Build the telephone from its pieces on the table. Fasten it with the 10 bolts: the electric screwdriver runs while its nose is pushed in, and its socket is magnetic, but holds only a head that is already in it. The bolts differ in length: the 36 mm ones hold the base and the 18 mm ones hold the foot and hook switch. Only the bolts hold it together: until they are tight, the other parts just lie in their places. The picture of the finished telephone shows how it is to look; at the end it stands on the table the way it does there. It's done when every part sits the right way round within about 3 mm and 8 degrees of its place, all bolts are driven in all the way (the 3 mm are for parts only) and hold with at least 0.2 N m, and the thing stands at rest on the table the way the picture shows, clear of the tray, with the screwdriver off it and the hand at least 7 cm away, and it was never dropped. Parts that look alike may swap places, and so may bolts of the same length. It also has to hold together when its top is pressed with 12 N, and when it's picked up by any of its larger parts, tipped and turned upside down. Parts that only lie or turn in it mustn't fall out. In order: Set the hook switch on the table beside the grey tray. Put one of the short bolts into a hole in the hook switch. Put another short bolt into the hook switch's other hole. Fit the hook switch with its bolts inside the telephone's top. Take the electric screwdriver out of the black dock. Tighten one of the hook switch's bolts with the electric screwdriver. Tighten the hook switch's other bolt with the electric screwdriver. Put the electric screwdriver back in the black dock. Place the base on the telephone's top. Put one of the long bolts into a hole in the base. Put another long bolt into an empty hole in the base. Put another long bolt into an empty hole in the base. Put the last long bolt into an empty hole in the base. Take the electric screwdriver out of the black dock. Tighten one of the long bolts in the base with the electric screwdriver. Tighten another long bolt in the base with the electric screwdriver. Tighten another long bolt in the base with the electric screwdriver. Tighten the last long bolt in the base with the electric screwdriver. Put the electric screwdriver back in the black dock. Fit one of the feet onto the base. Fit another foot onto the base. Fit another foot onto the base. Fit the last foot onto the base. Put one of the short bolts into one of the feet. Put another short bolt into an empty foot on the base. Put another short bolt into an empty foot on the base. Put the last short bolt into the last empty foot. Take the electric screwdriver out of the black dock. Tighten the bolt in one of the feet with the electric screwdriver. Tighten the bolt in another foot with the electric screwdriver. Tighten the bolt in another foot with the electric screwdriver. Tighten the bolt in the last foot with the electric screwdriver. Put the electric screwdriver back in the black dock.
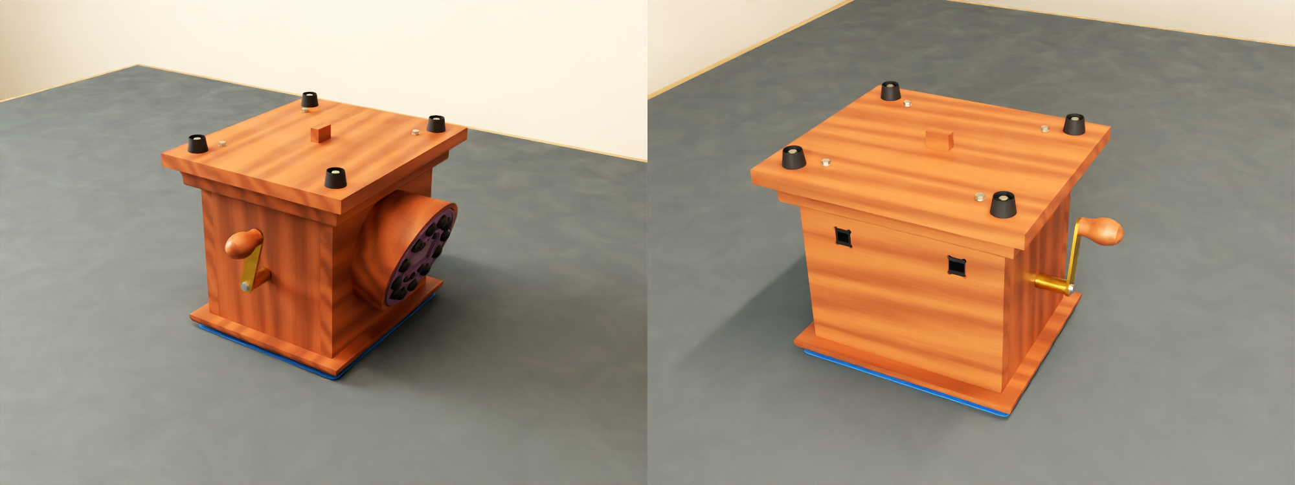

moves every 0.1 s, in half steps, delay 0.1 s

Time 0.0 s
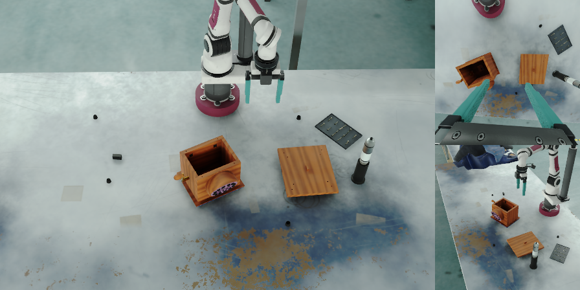C550 R533808549498600500600502502080

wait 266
R498502501502498499500
R494506502502494496500
R482512503505490494500
R468520507506484491500
R456532511508480487472
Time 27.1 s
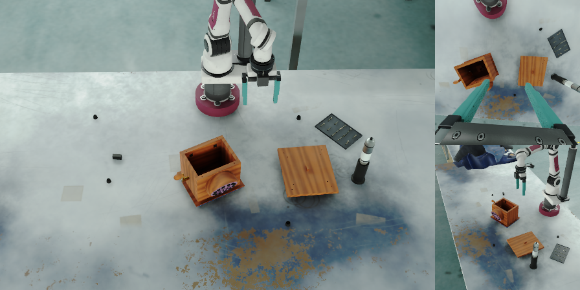C550 R531810550501600503600499508080

R444538515507478482500
R435544517504478479500
R426550515502480479500
R422554513497482480500
R423558511493484480500
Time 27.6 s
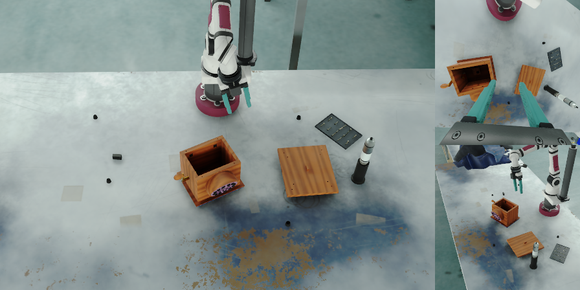C550 R514822554519598508594480527052

R424560509491486482500
R424556512488488481500
R422556513485490484500
R421554512482492486500
R421556512482494489500
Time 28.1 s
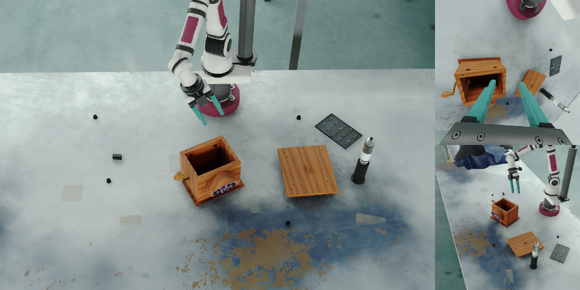C550 R495837557537593500585466540052

R418558511480496490500
R418560511477498492500
R418560507476500495500
R418560507476500498500
R416560508475502504500
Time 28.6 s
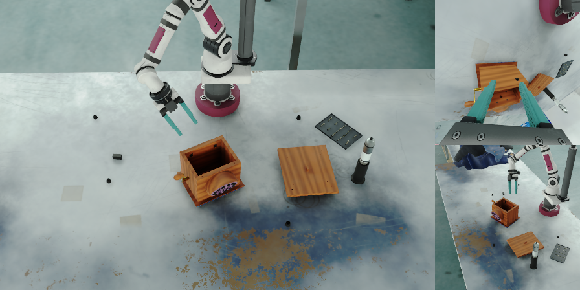C550 R474852559547587483580466549052

R416560511475506506500
R414562512476508508500
R411564512477508510500
R410566510480508513500
R416564508482510516500
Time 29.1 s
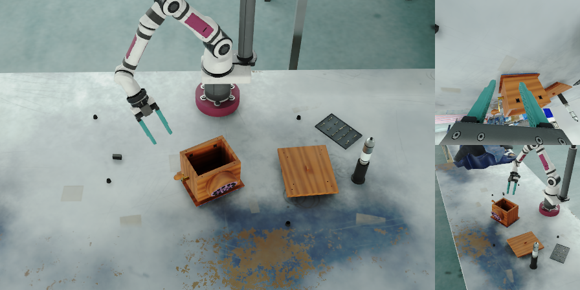C550 R451868562542582461584481551052

R425560507486510518500
R435552507489510518500
R446544505492510516500
R460536503495508514500
R471530502497506512500
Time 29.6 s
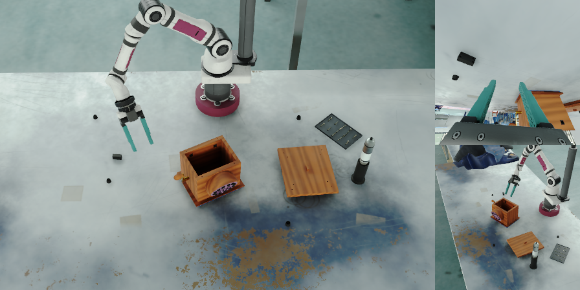C550 R434882564528581449589497545052

R481524502497504510500
R491516502
R497508500
hold
hold
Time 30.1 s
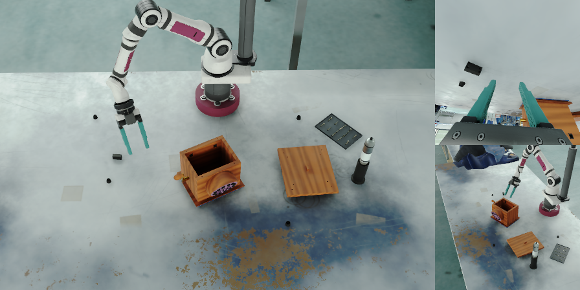C550 R431886564523582447590503543052

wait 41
R500496500502498499500
R500490500502496496500
R499486496504492492500
R498484494508488487500
R494482495515484484500
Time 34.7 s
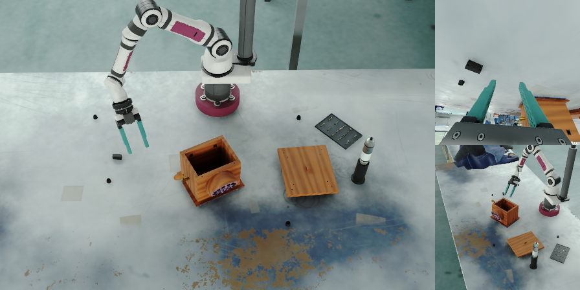C550 R431884564527582449589500546052

R489482496524480482490
R486482495535480484500
R482484496545480486500
R478486497554484495500
R473490498561488504500
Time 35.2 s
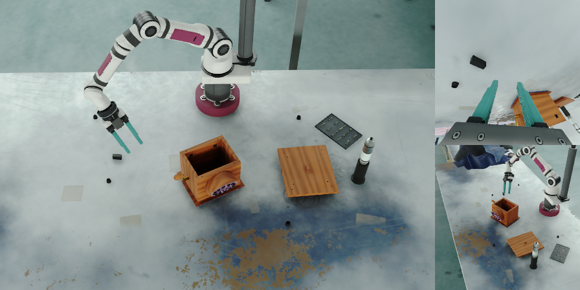C550 R428880563546586477578473556042

R470494497562494516500
R468496497561500524500
R466498495556504535500
R469502496551506541500
R472506496545510543500
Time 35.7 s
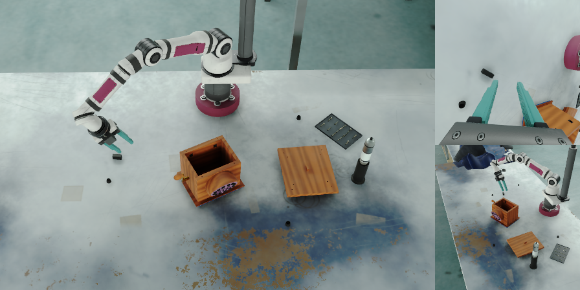C550 R420878563532590528582459539042

R472510496538512547500
R475514496531512547500
R479516496524510542500
R485518496516508535500
R488520497512508529500
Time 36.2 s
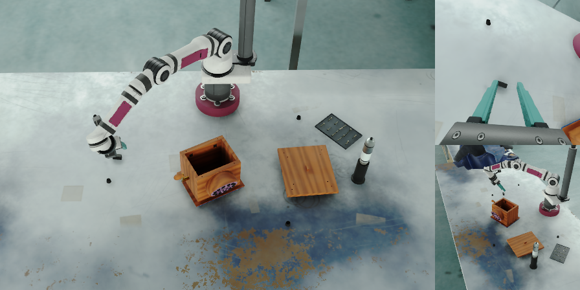C550 R412881562502583555597485519042

R493520498507506520500
R497518500504502512500
R498514501502500506500
R500510500
hold
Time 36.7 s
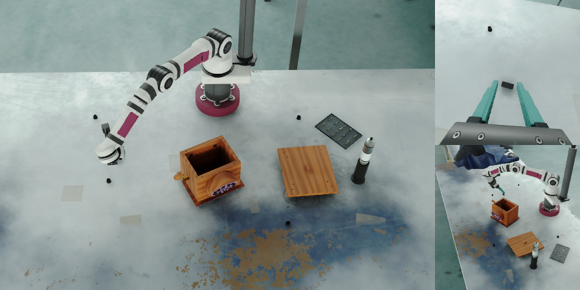C550 R410885562491579561599501514042

hold
hold
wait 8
R500504500
R500506500
R500508500
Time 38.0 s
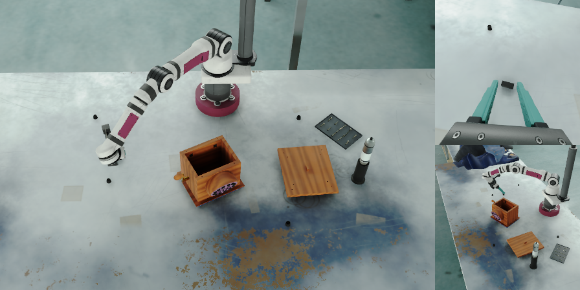C550 R411886562491579561599501514042

R502508499
R500510500
R500510500
R500508500
R499506498
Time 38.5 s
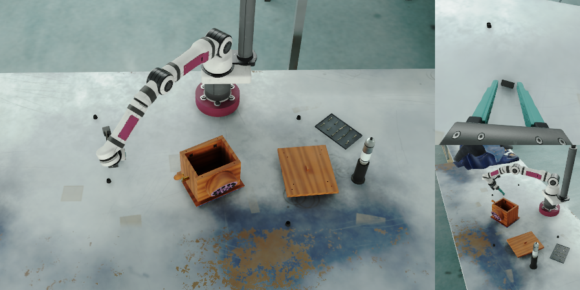C550 R411889562491579561599501514042

R500506500
R500506500
R500508500
R500508500
R501508502
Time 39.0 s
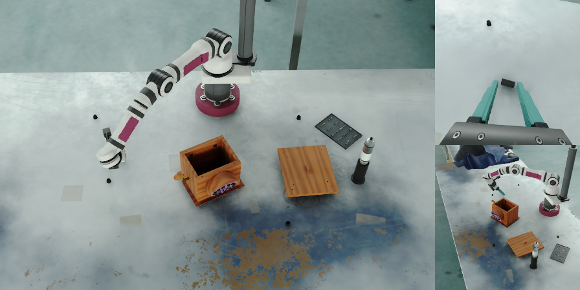C550 R411891562491579561599501514042

R501508502
R500508500
R500508500
R500508500
R500500500
hold
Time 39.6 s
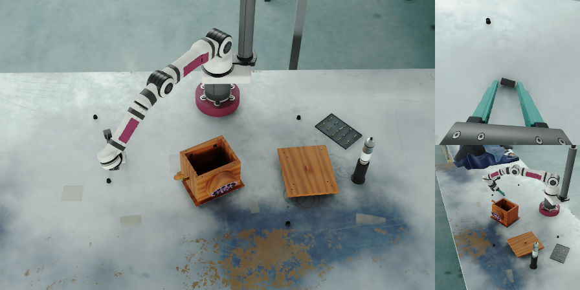C550 R411892562490579561599501514042

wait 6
R500502500500500500492
hold
R502502499500500500492
hold
R503502500500500500492
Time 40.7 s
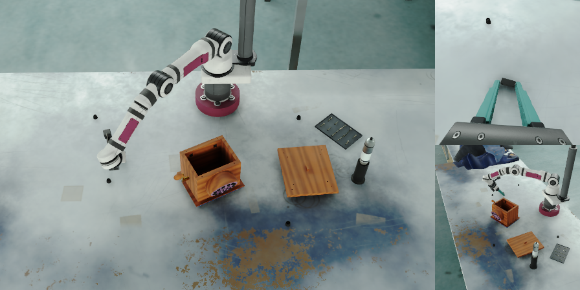C550 R411892562490579561599501514034

hold
R500502500
hold
R500502500500500500492
hold
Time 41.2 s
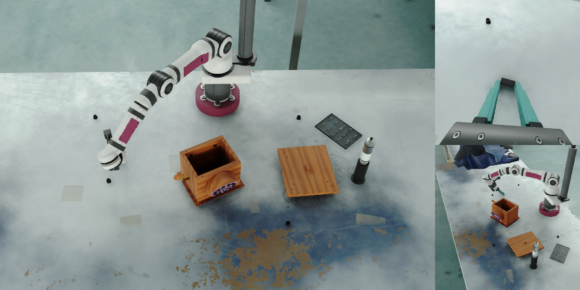C550 R411892562490579561599501514032

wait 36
R500500500
R500492500
R502482499
R507466500499502506500
R514452502500504510500
R532444506500504517500
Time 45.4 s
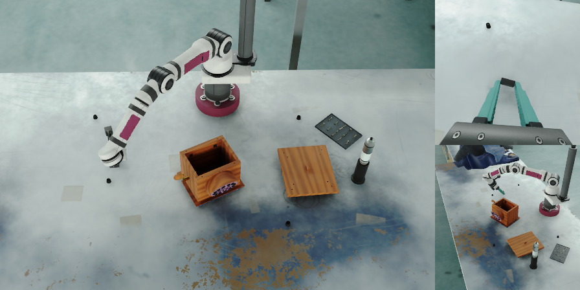C550 R412887562488579561599504514031

R550444510500506523500
R568450514498508527500
R579456515496508528500
R585464516493508528500
R586474518493510528500
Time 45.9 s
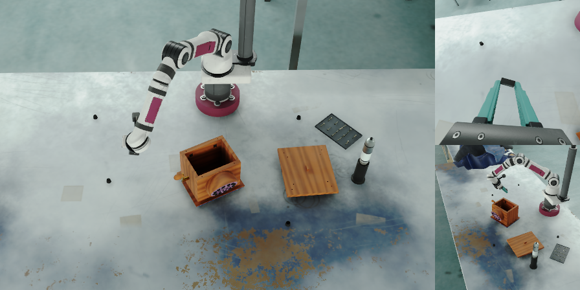C550 R427874564473576559596528508031

R589482518490510527500
R592484519488508527500
R592486519488508527500
R592486519486508525500
R593490520484508525500
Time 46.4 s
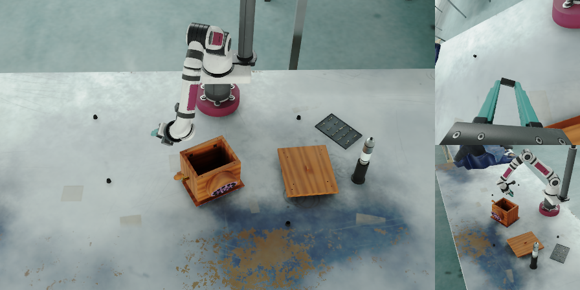C550 R450869569456573553585552498031

R592494519482508523500
R595496516480506523500
R596496518478506521500
R599498518476506521500
R600498520476508521500
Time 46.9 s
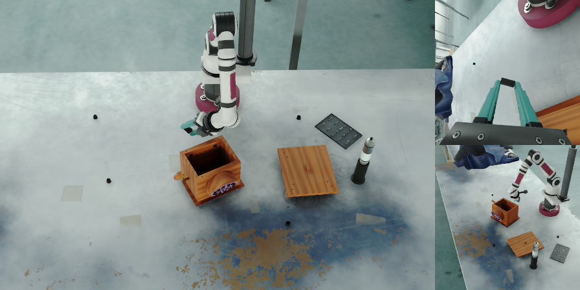C550 R475868573442570541571568483031

R602500519474508519500
R604504515472506516500
R604506515471504514500
R605506516468506514500
R605508516467506512500
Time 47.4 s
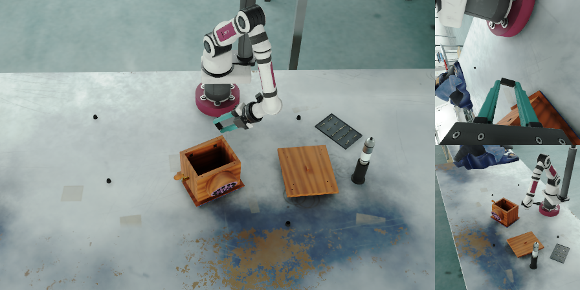C550 R501868577430567525557573462031

R608512517466504511500
R606514515466504508500
R608514517464504505500
R608516517462504503500
R608520514461502502500
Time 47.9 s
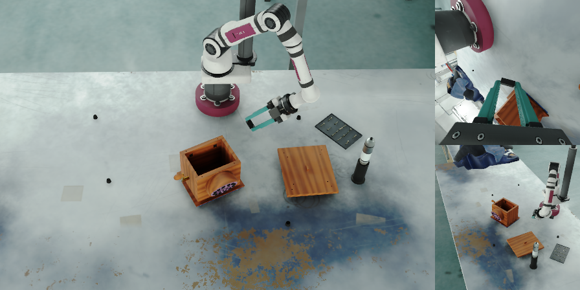C550 R529870581424565505549562438031

R605524513460502500500
R606526515460502497500
R606526515461502494500
R604526515460500493500
R594530512460500490500
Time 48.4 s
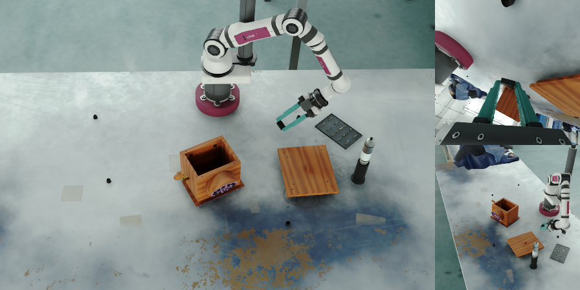C550 R557876585424563484547536419031

R583534507464498489500
R566538505470498487500
R551538504476498488500
R535536504480498490500
R518532501487498492500
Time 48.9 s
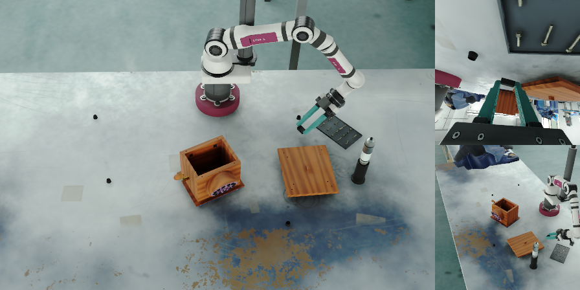C550 R575884587429562466549508413031

R507524500494500495500
R502516499
R502508499
hold
hold
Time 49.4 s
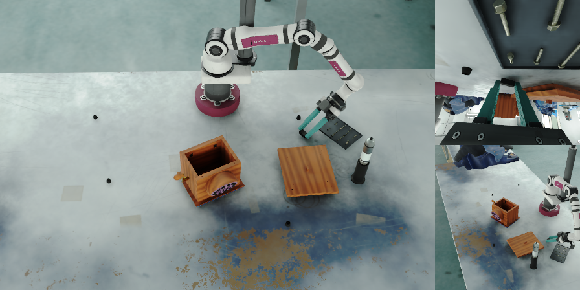C550 R576889587431562463550503413031

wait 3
R500504500
R500508500
R500508500
R500500500
hold
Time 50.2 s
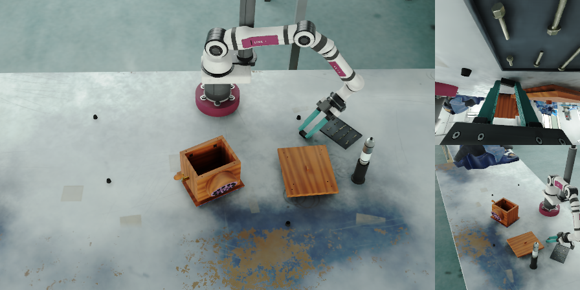C550 R576890587431561463550503413031

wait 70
R498500501500500500515
R498500501498500501509
hold
R500500500500500500500
hold
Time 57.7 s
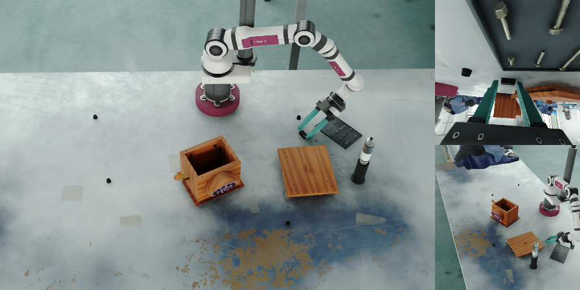C550 R576890587431561462550503413040

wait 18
R500498500
R503492500
R505482504502500499500
R509470506505498494500
R512464503509498486500
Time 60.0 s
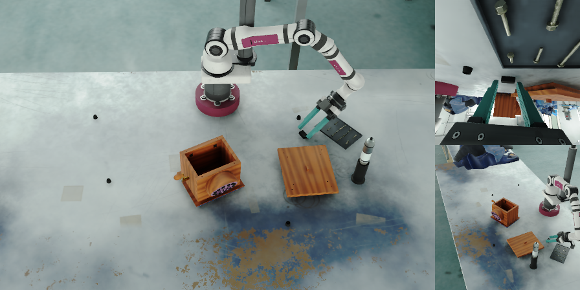C550 R577888587431562463550503413040

R519468496521496472500
R523474490533496458492
R525480486539494448500
R526482485541494444500
R529484486541494444500
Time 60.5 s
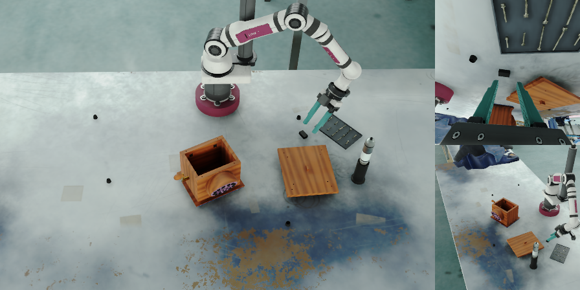C550 R582881586455586477555506416040

R532484486542494446492
R530486487539494448500
R526488488534496452492
R522490489529496458500
R520492490528496464494
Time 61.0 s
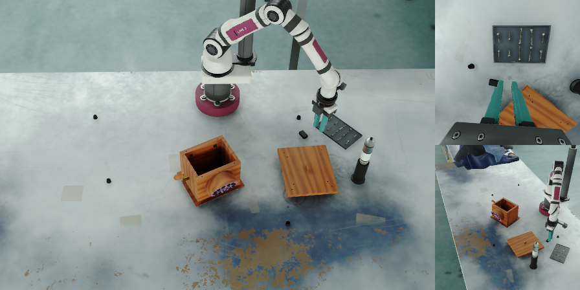C550 R589878583501600509562507422016

R518492491528496464500
R517494492526496465500
R514496492523496468500
R512498493520496470500
R511500494518498474500
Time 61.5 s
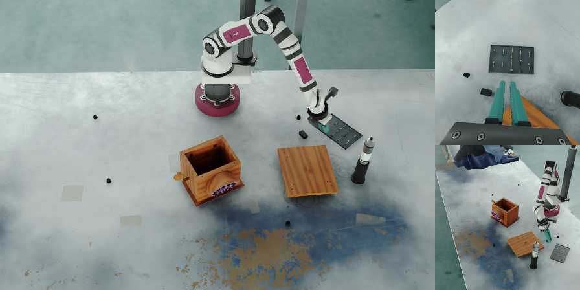C550 R594876581530590533567504426010

R509504496516498478500
R506508498512498483500
R504508499508498487500
R503510500504498492500
R500508500
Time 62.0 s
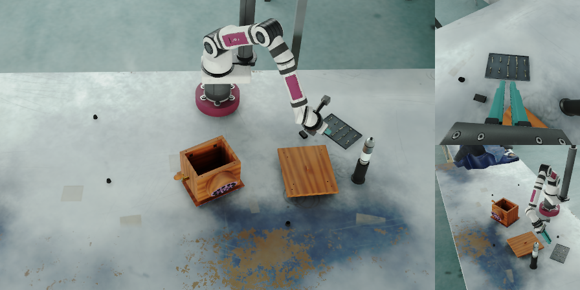C550 R596877580545578544569501427010

R498506501
hold
hold
hold
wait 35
R504500505502502499500
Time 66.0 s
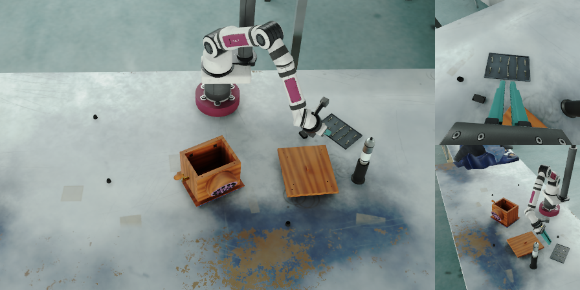C550 R596879580546577545569501428010

R508502514503502498500
R510504527503502498500
R513506538505502496500
R515512544505502494500
R517518545505500494500
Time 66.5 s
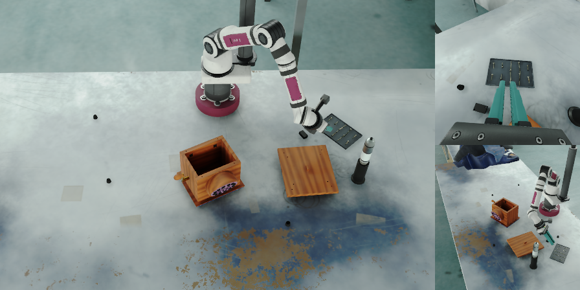C550 R599880586549574546568501426010

R516520541504500495500
R511520532502502496500
R504522519503502498500
R502520509
R502514503
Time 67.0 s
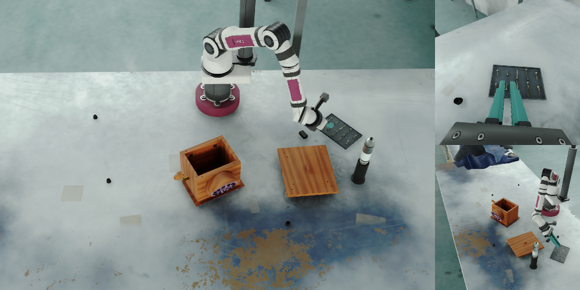C550 R602885595552571548567501426010

R501508502
hold
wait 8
R500502500
R500504500
R500506500
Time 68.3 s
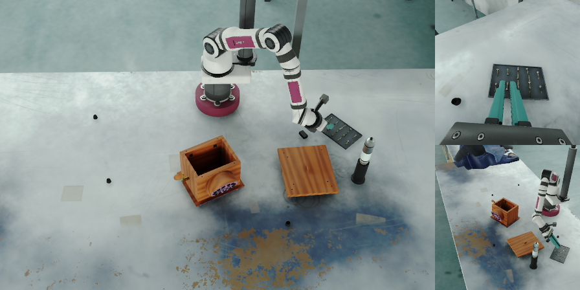C550 R602887595552571548567501426010

R502508499
R503508500
R501508502
R500508500
R500508500
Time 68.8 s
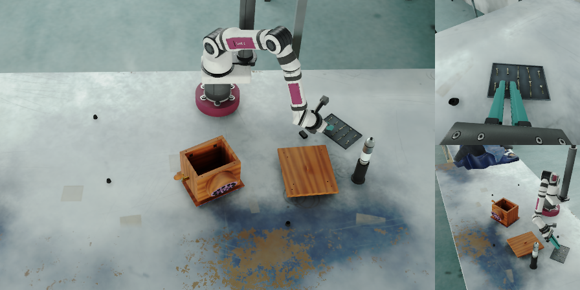C550 R603889595552571548567501426010

R498506501
R498506501
R499508498
R499508498
R500506500
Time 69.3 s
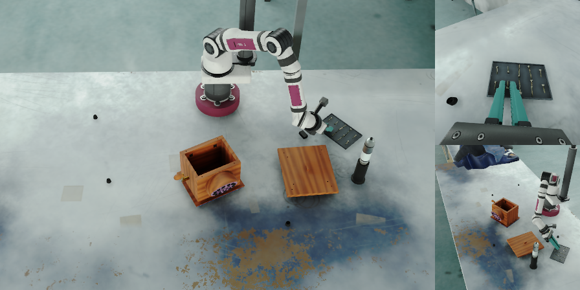C550 R602891595552571548567501426010

R502506499
R500500500
hold
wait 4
R503500500
hold
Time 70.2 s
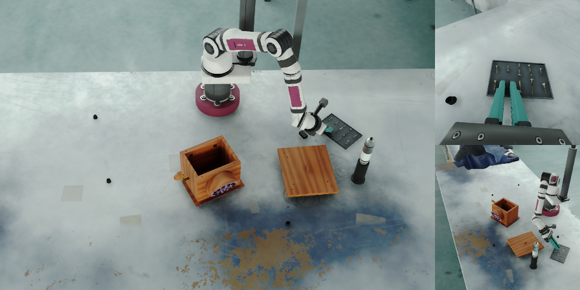C550 R602891595552571548567501426010

R500502500500500500497
R500502500
R500502500500500500497
R500502500500500500497
hold
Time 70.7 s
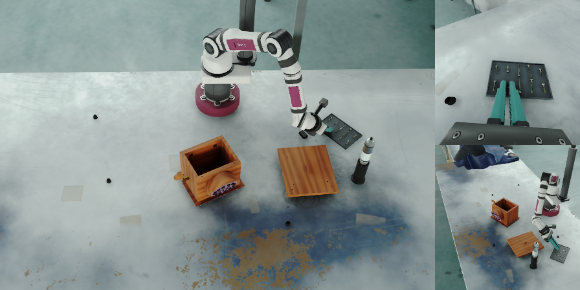C550 R603891595552571548567501426007

hold
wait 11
R498498501
R498490501
R497482500496502505500
R494482499491502514500
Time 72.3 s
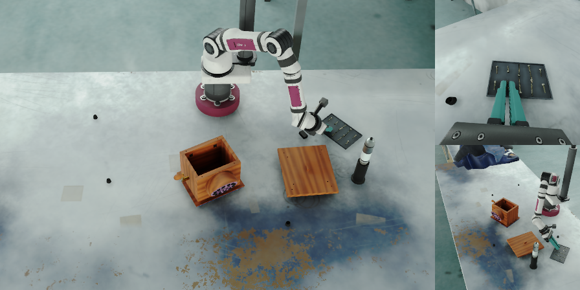C550 R602890595552571548567501426006

R489484498484502522500
R482486499480504527500
R478486497477504530500
R476488495477504530500
R478492494479504528500
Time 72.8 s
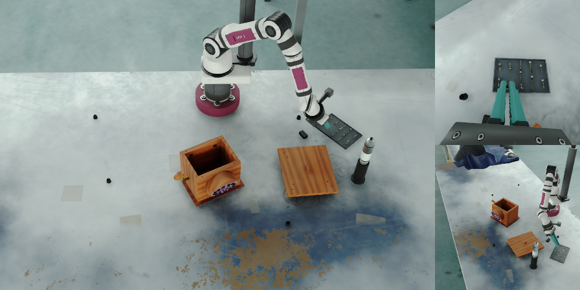C550 R598886594538586535564503423006

R479494496480502527500
R480494497482502526500
R479494496482504526500
R476494495480504527500
R475494496477504530500
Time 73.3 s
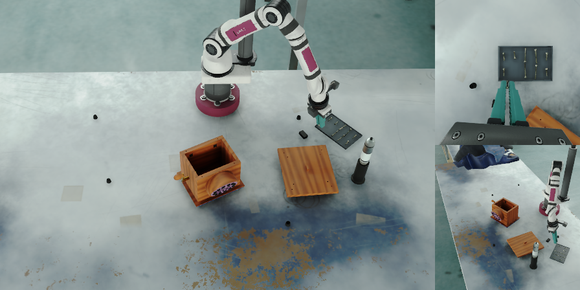C550 R592884593516597518561504421006

R472494496475506534500
R468494494473506538500
R464494495470506543500
R460494493463506548500
R460494493463508548500
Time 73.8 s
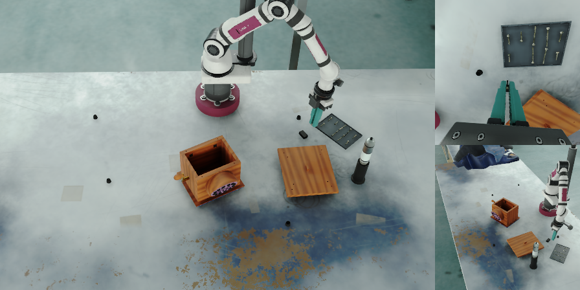C550 R584882592486599495556504417006

R464496495467508545500
R470502497472506539500
R479510498477504532500
R484516499484502522500
R492520499
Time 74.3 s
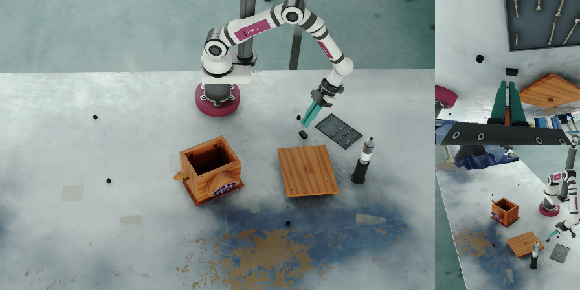C550 R576881590451582471551500414006

R497518500497500502500
R500512500
R500506500
hold
hold
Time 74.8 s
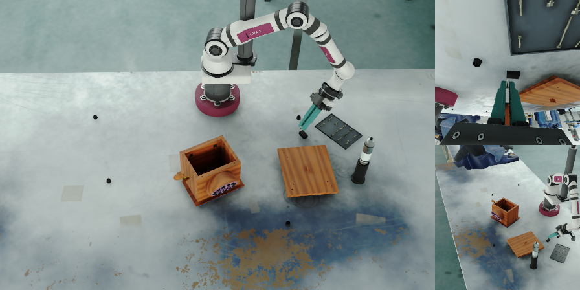C550 R575885590447578468550499414006

hold
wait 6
R500504500
R500508500
R500508500
R500506500
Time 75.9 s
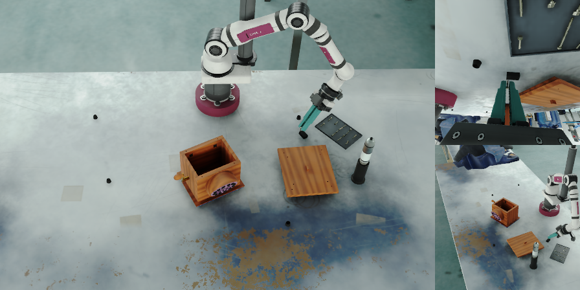C550 R575886590447578468550499414006

R500506500
R500506500
R500504500
R500504500
R500504500
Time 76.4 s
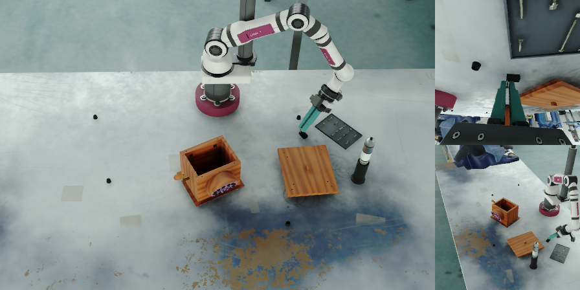C550 R575887590447578468550499414006

R501504502
R501504502
R500502500
hold
hold
hold
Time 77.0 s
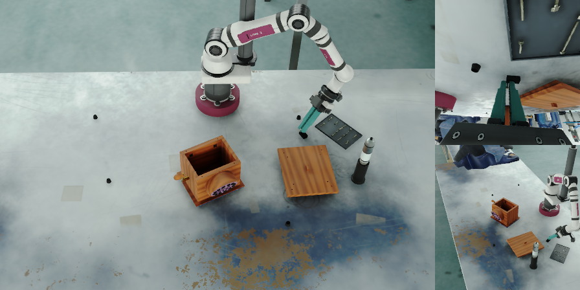C550 R575888590447578468550499414006

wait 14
R500500500500500500506
hold
hold
hold
hold
hold
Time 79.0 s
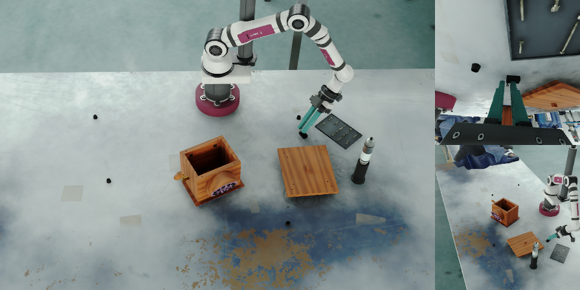C550 R575888590447578468550499414012

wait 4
R500498500
R501490502
R505482504502500499500
R512472506506498495500
R520468510512496486500
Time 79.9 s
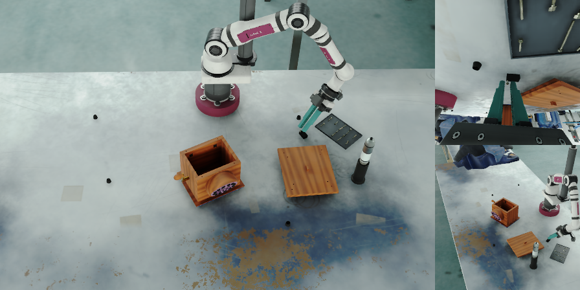C550 R575886590447579468551499414012

R532474513522494473500
R544484515532492463503
R552492516539490456500
R556496518542488453500
R554500519542488453495
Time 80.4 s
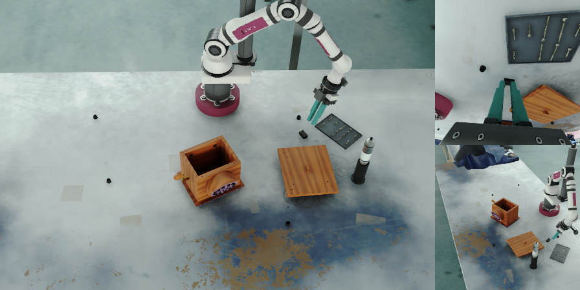C550 R585881594472595485557504418015

R552500516538488454500
R546502511533490460500
R540502510531492464500
R534504512528492467500
R530504510526492468500
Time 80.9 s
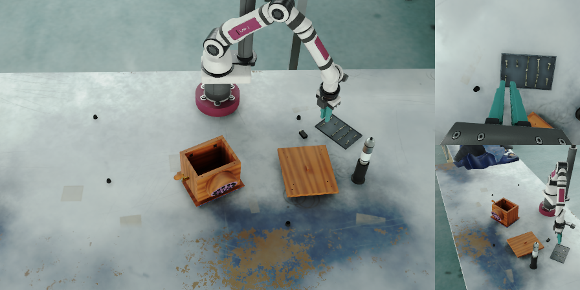C550 R598882598509598516567507426010

R529504508526492471500
R529506508524494472500
R529506508522494473500
R523508508522494476500
R519510506519496478500
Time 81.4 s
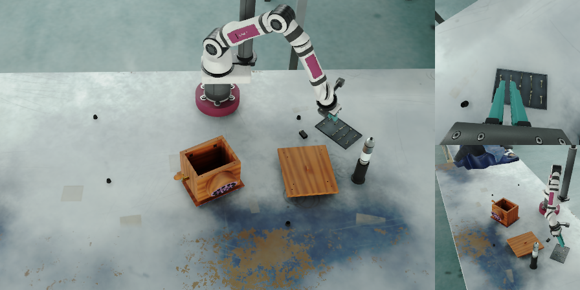C550 R606883601531587538573504431010

R515512504514496482500
R510512503511496484500
R505512504509498488500
R501510502
R500508500
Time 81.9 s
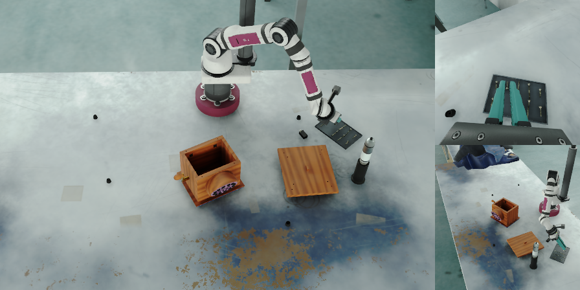C550 R610886602542576549575501434010

hold
hold
hold
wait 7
R502504499500502500500
R503510500500504500500
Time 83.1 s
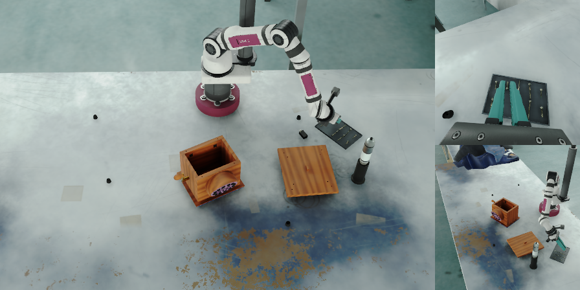C550 R610887602543576550575501434010

R501512502500506500500
R500510500500506500500
R500508500
R500508500
R500508500
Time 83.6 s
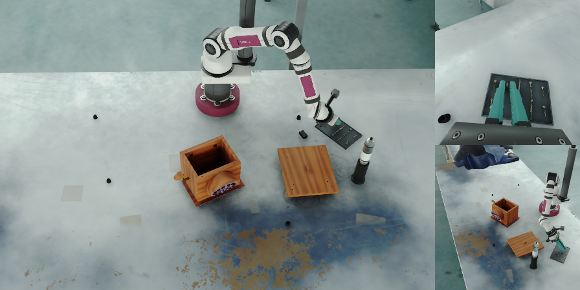C550 R610890602544576548573501431010

R500506500
R500506500
R500506500
R502508499
R500500500
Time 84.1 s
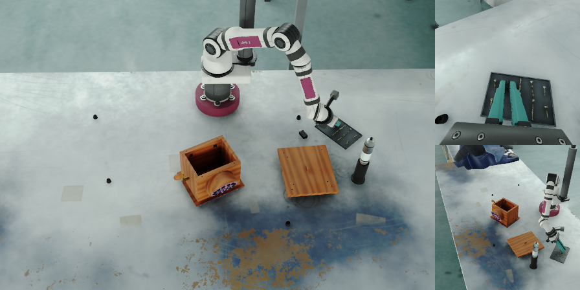C550 R610891602544576548573501431010

hold
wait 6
R502502499500500500497
hold
R500502500
R500502500500500500497
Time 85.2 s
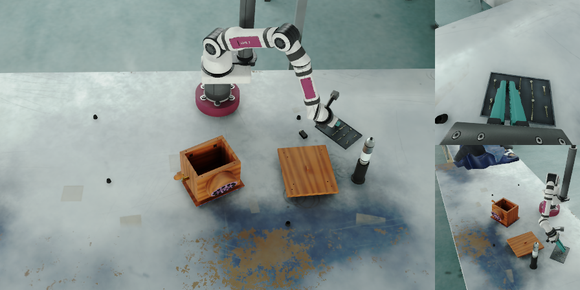C550 R610891602545575548573501431006

hold
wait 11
R500500500
R500494500
R498484501498500501500
R495480496493502508500
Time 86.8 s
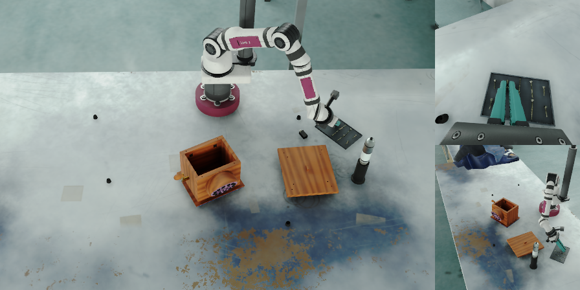C550 R610890602544576548573501431006

R489482496488504517500
R484486492482504523500
R480486490480504527500
R478488487479504528500
R476488485477506530500
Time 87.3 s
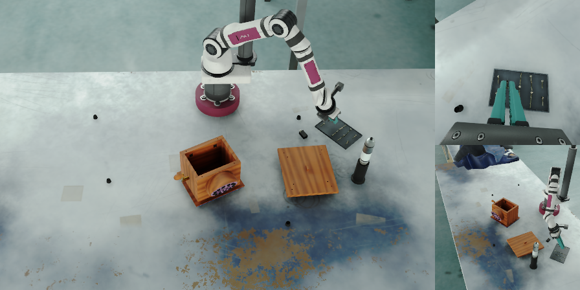C550 R606886600531588536570504429006

R476490485476506531500
R474490485476506531500
R471492484474506532500
R467492482472506536500
R462492479469506541500
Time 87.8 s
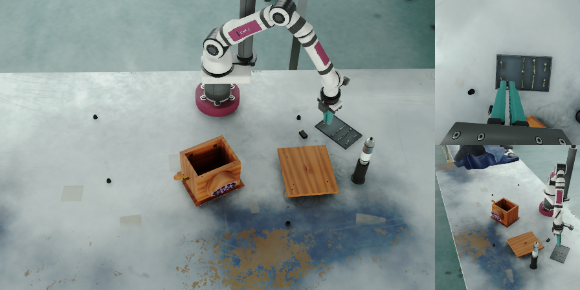C550 R599883596507599514564506424006

R458492477464508545500
R454492475460508550500
R452494473459510551500
R456496475459510549500
R462500479464508545500
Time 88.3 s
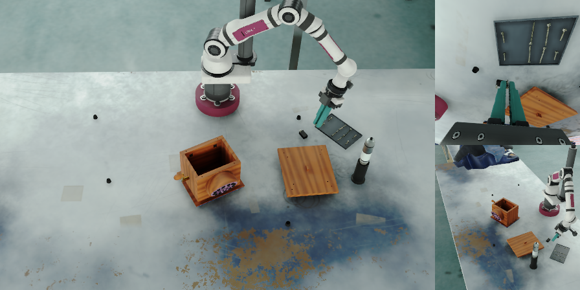C550 R587881589466592483555505417006

R468508484469506538500
R476514488476506531500
R486518495484504519500
R494520499
R499516498498500504500
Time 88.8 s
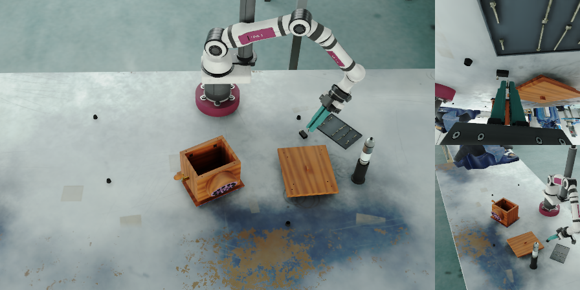C550 R581883586442575467550501414006

R502510499
hold
hold
hold
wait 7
R498504501
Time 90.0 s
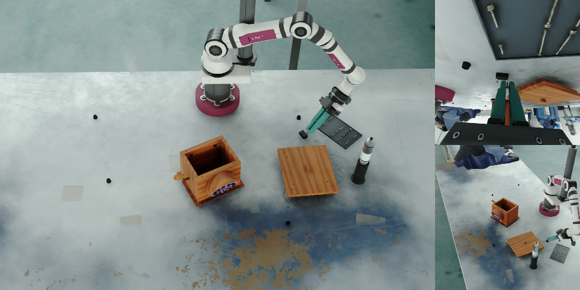C550 R581885586441574467550501414006

R498506501
R498508501
R498508501
R500508500
R500506500
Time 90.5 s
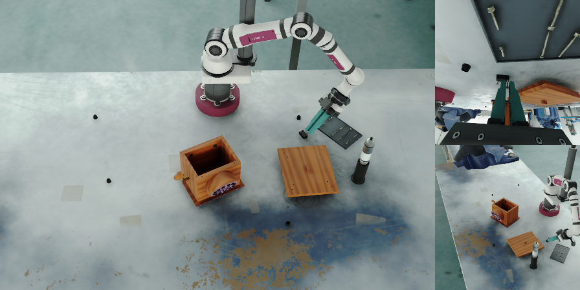C550 R580887586441574467550501413006

R500506500
R500500500
hold
hold
hold
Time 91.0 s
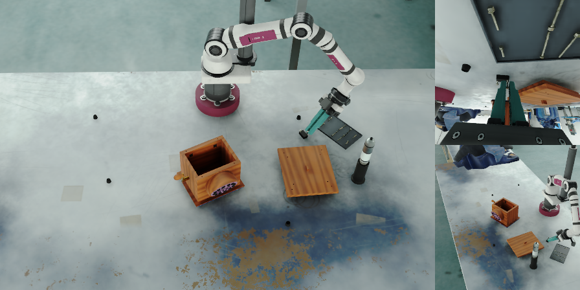C550 R581887586441574467550501414006

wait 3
R499498498
R499496498
R500494500
R501492502
R500494500
hold
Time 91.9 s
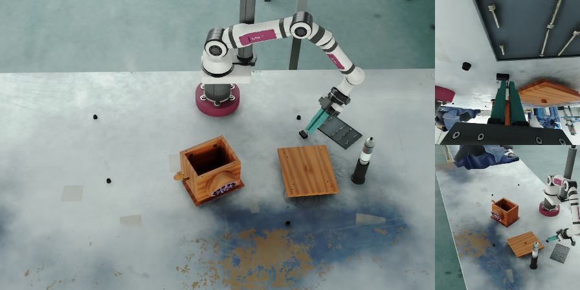C550 R580885586441574467550501414006

hold
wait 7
R501502502
R501506502
R501508502
R500506500
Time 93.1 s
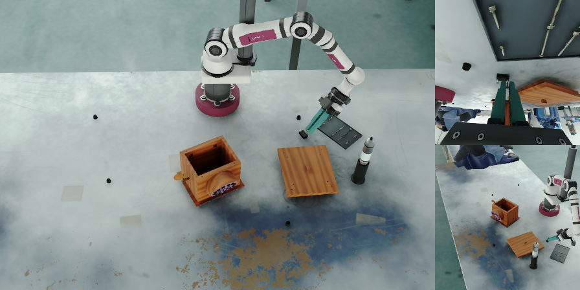C550 R581886586441574467550501414006

R500504500
R500504500
R500504500
R499506498
R499508498
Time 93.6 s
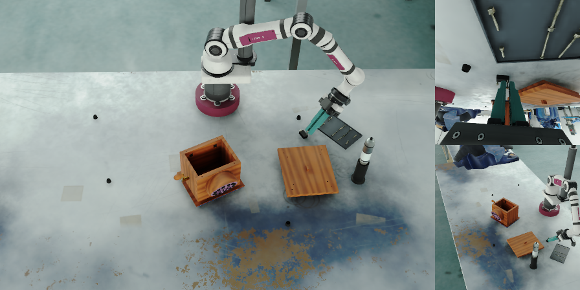C550 R581887586441574467550501413006

R500500500
hold
hold
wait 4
R499498498
R499496498
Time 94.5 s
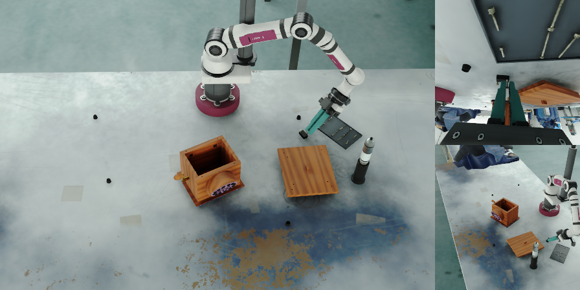C550 R581887586441574467550501414006

R500494500
R500492500
hold
hold
R500498500
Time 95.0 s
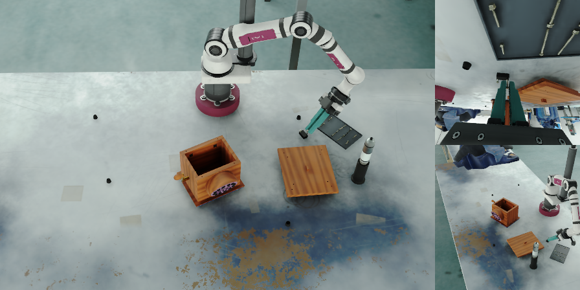C550 R580885586441574467550501414006

hold
hold
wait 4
R500502500
R500506500
R500508500
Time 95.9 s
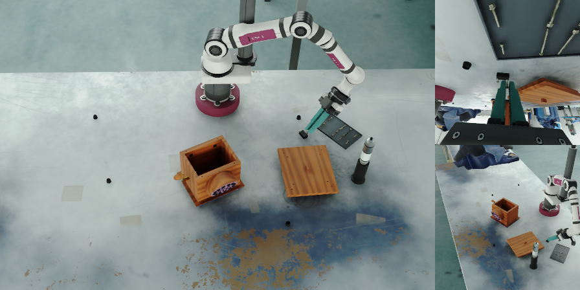C550 R580885586441574467550501414006

R500508500
R500506500
R500506500
R500506500
R500500500
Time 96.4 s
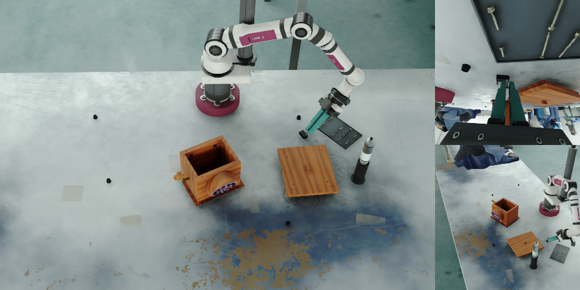C550 R580887586441574467550501413006

hold
hold
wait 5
R500498500
R500494500
R500494500
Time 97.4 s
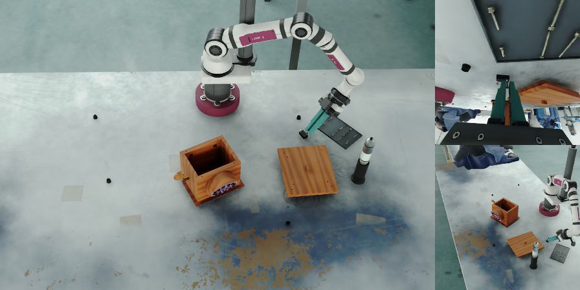C550 R580886586441574467550501414006

R500496500
hold
R500498500
hold
hold
hold
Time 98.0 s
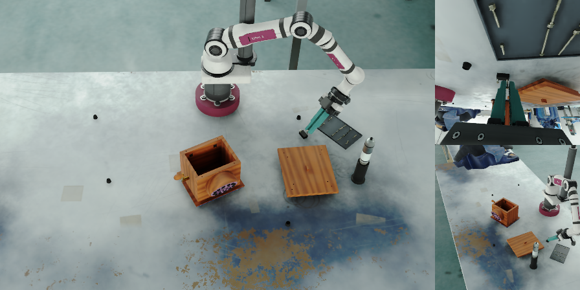C550 R580885586441574467550501414006

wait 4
R502502499
R502504499
R499506498
R499508498
R502508499
R503506500
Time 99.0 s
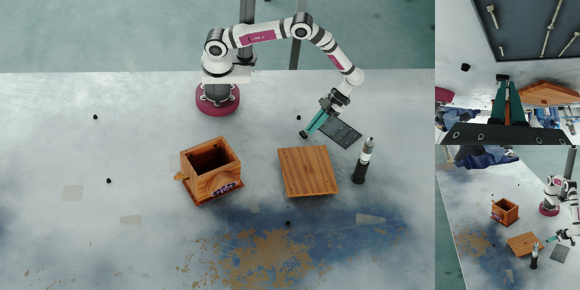C550 R580887586441574467550501414006

R501504502
R500504500
hold
R500502500
R500502500
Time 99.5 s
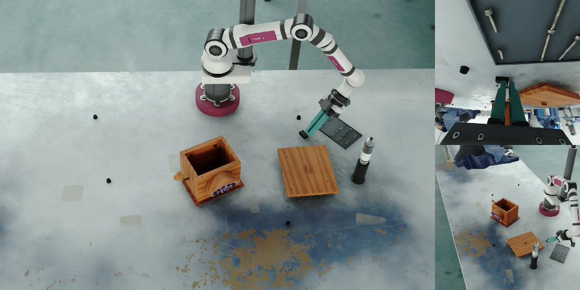C550 R581888586441574467550501414006

R500502500
hold
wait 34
R500500500500500500506
hold
hold
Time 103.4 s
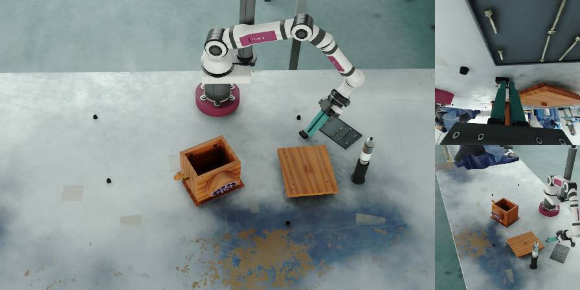C550 R581888586441574467550501414006

hold
hold
hold
hold
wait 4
R501494502
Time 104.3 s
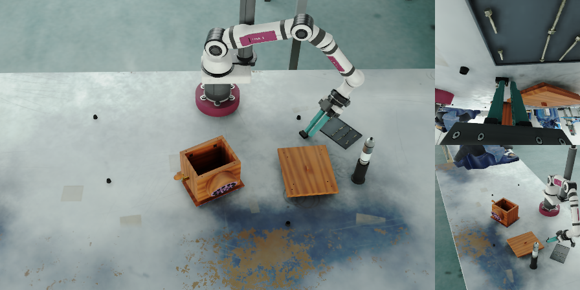C550 R581888586441574467550501414012

R502486503
R506478505504496499500
R506474505510492500500
R504480505522482503500
R498490504535472504500
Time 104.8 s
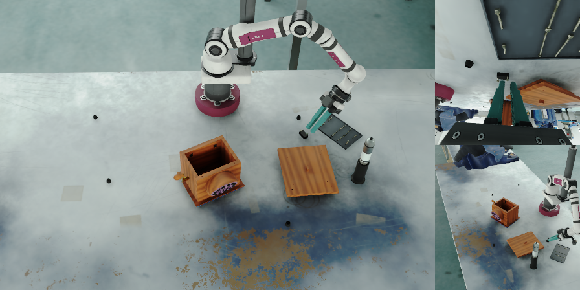C550 R582884587443576468554506416012

R497494502543464500500
R494496502547458499518
R492496503548456497500
R492496503547454492500
R494498502544450489500
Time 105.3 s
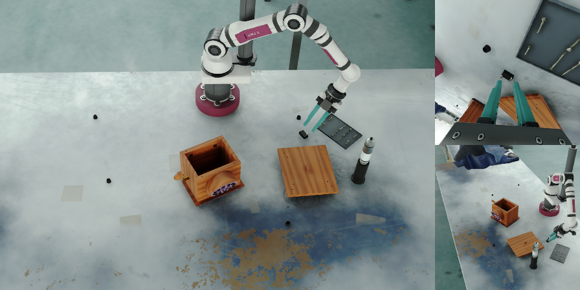C550 R581883587453586482580533449030

R493500500540448487500
R491500502537448482500
R494498502533448480500
R493498500527446480500
R493500500522448476500
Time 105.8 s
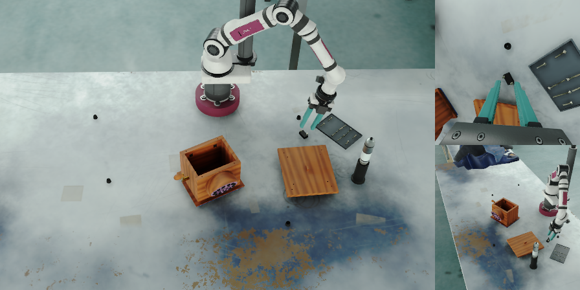C550 R580883588473596495596528503030

R494500499515452476500
R496500498510458480500
R496504498507464482500
R497506500504470485500
R497508500502478489500
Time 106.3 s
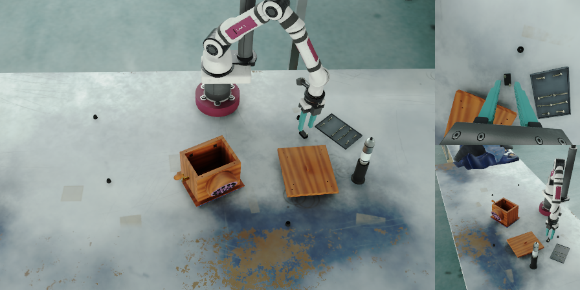C550 R579884588493600499590507543030

R500510500500486493500
R500510500
R500508500
hold
R500502500500500500500
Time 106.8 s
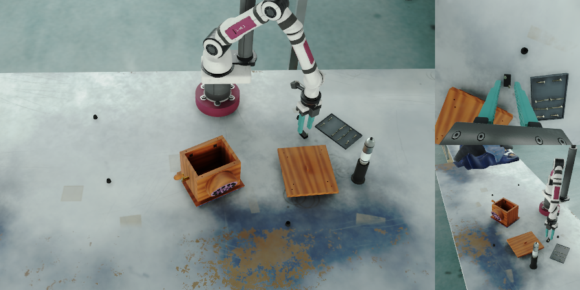C550 R579886588498600499586503551030

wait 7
R500502500500498500500
R500506500
R500508500500496500500
R499508498500496500500
R499508498500496500500
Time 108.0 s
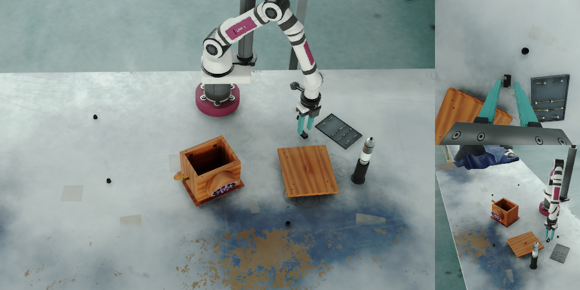C550 R579887588498600498585503552030

R500508500500496500500
R500508500
R500506500
R500506500
R500508500
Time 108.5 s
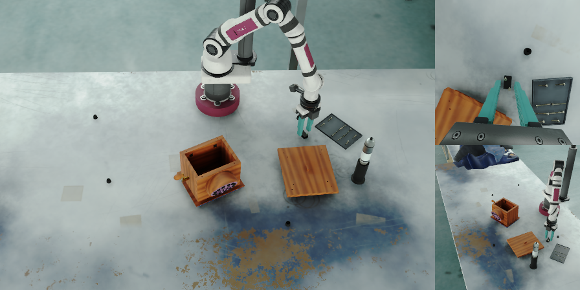C550 R579889588498600498584503554030

R500508500
R500508500
R500508500
R500508500
R502506499
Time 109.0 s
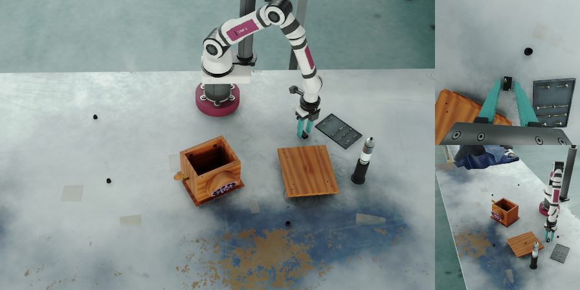C550 R579891588498600498584503554030

R502506499
R500508500
R500508500
R500508500
R500508500
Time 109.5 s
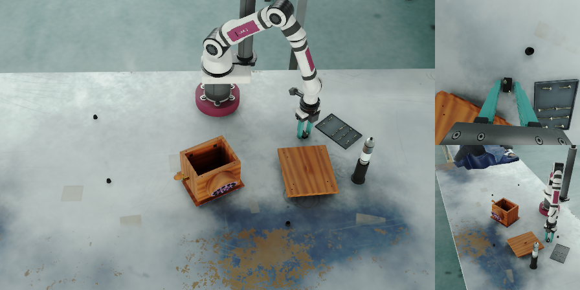C550 R579893588498600498584503554030

R500500500
hold
hold
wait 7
R497496500
R497496500500500500492
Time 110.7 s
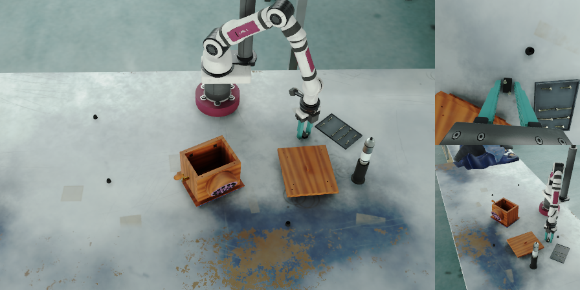C550 R579893588498600498584503554030

R500498500
hold
hold
hold
hold
hold
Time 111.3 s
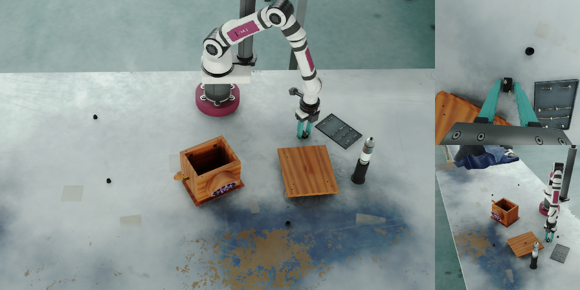C550 R579893588498600498584503554030

R500500500500500500492
hold
R500500500500500500492
hold
hold
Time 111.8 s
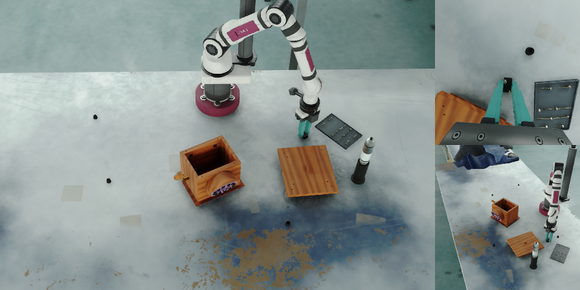C550 R579893588498600498584503554017

hold
hold
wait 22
R500494500
R500486500
R496472498500494500500
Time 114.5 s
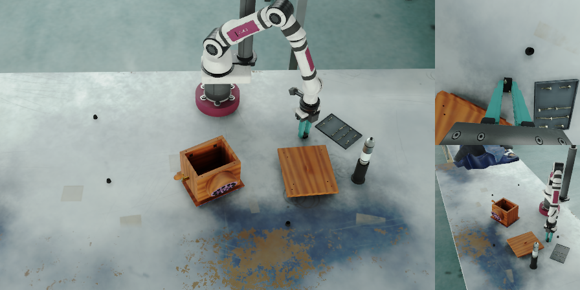C550 R579892588498600498584503554017

R488458494500488500500
R471450484501480502500
R455448474501474502500
R442450466500468503500
R434452462498466501500
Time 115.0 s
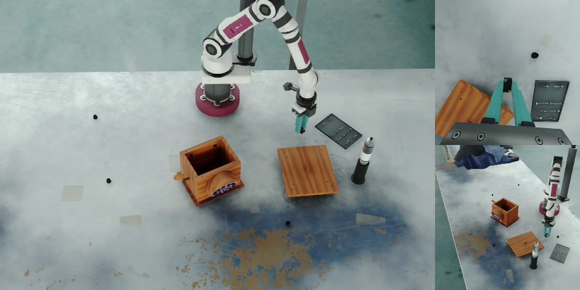C550 R573881585499600499576502565017

R428456461500466503500
R426458461500466503500
R426462461500468503500
R426464458500468503500
R426464458498468504500
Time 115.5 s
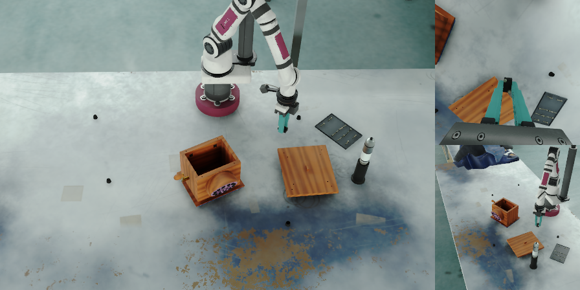C550 R555870575500600499553501585017

R427466460498468504500
R426468458498468504500
R426470458500468503500
R426472458500468503500
R426472458500468503500
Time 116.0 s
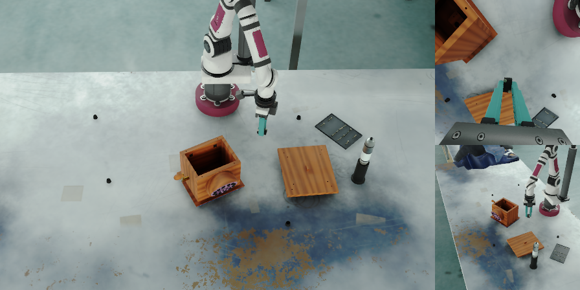C550 R536861564501600498526502597017

R426472458500466503500
R426472455498466504500
R423474455498468504500
R422476456498468501500
R425478457498466501500
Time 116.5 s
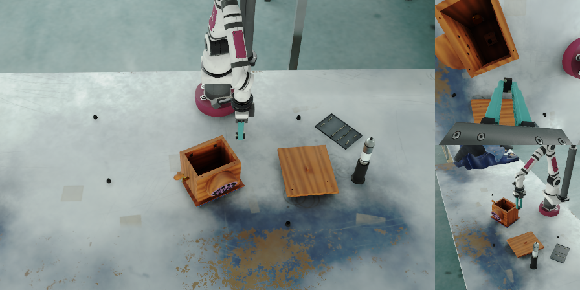C550 R517853554501600498497502600017

R427482457500466503500
R431488462500468503500
R438494467498470501500
R447500473498474501500
R456506475500478503500
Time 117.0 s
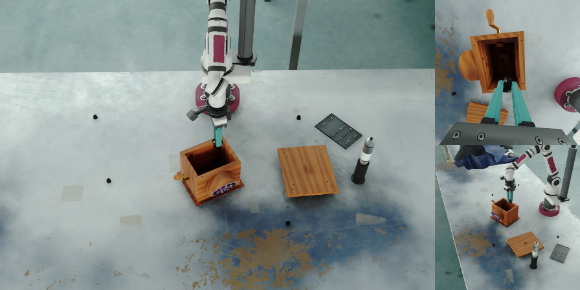C550 R498849544502600498468502595017

R468512481500480503500
R479516488498484501500
R491516494
R496512498498498501500
hold
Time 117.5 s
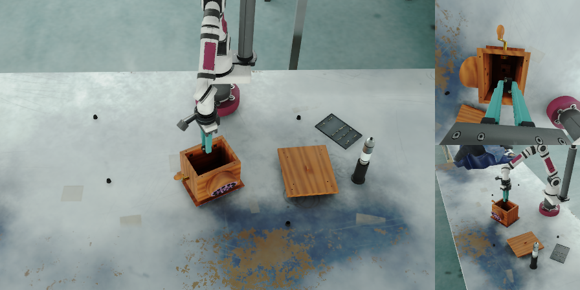C550 R491852540502600498454502589017

R500502500
hold
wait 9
R500510500
R500524500500498500500
R498538501
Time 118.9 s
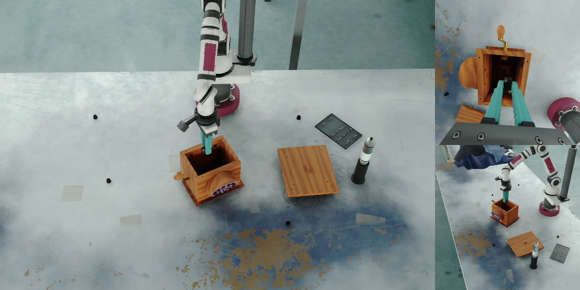C550 R491854540501600498454502589017

R498548501
R498558501
R500564500
R500566500
R500564500
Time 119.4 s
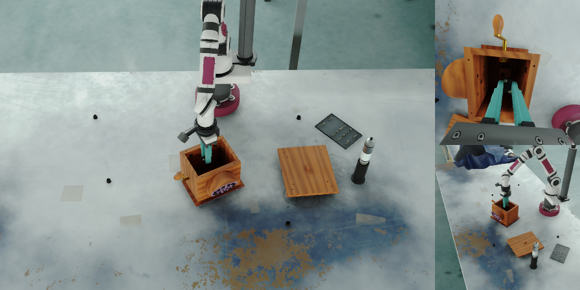C550 R490867540501600499453502588017

R502554499
R502544499
R500532500
R500524500
R500514500
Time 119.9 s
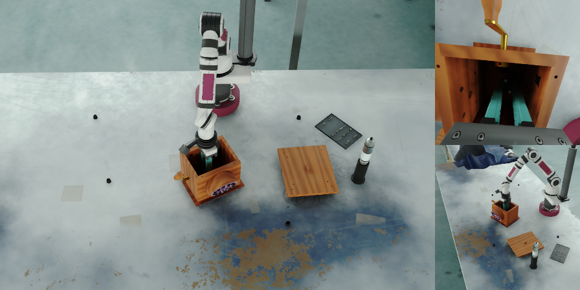C550 R491881540501600498453502588017

hold
R498502501
hold
hold
hold
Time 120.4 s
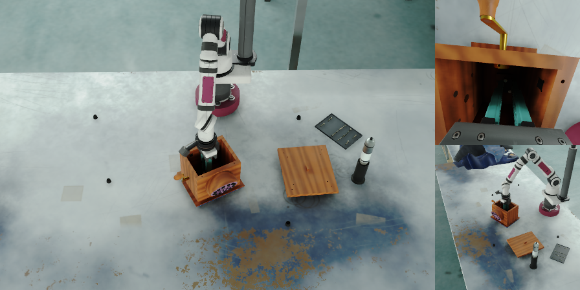C550 R490883540501600498453502588017

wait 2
R500502500
R500506500
R502508499
R502508499
R501506502
R501506502
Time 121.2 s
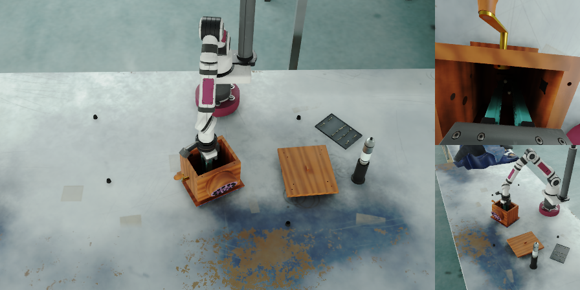C550 R491885540501600498453502588017

R500508500
R500510500
R501498502
R501496502
hold
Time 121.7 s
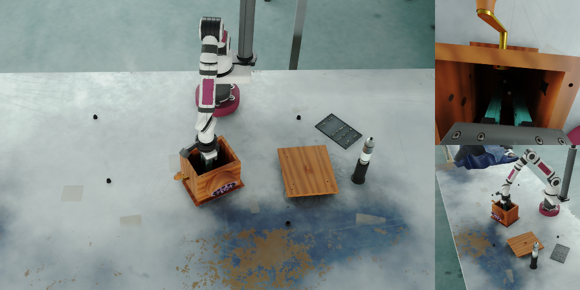C550 R491885540501600498453503588017

hold
hold
hold
hold
R500502500
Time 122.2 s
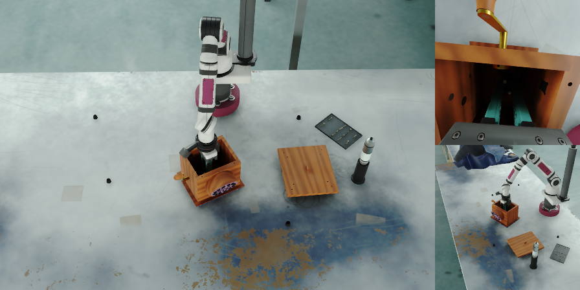C550 R491885540501600498453502588017

R500504500
R500504500
hold
R500504500
R501504502
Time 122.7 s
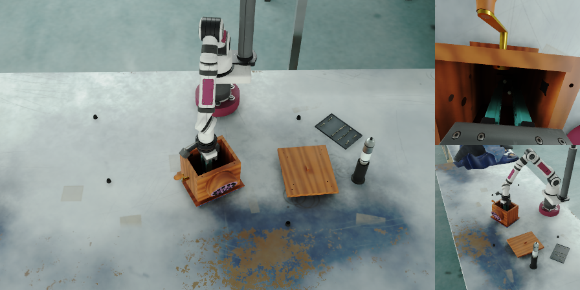C550 R491885540501600498453503588017

R503504500
R500504500
hold
hold
hold
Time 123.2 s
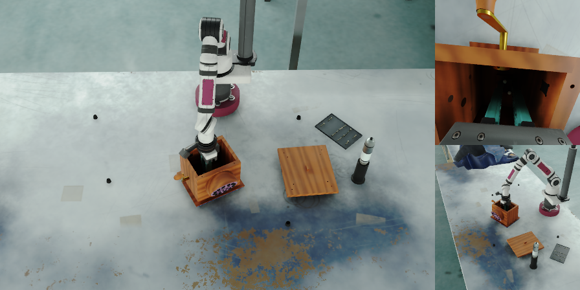C550 R490885540501600498453503588017

hold
hold
hold
R500504503
hold
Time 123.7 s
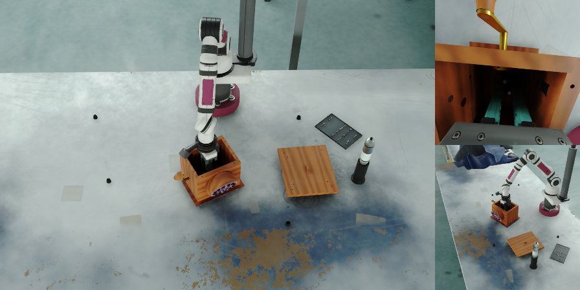C550 R490885540501600498453503588017

R502504503
hold
R504504502
R506504501
R504504499
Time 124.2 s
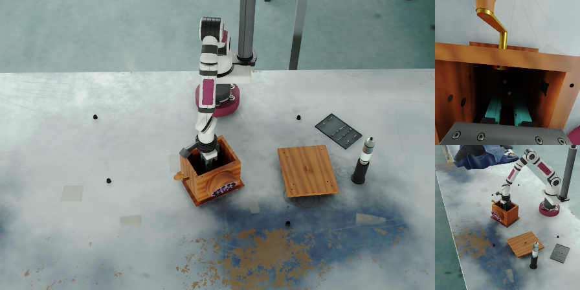C550 R490885540501600498453502588017

hold
R502504499
R499504498
R497504500
R496504501
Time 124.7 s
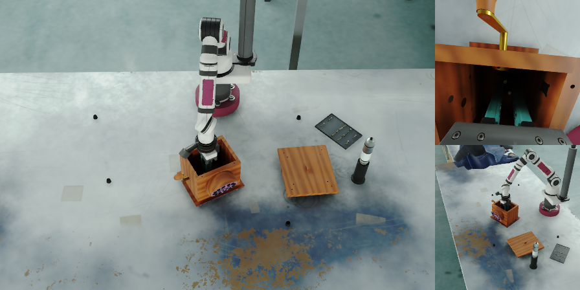C550 R490885540501600498453502588017

R496504501
hold
R500500500500500500500
hold
hold
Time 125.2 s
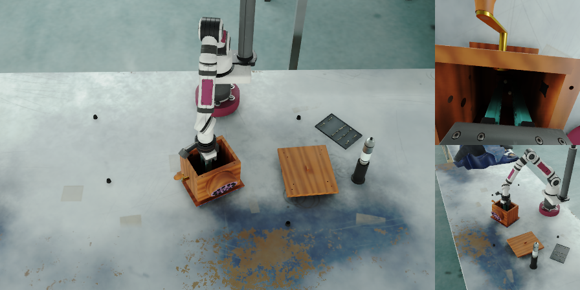C550 R490885540502600498453503588017

hold
hold
hold
hold
hold
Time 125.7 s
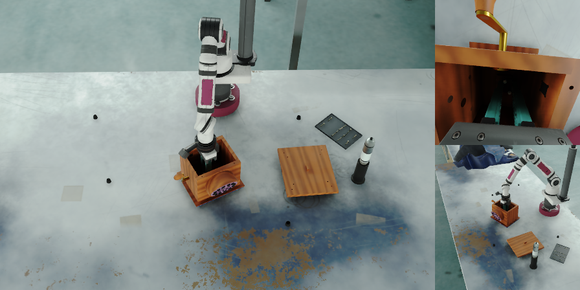C550 R490885540502600498453503588017

hold
hold
hold
hold
hold
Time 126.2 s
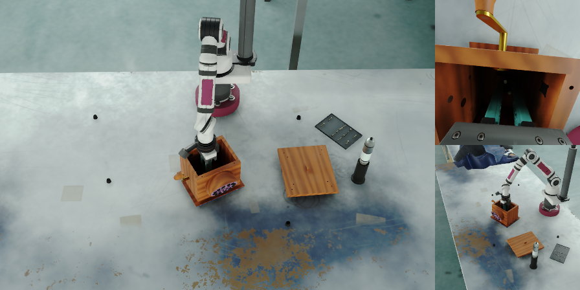C550 R490885540502600498453503588017

hold
hold
hold
hold
hold
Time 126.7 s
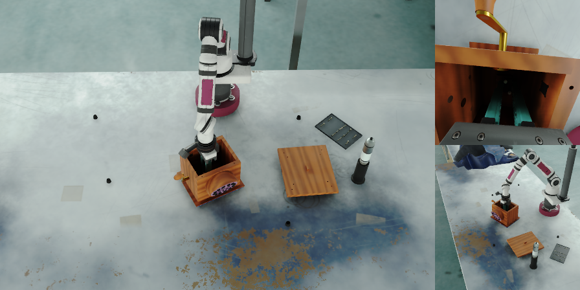C550 R490885540502600498453503588017

hold
hold
hold
hold
hold
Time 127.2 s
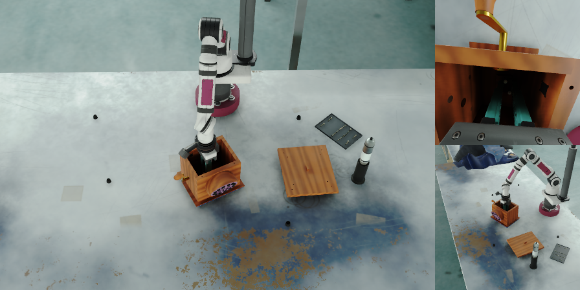C550 R490885540502600498453503588017

hold
hold
hold
hold
hold
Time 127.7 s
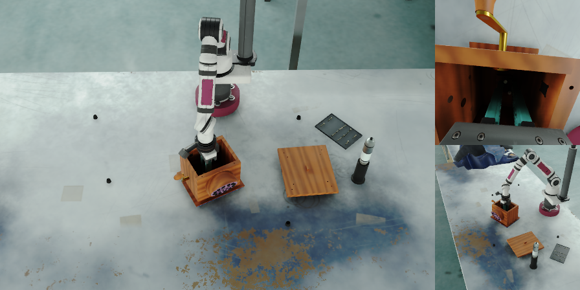C550 R490885540502600498453503588017

hold
hold
hold
hold
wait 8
R500500500500500500515
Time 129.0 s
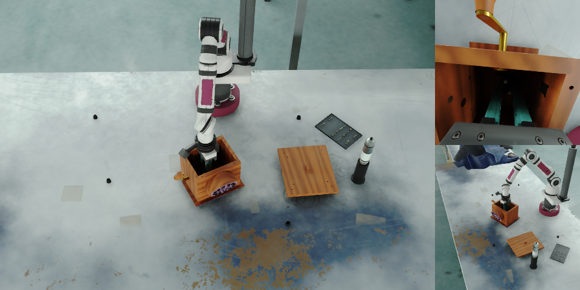C550 R490885540502600498453503588017

R500500500500500500508
hold
hold
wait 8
R500498500
R500490500
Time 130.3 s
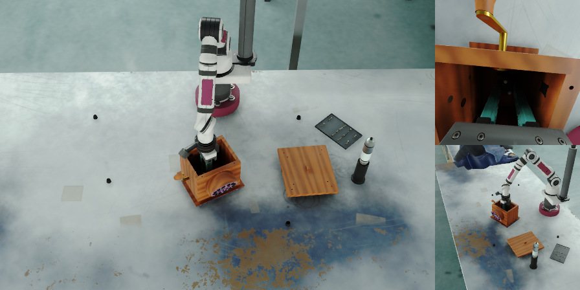C550 R490885540502600498453503588025

R500478500
R500464500
R500450500
R500436500
R502426499
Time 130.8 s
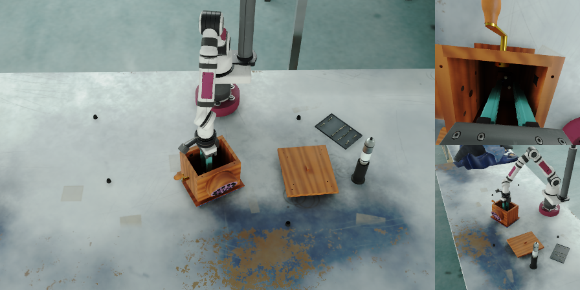C550 R490878540502600498453503588025

R502422499
R501426502
R501434502
R510446503503502498500
R531464502502506493500
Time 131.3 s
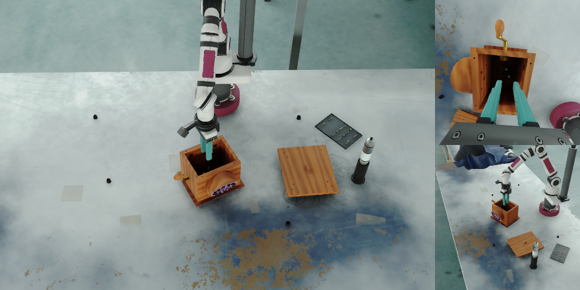C550 R491859540502600497453503588025

R557476499503508490500
R582482499503510488500
R597482499505512486529
R610484500504512485500
R617488499504512485500
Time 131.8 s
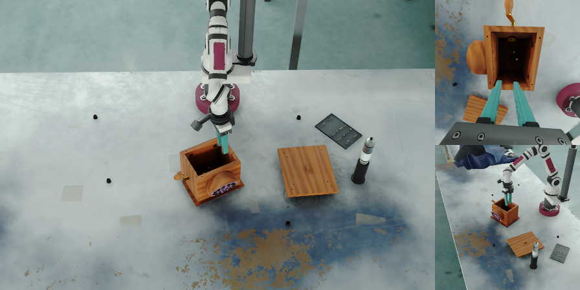C550 R507851540509600499460504592028

R619490498505512484500
R620492500504512482500
R620494500502512483500
R620494500502512483500
R617494499504512485500
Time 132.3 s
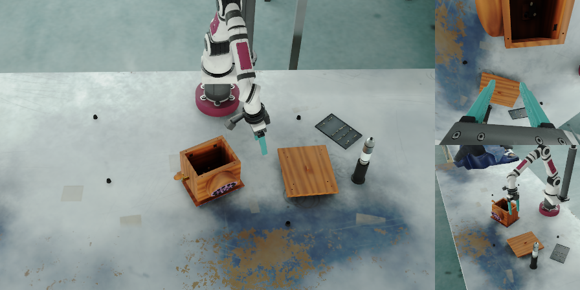C550 R538849540521598501471506596054

R617494499502512483500
R618496497502512483500
R616498495502512483500
R619498498502512483500
R620498500502512483500
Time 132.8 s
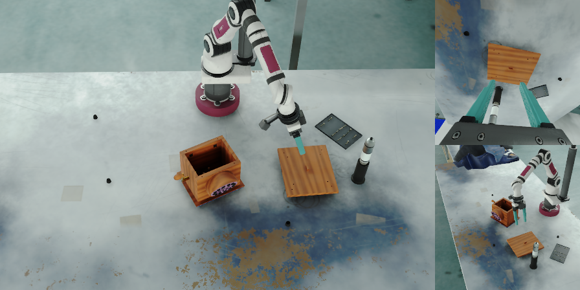C550 R569847539533594501482505598054

R617500499502512483500
R612502499504512485500
R603502497504512485500
R592502496502510486500
R579506498500510487500
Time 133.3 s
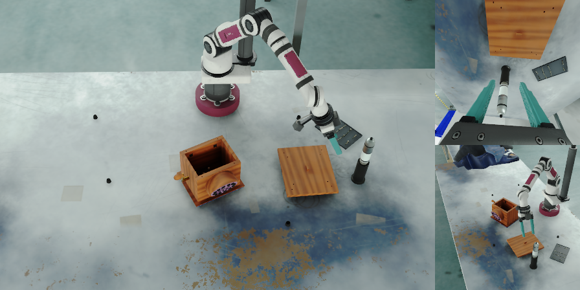C550 R598847539543590500493503600054

R563510500502508489500
R542514499501506492500
R524514499
R514512499
R507508500
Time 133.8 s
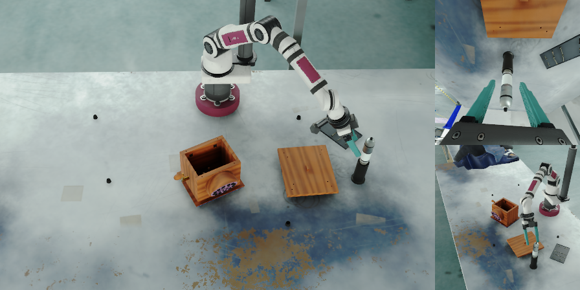C550 R612850539549587499499502600054

hold
R502500499
hold
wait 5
R500502500
R508506501
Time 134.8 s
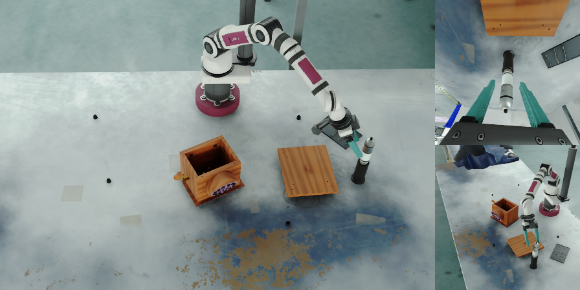C550 R614851539550587498499502600054

R517514502
R524522502
R528528501
R531530502
R530530500
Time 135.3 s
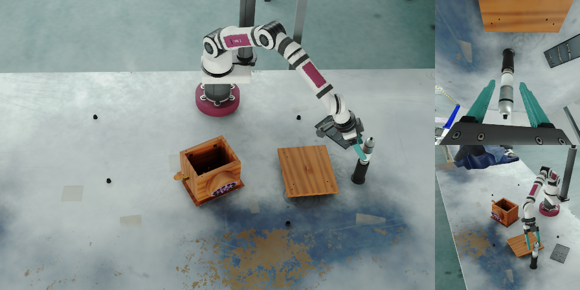C550 R618855539550587498499502600054

R526526501
R520520500
R516512498499500498500
R512508499
hold
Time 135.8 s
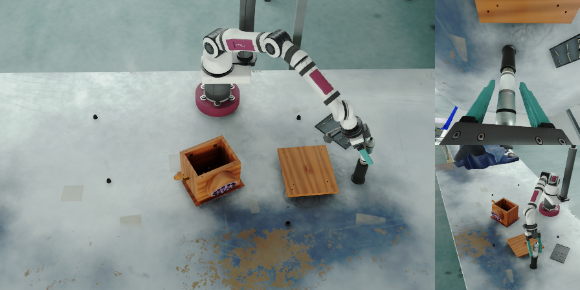C550 R624861539550587498499502600054

hold
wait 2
R500500500500500500460
R500500500500500500460
R500500500500500500460
R500500500500500500460
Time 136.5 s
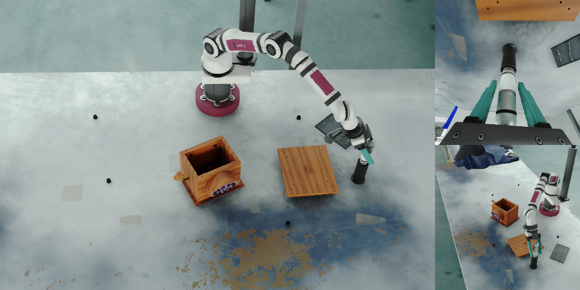C550 R625862539550586498499503600040

R500500500500500500467
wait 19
R500496500
R500488500
R500474500
R500460500
R500446500
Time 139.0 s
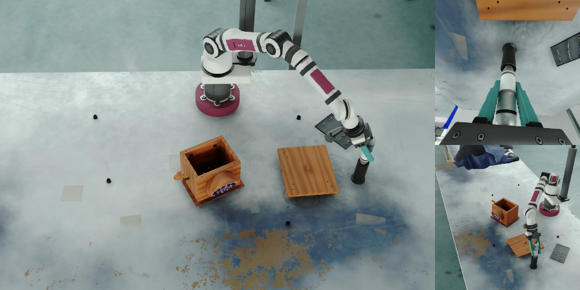C550 R625859539550587498499503600031

R500434500
R500428500
R500428500
R496436498500500500500
R489448496
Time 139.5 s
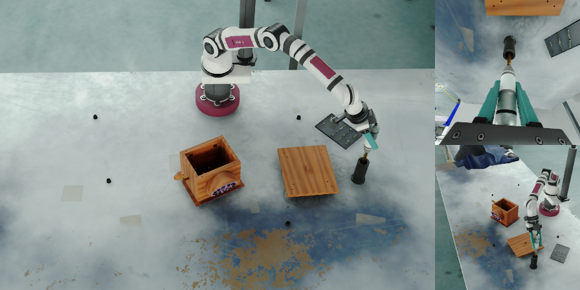C550 R625843539550587498499503600031

R476462491500502503500
R455472487
R433480481498502504500
R412482476499502506500
R400482473500504507500
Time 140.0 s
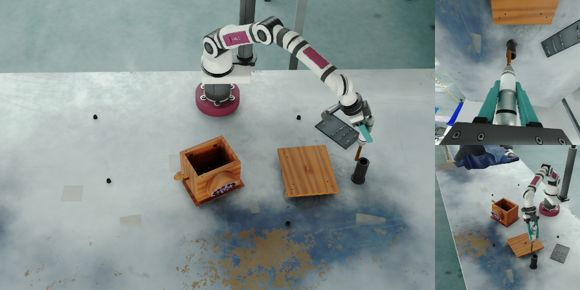C550 R616833536549587496501504600031

R395484474
R393484478501502504500
R390486480501504504500
R391488485501504504500
R392490486501502504500
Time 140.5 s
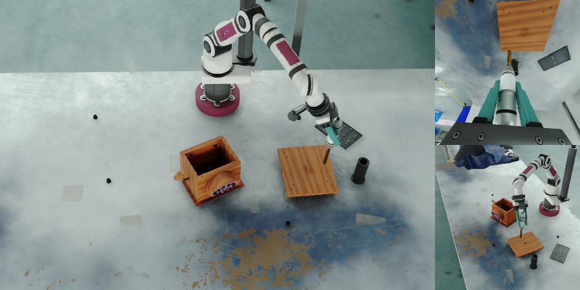C550 R588829530546589495504504600031

R389490489501502504500
R390490493501504504500
R389490496502504503500
R390490497
R392490499501502502500
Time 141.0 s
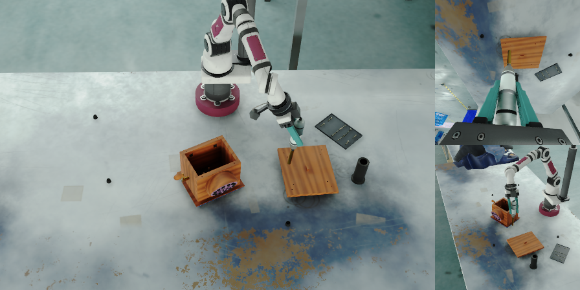C550 R560826528545589494507503600031

R392490503501504502500
R392490509
R391492512503502500500
R391494512502504499500
R391494512502504499500
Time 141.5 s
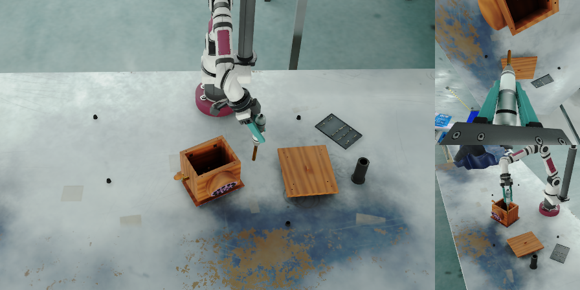C550 R531823529545589493510503600031

R391494515500504500500
R392494519499504498500
R398498521500504497500
R414504522500504497500
R433514518500504497500
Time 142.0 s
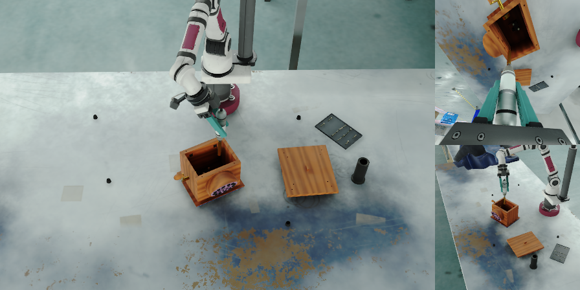C550 R503822533548588491514503599031

R458524511
R479536506500502500500
R491548502
R497554500
R500556503
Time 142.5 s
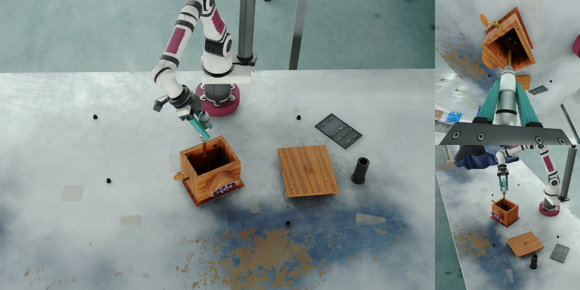C550 R493829536549587489517503599031

R500552503
R498544501
R500534500
R500526500
R499518498
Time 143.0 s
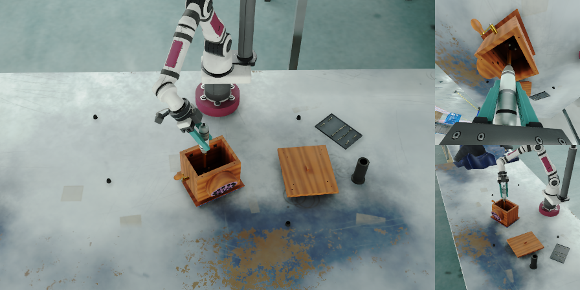C550 R493842536549587490517503599031

R500512500
R498508501
hold
hold
hold
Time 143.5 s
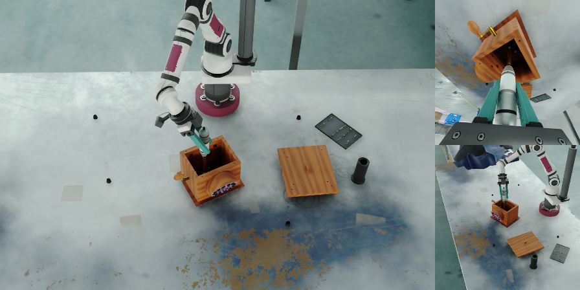C550 R493846536549587489517503599031

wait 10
R500500500
R497502500
R496506501
R496508501
R497510500
R499510498
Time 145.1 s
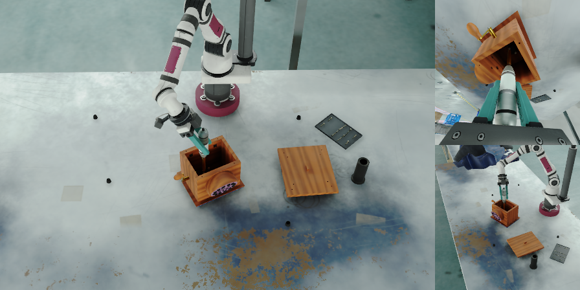C550 R493847536549587489516503599031

R500508500
R500506500
R500506500
R500504500
R500502500
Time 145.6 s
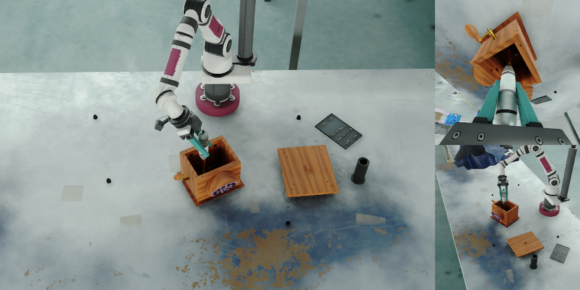C550 R493850536549587489517503599031

R499502498
R499504498
hold
R500504500
hold
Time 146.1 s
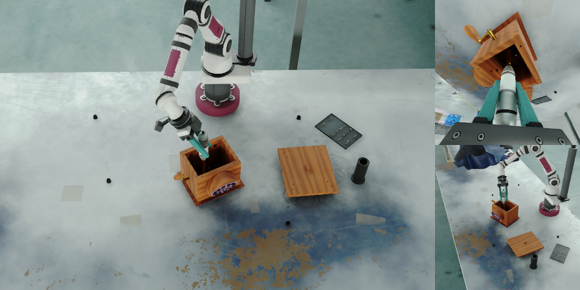C550 R493850536549587490517502599031

R500506500
hold
R500506500
hold
R502504499
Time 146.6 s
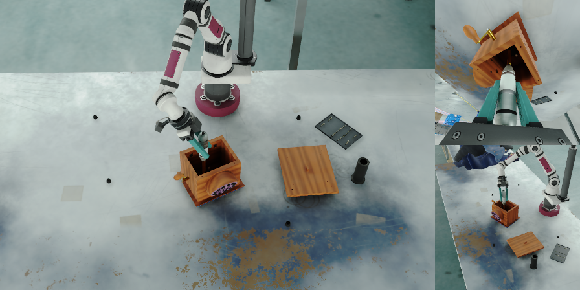C550 R493851536549587490517502599031

R502506499
hold
hold
R500504500
hold
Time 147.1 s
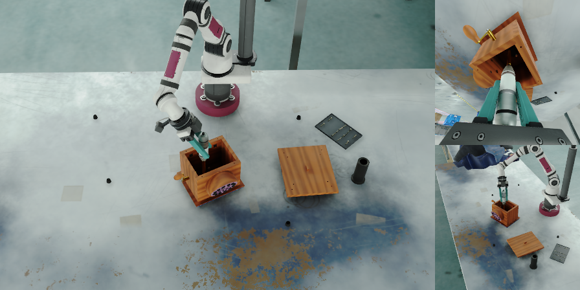C550 R493851536549587490517502599031

hold
hold
R500504500
R500506500
hold
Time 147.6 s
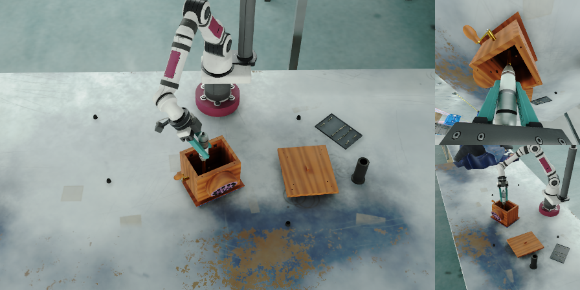C550 R493852536549587490517502599031

R501504502
hold
R500504500
hold
hold
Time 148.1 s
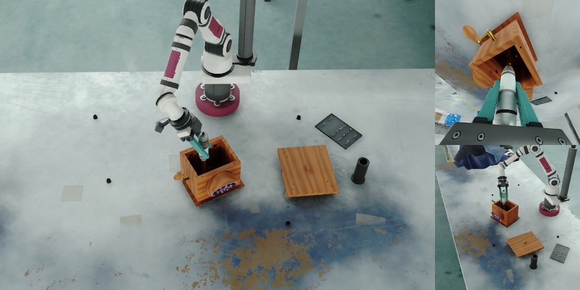C550 R493852536549587490517503599031

hold
hold
R500506500
hold
hold
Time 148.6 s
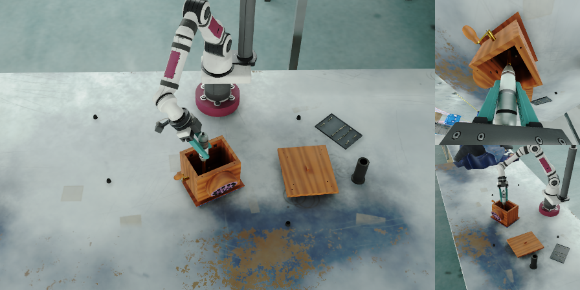C550 R493852536549587490517502599031

hold
hold
hold
hold
hold
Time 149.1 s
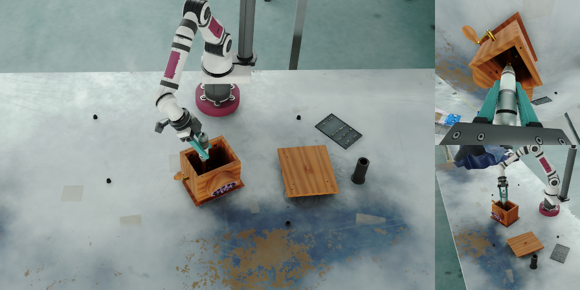C550 R493852536549587490517502599031

hold
hold
R500506500
hold
hold
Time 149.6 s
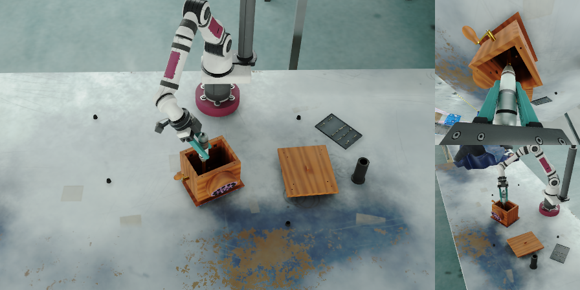C550 R493852536549587490517502599031

hold
hold
hold
hold
hold
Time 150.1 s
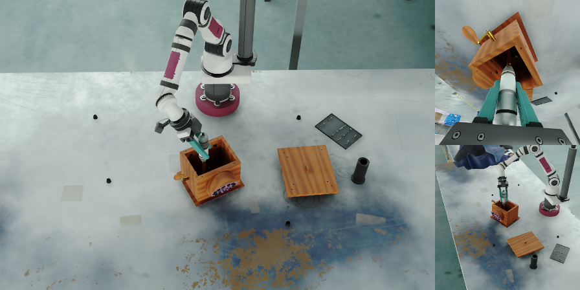C550 R493852536549587490517502599031

R502506499
hold
hold
R500504500
hold
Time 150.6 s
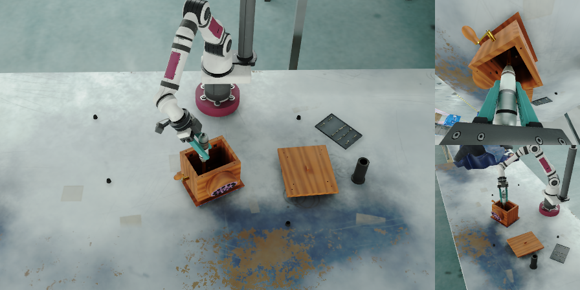C550 R493853536549587490517502599031

hold
hold
R499506498
hold
R500506500
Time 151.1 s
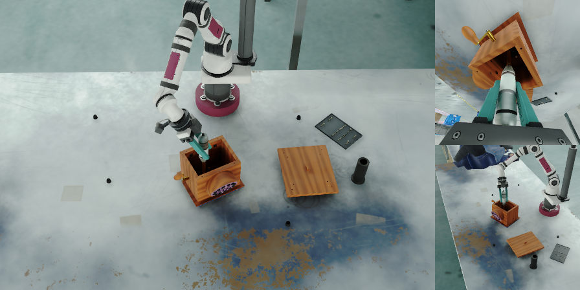C550 R493853536549587490517502599031

hold
hold
hold
hold
R500506500
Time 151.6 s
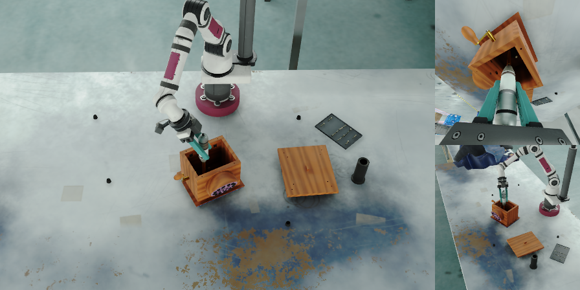C550 R493853536549587490517502599031

hold
R500506500
hold
hold
hold
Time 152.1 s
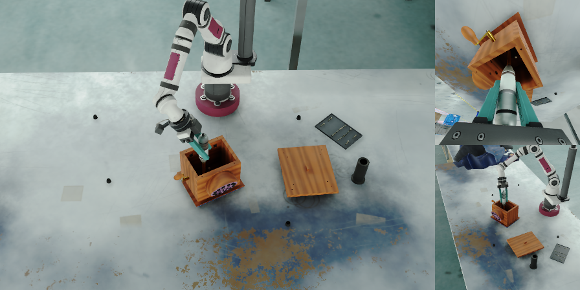C550 R493853536549587490516502599031

hold
R500506500
hold
hold
R500506500
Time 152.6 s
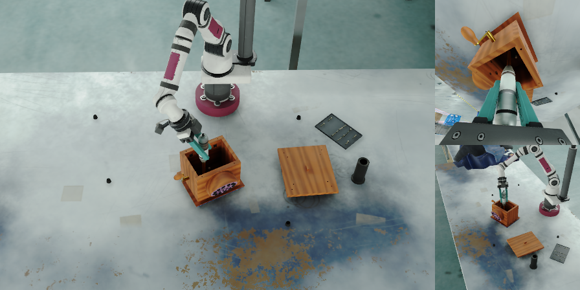C550 R493853536549587490517502599031

hold
hold
hold
hold
hold
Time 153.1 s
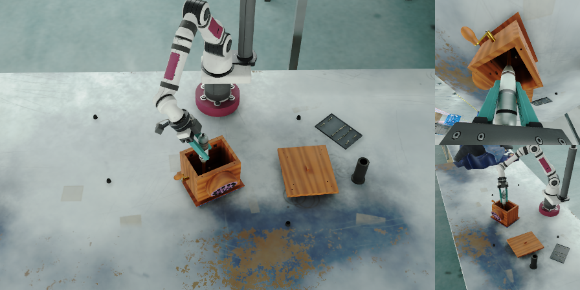C550 R493853536549587490517502599031

hold
hold
hold
R500504500
R500502500
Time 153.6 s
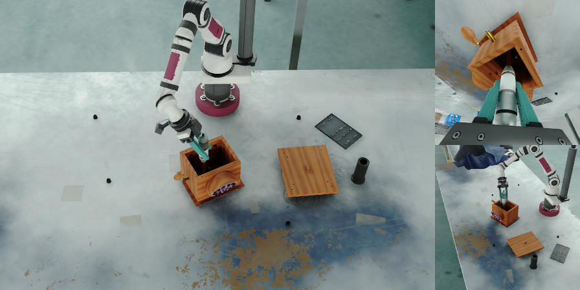C550 R493853536549587490517502599031

R500498500
R500496500
R500494500
R500488500
R500480500
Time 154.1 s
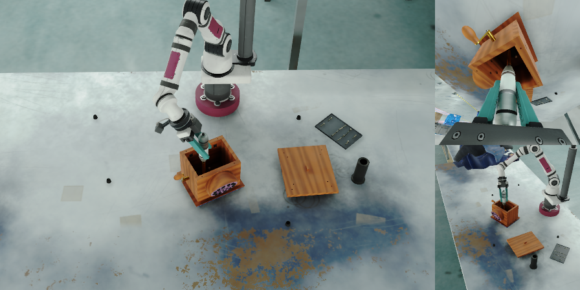C550 R493852536549587490517503599031

R505474506500496500500
R515472516500492500500
R520478523500490500500
R521486522500490500500
R516494518500492500500
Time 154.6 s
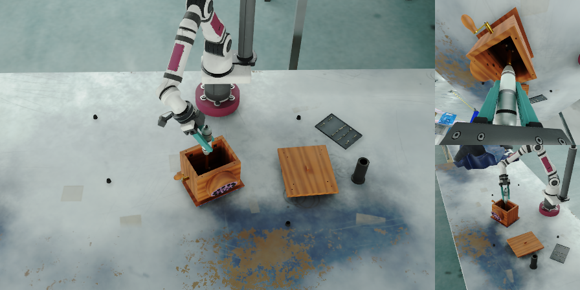C550 R496847539549587492511503599031

R510496513502494499500
R505498506
hold
hold
R500498500
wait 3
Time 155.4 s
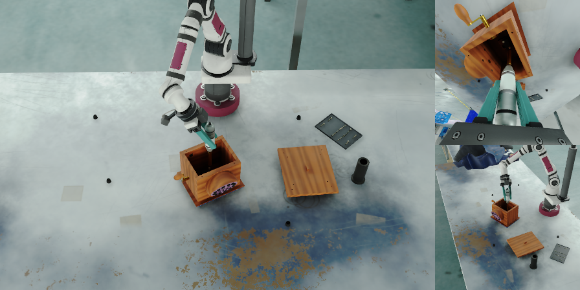C550 R498846542549587494508503600031

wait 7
R497502500
R493506500
R493508500
R496510501
R500510500
R500508500
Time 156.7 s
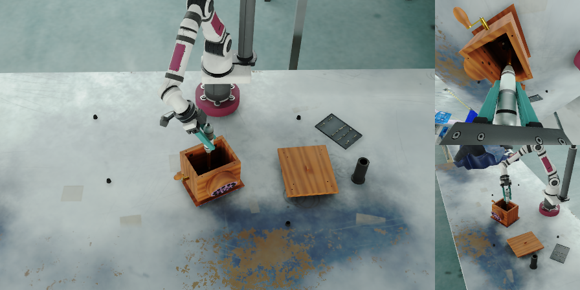C550 R497848542550587494508502600031

R500504500
R500504500
R500504500
hold
R499502498
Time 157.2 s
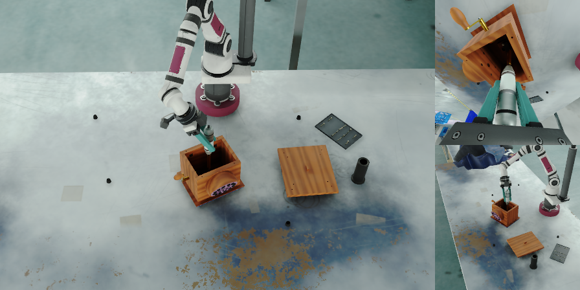C550 R497850542549587494508503600031

R499504498
R500504500
hold
R500506500
R500506500
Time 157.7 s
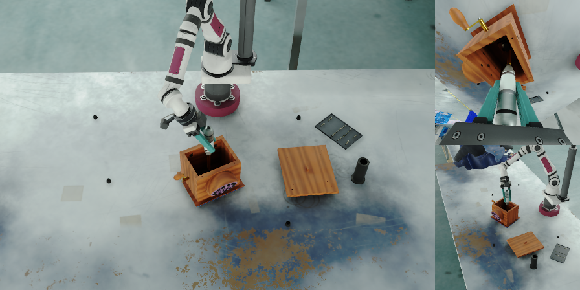C550 R497850542550587494508502600031

R500506500
R501506502
hold
R503506500
R500508500
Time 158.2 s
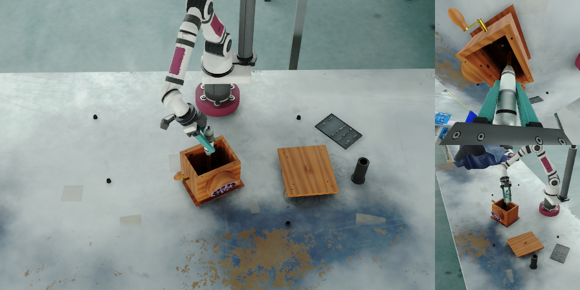C550 R497851542550587494508502600031

hold
hold
hold
hold
R499504498
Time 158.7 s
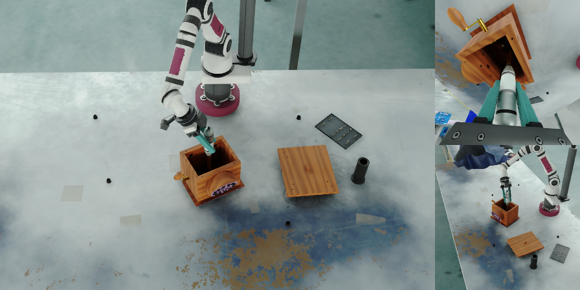C550 R497851542550587494508502600031

hold
R498504501
hold
R500504500
hold
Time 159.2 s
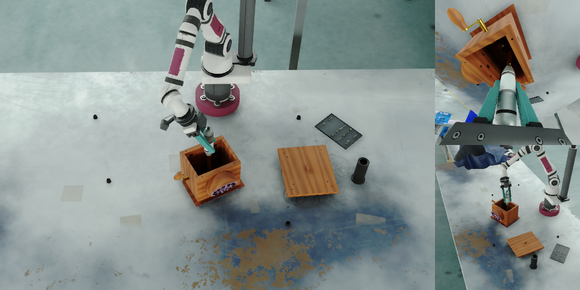C550 R497852542550586494508502600031

hold
R500504500
hold
hold
R500504500
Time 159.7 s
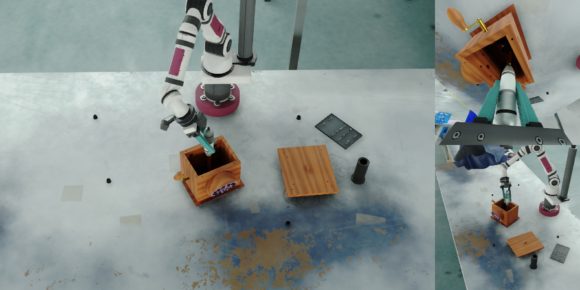C550 R497852542550587494508502600031

hold
R498504501
hold
R498504501
hold
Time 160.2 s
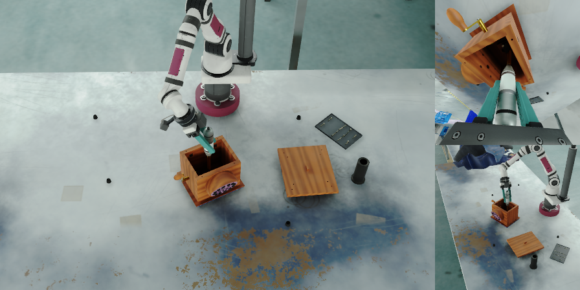C550 R497852542550586494508503600031

R500506500
hold
hold
hold
hold
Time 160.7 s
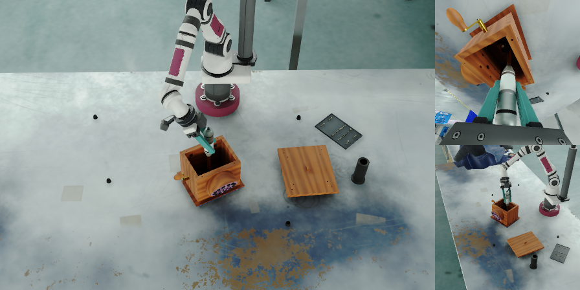C550 R497852542550587494508502600031

hold
R500504500
hold
R500504500
hold
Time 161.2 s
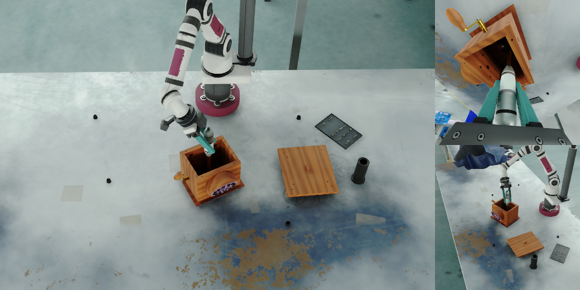C550 R497852542550587494508502600031

R500504500
hold
hold
R500504500
hold
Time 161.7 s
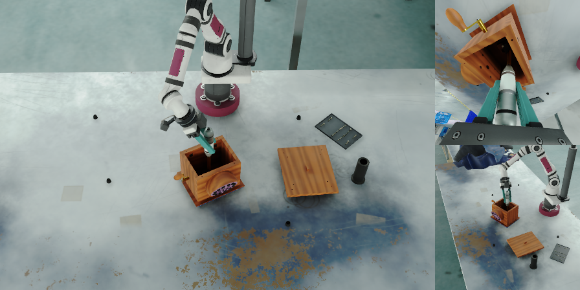C550 R497852542550587494508502600031

hold
R498506501
hold
R500504500
hold
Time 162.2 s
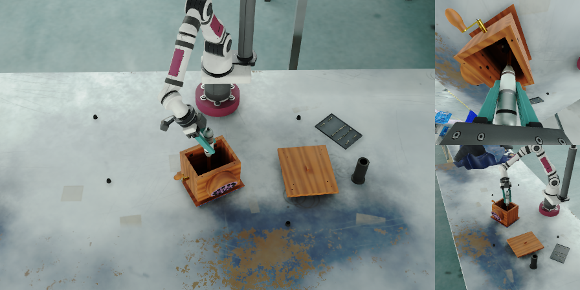C550 R497853542550586494508503600031

hold
hold
R499504498
hold
R500506500
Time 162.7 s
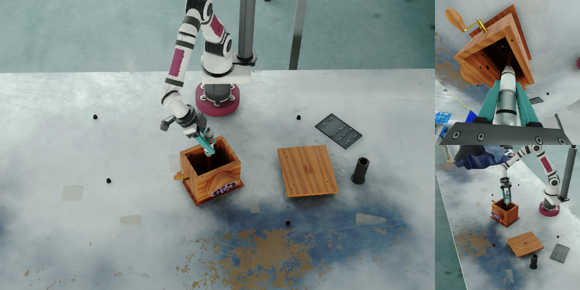C550 R497853542550587494508502600031

hold
hold
hold
hold
R500506500
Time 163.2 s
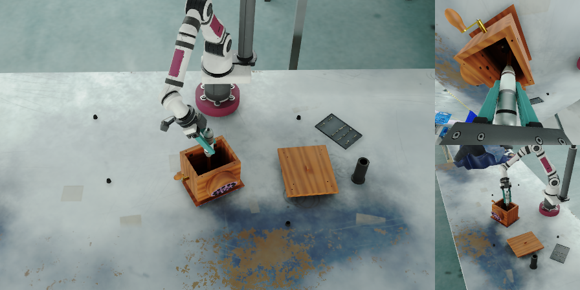C550 R497853542550587494508502600032

hold
hold
hold
hold
hold
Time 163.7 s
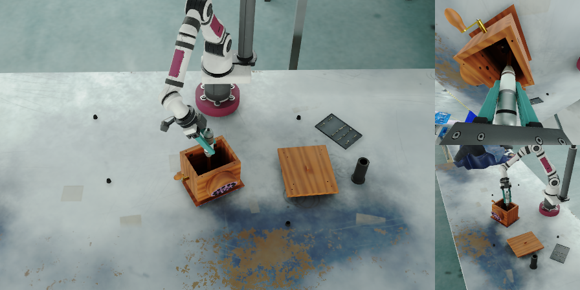C550 R497853542550587494508502600031

hold
hold
hold
R500506500
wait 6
R500502500
R500496500
R500494500
R500492500
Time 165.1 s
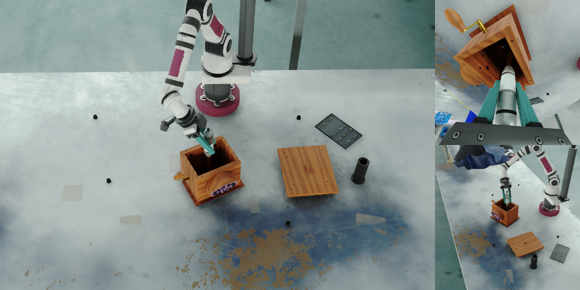C550 R497853542550587494508502600031

R500490500
R500486500
R500486500
R499488498
R499492498
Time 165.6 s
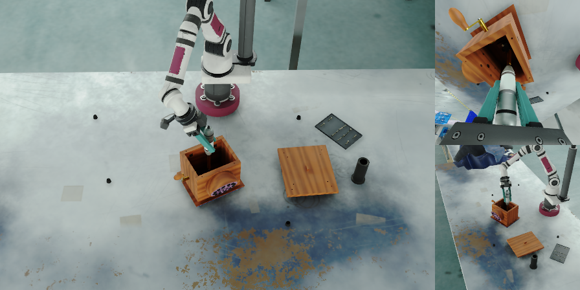C550 R497850542549587494508503600031

R500494500
hold
hold
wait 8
R500496500
R501488502
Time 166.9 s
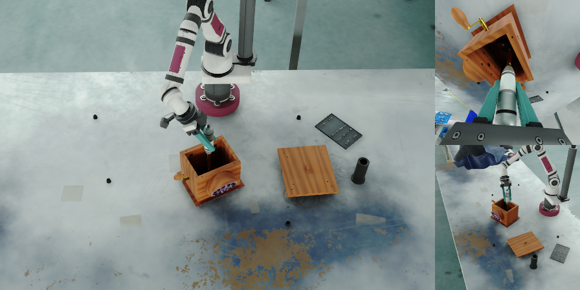C550 R497849542549587494508503600031

R501476502
R500464500
R500452500
R499436498
R499430498
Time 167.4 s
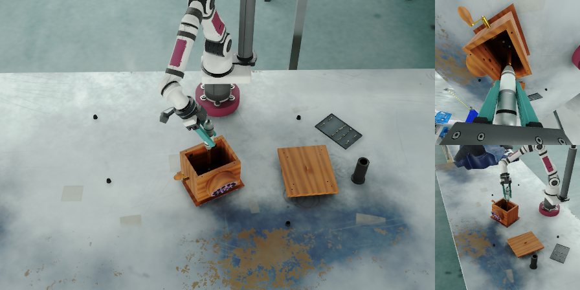C550 R497842542549587494508503600031

R499428498
R502438499
R508450497
R522462493499498498500
R543476487
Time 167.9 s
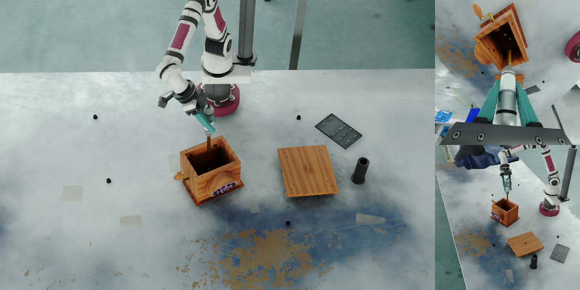C550 R497825541549587494508503600031

R564488482500498500500
R583494477
R596496475499498498500
R605500473
R609504475499498498500
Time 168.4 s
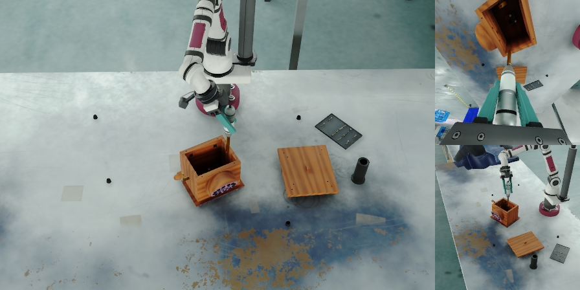C550 R515822537549587495506503600031

R609506478
R608506481499498498500
R612506486
R613506490
R611506494499498496500
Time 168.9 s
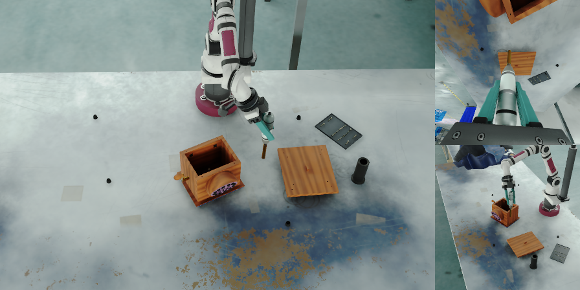C550 R544824531548587496504502600031

R608506497
R609506498
R608508501499500498500
R608510504499498498500
R609508508
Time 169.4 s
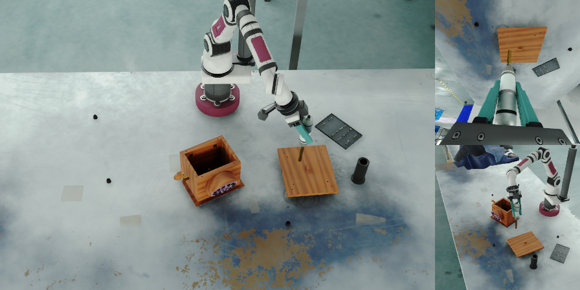C550 R573826531549587497502502600031

R610508513
R609508518499498498500
R607512519
R607514519
R603516520
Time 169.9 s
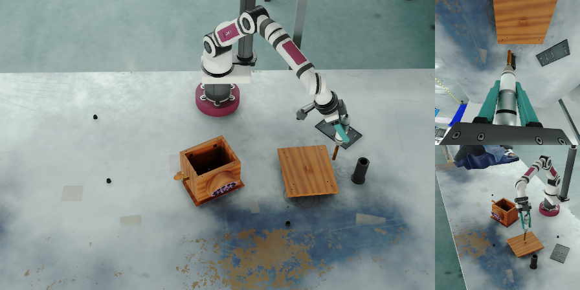C550 R601829534548587498500502600031

R596516521498498497500
R582520519
R561524514500498497500
R532532506
R513540500
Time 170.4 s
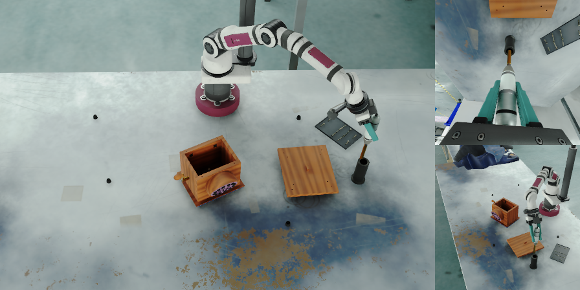C550 R624834539549587498499503600031

R504550499
R502558499
R500558500
R497552500
R497546500
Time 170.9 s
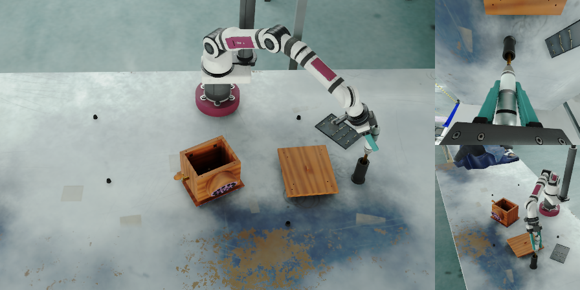C550 R626848540550587498499503600031

R496538498
R499528498
R499520498
R498514501
R497508500
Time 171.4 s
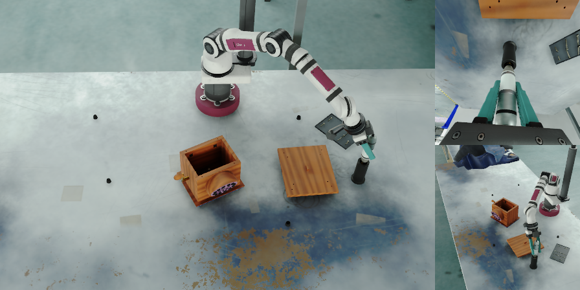C550 R625858539550587498499503600031

hold
hold
R500498500
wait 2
R500500500
R500504500
R500506500
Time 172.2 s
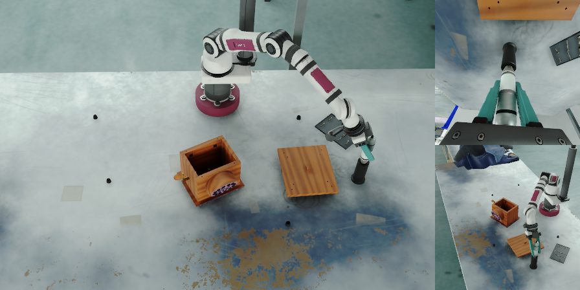C550 R625859539550587498499503600031

R499506498
R499506498
R500506500
R500508500
R500508500
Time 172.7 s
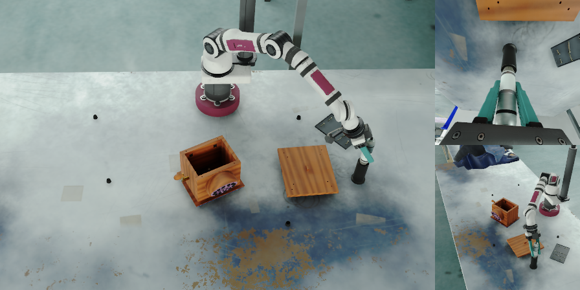C550 R625861539550587498499503600031

R499508498
R500498500
hold
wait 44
R499500498500500500516
hold
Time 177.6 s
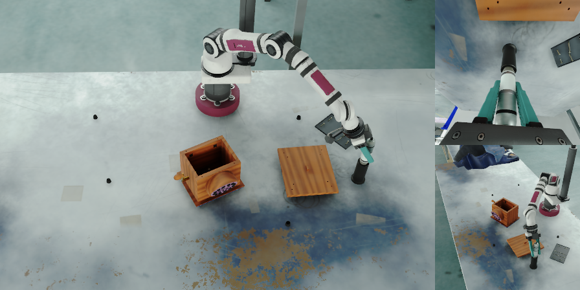C550 R625861539550587498499503600031

hold
hold
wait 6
R498498501
R493492500
R486484501
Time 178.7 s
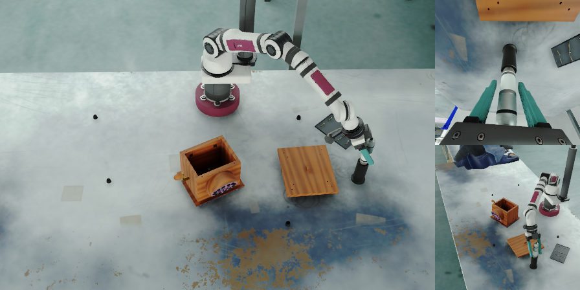C550 R625861539550587498499503600047

R476476501
R466468501
R458462501498496501500
R454468502496486505500
R454482505492470509500
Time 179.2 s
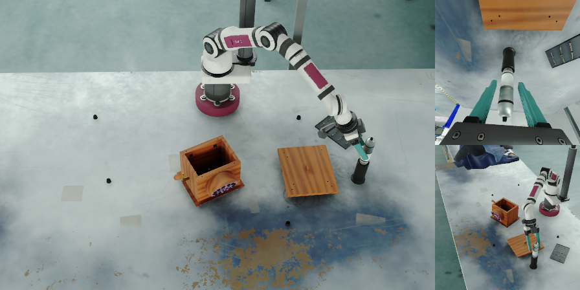C550 R618854539550587498498503600047

R453498508488456511500
R449512509486444515500
R447520510485440516476
R444524509485438516500
R443526511485436516500
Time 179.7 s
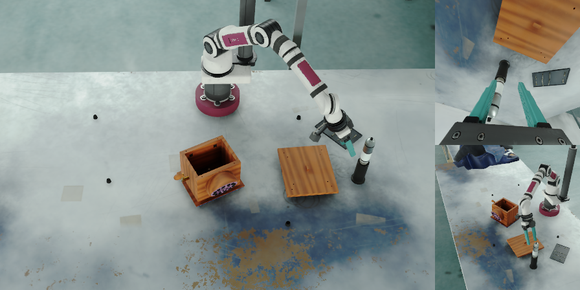C550 R605854542540591506459512590047

R444528509483436518500
R446532508483438518500
R446534508483438518500
R446534505484438515500
R450536503484440515500
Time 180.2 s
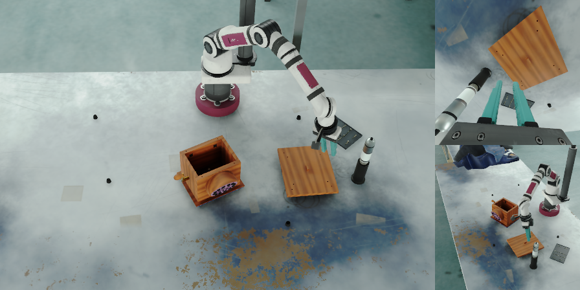C550 R590862544522597510416514552023

R456536501485444516500
R463532500486452515500
R470528500488458511500
R476528501492466509500
R483526500493474508500
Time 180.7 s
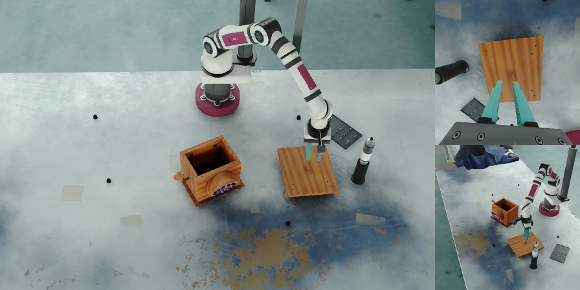C550 R579871544507600504400507505023

R492524499494482505500
R497518500497490502500
R498512501
R498506501
hold
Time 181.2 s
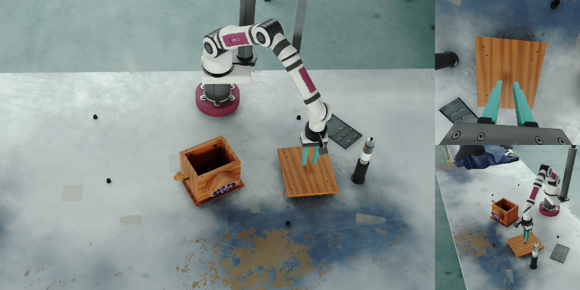C550 R576877544503600501401503490023

hold
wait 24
R500504500
R500510500
R500516500500498500500
R500518500
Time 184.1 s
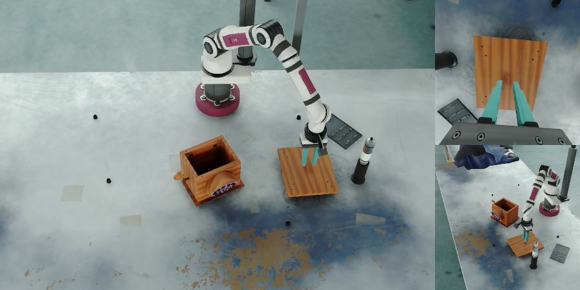C550 R576878544503600501401503490023

R500518500
R500518500
R500518500
R500514500
R500510500
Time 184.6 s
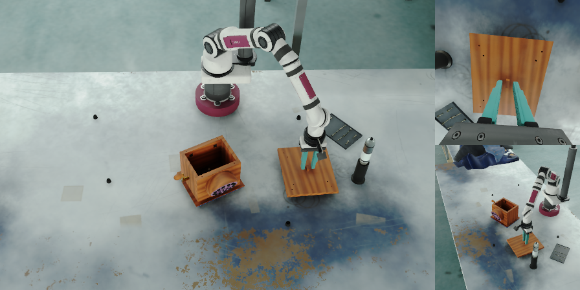C550 R576883544503600501401503489023

R500508500
R500506500
R499504498
hold
R500502500
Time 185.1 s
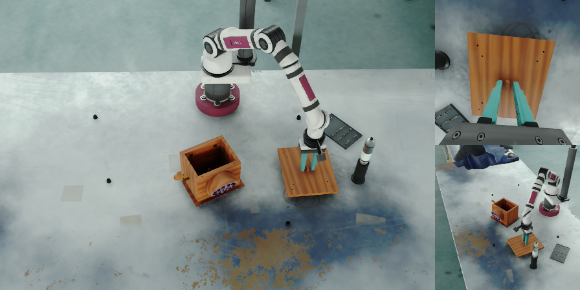C550 R576885544503600501401503490023

R500500500500500500476
R500500500
hold
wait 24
R500494500
R500486500
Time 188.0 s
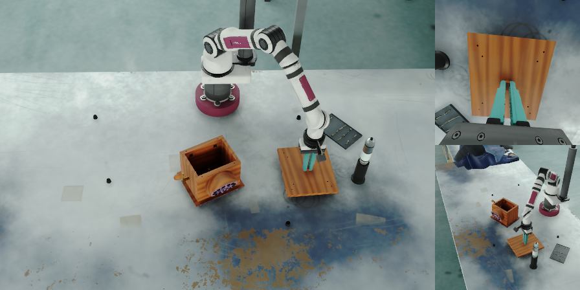C550 R576885544503600501401503490008

R500470500
R497452500500502500500
R491430494500508500500
R480416487500514500500
R466416481498518501500
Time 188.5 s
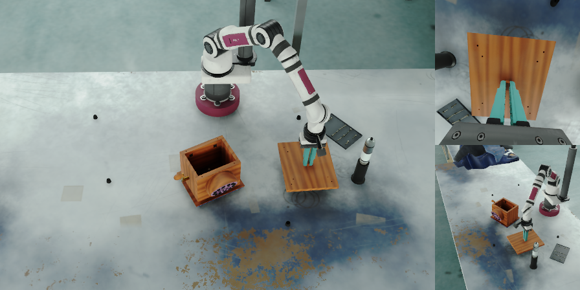C550 R575876544503600501400503492008

R452422476498522501500
R440430473500526500500
R430434470500528500500
R423442471498528501500
R421452475498530501500
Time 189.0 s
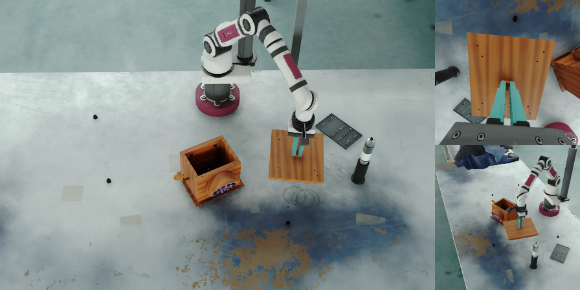C550 R562856538503600500401503513008

R417458480500530500500
R416460481500532500500
R411464485500532503500
R408468487500532503500
R406472491501534502500
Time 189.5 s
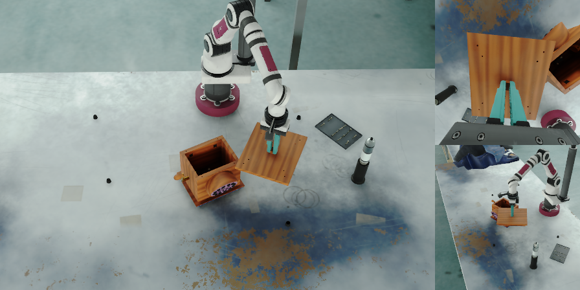C550 R540846533503600499408503540008

R405476497500534500500
R404480502498534501500
R405482507500534503500
R406486511500536503500
R406490515501536502500
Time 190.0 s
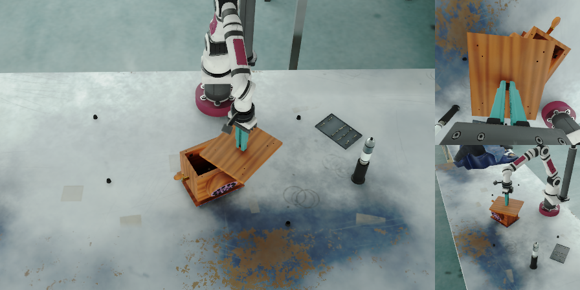C550 R515840533503600498425503566008

R413500518501536502500
R426510521500534503500
R443520518500528503500
R464528512501520502500
R482530506
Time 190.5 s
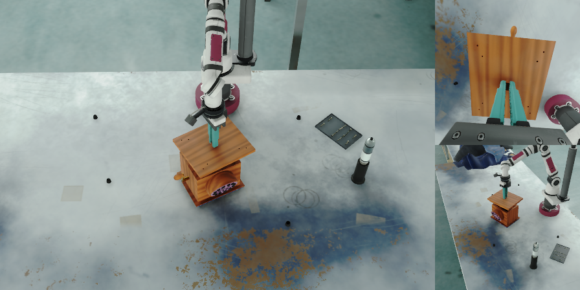C550 R495842537502600497449503586008

R494524502500504500500
R499516498
R502510499
R503504500
hold
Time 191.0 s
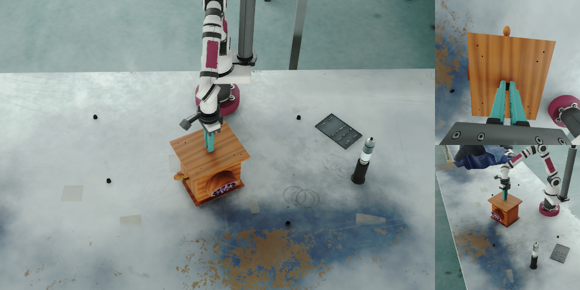C550 R493849537502600498453503588008

hold
hold
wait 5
R500498500501500502500
R499500498
R499502498
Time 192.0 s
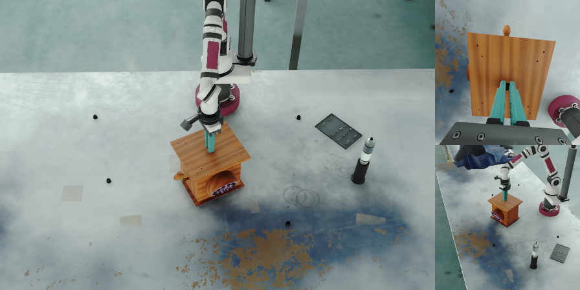C550 R493849538501600498453502588008

R500504500
R501504502
R502504499
R500504500
R500504500
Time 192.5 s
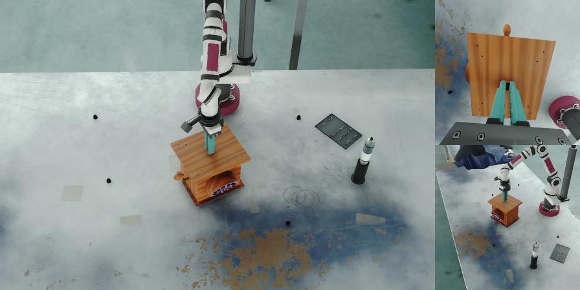C550 R494851537501600498453502588008

R500504500
R500504500
R500506500
R500496500
hold
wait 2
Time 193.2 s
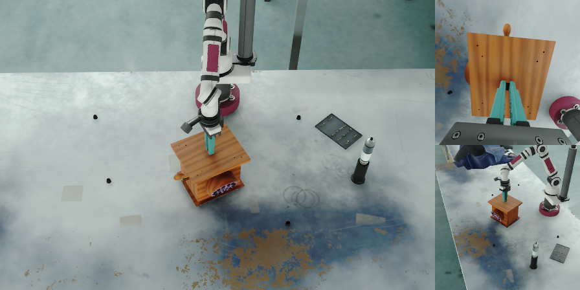C550 R494852537501600498453502588008

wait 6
R500500500500500500515
R497500500500500500512
hold
R500500500
hold
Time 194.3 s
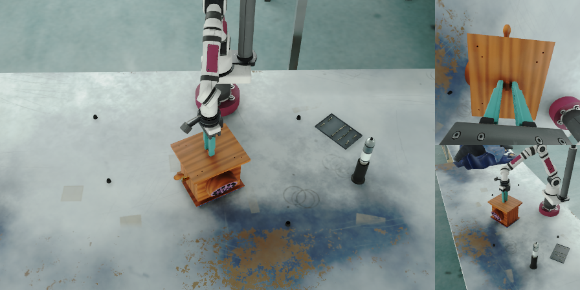C550 R493852537501600498453502588020

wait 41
R500498500
R502492499
R503480500501502502500
R505466504504508502500
R510460507506518505500
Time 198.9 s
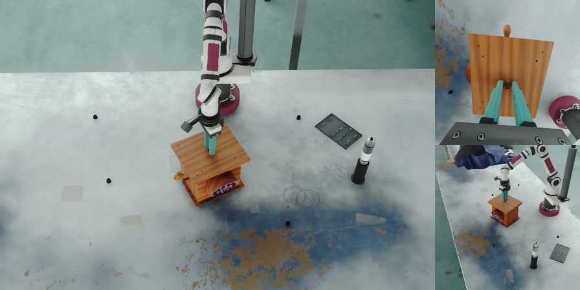C550 R494850537501600498454502589020

R526466515510530507500
R544478525514540509500
R560492533517548512500
R572504539520554513491
R579510541520556513500
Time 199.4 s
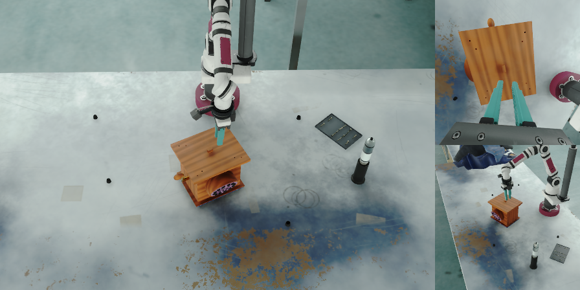C550 R502843542494599509482490598020

R581514544520556513500
R584518545521556512500
R584520542520554510500
R587522542518554511500
R587526542518554511500
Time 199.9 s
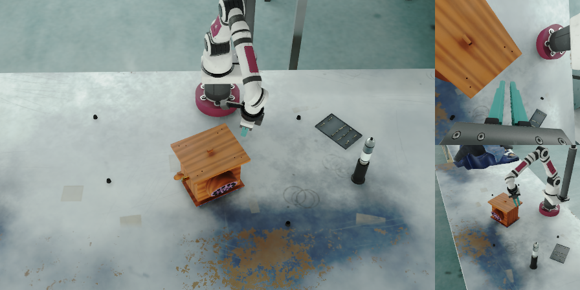C550 R523846553491595529533475591011

R586530541520554510500
R586534538520554510500
R587534539518554511500
R589534541517554510500
R589534541517554510500
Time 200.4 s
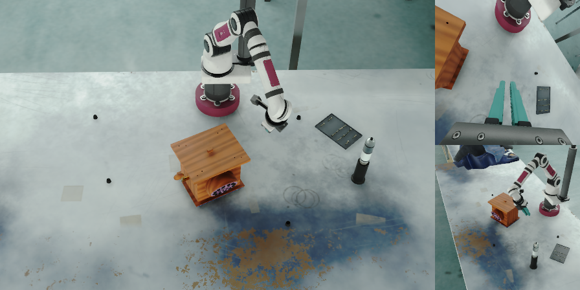C550 R546854563498588547574469560011

R589534541517554510500
R589536541517554510500
R589538538517554510500
R588540537518554511500
R586540538517554510500
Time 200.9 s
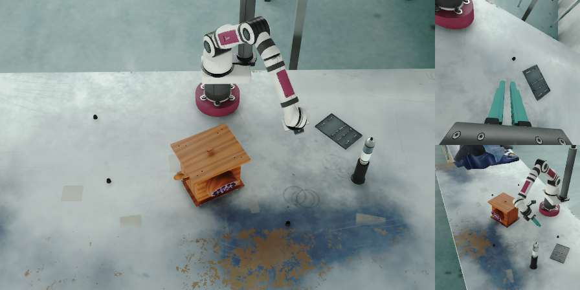C550 R569863574514581557595473514011

R588540537517554510500
R585540533516556511500
R582540529517556512500
R578540527517554510500
R568540521514550509500
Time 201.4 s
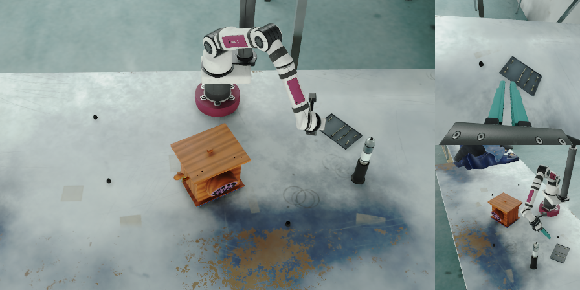C550 R591874583533574558593487465011

R558538517513544508500
R544534512510540507500
R529530508509532506500
R515526504505520504500
R506522501
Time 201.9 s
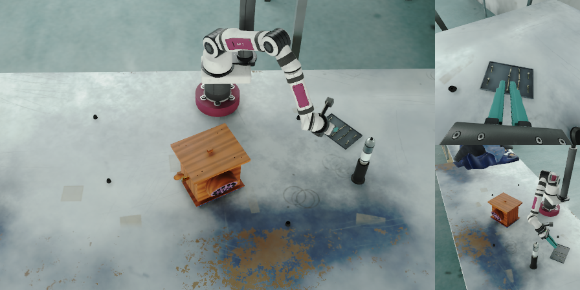C550 R605883588547571552574500433011

R500518500500504500500
R500512500
hold
hold
hold
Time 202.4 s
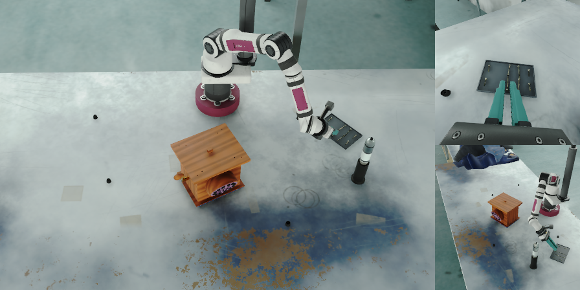C550 R605887588549571551571501430011

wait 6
R500502500
R502504499500498500500
R502506499
R500508500
R500508500500498500500
R502508499
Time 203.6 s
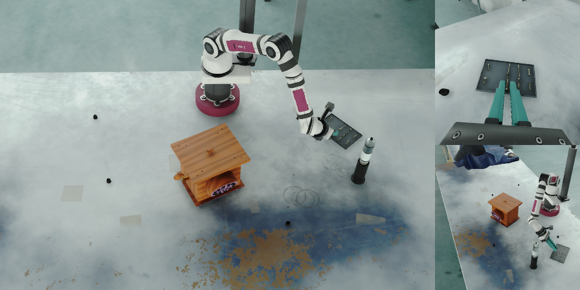C550 R606888588549571551572501430011

R500508500
R500508500
R500506500
R500506500
R500506500
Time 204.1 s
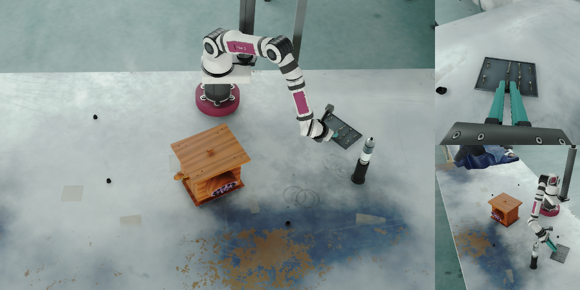C550 R606890588548571552572501431011

R499508498
R499508498
R500506500
R500500500
hold
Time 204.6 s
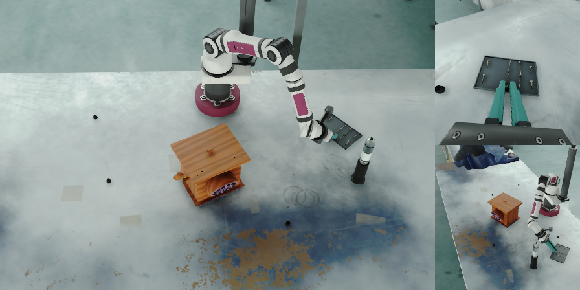C550 R606891588548570552572501431011

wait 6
R503500500500500500497
hold
R500500500500500500497
hold
hold
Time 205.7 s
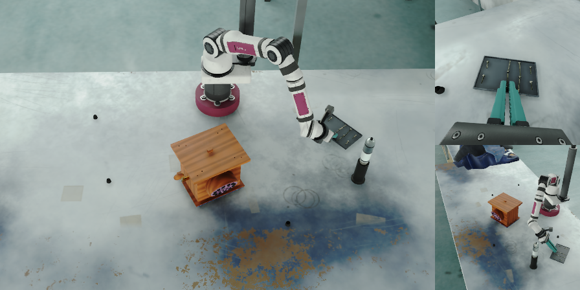C550 R606891588548571552572501431006

R500502500500500500497
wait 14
R500498500
R500488500497500500500
R494476499495498496500
R482466493488496491500
R469458488481494484500
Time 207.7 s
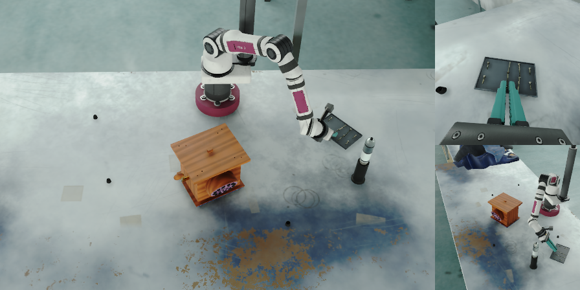C550 R605889588549571551573499431006

R451450485476494481500
R436448478470492480500
R425450474468490481500
R418450471467490482500
R416452471465490486500
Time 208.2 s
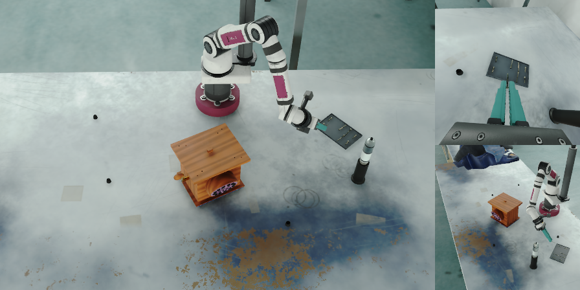C550 R592876582558572537574471439006

R416454471463490488500
R414456472463490490500
R411456472461490492500
R409458469462490493500
R408460467462490496500
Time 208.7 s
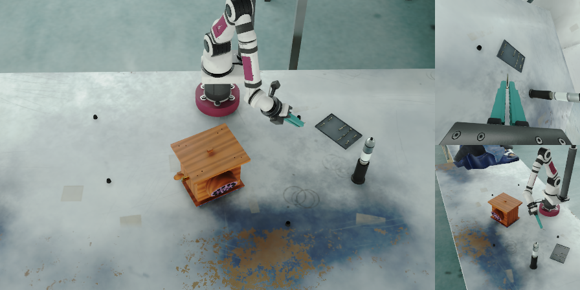C550 R569863574565574516573445460006

R408460467460490500500
R409460469460490503500
R406462468461490504500
R403464468460490507500
R401464465462490509500
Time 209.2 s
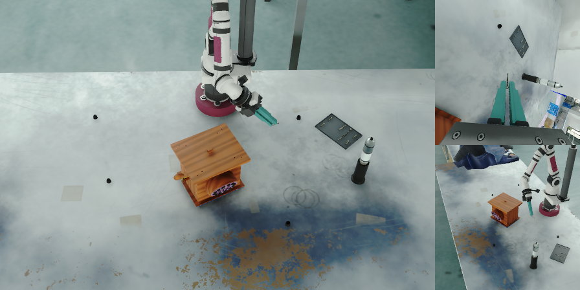C550 R545852566566575495574434488006

R400462463461490512500
R398464464461490514500
R396468465462490519500
R396470465463490520500
R398472464464490522500
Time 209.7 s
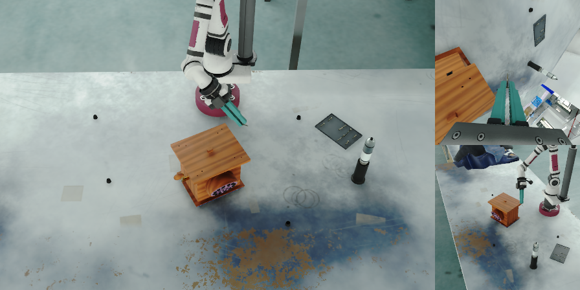C550 R518842557560575473580442518006

R399474466465490524500
R399478469466490528500
R397482470467490530500
R400488470468490531500
R411500472471490532500
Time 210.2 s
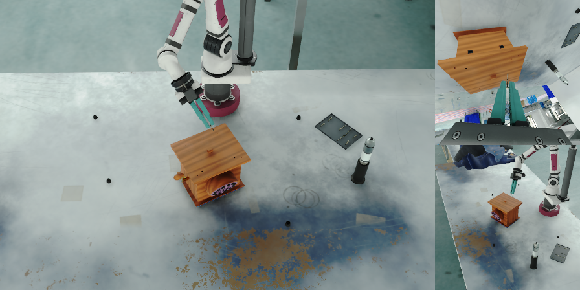C550 R492835549548575455586470541006

R428512474477492530500
R448524481482494526500
R466530488487496520500
R484530495494498512500
R493522498
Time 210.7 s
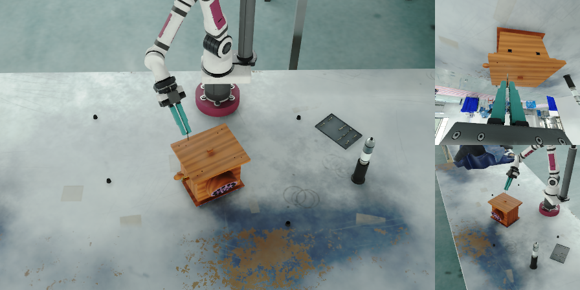C550 R475839543535575443586498551006

R497514500
R498508501
hold
hold
hold
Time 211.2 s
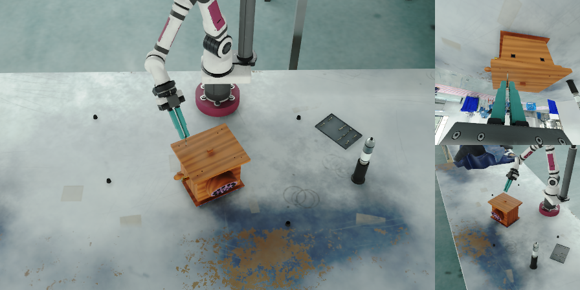C550 R474842543533575443586501551006

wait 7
R499504498
R499506498
R500508500
R500508500
R500506500
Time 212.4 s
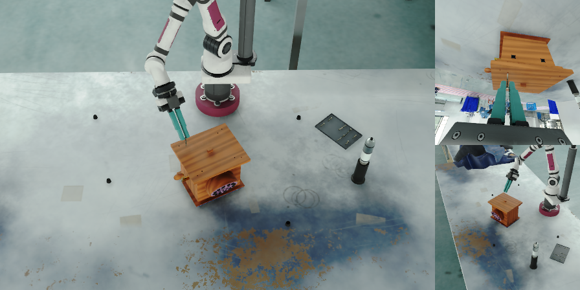C550 R474844543533575443586501551006

R500504500
R498506501
R498508501
R500500500
R501500502501500502500
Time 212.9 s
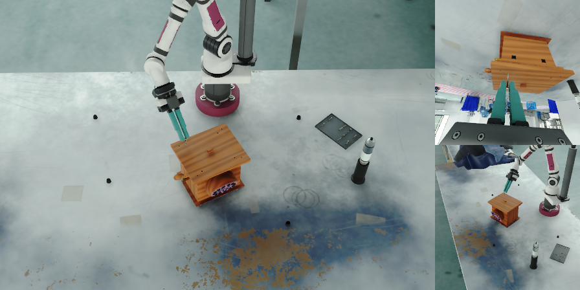C550 R474844543533574442586501551006

R500500500
hold
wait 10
R498500501
hold
R498502501
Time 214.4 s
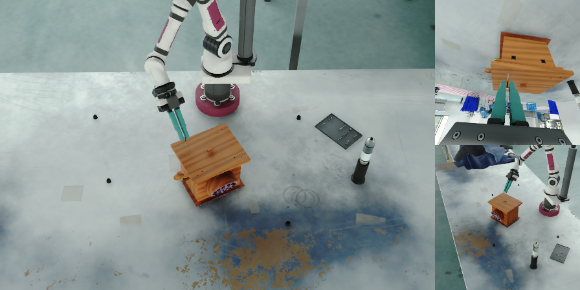C550 R474844543533575443586501551006

hold
R501504502
hold
R500504500
R500504500
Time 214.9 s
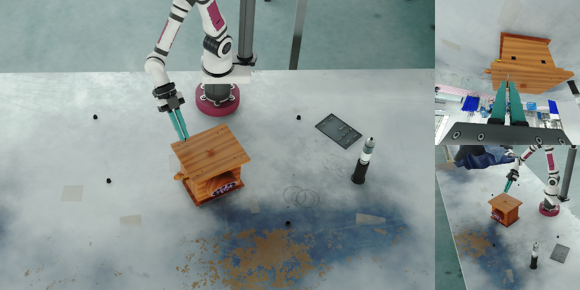C550 R474845543533575442586501550006

R500504500
hold
R500504500
R500508500
R500510500
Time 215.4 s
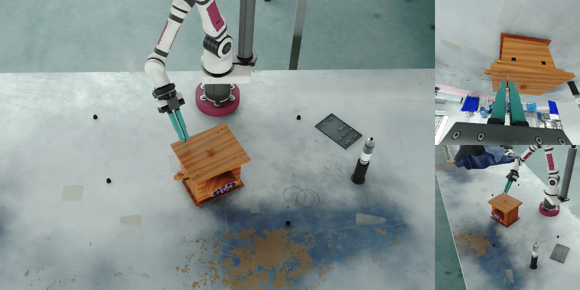C550 R474846543533575443586501551006

R500512500
R500510500
R500510500
R500510500
R500510500
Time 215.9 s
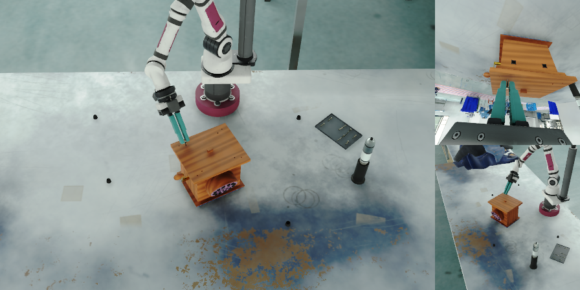C550 R474849543533575443586501551006

R500506500
hold
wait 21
R500500500500500500506
hold
hold
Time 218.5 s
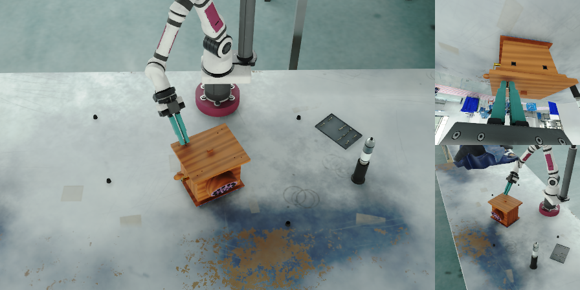C550 R474850543533575443586501551011

hold
hold
hold
hold
hold
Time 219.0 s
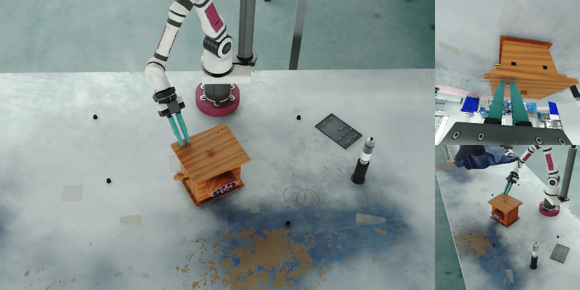C550 R474850543533575443586501551012

hold
hold
R498498501
R497490502
R498480507502502499500
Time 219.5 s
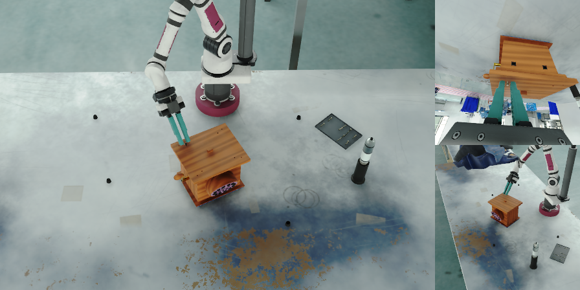C550 R474849543533575443586501551012

R500468510504502495500
R514466515507504490500
R534474519511506482500
R559484525518508474500
R581490531524510469500
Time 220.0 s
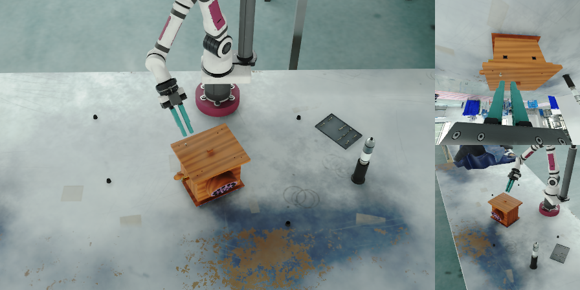C550 R478842547538575446588489546012

R596498535528512467503
R605506536530512467500
R608510534533510470496
R605514533534510472500
R605516536535510474500
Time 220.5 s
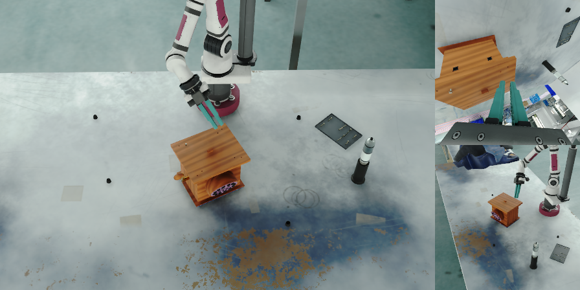C550 R504843556552576461585456529010

R607514539536510478500
R606514538536510481500
R603518537538510481500
R603520537538510484500
R606520541539510486500
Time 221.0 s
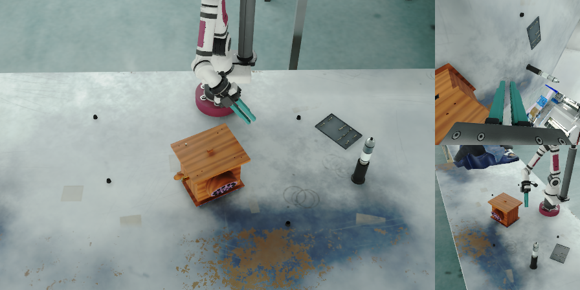C550 R531848565562576480577437502010

R604520539539510488500
R603522537540510490500
R602526536540510493500
R604528535541512494500
R602530536540510497500
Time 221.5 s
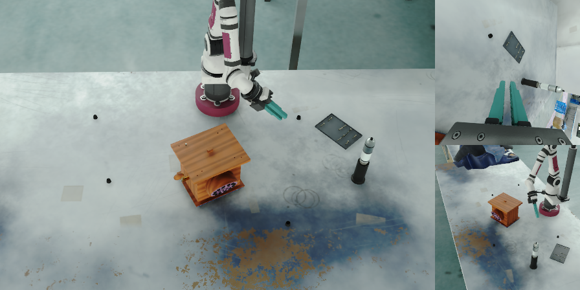C550 R559854575566575501572437472010

R599530538540510500500
R596532538540510503500
R595532536539510506500
R594534532539510508500
R593536530537510510500
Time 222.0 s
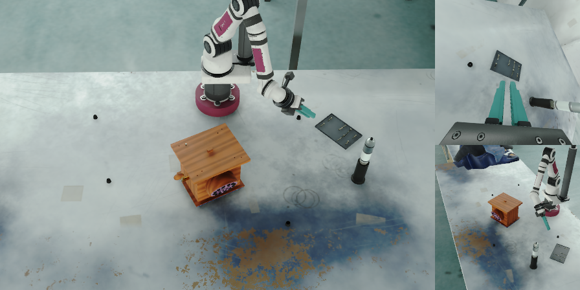C550 R584863584564574521570455445010

R589540528536512511500
R583544527535512514500
R576546525534510515500
R565546523531508514500
R553548520525508514500
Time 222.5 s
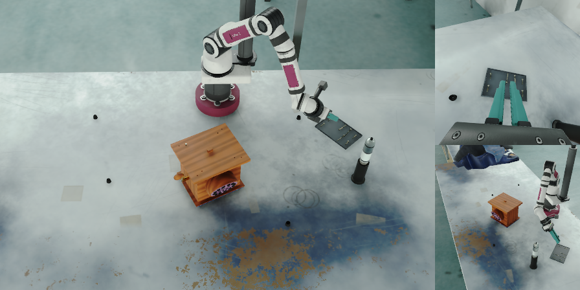C550 R606874592557572540569485429010

R539550516520508513500
R526544511514506509500
R512534506508504504500
R504524502
R500516500500502500500
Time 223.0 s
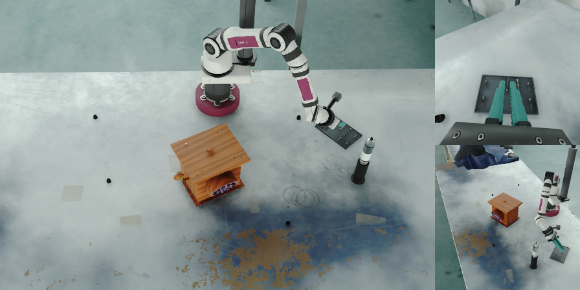C550 R613885595553571547566501425010

R500510500
hold
hold
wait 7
R500502500
R502506499
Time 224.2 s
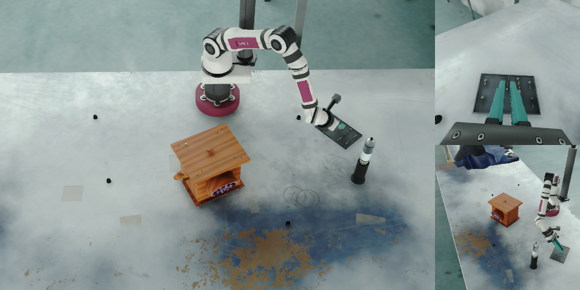C550 R613887595553571547566501425010

R502508499
R502506499
R500506497
R499508498500502500500
R500508500
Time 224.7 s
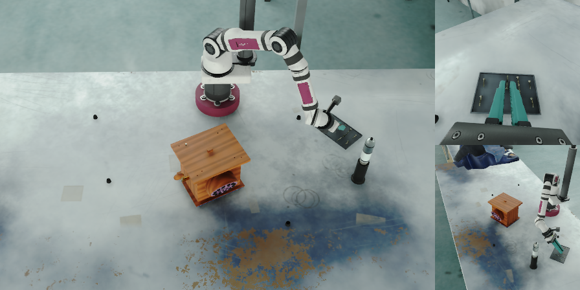C550 R613889595553571547566501425010

R501508502
R500506500
R500506500
R500508500
R500508500
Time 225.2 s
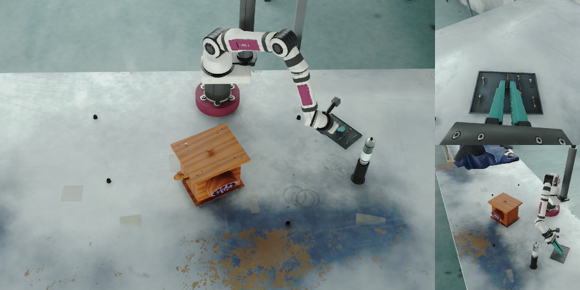C550 R613891595553571547565501424010

R500506500
R500506500
R500500500
hold
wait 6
R500502500500500500497
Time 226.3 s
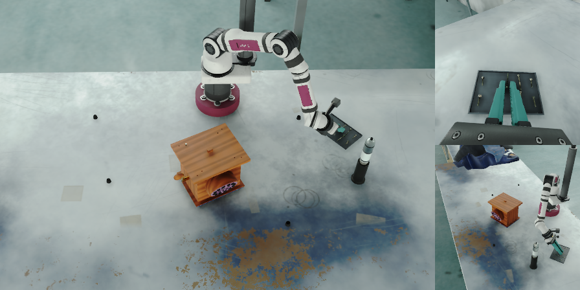C550 R613891595553571547565501424010

hold
R498502501500500500497
hold
hold
R500502500
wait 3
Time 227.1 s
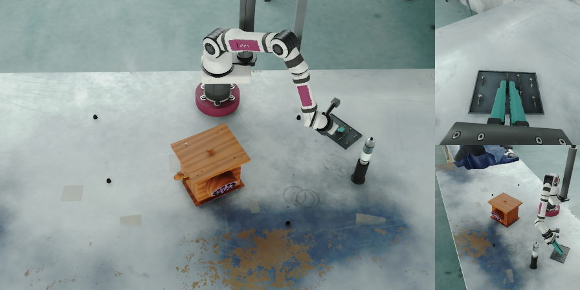C550 R613891595554570547565501424006

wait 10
R500500500
R500490500
R497478500500500503500
R492460496499502506500
R484446489498506511500
R472436479498510517500
R456434468498512521500
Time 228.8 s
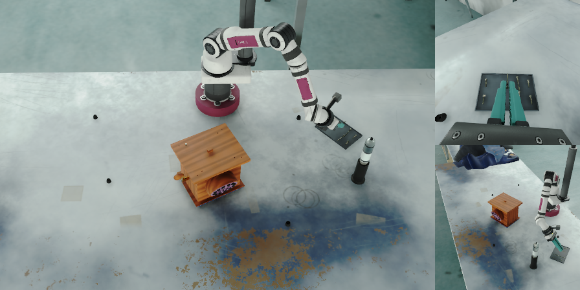C550 R611883594551573545563503423006

R439436459496514525500
R427440453496514528500
R420446447497516530500
R419450446497516530500
R415454444497516532500
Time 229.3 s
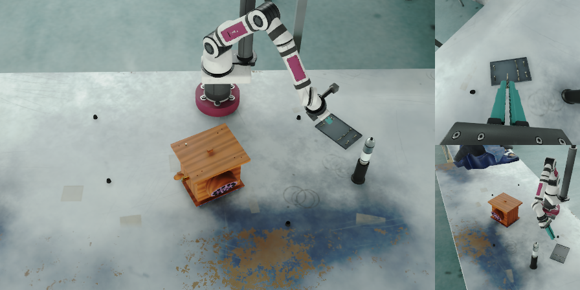C550 R595867583540584536551513415006

R412456443497516532500
R408460444497516532500
R405464444495516534500
R405464441495516534500
R408466441495516534500
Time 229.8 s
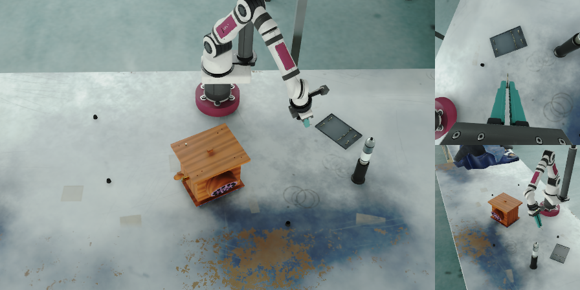C550 R571856568521593529532521408006

R409468443495516534500
R408470441495518534500
R407474443495518534500
R405476444495518534500
R402476443495516534500
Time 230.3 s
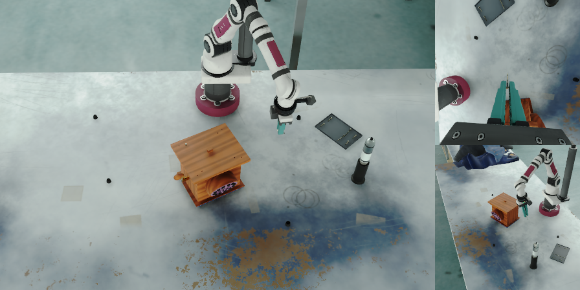C550 R547847553499597524511524404006

R400476440495518534500
R399478439496518535500
R400480440495518536500
R400482440495518536500
R403482441494518535500
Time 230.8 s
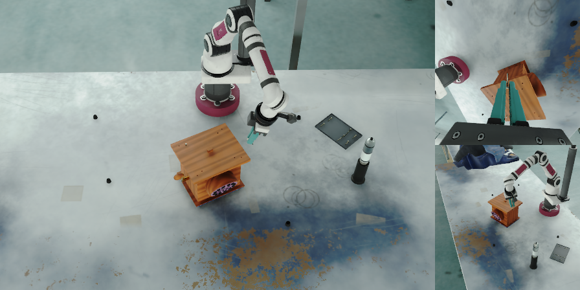C550 R521841538475594523488521403006

R405484441494518535500
R409490443495518536500
R415496447496516535500
R424500452494516532500
R437510463494514529500
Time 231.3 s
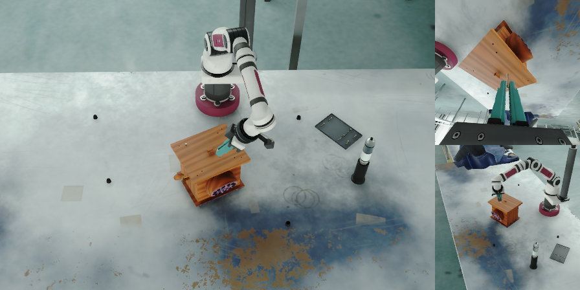C550 R497837524452584526467511406006

R452518473496512525500
R474522485498506517500
R491522492
R499518496
R500512497
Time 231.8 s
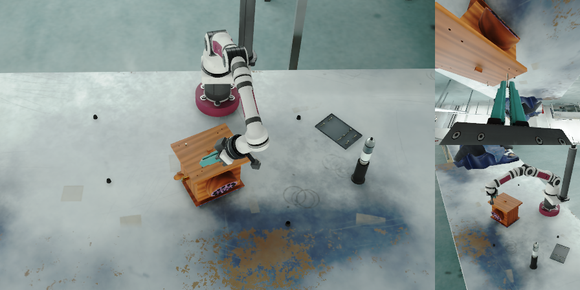C550 R486841518441575529458502409006

R500506500
hold
hold
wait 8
R499502498
R498506497
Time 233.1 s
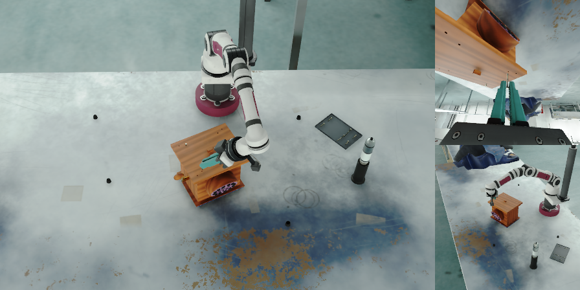C550 R486842518440575529458502409006

R499508498
R499506498
R499506498
R500506500
R500504500
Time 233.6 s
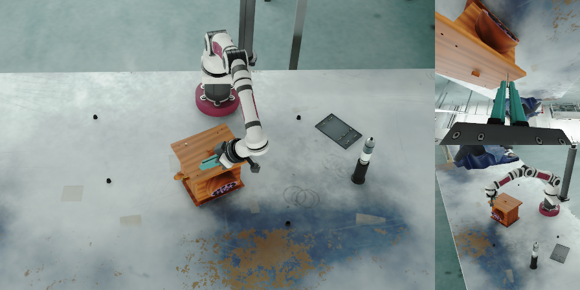C550 R486844517441575529458502409006

R500502500
R500504500
R500504500
R500508500
R500510500
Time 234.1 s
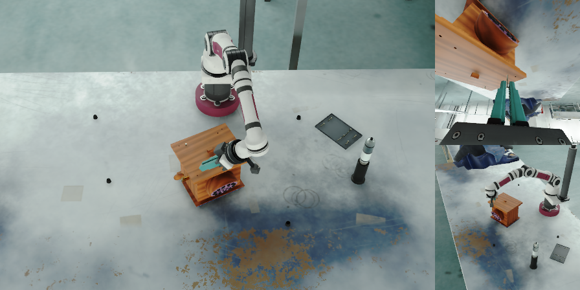C550 R486845517440575529458502409006

R500510500
R500510500
R499510498
R499510498
R500510500
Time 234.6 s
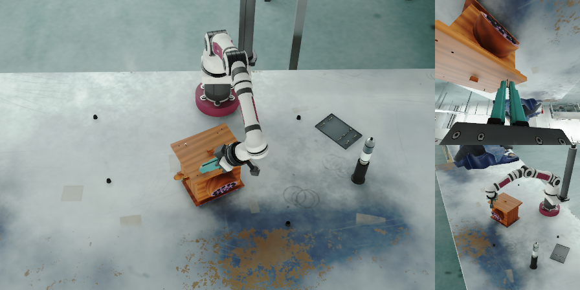C550 R486848517440575529458502409006

R500508500
R502506499
hold
hold
R499500498
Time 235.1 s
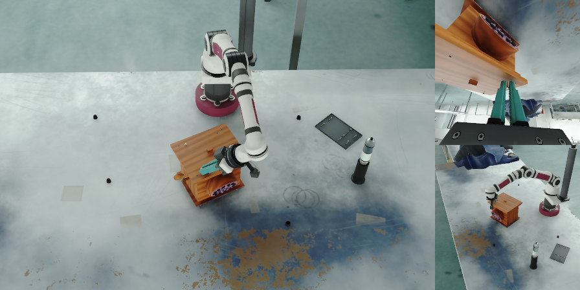C550 R486850517441575529458502409006

hold
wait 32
R499500498500500500506
hold
hold
R500500500
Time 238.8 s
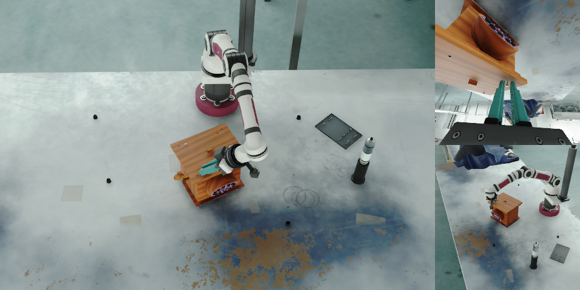C550 R486850517441575529458502409012

hold
hold
hold
hold
hold
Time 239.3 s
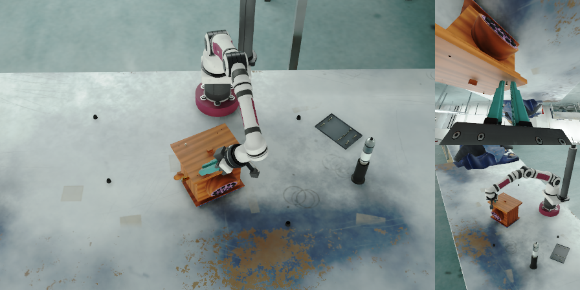C550 R486850517441575529458502409012

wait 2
R502494499
R505484496
R509474498503496500500
R513468500508492501500
R522468509518480504500
R532476519529470506500
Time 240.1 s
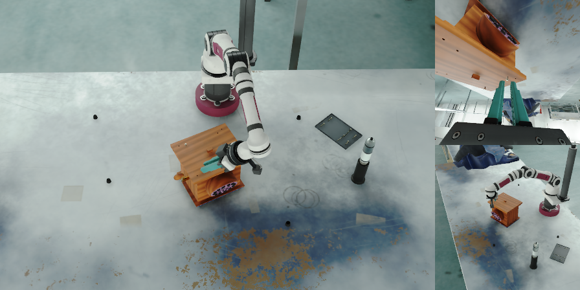C550 R488845517440574529461504408012

R544484529539460508500
R556490535542456509503
R564494539543454507500
R567498539543456507500
R566502541544456509495
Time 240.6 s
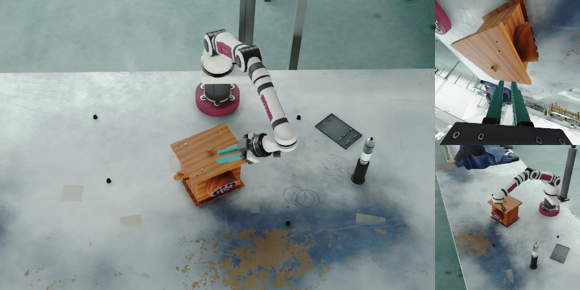C550 R500840524425561526494533406015

R564506539544456509500
R567508539543456507500
R572508539542456506500
R572508539542456506500
R572510539543458507500
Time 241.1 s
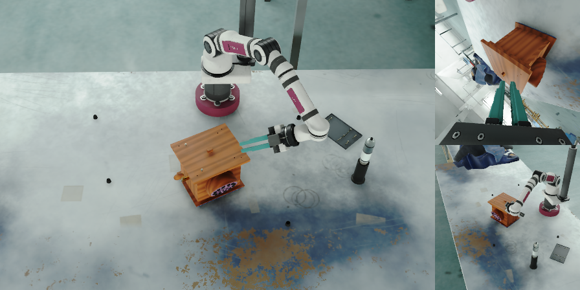C550 R518841533412546513525567430010

R572512539542458509500
R572514536540456507500
R572516539542456506500
R573518540543458507500
R573516540542458506500
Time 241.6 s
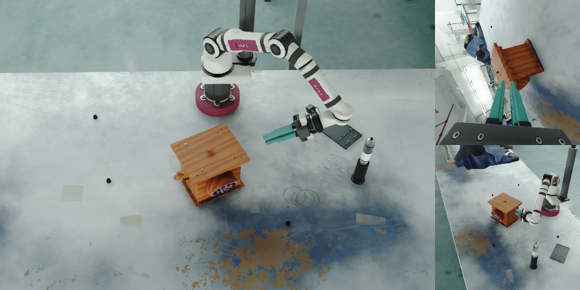C550 R538845543408539491539588475010

R572514539540458507500
R572516539540458507500
R572522539542458506500
R574526539542456506500
R577528539542456506500
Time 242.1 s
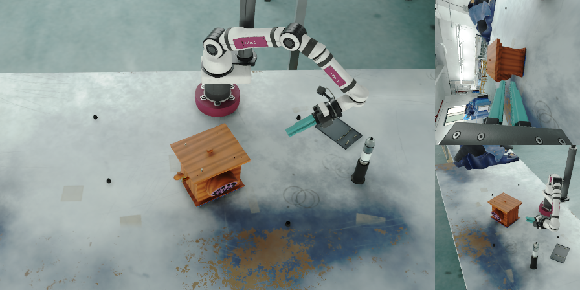C550 R557850553413539471533591524010

R577528539540458507500
R577530539542456506500
R576532541542456506500
R574532539541456504500
R574534539541456504500
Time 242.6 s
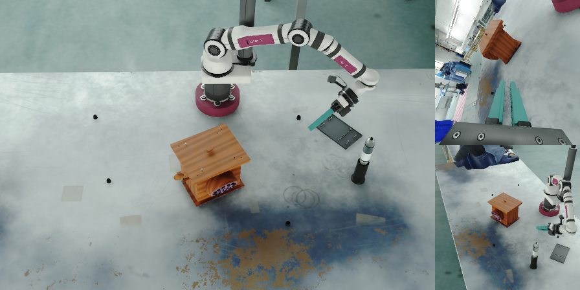C550 R578857564425548454508575566010

R576536538542456506500
R573538537542456506500
R572540536542456506500
R570544537544456505500
R568548537542456503500
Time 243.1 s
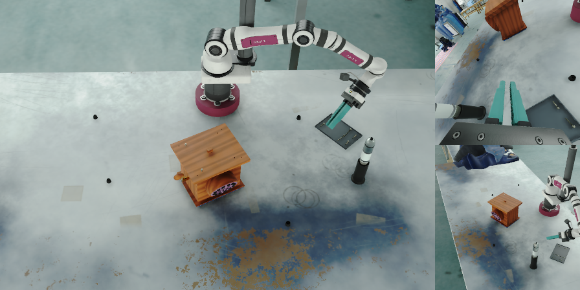C550 R597867575441562448473545585010

R561548534538458504500
R550546527535462504500
R538544521530470503500
R529544516524476502500
R517538510516484501500
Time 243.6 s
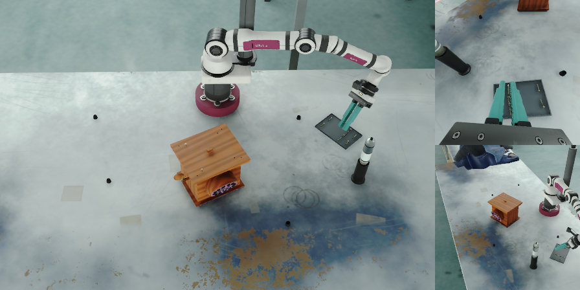C550 R611879584455576453442514580010

R510530503509492498500
R504520499
R502514499
R502508499
hold
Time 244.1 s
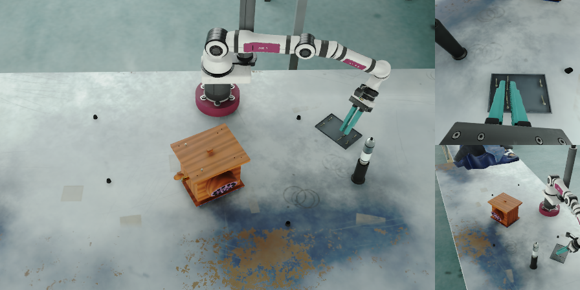C550 R613886585458579456436508576010

hold
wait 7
R500502500
R500506500500498500500
R500510500
R502512499
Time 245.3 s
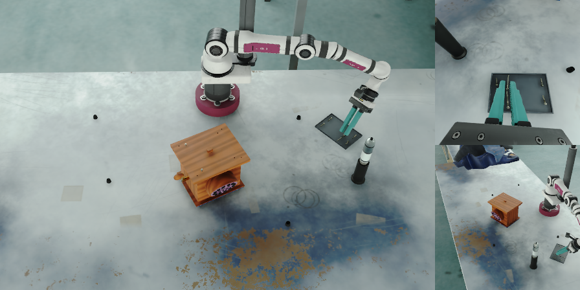C550 R613887585458579456435508576010

R502512499
R500510500
R500508500
R501506502
R501506502
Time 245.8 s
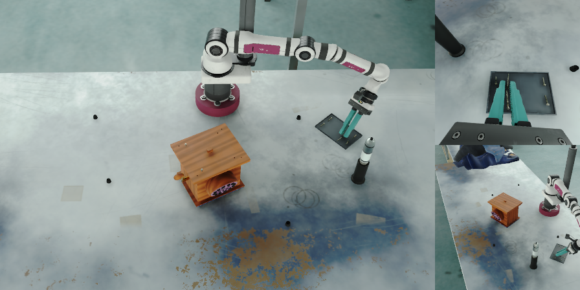C550 R613890585459579456435508576010

R500508500
R500508500
R500508500
R500508500
R500500500
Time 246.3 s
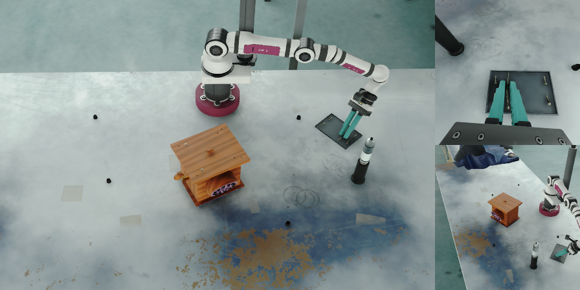C550 R614891585459579456435508576010

hold
hold
hold
hold
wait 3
R497502500500500500497
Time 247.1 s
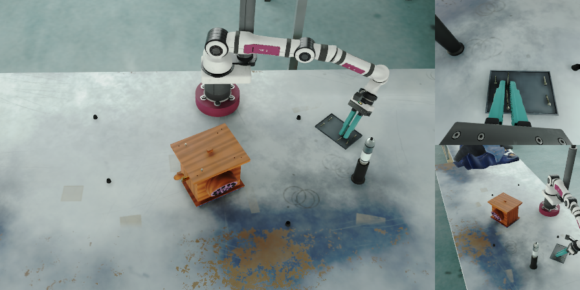C550 R614891585459580456435508576010

hold
R500502500500500500497
R500502500500500500497
R500502500500500500497
hold
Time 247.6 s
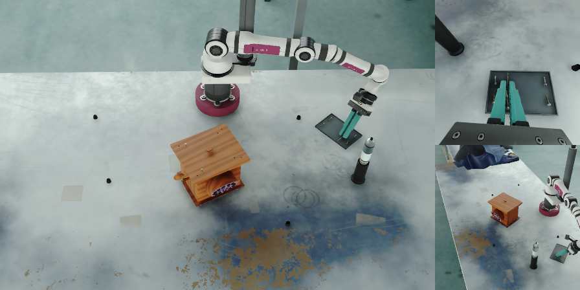C550 R613891585459579455435508575006

hold
R500502500500500500504
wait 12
R498502501
R495502506
R488502514
R488502517
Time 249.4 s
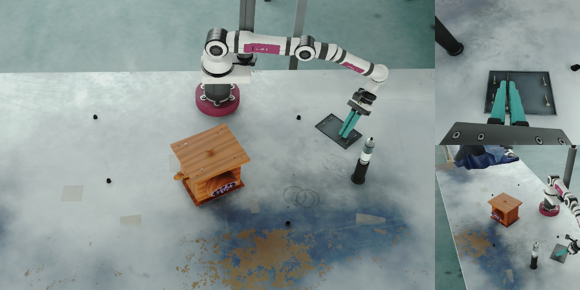C550 R613891586459579455435509575006

R488502514
R493502508
hold
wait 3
R500502500500500500514
R500502500500500500504
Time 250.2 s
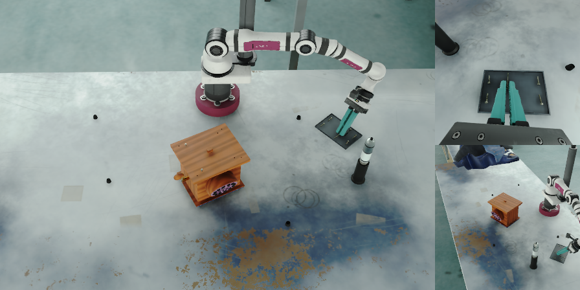C550 R611891588459579455435509575006

hold
hold
R500502500504500502500
R500502500508502507500
R500502500509502508500
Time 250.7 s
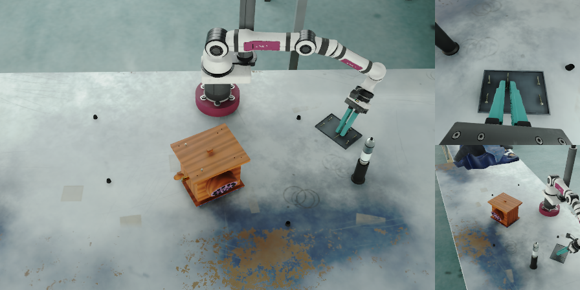C550 R611891588458580456435507575010

R500504500506500505500
hold
hold
R502504499500500500497
hold
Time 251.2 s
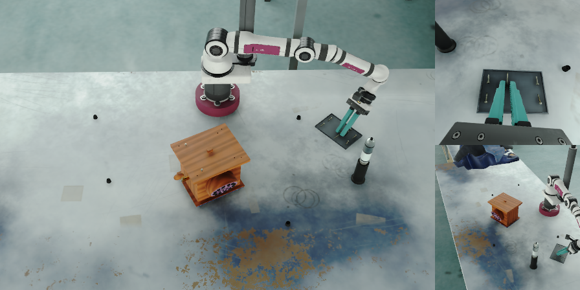C550 R611892589455580460435501576010

R502504499502500499497
R500504500502500499497
hold
hold
hold
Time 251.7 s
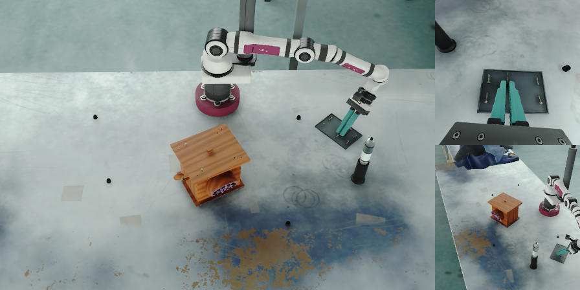C550 R611892588455580460435501576006

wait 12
R500496500500502500500
R499484498497504500500
R491470494488512497500
R481464492476522495500
R465458486466532495500
R450454480460538493500
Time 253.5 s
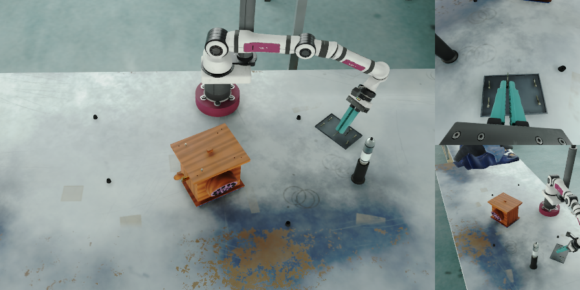C550 R609886587453577457442509581006

R440452477455542494500
R433454478452546493500
R430456477451546495500
R429458479452546493500
R426458478452546493500
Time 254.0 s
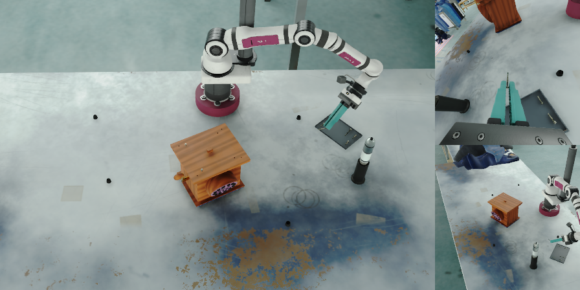C550 R594875581440562450476546585006

R424460479452546493500
R424462479454546495500
R424462479454546495500
R423462478451546495500
R423464478451546495500
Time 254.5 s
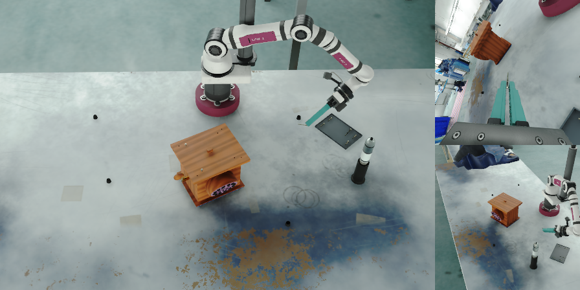C550 R574864575424546455512579561006

R424464479452546493500
R424466482452546493500
R425468484452546493500
R425470484452546493500
R427470483452546493500
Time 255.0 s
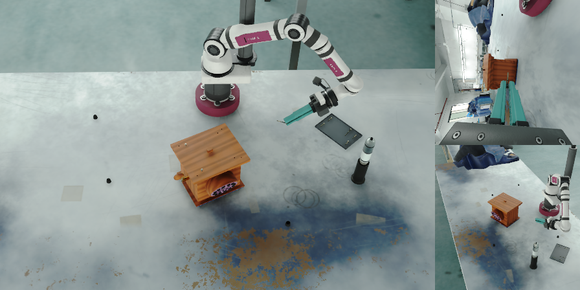C550 R554855570411536471534593512006

R426470481454546495500
R428472481454546495500
R430474483452546493500
R432474483452546493500
R432476483452546493500
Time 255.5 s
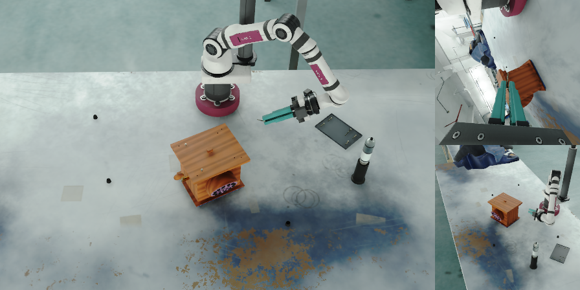C550 R534847566406535495534585459006

R432476483452544493500
R434478482451544492500
R436480481451546492500
R434482479452546493500
R436484481452546493500
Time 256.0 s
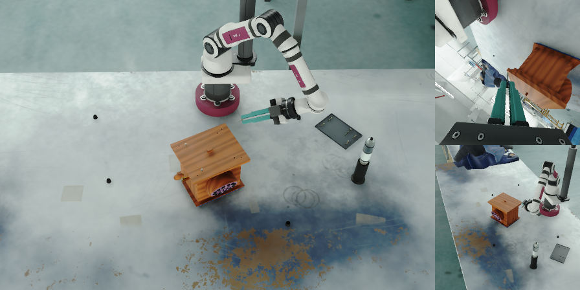C550 R517841561412545516513555417006

R440488483452544493500
R450492483455540494500
R458496484459538496500
R469500488465532496500
R476504491469526496500
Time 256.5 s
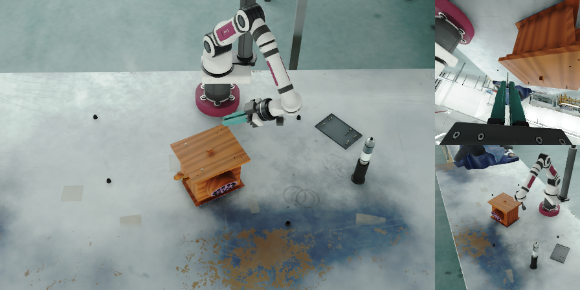C550 R502838558424559528479518404006

R486512495480516497500
R496518498492508499500
R499516498497502500500
R499512498
hold
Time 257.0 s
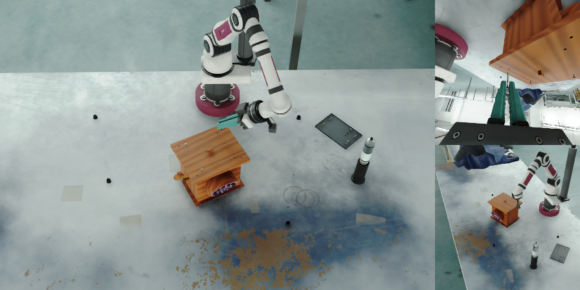C550 R499842557429565528466504406006

R500502500
hold
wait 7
R500502500
R500506500496500501500
R500508500494500502500
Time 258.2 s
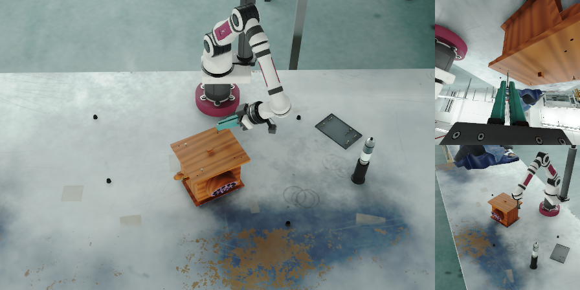C550 R499843556429565528466504406006

R499508498
R500508500
R500506500
R500504500
R500504500
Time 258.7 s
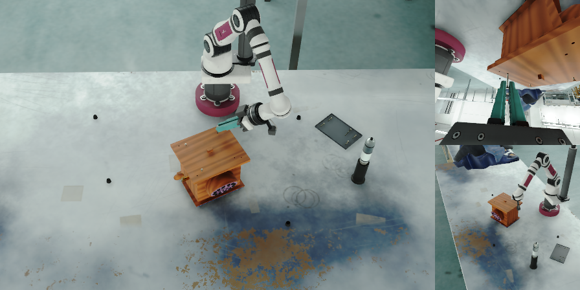C550 R498845556429565527466501406006

R500504500
R500504500
R500504500
R500508500
R500510500
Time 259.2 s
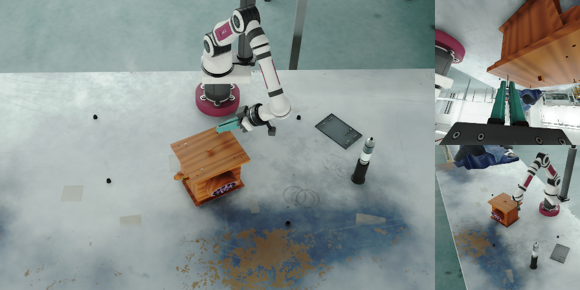C550 R498846556429565526466501406006

R500510500
R500510500
R500510500
R499510498
R499510498
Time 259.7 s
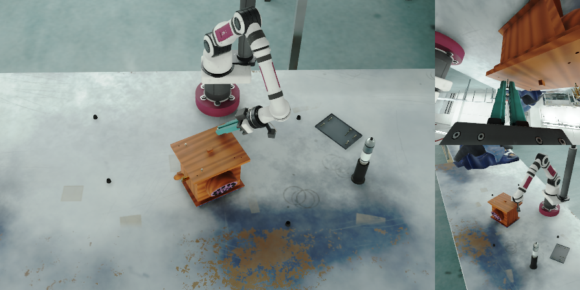C550 R498848556429565527466501406006

R500508500
hold
hold
hold
hold
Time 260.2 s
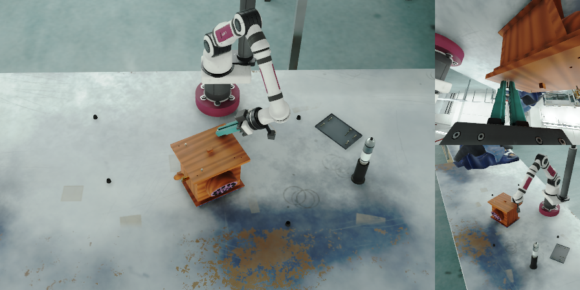C550 R498850556429565527466501406006

hold
hold
hold
hold
hold
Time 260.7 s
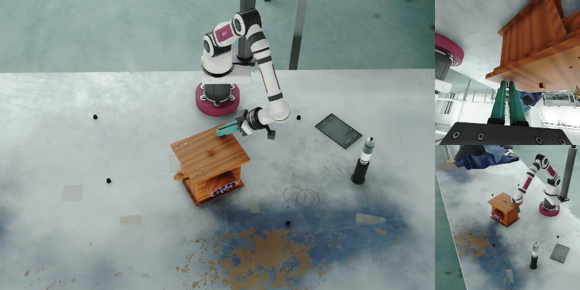C550 R498850556429565527466501406006

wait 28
R500500500500500500506
hold
hold
hold
hold
hold
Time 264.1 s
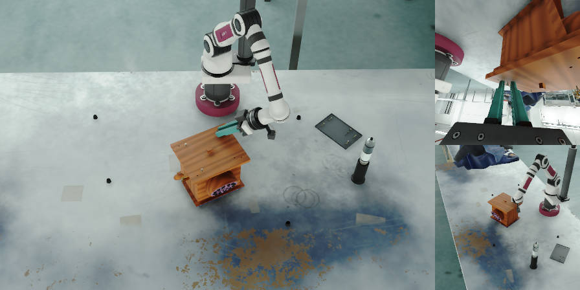C550 R498850556429565527466501406012

hold
hold
hold
hold
R502494499
R506486498
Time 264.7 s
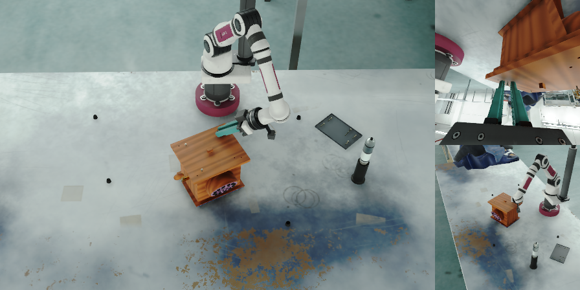C550 R498850556429565527466501406012

R512478499504496502500
R514472499510490503500
R524478502519478506500
R536490508530466507500
R548498514538458511500
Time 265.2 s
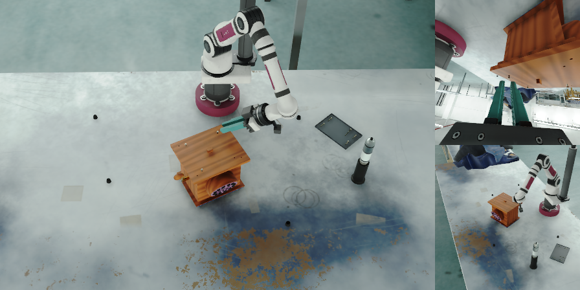C550 R503844556424560524477510403012

R553504517542452513503
R559508518544450512500
R563510517546452511500
R566510518546452511495
R566512518544452512500
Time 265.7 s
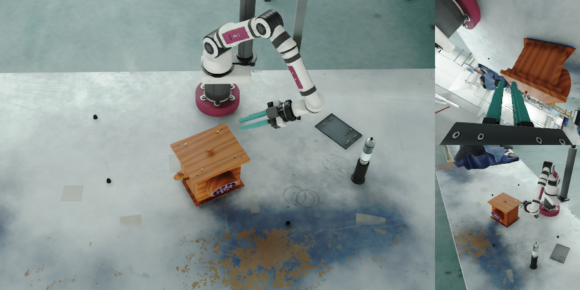C550 R518845560411545508516547413015

R570514517544452512500
R572516519544452512500
R572516519544452512500
R572518519543452510500
R574520519544452509500
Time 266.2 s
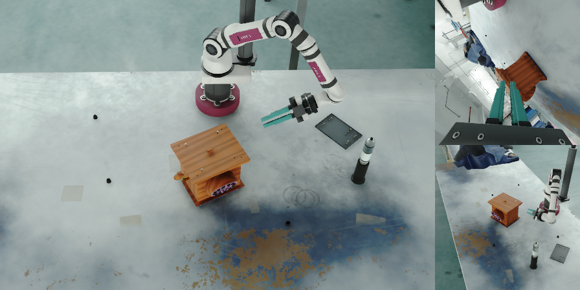C550 R537849564408536483540578452010

R576522518546452511500
R577524519544452512500
R576528521543452510500
R577530522544450509500
R577530522544450509500
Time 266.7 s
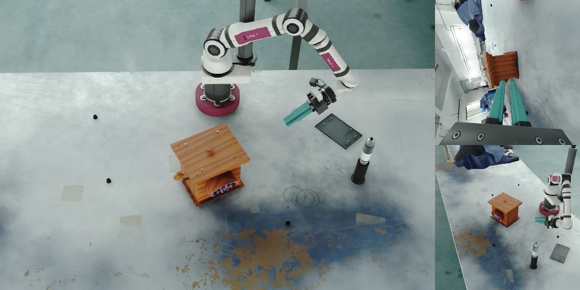C550 R558856570418538458540592505010

R577528519544452509500
R577526519546452511500
R576528521543450510500
R577530522543450510500
R577530522544450509500
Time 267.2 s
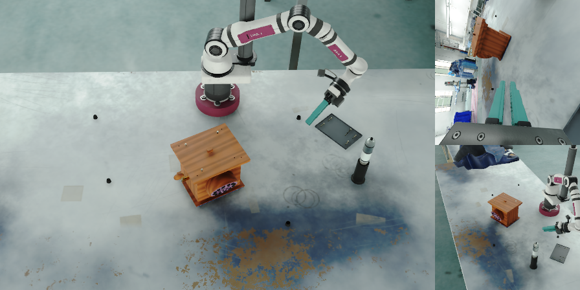C550 R578863575435550443517583554010

R577530522544450509500
R576530525544450509500
R576530525546450511500
R576534525546450511500
R574536525544450509500
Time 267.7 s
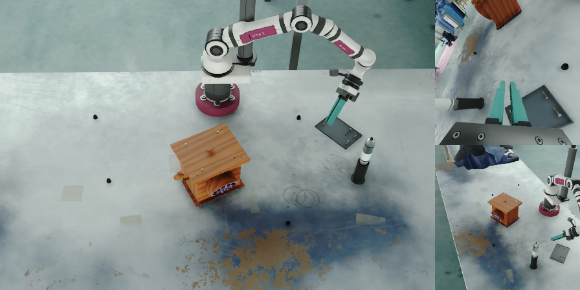C550 R599871582455568443478554581010

R571536524544450509500
R570534523546450508500
R563530520543454507500
R554528519538458507500
R542526516532464506500
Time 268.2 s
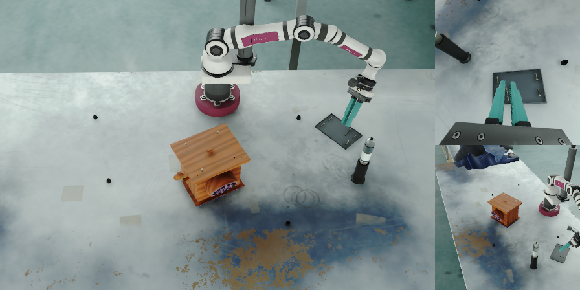C550 R616880589469585457439517577010

R530522513528470504500
R519522506520478503500
R510522503511488502500
R504518502
R503512500
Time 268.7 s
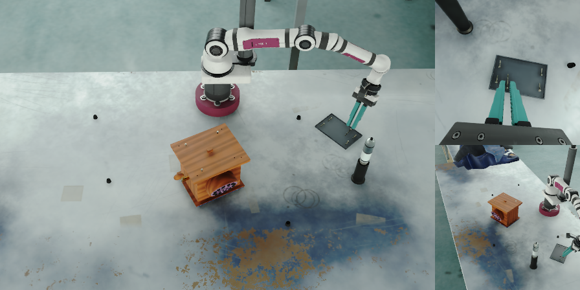C550 R621886592473590467424501565010

R502508499
hold
hold
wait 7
R498502501
R500506503
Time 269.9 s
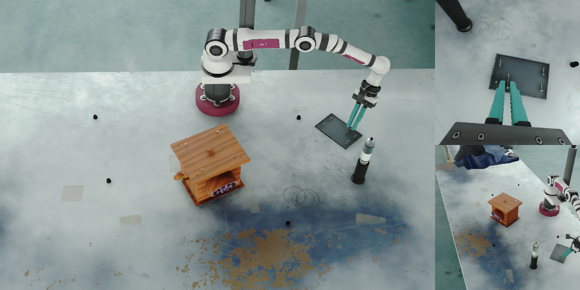C550 R621888592473590467424502565010

R500508503500498500500
R500508500
R500506500
R500506500500498500500
R500508503
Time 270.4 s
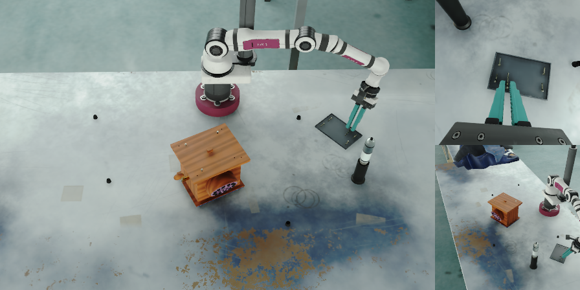C550 R621890593474590467424502565010

R500508503
R500506500
R500506500
R500506500
R500506500
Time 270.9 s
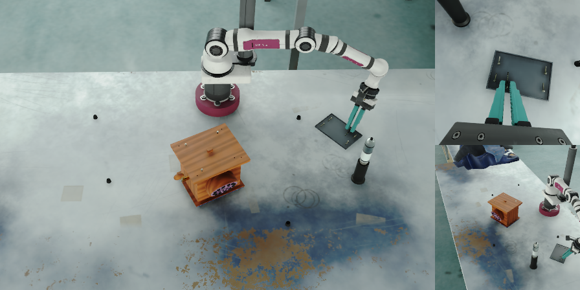C550 R621891593474590466423501564010

R502508499
R502508499
R500500500
hold
hold
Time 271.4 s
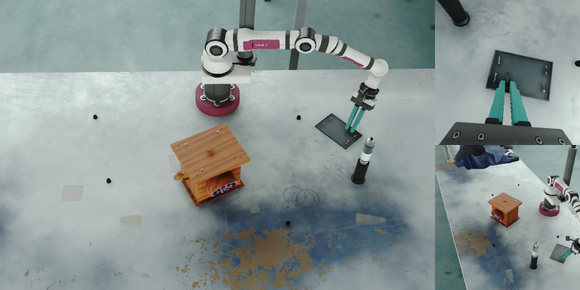C550 R621892593474590466423501564010

hold
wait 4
R500502500502500499497
hold
R500502500500500500497
R500502500500500500497
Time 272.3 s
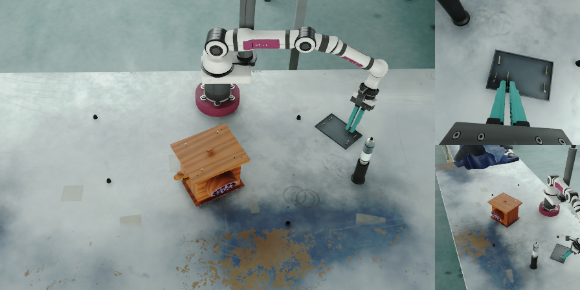C550 R621892593474591467423502564006

hold
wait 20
R500498500
R500492500
R496484495
R489474486
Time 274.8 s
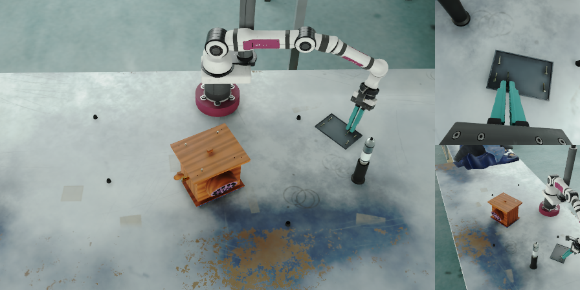C550 R621891593474591467423502564006

R481468472
R472472453498498501500
R460482437
R448492431
R443500431500498500500
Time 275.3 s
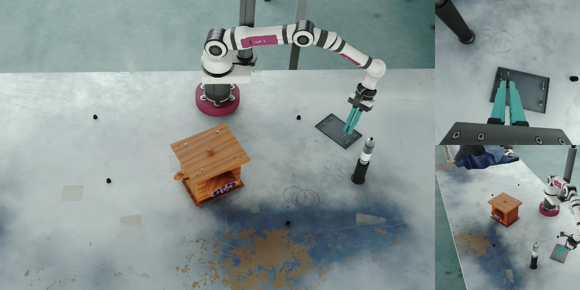C550 R615885583475591466422502563006

R443506438
R450514450498498501500
R461522464500498503500
R472526476
R484524489
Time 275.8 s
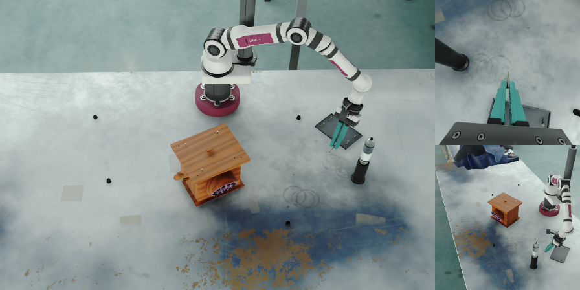C550 R602887569475591466421502562006

R495518496
R500512500
R502508499
R502506499
R500504500
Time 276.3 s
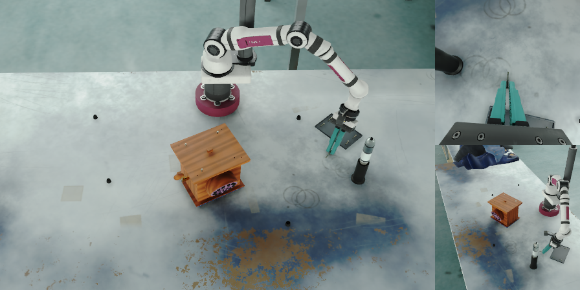C550 R600892567475591466421501562006

R500504500
hold
hold
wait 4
R500502500499500498510
hold
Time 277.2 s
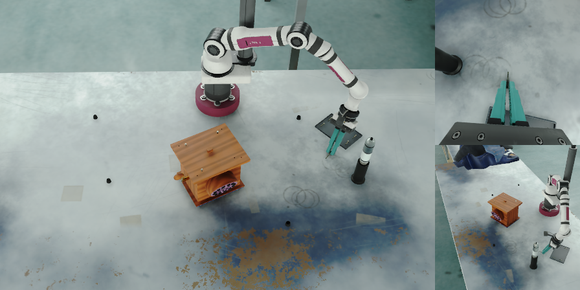C550 R600893567475591466421501562006

hold
hold
R498500501498500504500
R497498500492500509500
R498496497482500513500
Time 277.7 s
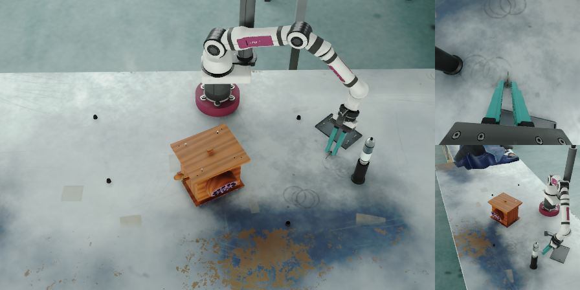C550 R600893567474590464421502562016

R499496498474500519500
R501496502472500523500
R501498502476500521500
R500500500482500513500
hold
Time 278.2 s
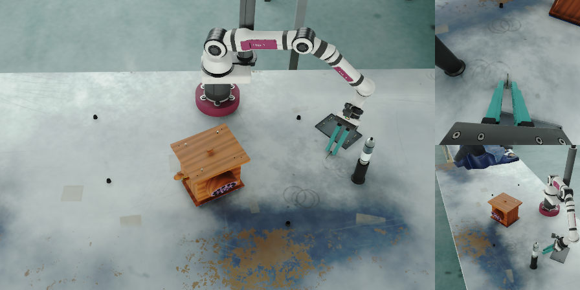C550 R600892567460575447421501562016

R502502499
R502504499
hold
R500504500
R500504500500500500494
hold
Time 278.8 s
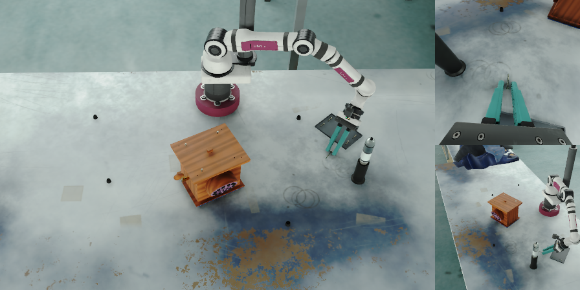C550 R600892566459573446421501561016

hold
hold
R499504498502500499497
hold
R499504498500500500497
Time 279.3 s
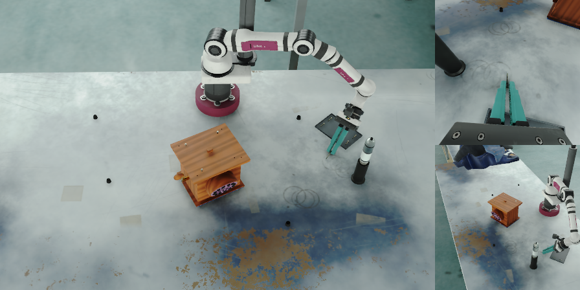C550 R600892567459573446421501562006

hold
hold
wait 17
R500502497
R500496497
R499488498499502498500
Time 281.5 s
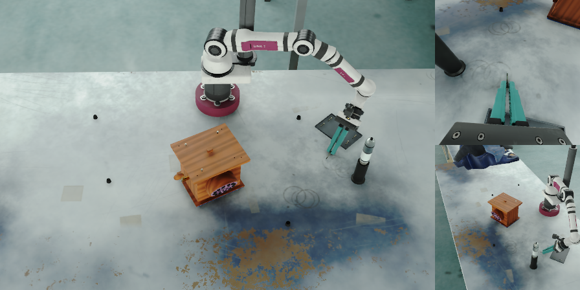C550 R600892566458573446421501562006

R493480498495512494500
R488476497489526488500
R477470492482540483500
R466464488477550480500
R457462483473554478500
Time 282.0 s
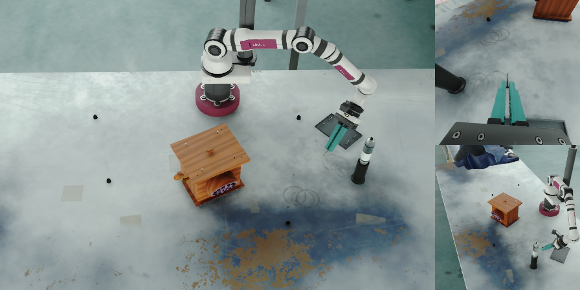C550 R596886565454572448437515576006

R451460482473556478500
R450460480472558479500
R449462479472558479500
R448462477470558480500
R448462477470558483500
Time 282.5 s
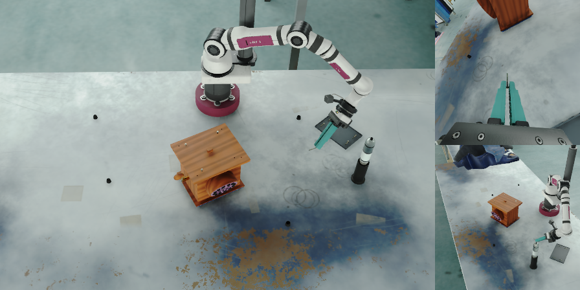C550 R583876560445571456487545589006

R446462478468558484500
R444462479468556484500
R443462478468556484500
R443464478468558487500
R445466477466558488500
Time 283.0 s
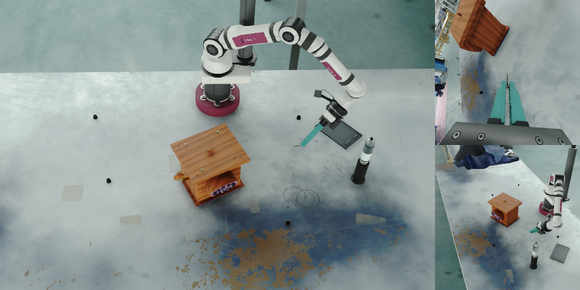C550 R569866554436570467538565565006

R446466475466556488500
R445466477464556489500
R445466477466556491500
R446468475466556491500
R448468474464558492500
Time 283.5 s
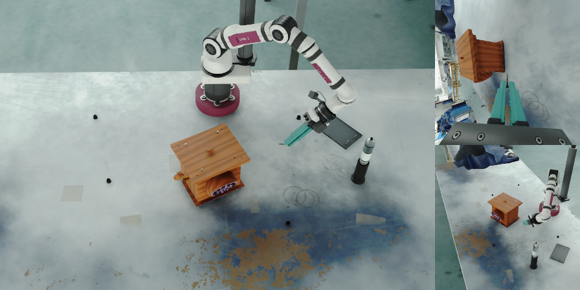C550 R554856547430569481567572515006

R449468476464556495500
R449470476464556495500
R449470476464556495500
R449470479463556498500
R447472480464556499500
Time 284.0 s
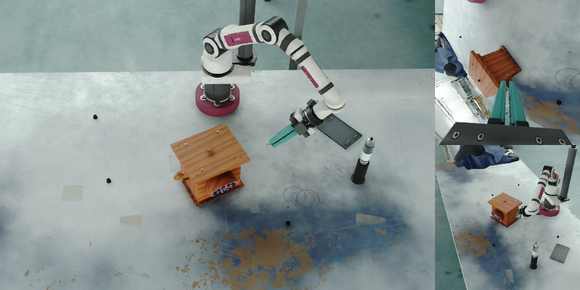C550 R540848541428569495564563456006

R447474480464556499500
R449476479464556502500
R452478479464556502500
R452478479462556503500
R452478479464556505500
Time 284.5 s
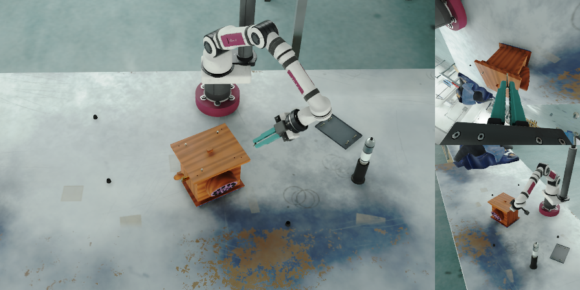C550 R526841536430570510528540413006

R453482481465556506500
R456484481465556506500
R461490484468552507500
R468498487472546509500
R476506491476540508500
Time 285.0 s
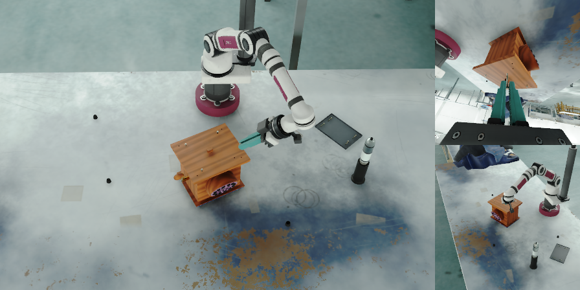C550 R515837532434572523478511403006

R484512495479534506500
R492518496485522504500
R498522497
R500518500498502501500
R500514500
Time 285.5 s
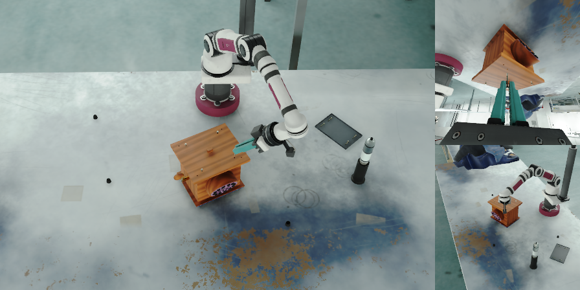C550 R512841531437573527458497409006

hold
hold
hold
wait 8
R500502500
R500504500
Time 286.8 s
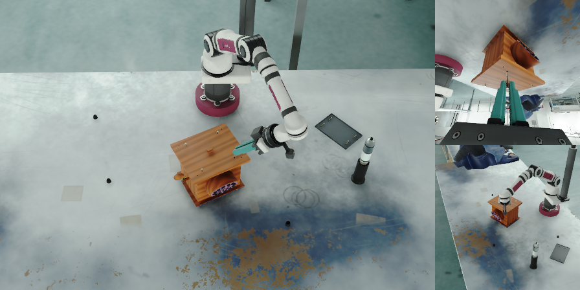C550 R512843531437572527458497409006

R498506501
R498506501
R500506500
hold
R500504500
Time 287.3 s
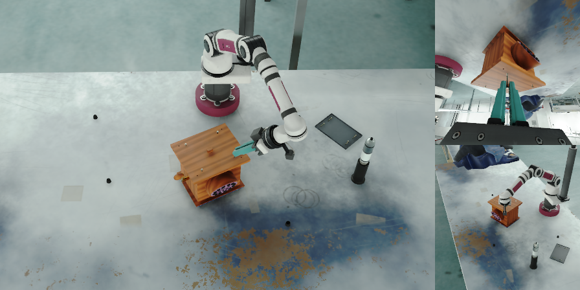C550 R512844531437572527458497409006

R500504500
R500506500
hold
R500504500
R500506500
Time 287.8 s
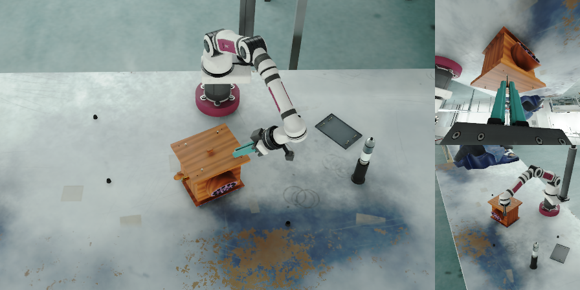C550 R512845531437572527458497409006

R500510500
R500510500
R500510500
R500510500
R500512500
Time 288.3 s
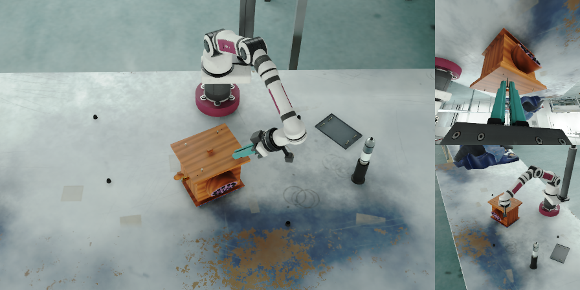C550 R512848531437572527458497409006

R500510500
R500508500
hold
hold
hold
hold
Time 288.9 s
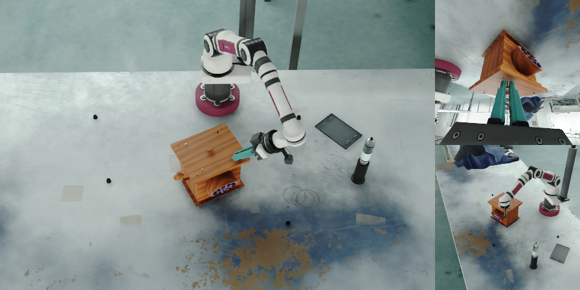C550 R512850531437572527458497409006

hold
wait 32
R500500500500500500506
hold
hold
hold
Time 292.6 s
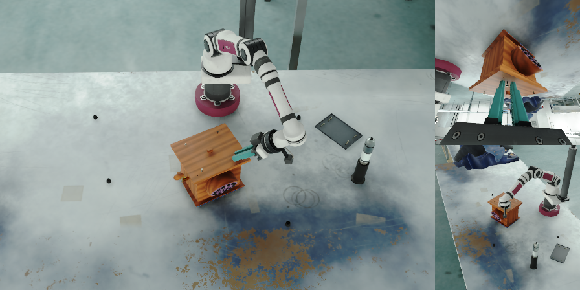C550 R512850531437572527458497409012

hold
hold
hold
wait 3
R502496499
R503490498
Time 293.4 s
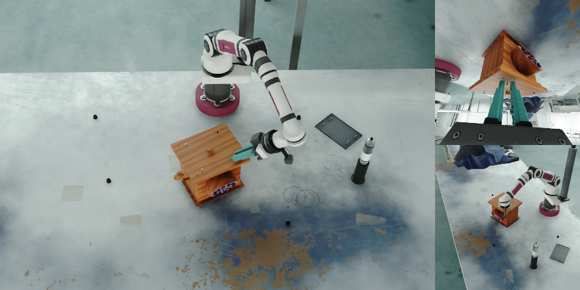C550 R512850531437572527458497409012

R508480497502496499500
R513472498503492498500
R522472499507480492500
R534480502513464488500
R546488505518452484500
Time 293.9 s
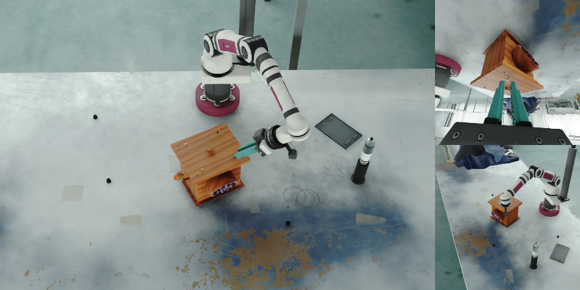C550 R514844530437574524465501406012

R554492509521446482500
R562494513520442480540
R568496514518442481540
R571498514518442481540
R572502513517440482531
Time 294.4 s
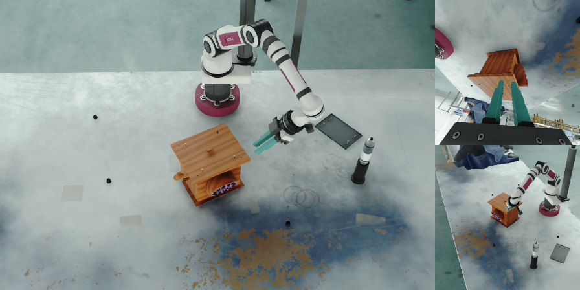C550 R529842532441581507515519403023

R574502515514440482500
R575504516514440482500
R578504517512440483500
R579504515511440484500
R579506515511440484500
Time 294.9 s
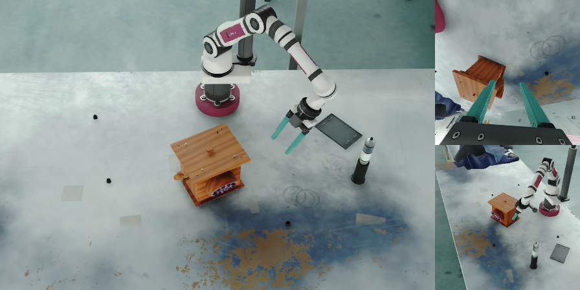C550 R550843536455589489566524429054

R579504515508440484500
R581504514505438484500
R584504515504438485500
R584504515501438484500
R582506513498440484500
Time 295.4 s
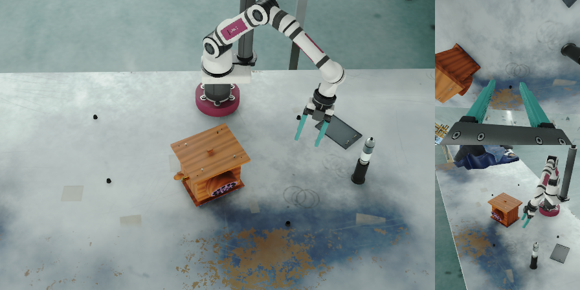C550 R572845539477594475596517478054

R585506513496440485500
R586504515494440485500
R586504515491440484500
R584506515490442483500
R578510511488446484500
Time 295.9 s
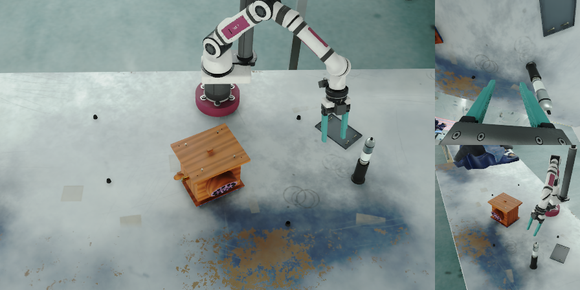C550 R595846543505594466595506532054

R572508509488450487500
R559508505486458488500
R547510499487464490500
R534512495491476492500
R520514490496488495500
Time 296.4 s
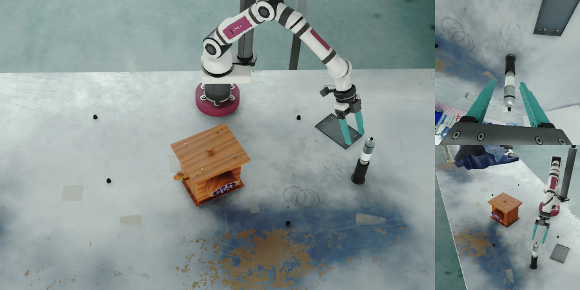C550 R612848546530588463573503568054

R512514489
R506512491
R504506495
hold
hold
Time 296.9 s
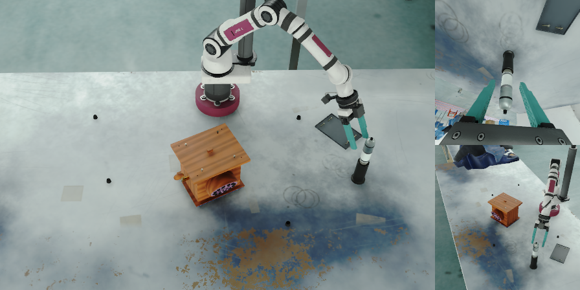C550 R616851544534587464570503572054

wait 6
R502504499
R507510492
R512518486
R517524480
R522526476
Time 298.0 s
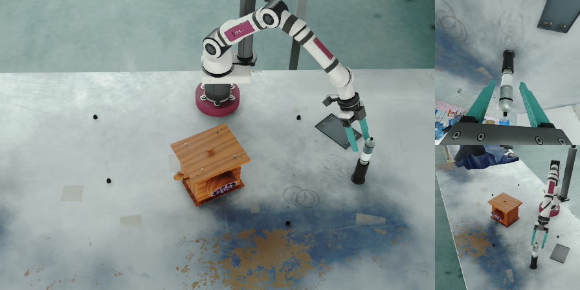C550 R617853542534587464570503572054

R524526475
R522526479
R518522484
R512516489
R507510492
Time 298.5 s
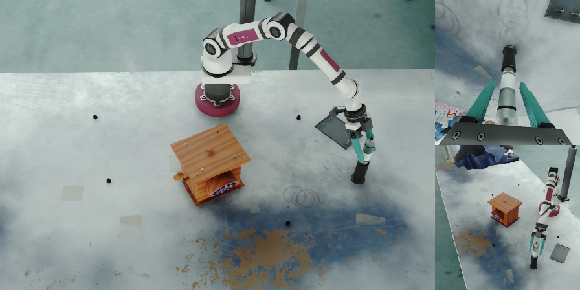C550 R623860537533587464570503572054

R504506495
hold
hold
R500500500499500498460
R500500500499500498460
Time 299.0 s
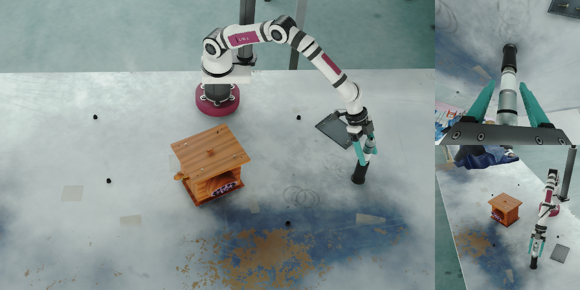C550 R624861535534587464570503572054

R500500500500500500460
hold
R500500500500500500461
R500500500
hold
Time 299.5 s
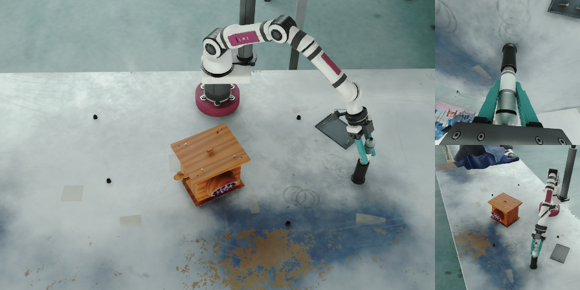C550 R624861536534586463570503572032

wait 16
R499494498
R497486500
R499470498
R500454500
R502440499
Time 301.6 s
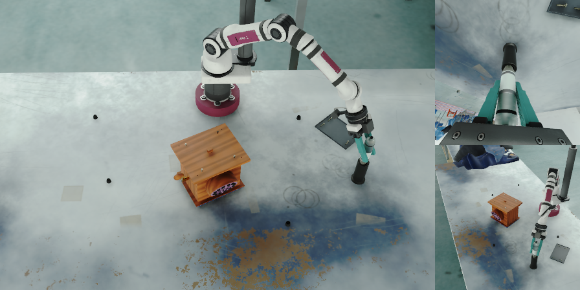C550 R624859535534587463570503572031

R503428500
R503426500
R501426502
R492438499500504500500
R480452497500510500500
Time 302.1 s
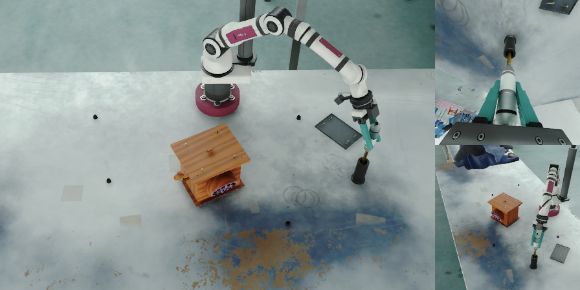C550 R624841536534587463570503572031

R458460494500516500500
R434464492500520500500
R413464491501524502500
R398466491501526502500
R390470490501526502500
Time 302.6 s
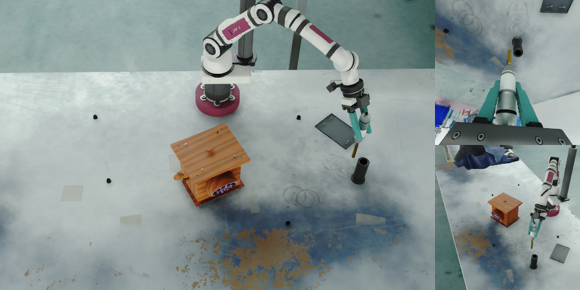C550 R611830534529586459579502561031

R387472490501526502500
R386472488501526504500
R387472490501526504500
R387472490501526502500
R387472490501528502500
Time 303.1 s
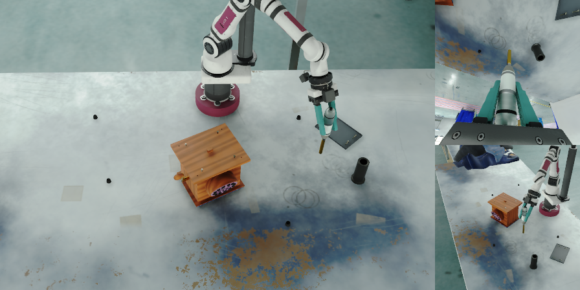C550 R581822531518587453591503541031

R386474488501528502500
R383476488500526503500
R384478489500526503500
R387480490500528503500
R386482488501528502500
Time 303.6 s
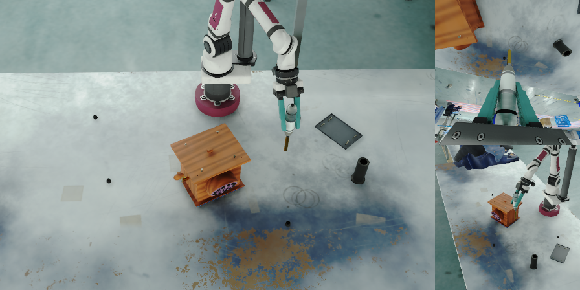C550 R551816528508587450598502519031

R383482488501528502500
R390486490500526503500
R400490490500524503500
R414494492500522503500
R429500496500522503500
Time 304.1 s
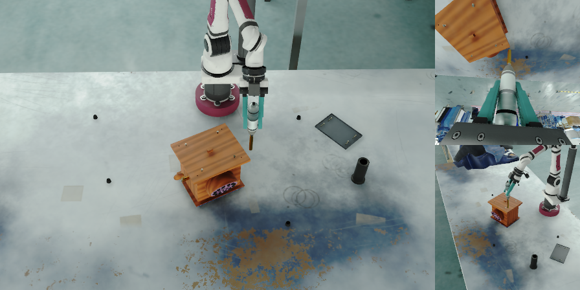C550 R522812525496587450600502496031

R452510499500516503500
R476518498500510500500
R494518499
R498514501500502500500
hold
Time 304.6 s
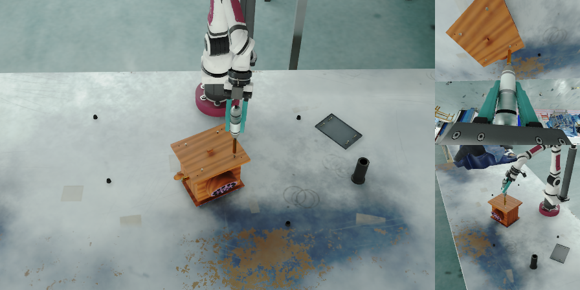C550 R511815525490587451599503484031

R500502500
hold
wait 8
R501500502
R501502504
R501506504
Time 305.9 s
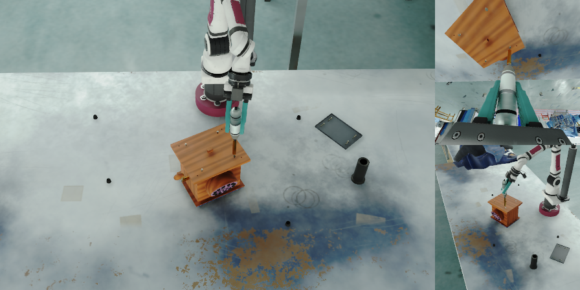C550 R511816525490587451599503484031

R502508503
R501508502
R500508503
R498506501
R500504500
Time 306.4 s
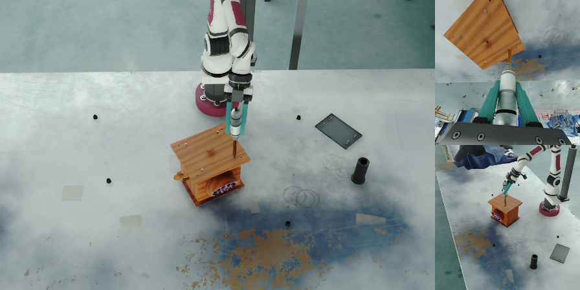C550 R511818526490587451599503484031

R501504502
R501504502
R500502500
R502502499
R502504499
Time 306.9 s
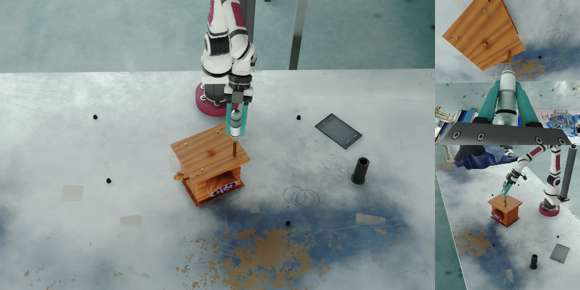C550 R511819526490586451599503484031

R500506500
hold
R500506500
hold
R500506500
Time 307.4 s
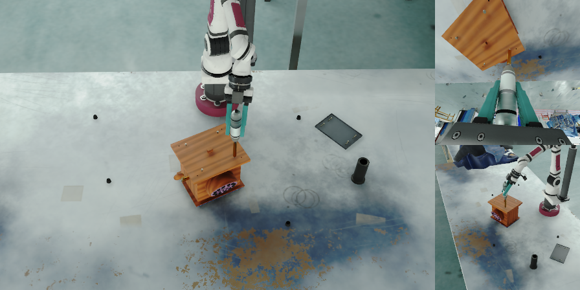C550 R512820525490586451599503484031

R500508500
hold
R500508500
hold
R500506500
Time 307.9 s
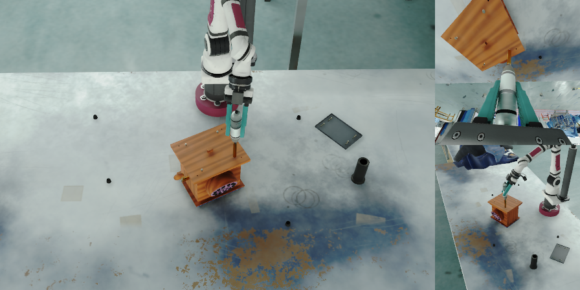C550 R512820525489586451599503484031

hold
hold
hold
hold
hold
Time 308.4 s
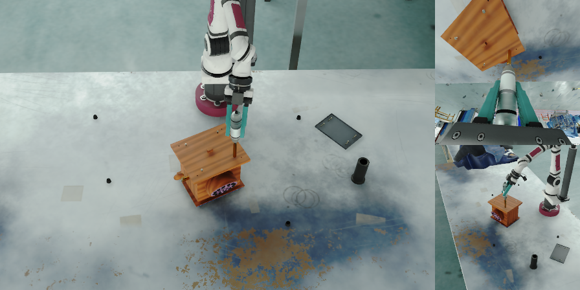C550 R512821525489586451599503484031

R501506502
hold
hold
R500506500
hold
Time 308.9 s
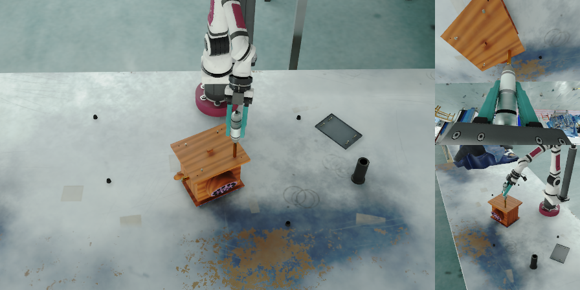C550 R512821525489586451599503484031

R498506501
hold
R500506500
hold
hold
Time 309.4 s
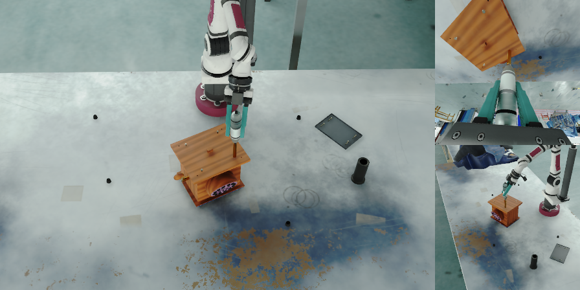C550 R512821525490586451599503484031

hold
hold
hold
R500506500
hold
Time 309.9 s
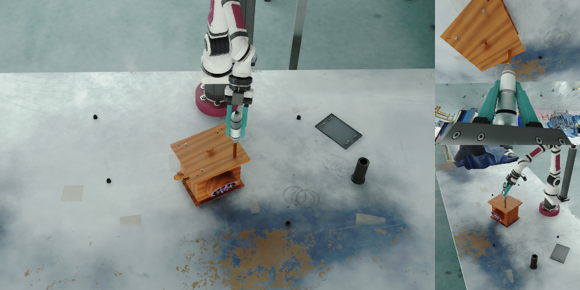C550 R512821525489586451599503484031

R500506500
hold
R500508500
hold
hold
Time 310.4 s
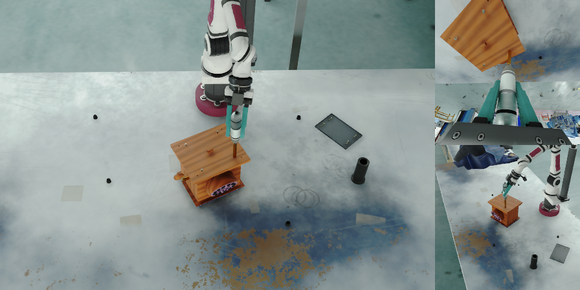C550 R512821525489586451599503484031

hold
hold
hold
hold
hold
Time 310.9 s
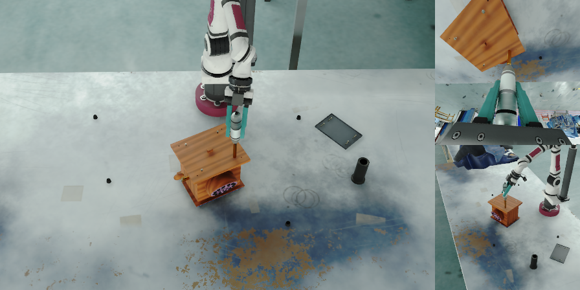C550 R512821525489586451599503484031

hold
R500506500
hold
hold
hold
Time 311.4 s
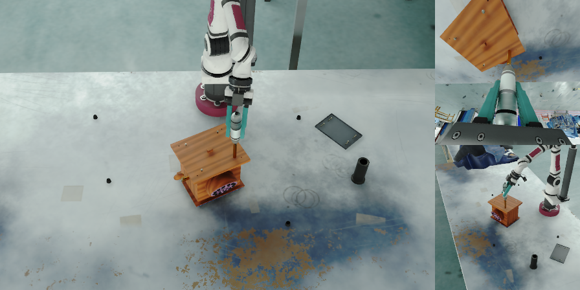C550 R512822525489586451599503484031

hold
R500506503
hold
hold
R500506500
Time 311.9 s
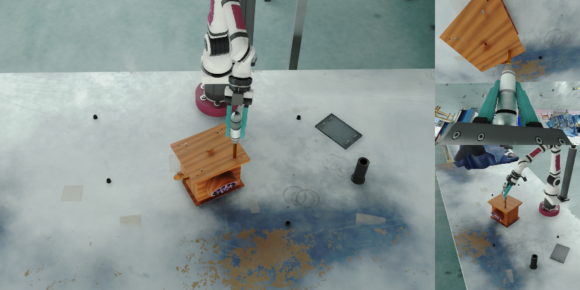C550 R512822526489586450599503484031

hold
hold
R500506500
hold
R500506500
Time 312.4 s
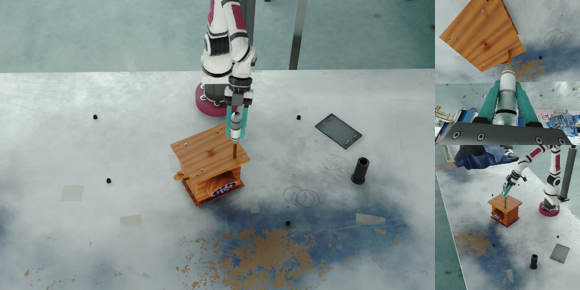C550 R512822525489586451599503484031

hold
hold
hold
R500506500
hold
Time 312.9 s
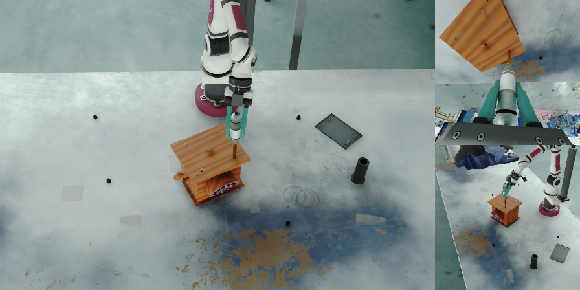C550 R512822525489586451599503484031

hold
R500506500
hold
hold
R500506500
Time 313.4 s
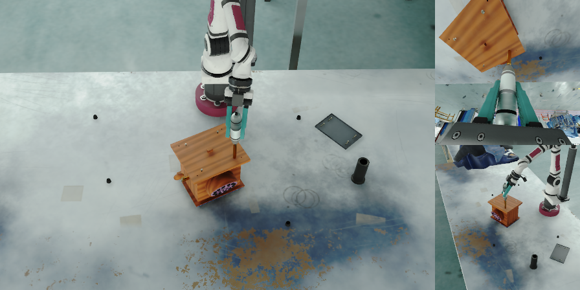C550 R512822525489586451599503484031

hold
R500506500
hold
hold
hold
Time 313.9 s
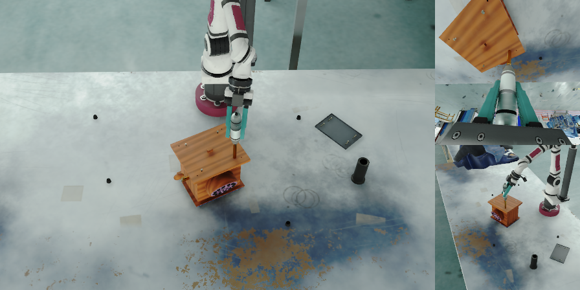C550 R512822525489586451599503484031

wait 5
R500504500
R500502500
R500500500
R500498500
R500496500
R500490500
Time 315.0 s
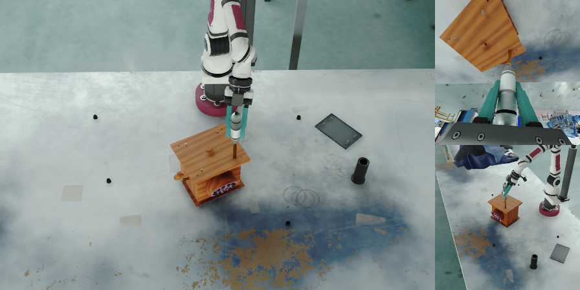C550 R512822525489586451599503484031

R501480502
R497470500500502500500
R484466489500506500500
R467468480500510500500
R448476471498514501500
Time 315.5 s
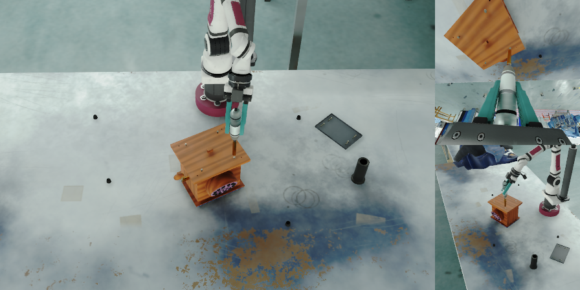C550 R510817525489587452598503482031

R435486467498518501500
R429496466498518501500
R430502467498518501500
R441504472498516501500
R452502476500514503500
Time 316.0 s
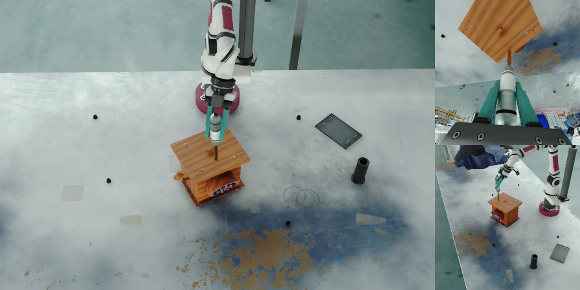C550 R494814517482587454595502468031

R464502482500510503500
R470504487498508501500
R481502492498506501500
R489500496
R496498498500502500500
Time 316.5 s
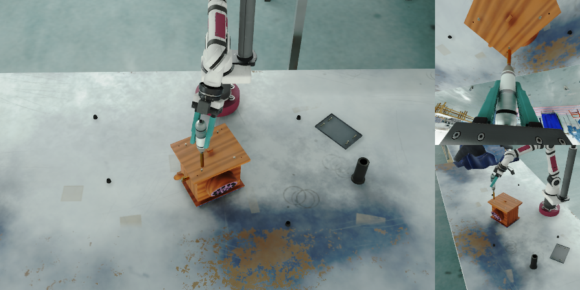C550 R485815512477586455591503459031

hold
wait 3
R500500500
hold
hold
hold
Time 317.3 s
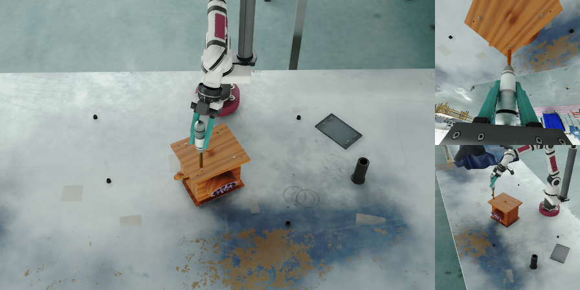C550 R484815512477586455591503459031

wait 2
R502502503
R502506506
R502510506
R502510503
R501510502
R500508500
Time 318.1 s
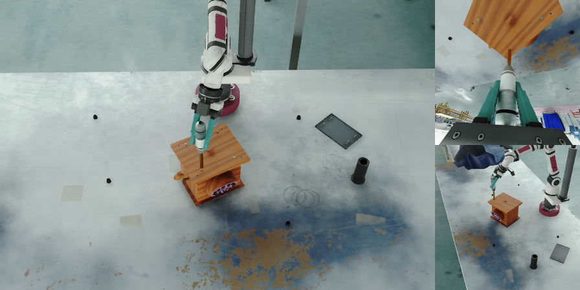C550 R485817513477586455591503459031

R500506500
R500504500
R500504500
R500504500
R500502500
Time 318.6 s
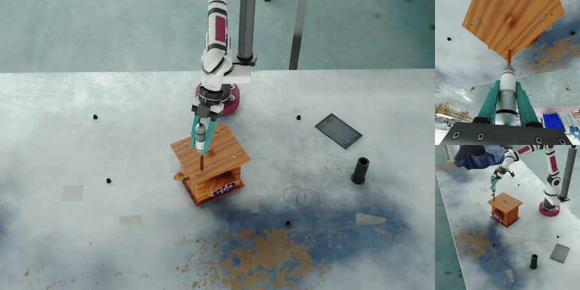C550 R485819513477586455591503459031

R500502500
R500504500
hold
R500502500
R500502500
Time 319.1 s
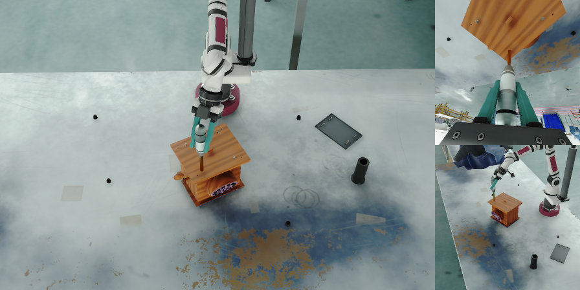C550 R485820513477586455591503459031

R500504500
R500506500
hold
R500506500
hold
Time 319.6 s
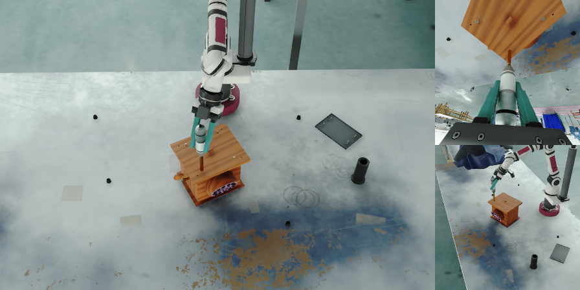C550 R485820513477586455591503459031

R500506500
hold
R500506500
hold
hold
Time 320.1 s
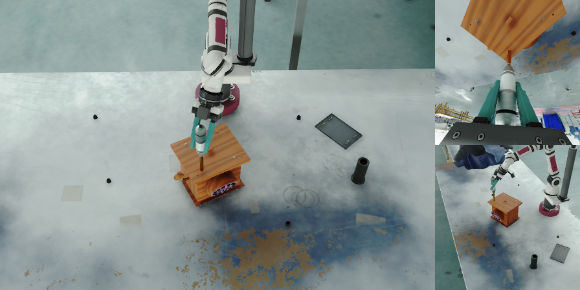C550 R485821513477586455591503459031

R500506500
hold
hold
hold
R500506500
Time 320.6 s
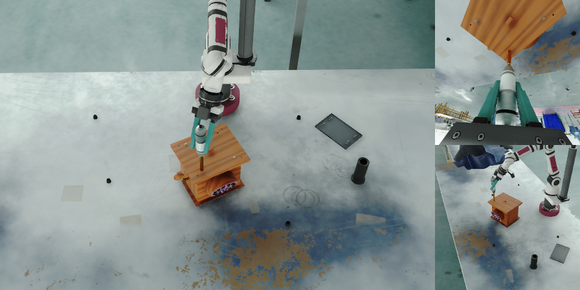C550 R485821513477586455591503459031

hold
R498506501
hold
R500506500
hold
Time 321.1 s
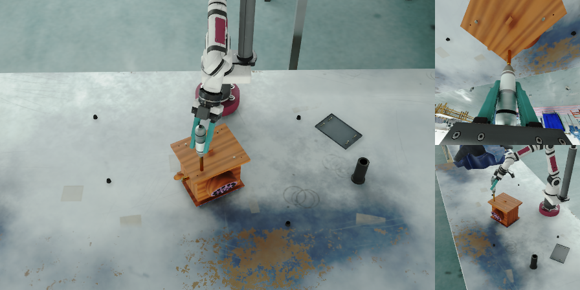C550 R485821513477586455591503459031

hold
hold
hold
hold
hold
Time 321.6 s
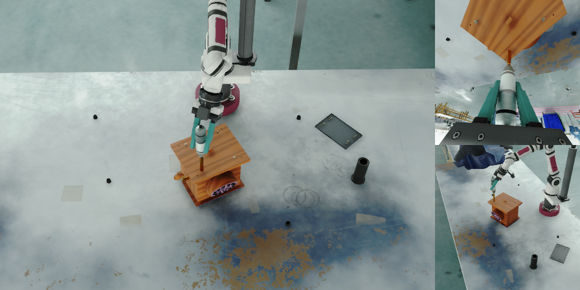C550 R485821513477586455591503459031

R500506500
hold
hold
hold
hold
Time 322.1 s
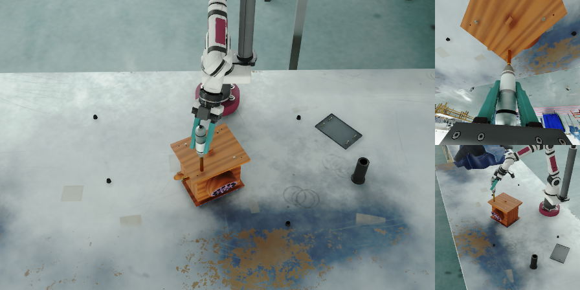C550 R485821513477586455591503459031

hold
R500506500
hold
R500506500
hold
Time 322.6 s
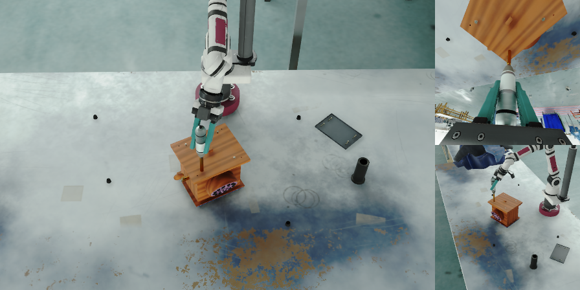C550 R485822513477586455591503459031

R500506500
hold
R498506501
hold
hold
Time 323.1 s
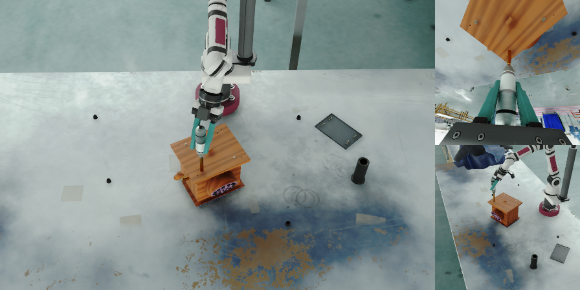C550 R485822513477586455591503459031

R499506498
hold
R500506500
R500506500
hold
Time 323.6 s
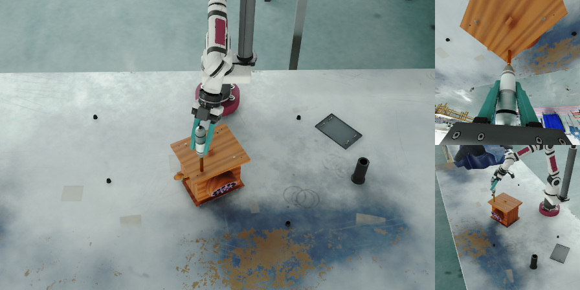C550 R485822513477586455591503459031

hold
hold
hold
R498506501
hold
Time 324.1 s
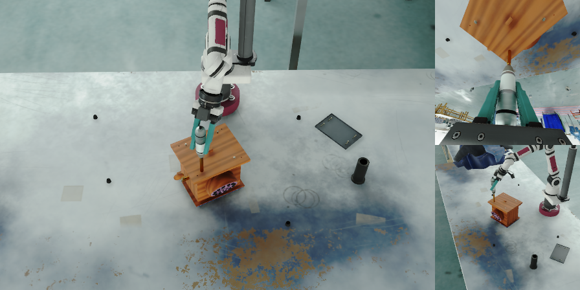C550 R485822513477586455591503459031

R500506500
R500506500
hold
hold
R500508500
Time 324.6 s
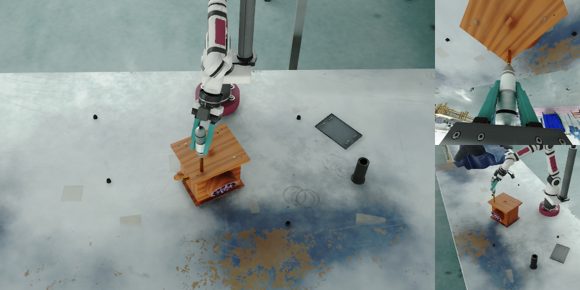C550 R485822513477586455591503459031

hold
hold
hold
hold
hold
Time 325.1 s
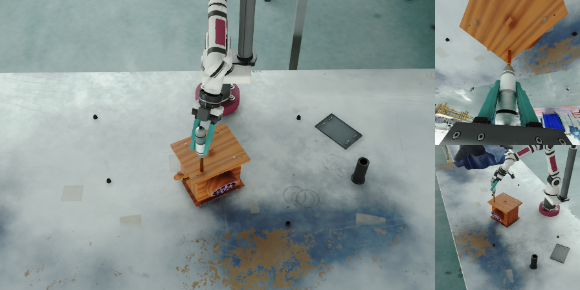C550 R485823513477586455591503459031

hold
R499508498
hold
hold
R498506501
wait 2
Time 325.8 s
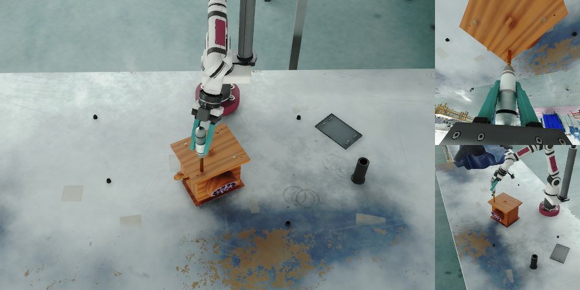C550 R485823513477586455591503459031

hold
hold
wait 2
R500506500
hold
R500504500
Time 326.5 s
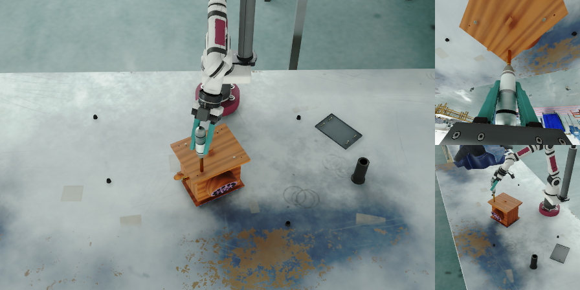C550 R485823513477586455591503459031

R500500500
R500498500
R500496500
R500490500
R501480502
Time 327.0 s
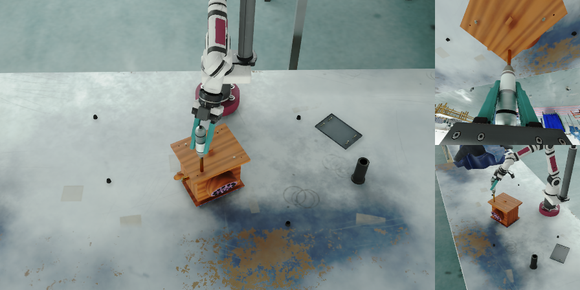C550 R485822513477586455591503459031

R496468508500502500500
R489464518500506500500
R479470536500512500500
R469478556500516500500
R462490566500518500500
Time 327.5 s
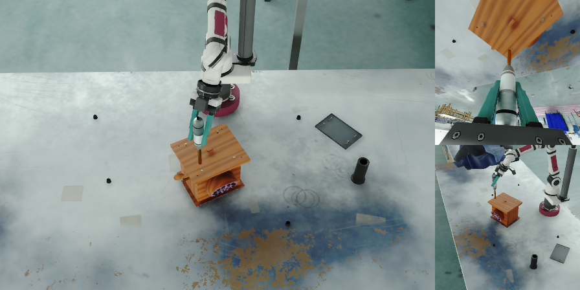C550 R482815517475586456589503455031

R460498570501520502500
R463504563501518502500
R468506554501516502500
R477504542503512500500
R481502532503510500500
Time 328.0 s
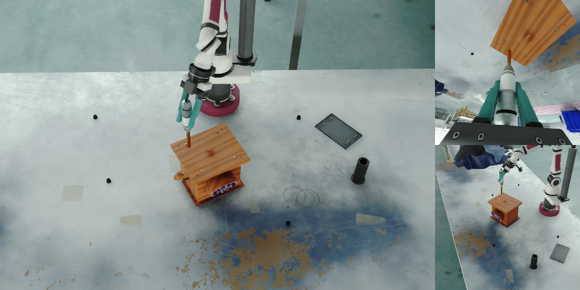C550 R473815533468586460581503442031

R487502522500508500500
R491500514500506500500
hold
R498498501
hold
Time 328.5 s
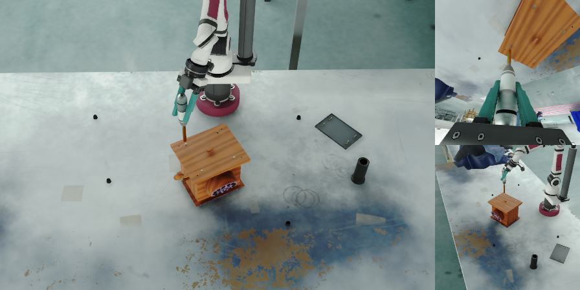C550 R470815539466586462578503437031

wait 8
R501500502
R501506502
R502510503
R502510503
R501510502
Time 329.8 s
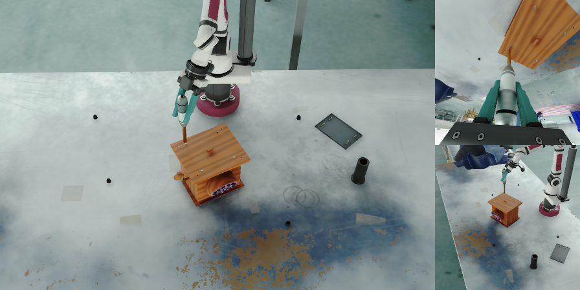C550 R470817539466586462577503437031

R500510500
R502508499
R503506500
R501504502
R500504500
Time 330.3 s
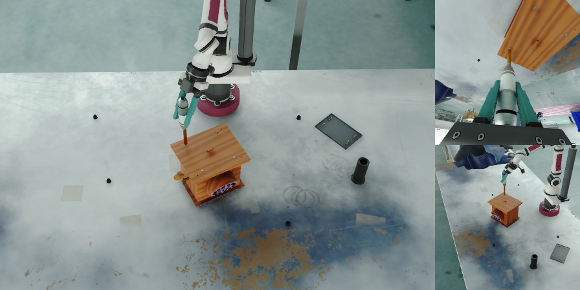C550 R470819539466586463577503437031

R500504500
R500504500
hold
R500502500
hold
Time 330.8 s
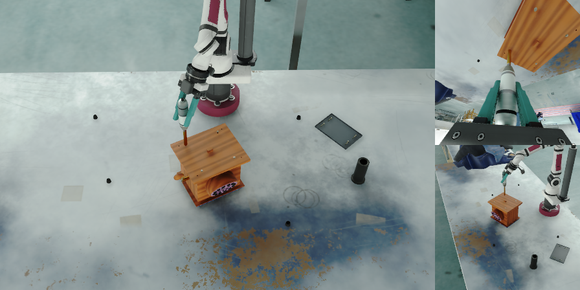C550 R470820539466586463578503437031

R498504501
hold
R498504501
R500504500
R500506500
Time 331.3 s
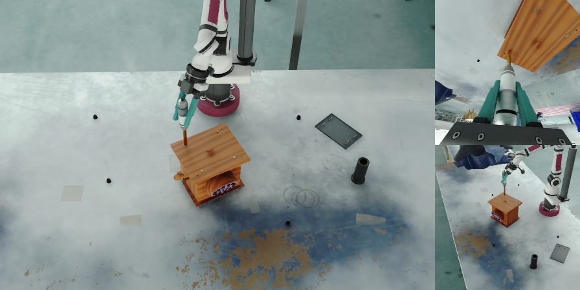C550 R470821539466586462578503437031

R501506502
R501506502
R500506500
hold
R500506500
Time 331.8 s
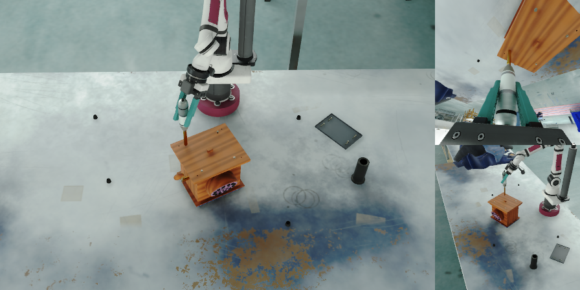C550 R470821539466586462578503437031

R500506500
hold
hold
hold
R500506500
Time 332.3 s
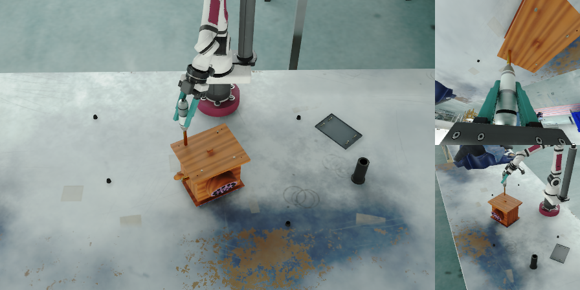C550 R470821539466586462578503437031

hold
R500506500
hold
hold
R500506500
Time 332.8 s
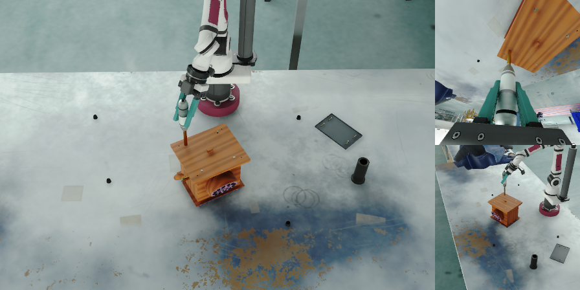C550 R470821539466586462578503437031

hold
hold
hold
hold
hold
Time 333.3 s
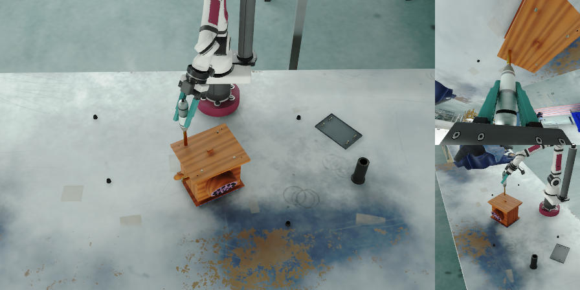C550 R470821539466586462578503437031

R500506500
hold
R499506498
hold
hold
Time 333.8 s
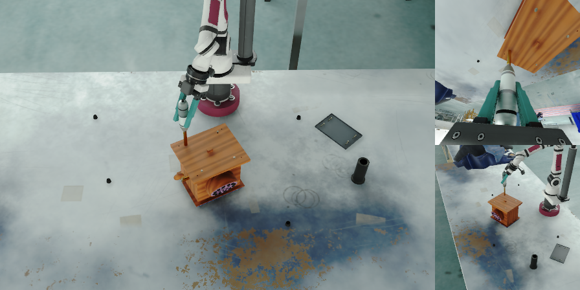C550 R470822539466586463578503437031

R500506500
hold
R500506500
hold
hold
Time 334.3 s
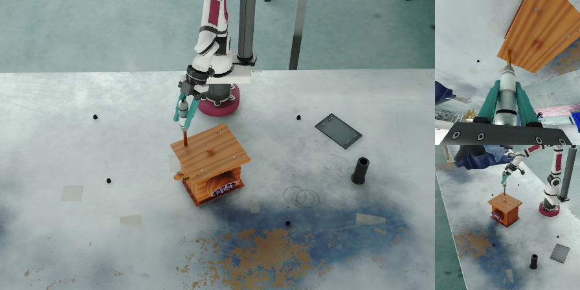C550 R470822539466586463578503437031

hold
hold
hold
R500506500
hold
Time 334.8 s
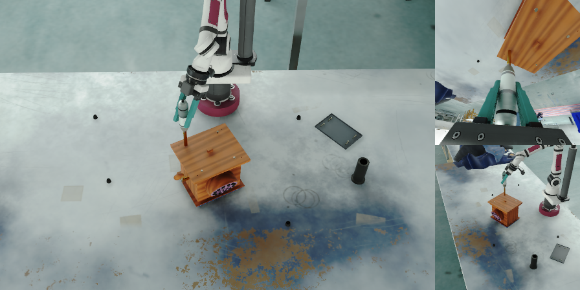C550 R470822539466586463578503437031

hold
hold
R498506501
hold
R500506500500502500500
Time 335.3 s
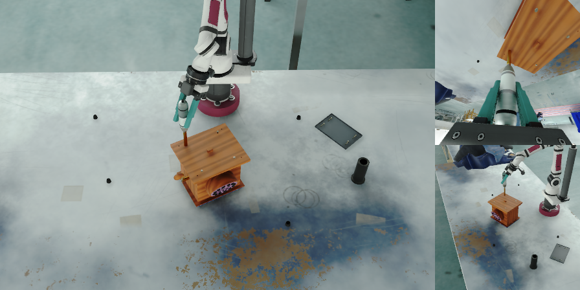C550 R470822539466586462578503437031

hold
hold
hold
hold
hold
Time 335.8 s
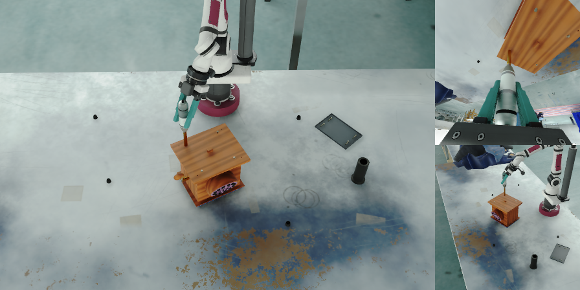C550 R470822539466586463577503436031

R499506498
hold
hold
hold
R500506500
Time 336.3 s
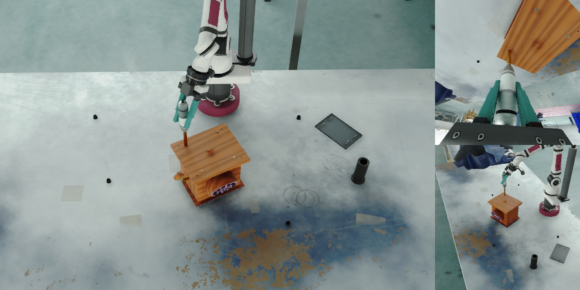C550 R470822539466586463577503437031

hold
R500506500
hold
hold
R500508500
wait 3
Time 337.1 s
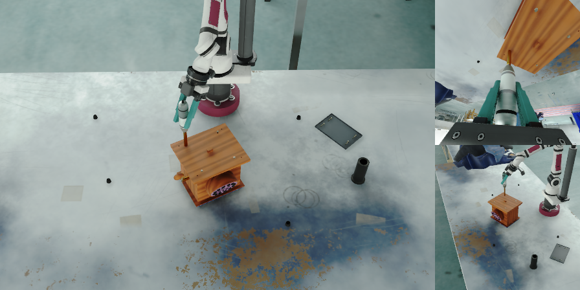C550 R470823539466586463577503436031

hold
hold
hold
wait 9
R500502500
R500500500
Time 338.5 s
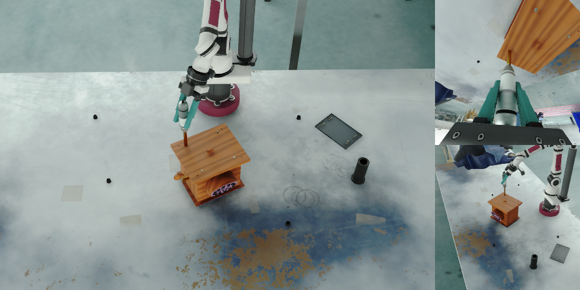C550 R470823539466586463577503436031

R500498500
R500496500
R500490500
R500480500
R507470502500496500500
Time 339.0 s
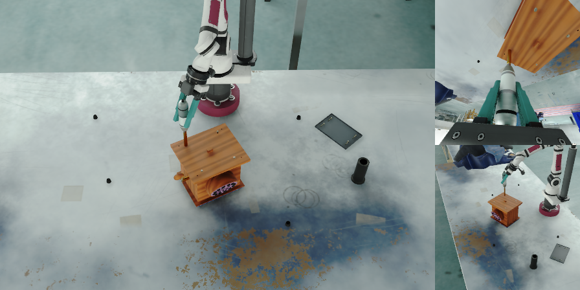C550 R470821539466586463577503436031

R519466508500492500500
R540470517500488500500
R561480524500484500500
R570492530500482500500
R568500531502482499500
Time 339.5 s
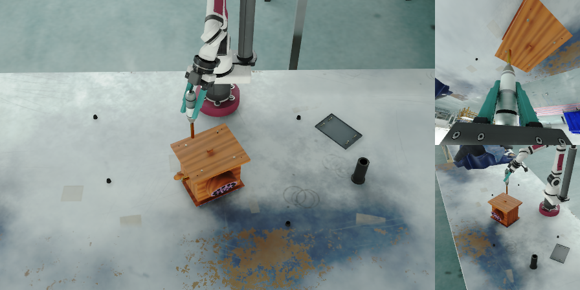C550 R478814542468586460582503443031

R562504529502482499500
R554506525502484499500
R542504519500488497500
R534502515500492497500
R523502510502492499500
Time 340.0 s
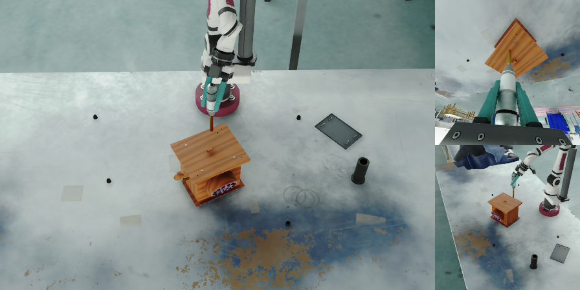C550 R493815549474586456589503455031

R515502506
R508502504500496500500
hold
hold
hold
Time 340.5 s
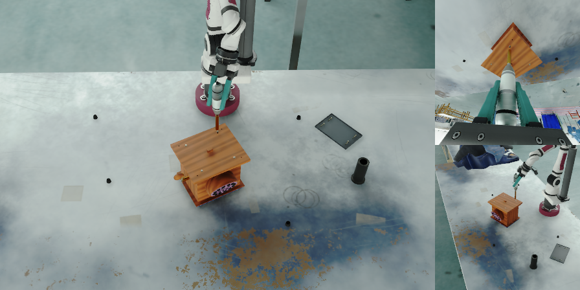C550 R497816550477586455591503459031

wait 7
R501498502
R504500502
R506504505
R506506505
R505506504
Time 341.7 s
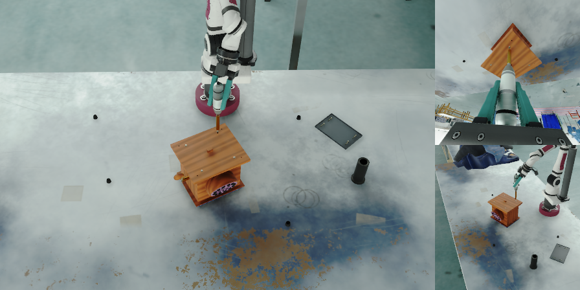C550 R498816551476586455591503459031

R501508502
R500508500
R500506500
R501506502
hold
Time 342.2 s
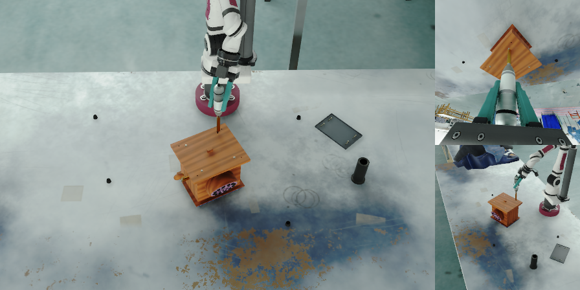C550 R498818551476586455591503459031

R500504500
R500504500
hold
R498502501
R498504501
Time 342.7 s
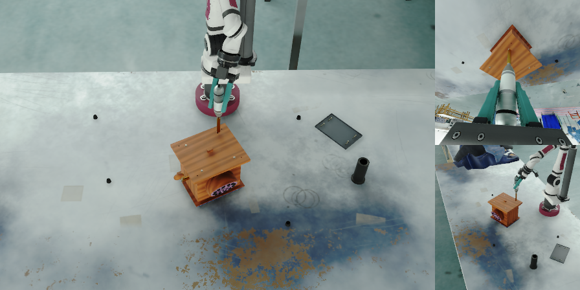C550 R498820551476586455591503459031

hold
R500506500
hold
R500506500
hold
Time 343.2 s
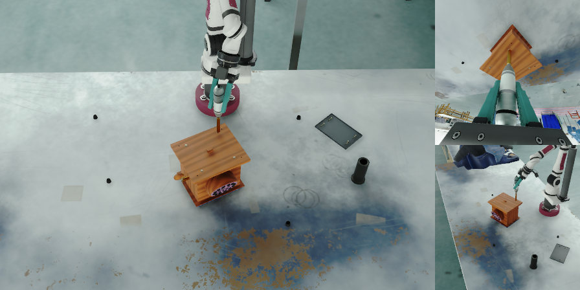C550 R498820551477586455591503459031

R501508502
hold
hold
R501506502
hold
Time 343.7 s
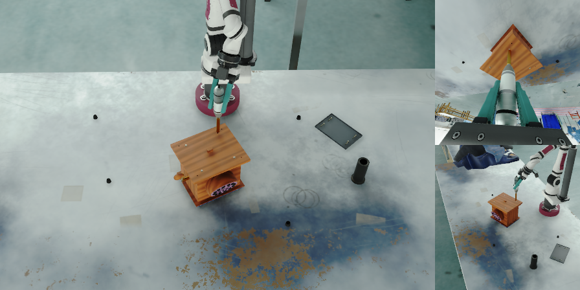C550 R498820551476586455591504459031

R501508502
hold
hold
hold
hold
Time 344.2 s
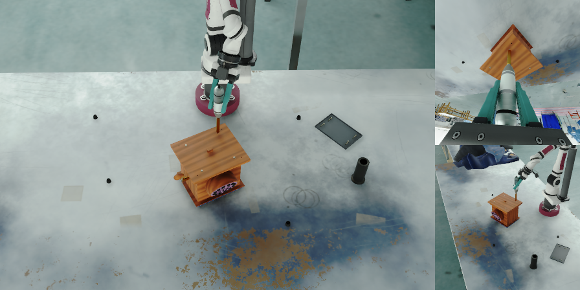C550 R498820551476586455591504459031

hold
hold
R503506500
hold
hold
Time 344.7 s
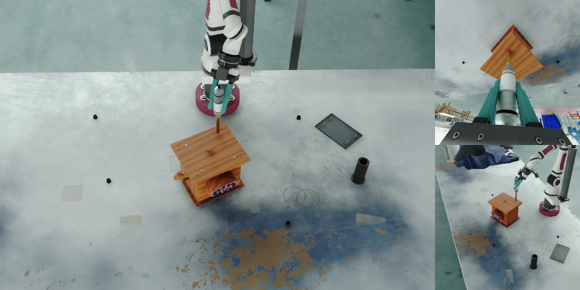C550 R498821552475586455591505459031

hold
hold
hold
R501506502
hold
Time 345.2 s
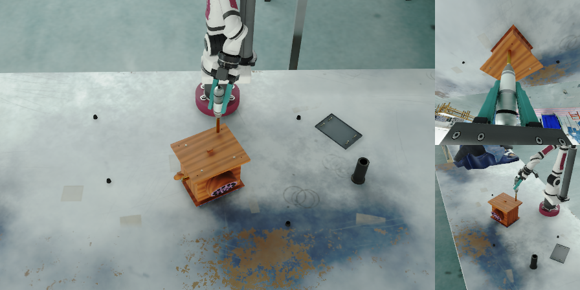C550 R498821552475586455591505459031

hold
hold
R502506499
hold
hold
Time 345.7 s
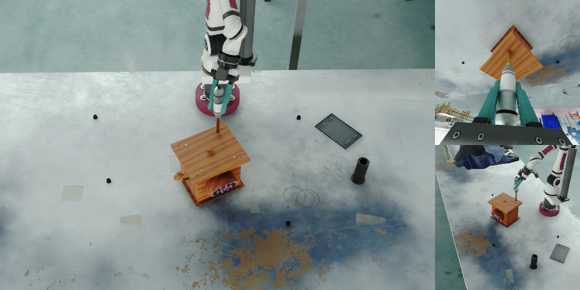C550 R498821552476586455591504459031

R503506500
hold
hold
hold
hold
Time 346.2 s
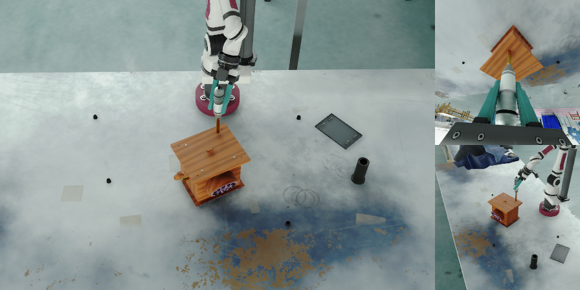C550 R498821552475586455591505459031

hold
R502506499
hold
hold
R501506502
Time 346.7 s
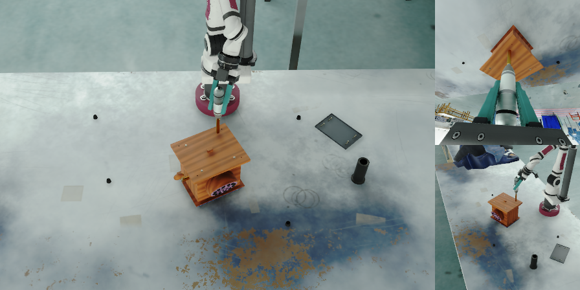C550 R498822551475586455591505459031

hold
hold
hold
hold
hold
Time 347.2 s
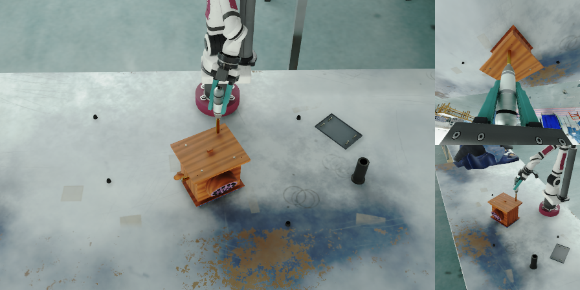C550 R498822552476586455591504459031

hold
hold
hold
R502506499
hold
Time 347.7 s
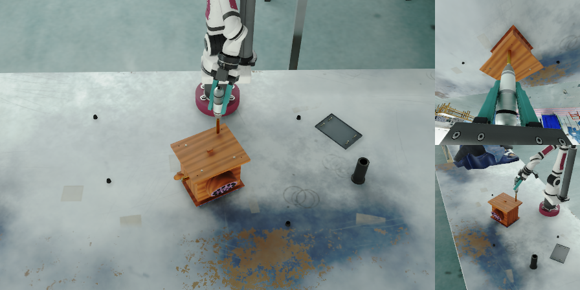C550 R498822552476586455591504459031

hold
hold
hold
hold
hold
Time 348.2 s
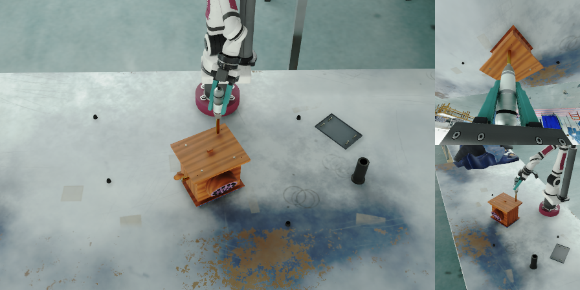C550 R498822552476586455591504459031

R501506502
hold
hold
hold
R502506499
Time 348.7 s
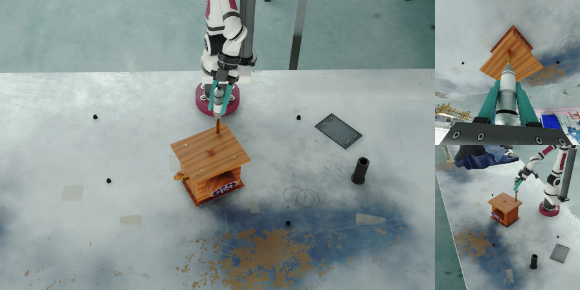C550 R498822552476586455591504459031

hold
hold
hold
hold
R501506502
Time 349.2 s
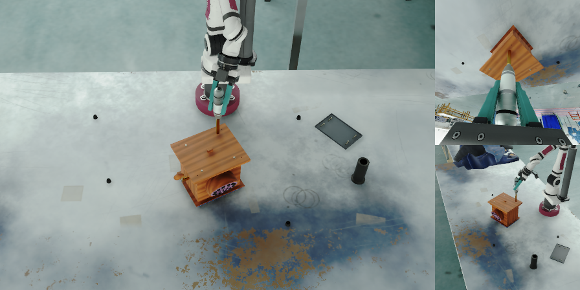C550 R498822552476586455591504459031

hold
R500506500
hold
hold
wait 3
R503504500
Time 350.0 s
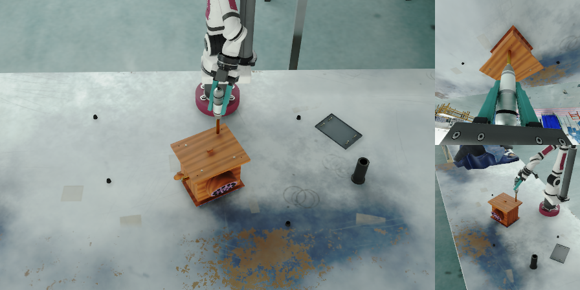C550 R498823552476586455591504459031

R503498500
R503494500
R503494500
R502490499
R502486499
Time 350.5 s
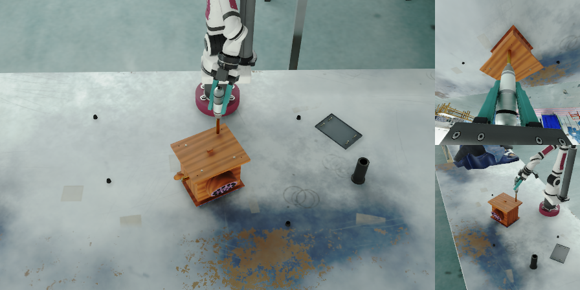C550 R498822552476586455591504459031

R500486500
R500488500
R500490500
hold
R500496500
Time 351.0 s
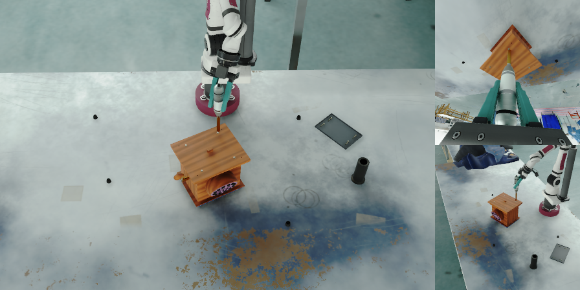C550 R498819552477586455591503459031

hold
hold
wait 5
R501492502
R503484500
R515482496500494500500
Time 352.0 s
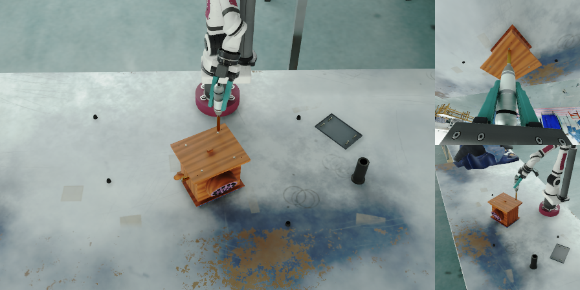C550 R498818552477586455591503459031

R534486495500486500500
R561492491502480499500
R584498489502476499500
R599502488500472497500
R608504487500470497500
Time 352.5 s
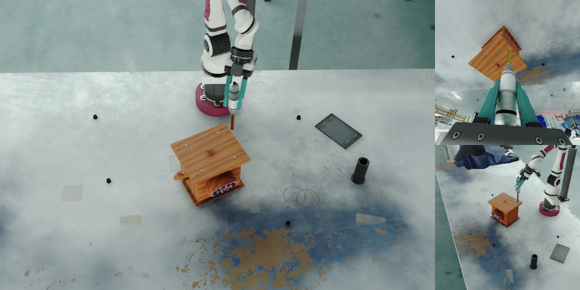C550 R512816550483586453596504473031

R611506484500472497500
R614508485500472497500
R612512486500472497500
R609512485500472497500
R609514485500472497500
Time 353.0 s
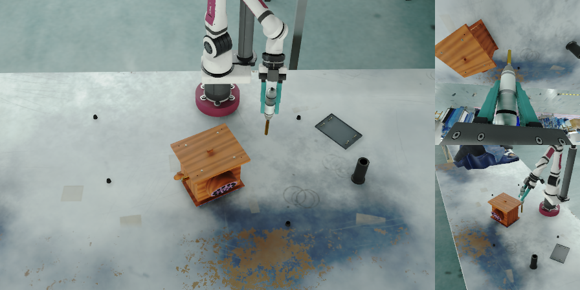C550 R541818545495587451600504497031

R610514487500472497500
R612514486499472498500
R614514485499472498500
R612516483500472497500
R611514484499472496500
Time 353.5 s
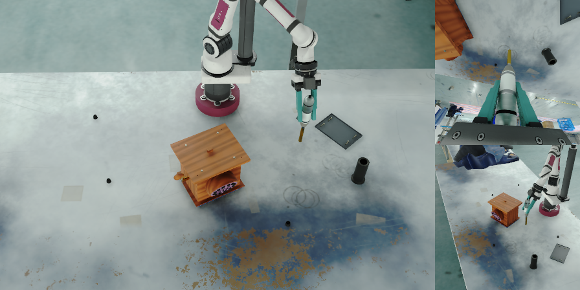C550 R571822542506587451598504521031

R609516485498472497500
R610520487499472498500
R610522487499472498500
R609522488498472497500
R606522491498472497500
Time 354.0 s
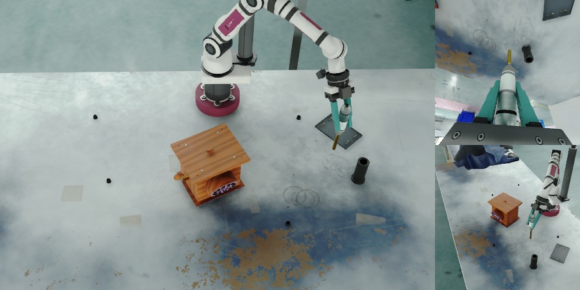C550 R600828538518587454590504544031

R600522490498470497500
R589524488498472497500
R574526489499476496500
R548530494499484496500
R520536497499490498500
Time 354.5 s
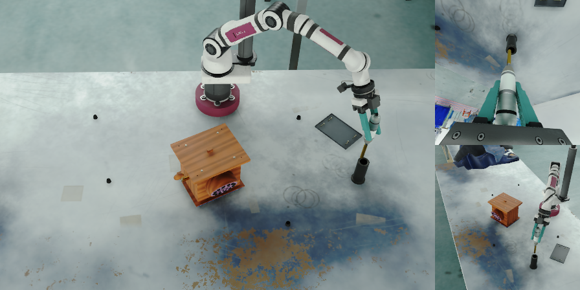C550 R623835536529587459578503563031

R503548500
R497558502
R497560502
R498554501
R500548500
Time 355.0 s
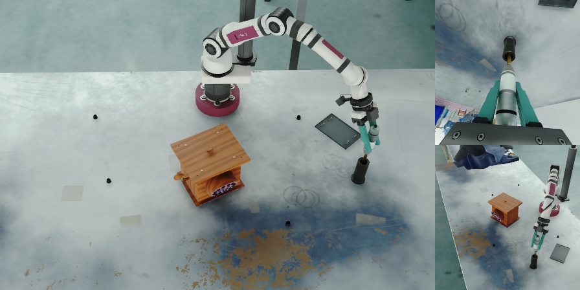C550 R624849536531586460576503565031

R500540500
R500532500
R497524500
R499514498
R499508498
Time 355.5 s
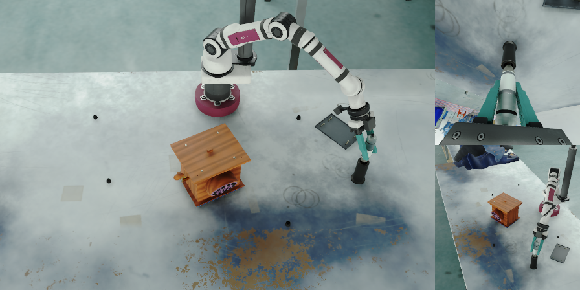C550 R624858536531586460576503565031

R500504500
hold
hold
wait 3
R500502500
R500506500
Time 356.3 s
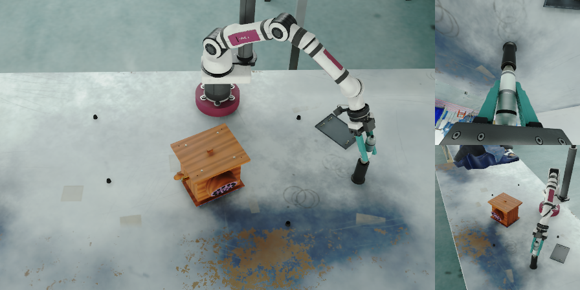C550 R624859535531586460576503565031

R500506500
R498506501
R498506501
R500506500
R500506500
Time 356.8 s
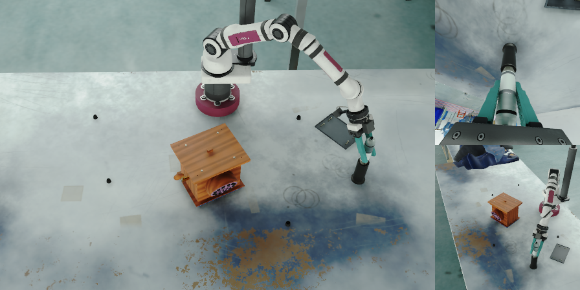C550 R624861535531586460576503565031

R500506500
R498508501
R500498500
hold
hold
hold
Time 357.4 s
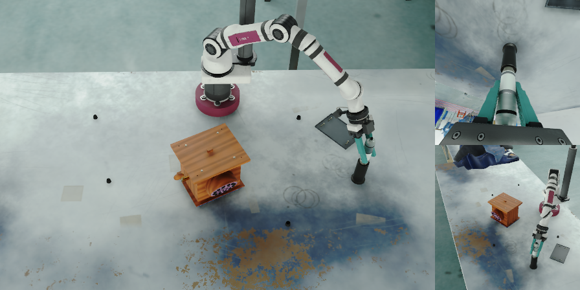C550 R624861535531586460576503565031

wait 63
R500500500500500500517
hold
hold
hold
hold
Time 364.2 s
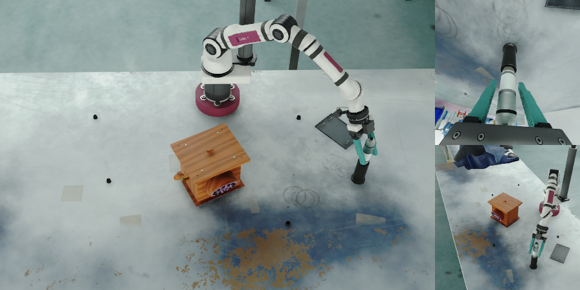C550 R624861535531586460576503565048

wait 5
R498498501
R498492504
R495480506
R492466509
R488454514
R483444520
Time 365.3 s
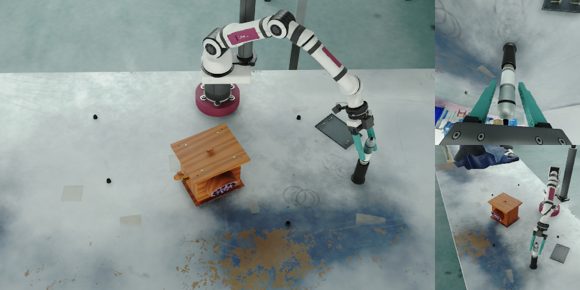C550 R622856537531586460576503565048

R482434523
R480430523
R480426517
R488416507
R490410497504502502500
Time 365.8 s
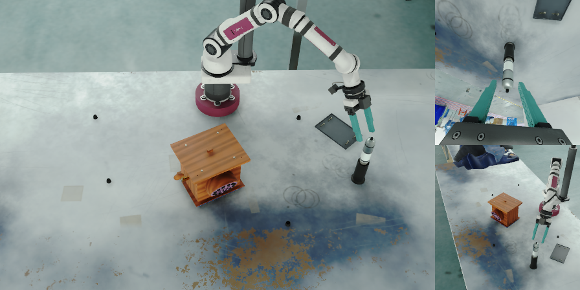C550 R617838542531586460576503565048

R485414486505504504500
R476424475505504504479
R469444466506506505500
R462468456508506507500
R453496445509508506500
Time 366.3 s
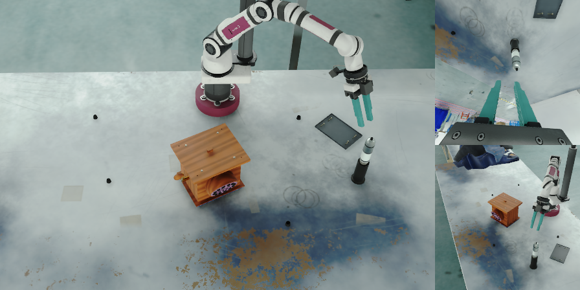C550 R612819536527589463578502562027

R445520437509508506500
R439542433510508507500
R437556433509508508500
R435568434509508508500
R434576439508508507500
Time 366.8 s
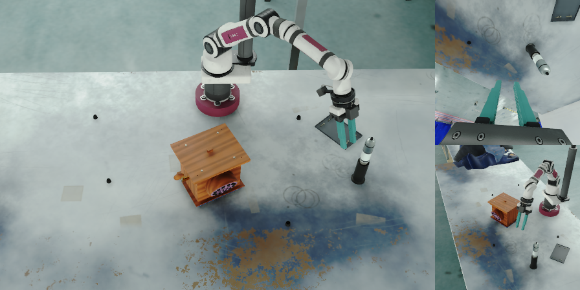C550 R596828520519594470582501557027

R438580444508508507500
R439580449508508507500
R439582453508508507500
R440584457508506507500
R441586459506506505500
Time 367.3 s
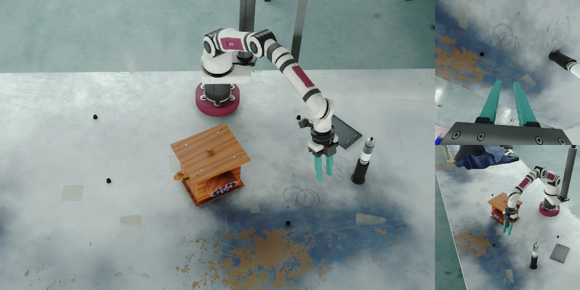C550 R580849506512597477586502552027

R441588462506506505500
R442586463508506507500
R445580464506506505500
R450574470506506505500
R456568475505506504500
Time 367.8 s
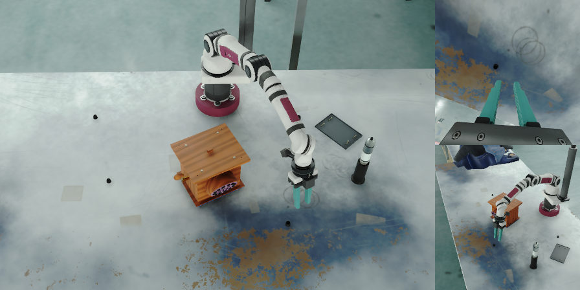C550 R564872496507598484588502547027

R463562480504504505500
R472552486502504503500
R483540490502504503500
R492528496
R499516498
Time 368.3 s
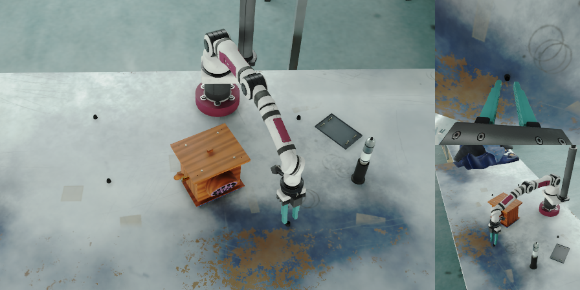C550 R557886492503599488590503544027

R502510499
hold
hold
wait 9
R500502500
R498506501
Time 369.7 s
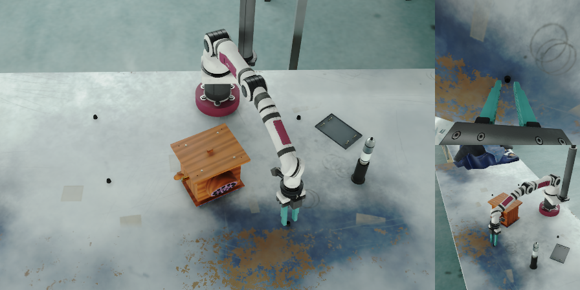C550 R557888492503599488590503544027

R497508500
R500508500
R500508500
R500508500
R499510498
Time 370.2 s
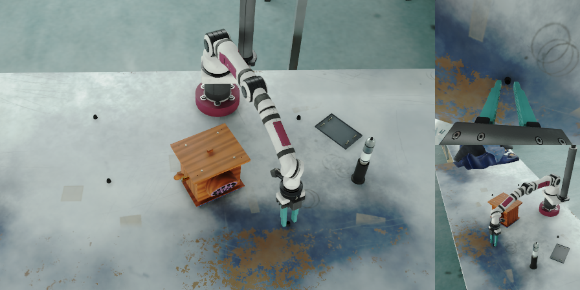C550 R557889492503599488590503544027

R502510499
R502508499
R500508500
R500508500
R500510500
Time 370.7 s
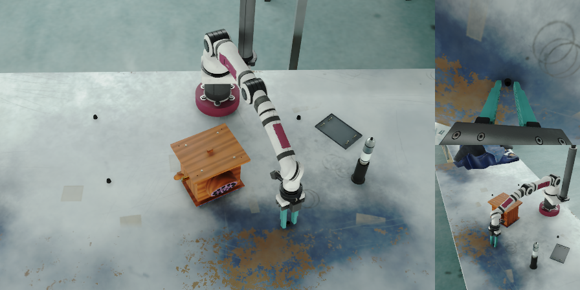C550 R557892492503599488590503544027

R500508500
R500508500
R500500500
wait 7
R501502502500500500495
hold
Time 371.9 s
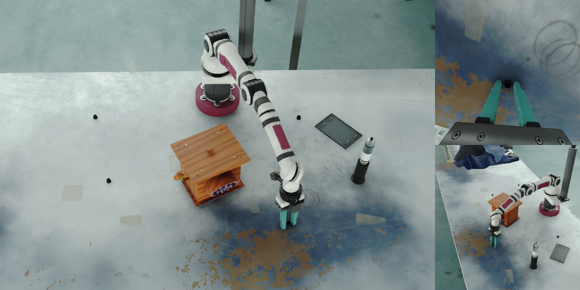C550 R557893492503599488590503544027

hold
R499502498500500500495
hold
R499502498500500500495
hold
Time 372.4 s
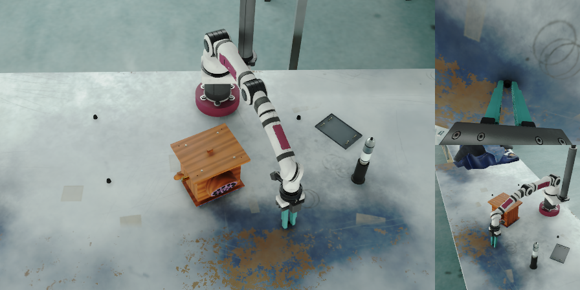C550 R557893492503599488590503544016

R500502500500500500495
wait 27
R500494500
R500484500
R496466501500498500500
R491448502
R481428504501496502500
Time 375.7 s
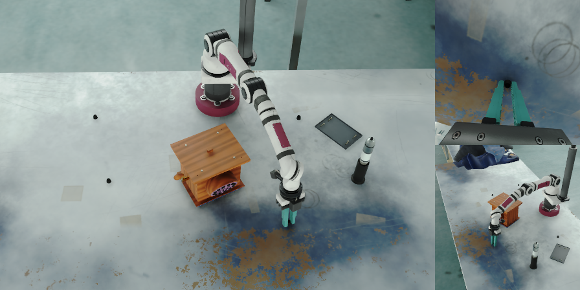C550 R556890492503599488590503545016

R468416507501494502500
R449414509501492502500
R434416512504490502500
R421426515504490502500
R415436517504490502500
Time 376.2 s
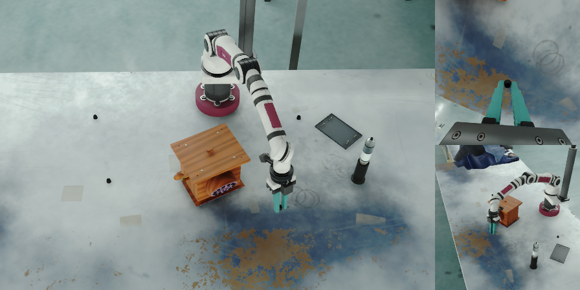C550 R546869494504599488587503550016

R408444521502488503500
R408448527502486503500
R407454533502486503500
R405460537504488502500
R403466543504488502500
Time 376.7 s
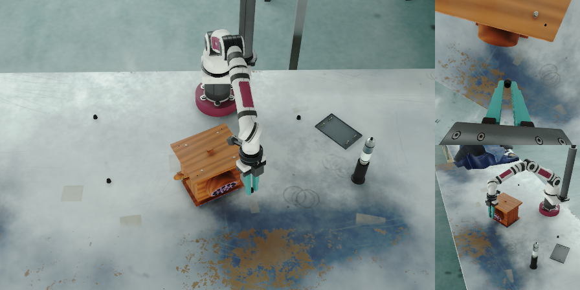C550 R523854500504599489580503559016

R405470549504486502500
R404474555501486502500
R405478559501486502500
R408480564503486500500
R412480566503484500500
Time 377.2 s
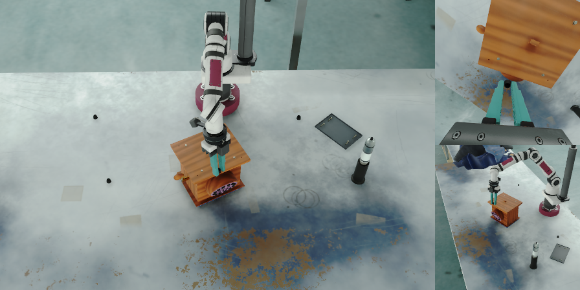C550 R498846513506599490573503568016

R419484569503484500500
R425492574501484502500
R433498573501486502500
R441504567501488502500
R453508558503488500500
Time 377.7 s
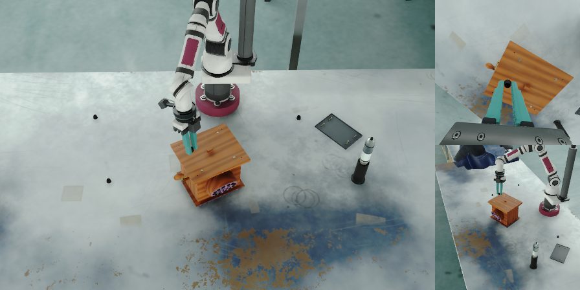C550 R478843532508599490563503578016

R465512549501488502500
R478516534501492502500
R488520517500494500500
R495520506
R497514500
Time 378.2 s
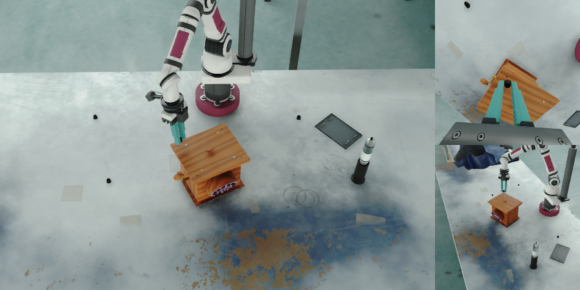C550 R470846542509599491556503583016

R499506498
hold
hold
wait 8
R500504500
R499508498
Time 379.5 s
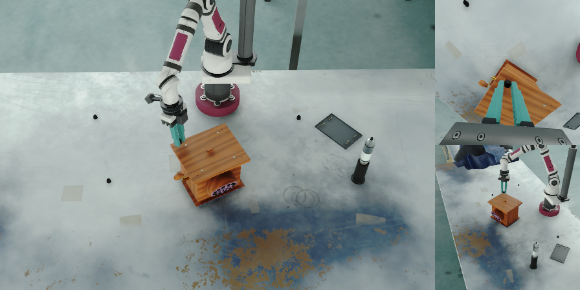C550 R470848542509599491556503583016

R500510497
R500510497
R499510498
R499510498
R499508498
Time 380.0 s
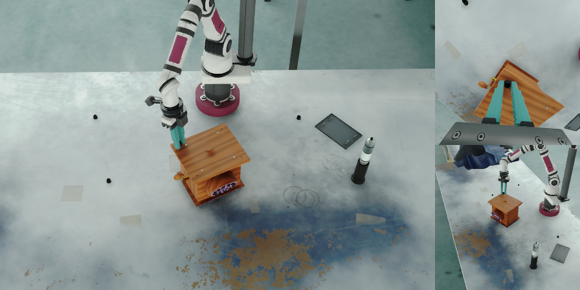C550 R470851542509599491556503583016

R499508498
R499508498
R500508500
R500500500
hold
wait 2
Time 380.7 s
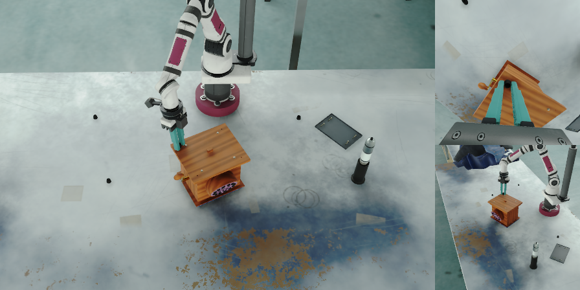C550 R469852542509599491556503583016

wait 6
R501500502
R502500503
R504500505
hold
hold
hold
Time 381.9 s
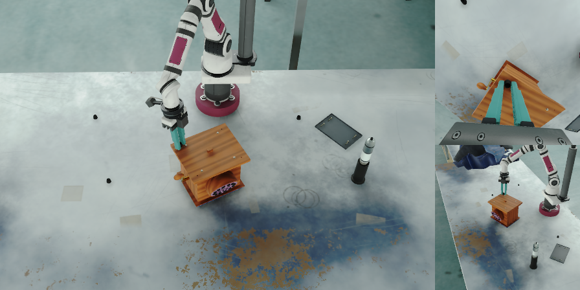C550 R470852542509599491556503583016

hold
hold
hold
hold
hold
R499500498
R496500498
R496500498
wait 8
R500500500500500500514
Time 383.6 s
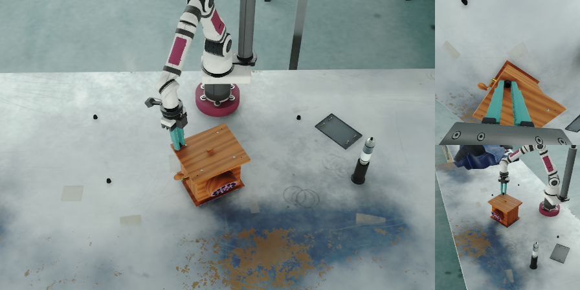C550 R469852542509599491556503583016

R500500500500500500507
hold
R500500500500500500495
hold
hold
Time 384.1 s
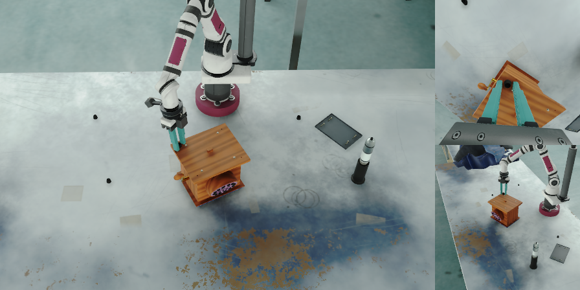C550 R469852542509599491556503583025

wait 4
R500500500500500500503
hold
hold
R500500500500500500496
hold
hold
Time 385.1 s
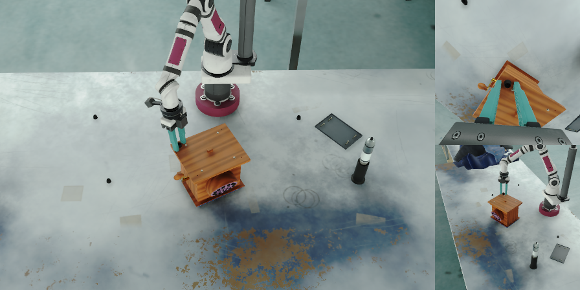C550 R469852542509599491556503583028

R500500500500500500506
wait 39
R500494500
R500486500
R494476502500502500500
R486468501501506502500
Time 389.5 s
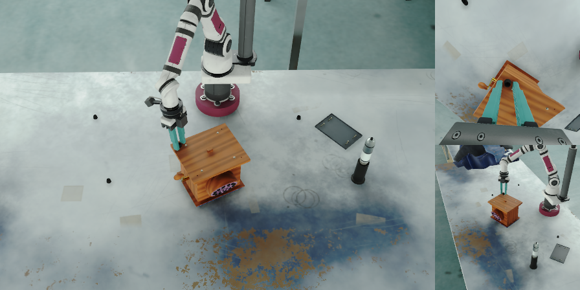C550 R469851542509599491556503583023

R470474500503510500500
R452490499504514502504
R430508500504518502500
R415522504502522503500
R408536501504524505500
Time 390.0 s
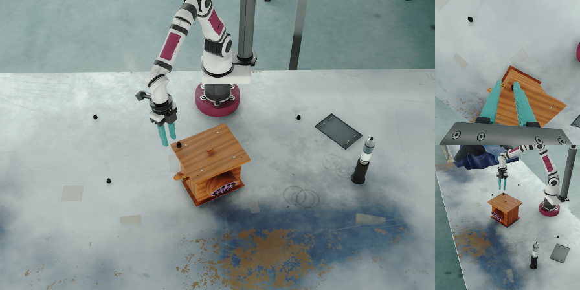C550 R459846542507599492564501577027

R408544494504524505500
R406550491504524505500
R405556494504524505500
R407560493502524506500
R410562490502522506500
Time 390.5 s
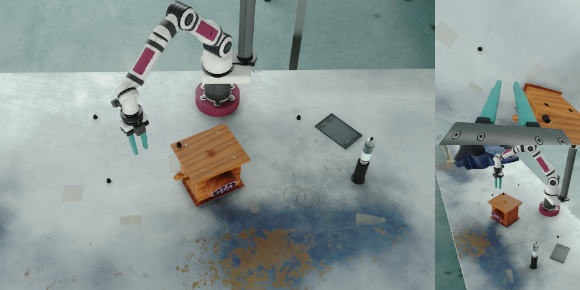C550 R435858541504600495579500561027

R416564485502522506500
R422566483502522506500
R432562483502520506500
R444558485502516506500
R458554487501514504500
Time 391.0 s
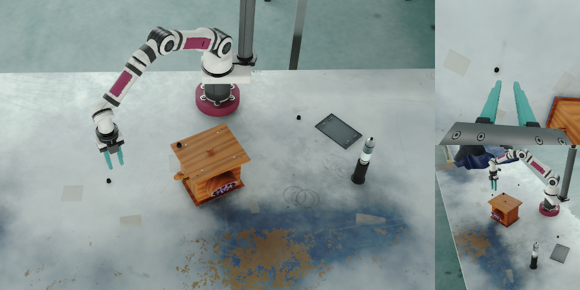C550 R414875538500600498589501545027

R467550490501512504500
R480540493
R492532496500504503500
R499522498
R500512500
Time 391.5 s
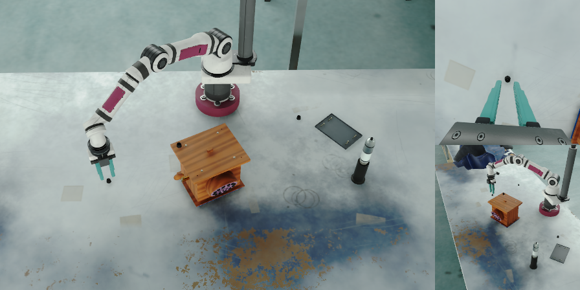C550 R406886536498600500593502537027

R500506500
hold
hold
hold
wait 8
R501504502
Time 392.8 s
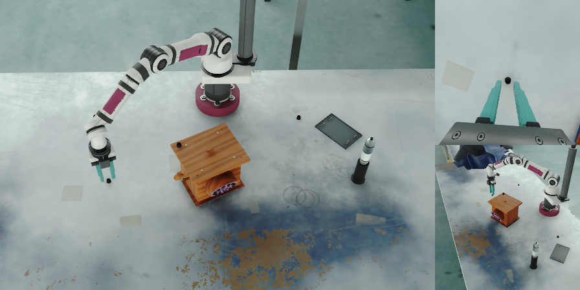C550 R406888536498600499593502536027

R501506502
R500508503
R500508503
R501508502
R500508500
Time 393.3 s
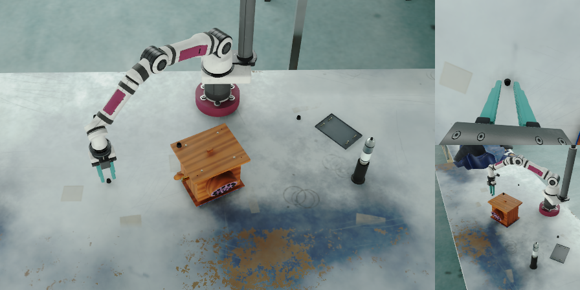C550 R406890536498600499593502536027

R499508498
R499508498
R500508500
R500508500
R501508502
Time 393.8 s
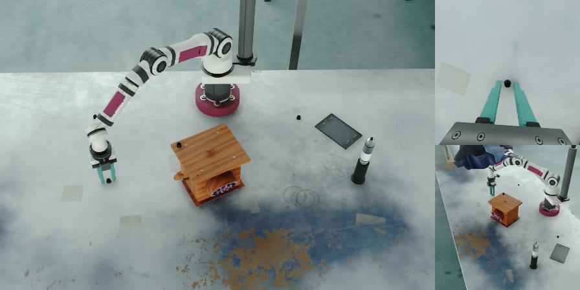C550 R406892536498600499593502537027

R500508500
R500508500
R500508500
R500500500
hold
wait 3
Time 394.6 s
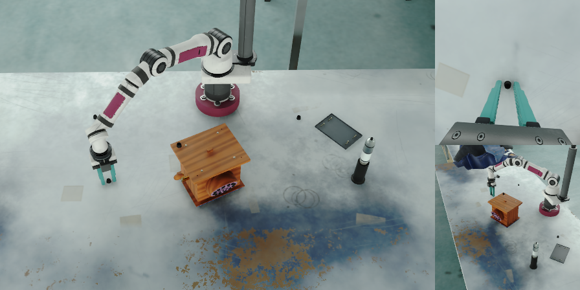C550 R406893536498600499593503536027

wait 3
R500502500500500500495
hold
hold
R498502501500500500495
hold
R501502502500500500495
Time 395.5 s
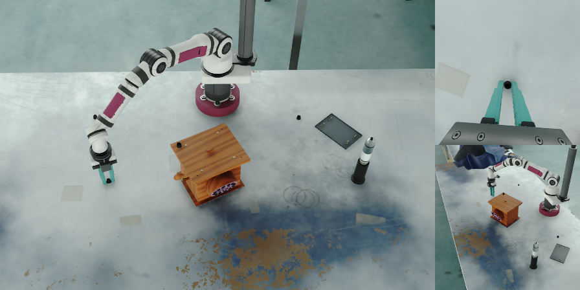C550 R406893536498600499593502537017

hold
hold
R500502500
R500502500500500500495
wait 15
R500496500
R500488500
R502472499
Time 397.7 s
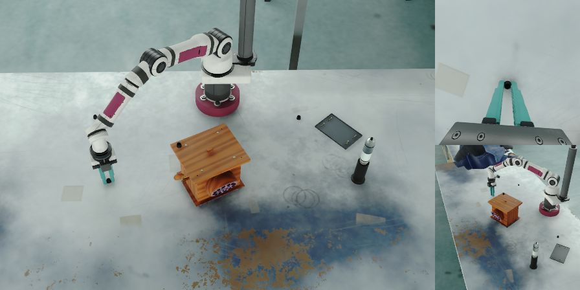C550 R406893536498600499593503536015

R504454499500496500500
R513436498500494500500
R525424496502490499500
R540420490502488499500
R557420482502484499500
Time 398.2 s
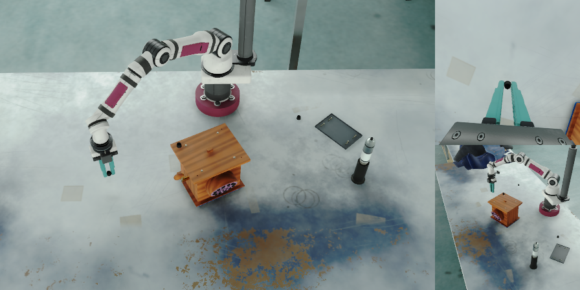C550 R409880536497600499591503540015

R573424477502482499500
R583430477500480497500
R588440481500480497500
R592448483500480497500
R596454485502478499500
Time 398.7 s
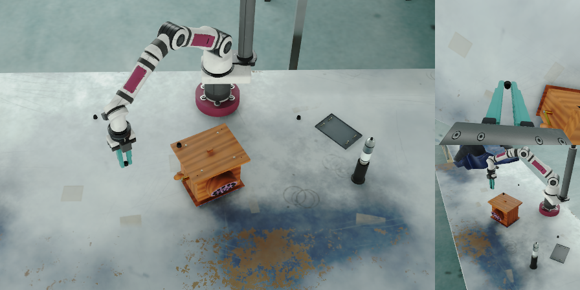C550 R428861531497600498584503555015

R599460485502478499500
R603464487500478497500
R606468491500478497500
R608470491500476497500
R608474494500476497500
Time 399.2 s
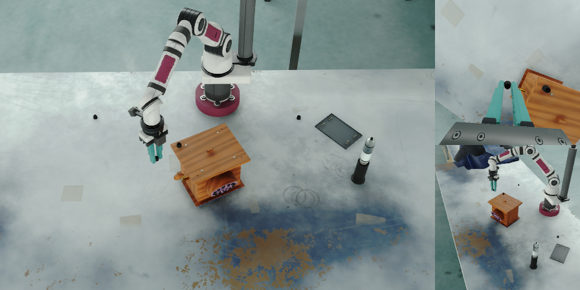C550 R454850527497600498571504570015

R608478497500476497500
R607484499500478497500
R608488501502476499500
R609490505502476499500
R608492507500476497500
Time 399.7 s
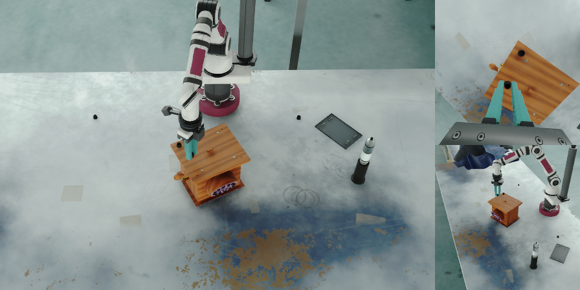C550 R482845527497600498555503584015

R604494509500474497500
R598498511500476497500
R591506511500478497500
R578510511500480497500
R566512511500480497500
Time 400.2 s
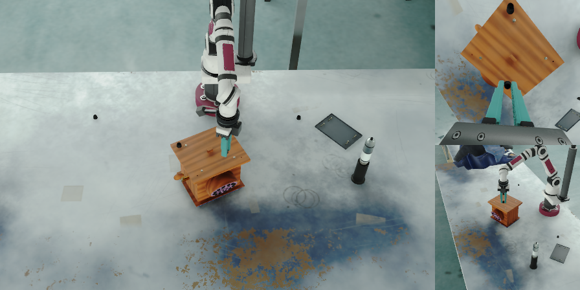C550 R508844529498600497536503593015

R552514509500484497500
R531518504502490499500
R513518500502494499500
R504514499
R502508499
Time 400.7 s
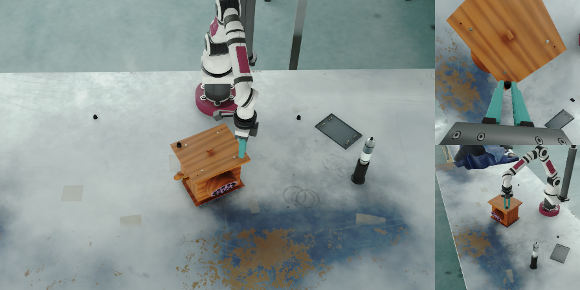C550 R519848531499600498524502597015

hold
hold
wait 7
R497504500
R496508498
R496510498
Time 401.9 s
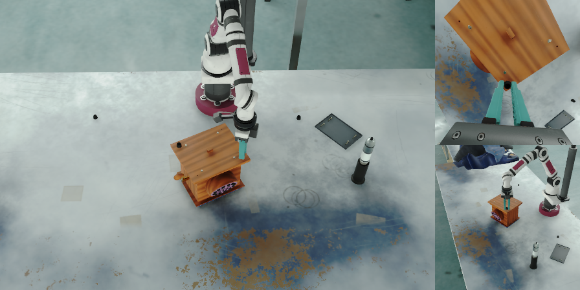C550 R519850531499600498524502597015

R497510500
R497510500
R497508500
R500508500
R500508500
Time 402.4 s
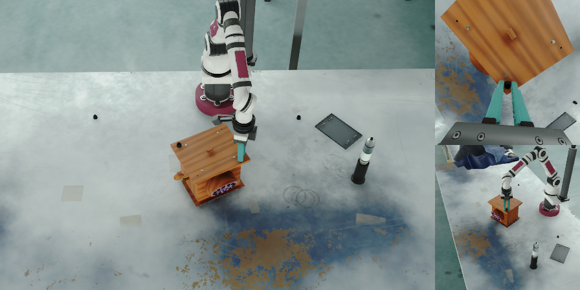C550 R519852531499600498524502597015

R500500500
hold
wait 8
R500500500500500500515
R500500500500500500507
hold
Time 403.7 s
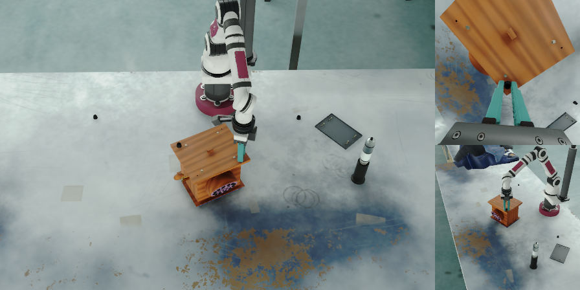C550 R519852531499600498524502597015

hold
hold
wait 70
R500496500
R502488499
R504480502500496500500
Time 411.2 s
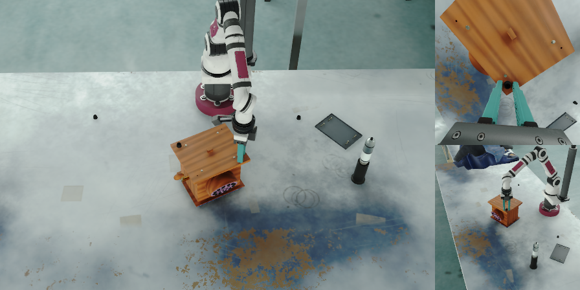C550 R519852531499600498524502597022

R507472510500490500500
R515474524499484498500
R530484540500478497500
R544500555503470498505
R555514566503466498500
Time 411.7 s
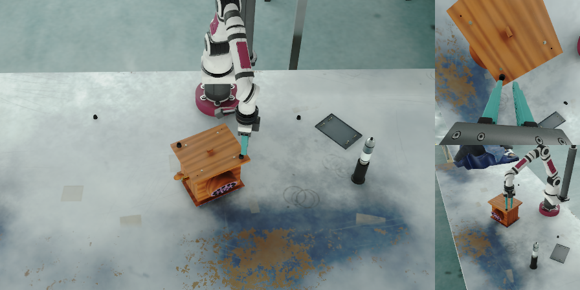C550 R522846536501600497513503599022

R559524575502462496500
R561530584504462495500
R562534589504462495500
R563536587504462495500
R565536586504464495500
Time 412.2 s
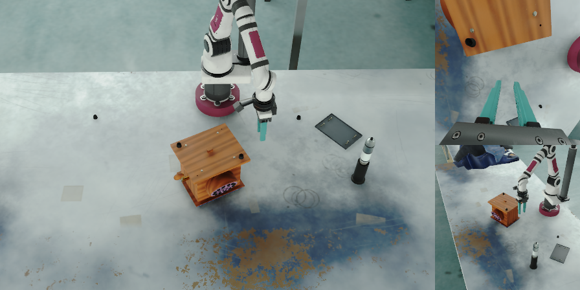C550 R537853556503600499480502598027

R564538585504466495500
R564540585504464495500
R561542581504464495500
R560544580504464495500
R559546578504466495500
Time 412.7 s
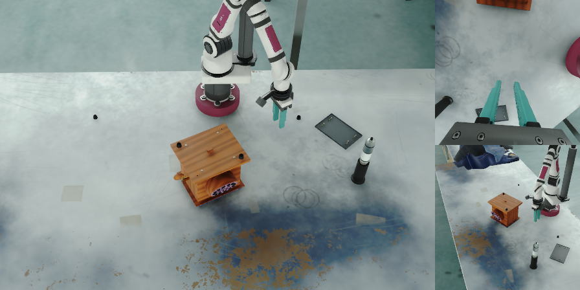C550 R554863578506600502449501586027

R557548579504466495500
R557550579505464494500
R553548577505466494500
R549546568504468495500
R542542559504472495500
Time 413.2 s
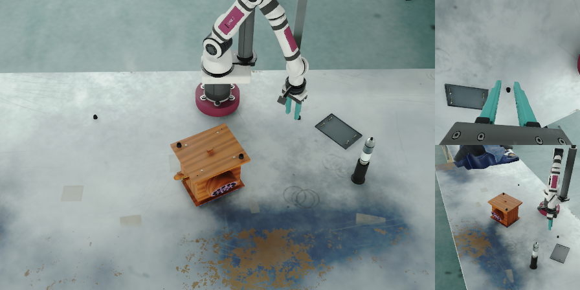C550 R569876599507600506425501566027

R535538549504476495500
R525532536502480496500
R514526519502486496500
R506522508
R502516503502498499500
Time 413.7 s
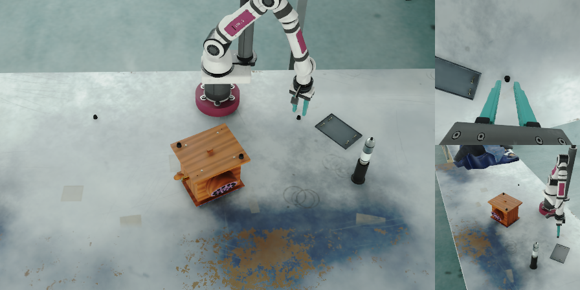C550 R576885610508599509413502549027

R501508502
hold
hold
hold
hold
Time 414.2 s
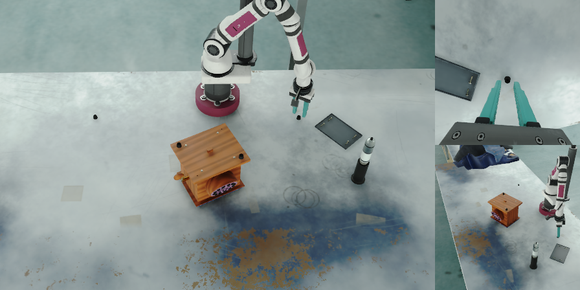C550 R576887610508599509412502548027

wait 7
R500502500
R501506502
R501508502
R500510500
R500510500
R500510500
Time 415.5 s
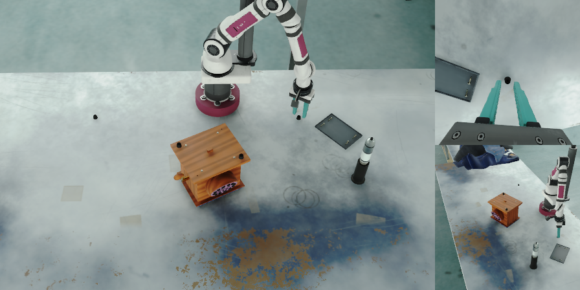C550 R576889610508599509412502548027

R500508503
R500508503
R500508500
R500508500
R500508500
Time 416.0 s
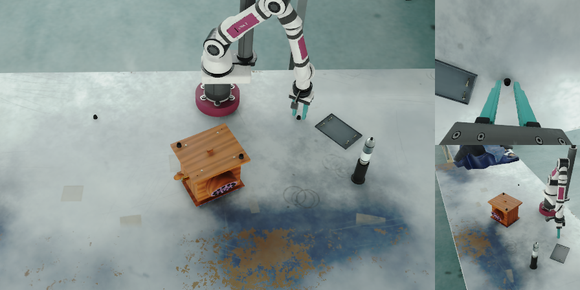C550 R576891611508599509412502548027

R500508500
R502508499
R500508500
R498508501
R500500500
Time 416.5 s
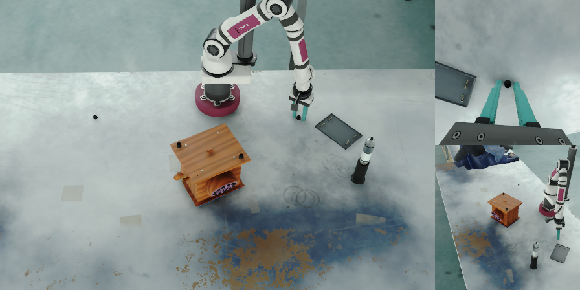C550 R577893611508599509412503548027

hold
hold
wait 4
R498502501
R498502501500500500495
hold
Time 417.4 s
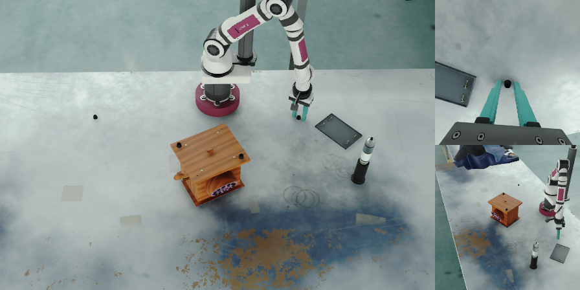C550 R577893611508599509412503548027

hold
R500502500500500500495
hold
R500502500500500500495
hold
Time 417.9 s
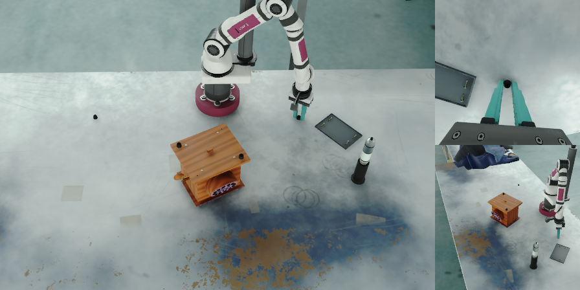C550 R576893611508599509412503548016

R500502500500500500495
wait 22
R500496500
R499488498
R494472495
R489454488502504499500
R475442476504508499500
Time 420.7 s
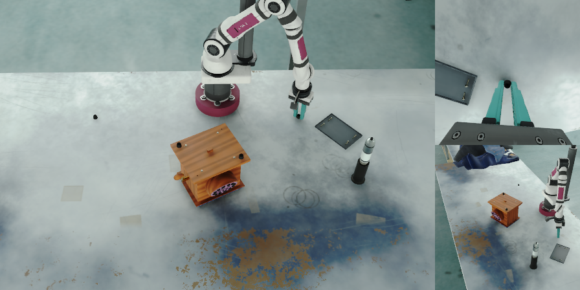C550 R576890610509599509412503548015

R458436461504510499500
R447436447503512500500
R442442436501512502500
R438448431501512502500
R434452429500512500500
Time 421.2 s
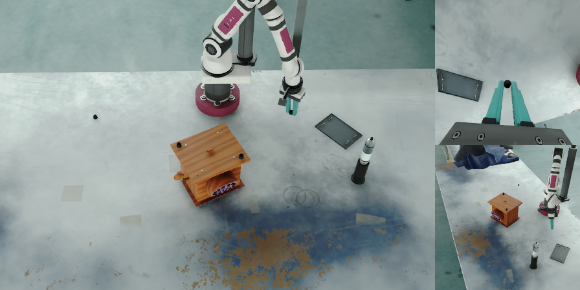C550 R565874599512599512417504556015

R431452429498514501500
R430454427500514503500
R431456425500514503500
R431456425500514503500
R431458425500514503500
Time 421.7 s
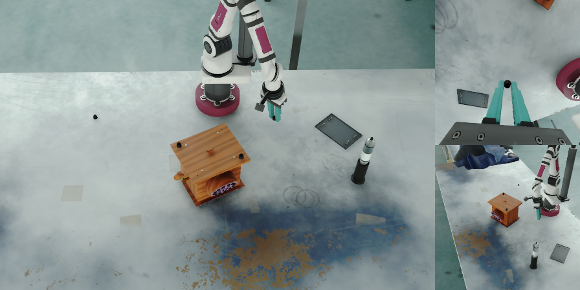C550 R548861580515598511425504566015

R428460421498514504500
R427462420498514504500
R425462421498514504500
R424466422498516504500
R424470422498516504500
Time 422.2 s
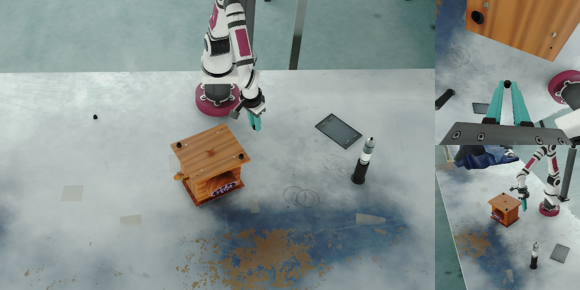C550 R529850560516598509434504575015

R424474422498516504500
R424476422498518504500
R424480422498518504500
R423482421498518504500
R423486421496520505500
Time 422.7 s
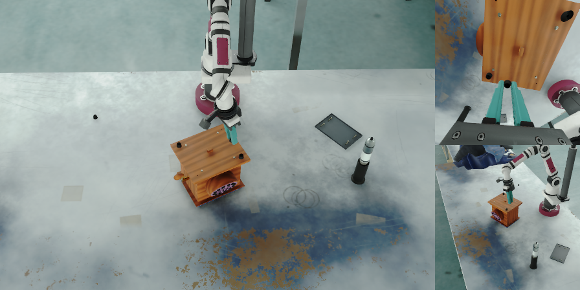C550 R510843540516599506447503585015

R427488423496522505500
R431494429498520504500
R436504435498520504500
R445516444497518502500
R456526455497516502500
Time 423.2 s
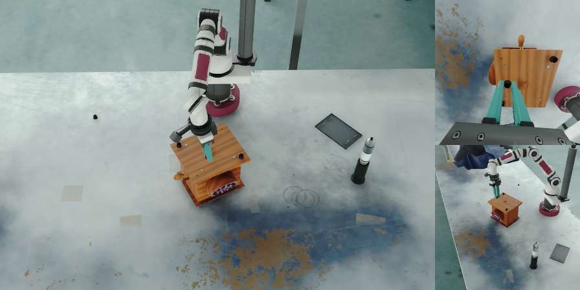C550 R491841521514599503463502593015

R472532469498514504500
R486532481
R494526492498504501500
R499516498
R502508499
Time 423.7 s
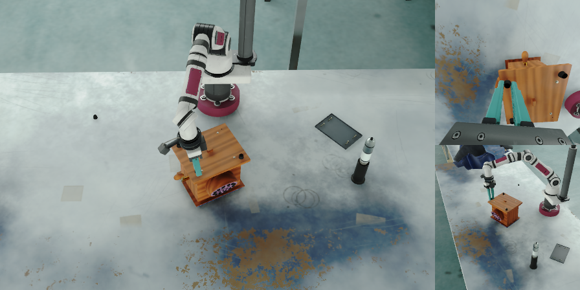C550 R485848514512599501472502596015

hold
hold
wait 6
R500502500
R499506498
R499510498
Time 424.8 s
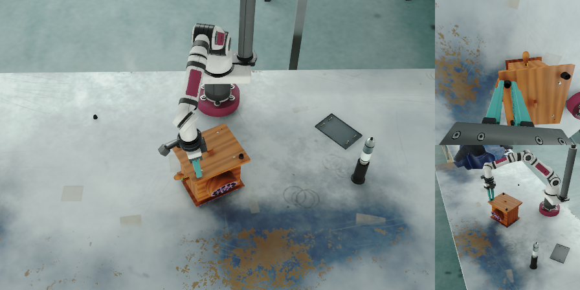C550 R485849514512599501472503596015

R500512500
R500512500
R500510500
R500508500
R500508500
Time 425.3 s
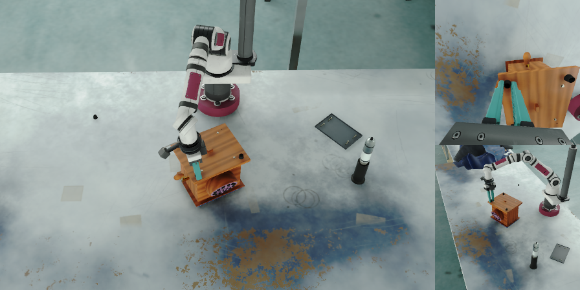C550 R485852514512599501472503596015

R500508500
R500500500
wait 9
R500500500500500500515
R500500500500500500507
hold
R500500500500500500495
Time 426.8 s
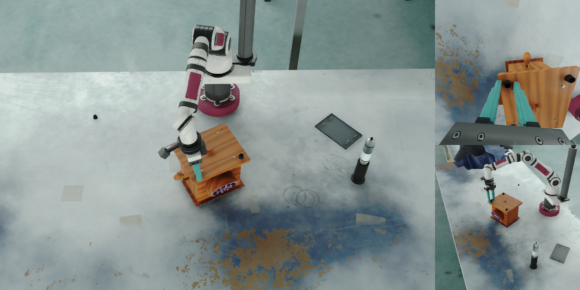C550 R485852514512599501472503596030

R500500500500500500495
hold
hold
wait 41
R500498500
R500490500
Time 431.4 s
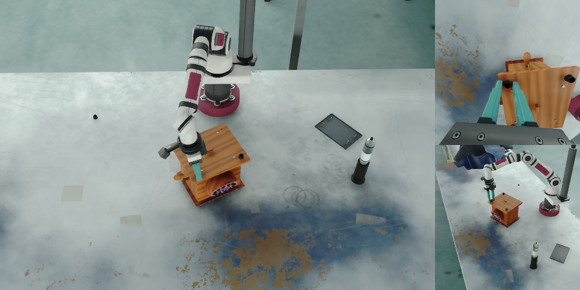C550 R485852514512599501472503596023

R498482501
R489474506500504500500
R476470511500508500500
R456480521500510503500
R437494533500514503504
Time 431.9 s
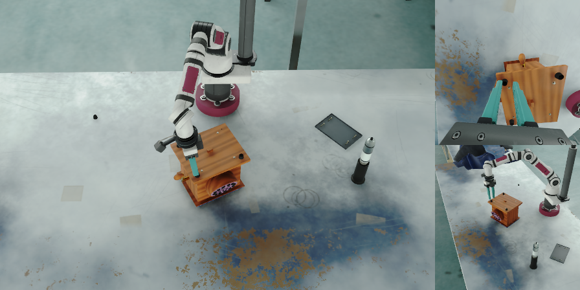C550 R481846515512599500476503597023

R420506543502516503500
R410514553502516503500
R406520558502516503500
R407522563501518504500
R408524564501518504500
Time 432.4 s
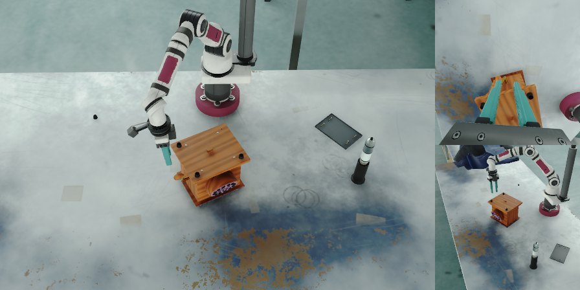C550 R459849528510599499490502599027

R408524567501516504500
R411526567502516503500
R415528569502516503500
R419530571504516505500
R422532576502514506500
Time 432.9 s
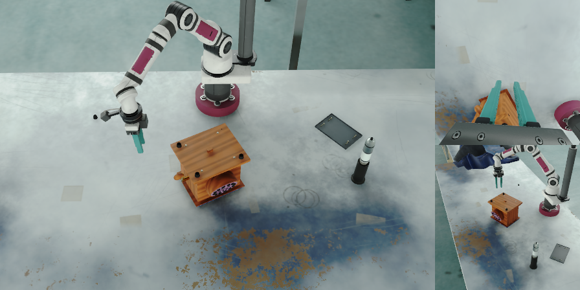C550 R436856546508600497505502600027

R422532579501514504500
R423532581502516503500
R426532581502516503500
R429530581502516506500
R430532583502514506500
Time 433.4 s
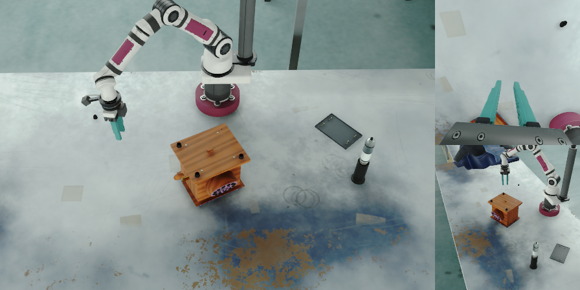C550 R416864566506600497519502598027

R431534585502516503500
R432538586502516503500
R435540587502516506500
R438540587502516506500
R441538585502516503500
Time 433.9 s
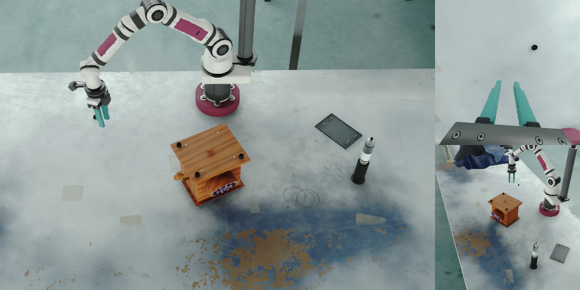C550 R399873588502600497533502594027

R449538581502514503500
R457536573501514504500
R465534559501514504500
R471532547502512503500
R480528530502508503500
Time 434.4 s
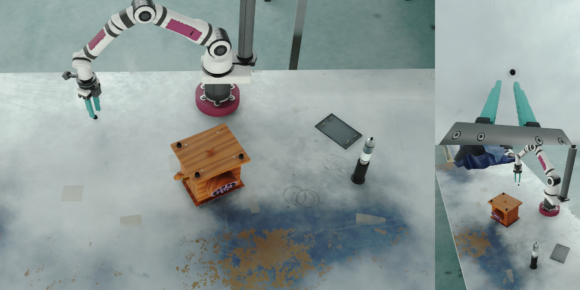C550 R387883607500600497545503589027

R489524516502504503500
R498518504501502502500
R500510500
R500504500
R500502500
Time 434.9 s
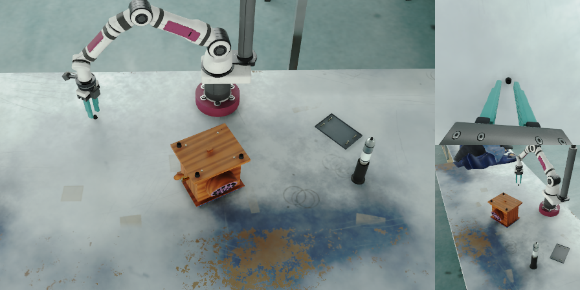C550 R385887610499600497548503588027

hold
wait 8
R500502500
R500504500
R501506502
R500508503
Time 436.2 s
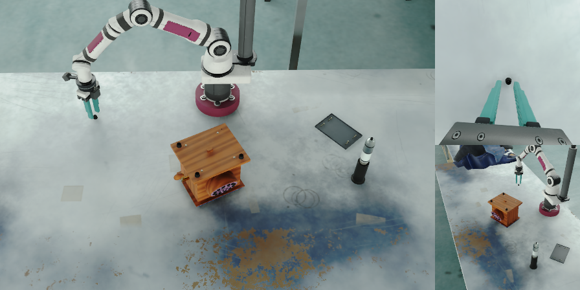C550 R385888610499600498548503588027

R500508503
R500508503
R501510502
R501510502
R500508500
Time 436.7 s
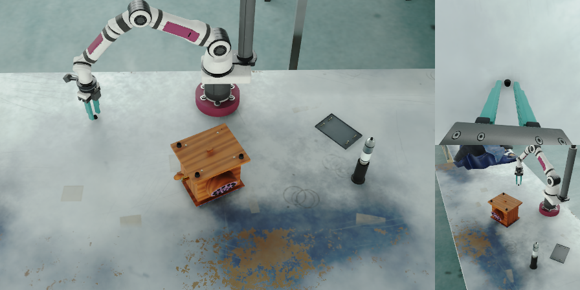C550 R386891610499600498548503588027

R500508500
R500508500
R500508500
R500508500
R500510500
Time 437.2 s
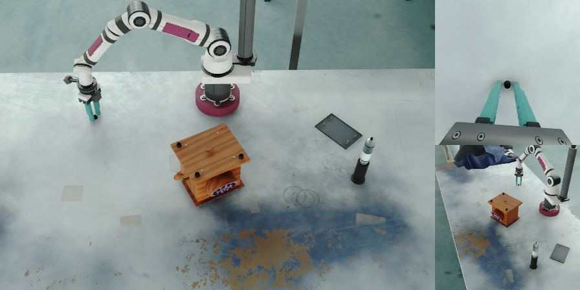C550 R386893610499600498548503588027

R500510500
R500500500
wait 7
R499502498500500500495
hold
hold
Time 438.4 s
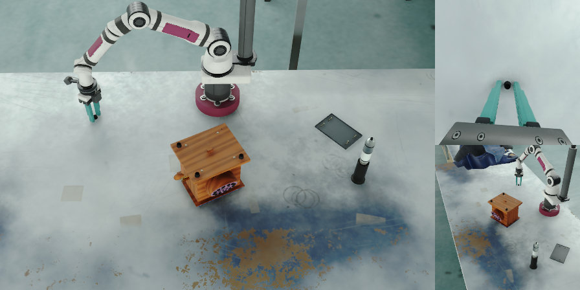C550 R386893610499600498548502588026

R500502500500500500495
hold
R500502500500500500495
hold
hold
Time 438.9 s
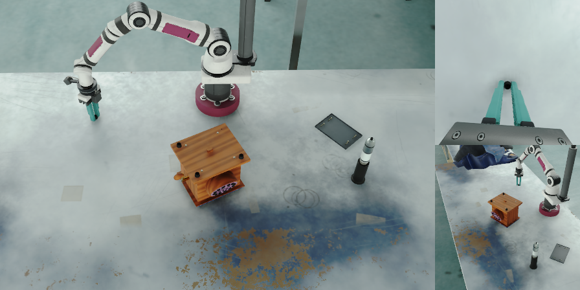C550 R385893610499600498548503588016

hold
R500502500500500500495
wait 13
R500498500
R500488500
R508478497500496500500
R524470489500486500500
R544464479500478500500
R566460471502474499500
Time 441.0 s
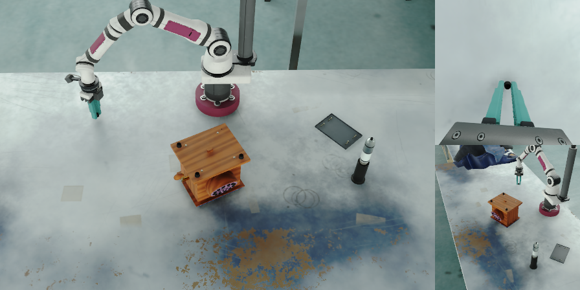C550 R389888609498600498542503591016

R579458465500472497500
R587456462500470497500
R593456460499470496500
R596456461499468496500
R594458462499470496500
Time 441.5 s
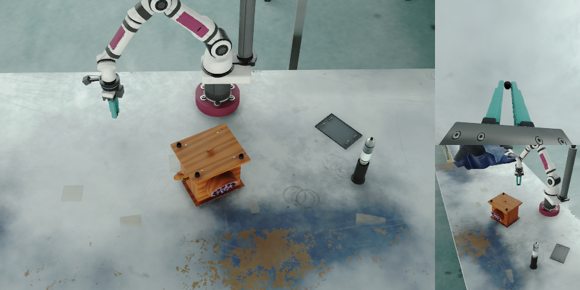C550 R410877600499600498517502599016

R596460461500470497500
R597462459500470497500
R599464458499470496500
R599464458499470496500
R600466460498470497500
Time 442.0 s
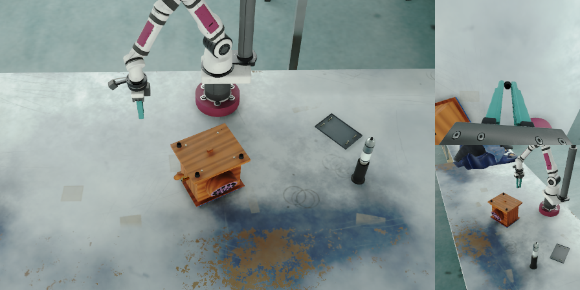C550 R436867589499600498489502599016

R601468461499472496500
R598468461499472496500
R594468459499470496500
R594468459499470496500
R596466458499470496500
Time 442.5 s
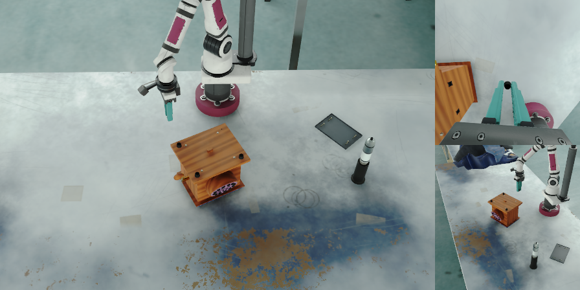C550 R461858579500600498463501593016

R596468458499470496500
R596470458499470496500
R595472456499470496500
R591474459499470496500
R585478463499472496500
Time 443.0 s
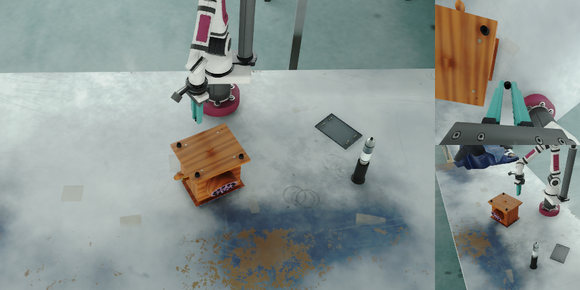C550 R485850568500600499440501580016

R577482469499474496500
R565488473499476496500
R550496480499478496500
R533506488499484498500
R518512494499490498500
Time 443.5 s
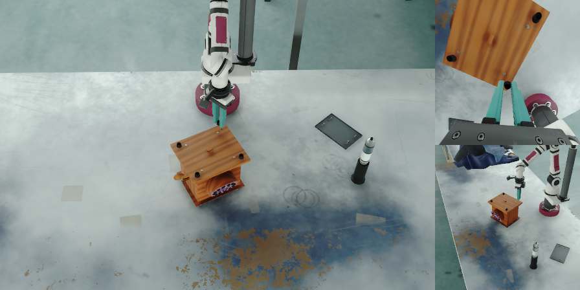C550 R502847562502600499424502565016

R506512498
R502508499
hold
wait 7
R500502500
R500506500
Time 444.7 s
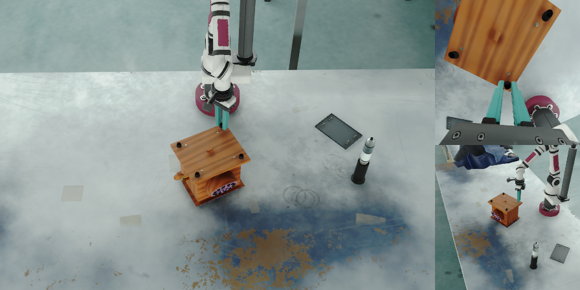C550 R503849561502600498422503562016

R500510500
R499510498
R499510498
R500508500
R500508500
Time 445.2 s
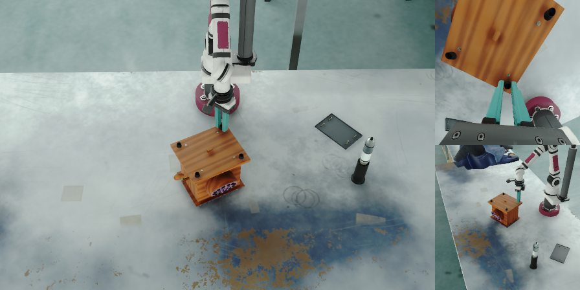C550 R503851561502600499422503562016

R500508500
R498508501
R500500500
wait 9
R500500500500500500515
R500500500500500500507
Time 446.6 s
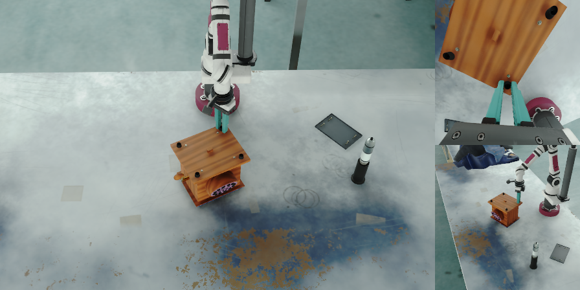C550 R503852561502600498422503562016

hold
R500500500500500500495
hold
hold
hold
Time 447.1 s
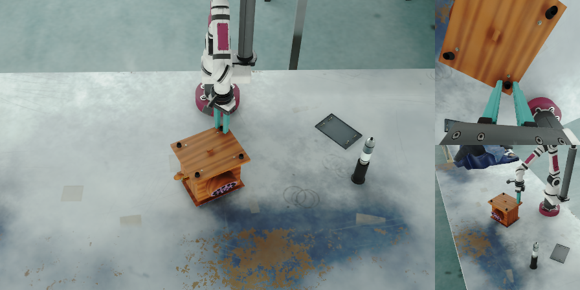C550 R503852561502600498422503562025

hold
hold
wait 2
R500500500500500500503
R500500500500500500503
R500500500500500500503
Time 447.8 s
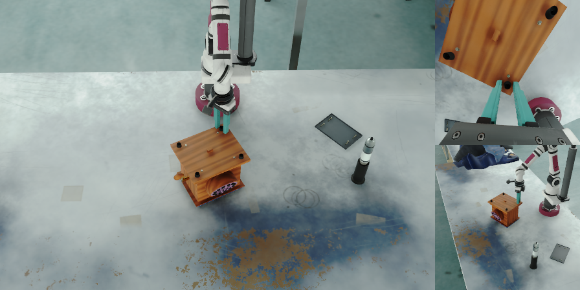C550 R503852561502600498422503562025

R498500501500500500495
hold
R500500500
hold
hold
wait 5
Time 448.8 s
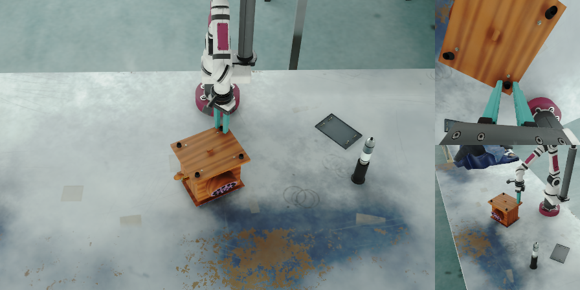C550 R503852561502600498422503562023

hold
hold
hold
hold
hold
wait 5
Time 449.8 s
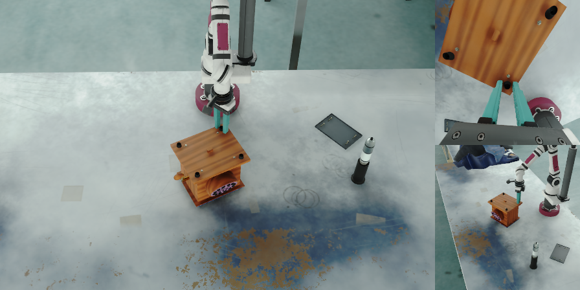C550 R503852561502600498422503562023

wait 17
R500498500
R501492502
R503484500
R506474501504500502500
R514470502506498505500
R531480504509498508500
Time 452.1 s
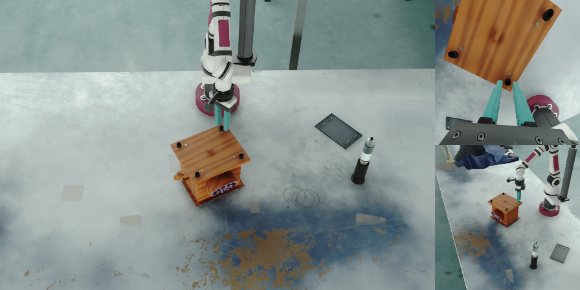C550 R504848561501600500422501562023

R550494507511498512495
R570510513512498516500
R585518516510496517495
R592522519509498518495
R592524523506498521500
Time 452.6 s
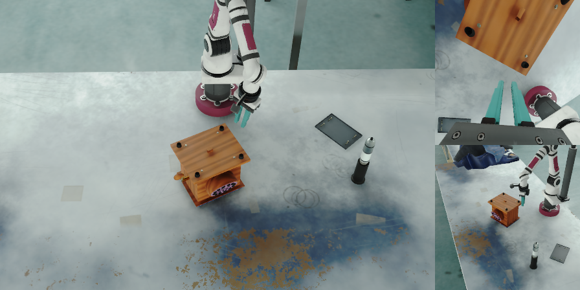C550 R520849564487599509421484560013

R591528524503498520500
R589532525497500520500
R588534527494500519500
R590532530493500518500
R590534533490500517503
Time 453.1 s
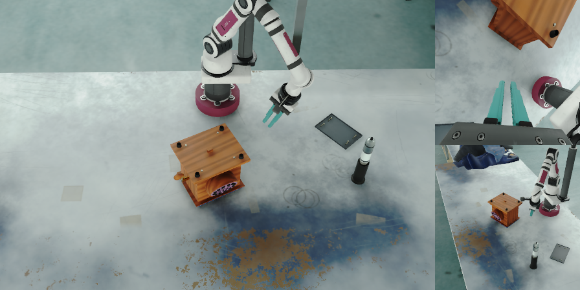C550 R543856571466594507426468559013

R586536535486500518500
R585536536485500516500
R584536539484500515495
R586536541480500513500
R585538543477500512500
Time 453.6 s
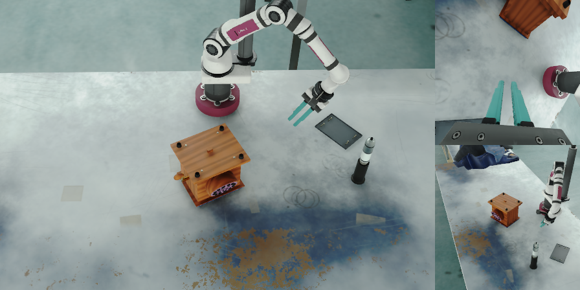C550 R566865580450586495432464564011

R581538544476500511500
R578540544473498508500
R574542545474498505500
R569542545472498503500
R561540541473498500500
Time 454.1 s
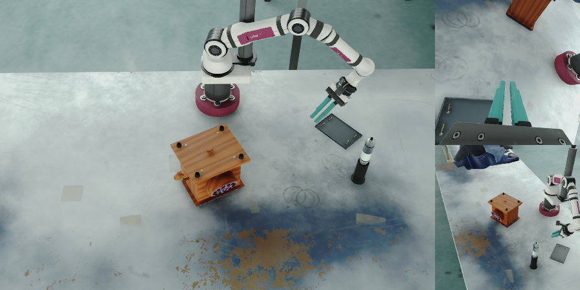C550 R586875591442577475434474571011

R552538536476498498500
R540536530479498498500
R528532521480498497500
R516528511
R504522502496500498500
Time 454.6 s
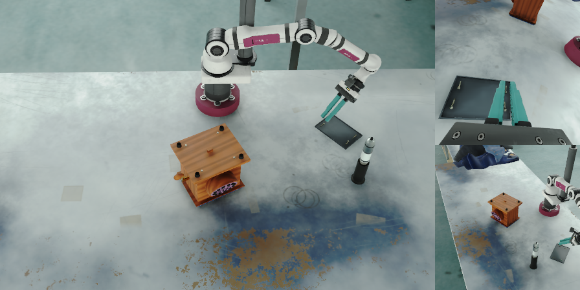C550 R597884599442570458433489574011

R500516500
R500510500
hold
hold
hold
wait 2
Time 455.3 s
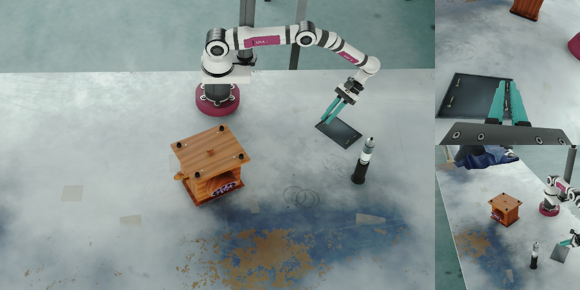C550 R597887599443570458433490574011

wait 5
R500504500
R500506503
R500508503499500498500
R500508503
R500508503499500498500
R498508504
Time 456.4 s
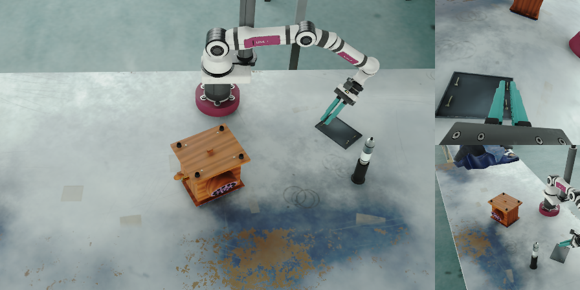C550 R597888600443570458433490574011

R498506501
R500506500
R500506500
R500506500
R502506499
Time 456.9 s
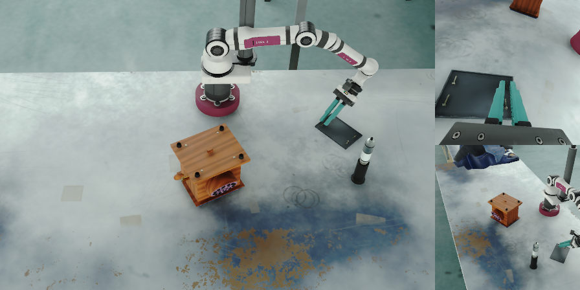C550 R597890600443571457433491574011

R502508499
R500508500
R498508501
R500500500
hold
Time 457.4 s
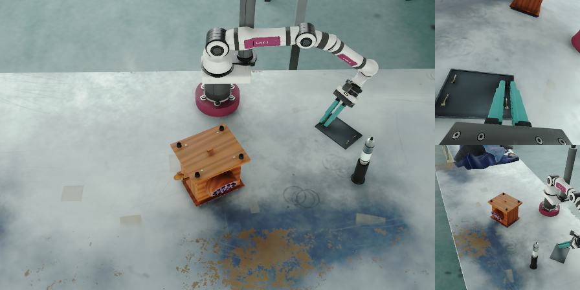C550 R597891600443570457433491574010

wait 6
R498502501500500500497
R498502501500500500497
R500502500500500500497
R500502497499500498497
hold
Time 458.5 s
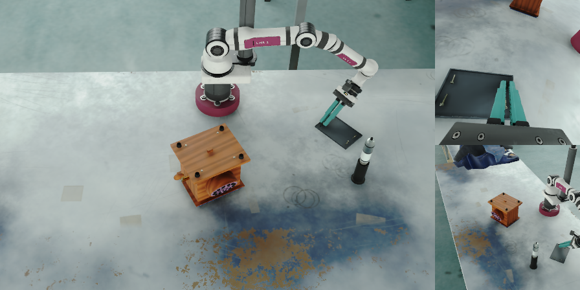C550 R597891600443570458433491574007

hold
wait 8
R503502498
R506500495
R507500492
R507502492
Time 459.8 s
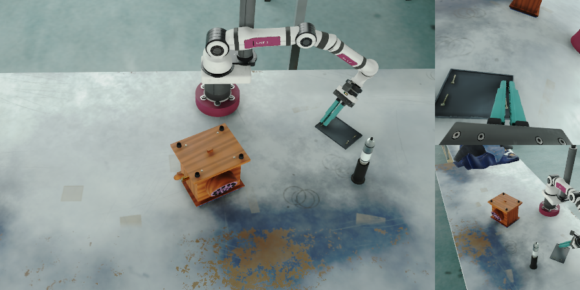C550 R597891600443570457433491574006

R505502496
hold
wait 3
R500502500500500500504
hold
hold
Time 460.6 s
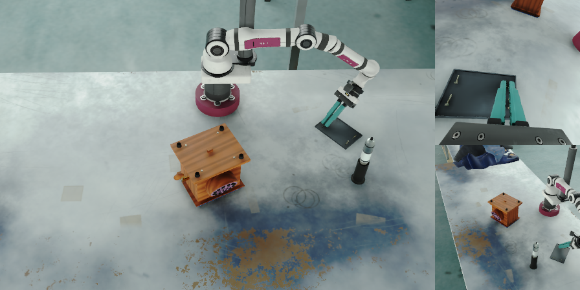C550 R598891599443570457433491574006

hold
hold
R499500498494492492500
R499500498488486487500
R500502500490490490500
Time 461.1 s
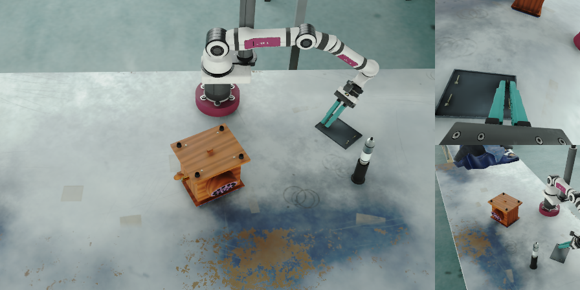C550 R598891599446571455432494573010

hold
R500502500499500498500
R500502500500500500497
R500502500500500500500
R500502500500500500497
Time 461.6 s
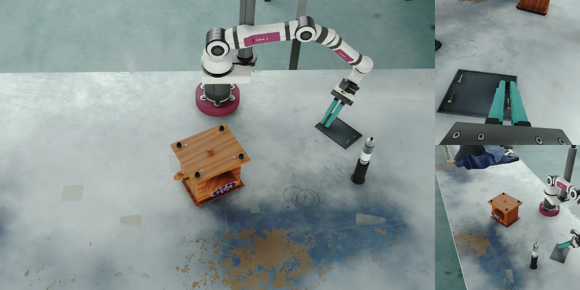C550 R598891599451571449428501570009

hold
R500502500500500500497
hold
hold
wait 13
R500494500
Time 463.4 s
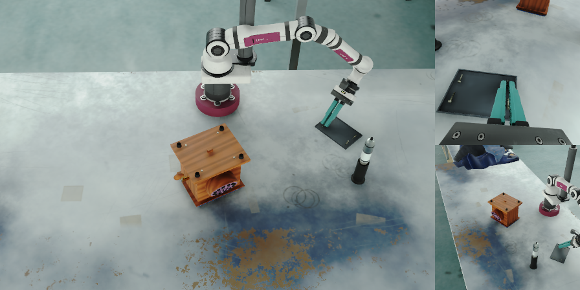C550 R598891599451570448428501570006

R498484501503502500500
R490468500508508501500
R476454495516516501500
R457446490523522500500
R441444485528528501500
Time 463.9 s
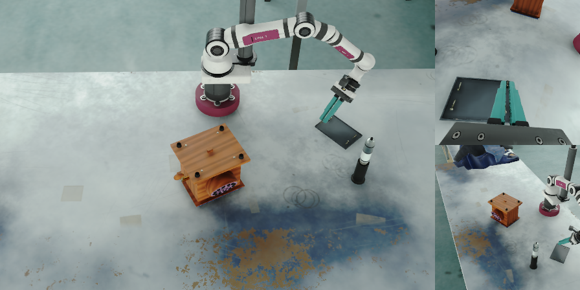C550 R595884598448574458434495575006

R426444481532532499500
R416446478532532496500
R412446476532532493500
R412446476530532490500
R414452475528532487500
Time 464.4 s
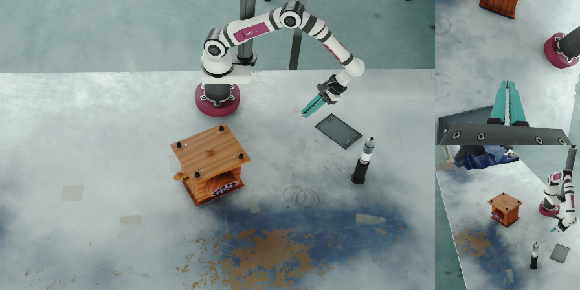C550 R574870593446584496455475586006

R412456473526532485500
R413458471524532482500
R413460471522532479500
R414462469518532477500
R415462467514530475500
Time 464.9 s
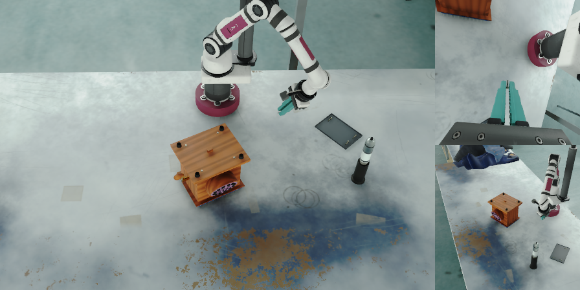C550 R552858586466590528474463589006

R415462464511530474500
R415464464506530475500
R416466461504530475500
R416466461501530474500
R416468461497532472500
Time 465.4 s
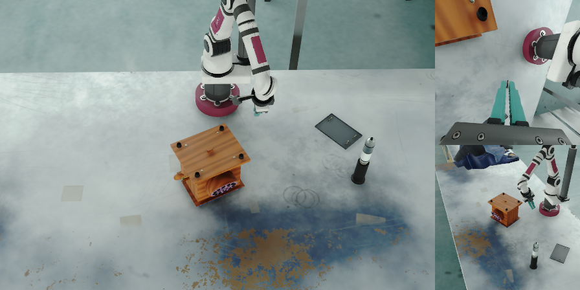C550 R530849577501592539490461591006

R417472460492532473500
R416472455489532476500
R414474452488532477500
R411476449483532478500
R410478447480534480500
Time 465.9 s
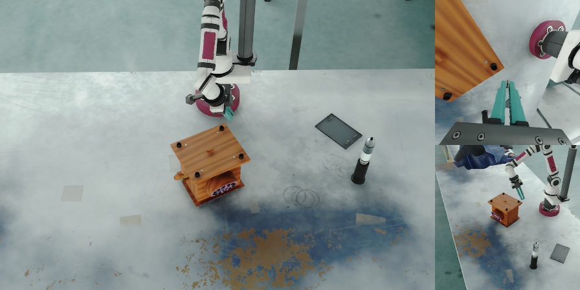C550 R509841565534590526509469595006

R409482449478536484500
R407486453476538485500
R405490451473538488500
R406492448470538490500
R412500453471538494500
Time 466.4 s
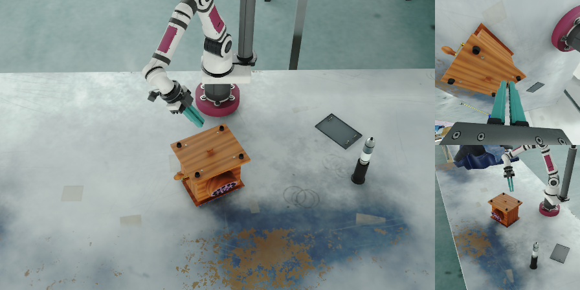C550 R485837551552585492537486592006

R421508459473538498500
R439518466476532501500
R458526474480526503500
R474528485488518504500
R488526494494510502500
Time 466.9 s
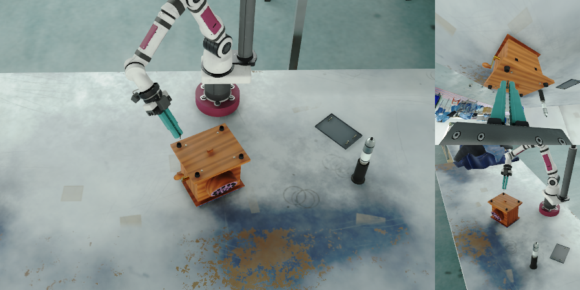C550 R469840542547579461561502579006

R494520499
R497514500
hold
hold
hold
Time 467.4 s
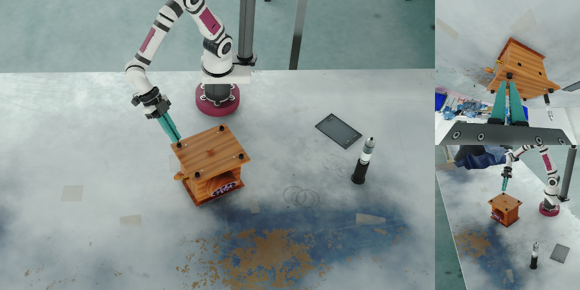C550 R468844542546579458563504577006

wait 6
R500502500
R501504502
R501506504
R501508504
R501506502
R500506500
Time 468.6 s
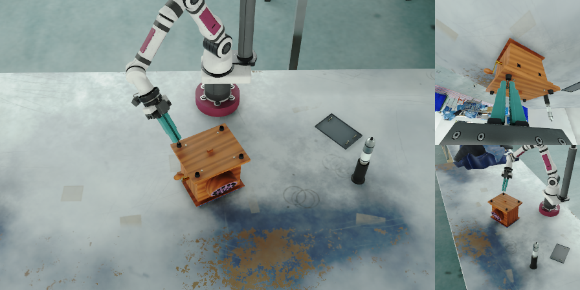C550 R468845542546579458563504577006

R500508500
R500508500
R500506500
R500506500
R500506500
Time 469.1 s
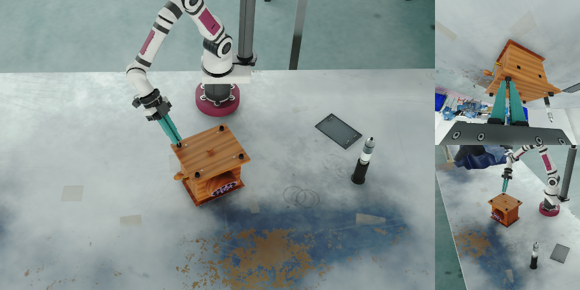C550 R468847543546579458563504577006

R500504500
R500502500
hold
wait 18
R500500500500500500506
hold
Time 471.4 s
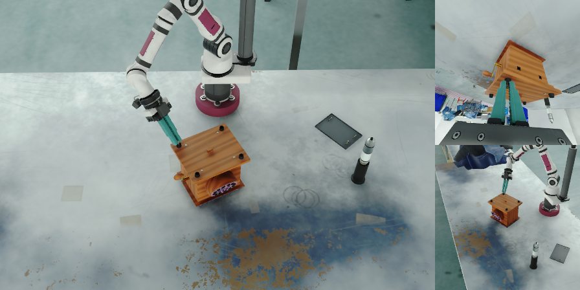C550 R468848543546579458563504577006

hold
hold
hold
hold
hold
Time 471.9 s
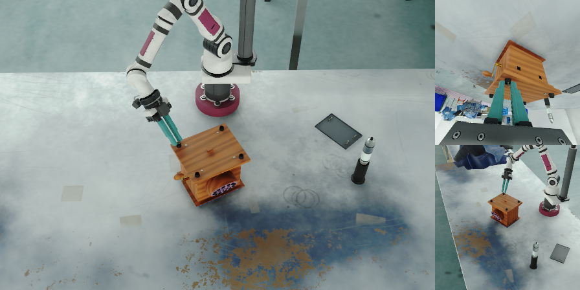C550 R468848543546579458563504577012

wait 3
R498494501
R497488502
R496476505501498502500
R498464507503494500500
R512462509507486500500
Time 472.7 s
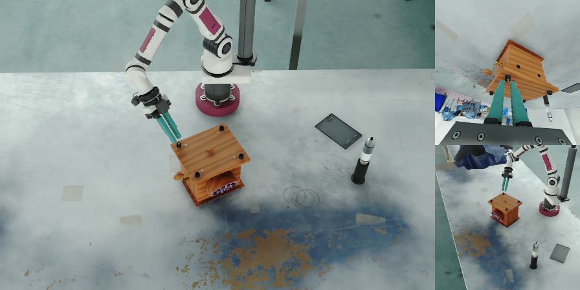C550 R468844543546579459563504578012

R530468507512478499500
R553480510517468500500
R572490513523460500503
R588500514525456504500
R595508513525458506500
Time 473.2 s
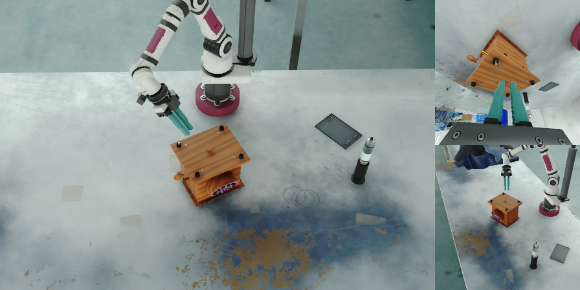C550 R480838546552584484540492591012

R599512515524458509495
R600516517523460510500
R600520520520462513500
R597520522516464515500
R594522525515466516500
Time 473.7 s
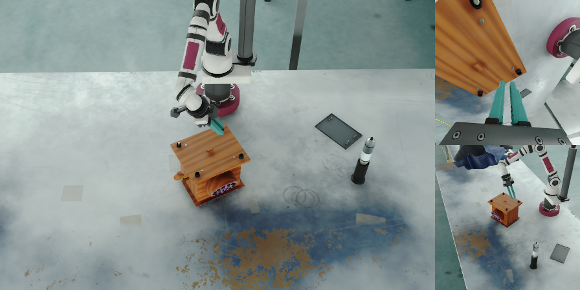C550 R506843551541589520508475597010

R592524526513466518500
R592526529512468519500
R593526530508468521500
R591528531507468522500
R589530535504470522500
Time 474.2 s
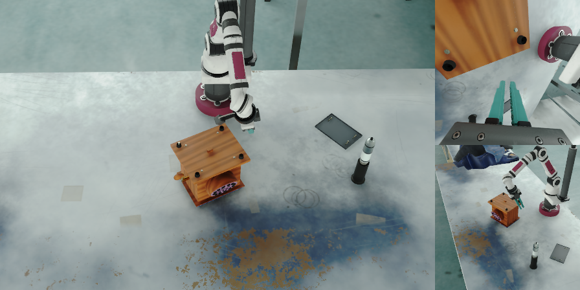C550 R530849559514591538485464592010

R589530538501472522500
R589530541500472523500
R585530543497472522500
R582532546494472522500
R582534546491474522500
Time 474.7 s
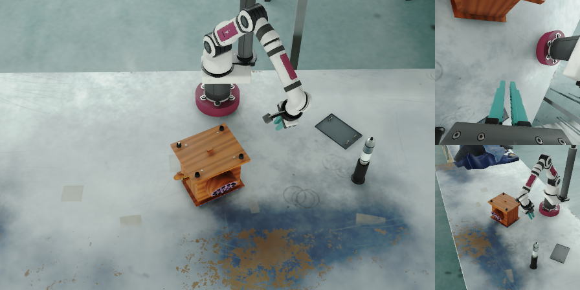C550 R552857569482591538470459586010

R582534546490474520500
R581534547487474520500
R579536548485474516500
R579536551482474516500
R580534553481474514500
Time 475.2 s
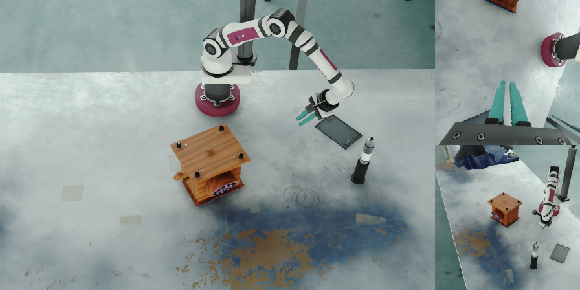C550 R572866582457588520457461581010

R578534554478474514500
R575534556477474512500
R573536557474474509500
R573538557472472506500
R565538553472474503500
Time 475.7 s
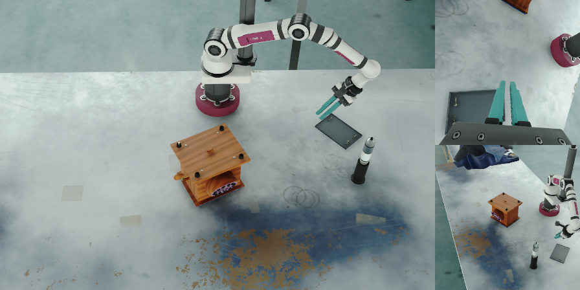C550 R592874596445582488442472577010

R555536549476476501500
R543534540477478500500
R534532532478480497500
R524528519483484498500
R513524508492490499500
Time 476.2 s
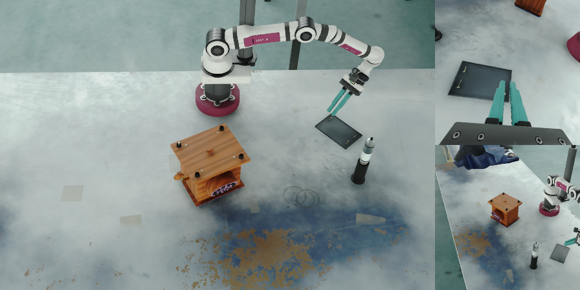C550 R604883606449576460428488568010

R506520501
R503516500
R501510502500500497500
hold
hold
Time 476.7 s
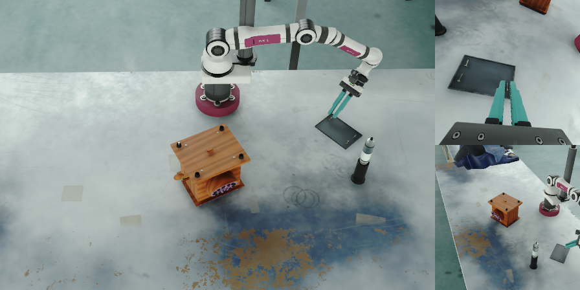C550 R605887606451575457426490566010

hold
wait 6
R500502500
R500504500
R500506500
R500508503500498500500
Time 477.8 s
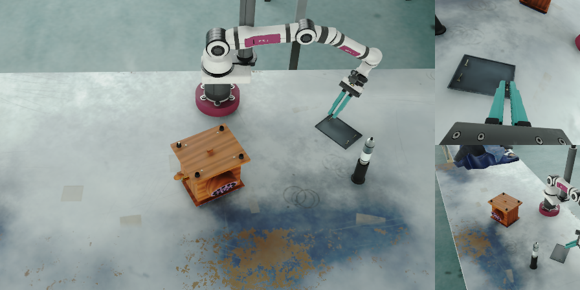C550 R605887606451575457426490566010

R500508503
R500508503
R498508501499500498500
R498508501
R500508500
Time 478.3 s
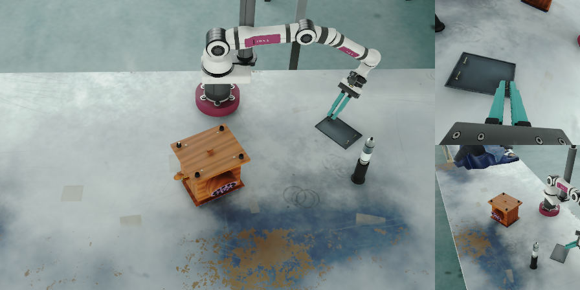C550 R605889607452575456425491566010

R500506500
R500506500
R500508500
R501508502
R501508502
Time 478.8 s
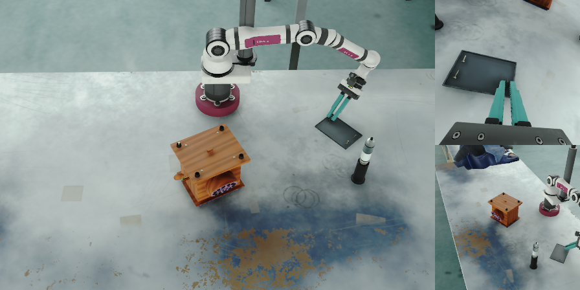C550 R605891607451575456425491566010

R500500500
hold
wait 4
R501500502
R501502502
R500502500500500500497
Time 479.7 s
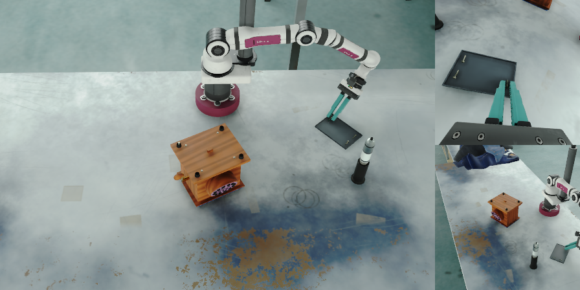C550 R605891607451575456425491566010

R500502500
R500502500500500500497
R500502500500500500497
R502502499500500500497
hold
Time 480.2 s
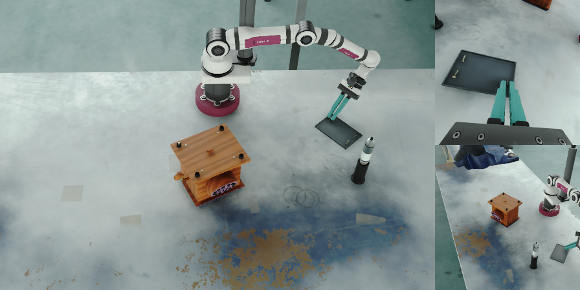C550 R605891607451575456425490566006

hold
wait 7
R503502498
R506500495
R510500493
R507502492
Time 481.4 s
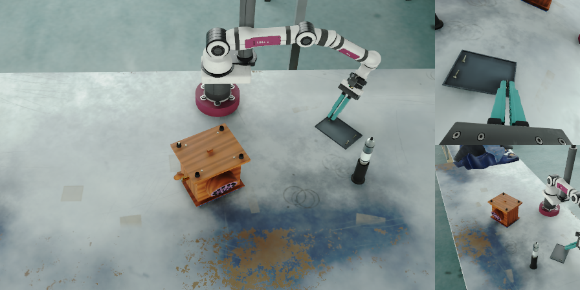C550 R605891607451575456426490566006

R505502496
R503500498
hold
hold
hold
hold
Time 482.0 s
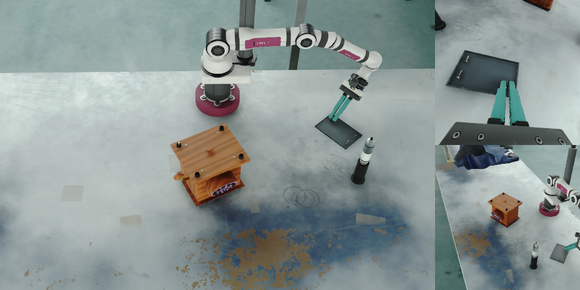C550 R606891606451575456425490566006

R500500500500500500504
hold
hold
hold
R500500500496496495500
R500500500489492486500
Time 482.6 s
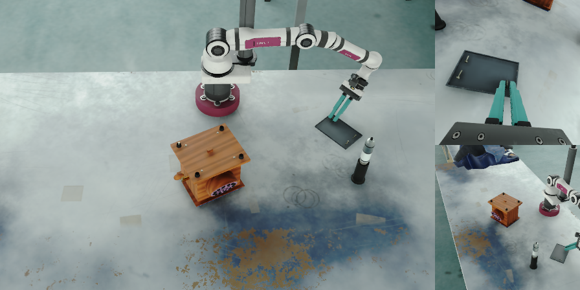C550 R606891606451575455425491566010

R500502500488492484500
hold
R500502500498498497500
hold
R500502500500500500497
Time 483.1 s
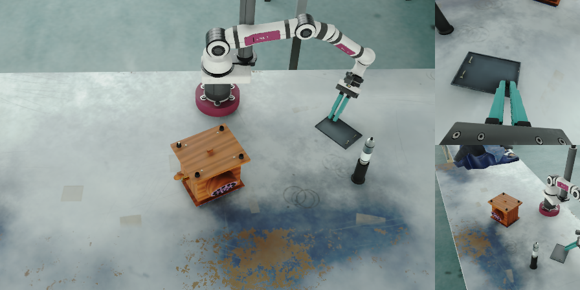C550 R606891606460576448422502562010

hold
R500502500501500502497
R500502500500500500497
R500502500500500500500
hold
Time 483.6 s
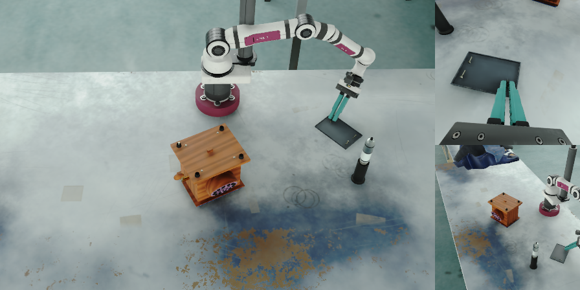C550 R606891606460576448422501562006

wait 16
R500500500
R500494500
R497484500501502502500
R485472494507508502500
R472462486515516504500
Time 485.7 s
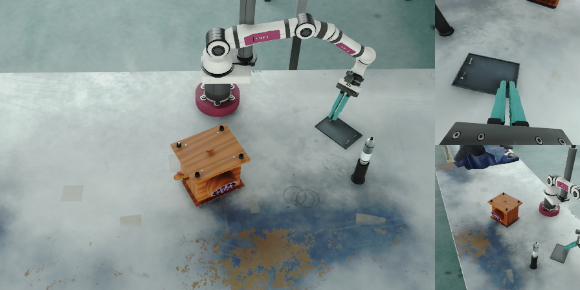C550 R606889606459576450423500563006

R454456475522522503500
R438452467525526504500
R426452458527528502500
R422452453528528501500
R421454452529526498500
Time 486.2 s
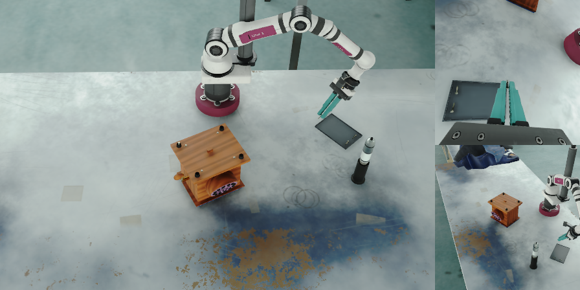C550 R591878598450583476437484576006

R421456452526526495500
R420458450525526494500
R419460449526526491500
R419464449523524488500
R421466449522524486500
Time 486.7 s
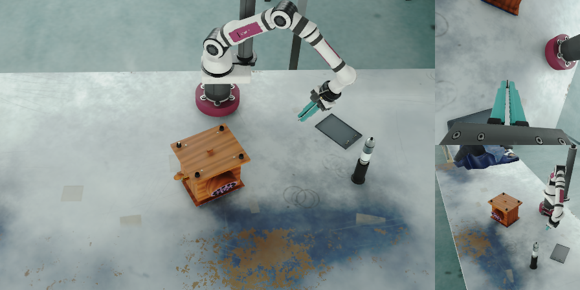C550 R570866585456589509454469583006

R425466447519522486500
R426466445518522484500
R426466445516522481500
R425466444514522479500
R427466443512522479500
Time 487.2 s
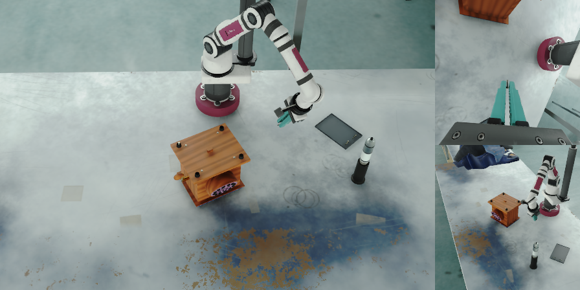C550 R551857571476592532466462586006

R427468443510522477500
R424468442508522477500
R424470442505522476500
R424472442501522474500
R423474441500522473500
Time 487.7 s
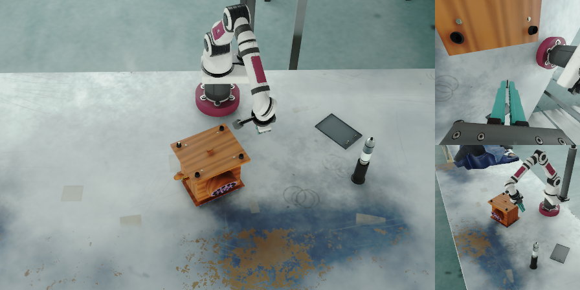C550 R532849556505591541475462589006

R421472439497522472500
R422472436495522474500
R425474434491522474500
R424478432488522474500
R423478431485524474500
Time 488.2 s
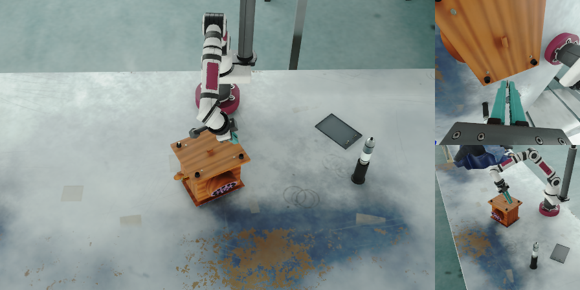C550 R512841540536588532485471595006

R423480431482524476500
R423486431479526476500
R421492432478526477500
R427500437476524481500
R438508444475524484500
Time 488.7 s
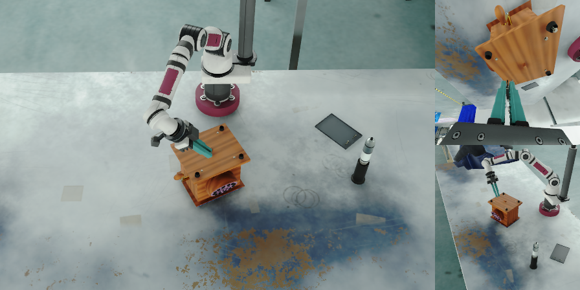C550 R492837522560580508502489599006

R452518456476522488500
R466526468480518493500
R482528483486512495500
R495524494
R499518498
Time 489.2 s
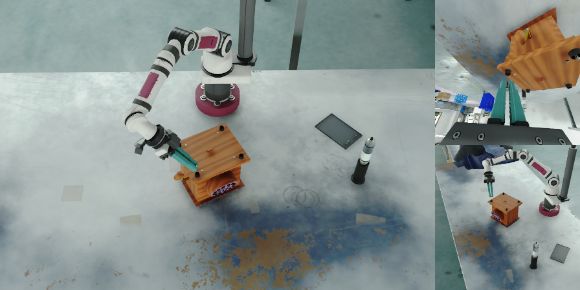C550 R484842513566574486516504599006

R499512498
hold
hold
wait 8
R501502502
R501504502
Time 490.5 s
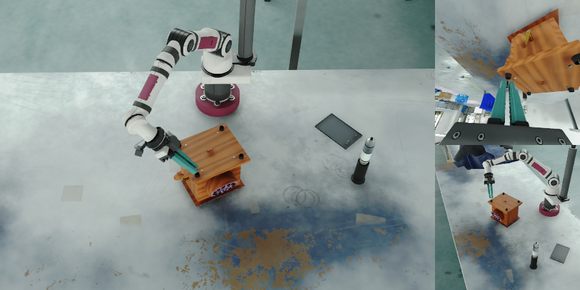C550 R483845513566574486517504599006

R501506502
R500506500
R502506499
R502506499
R500506500
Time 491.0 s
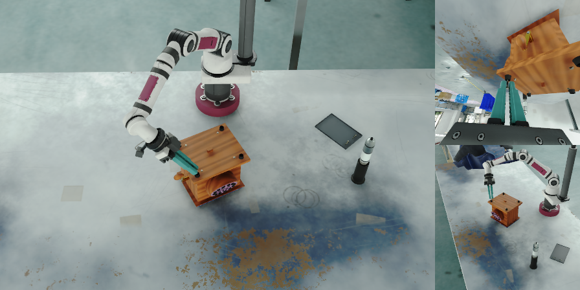C550 R484846513566574486517504599006

R500506500
R500508500
R500506500
R500504500
hold
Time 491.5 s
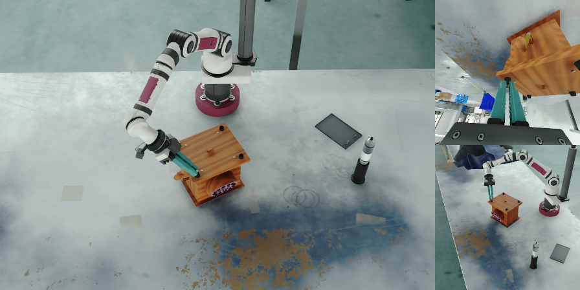C550 R484848513566574486517504599006

hold
R500500500
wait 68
R500500500500500500506
hold
hold
hold
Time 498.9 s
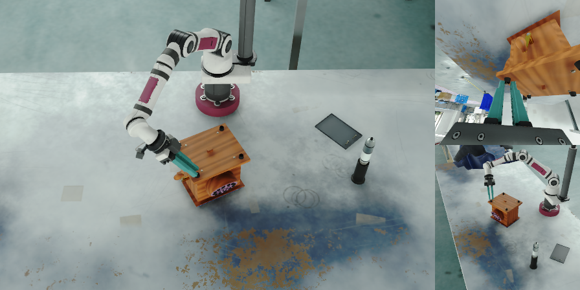C550 R484848513566574486517504599012

hold
hold
hold
hold
hold
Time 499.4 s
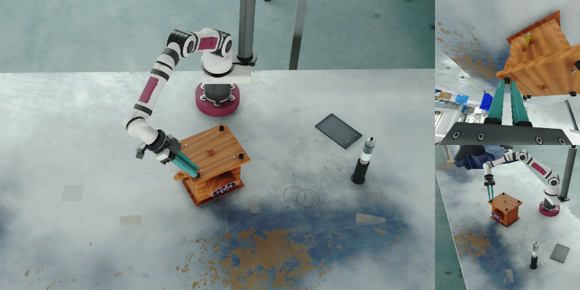C550 R484848513566574486517504599012

hold
R498494501
R496486501
R494474502
R495464506504496502500
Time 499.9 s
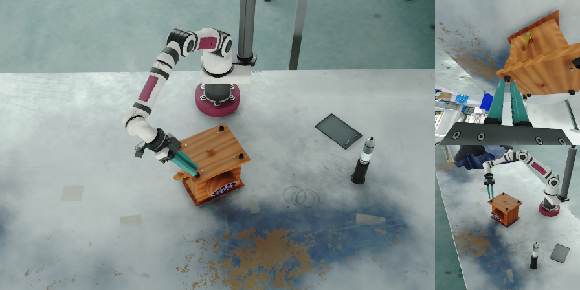C550 R483846513566574486517504598012

R510462513509492506500
R528468521513486510500
R551480534518480514500
R569492545522476519503
R580502550522474523500
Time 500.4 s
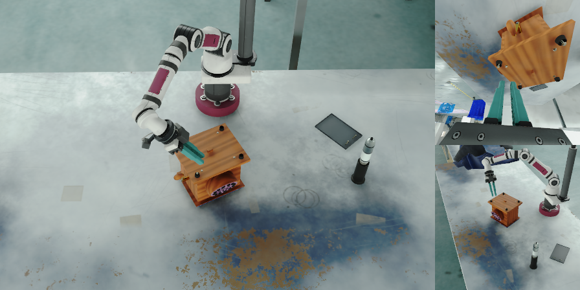C550 R490838519559580501505494600012

R584506552521474524500
R588510554518474524495
R591514554515474526500
R591518554510476527500
R589520551508478527500
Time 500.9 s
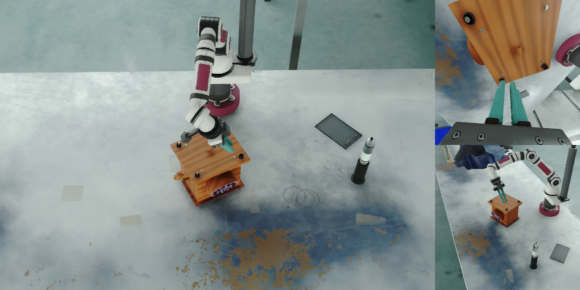C550 R513841533536590525486478597010

R587522549506478528500
R588524547505478526500
R588526547502478526500
R588528547498478527500
R588530547494480525500
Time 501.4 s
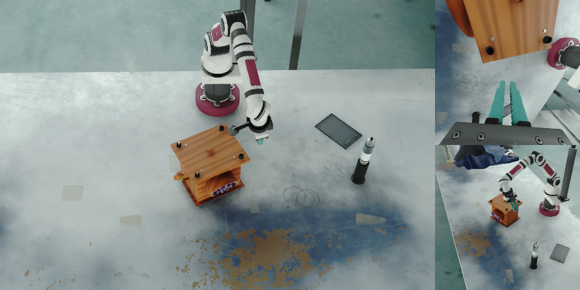C550 R535847546506594532474470592010

R588532544492480523500
R590532543490480523500
R590532543487480522500
R590530540486480521500
R590532537484480519500
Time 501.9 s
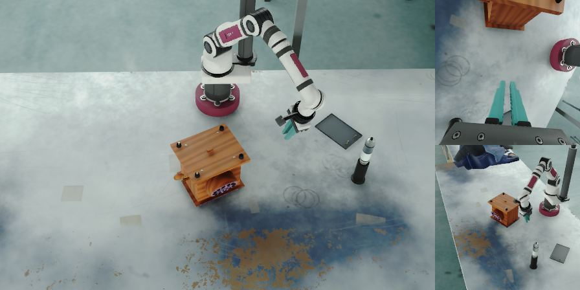C550 R558855557478595522464471589010

R590534537482480516500
R589536538481480514500
R589538538477480512500
R590538537476480511500
R590538537474478509500
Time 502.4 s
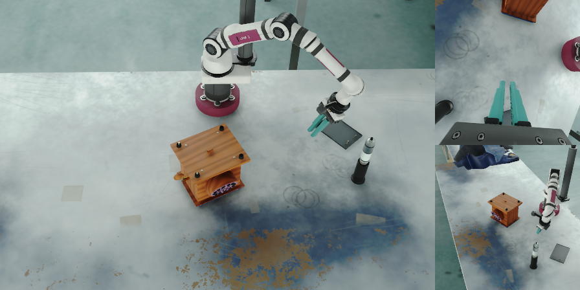C550 R581864567461592499452481586010

R593538537475478506500
R594542535474478505500
R591544531471478502500
R582544526472478499500
R573542520475478496500
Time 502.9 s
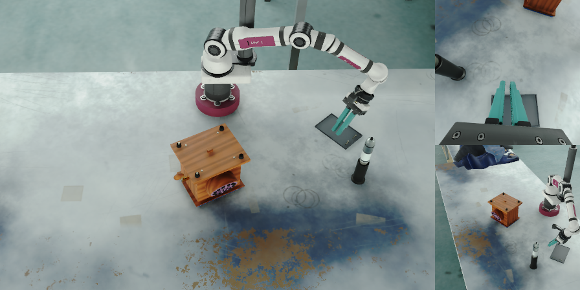C550 R605875576458585469437497577010

R559542515479480496500
R547540512481482494500
R530534507486488495500
R514528502492494496500
R503522500
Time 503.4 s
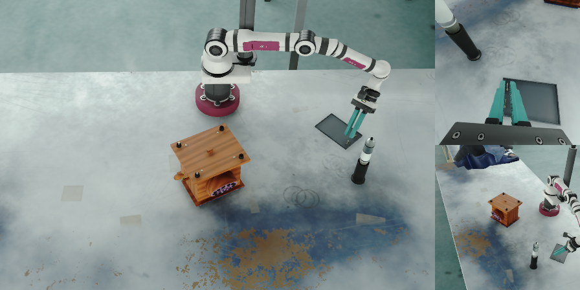C550 R616884579466579450427511567010

R500514500
R500508500500498500500
hold
hold
hold
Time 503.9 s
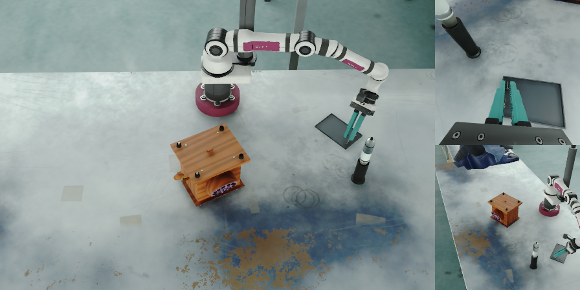C550 R616887579467579449426512566010

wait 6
R500502500
R500506500500498500500
R500510500501496502500
R502512499501496502500
R502512499500496500500
R500510500
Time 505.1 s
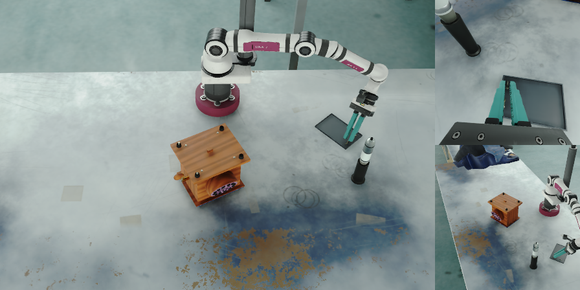C550 R617889578467579448424511565010

R500506500
R500506500
R500506500
R500506500
R500506500
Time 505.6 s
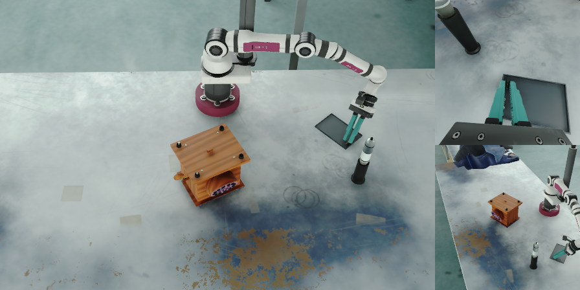C550 R617891578468579448424511564010

R500506500
R500508500
R500500500
hold
hold
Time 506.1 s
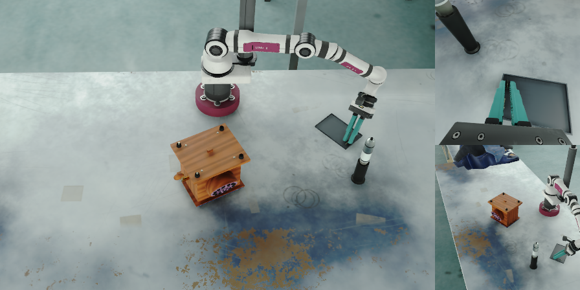C550 R616891578468579448424511564010

hold
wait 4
R500502500501500502497
hold
R498504501502500499497
hold
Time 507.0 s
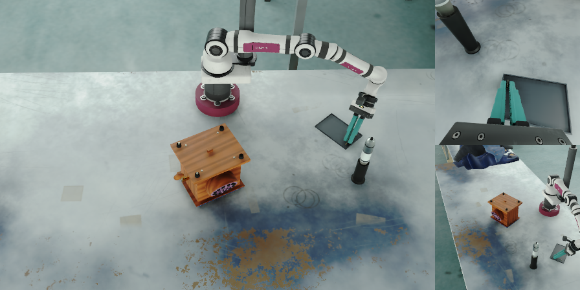C550 R617891578468579448424511564006

hold
hold
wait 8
R494504505
R486502511
R484504515
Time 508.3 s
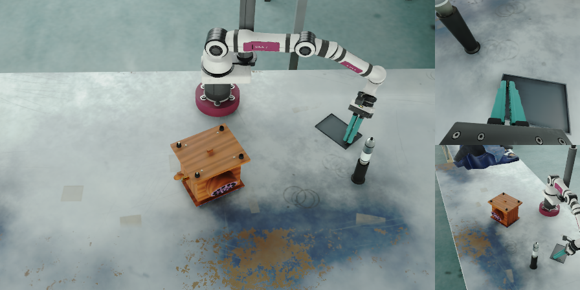C550 R616891579468579448424511563006

R487504512
R492504509
hold
hold
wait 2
R498504501501500502504
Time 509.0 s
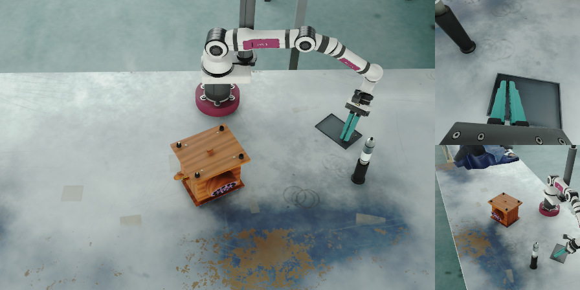C550 R614891581468579448424511564006

hold
hold
hold
R500502497501502502500
R500502497505504506500
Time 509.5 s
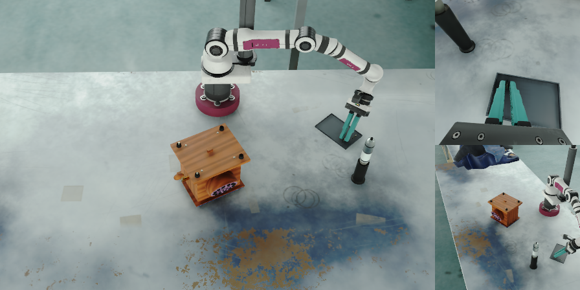C550 R614891581468579448424510564010

R503504498511506512500
R502504499510506510500
R500506500
R500506500501502502500
R500506500500500500497
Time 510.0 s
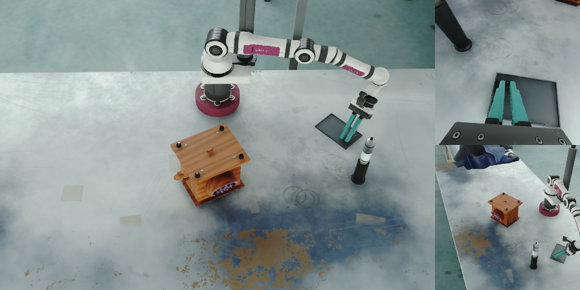C550 R614892581460580455426501567010

R500506500500500500497
R500506500502500499497
R502506499502500499497
hold
hold
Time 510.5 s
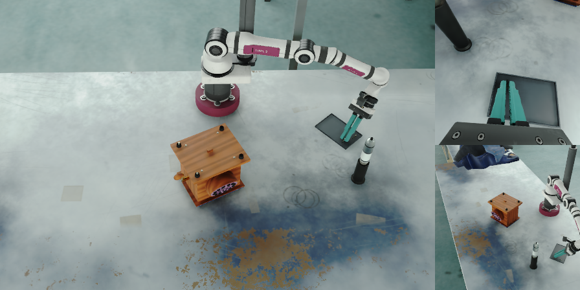C550 R614892581460580455426501567006

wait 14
R499504498
R499496498
R498488497497504500500
R492480496489512496500
R482476493481520492500
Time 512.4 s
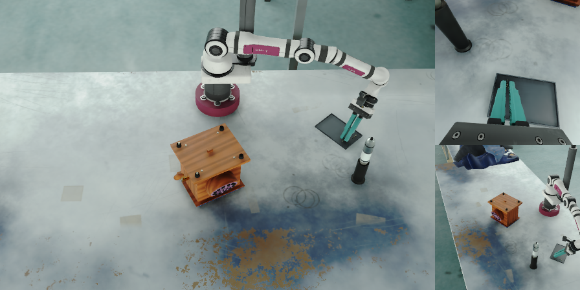C550 R614890581460580455427502568006

R468470491472530489500
R456464488466538488500
R443460488462542486500
R435458487461544484500
R431458485458548484500
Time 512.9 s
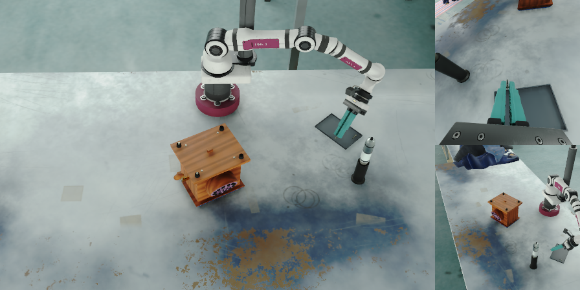C550 R605882578454571447449528581006

R428458484456548485500
R428462484456548485500
R426464485459548486500
R425464484459548486500
R425462484458548487500
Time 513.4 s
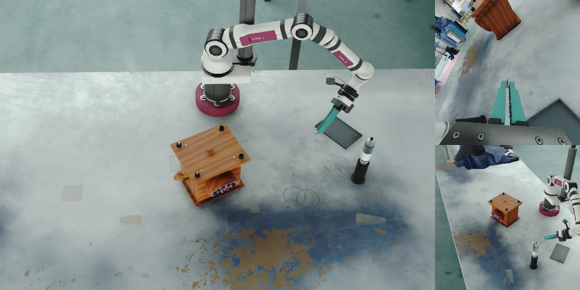C550 R586872574441559444491564577006

R423462488456550485500
R424464489456548485500
R424464489456548485500
R425464487458548484500
R423466488458548484500
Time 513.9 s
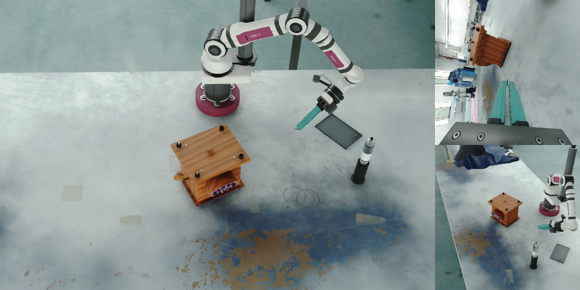C550 R566862570427548452529586542006

R424468489459548486500
R426468491458548487500
R427468490456548485500
R427472490456548485500
R427474490458548484500
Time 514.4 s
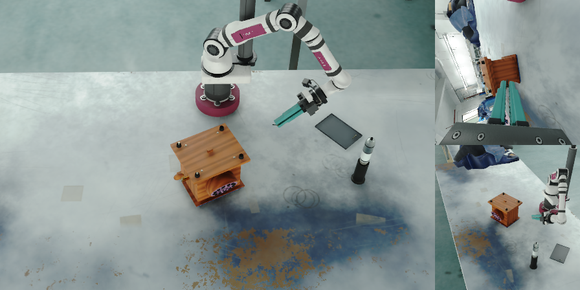C550 R546853567416545468550586491006

R430474490458548484500
R432474489458548484500
R432474489456548485500
R429474489456548485500
R432476489456548485500
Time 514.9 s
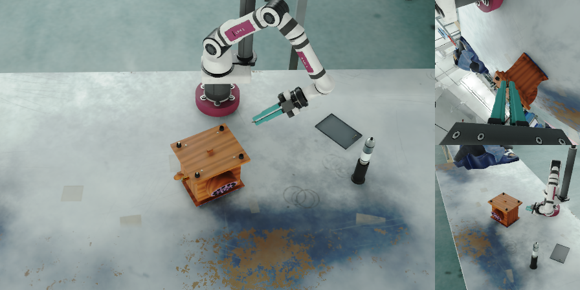C550 R527847564414549487546565440006

R434476489458548484500
R437480490458548484500
R442484489458546484500
R449490489459544486500
R458494491463540488500
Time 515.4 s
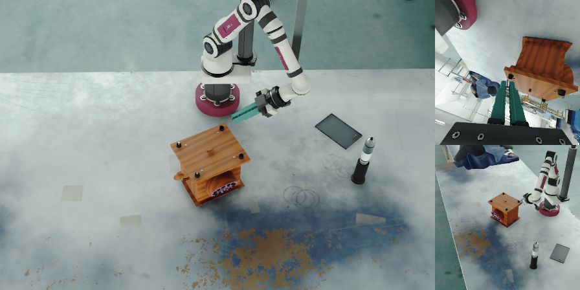C550 R509841562420560503519530406006

R470500493467534490500
R479506496474526492500
R489512496484516495500
R498518497493508498500
R500518500497504500500
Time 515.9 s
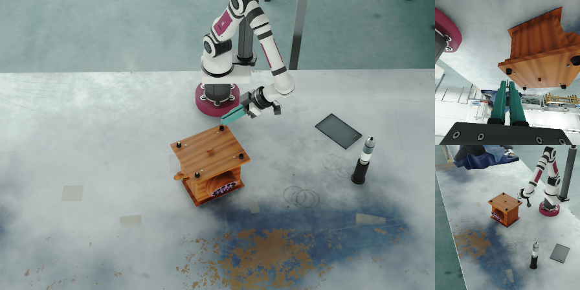C550 R502842561428569507493503400006

R500512500
R500506500
hold
hold
hold
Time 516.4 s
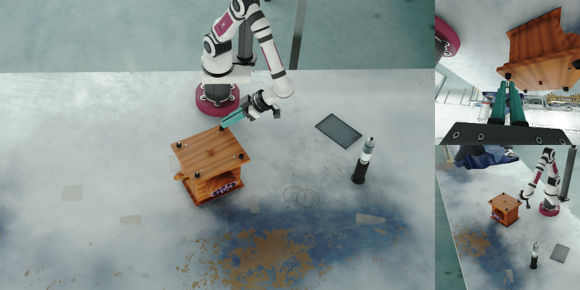C550 R502845561428569508492502400006

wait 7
R500504500
R500508500
R499508498
R499506498
R500506500
R501508502
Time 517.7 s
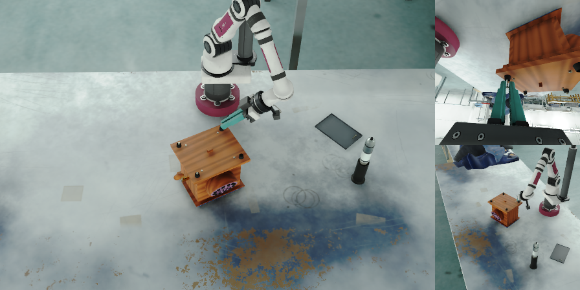C550 R502846560428569508492502400006

R500506500
R500506500
R500506500499500498500
hold
R500504500
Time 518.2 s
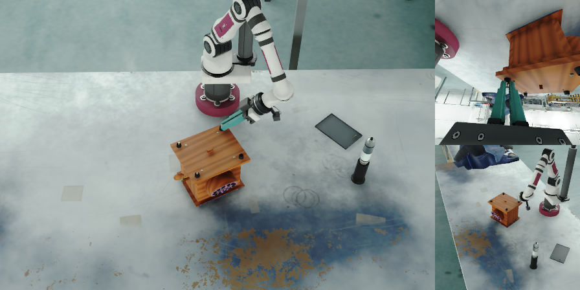C550 R502848560428569507492502400006

R500500500
hold
hold
hold
hold
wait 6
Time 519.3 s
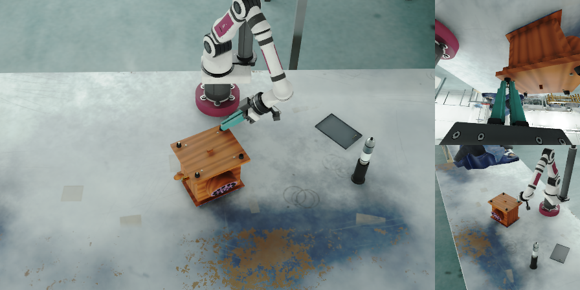C550 R502848560428569507492502400006

hold
hold
hold
hold
hold
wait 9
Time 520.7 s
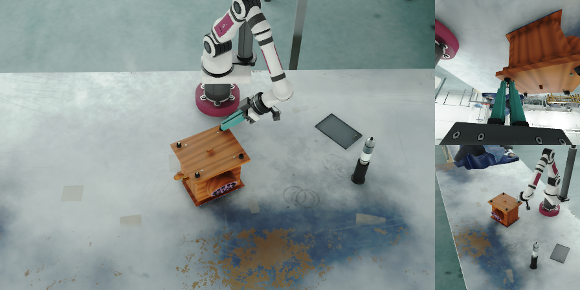C550 R502848560428569507492502400006

hold
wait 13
R500500500500500500506
hold
hold
hold
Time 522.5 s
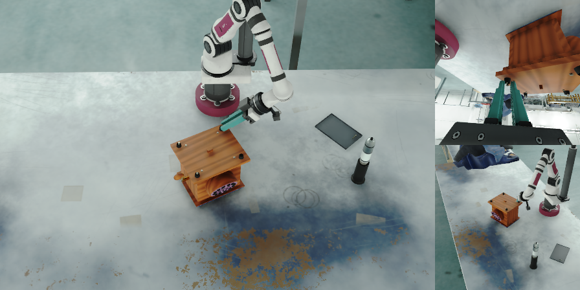C550 R502848560428569507492502400012

hold
hold
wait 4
R503494500
R506488501
R510480500503498500500
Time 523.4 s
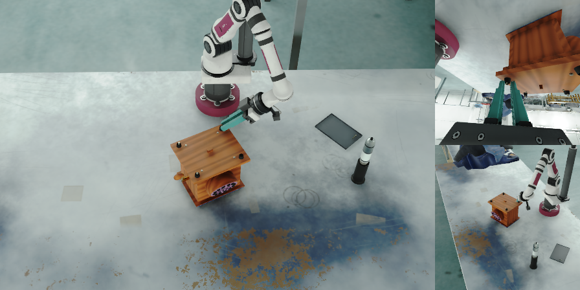C550 R502847560428569507492502400012

R514474499506492498500
R524478502515480496500
R536490505524470495500
R550502507530458493500
R558510511534452492503
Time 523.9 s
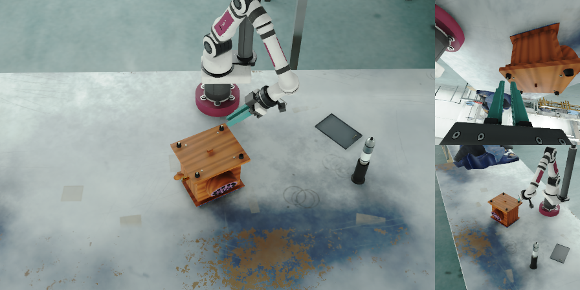C550 R508843561429571505505512401012

R565514513536448491500
R569518515536448491500
R572518513535446494495
R574520512535446494500
R574524512535444494500
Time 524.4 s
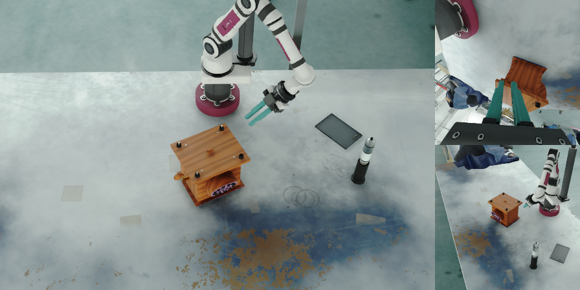C550 R525846564434575495549539422015

R574524515532446493500
R574524515532444496500
R572524513532444496500
R574526515532444496500
R578524517529444496500
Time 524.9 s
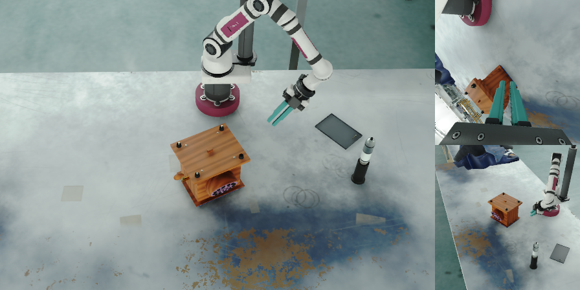C550 R545852567441580487579554470010

R579524518528442497500
R576526518527442500500
R575526516527442500500
R576524518526442498500
R578526517524440499500
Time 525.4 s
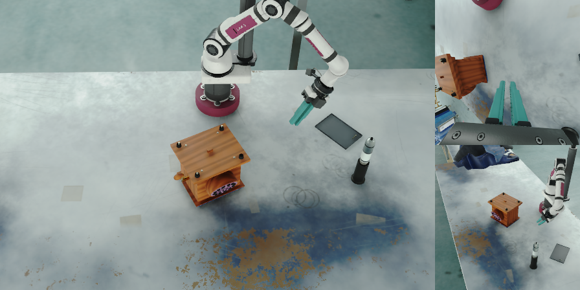C550 R565859571450584480580554527010

R575528513523440500500
R572528513524440502500
R571528514523440500500
R574528515523438500500
R575526516521440502500
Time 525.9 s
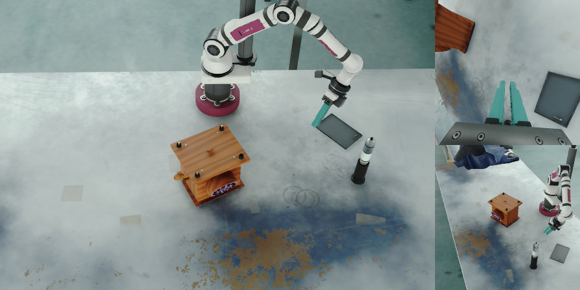C550 R585866576461588474550544575010

R573526517520438503500
R570528517517438502500
R572530516517438502500
R571530514516438501500
R571530514516436501500
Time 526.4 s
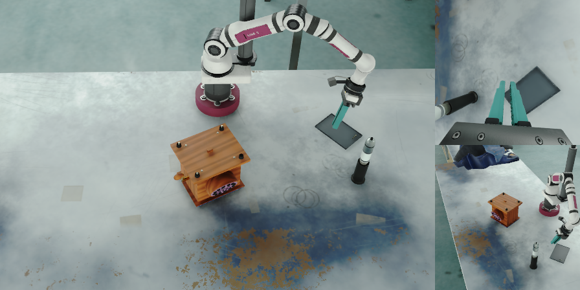C550 R604873581472592472500529596010

R568530514514438502500
R560530513512440503500
R550528510511446502500
R540524507508452501500
R529522506506462501500
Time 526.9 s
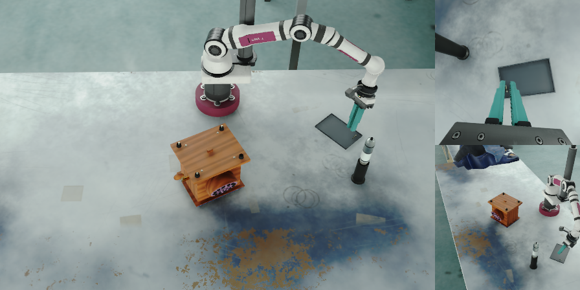C550 R620881585484595472449516584010

R517522502504474499500
R508522501502484499500
R503516500502492499500
R500512500
R499508498
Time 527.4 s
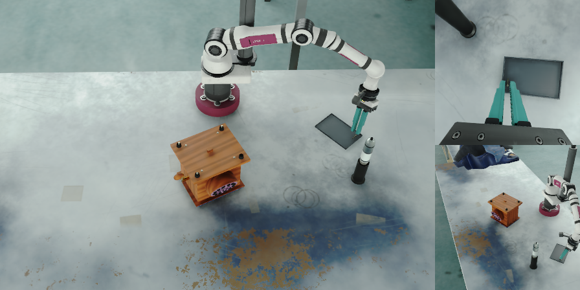C550 R624886586490596473432513572010

hold
hold
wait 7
R500502500
R502506499
R502508499
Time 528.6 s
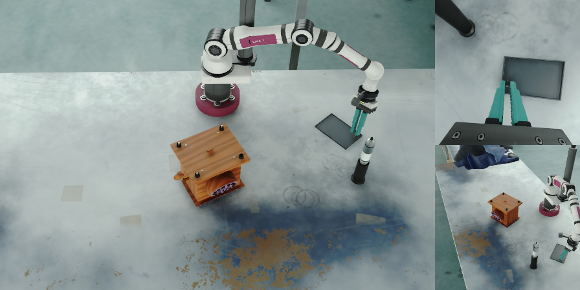C550 R624887586490596473432513572010

R500508500500498500500
R500508500
R502508499
R502508499501500502500
R501506502
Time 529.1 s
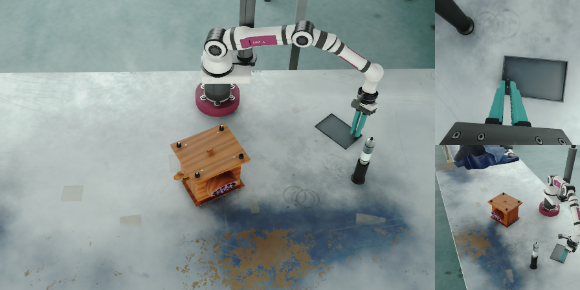C550 R625890586490596473431513571010

R501508502
R501508502
R500508500
R500506500
R500506500
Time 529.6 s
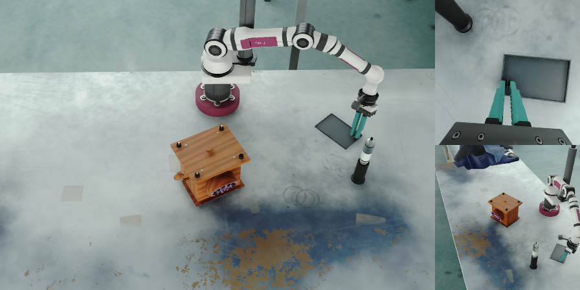C550 R625892586489596473431512571010

R500508500
R500500500
hold
hold
hold
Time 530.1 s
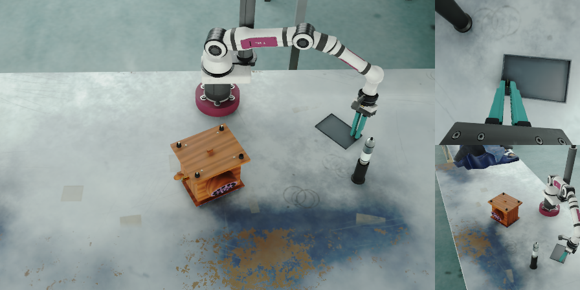C550 R625892586489596473431512571010

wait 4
R500502500500500500497
hold
R498502501500500500497
R498504501500500500497
hold
hold
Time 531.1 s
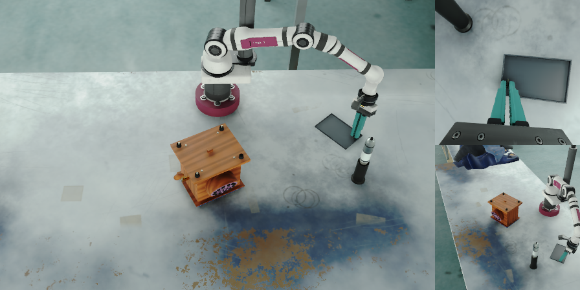C550 R625892586490596473431513571006

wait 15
R497500500
R499494498
R498484497
R491472492501498502500
R480470480502496503500
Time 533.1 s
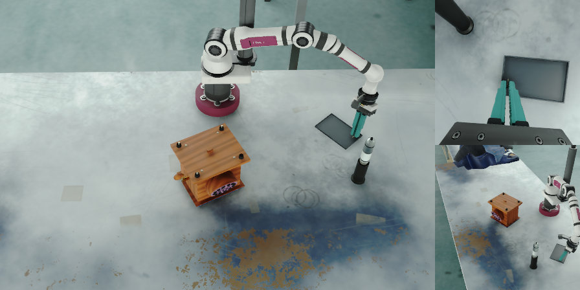C550 R624889585490596473431513571006

R464474465502494503500
R446484455504492505500
R434490449505492506500
R433498448505492506500
R438506454505492506500
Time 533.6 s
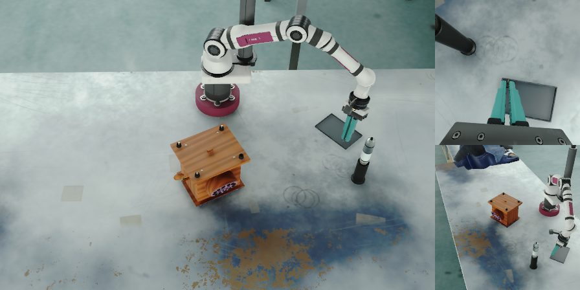C550 R612884575488596476426508567006

R447516463505492506500
R458524474504494505500
R471526484502494503500
R485524494
R496518498500498503500
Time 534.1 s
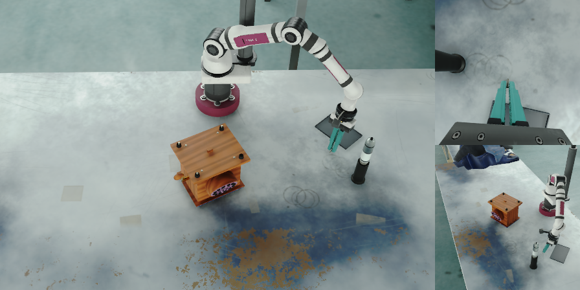C550 R601890568486597479422503562006

R500512500
R500508500
hold
R500504500
R500504500
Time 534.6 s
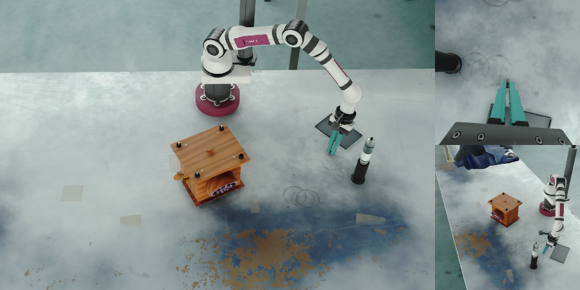C550 R600892568486597478421502562006

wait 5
R500502500500500500510
hold
hold
hold
hold
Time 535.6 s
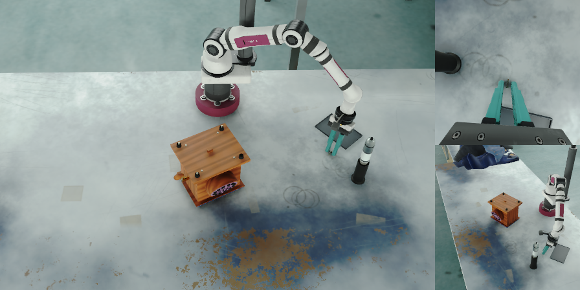C550 R600893568486597478421502562016

R499500498498502501500
R499498498494504505500
R499498498488504511500
R500498500482504516500
R500498500476502521500
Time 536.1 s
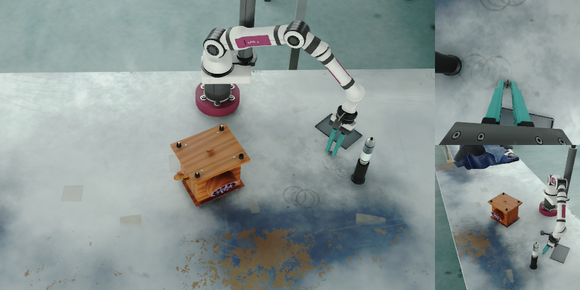C550 R600892567480594473423502563016

R500498500472500523500
R500498500471500524500
R500498500472500523500
R500498500479500518500
R500498500484500515500
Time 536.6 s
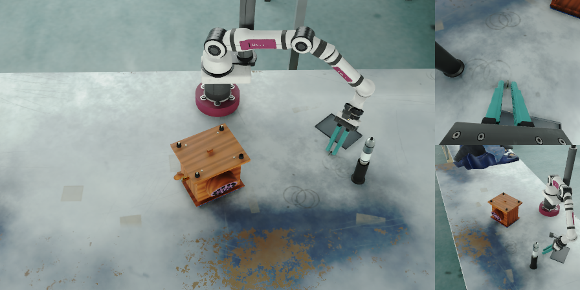C550 R600892567462579452423501564016

R500500500489500508500
R500502500494500505500
R498504501
R498506501
R500504500
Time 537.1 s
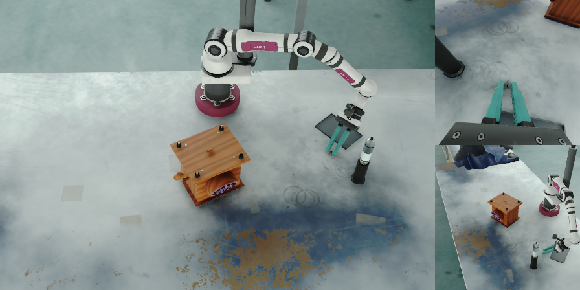C550 R600892567457573447423501564016

R500502500500498500494
hold
R500504500500500500494
hold
hold
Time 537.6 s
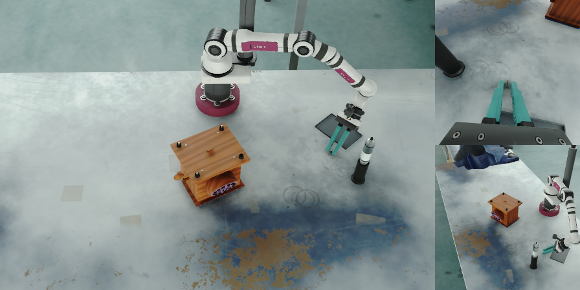C550 R600892567457573446423501563016

R500504500502500499500
R500504500502500499496
hold
R499502498500500500497
hold
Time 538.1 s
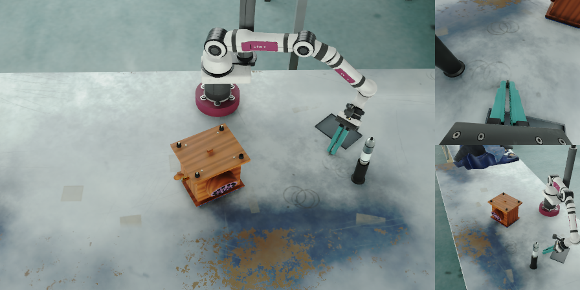C550 R600892567457573447423501563006

hold
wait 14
R498496501
R497488500
R493478498495508494500
R485472494490518487500
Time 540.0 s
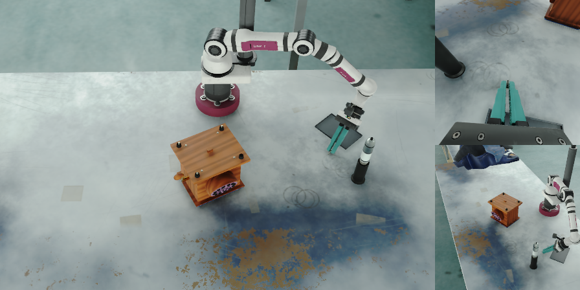C550 R599890567457573447423502564006

R470466487484530479500
R457460480481536474500
R446456475477544470500
R441456475477546470500
R437456473476548468500
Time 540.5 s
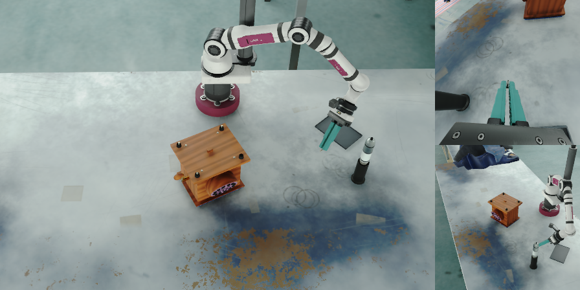C550 R589881562458574448449529581006

R434456472476548468500
R434458472475550466500
R437460473476548468500
R437460473476548468500
R434460472476546468500
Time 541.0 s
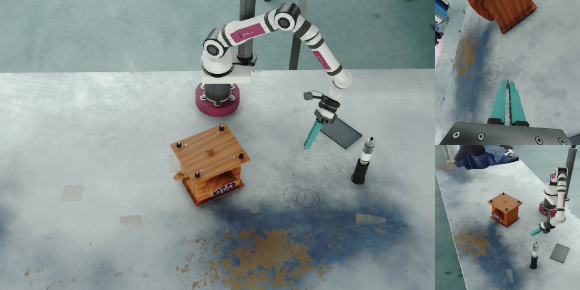C550 R573870554459576449498555583006

R434460472475548466500
R434460472474548469500
R434460472474550469500
R431460472477548470500
R431462472476548468500
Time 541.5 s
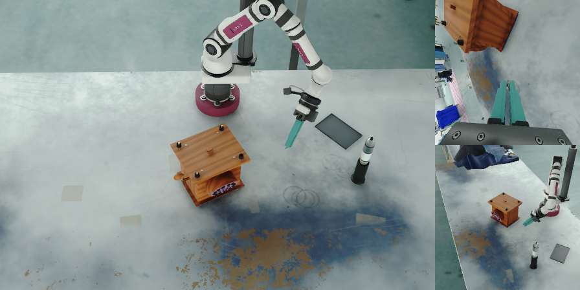C550 R556859547461577449549564559006

R431462472476548468500
R434462472475550466500
R434464472474548469500
R436466471473548468500
R437466470474548469500
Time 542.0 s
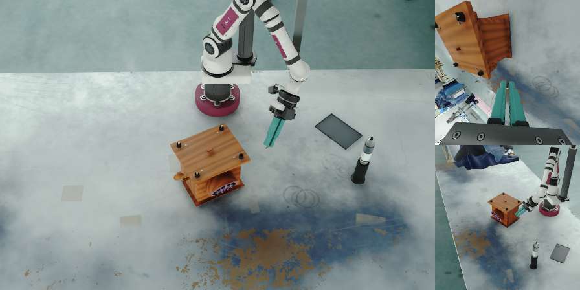C550 R538849539462577449584552517006

R438468471475550466500
R440472473476546468500
R445478474474544469500
R452482476478540474500
R464490482480536477500
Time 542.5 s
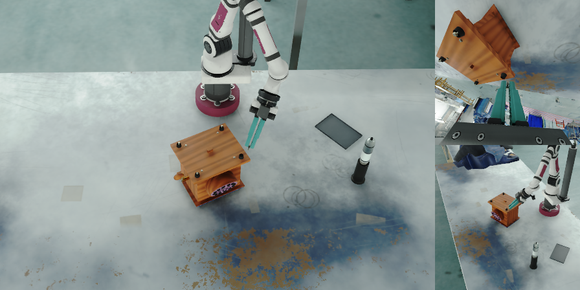C550 R522842533464577448593523470006

R474500489483530480500
R485510494489520486500
R495516496494512492500
R502516499
R503512500
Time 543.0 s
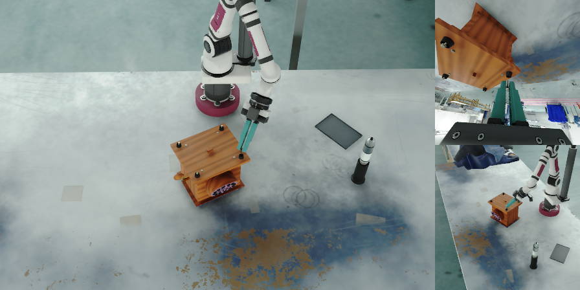C550 R517844530464577447587507451006

R501506502
hold
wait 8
R500502500
R498504501
R500504500
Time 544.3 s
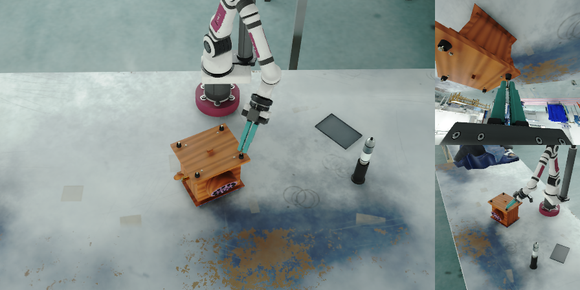C550 R518845531464576447587507451006

R500506500
R500506500
R500508500
R502508499
R502506499
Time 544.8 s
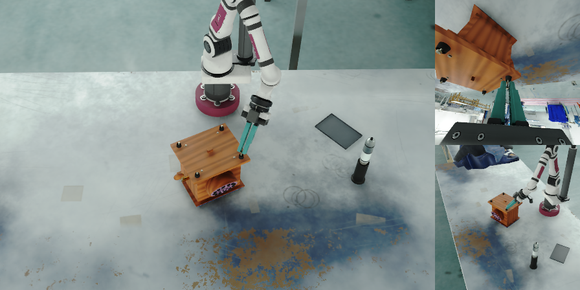C550 R517847531464576447587507451006

R500506500
hold
R500504500
hold
hold
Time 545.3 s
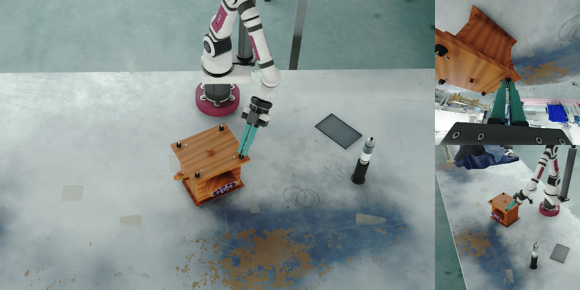C550 R517848531464576447587507451006

hold
hold
hold
hold
hold
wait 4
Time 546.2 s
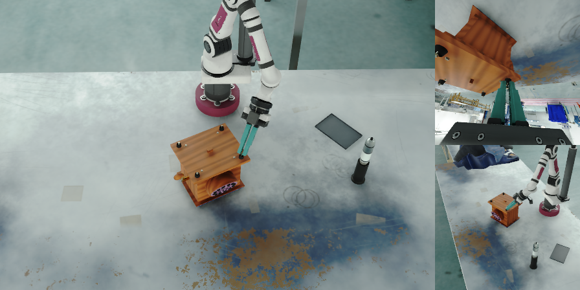C550 R518848531464576447587507451006

hold
hold
hold
hold
hold
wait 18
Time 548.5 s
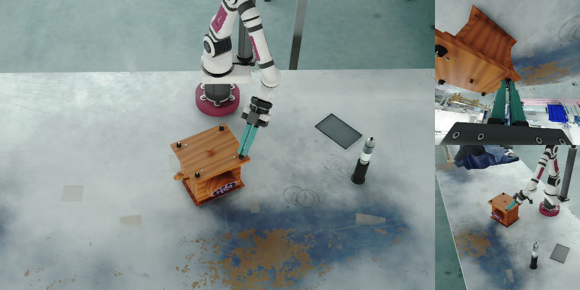C550 R518848531464576447587507451006

hold
hold
R500500500500500500506
hold
hold
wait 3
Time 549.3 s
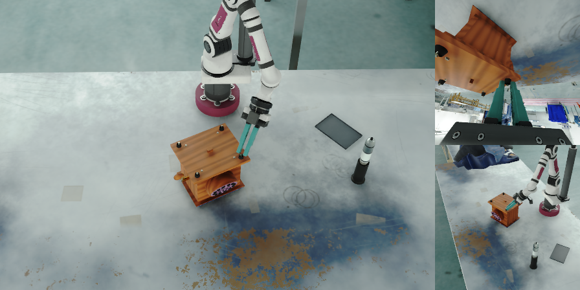C550 R518848531464576447587507451012

hold
hold
hold
hold
R500498500
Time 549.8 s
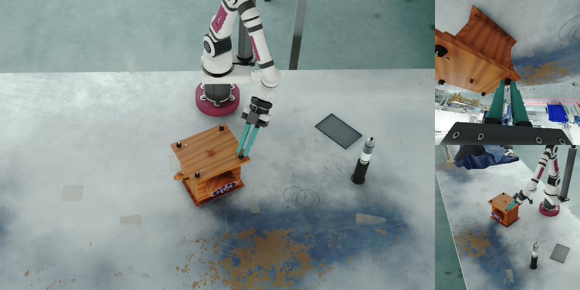C550 R518848531464576447587507451012

R501492502
R502486506
R507476510500498500500
R516468511503496500500
R534472512506490501500
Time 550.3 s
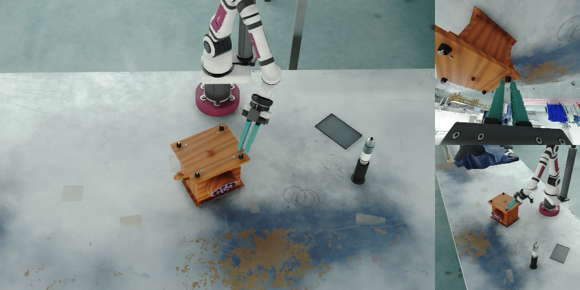C550 R518845532464576446587507451012

R558480514510480500500
R581490514512470499500
R599496515513466498540
R609500518514462499540
R613502520514460499540
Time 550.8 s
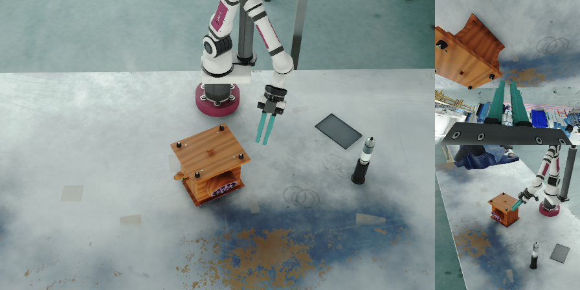C550 R535841535475581447595510470012

R616504518512460496531
R616506518509460496500
R617508519509458496500
R614508519508458497500
R614510519506458495500
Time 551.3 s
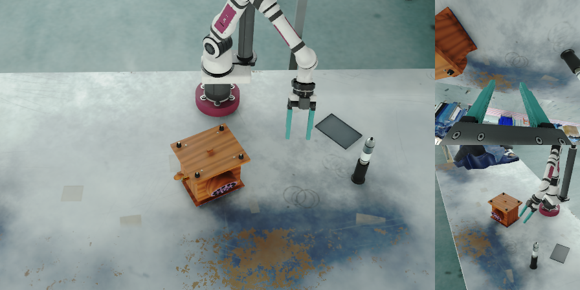C550 R566842540493586450599511506054

R617512519505458494500
R616514518504458492500
R614514515502460493500
R606516511501460492500
R593518507500462493500
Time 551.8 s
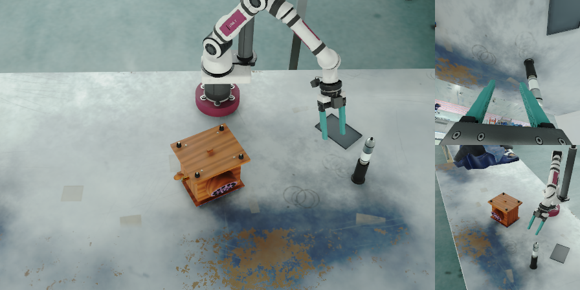C550 R596845545513588455591507541054

R577518502500466493500
R560520497498472494500
R540518493498482494500
R522516489499490496500
R510512490
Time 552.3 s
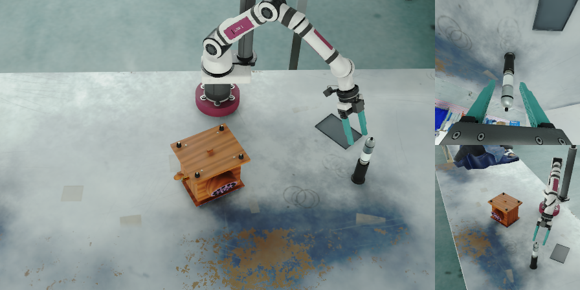C550 R615849546528587460577504563054

R505508494
R503504498
hold
hold
hold
hold
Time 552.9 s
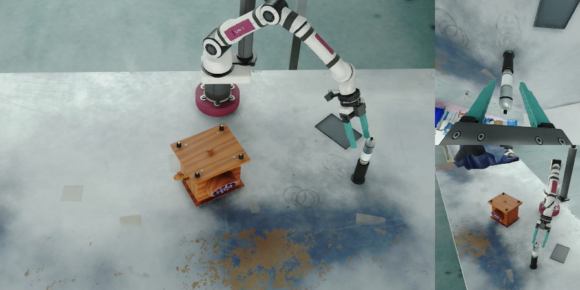C550 R616851544530587460576503565054

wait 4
R502502499
R507508492
R511516484
R516524478
R521530474
R524530475
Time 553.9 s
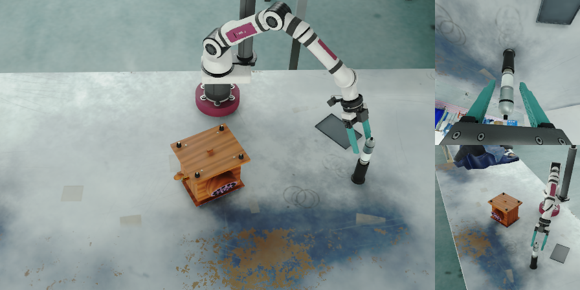C550 R619855541530587461576503565054

R520528477
R516522481
R512516486
R508510491
R505506494
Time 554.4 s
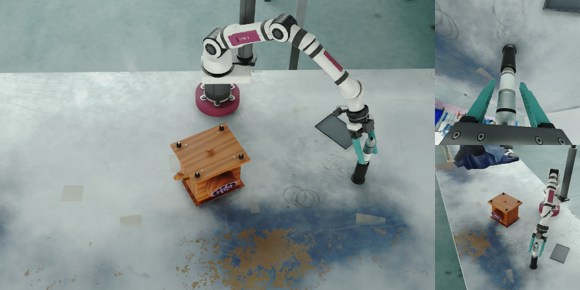C550 R623861536530587461576503565054

hold
hold
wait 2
R500500500500500500460
R500500500500500500460
R500500500500500500460
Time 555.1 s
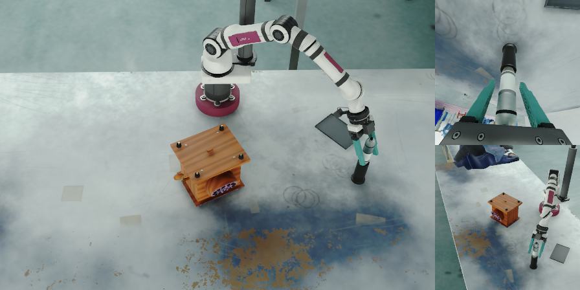C550 R624862535530587460576503565052

R500500500500500500463
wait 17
R500498500
R501490502
R501478502
R500462500
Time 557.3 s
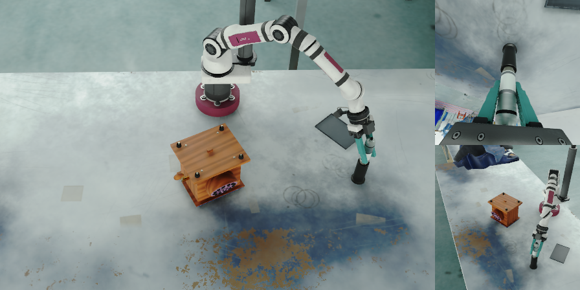C550 R624861535530587460576503565031

R500446500
R502434499
R502426499
R502426499
R497432500
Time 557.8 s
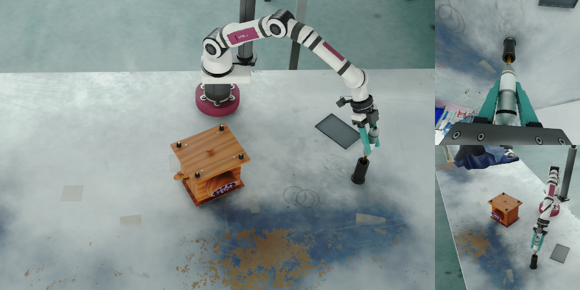C550 R624847535530587461576503565031

R490444497
R476454491500502500500
R452462486501504502500
R430464480501506502500
R412466476501506502500
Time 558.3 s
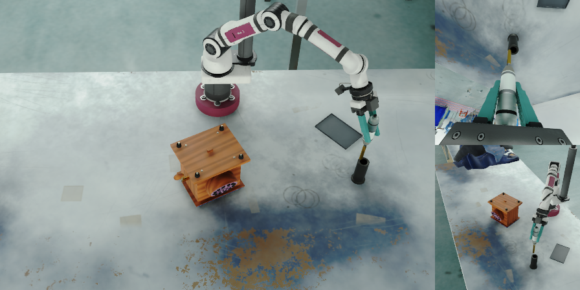C550 R618833534530587460577503564031

R401468475502508503500
R398470477502508503500
R395472477502508503500
R394472479502508503500
R392470483502508503500
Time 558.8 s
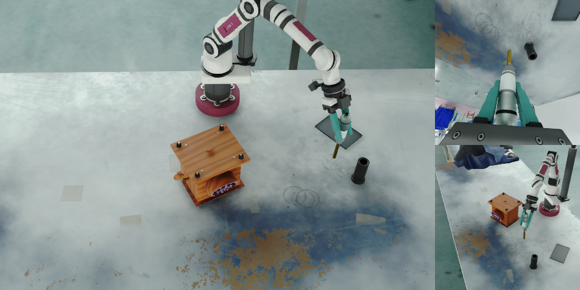C550 R593825528527588460581502559031

R389470486500508503500
R389472486500508503500
R389474489501508502500
R390476493501508502500
R393478498501508502500
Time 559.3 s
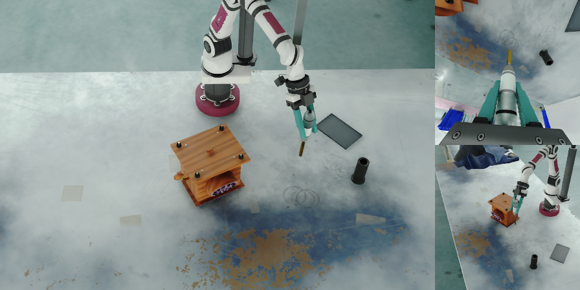C550 R565817524524588459584502554031

R394480499500508503500
R393480501498508501500
R396480501498508501500
R408484504498508501500
R419490506498508501500
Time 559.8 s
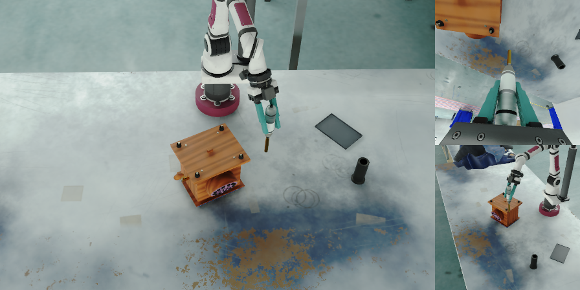C550 R537811524522587457587502549031

R430498507
R448504507501506502500
R468512504
R486518501498504501500
R496516501
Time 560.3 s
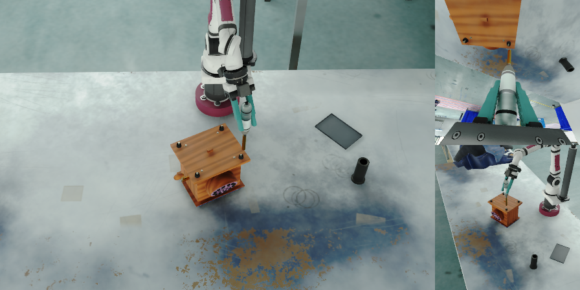C550 R521811525520587455590503544031

R500510500
hold
hold
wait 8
R500500503
R498504504
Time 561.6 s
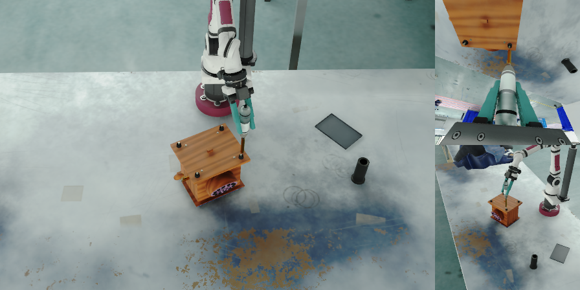C550 R521814525519587454590503543031

R495506504
R495508504
R497510502
R498510501
R498508501
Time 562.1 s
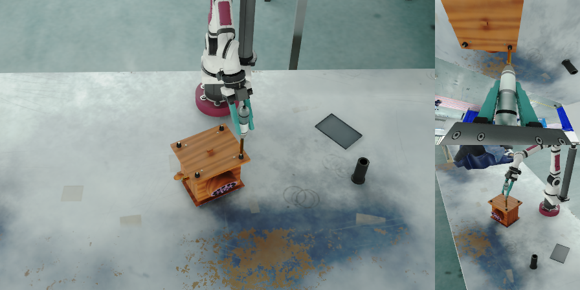C550 R520816526519587454590503543031

R498506501
R500504500
R500504500
R501504502
hold
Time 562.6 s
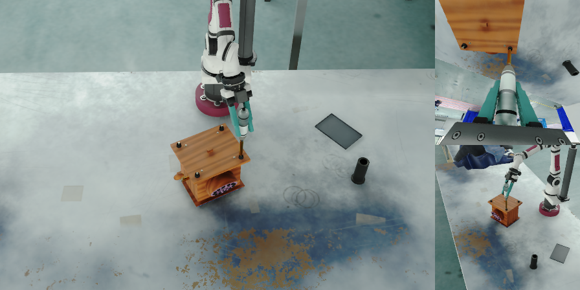C550 R520818526519587454590503543031

R500502503
R498504501
hold
R500506500
hold
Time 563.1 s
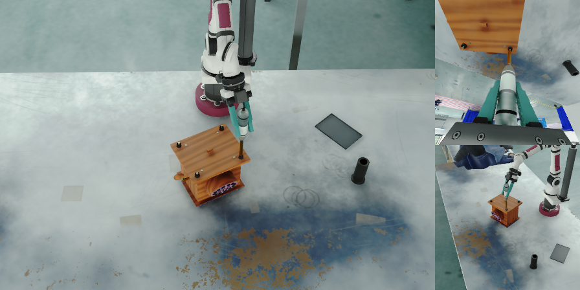C550 R520818526519586453590503543031

R503506500
hold
R503506500
hold
R501508502
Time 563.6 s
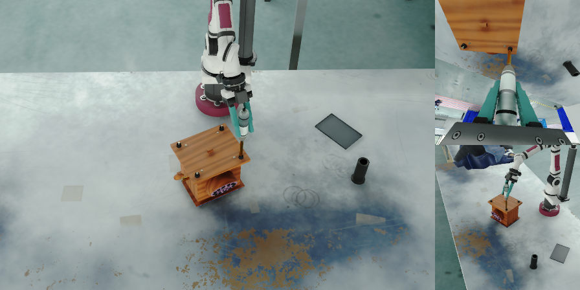C550 R520819526519587454590504543031

R501508502
hold
hold
R503508500
hold
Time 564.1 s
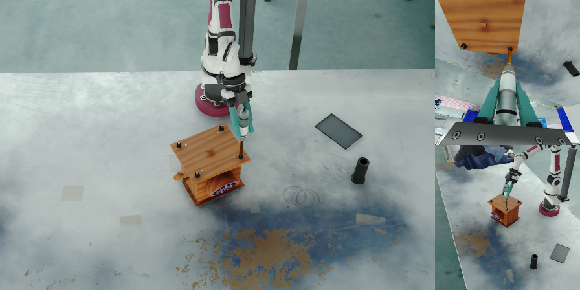C550 R520819526518586453590504543031

hold
R502506503
hold
R501508504
R500508503
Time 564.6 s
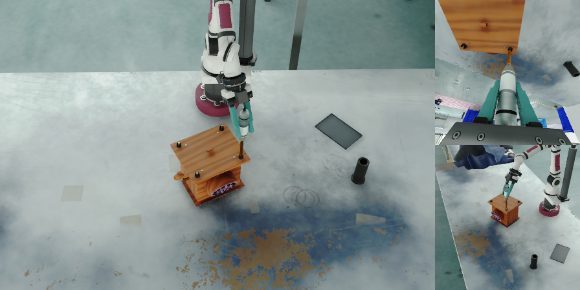C550 R520819526518586453590505543031

R500508500
hold
hold
R502508499
hold
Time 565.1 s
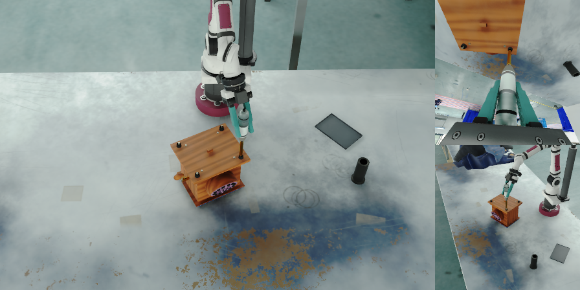C550 R520819526519586453590504543031

R503508500
hold
R504508502
hold
R504508502
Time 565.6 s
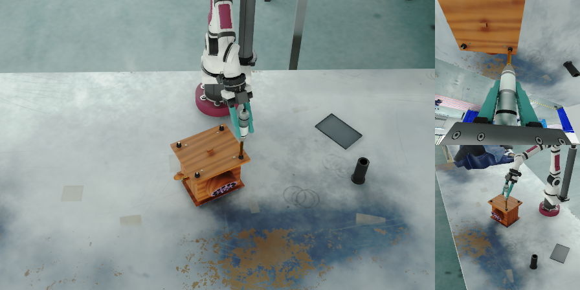C550 R520819526518587453590504543031

R502508503
hold
hold
R501510502
R498510501
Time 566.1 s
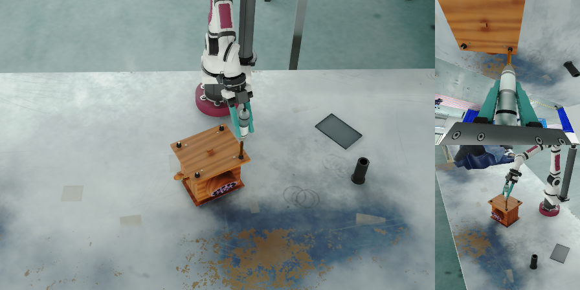C550 R520819526518586453590505543031

hold
R500512500
R502512499
R503512498
hold
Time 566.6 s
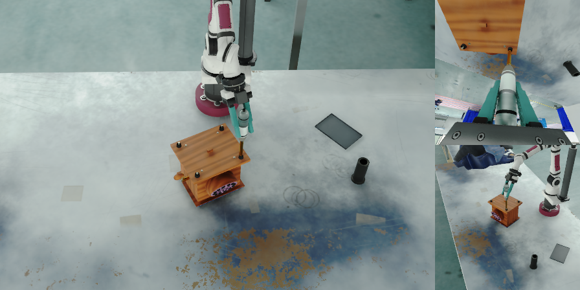C550 R520819526519587453590504543031

R504512499
hold
R504512502
hold
R502514503
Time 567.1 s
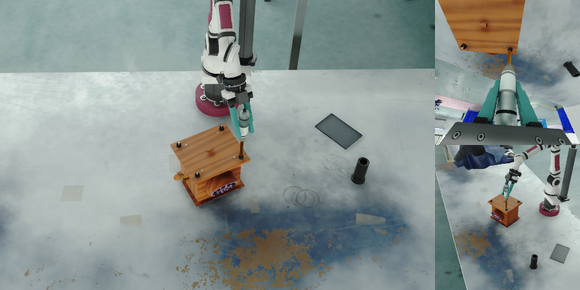C550 R520819526518587453590505543031

hold
hold
R503516500
hold
R500498500500500500500
R500498500502500499500
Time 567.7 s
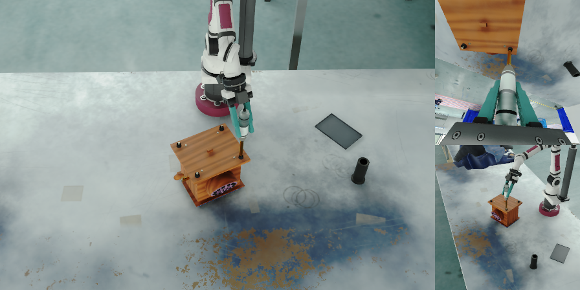C550 R520819526518586453590505543031

hold
hold
hold
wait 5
R503504500
R503504500503500498500
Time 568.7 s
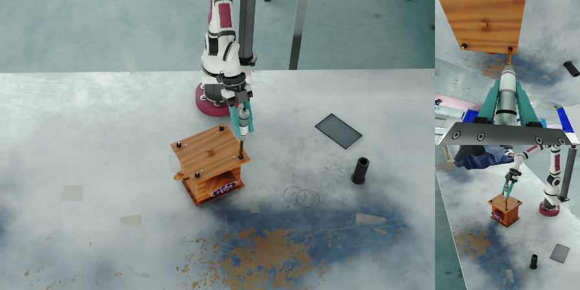C550 R520819526518587453590505543031

R503502500
hold
hold
hold
hold
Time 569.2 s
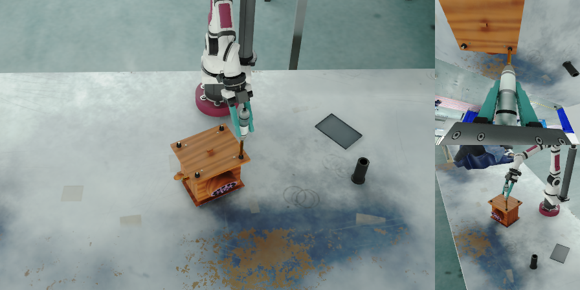C550 R520818526518587454590504544031

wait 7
R504502499
hold
hold
hold
R500504500
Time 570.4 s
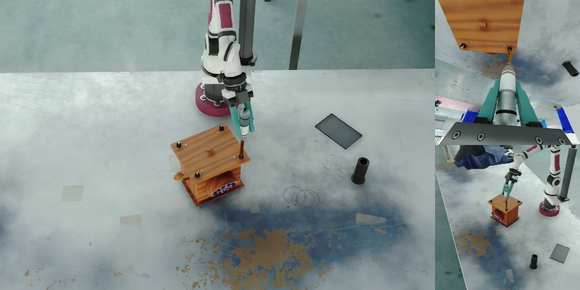C550 R521818526518587454590504544031

R500506500
hold
R503508500
R503508500
hold
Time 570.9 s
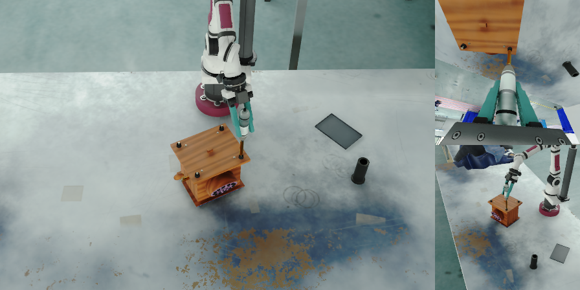C550 R520819526518587455590504543031

R499506498
R499508498
hold
R501508502
hold
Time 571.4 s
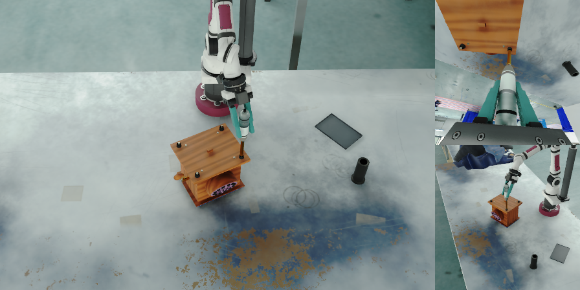C550 R521819526519587454590503543031

hold
R500506500
R500508500
hold
hold
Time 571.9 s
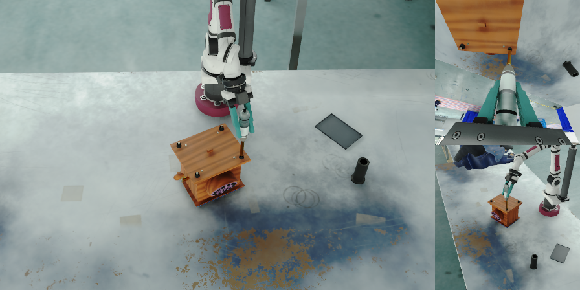C550 R521820526519587454590503544031

R501506502
hold
R500508503
hold
R498506501
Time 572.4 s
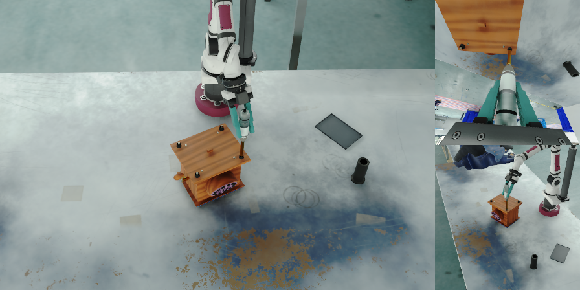C550 R521820526519587454590504544031

R499506498
hold
R500506497
hold
R502506499
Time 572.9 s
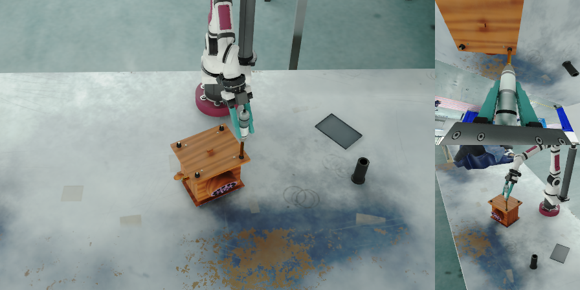C550 R520820526519587454590503543031

R503506500
R503506500
R504506502
hold
R502506503
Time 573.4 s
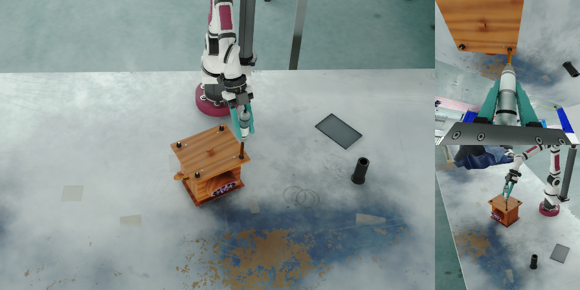C550 R521820526518587454590504543031

R500506503
hold
R498506501
hold
R499506498
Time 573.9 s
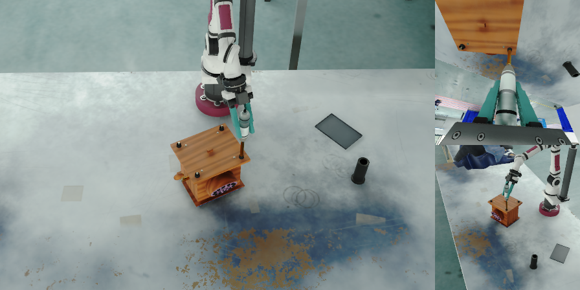C550 R521820526519587454590504544031

R498506497
R499506496
R500506497
R503506498
R503506498
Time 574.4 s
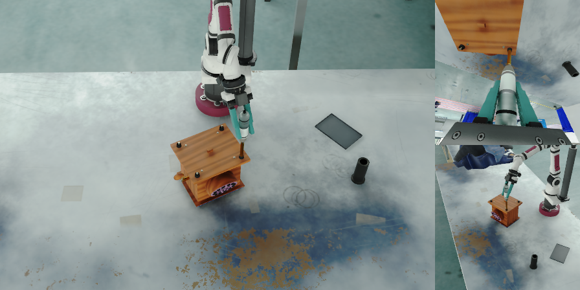C550 R520820526519587455590503543031

R504506499
R504506502
hold
R501506502
R500506503
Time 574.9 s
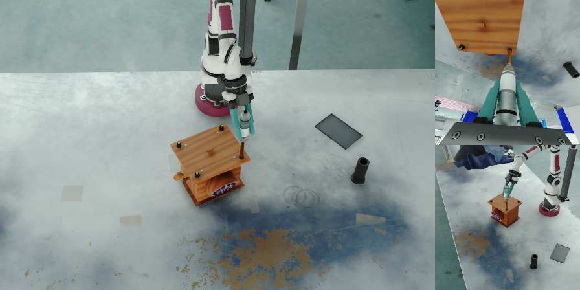C550 R521821526518587454590504543031

R498506501
R500506500
hold
hold
R500506500
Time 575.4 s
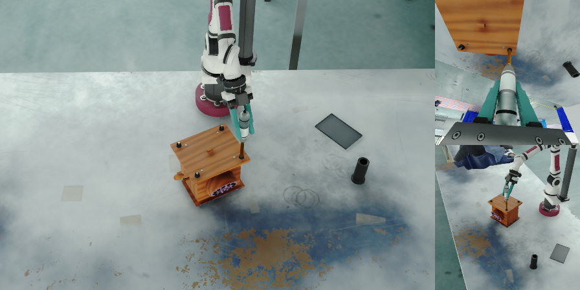C550 R521821526519587454590503543031

hold
hold
R500506500
hold
hold
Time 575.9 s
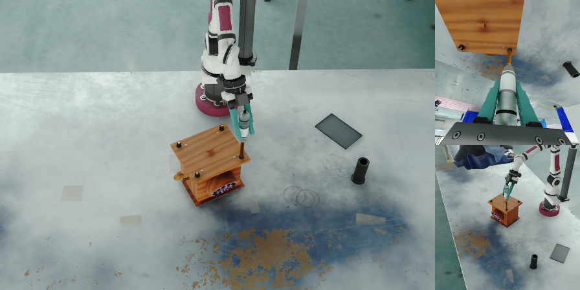C550 R521821526519587454590503544031

R500506500
hold
R500508500
hold
hold
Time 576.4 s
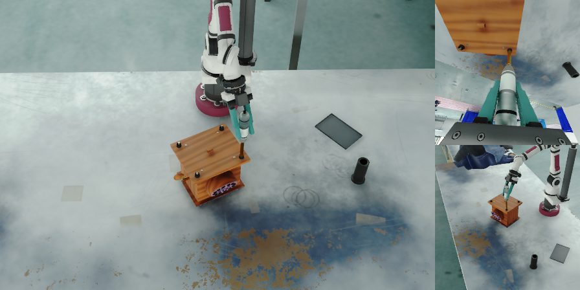C550 R520821526519587454590503544031

hold
R503506500
hold
R500508500
R500508500
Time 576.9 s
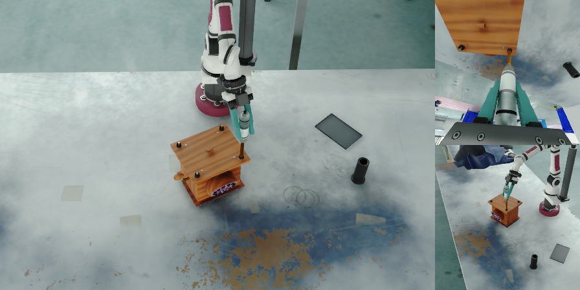C550 R521821526519587454590504544031

hold
R503508500
hold
hold
hold
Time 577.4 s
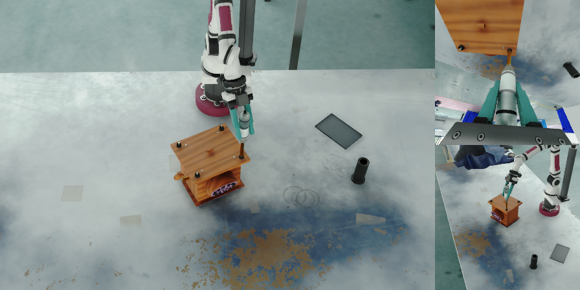C550 R521821526519587454590504544031

hold
hold
hold
hold
hold
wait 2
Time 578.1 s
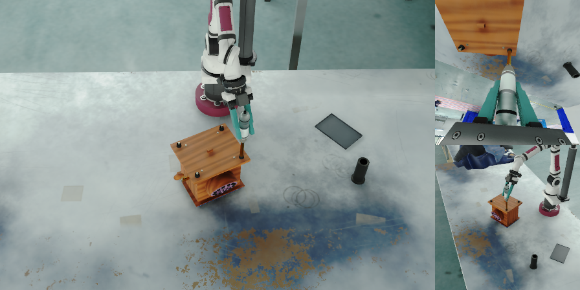C550 R521821526519587454590504544031

hold
hold
R500504500
R500502500
R500498500
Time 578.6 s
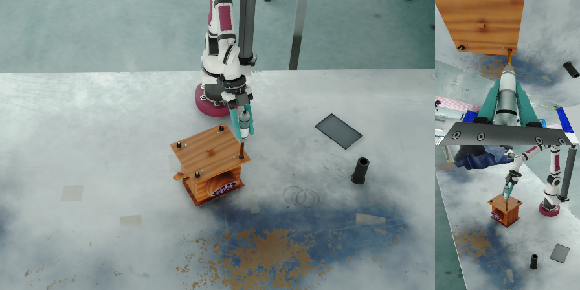C550 R521821526519587454590503544031

R502496499
R502488499
R500480500
R491468494
R476466485
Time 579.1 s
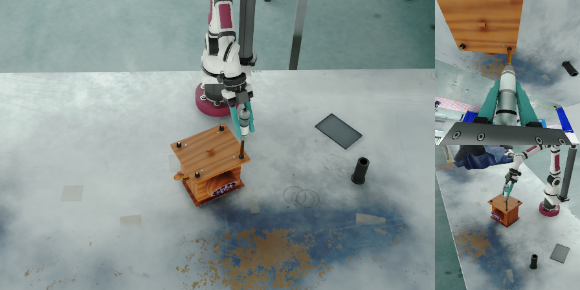C550 R520818526519587455590503543031

R457474473
R440484463
R425492457
R418496454
R421500459498502501500
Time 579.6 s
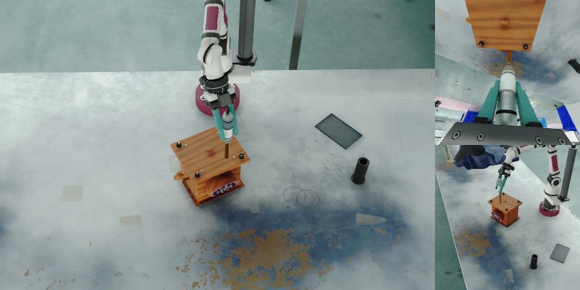C550 R506813517520587455590502544031

R431504465
R442504469
R451502475
R460502480
R468502487
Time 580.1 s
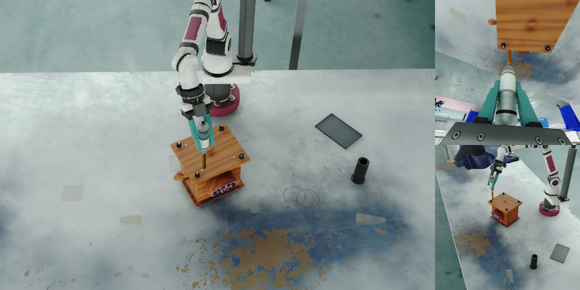C550 R490814509520587455590502543031

R480502493
R489500496
hold
R497498500
hold
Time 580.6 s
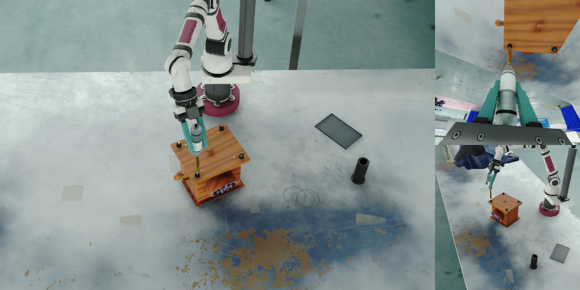C550 R486814507519587454590503543031

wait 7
R500500500
R500504503
R499508506
R498510504
R498510501
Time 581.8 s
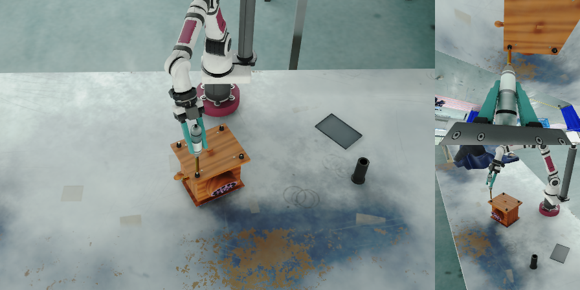C550 R486816508519587454590503543031

R500508500
R501508502
R501506502
R500504500
R500502500
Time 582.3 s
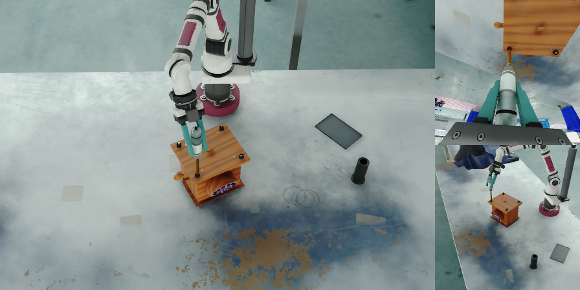C550 R486818508519587454590503543031

R500502500
R498504501
R498506501
R500508500
R500508500
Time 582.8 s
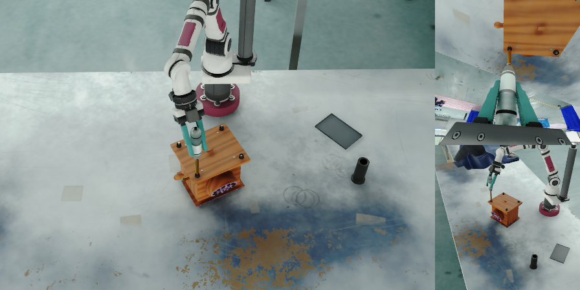C550 R486818508519587454590503543031

hold
R500506500
R500506500
R500506500
R500506500
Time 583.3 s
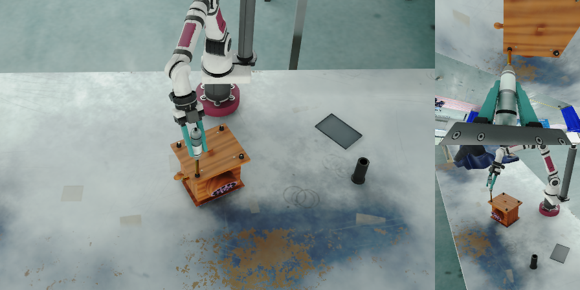C550 R486819508519587454590503543031

R500508500
hold
hold
R500506500
hold
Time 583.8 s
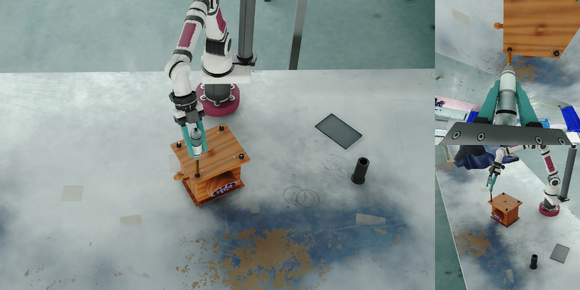C550 R486819508519587454590503543031

hold
R501508502
hold
R501506502
R500506503
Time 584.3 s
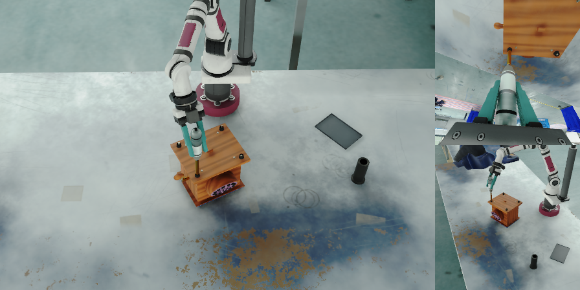C550 R486820508519587454590503543031

hold
R498506501
hold
R499508498
hold
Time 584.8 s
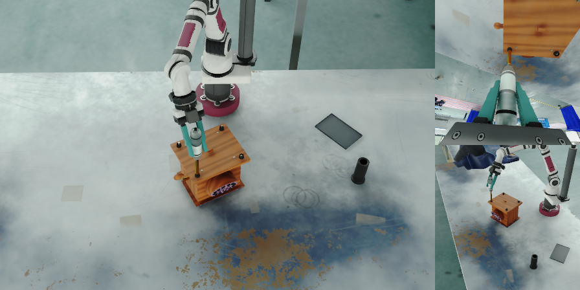C550 R486820508519586454590503543031

R500506497
hold
R502506499
R502506499
R503506500
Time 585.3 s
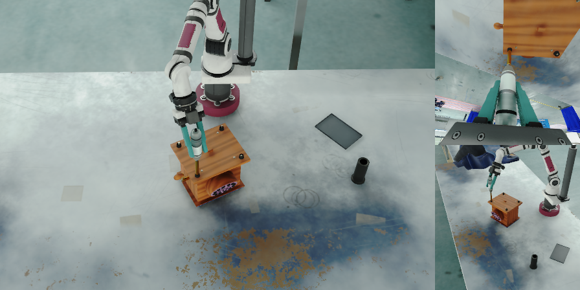C550 R486820508519587454590503543031

hold
R502506503
R501506504
hold
R500506503
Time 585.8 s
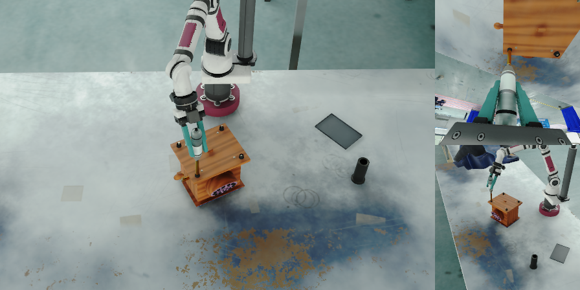C550 R486820509519586453590504543031

R498506501
hold
R497506500
R498508497
hold
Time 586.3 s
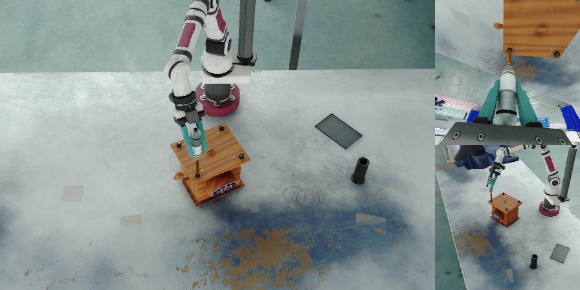C550 R486820508520586454590503543031

R500506497
R502506499
R504506499
R503506500
hold
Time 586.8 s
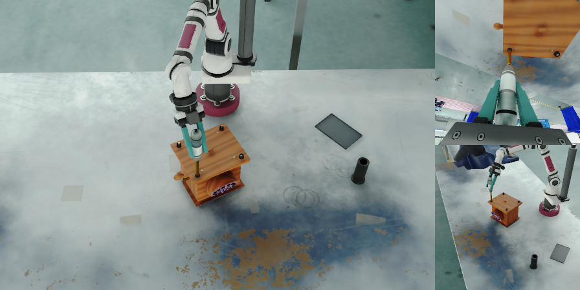C550 R486821508519587454590503543031

R501506502
hold
R500508500
hold
R500506500
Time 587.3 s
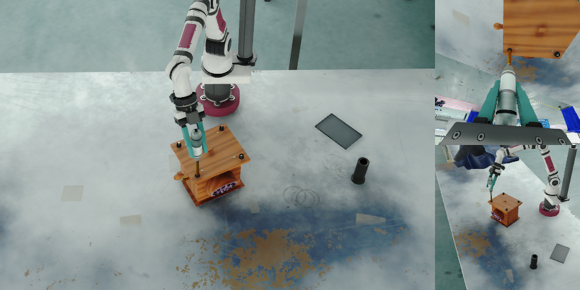C550 R486821508519587454590503543031

hold
R498506501
hold
hold
R500508500
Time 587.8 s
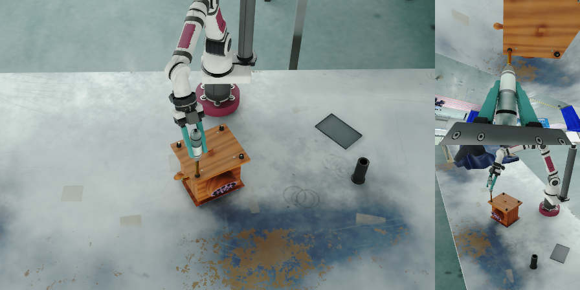C550 R486821508519587454590503543031

hold
hold
hold
hold
hold
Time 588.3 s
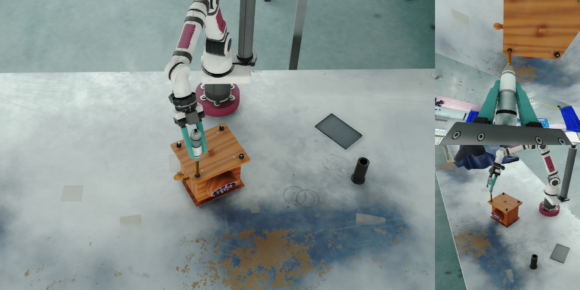C550 R486821508520587454590503544031

R502508499
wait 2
R500506500
hold
R500508500
hold
R500508500
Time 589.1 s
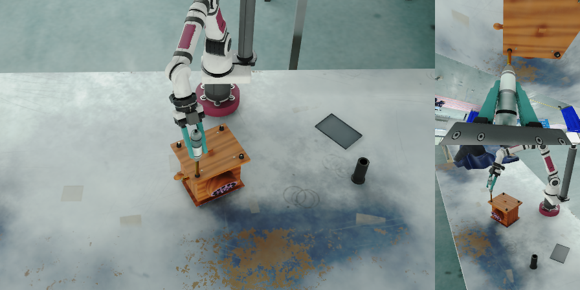C550 R486821508519587454590503543031

hold
R500508500
hold
hold
hold
hold
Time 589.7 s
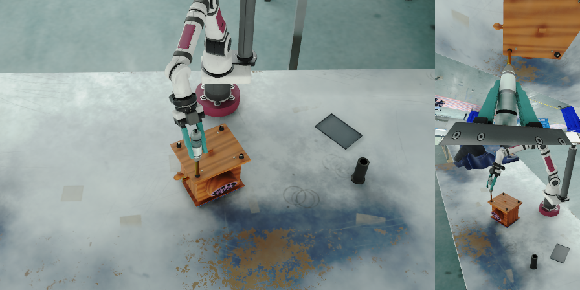C550 R486821508519587454590503543031

hold
hold
hold
hold
hold
hold
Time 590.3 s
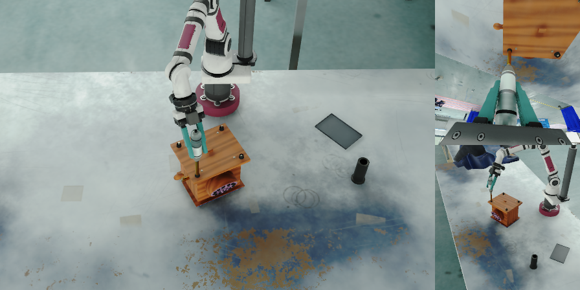C550 R486821508519587454590503543031

hold
R500506500
R500504500
R500500500
R500498500
R501496502
R501486502
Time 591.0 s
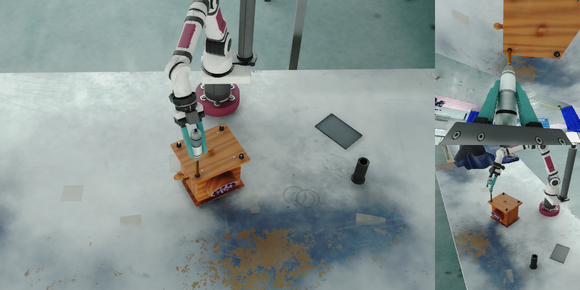C550 R486820508519587454590503543031

R498476501
R492468513
R485468526
R471474547
R461484564
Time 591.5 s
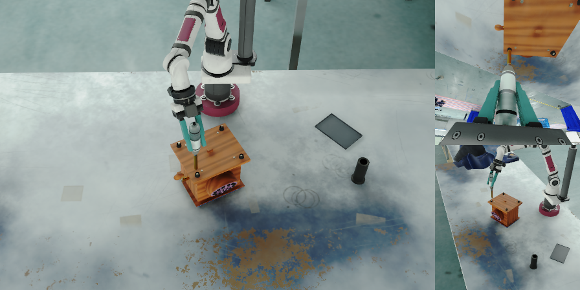C550 R484815511519587454590503543031

R460494573
R460502570
R467506562
R474506555
R480504543
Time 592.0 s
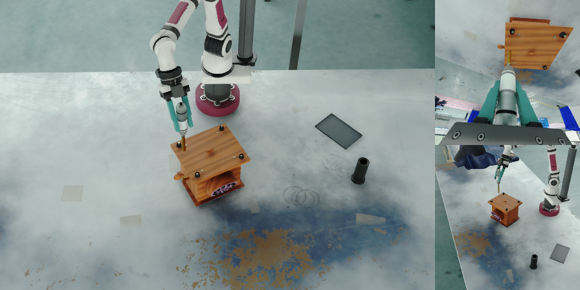C550 R474813528519586453590503543031

R484502535
R489500526
R493500518
R496500511
R498500504
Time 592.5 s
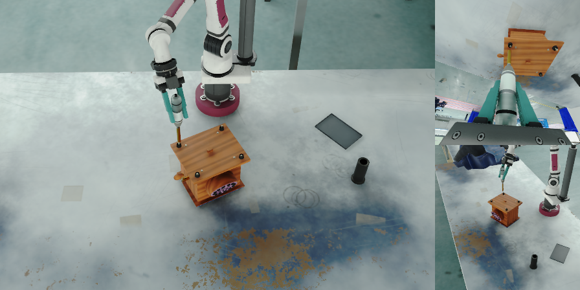C550 R471814537519587454590503543031

hold
hold
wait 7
R500500503
R499502506
R499504506
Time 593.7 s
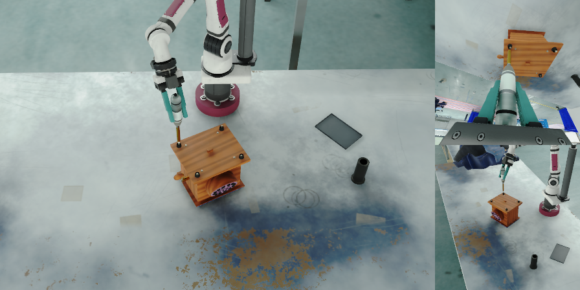C550 R471815537519587454590503543031

R501508504
R502510503
R501510502
R500506500
R500506500
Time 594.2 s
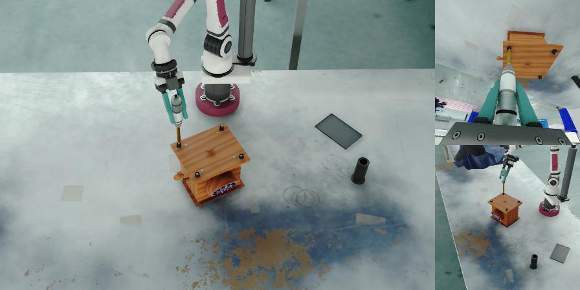C550 R471817538519587454590503543031

R500504500
R500504500
R500504500
R501506502
R501506502
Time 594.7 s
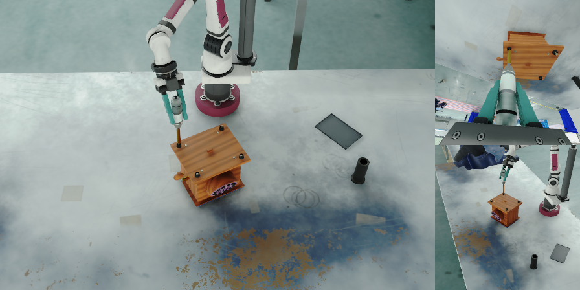C550 R471818538519587454590503543031

R500506500
R498504501
R498504501
R499506498
R499506498
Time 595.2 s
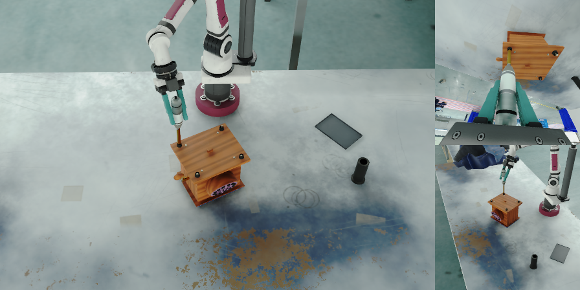C550 R471819538519587454590503543031

hold
R497506500
hold
R499508498
hold
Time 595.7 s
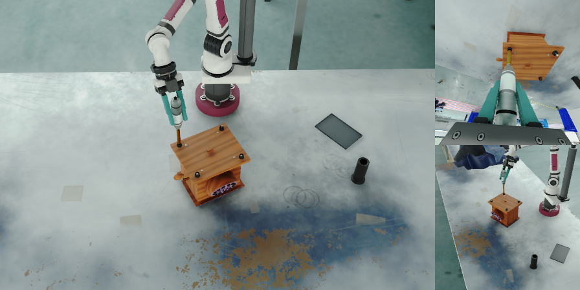C550 R470819538520587454590502543031

hold
hold
hold
R502506499
hold
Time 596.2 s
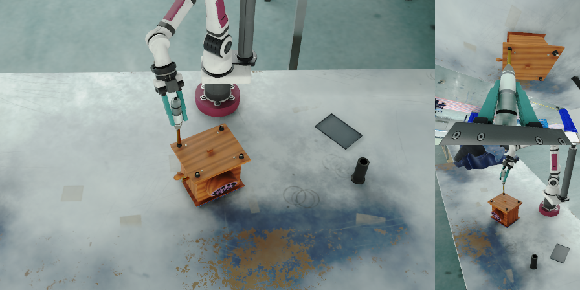C550 R470819538520587454590502543031

R500506500
R498506501
R497506502
R496508501
R497508500
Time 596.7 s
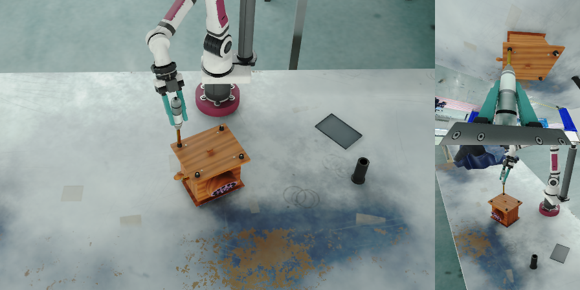C550 R470819538520586454590503543031

R499508498
hold
R500508497
R502508496
hold
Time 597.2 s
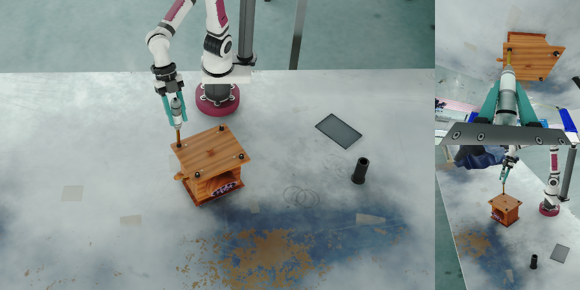C550 R470820538519587454590503543031

hold
R503506500
hold
R502508503
hold
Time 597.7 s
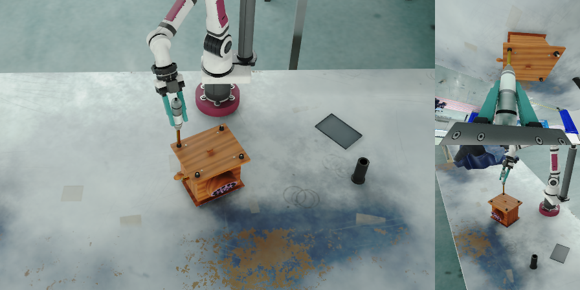C550 R471820538519587454590503543031

R500508503
R498508501
hold
R497508500
hold
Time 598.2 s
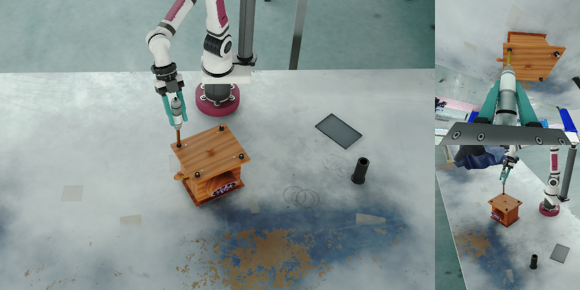C550 R470820538519586454590503543031

R499506498
hold
R500506497
R502508499
R503508500
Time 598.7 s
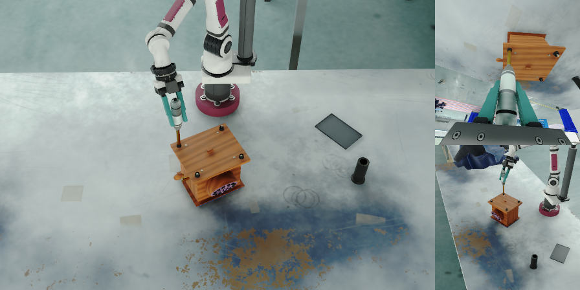C550 R470820538519587454590503543031

R503506500
R503506500
hold
R501508502
hold
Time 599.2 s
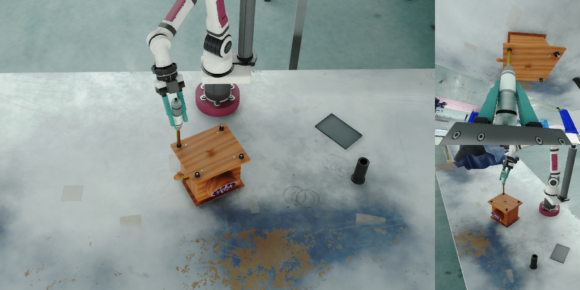C550 R471820538519587454590504543031

hold
R498506501
hold
R500508500
hold
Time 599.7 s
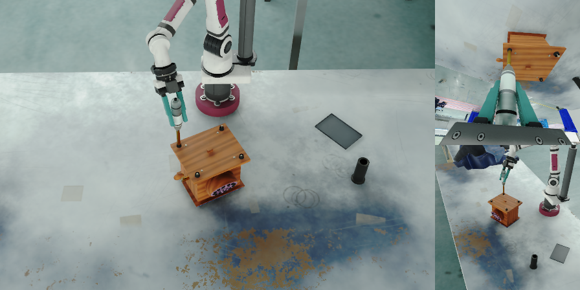C550 R470821538519586454590503543031

hold
hold
hold
hold
R500508500
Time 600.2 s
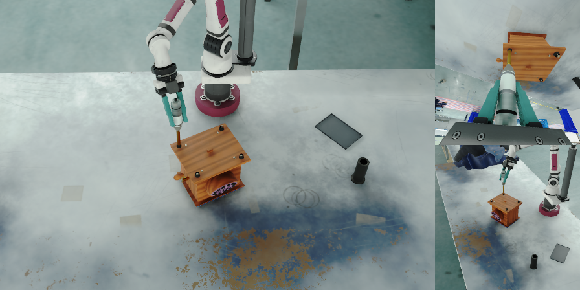C550 R470821538519587454590503543031

hold
hold
R500508500
hold
hold
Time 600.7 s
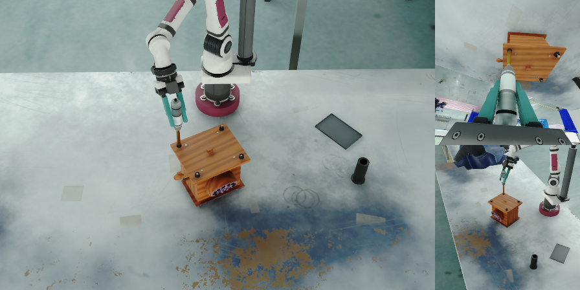C550 R470821538519587454590503543031

R503508500
hold
hold
R500508500
hold
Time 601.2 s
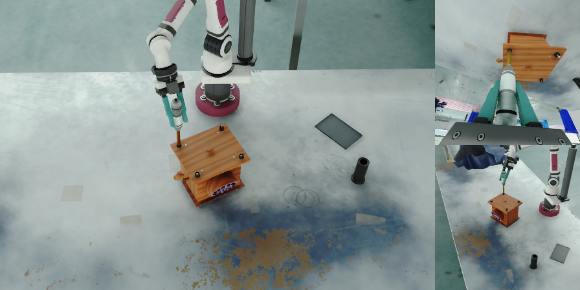C550 R470821538519587454590504543031

R500508500
hold
R502510499
hold
hold
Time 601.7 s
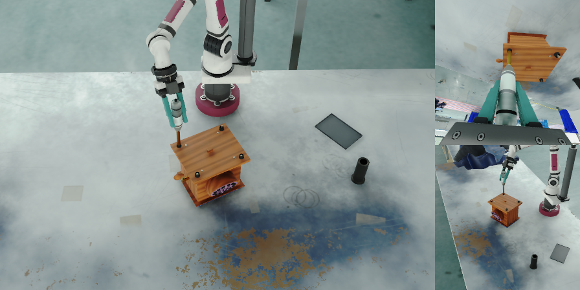C550 R470821538519587454590503544031

hold
hold
hold
hold
hold
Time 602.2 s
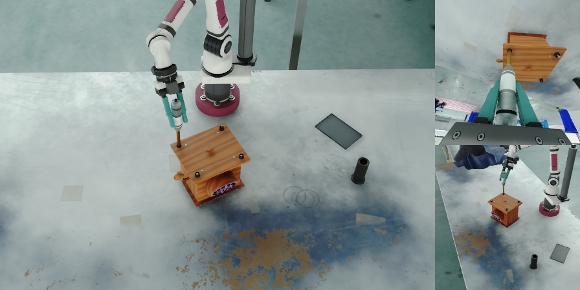C550 R470821538519587454590503543031

R500508500
hold
R502506499
R502502499
R502500499
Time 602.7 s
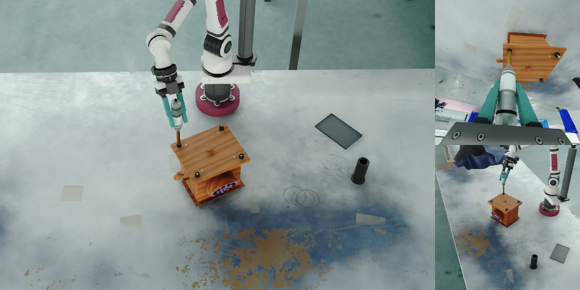C550 R470821538519587454590503543031

R500498500
R501494502
R501486502
R504478502
R514470505502498499500
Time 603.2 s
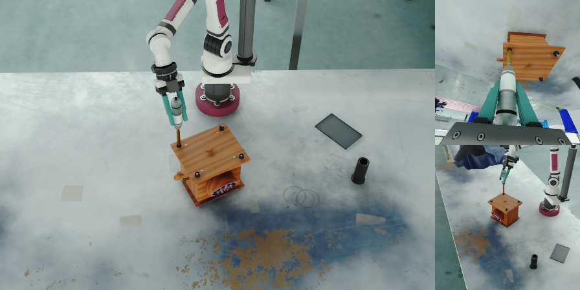C550 R471819538519587454590503543031

R528470511500494500500
R549476518499490498500
R568484527499488498500
R581490534502484499500
R584494539502484499500
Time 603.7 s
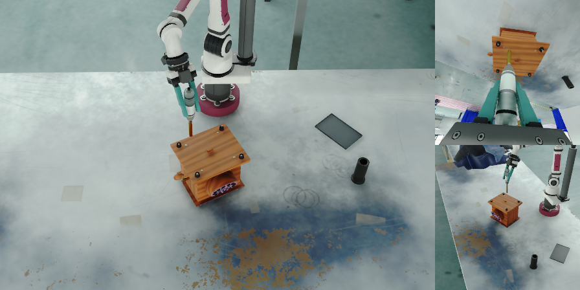C550 R483813543522587455587503549031

R577498539500484497500
R568500537500484497500
R557502532502486499500
R549502528502488499500
R538502524502492499500
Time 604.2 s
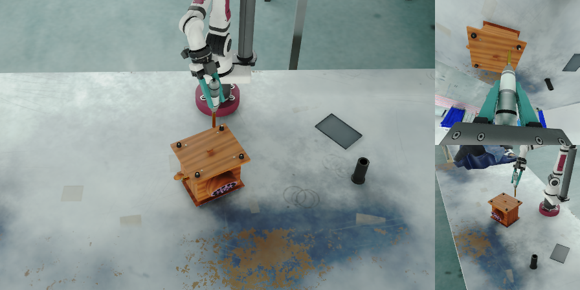C550 R501813552527587459580503560031

R528504517502492499500
R518502511499494498500
R512500506499496498500
hold
hold
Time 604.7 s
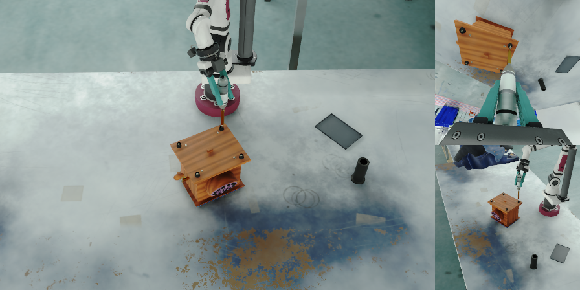C550 R507814556530587460577503564031

hold
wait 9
R498502504500498500500
R498504507
R498506507
R498508504
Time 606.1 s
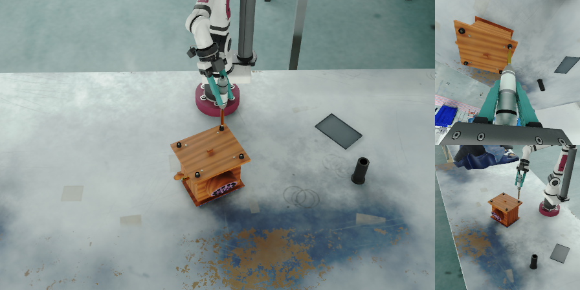C550 R506815556531586460576503565031

R498508504
R498508501
R500508500
R500506500
R500504500
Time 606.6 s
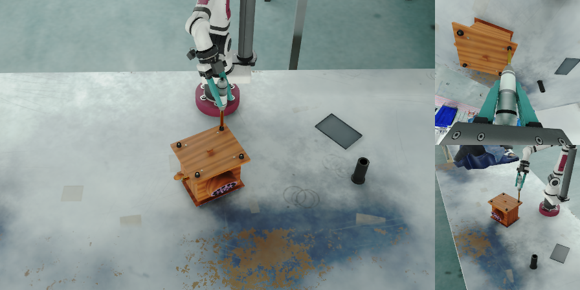C550 R506817557531587461576503565031

R500504500
hold
R498502501
R500504500
hold
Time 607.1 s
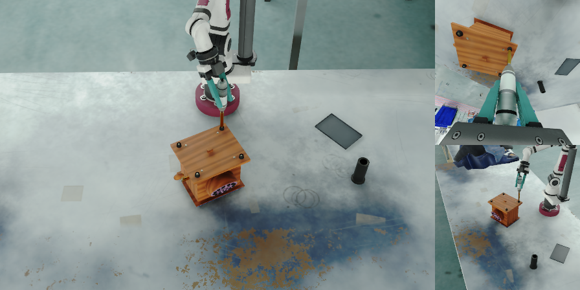C550 R506819557531587460576503565031

R500502500
R500504500
hold
R501504502
R501506502
hold
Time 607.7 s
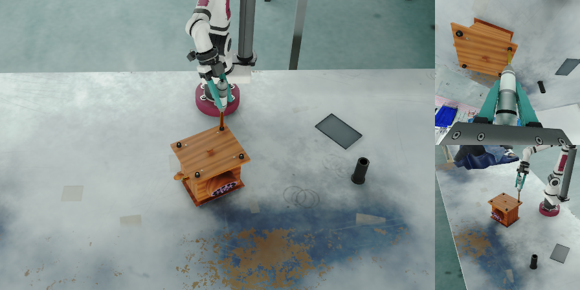C550 R506819557531586460576503565031

R500506500
R498506501
R498506501
hold
R500506500
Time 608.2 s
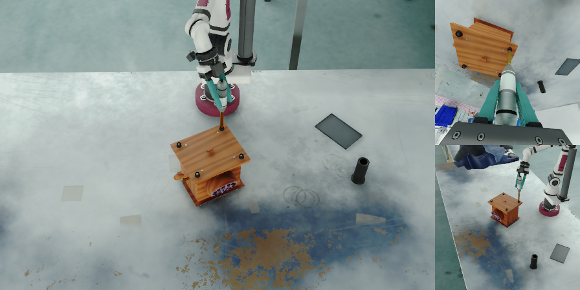C550 R506819557531586460576503565031

hold
hold
R501506502
hold
R500506503
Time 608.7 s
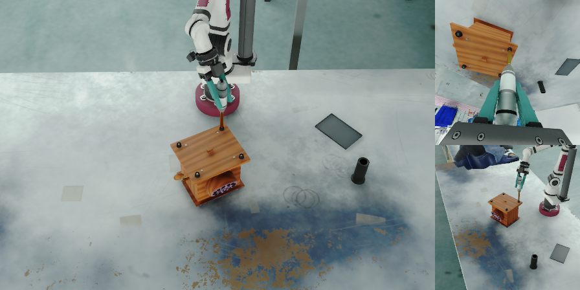C550 R506819557531586460576503565031

hold
R498506501
R499506498
hold
R499506498
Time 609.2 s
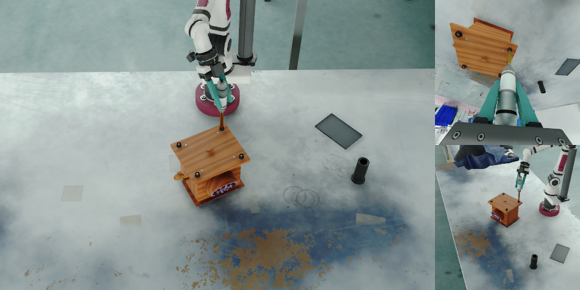C550 R506820557531586460576503565031

R499506498
R500506497
R502506499
R502506499
R503506500
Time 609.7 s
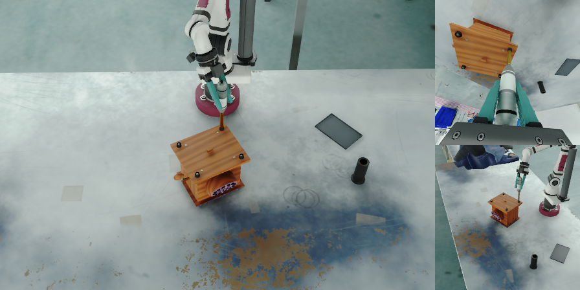C550 R506820557531587461576502565031

hold
R501504502
R500504503
R500506503
R498506501
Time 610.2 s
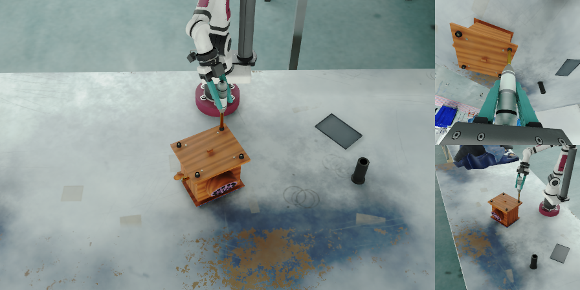C550 R506820557531586460576503565031

R498506501
R497506500
R497506500
hold
R499506498
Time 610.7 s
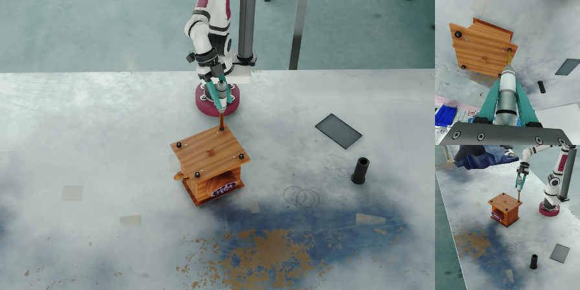C550 R506820557532586460576502565031

R500506497
R502506496
R503506498
R503504500
R501504502
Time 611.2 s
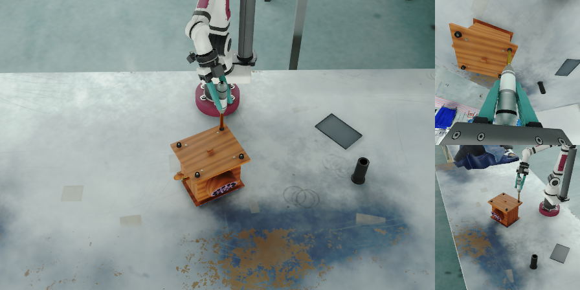C550 R506821557531587461576502565031

R501506502
R498506501
R498506501
hold
R500506500501500502500
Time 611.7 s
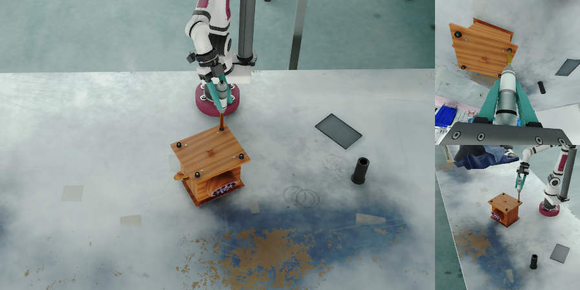C550 R506821557531586460576503565031

hold
R500508500
hold
R498506501
hold
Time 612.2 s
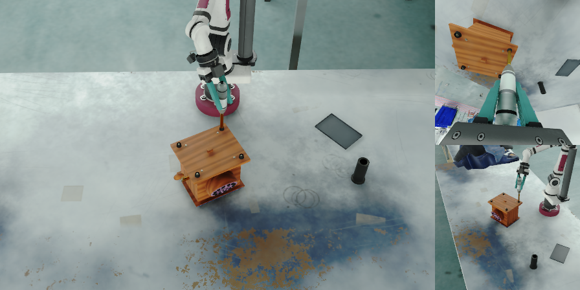C550 R506821557531586460576503565031

hold
R499506498
hold
R500506500
hold
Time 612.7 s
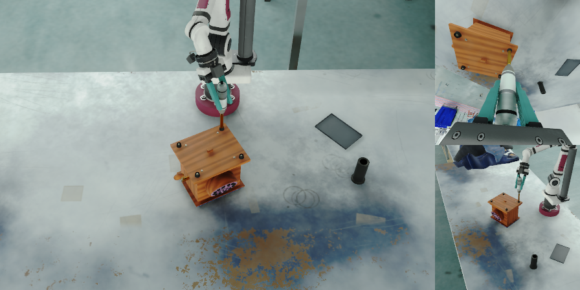C550 R506821557531587461576502565031

hold
hold
R498506501
hold
R500506500
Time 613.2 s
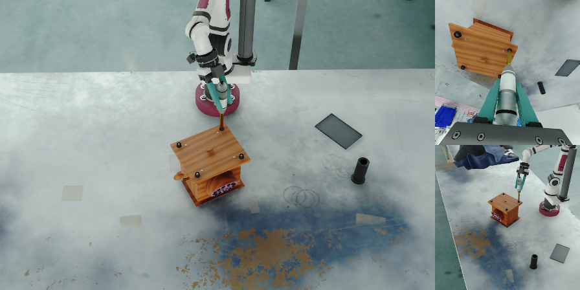C550 R506821557531586460576503565031

hold
R500508500
hold
hold
hold
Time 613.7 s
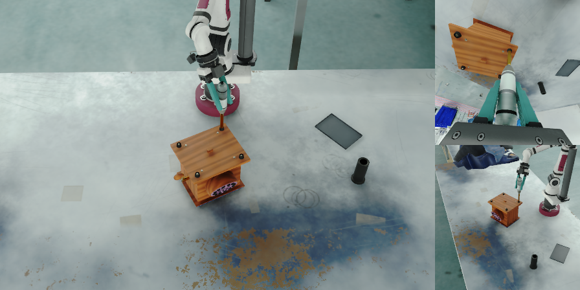C550 R506821557531587460576503565031

hold
R499508498
hold
hold
hold
hold
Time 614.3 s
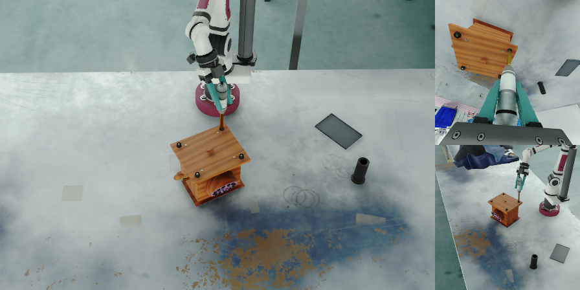C550 R506821557531587461576502565031

R500506500
R500502500
R500498500
R498496501
R498494501
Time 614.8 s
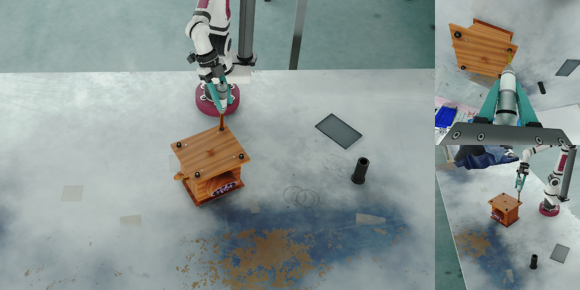C550 R506821557531587461576502565031

R498490501
R498486501
R498486501
R500490500
hold
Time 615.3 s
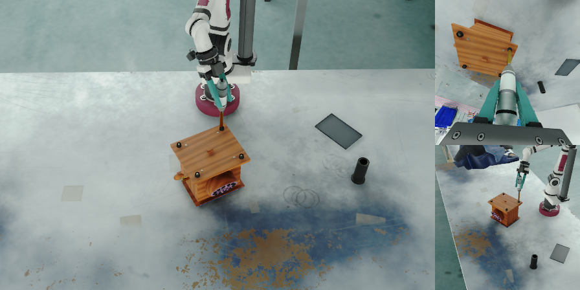C550 R506818557530587461576503565031

R499496498
hold
hold
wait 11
R501492502
R501484502
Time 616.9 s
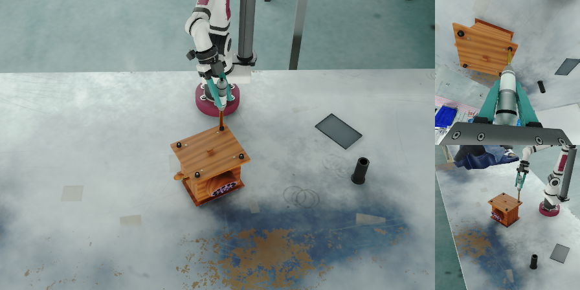C550 R506818557530587461576503565031

R512480496500498500500
R529482486501496502500
R552490476503492500500
R570498467502490499500
R585504463500488500500
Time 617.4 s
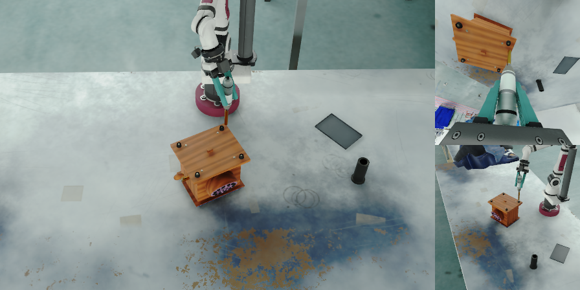C550 R512814554530588463574503567031

R595506463500488500500
R599508465500488500500
R602510466502490499500
R602512469499490498500
R603514470499490498500
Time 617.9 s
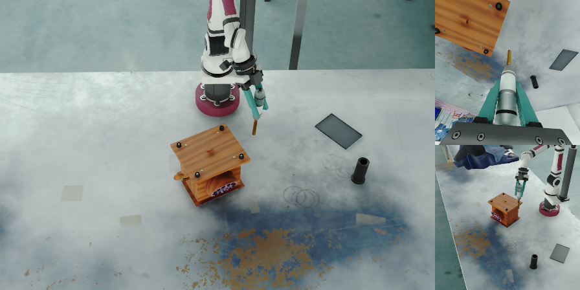C550 R536817545532589468567503574031

R602514473499488498500
R604512475499490498500
R606512478498490497500
R607516482498490497500
R606516485498490497500
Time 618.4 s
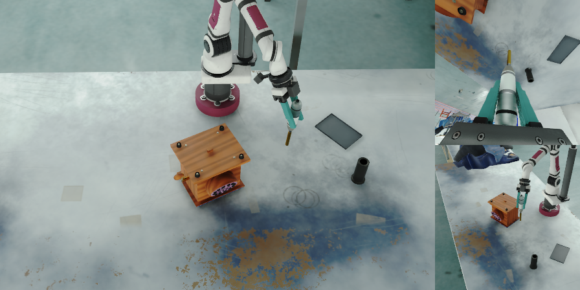C550 R563821538534589470560504580031

R607516489500490497500
R608518494499490496500
R610518497498490497500
R609518498498488497500
R610520500499490496500
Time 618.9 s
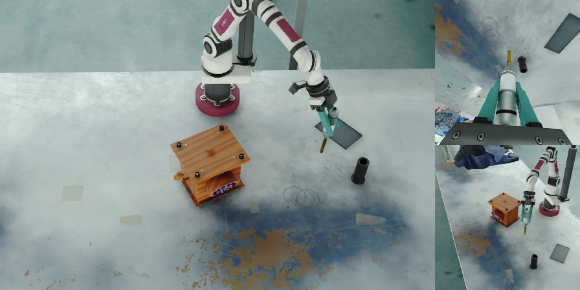C550 R592826535537589473553504585031

R607522502498490494500
R604526505496490495500
R592528506496490495500
R575528506499490496500
R548530504499492496500
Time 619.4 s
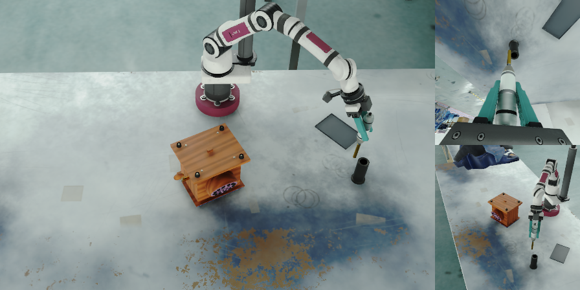C550 R619833536541588475545504589031

R522538503499494496500
R506548501
R502556499
R500558500
R497556500
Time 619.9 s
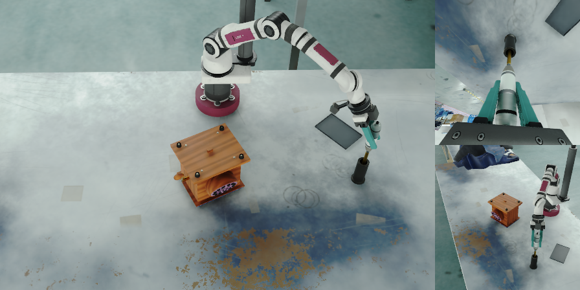C550 R626844537544587477541503591031

R497546500
R497542500
R498534501
R498526501
R498518501
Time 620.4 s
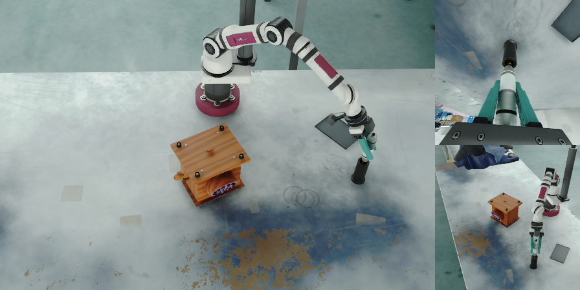C550 R625857537544587477541503591031

R498512501
hold
hold
hold
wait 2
R500500500
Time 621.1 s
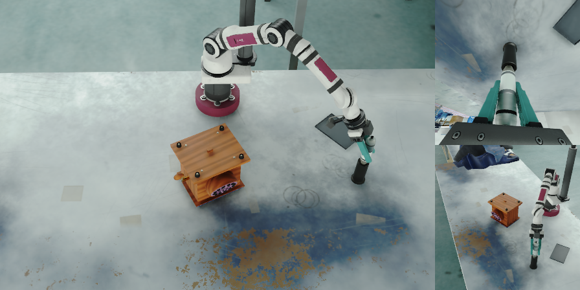C550 R625860537544587477541503591031

R500502500
R498506501
R498508501
R498506501
R500506500
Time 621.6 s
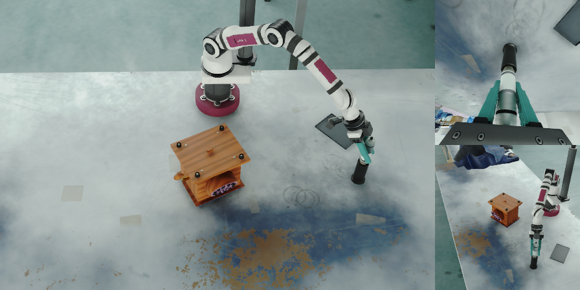C550 R625861537544587477541503591031

R500506500
R500506500
R500498500
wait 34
R500500500500500500517
hold
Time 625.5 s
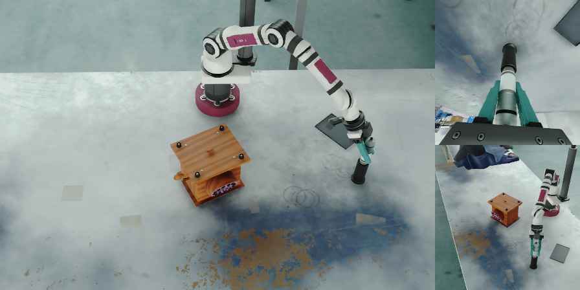C550 R625862537544587477541503591031

hold
hold
R498500501
R494496502
R488488504
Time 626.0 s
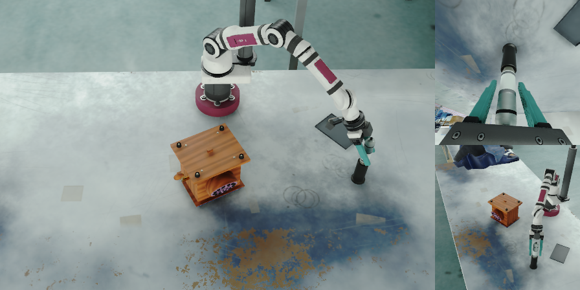C550 R625862537544587477541503591048

R482478509
R477470512
R472462513
R471456512
R473452510
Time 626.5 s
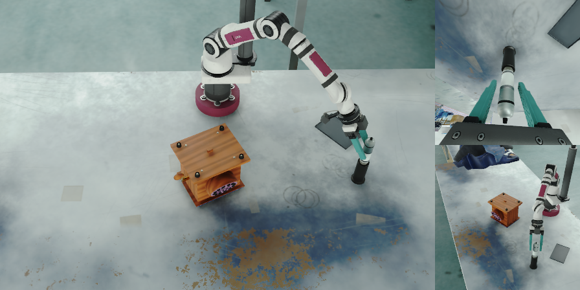C550 R620855539545586477541503591048

R477456510
R483466508
R490478503
R496490501
hold
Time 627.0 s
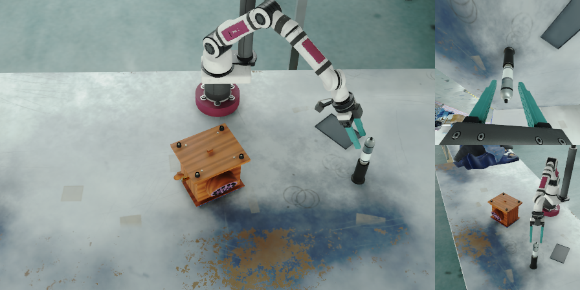C550 R615845541544587477541503591048

R500500500
hold
hold
hold
hold
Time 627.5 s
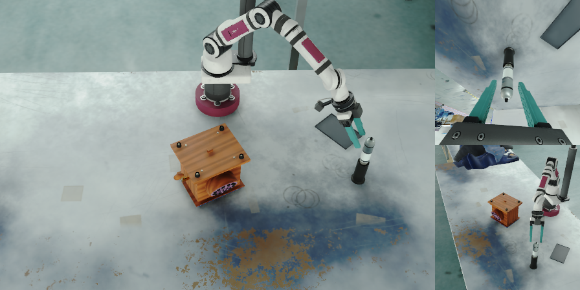C550 R614845542544587477541503591048

hold
hold
hold
hold
hold
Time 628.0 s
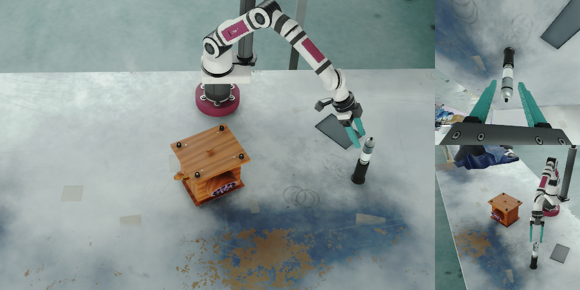C550 R615845542544587477541503591048

done
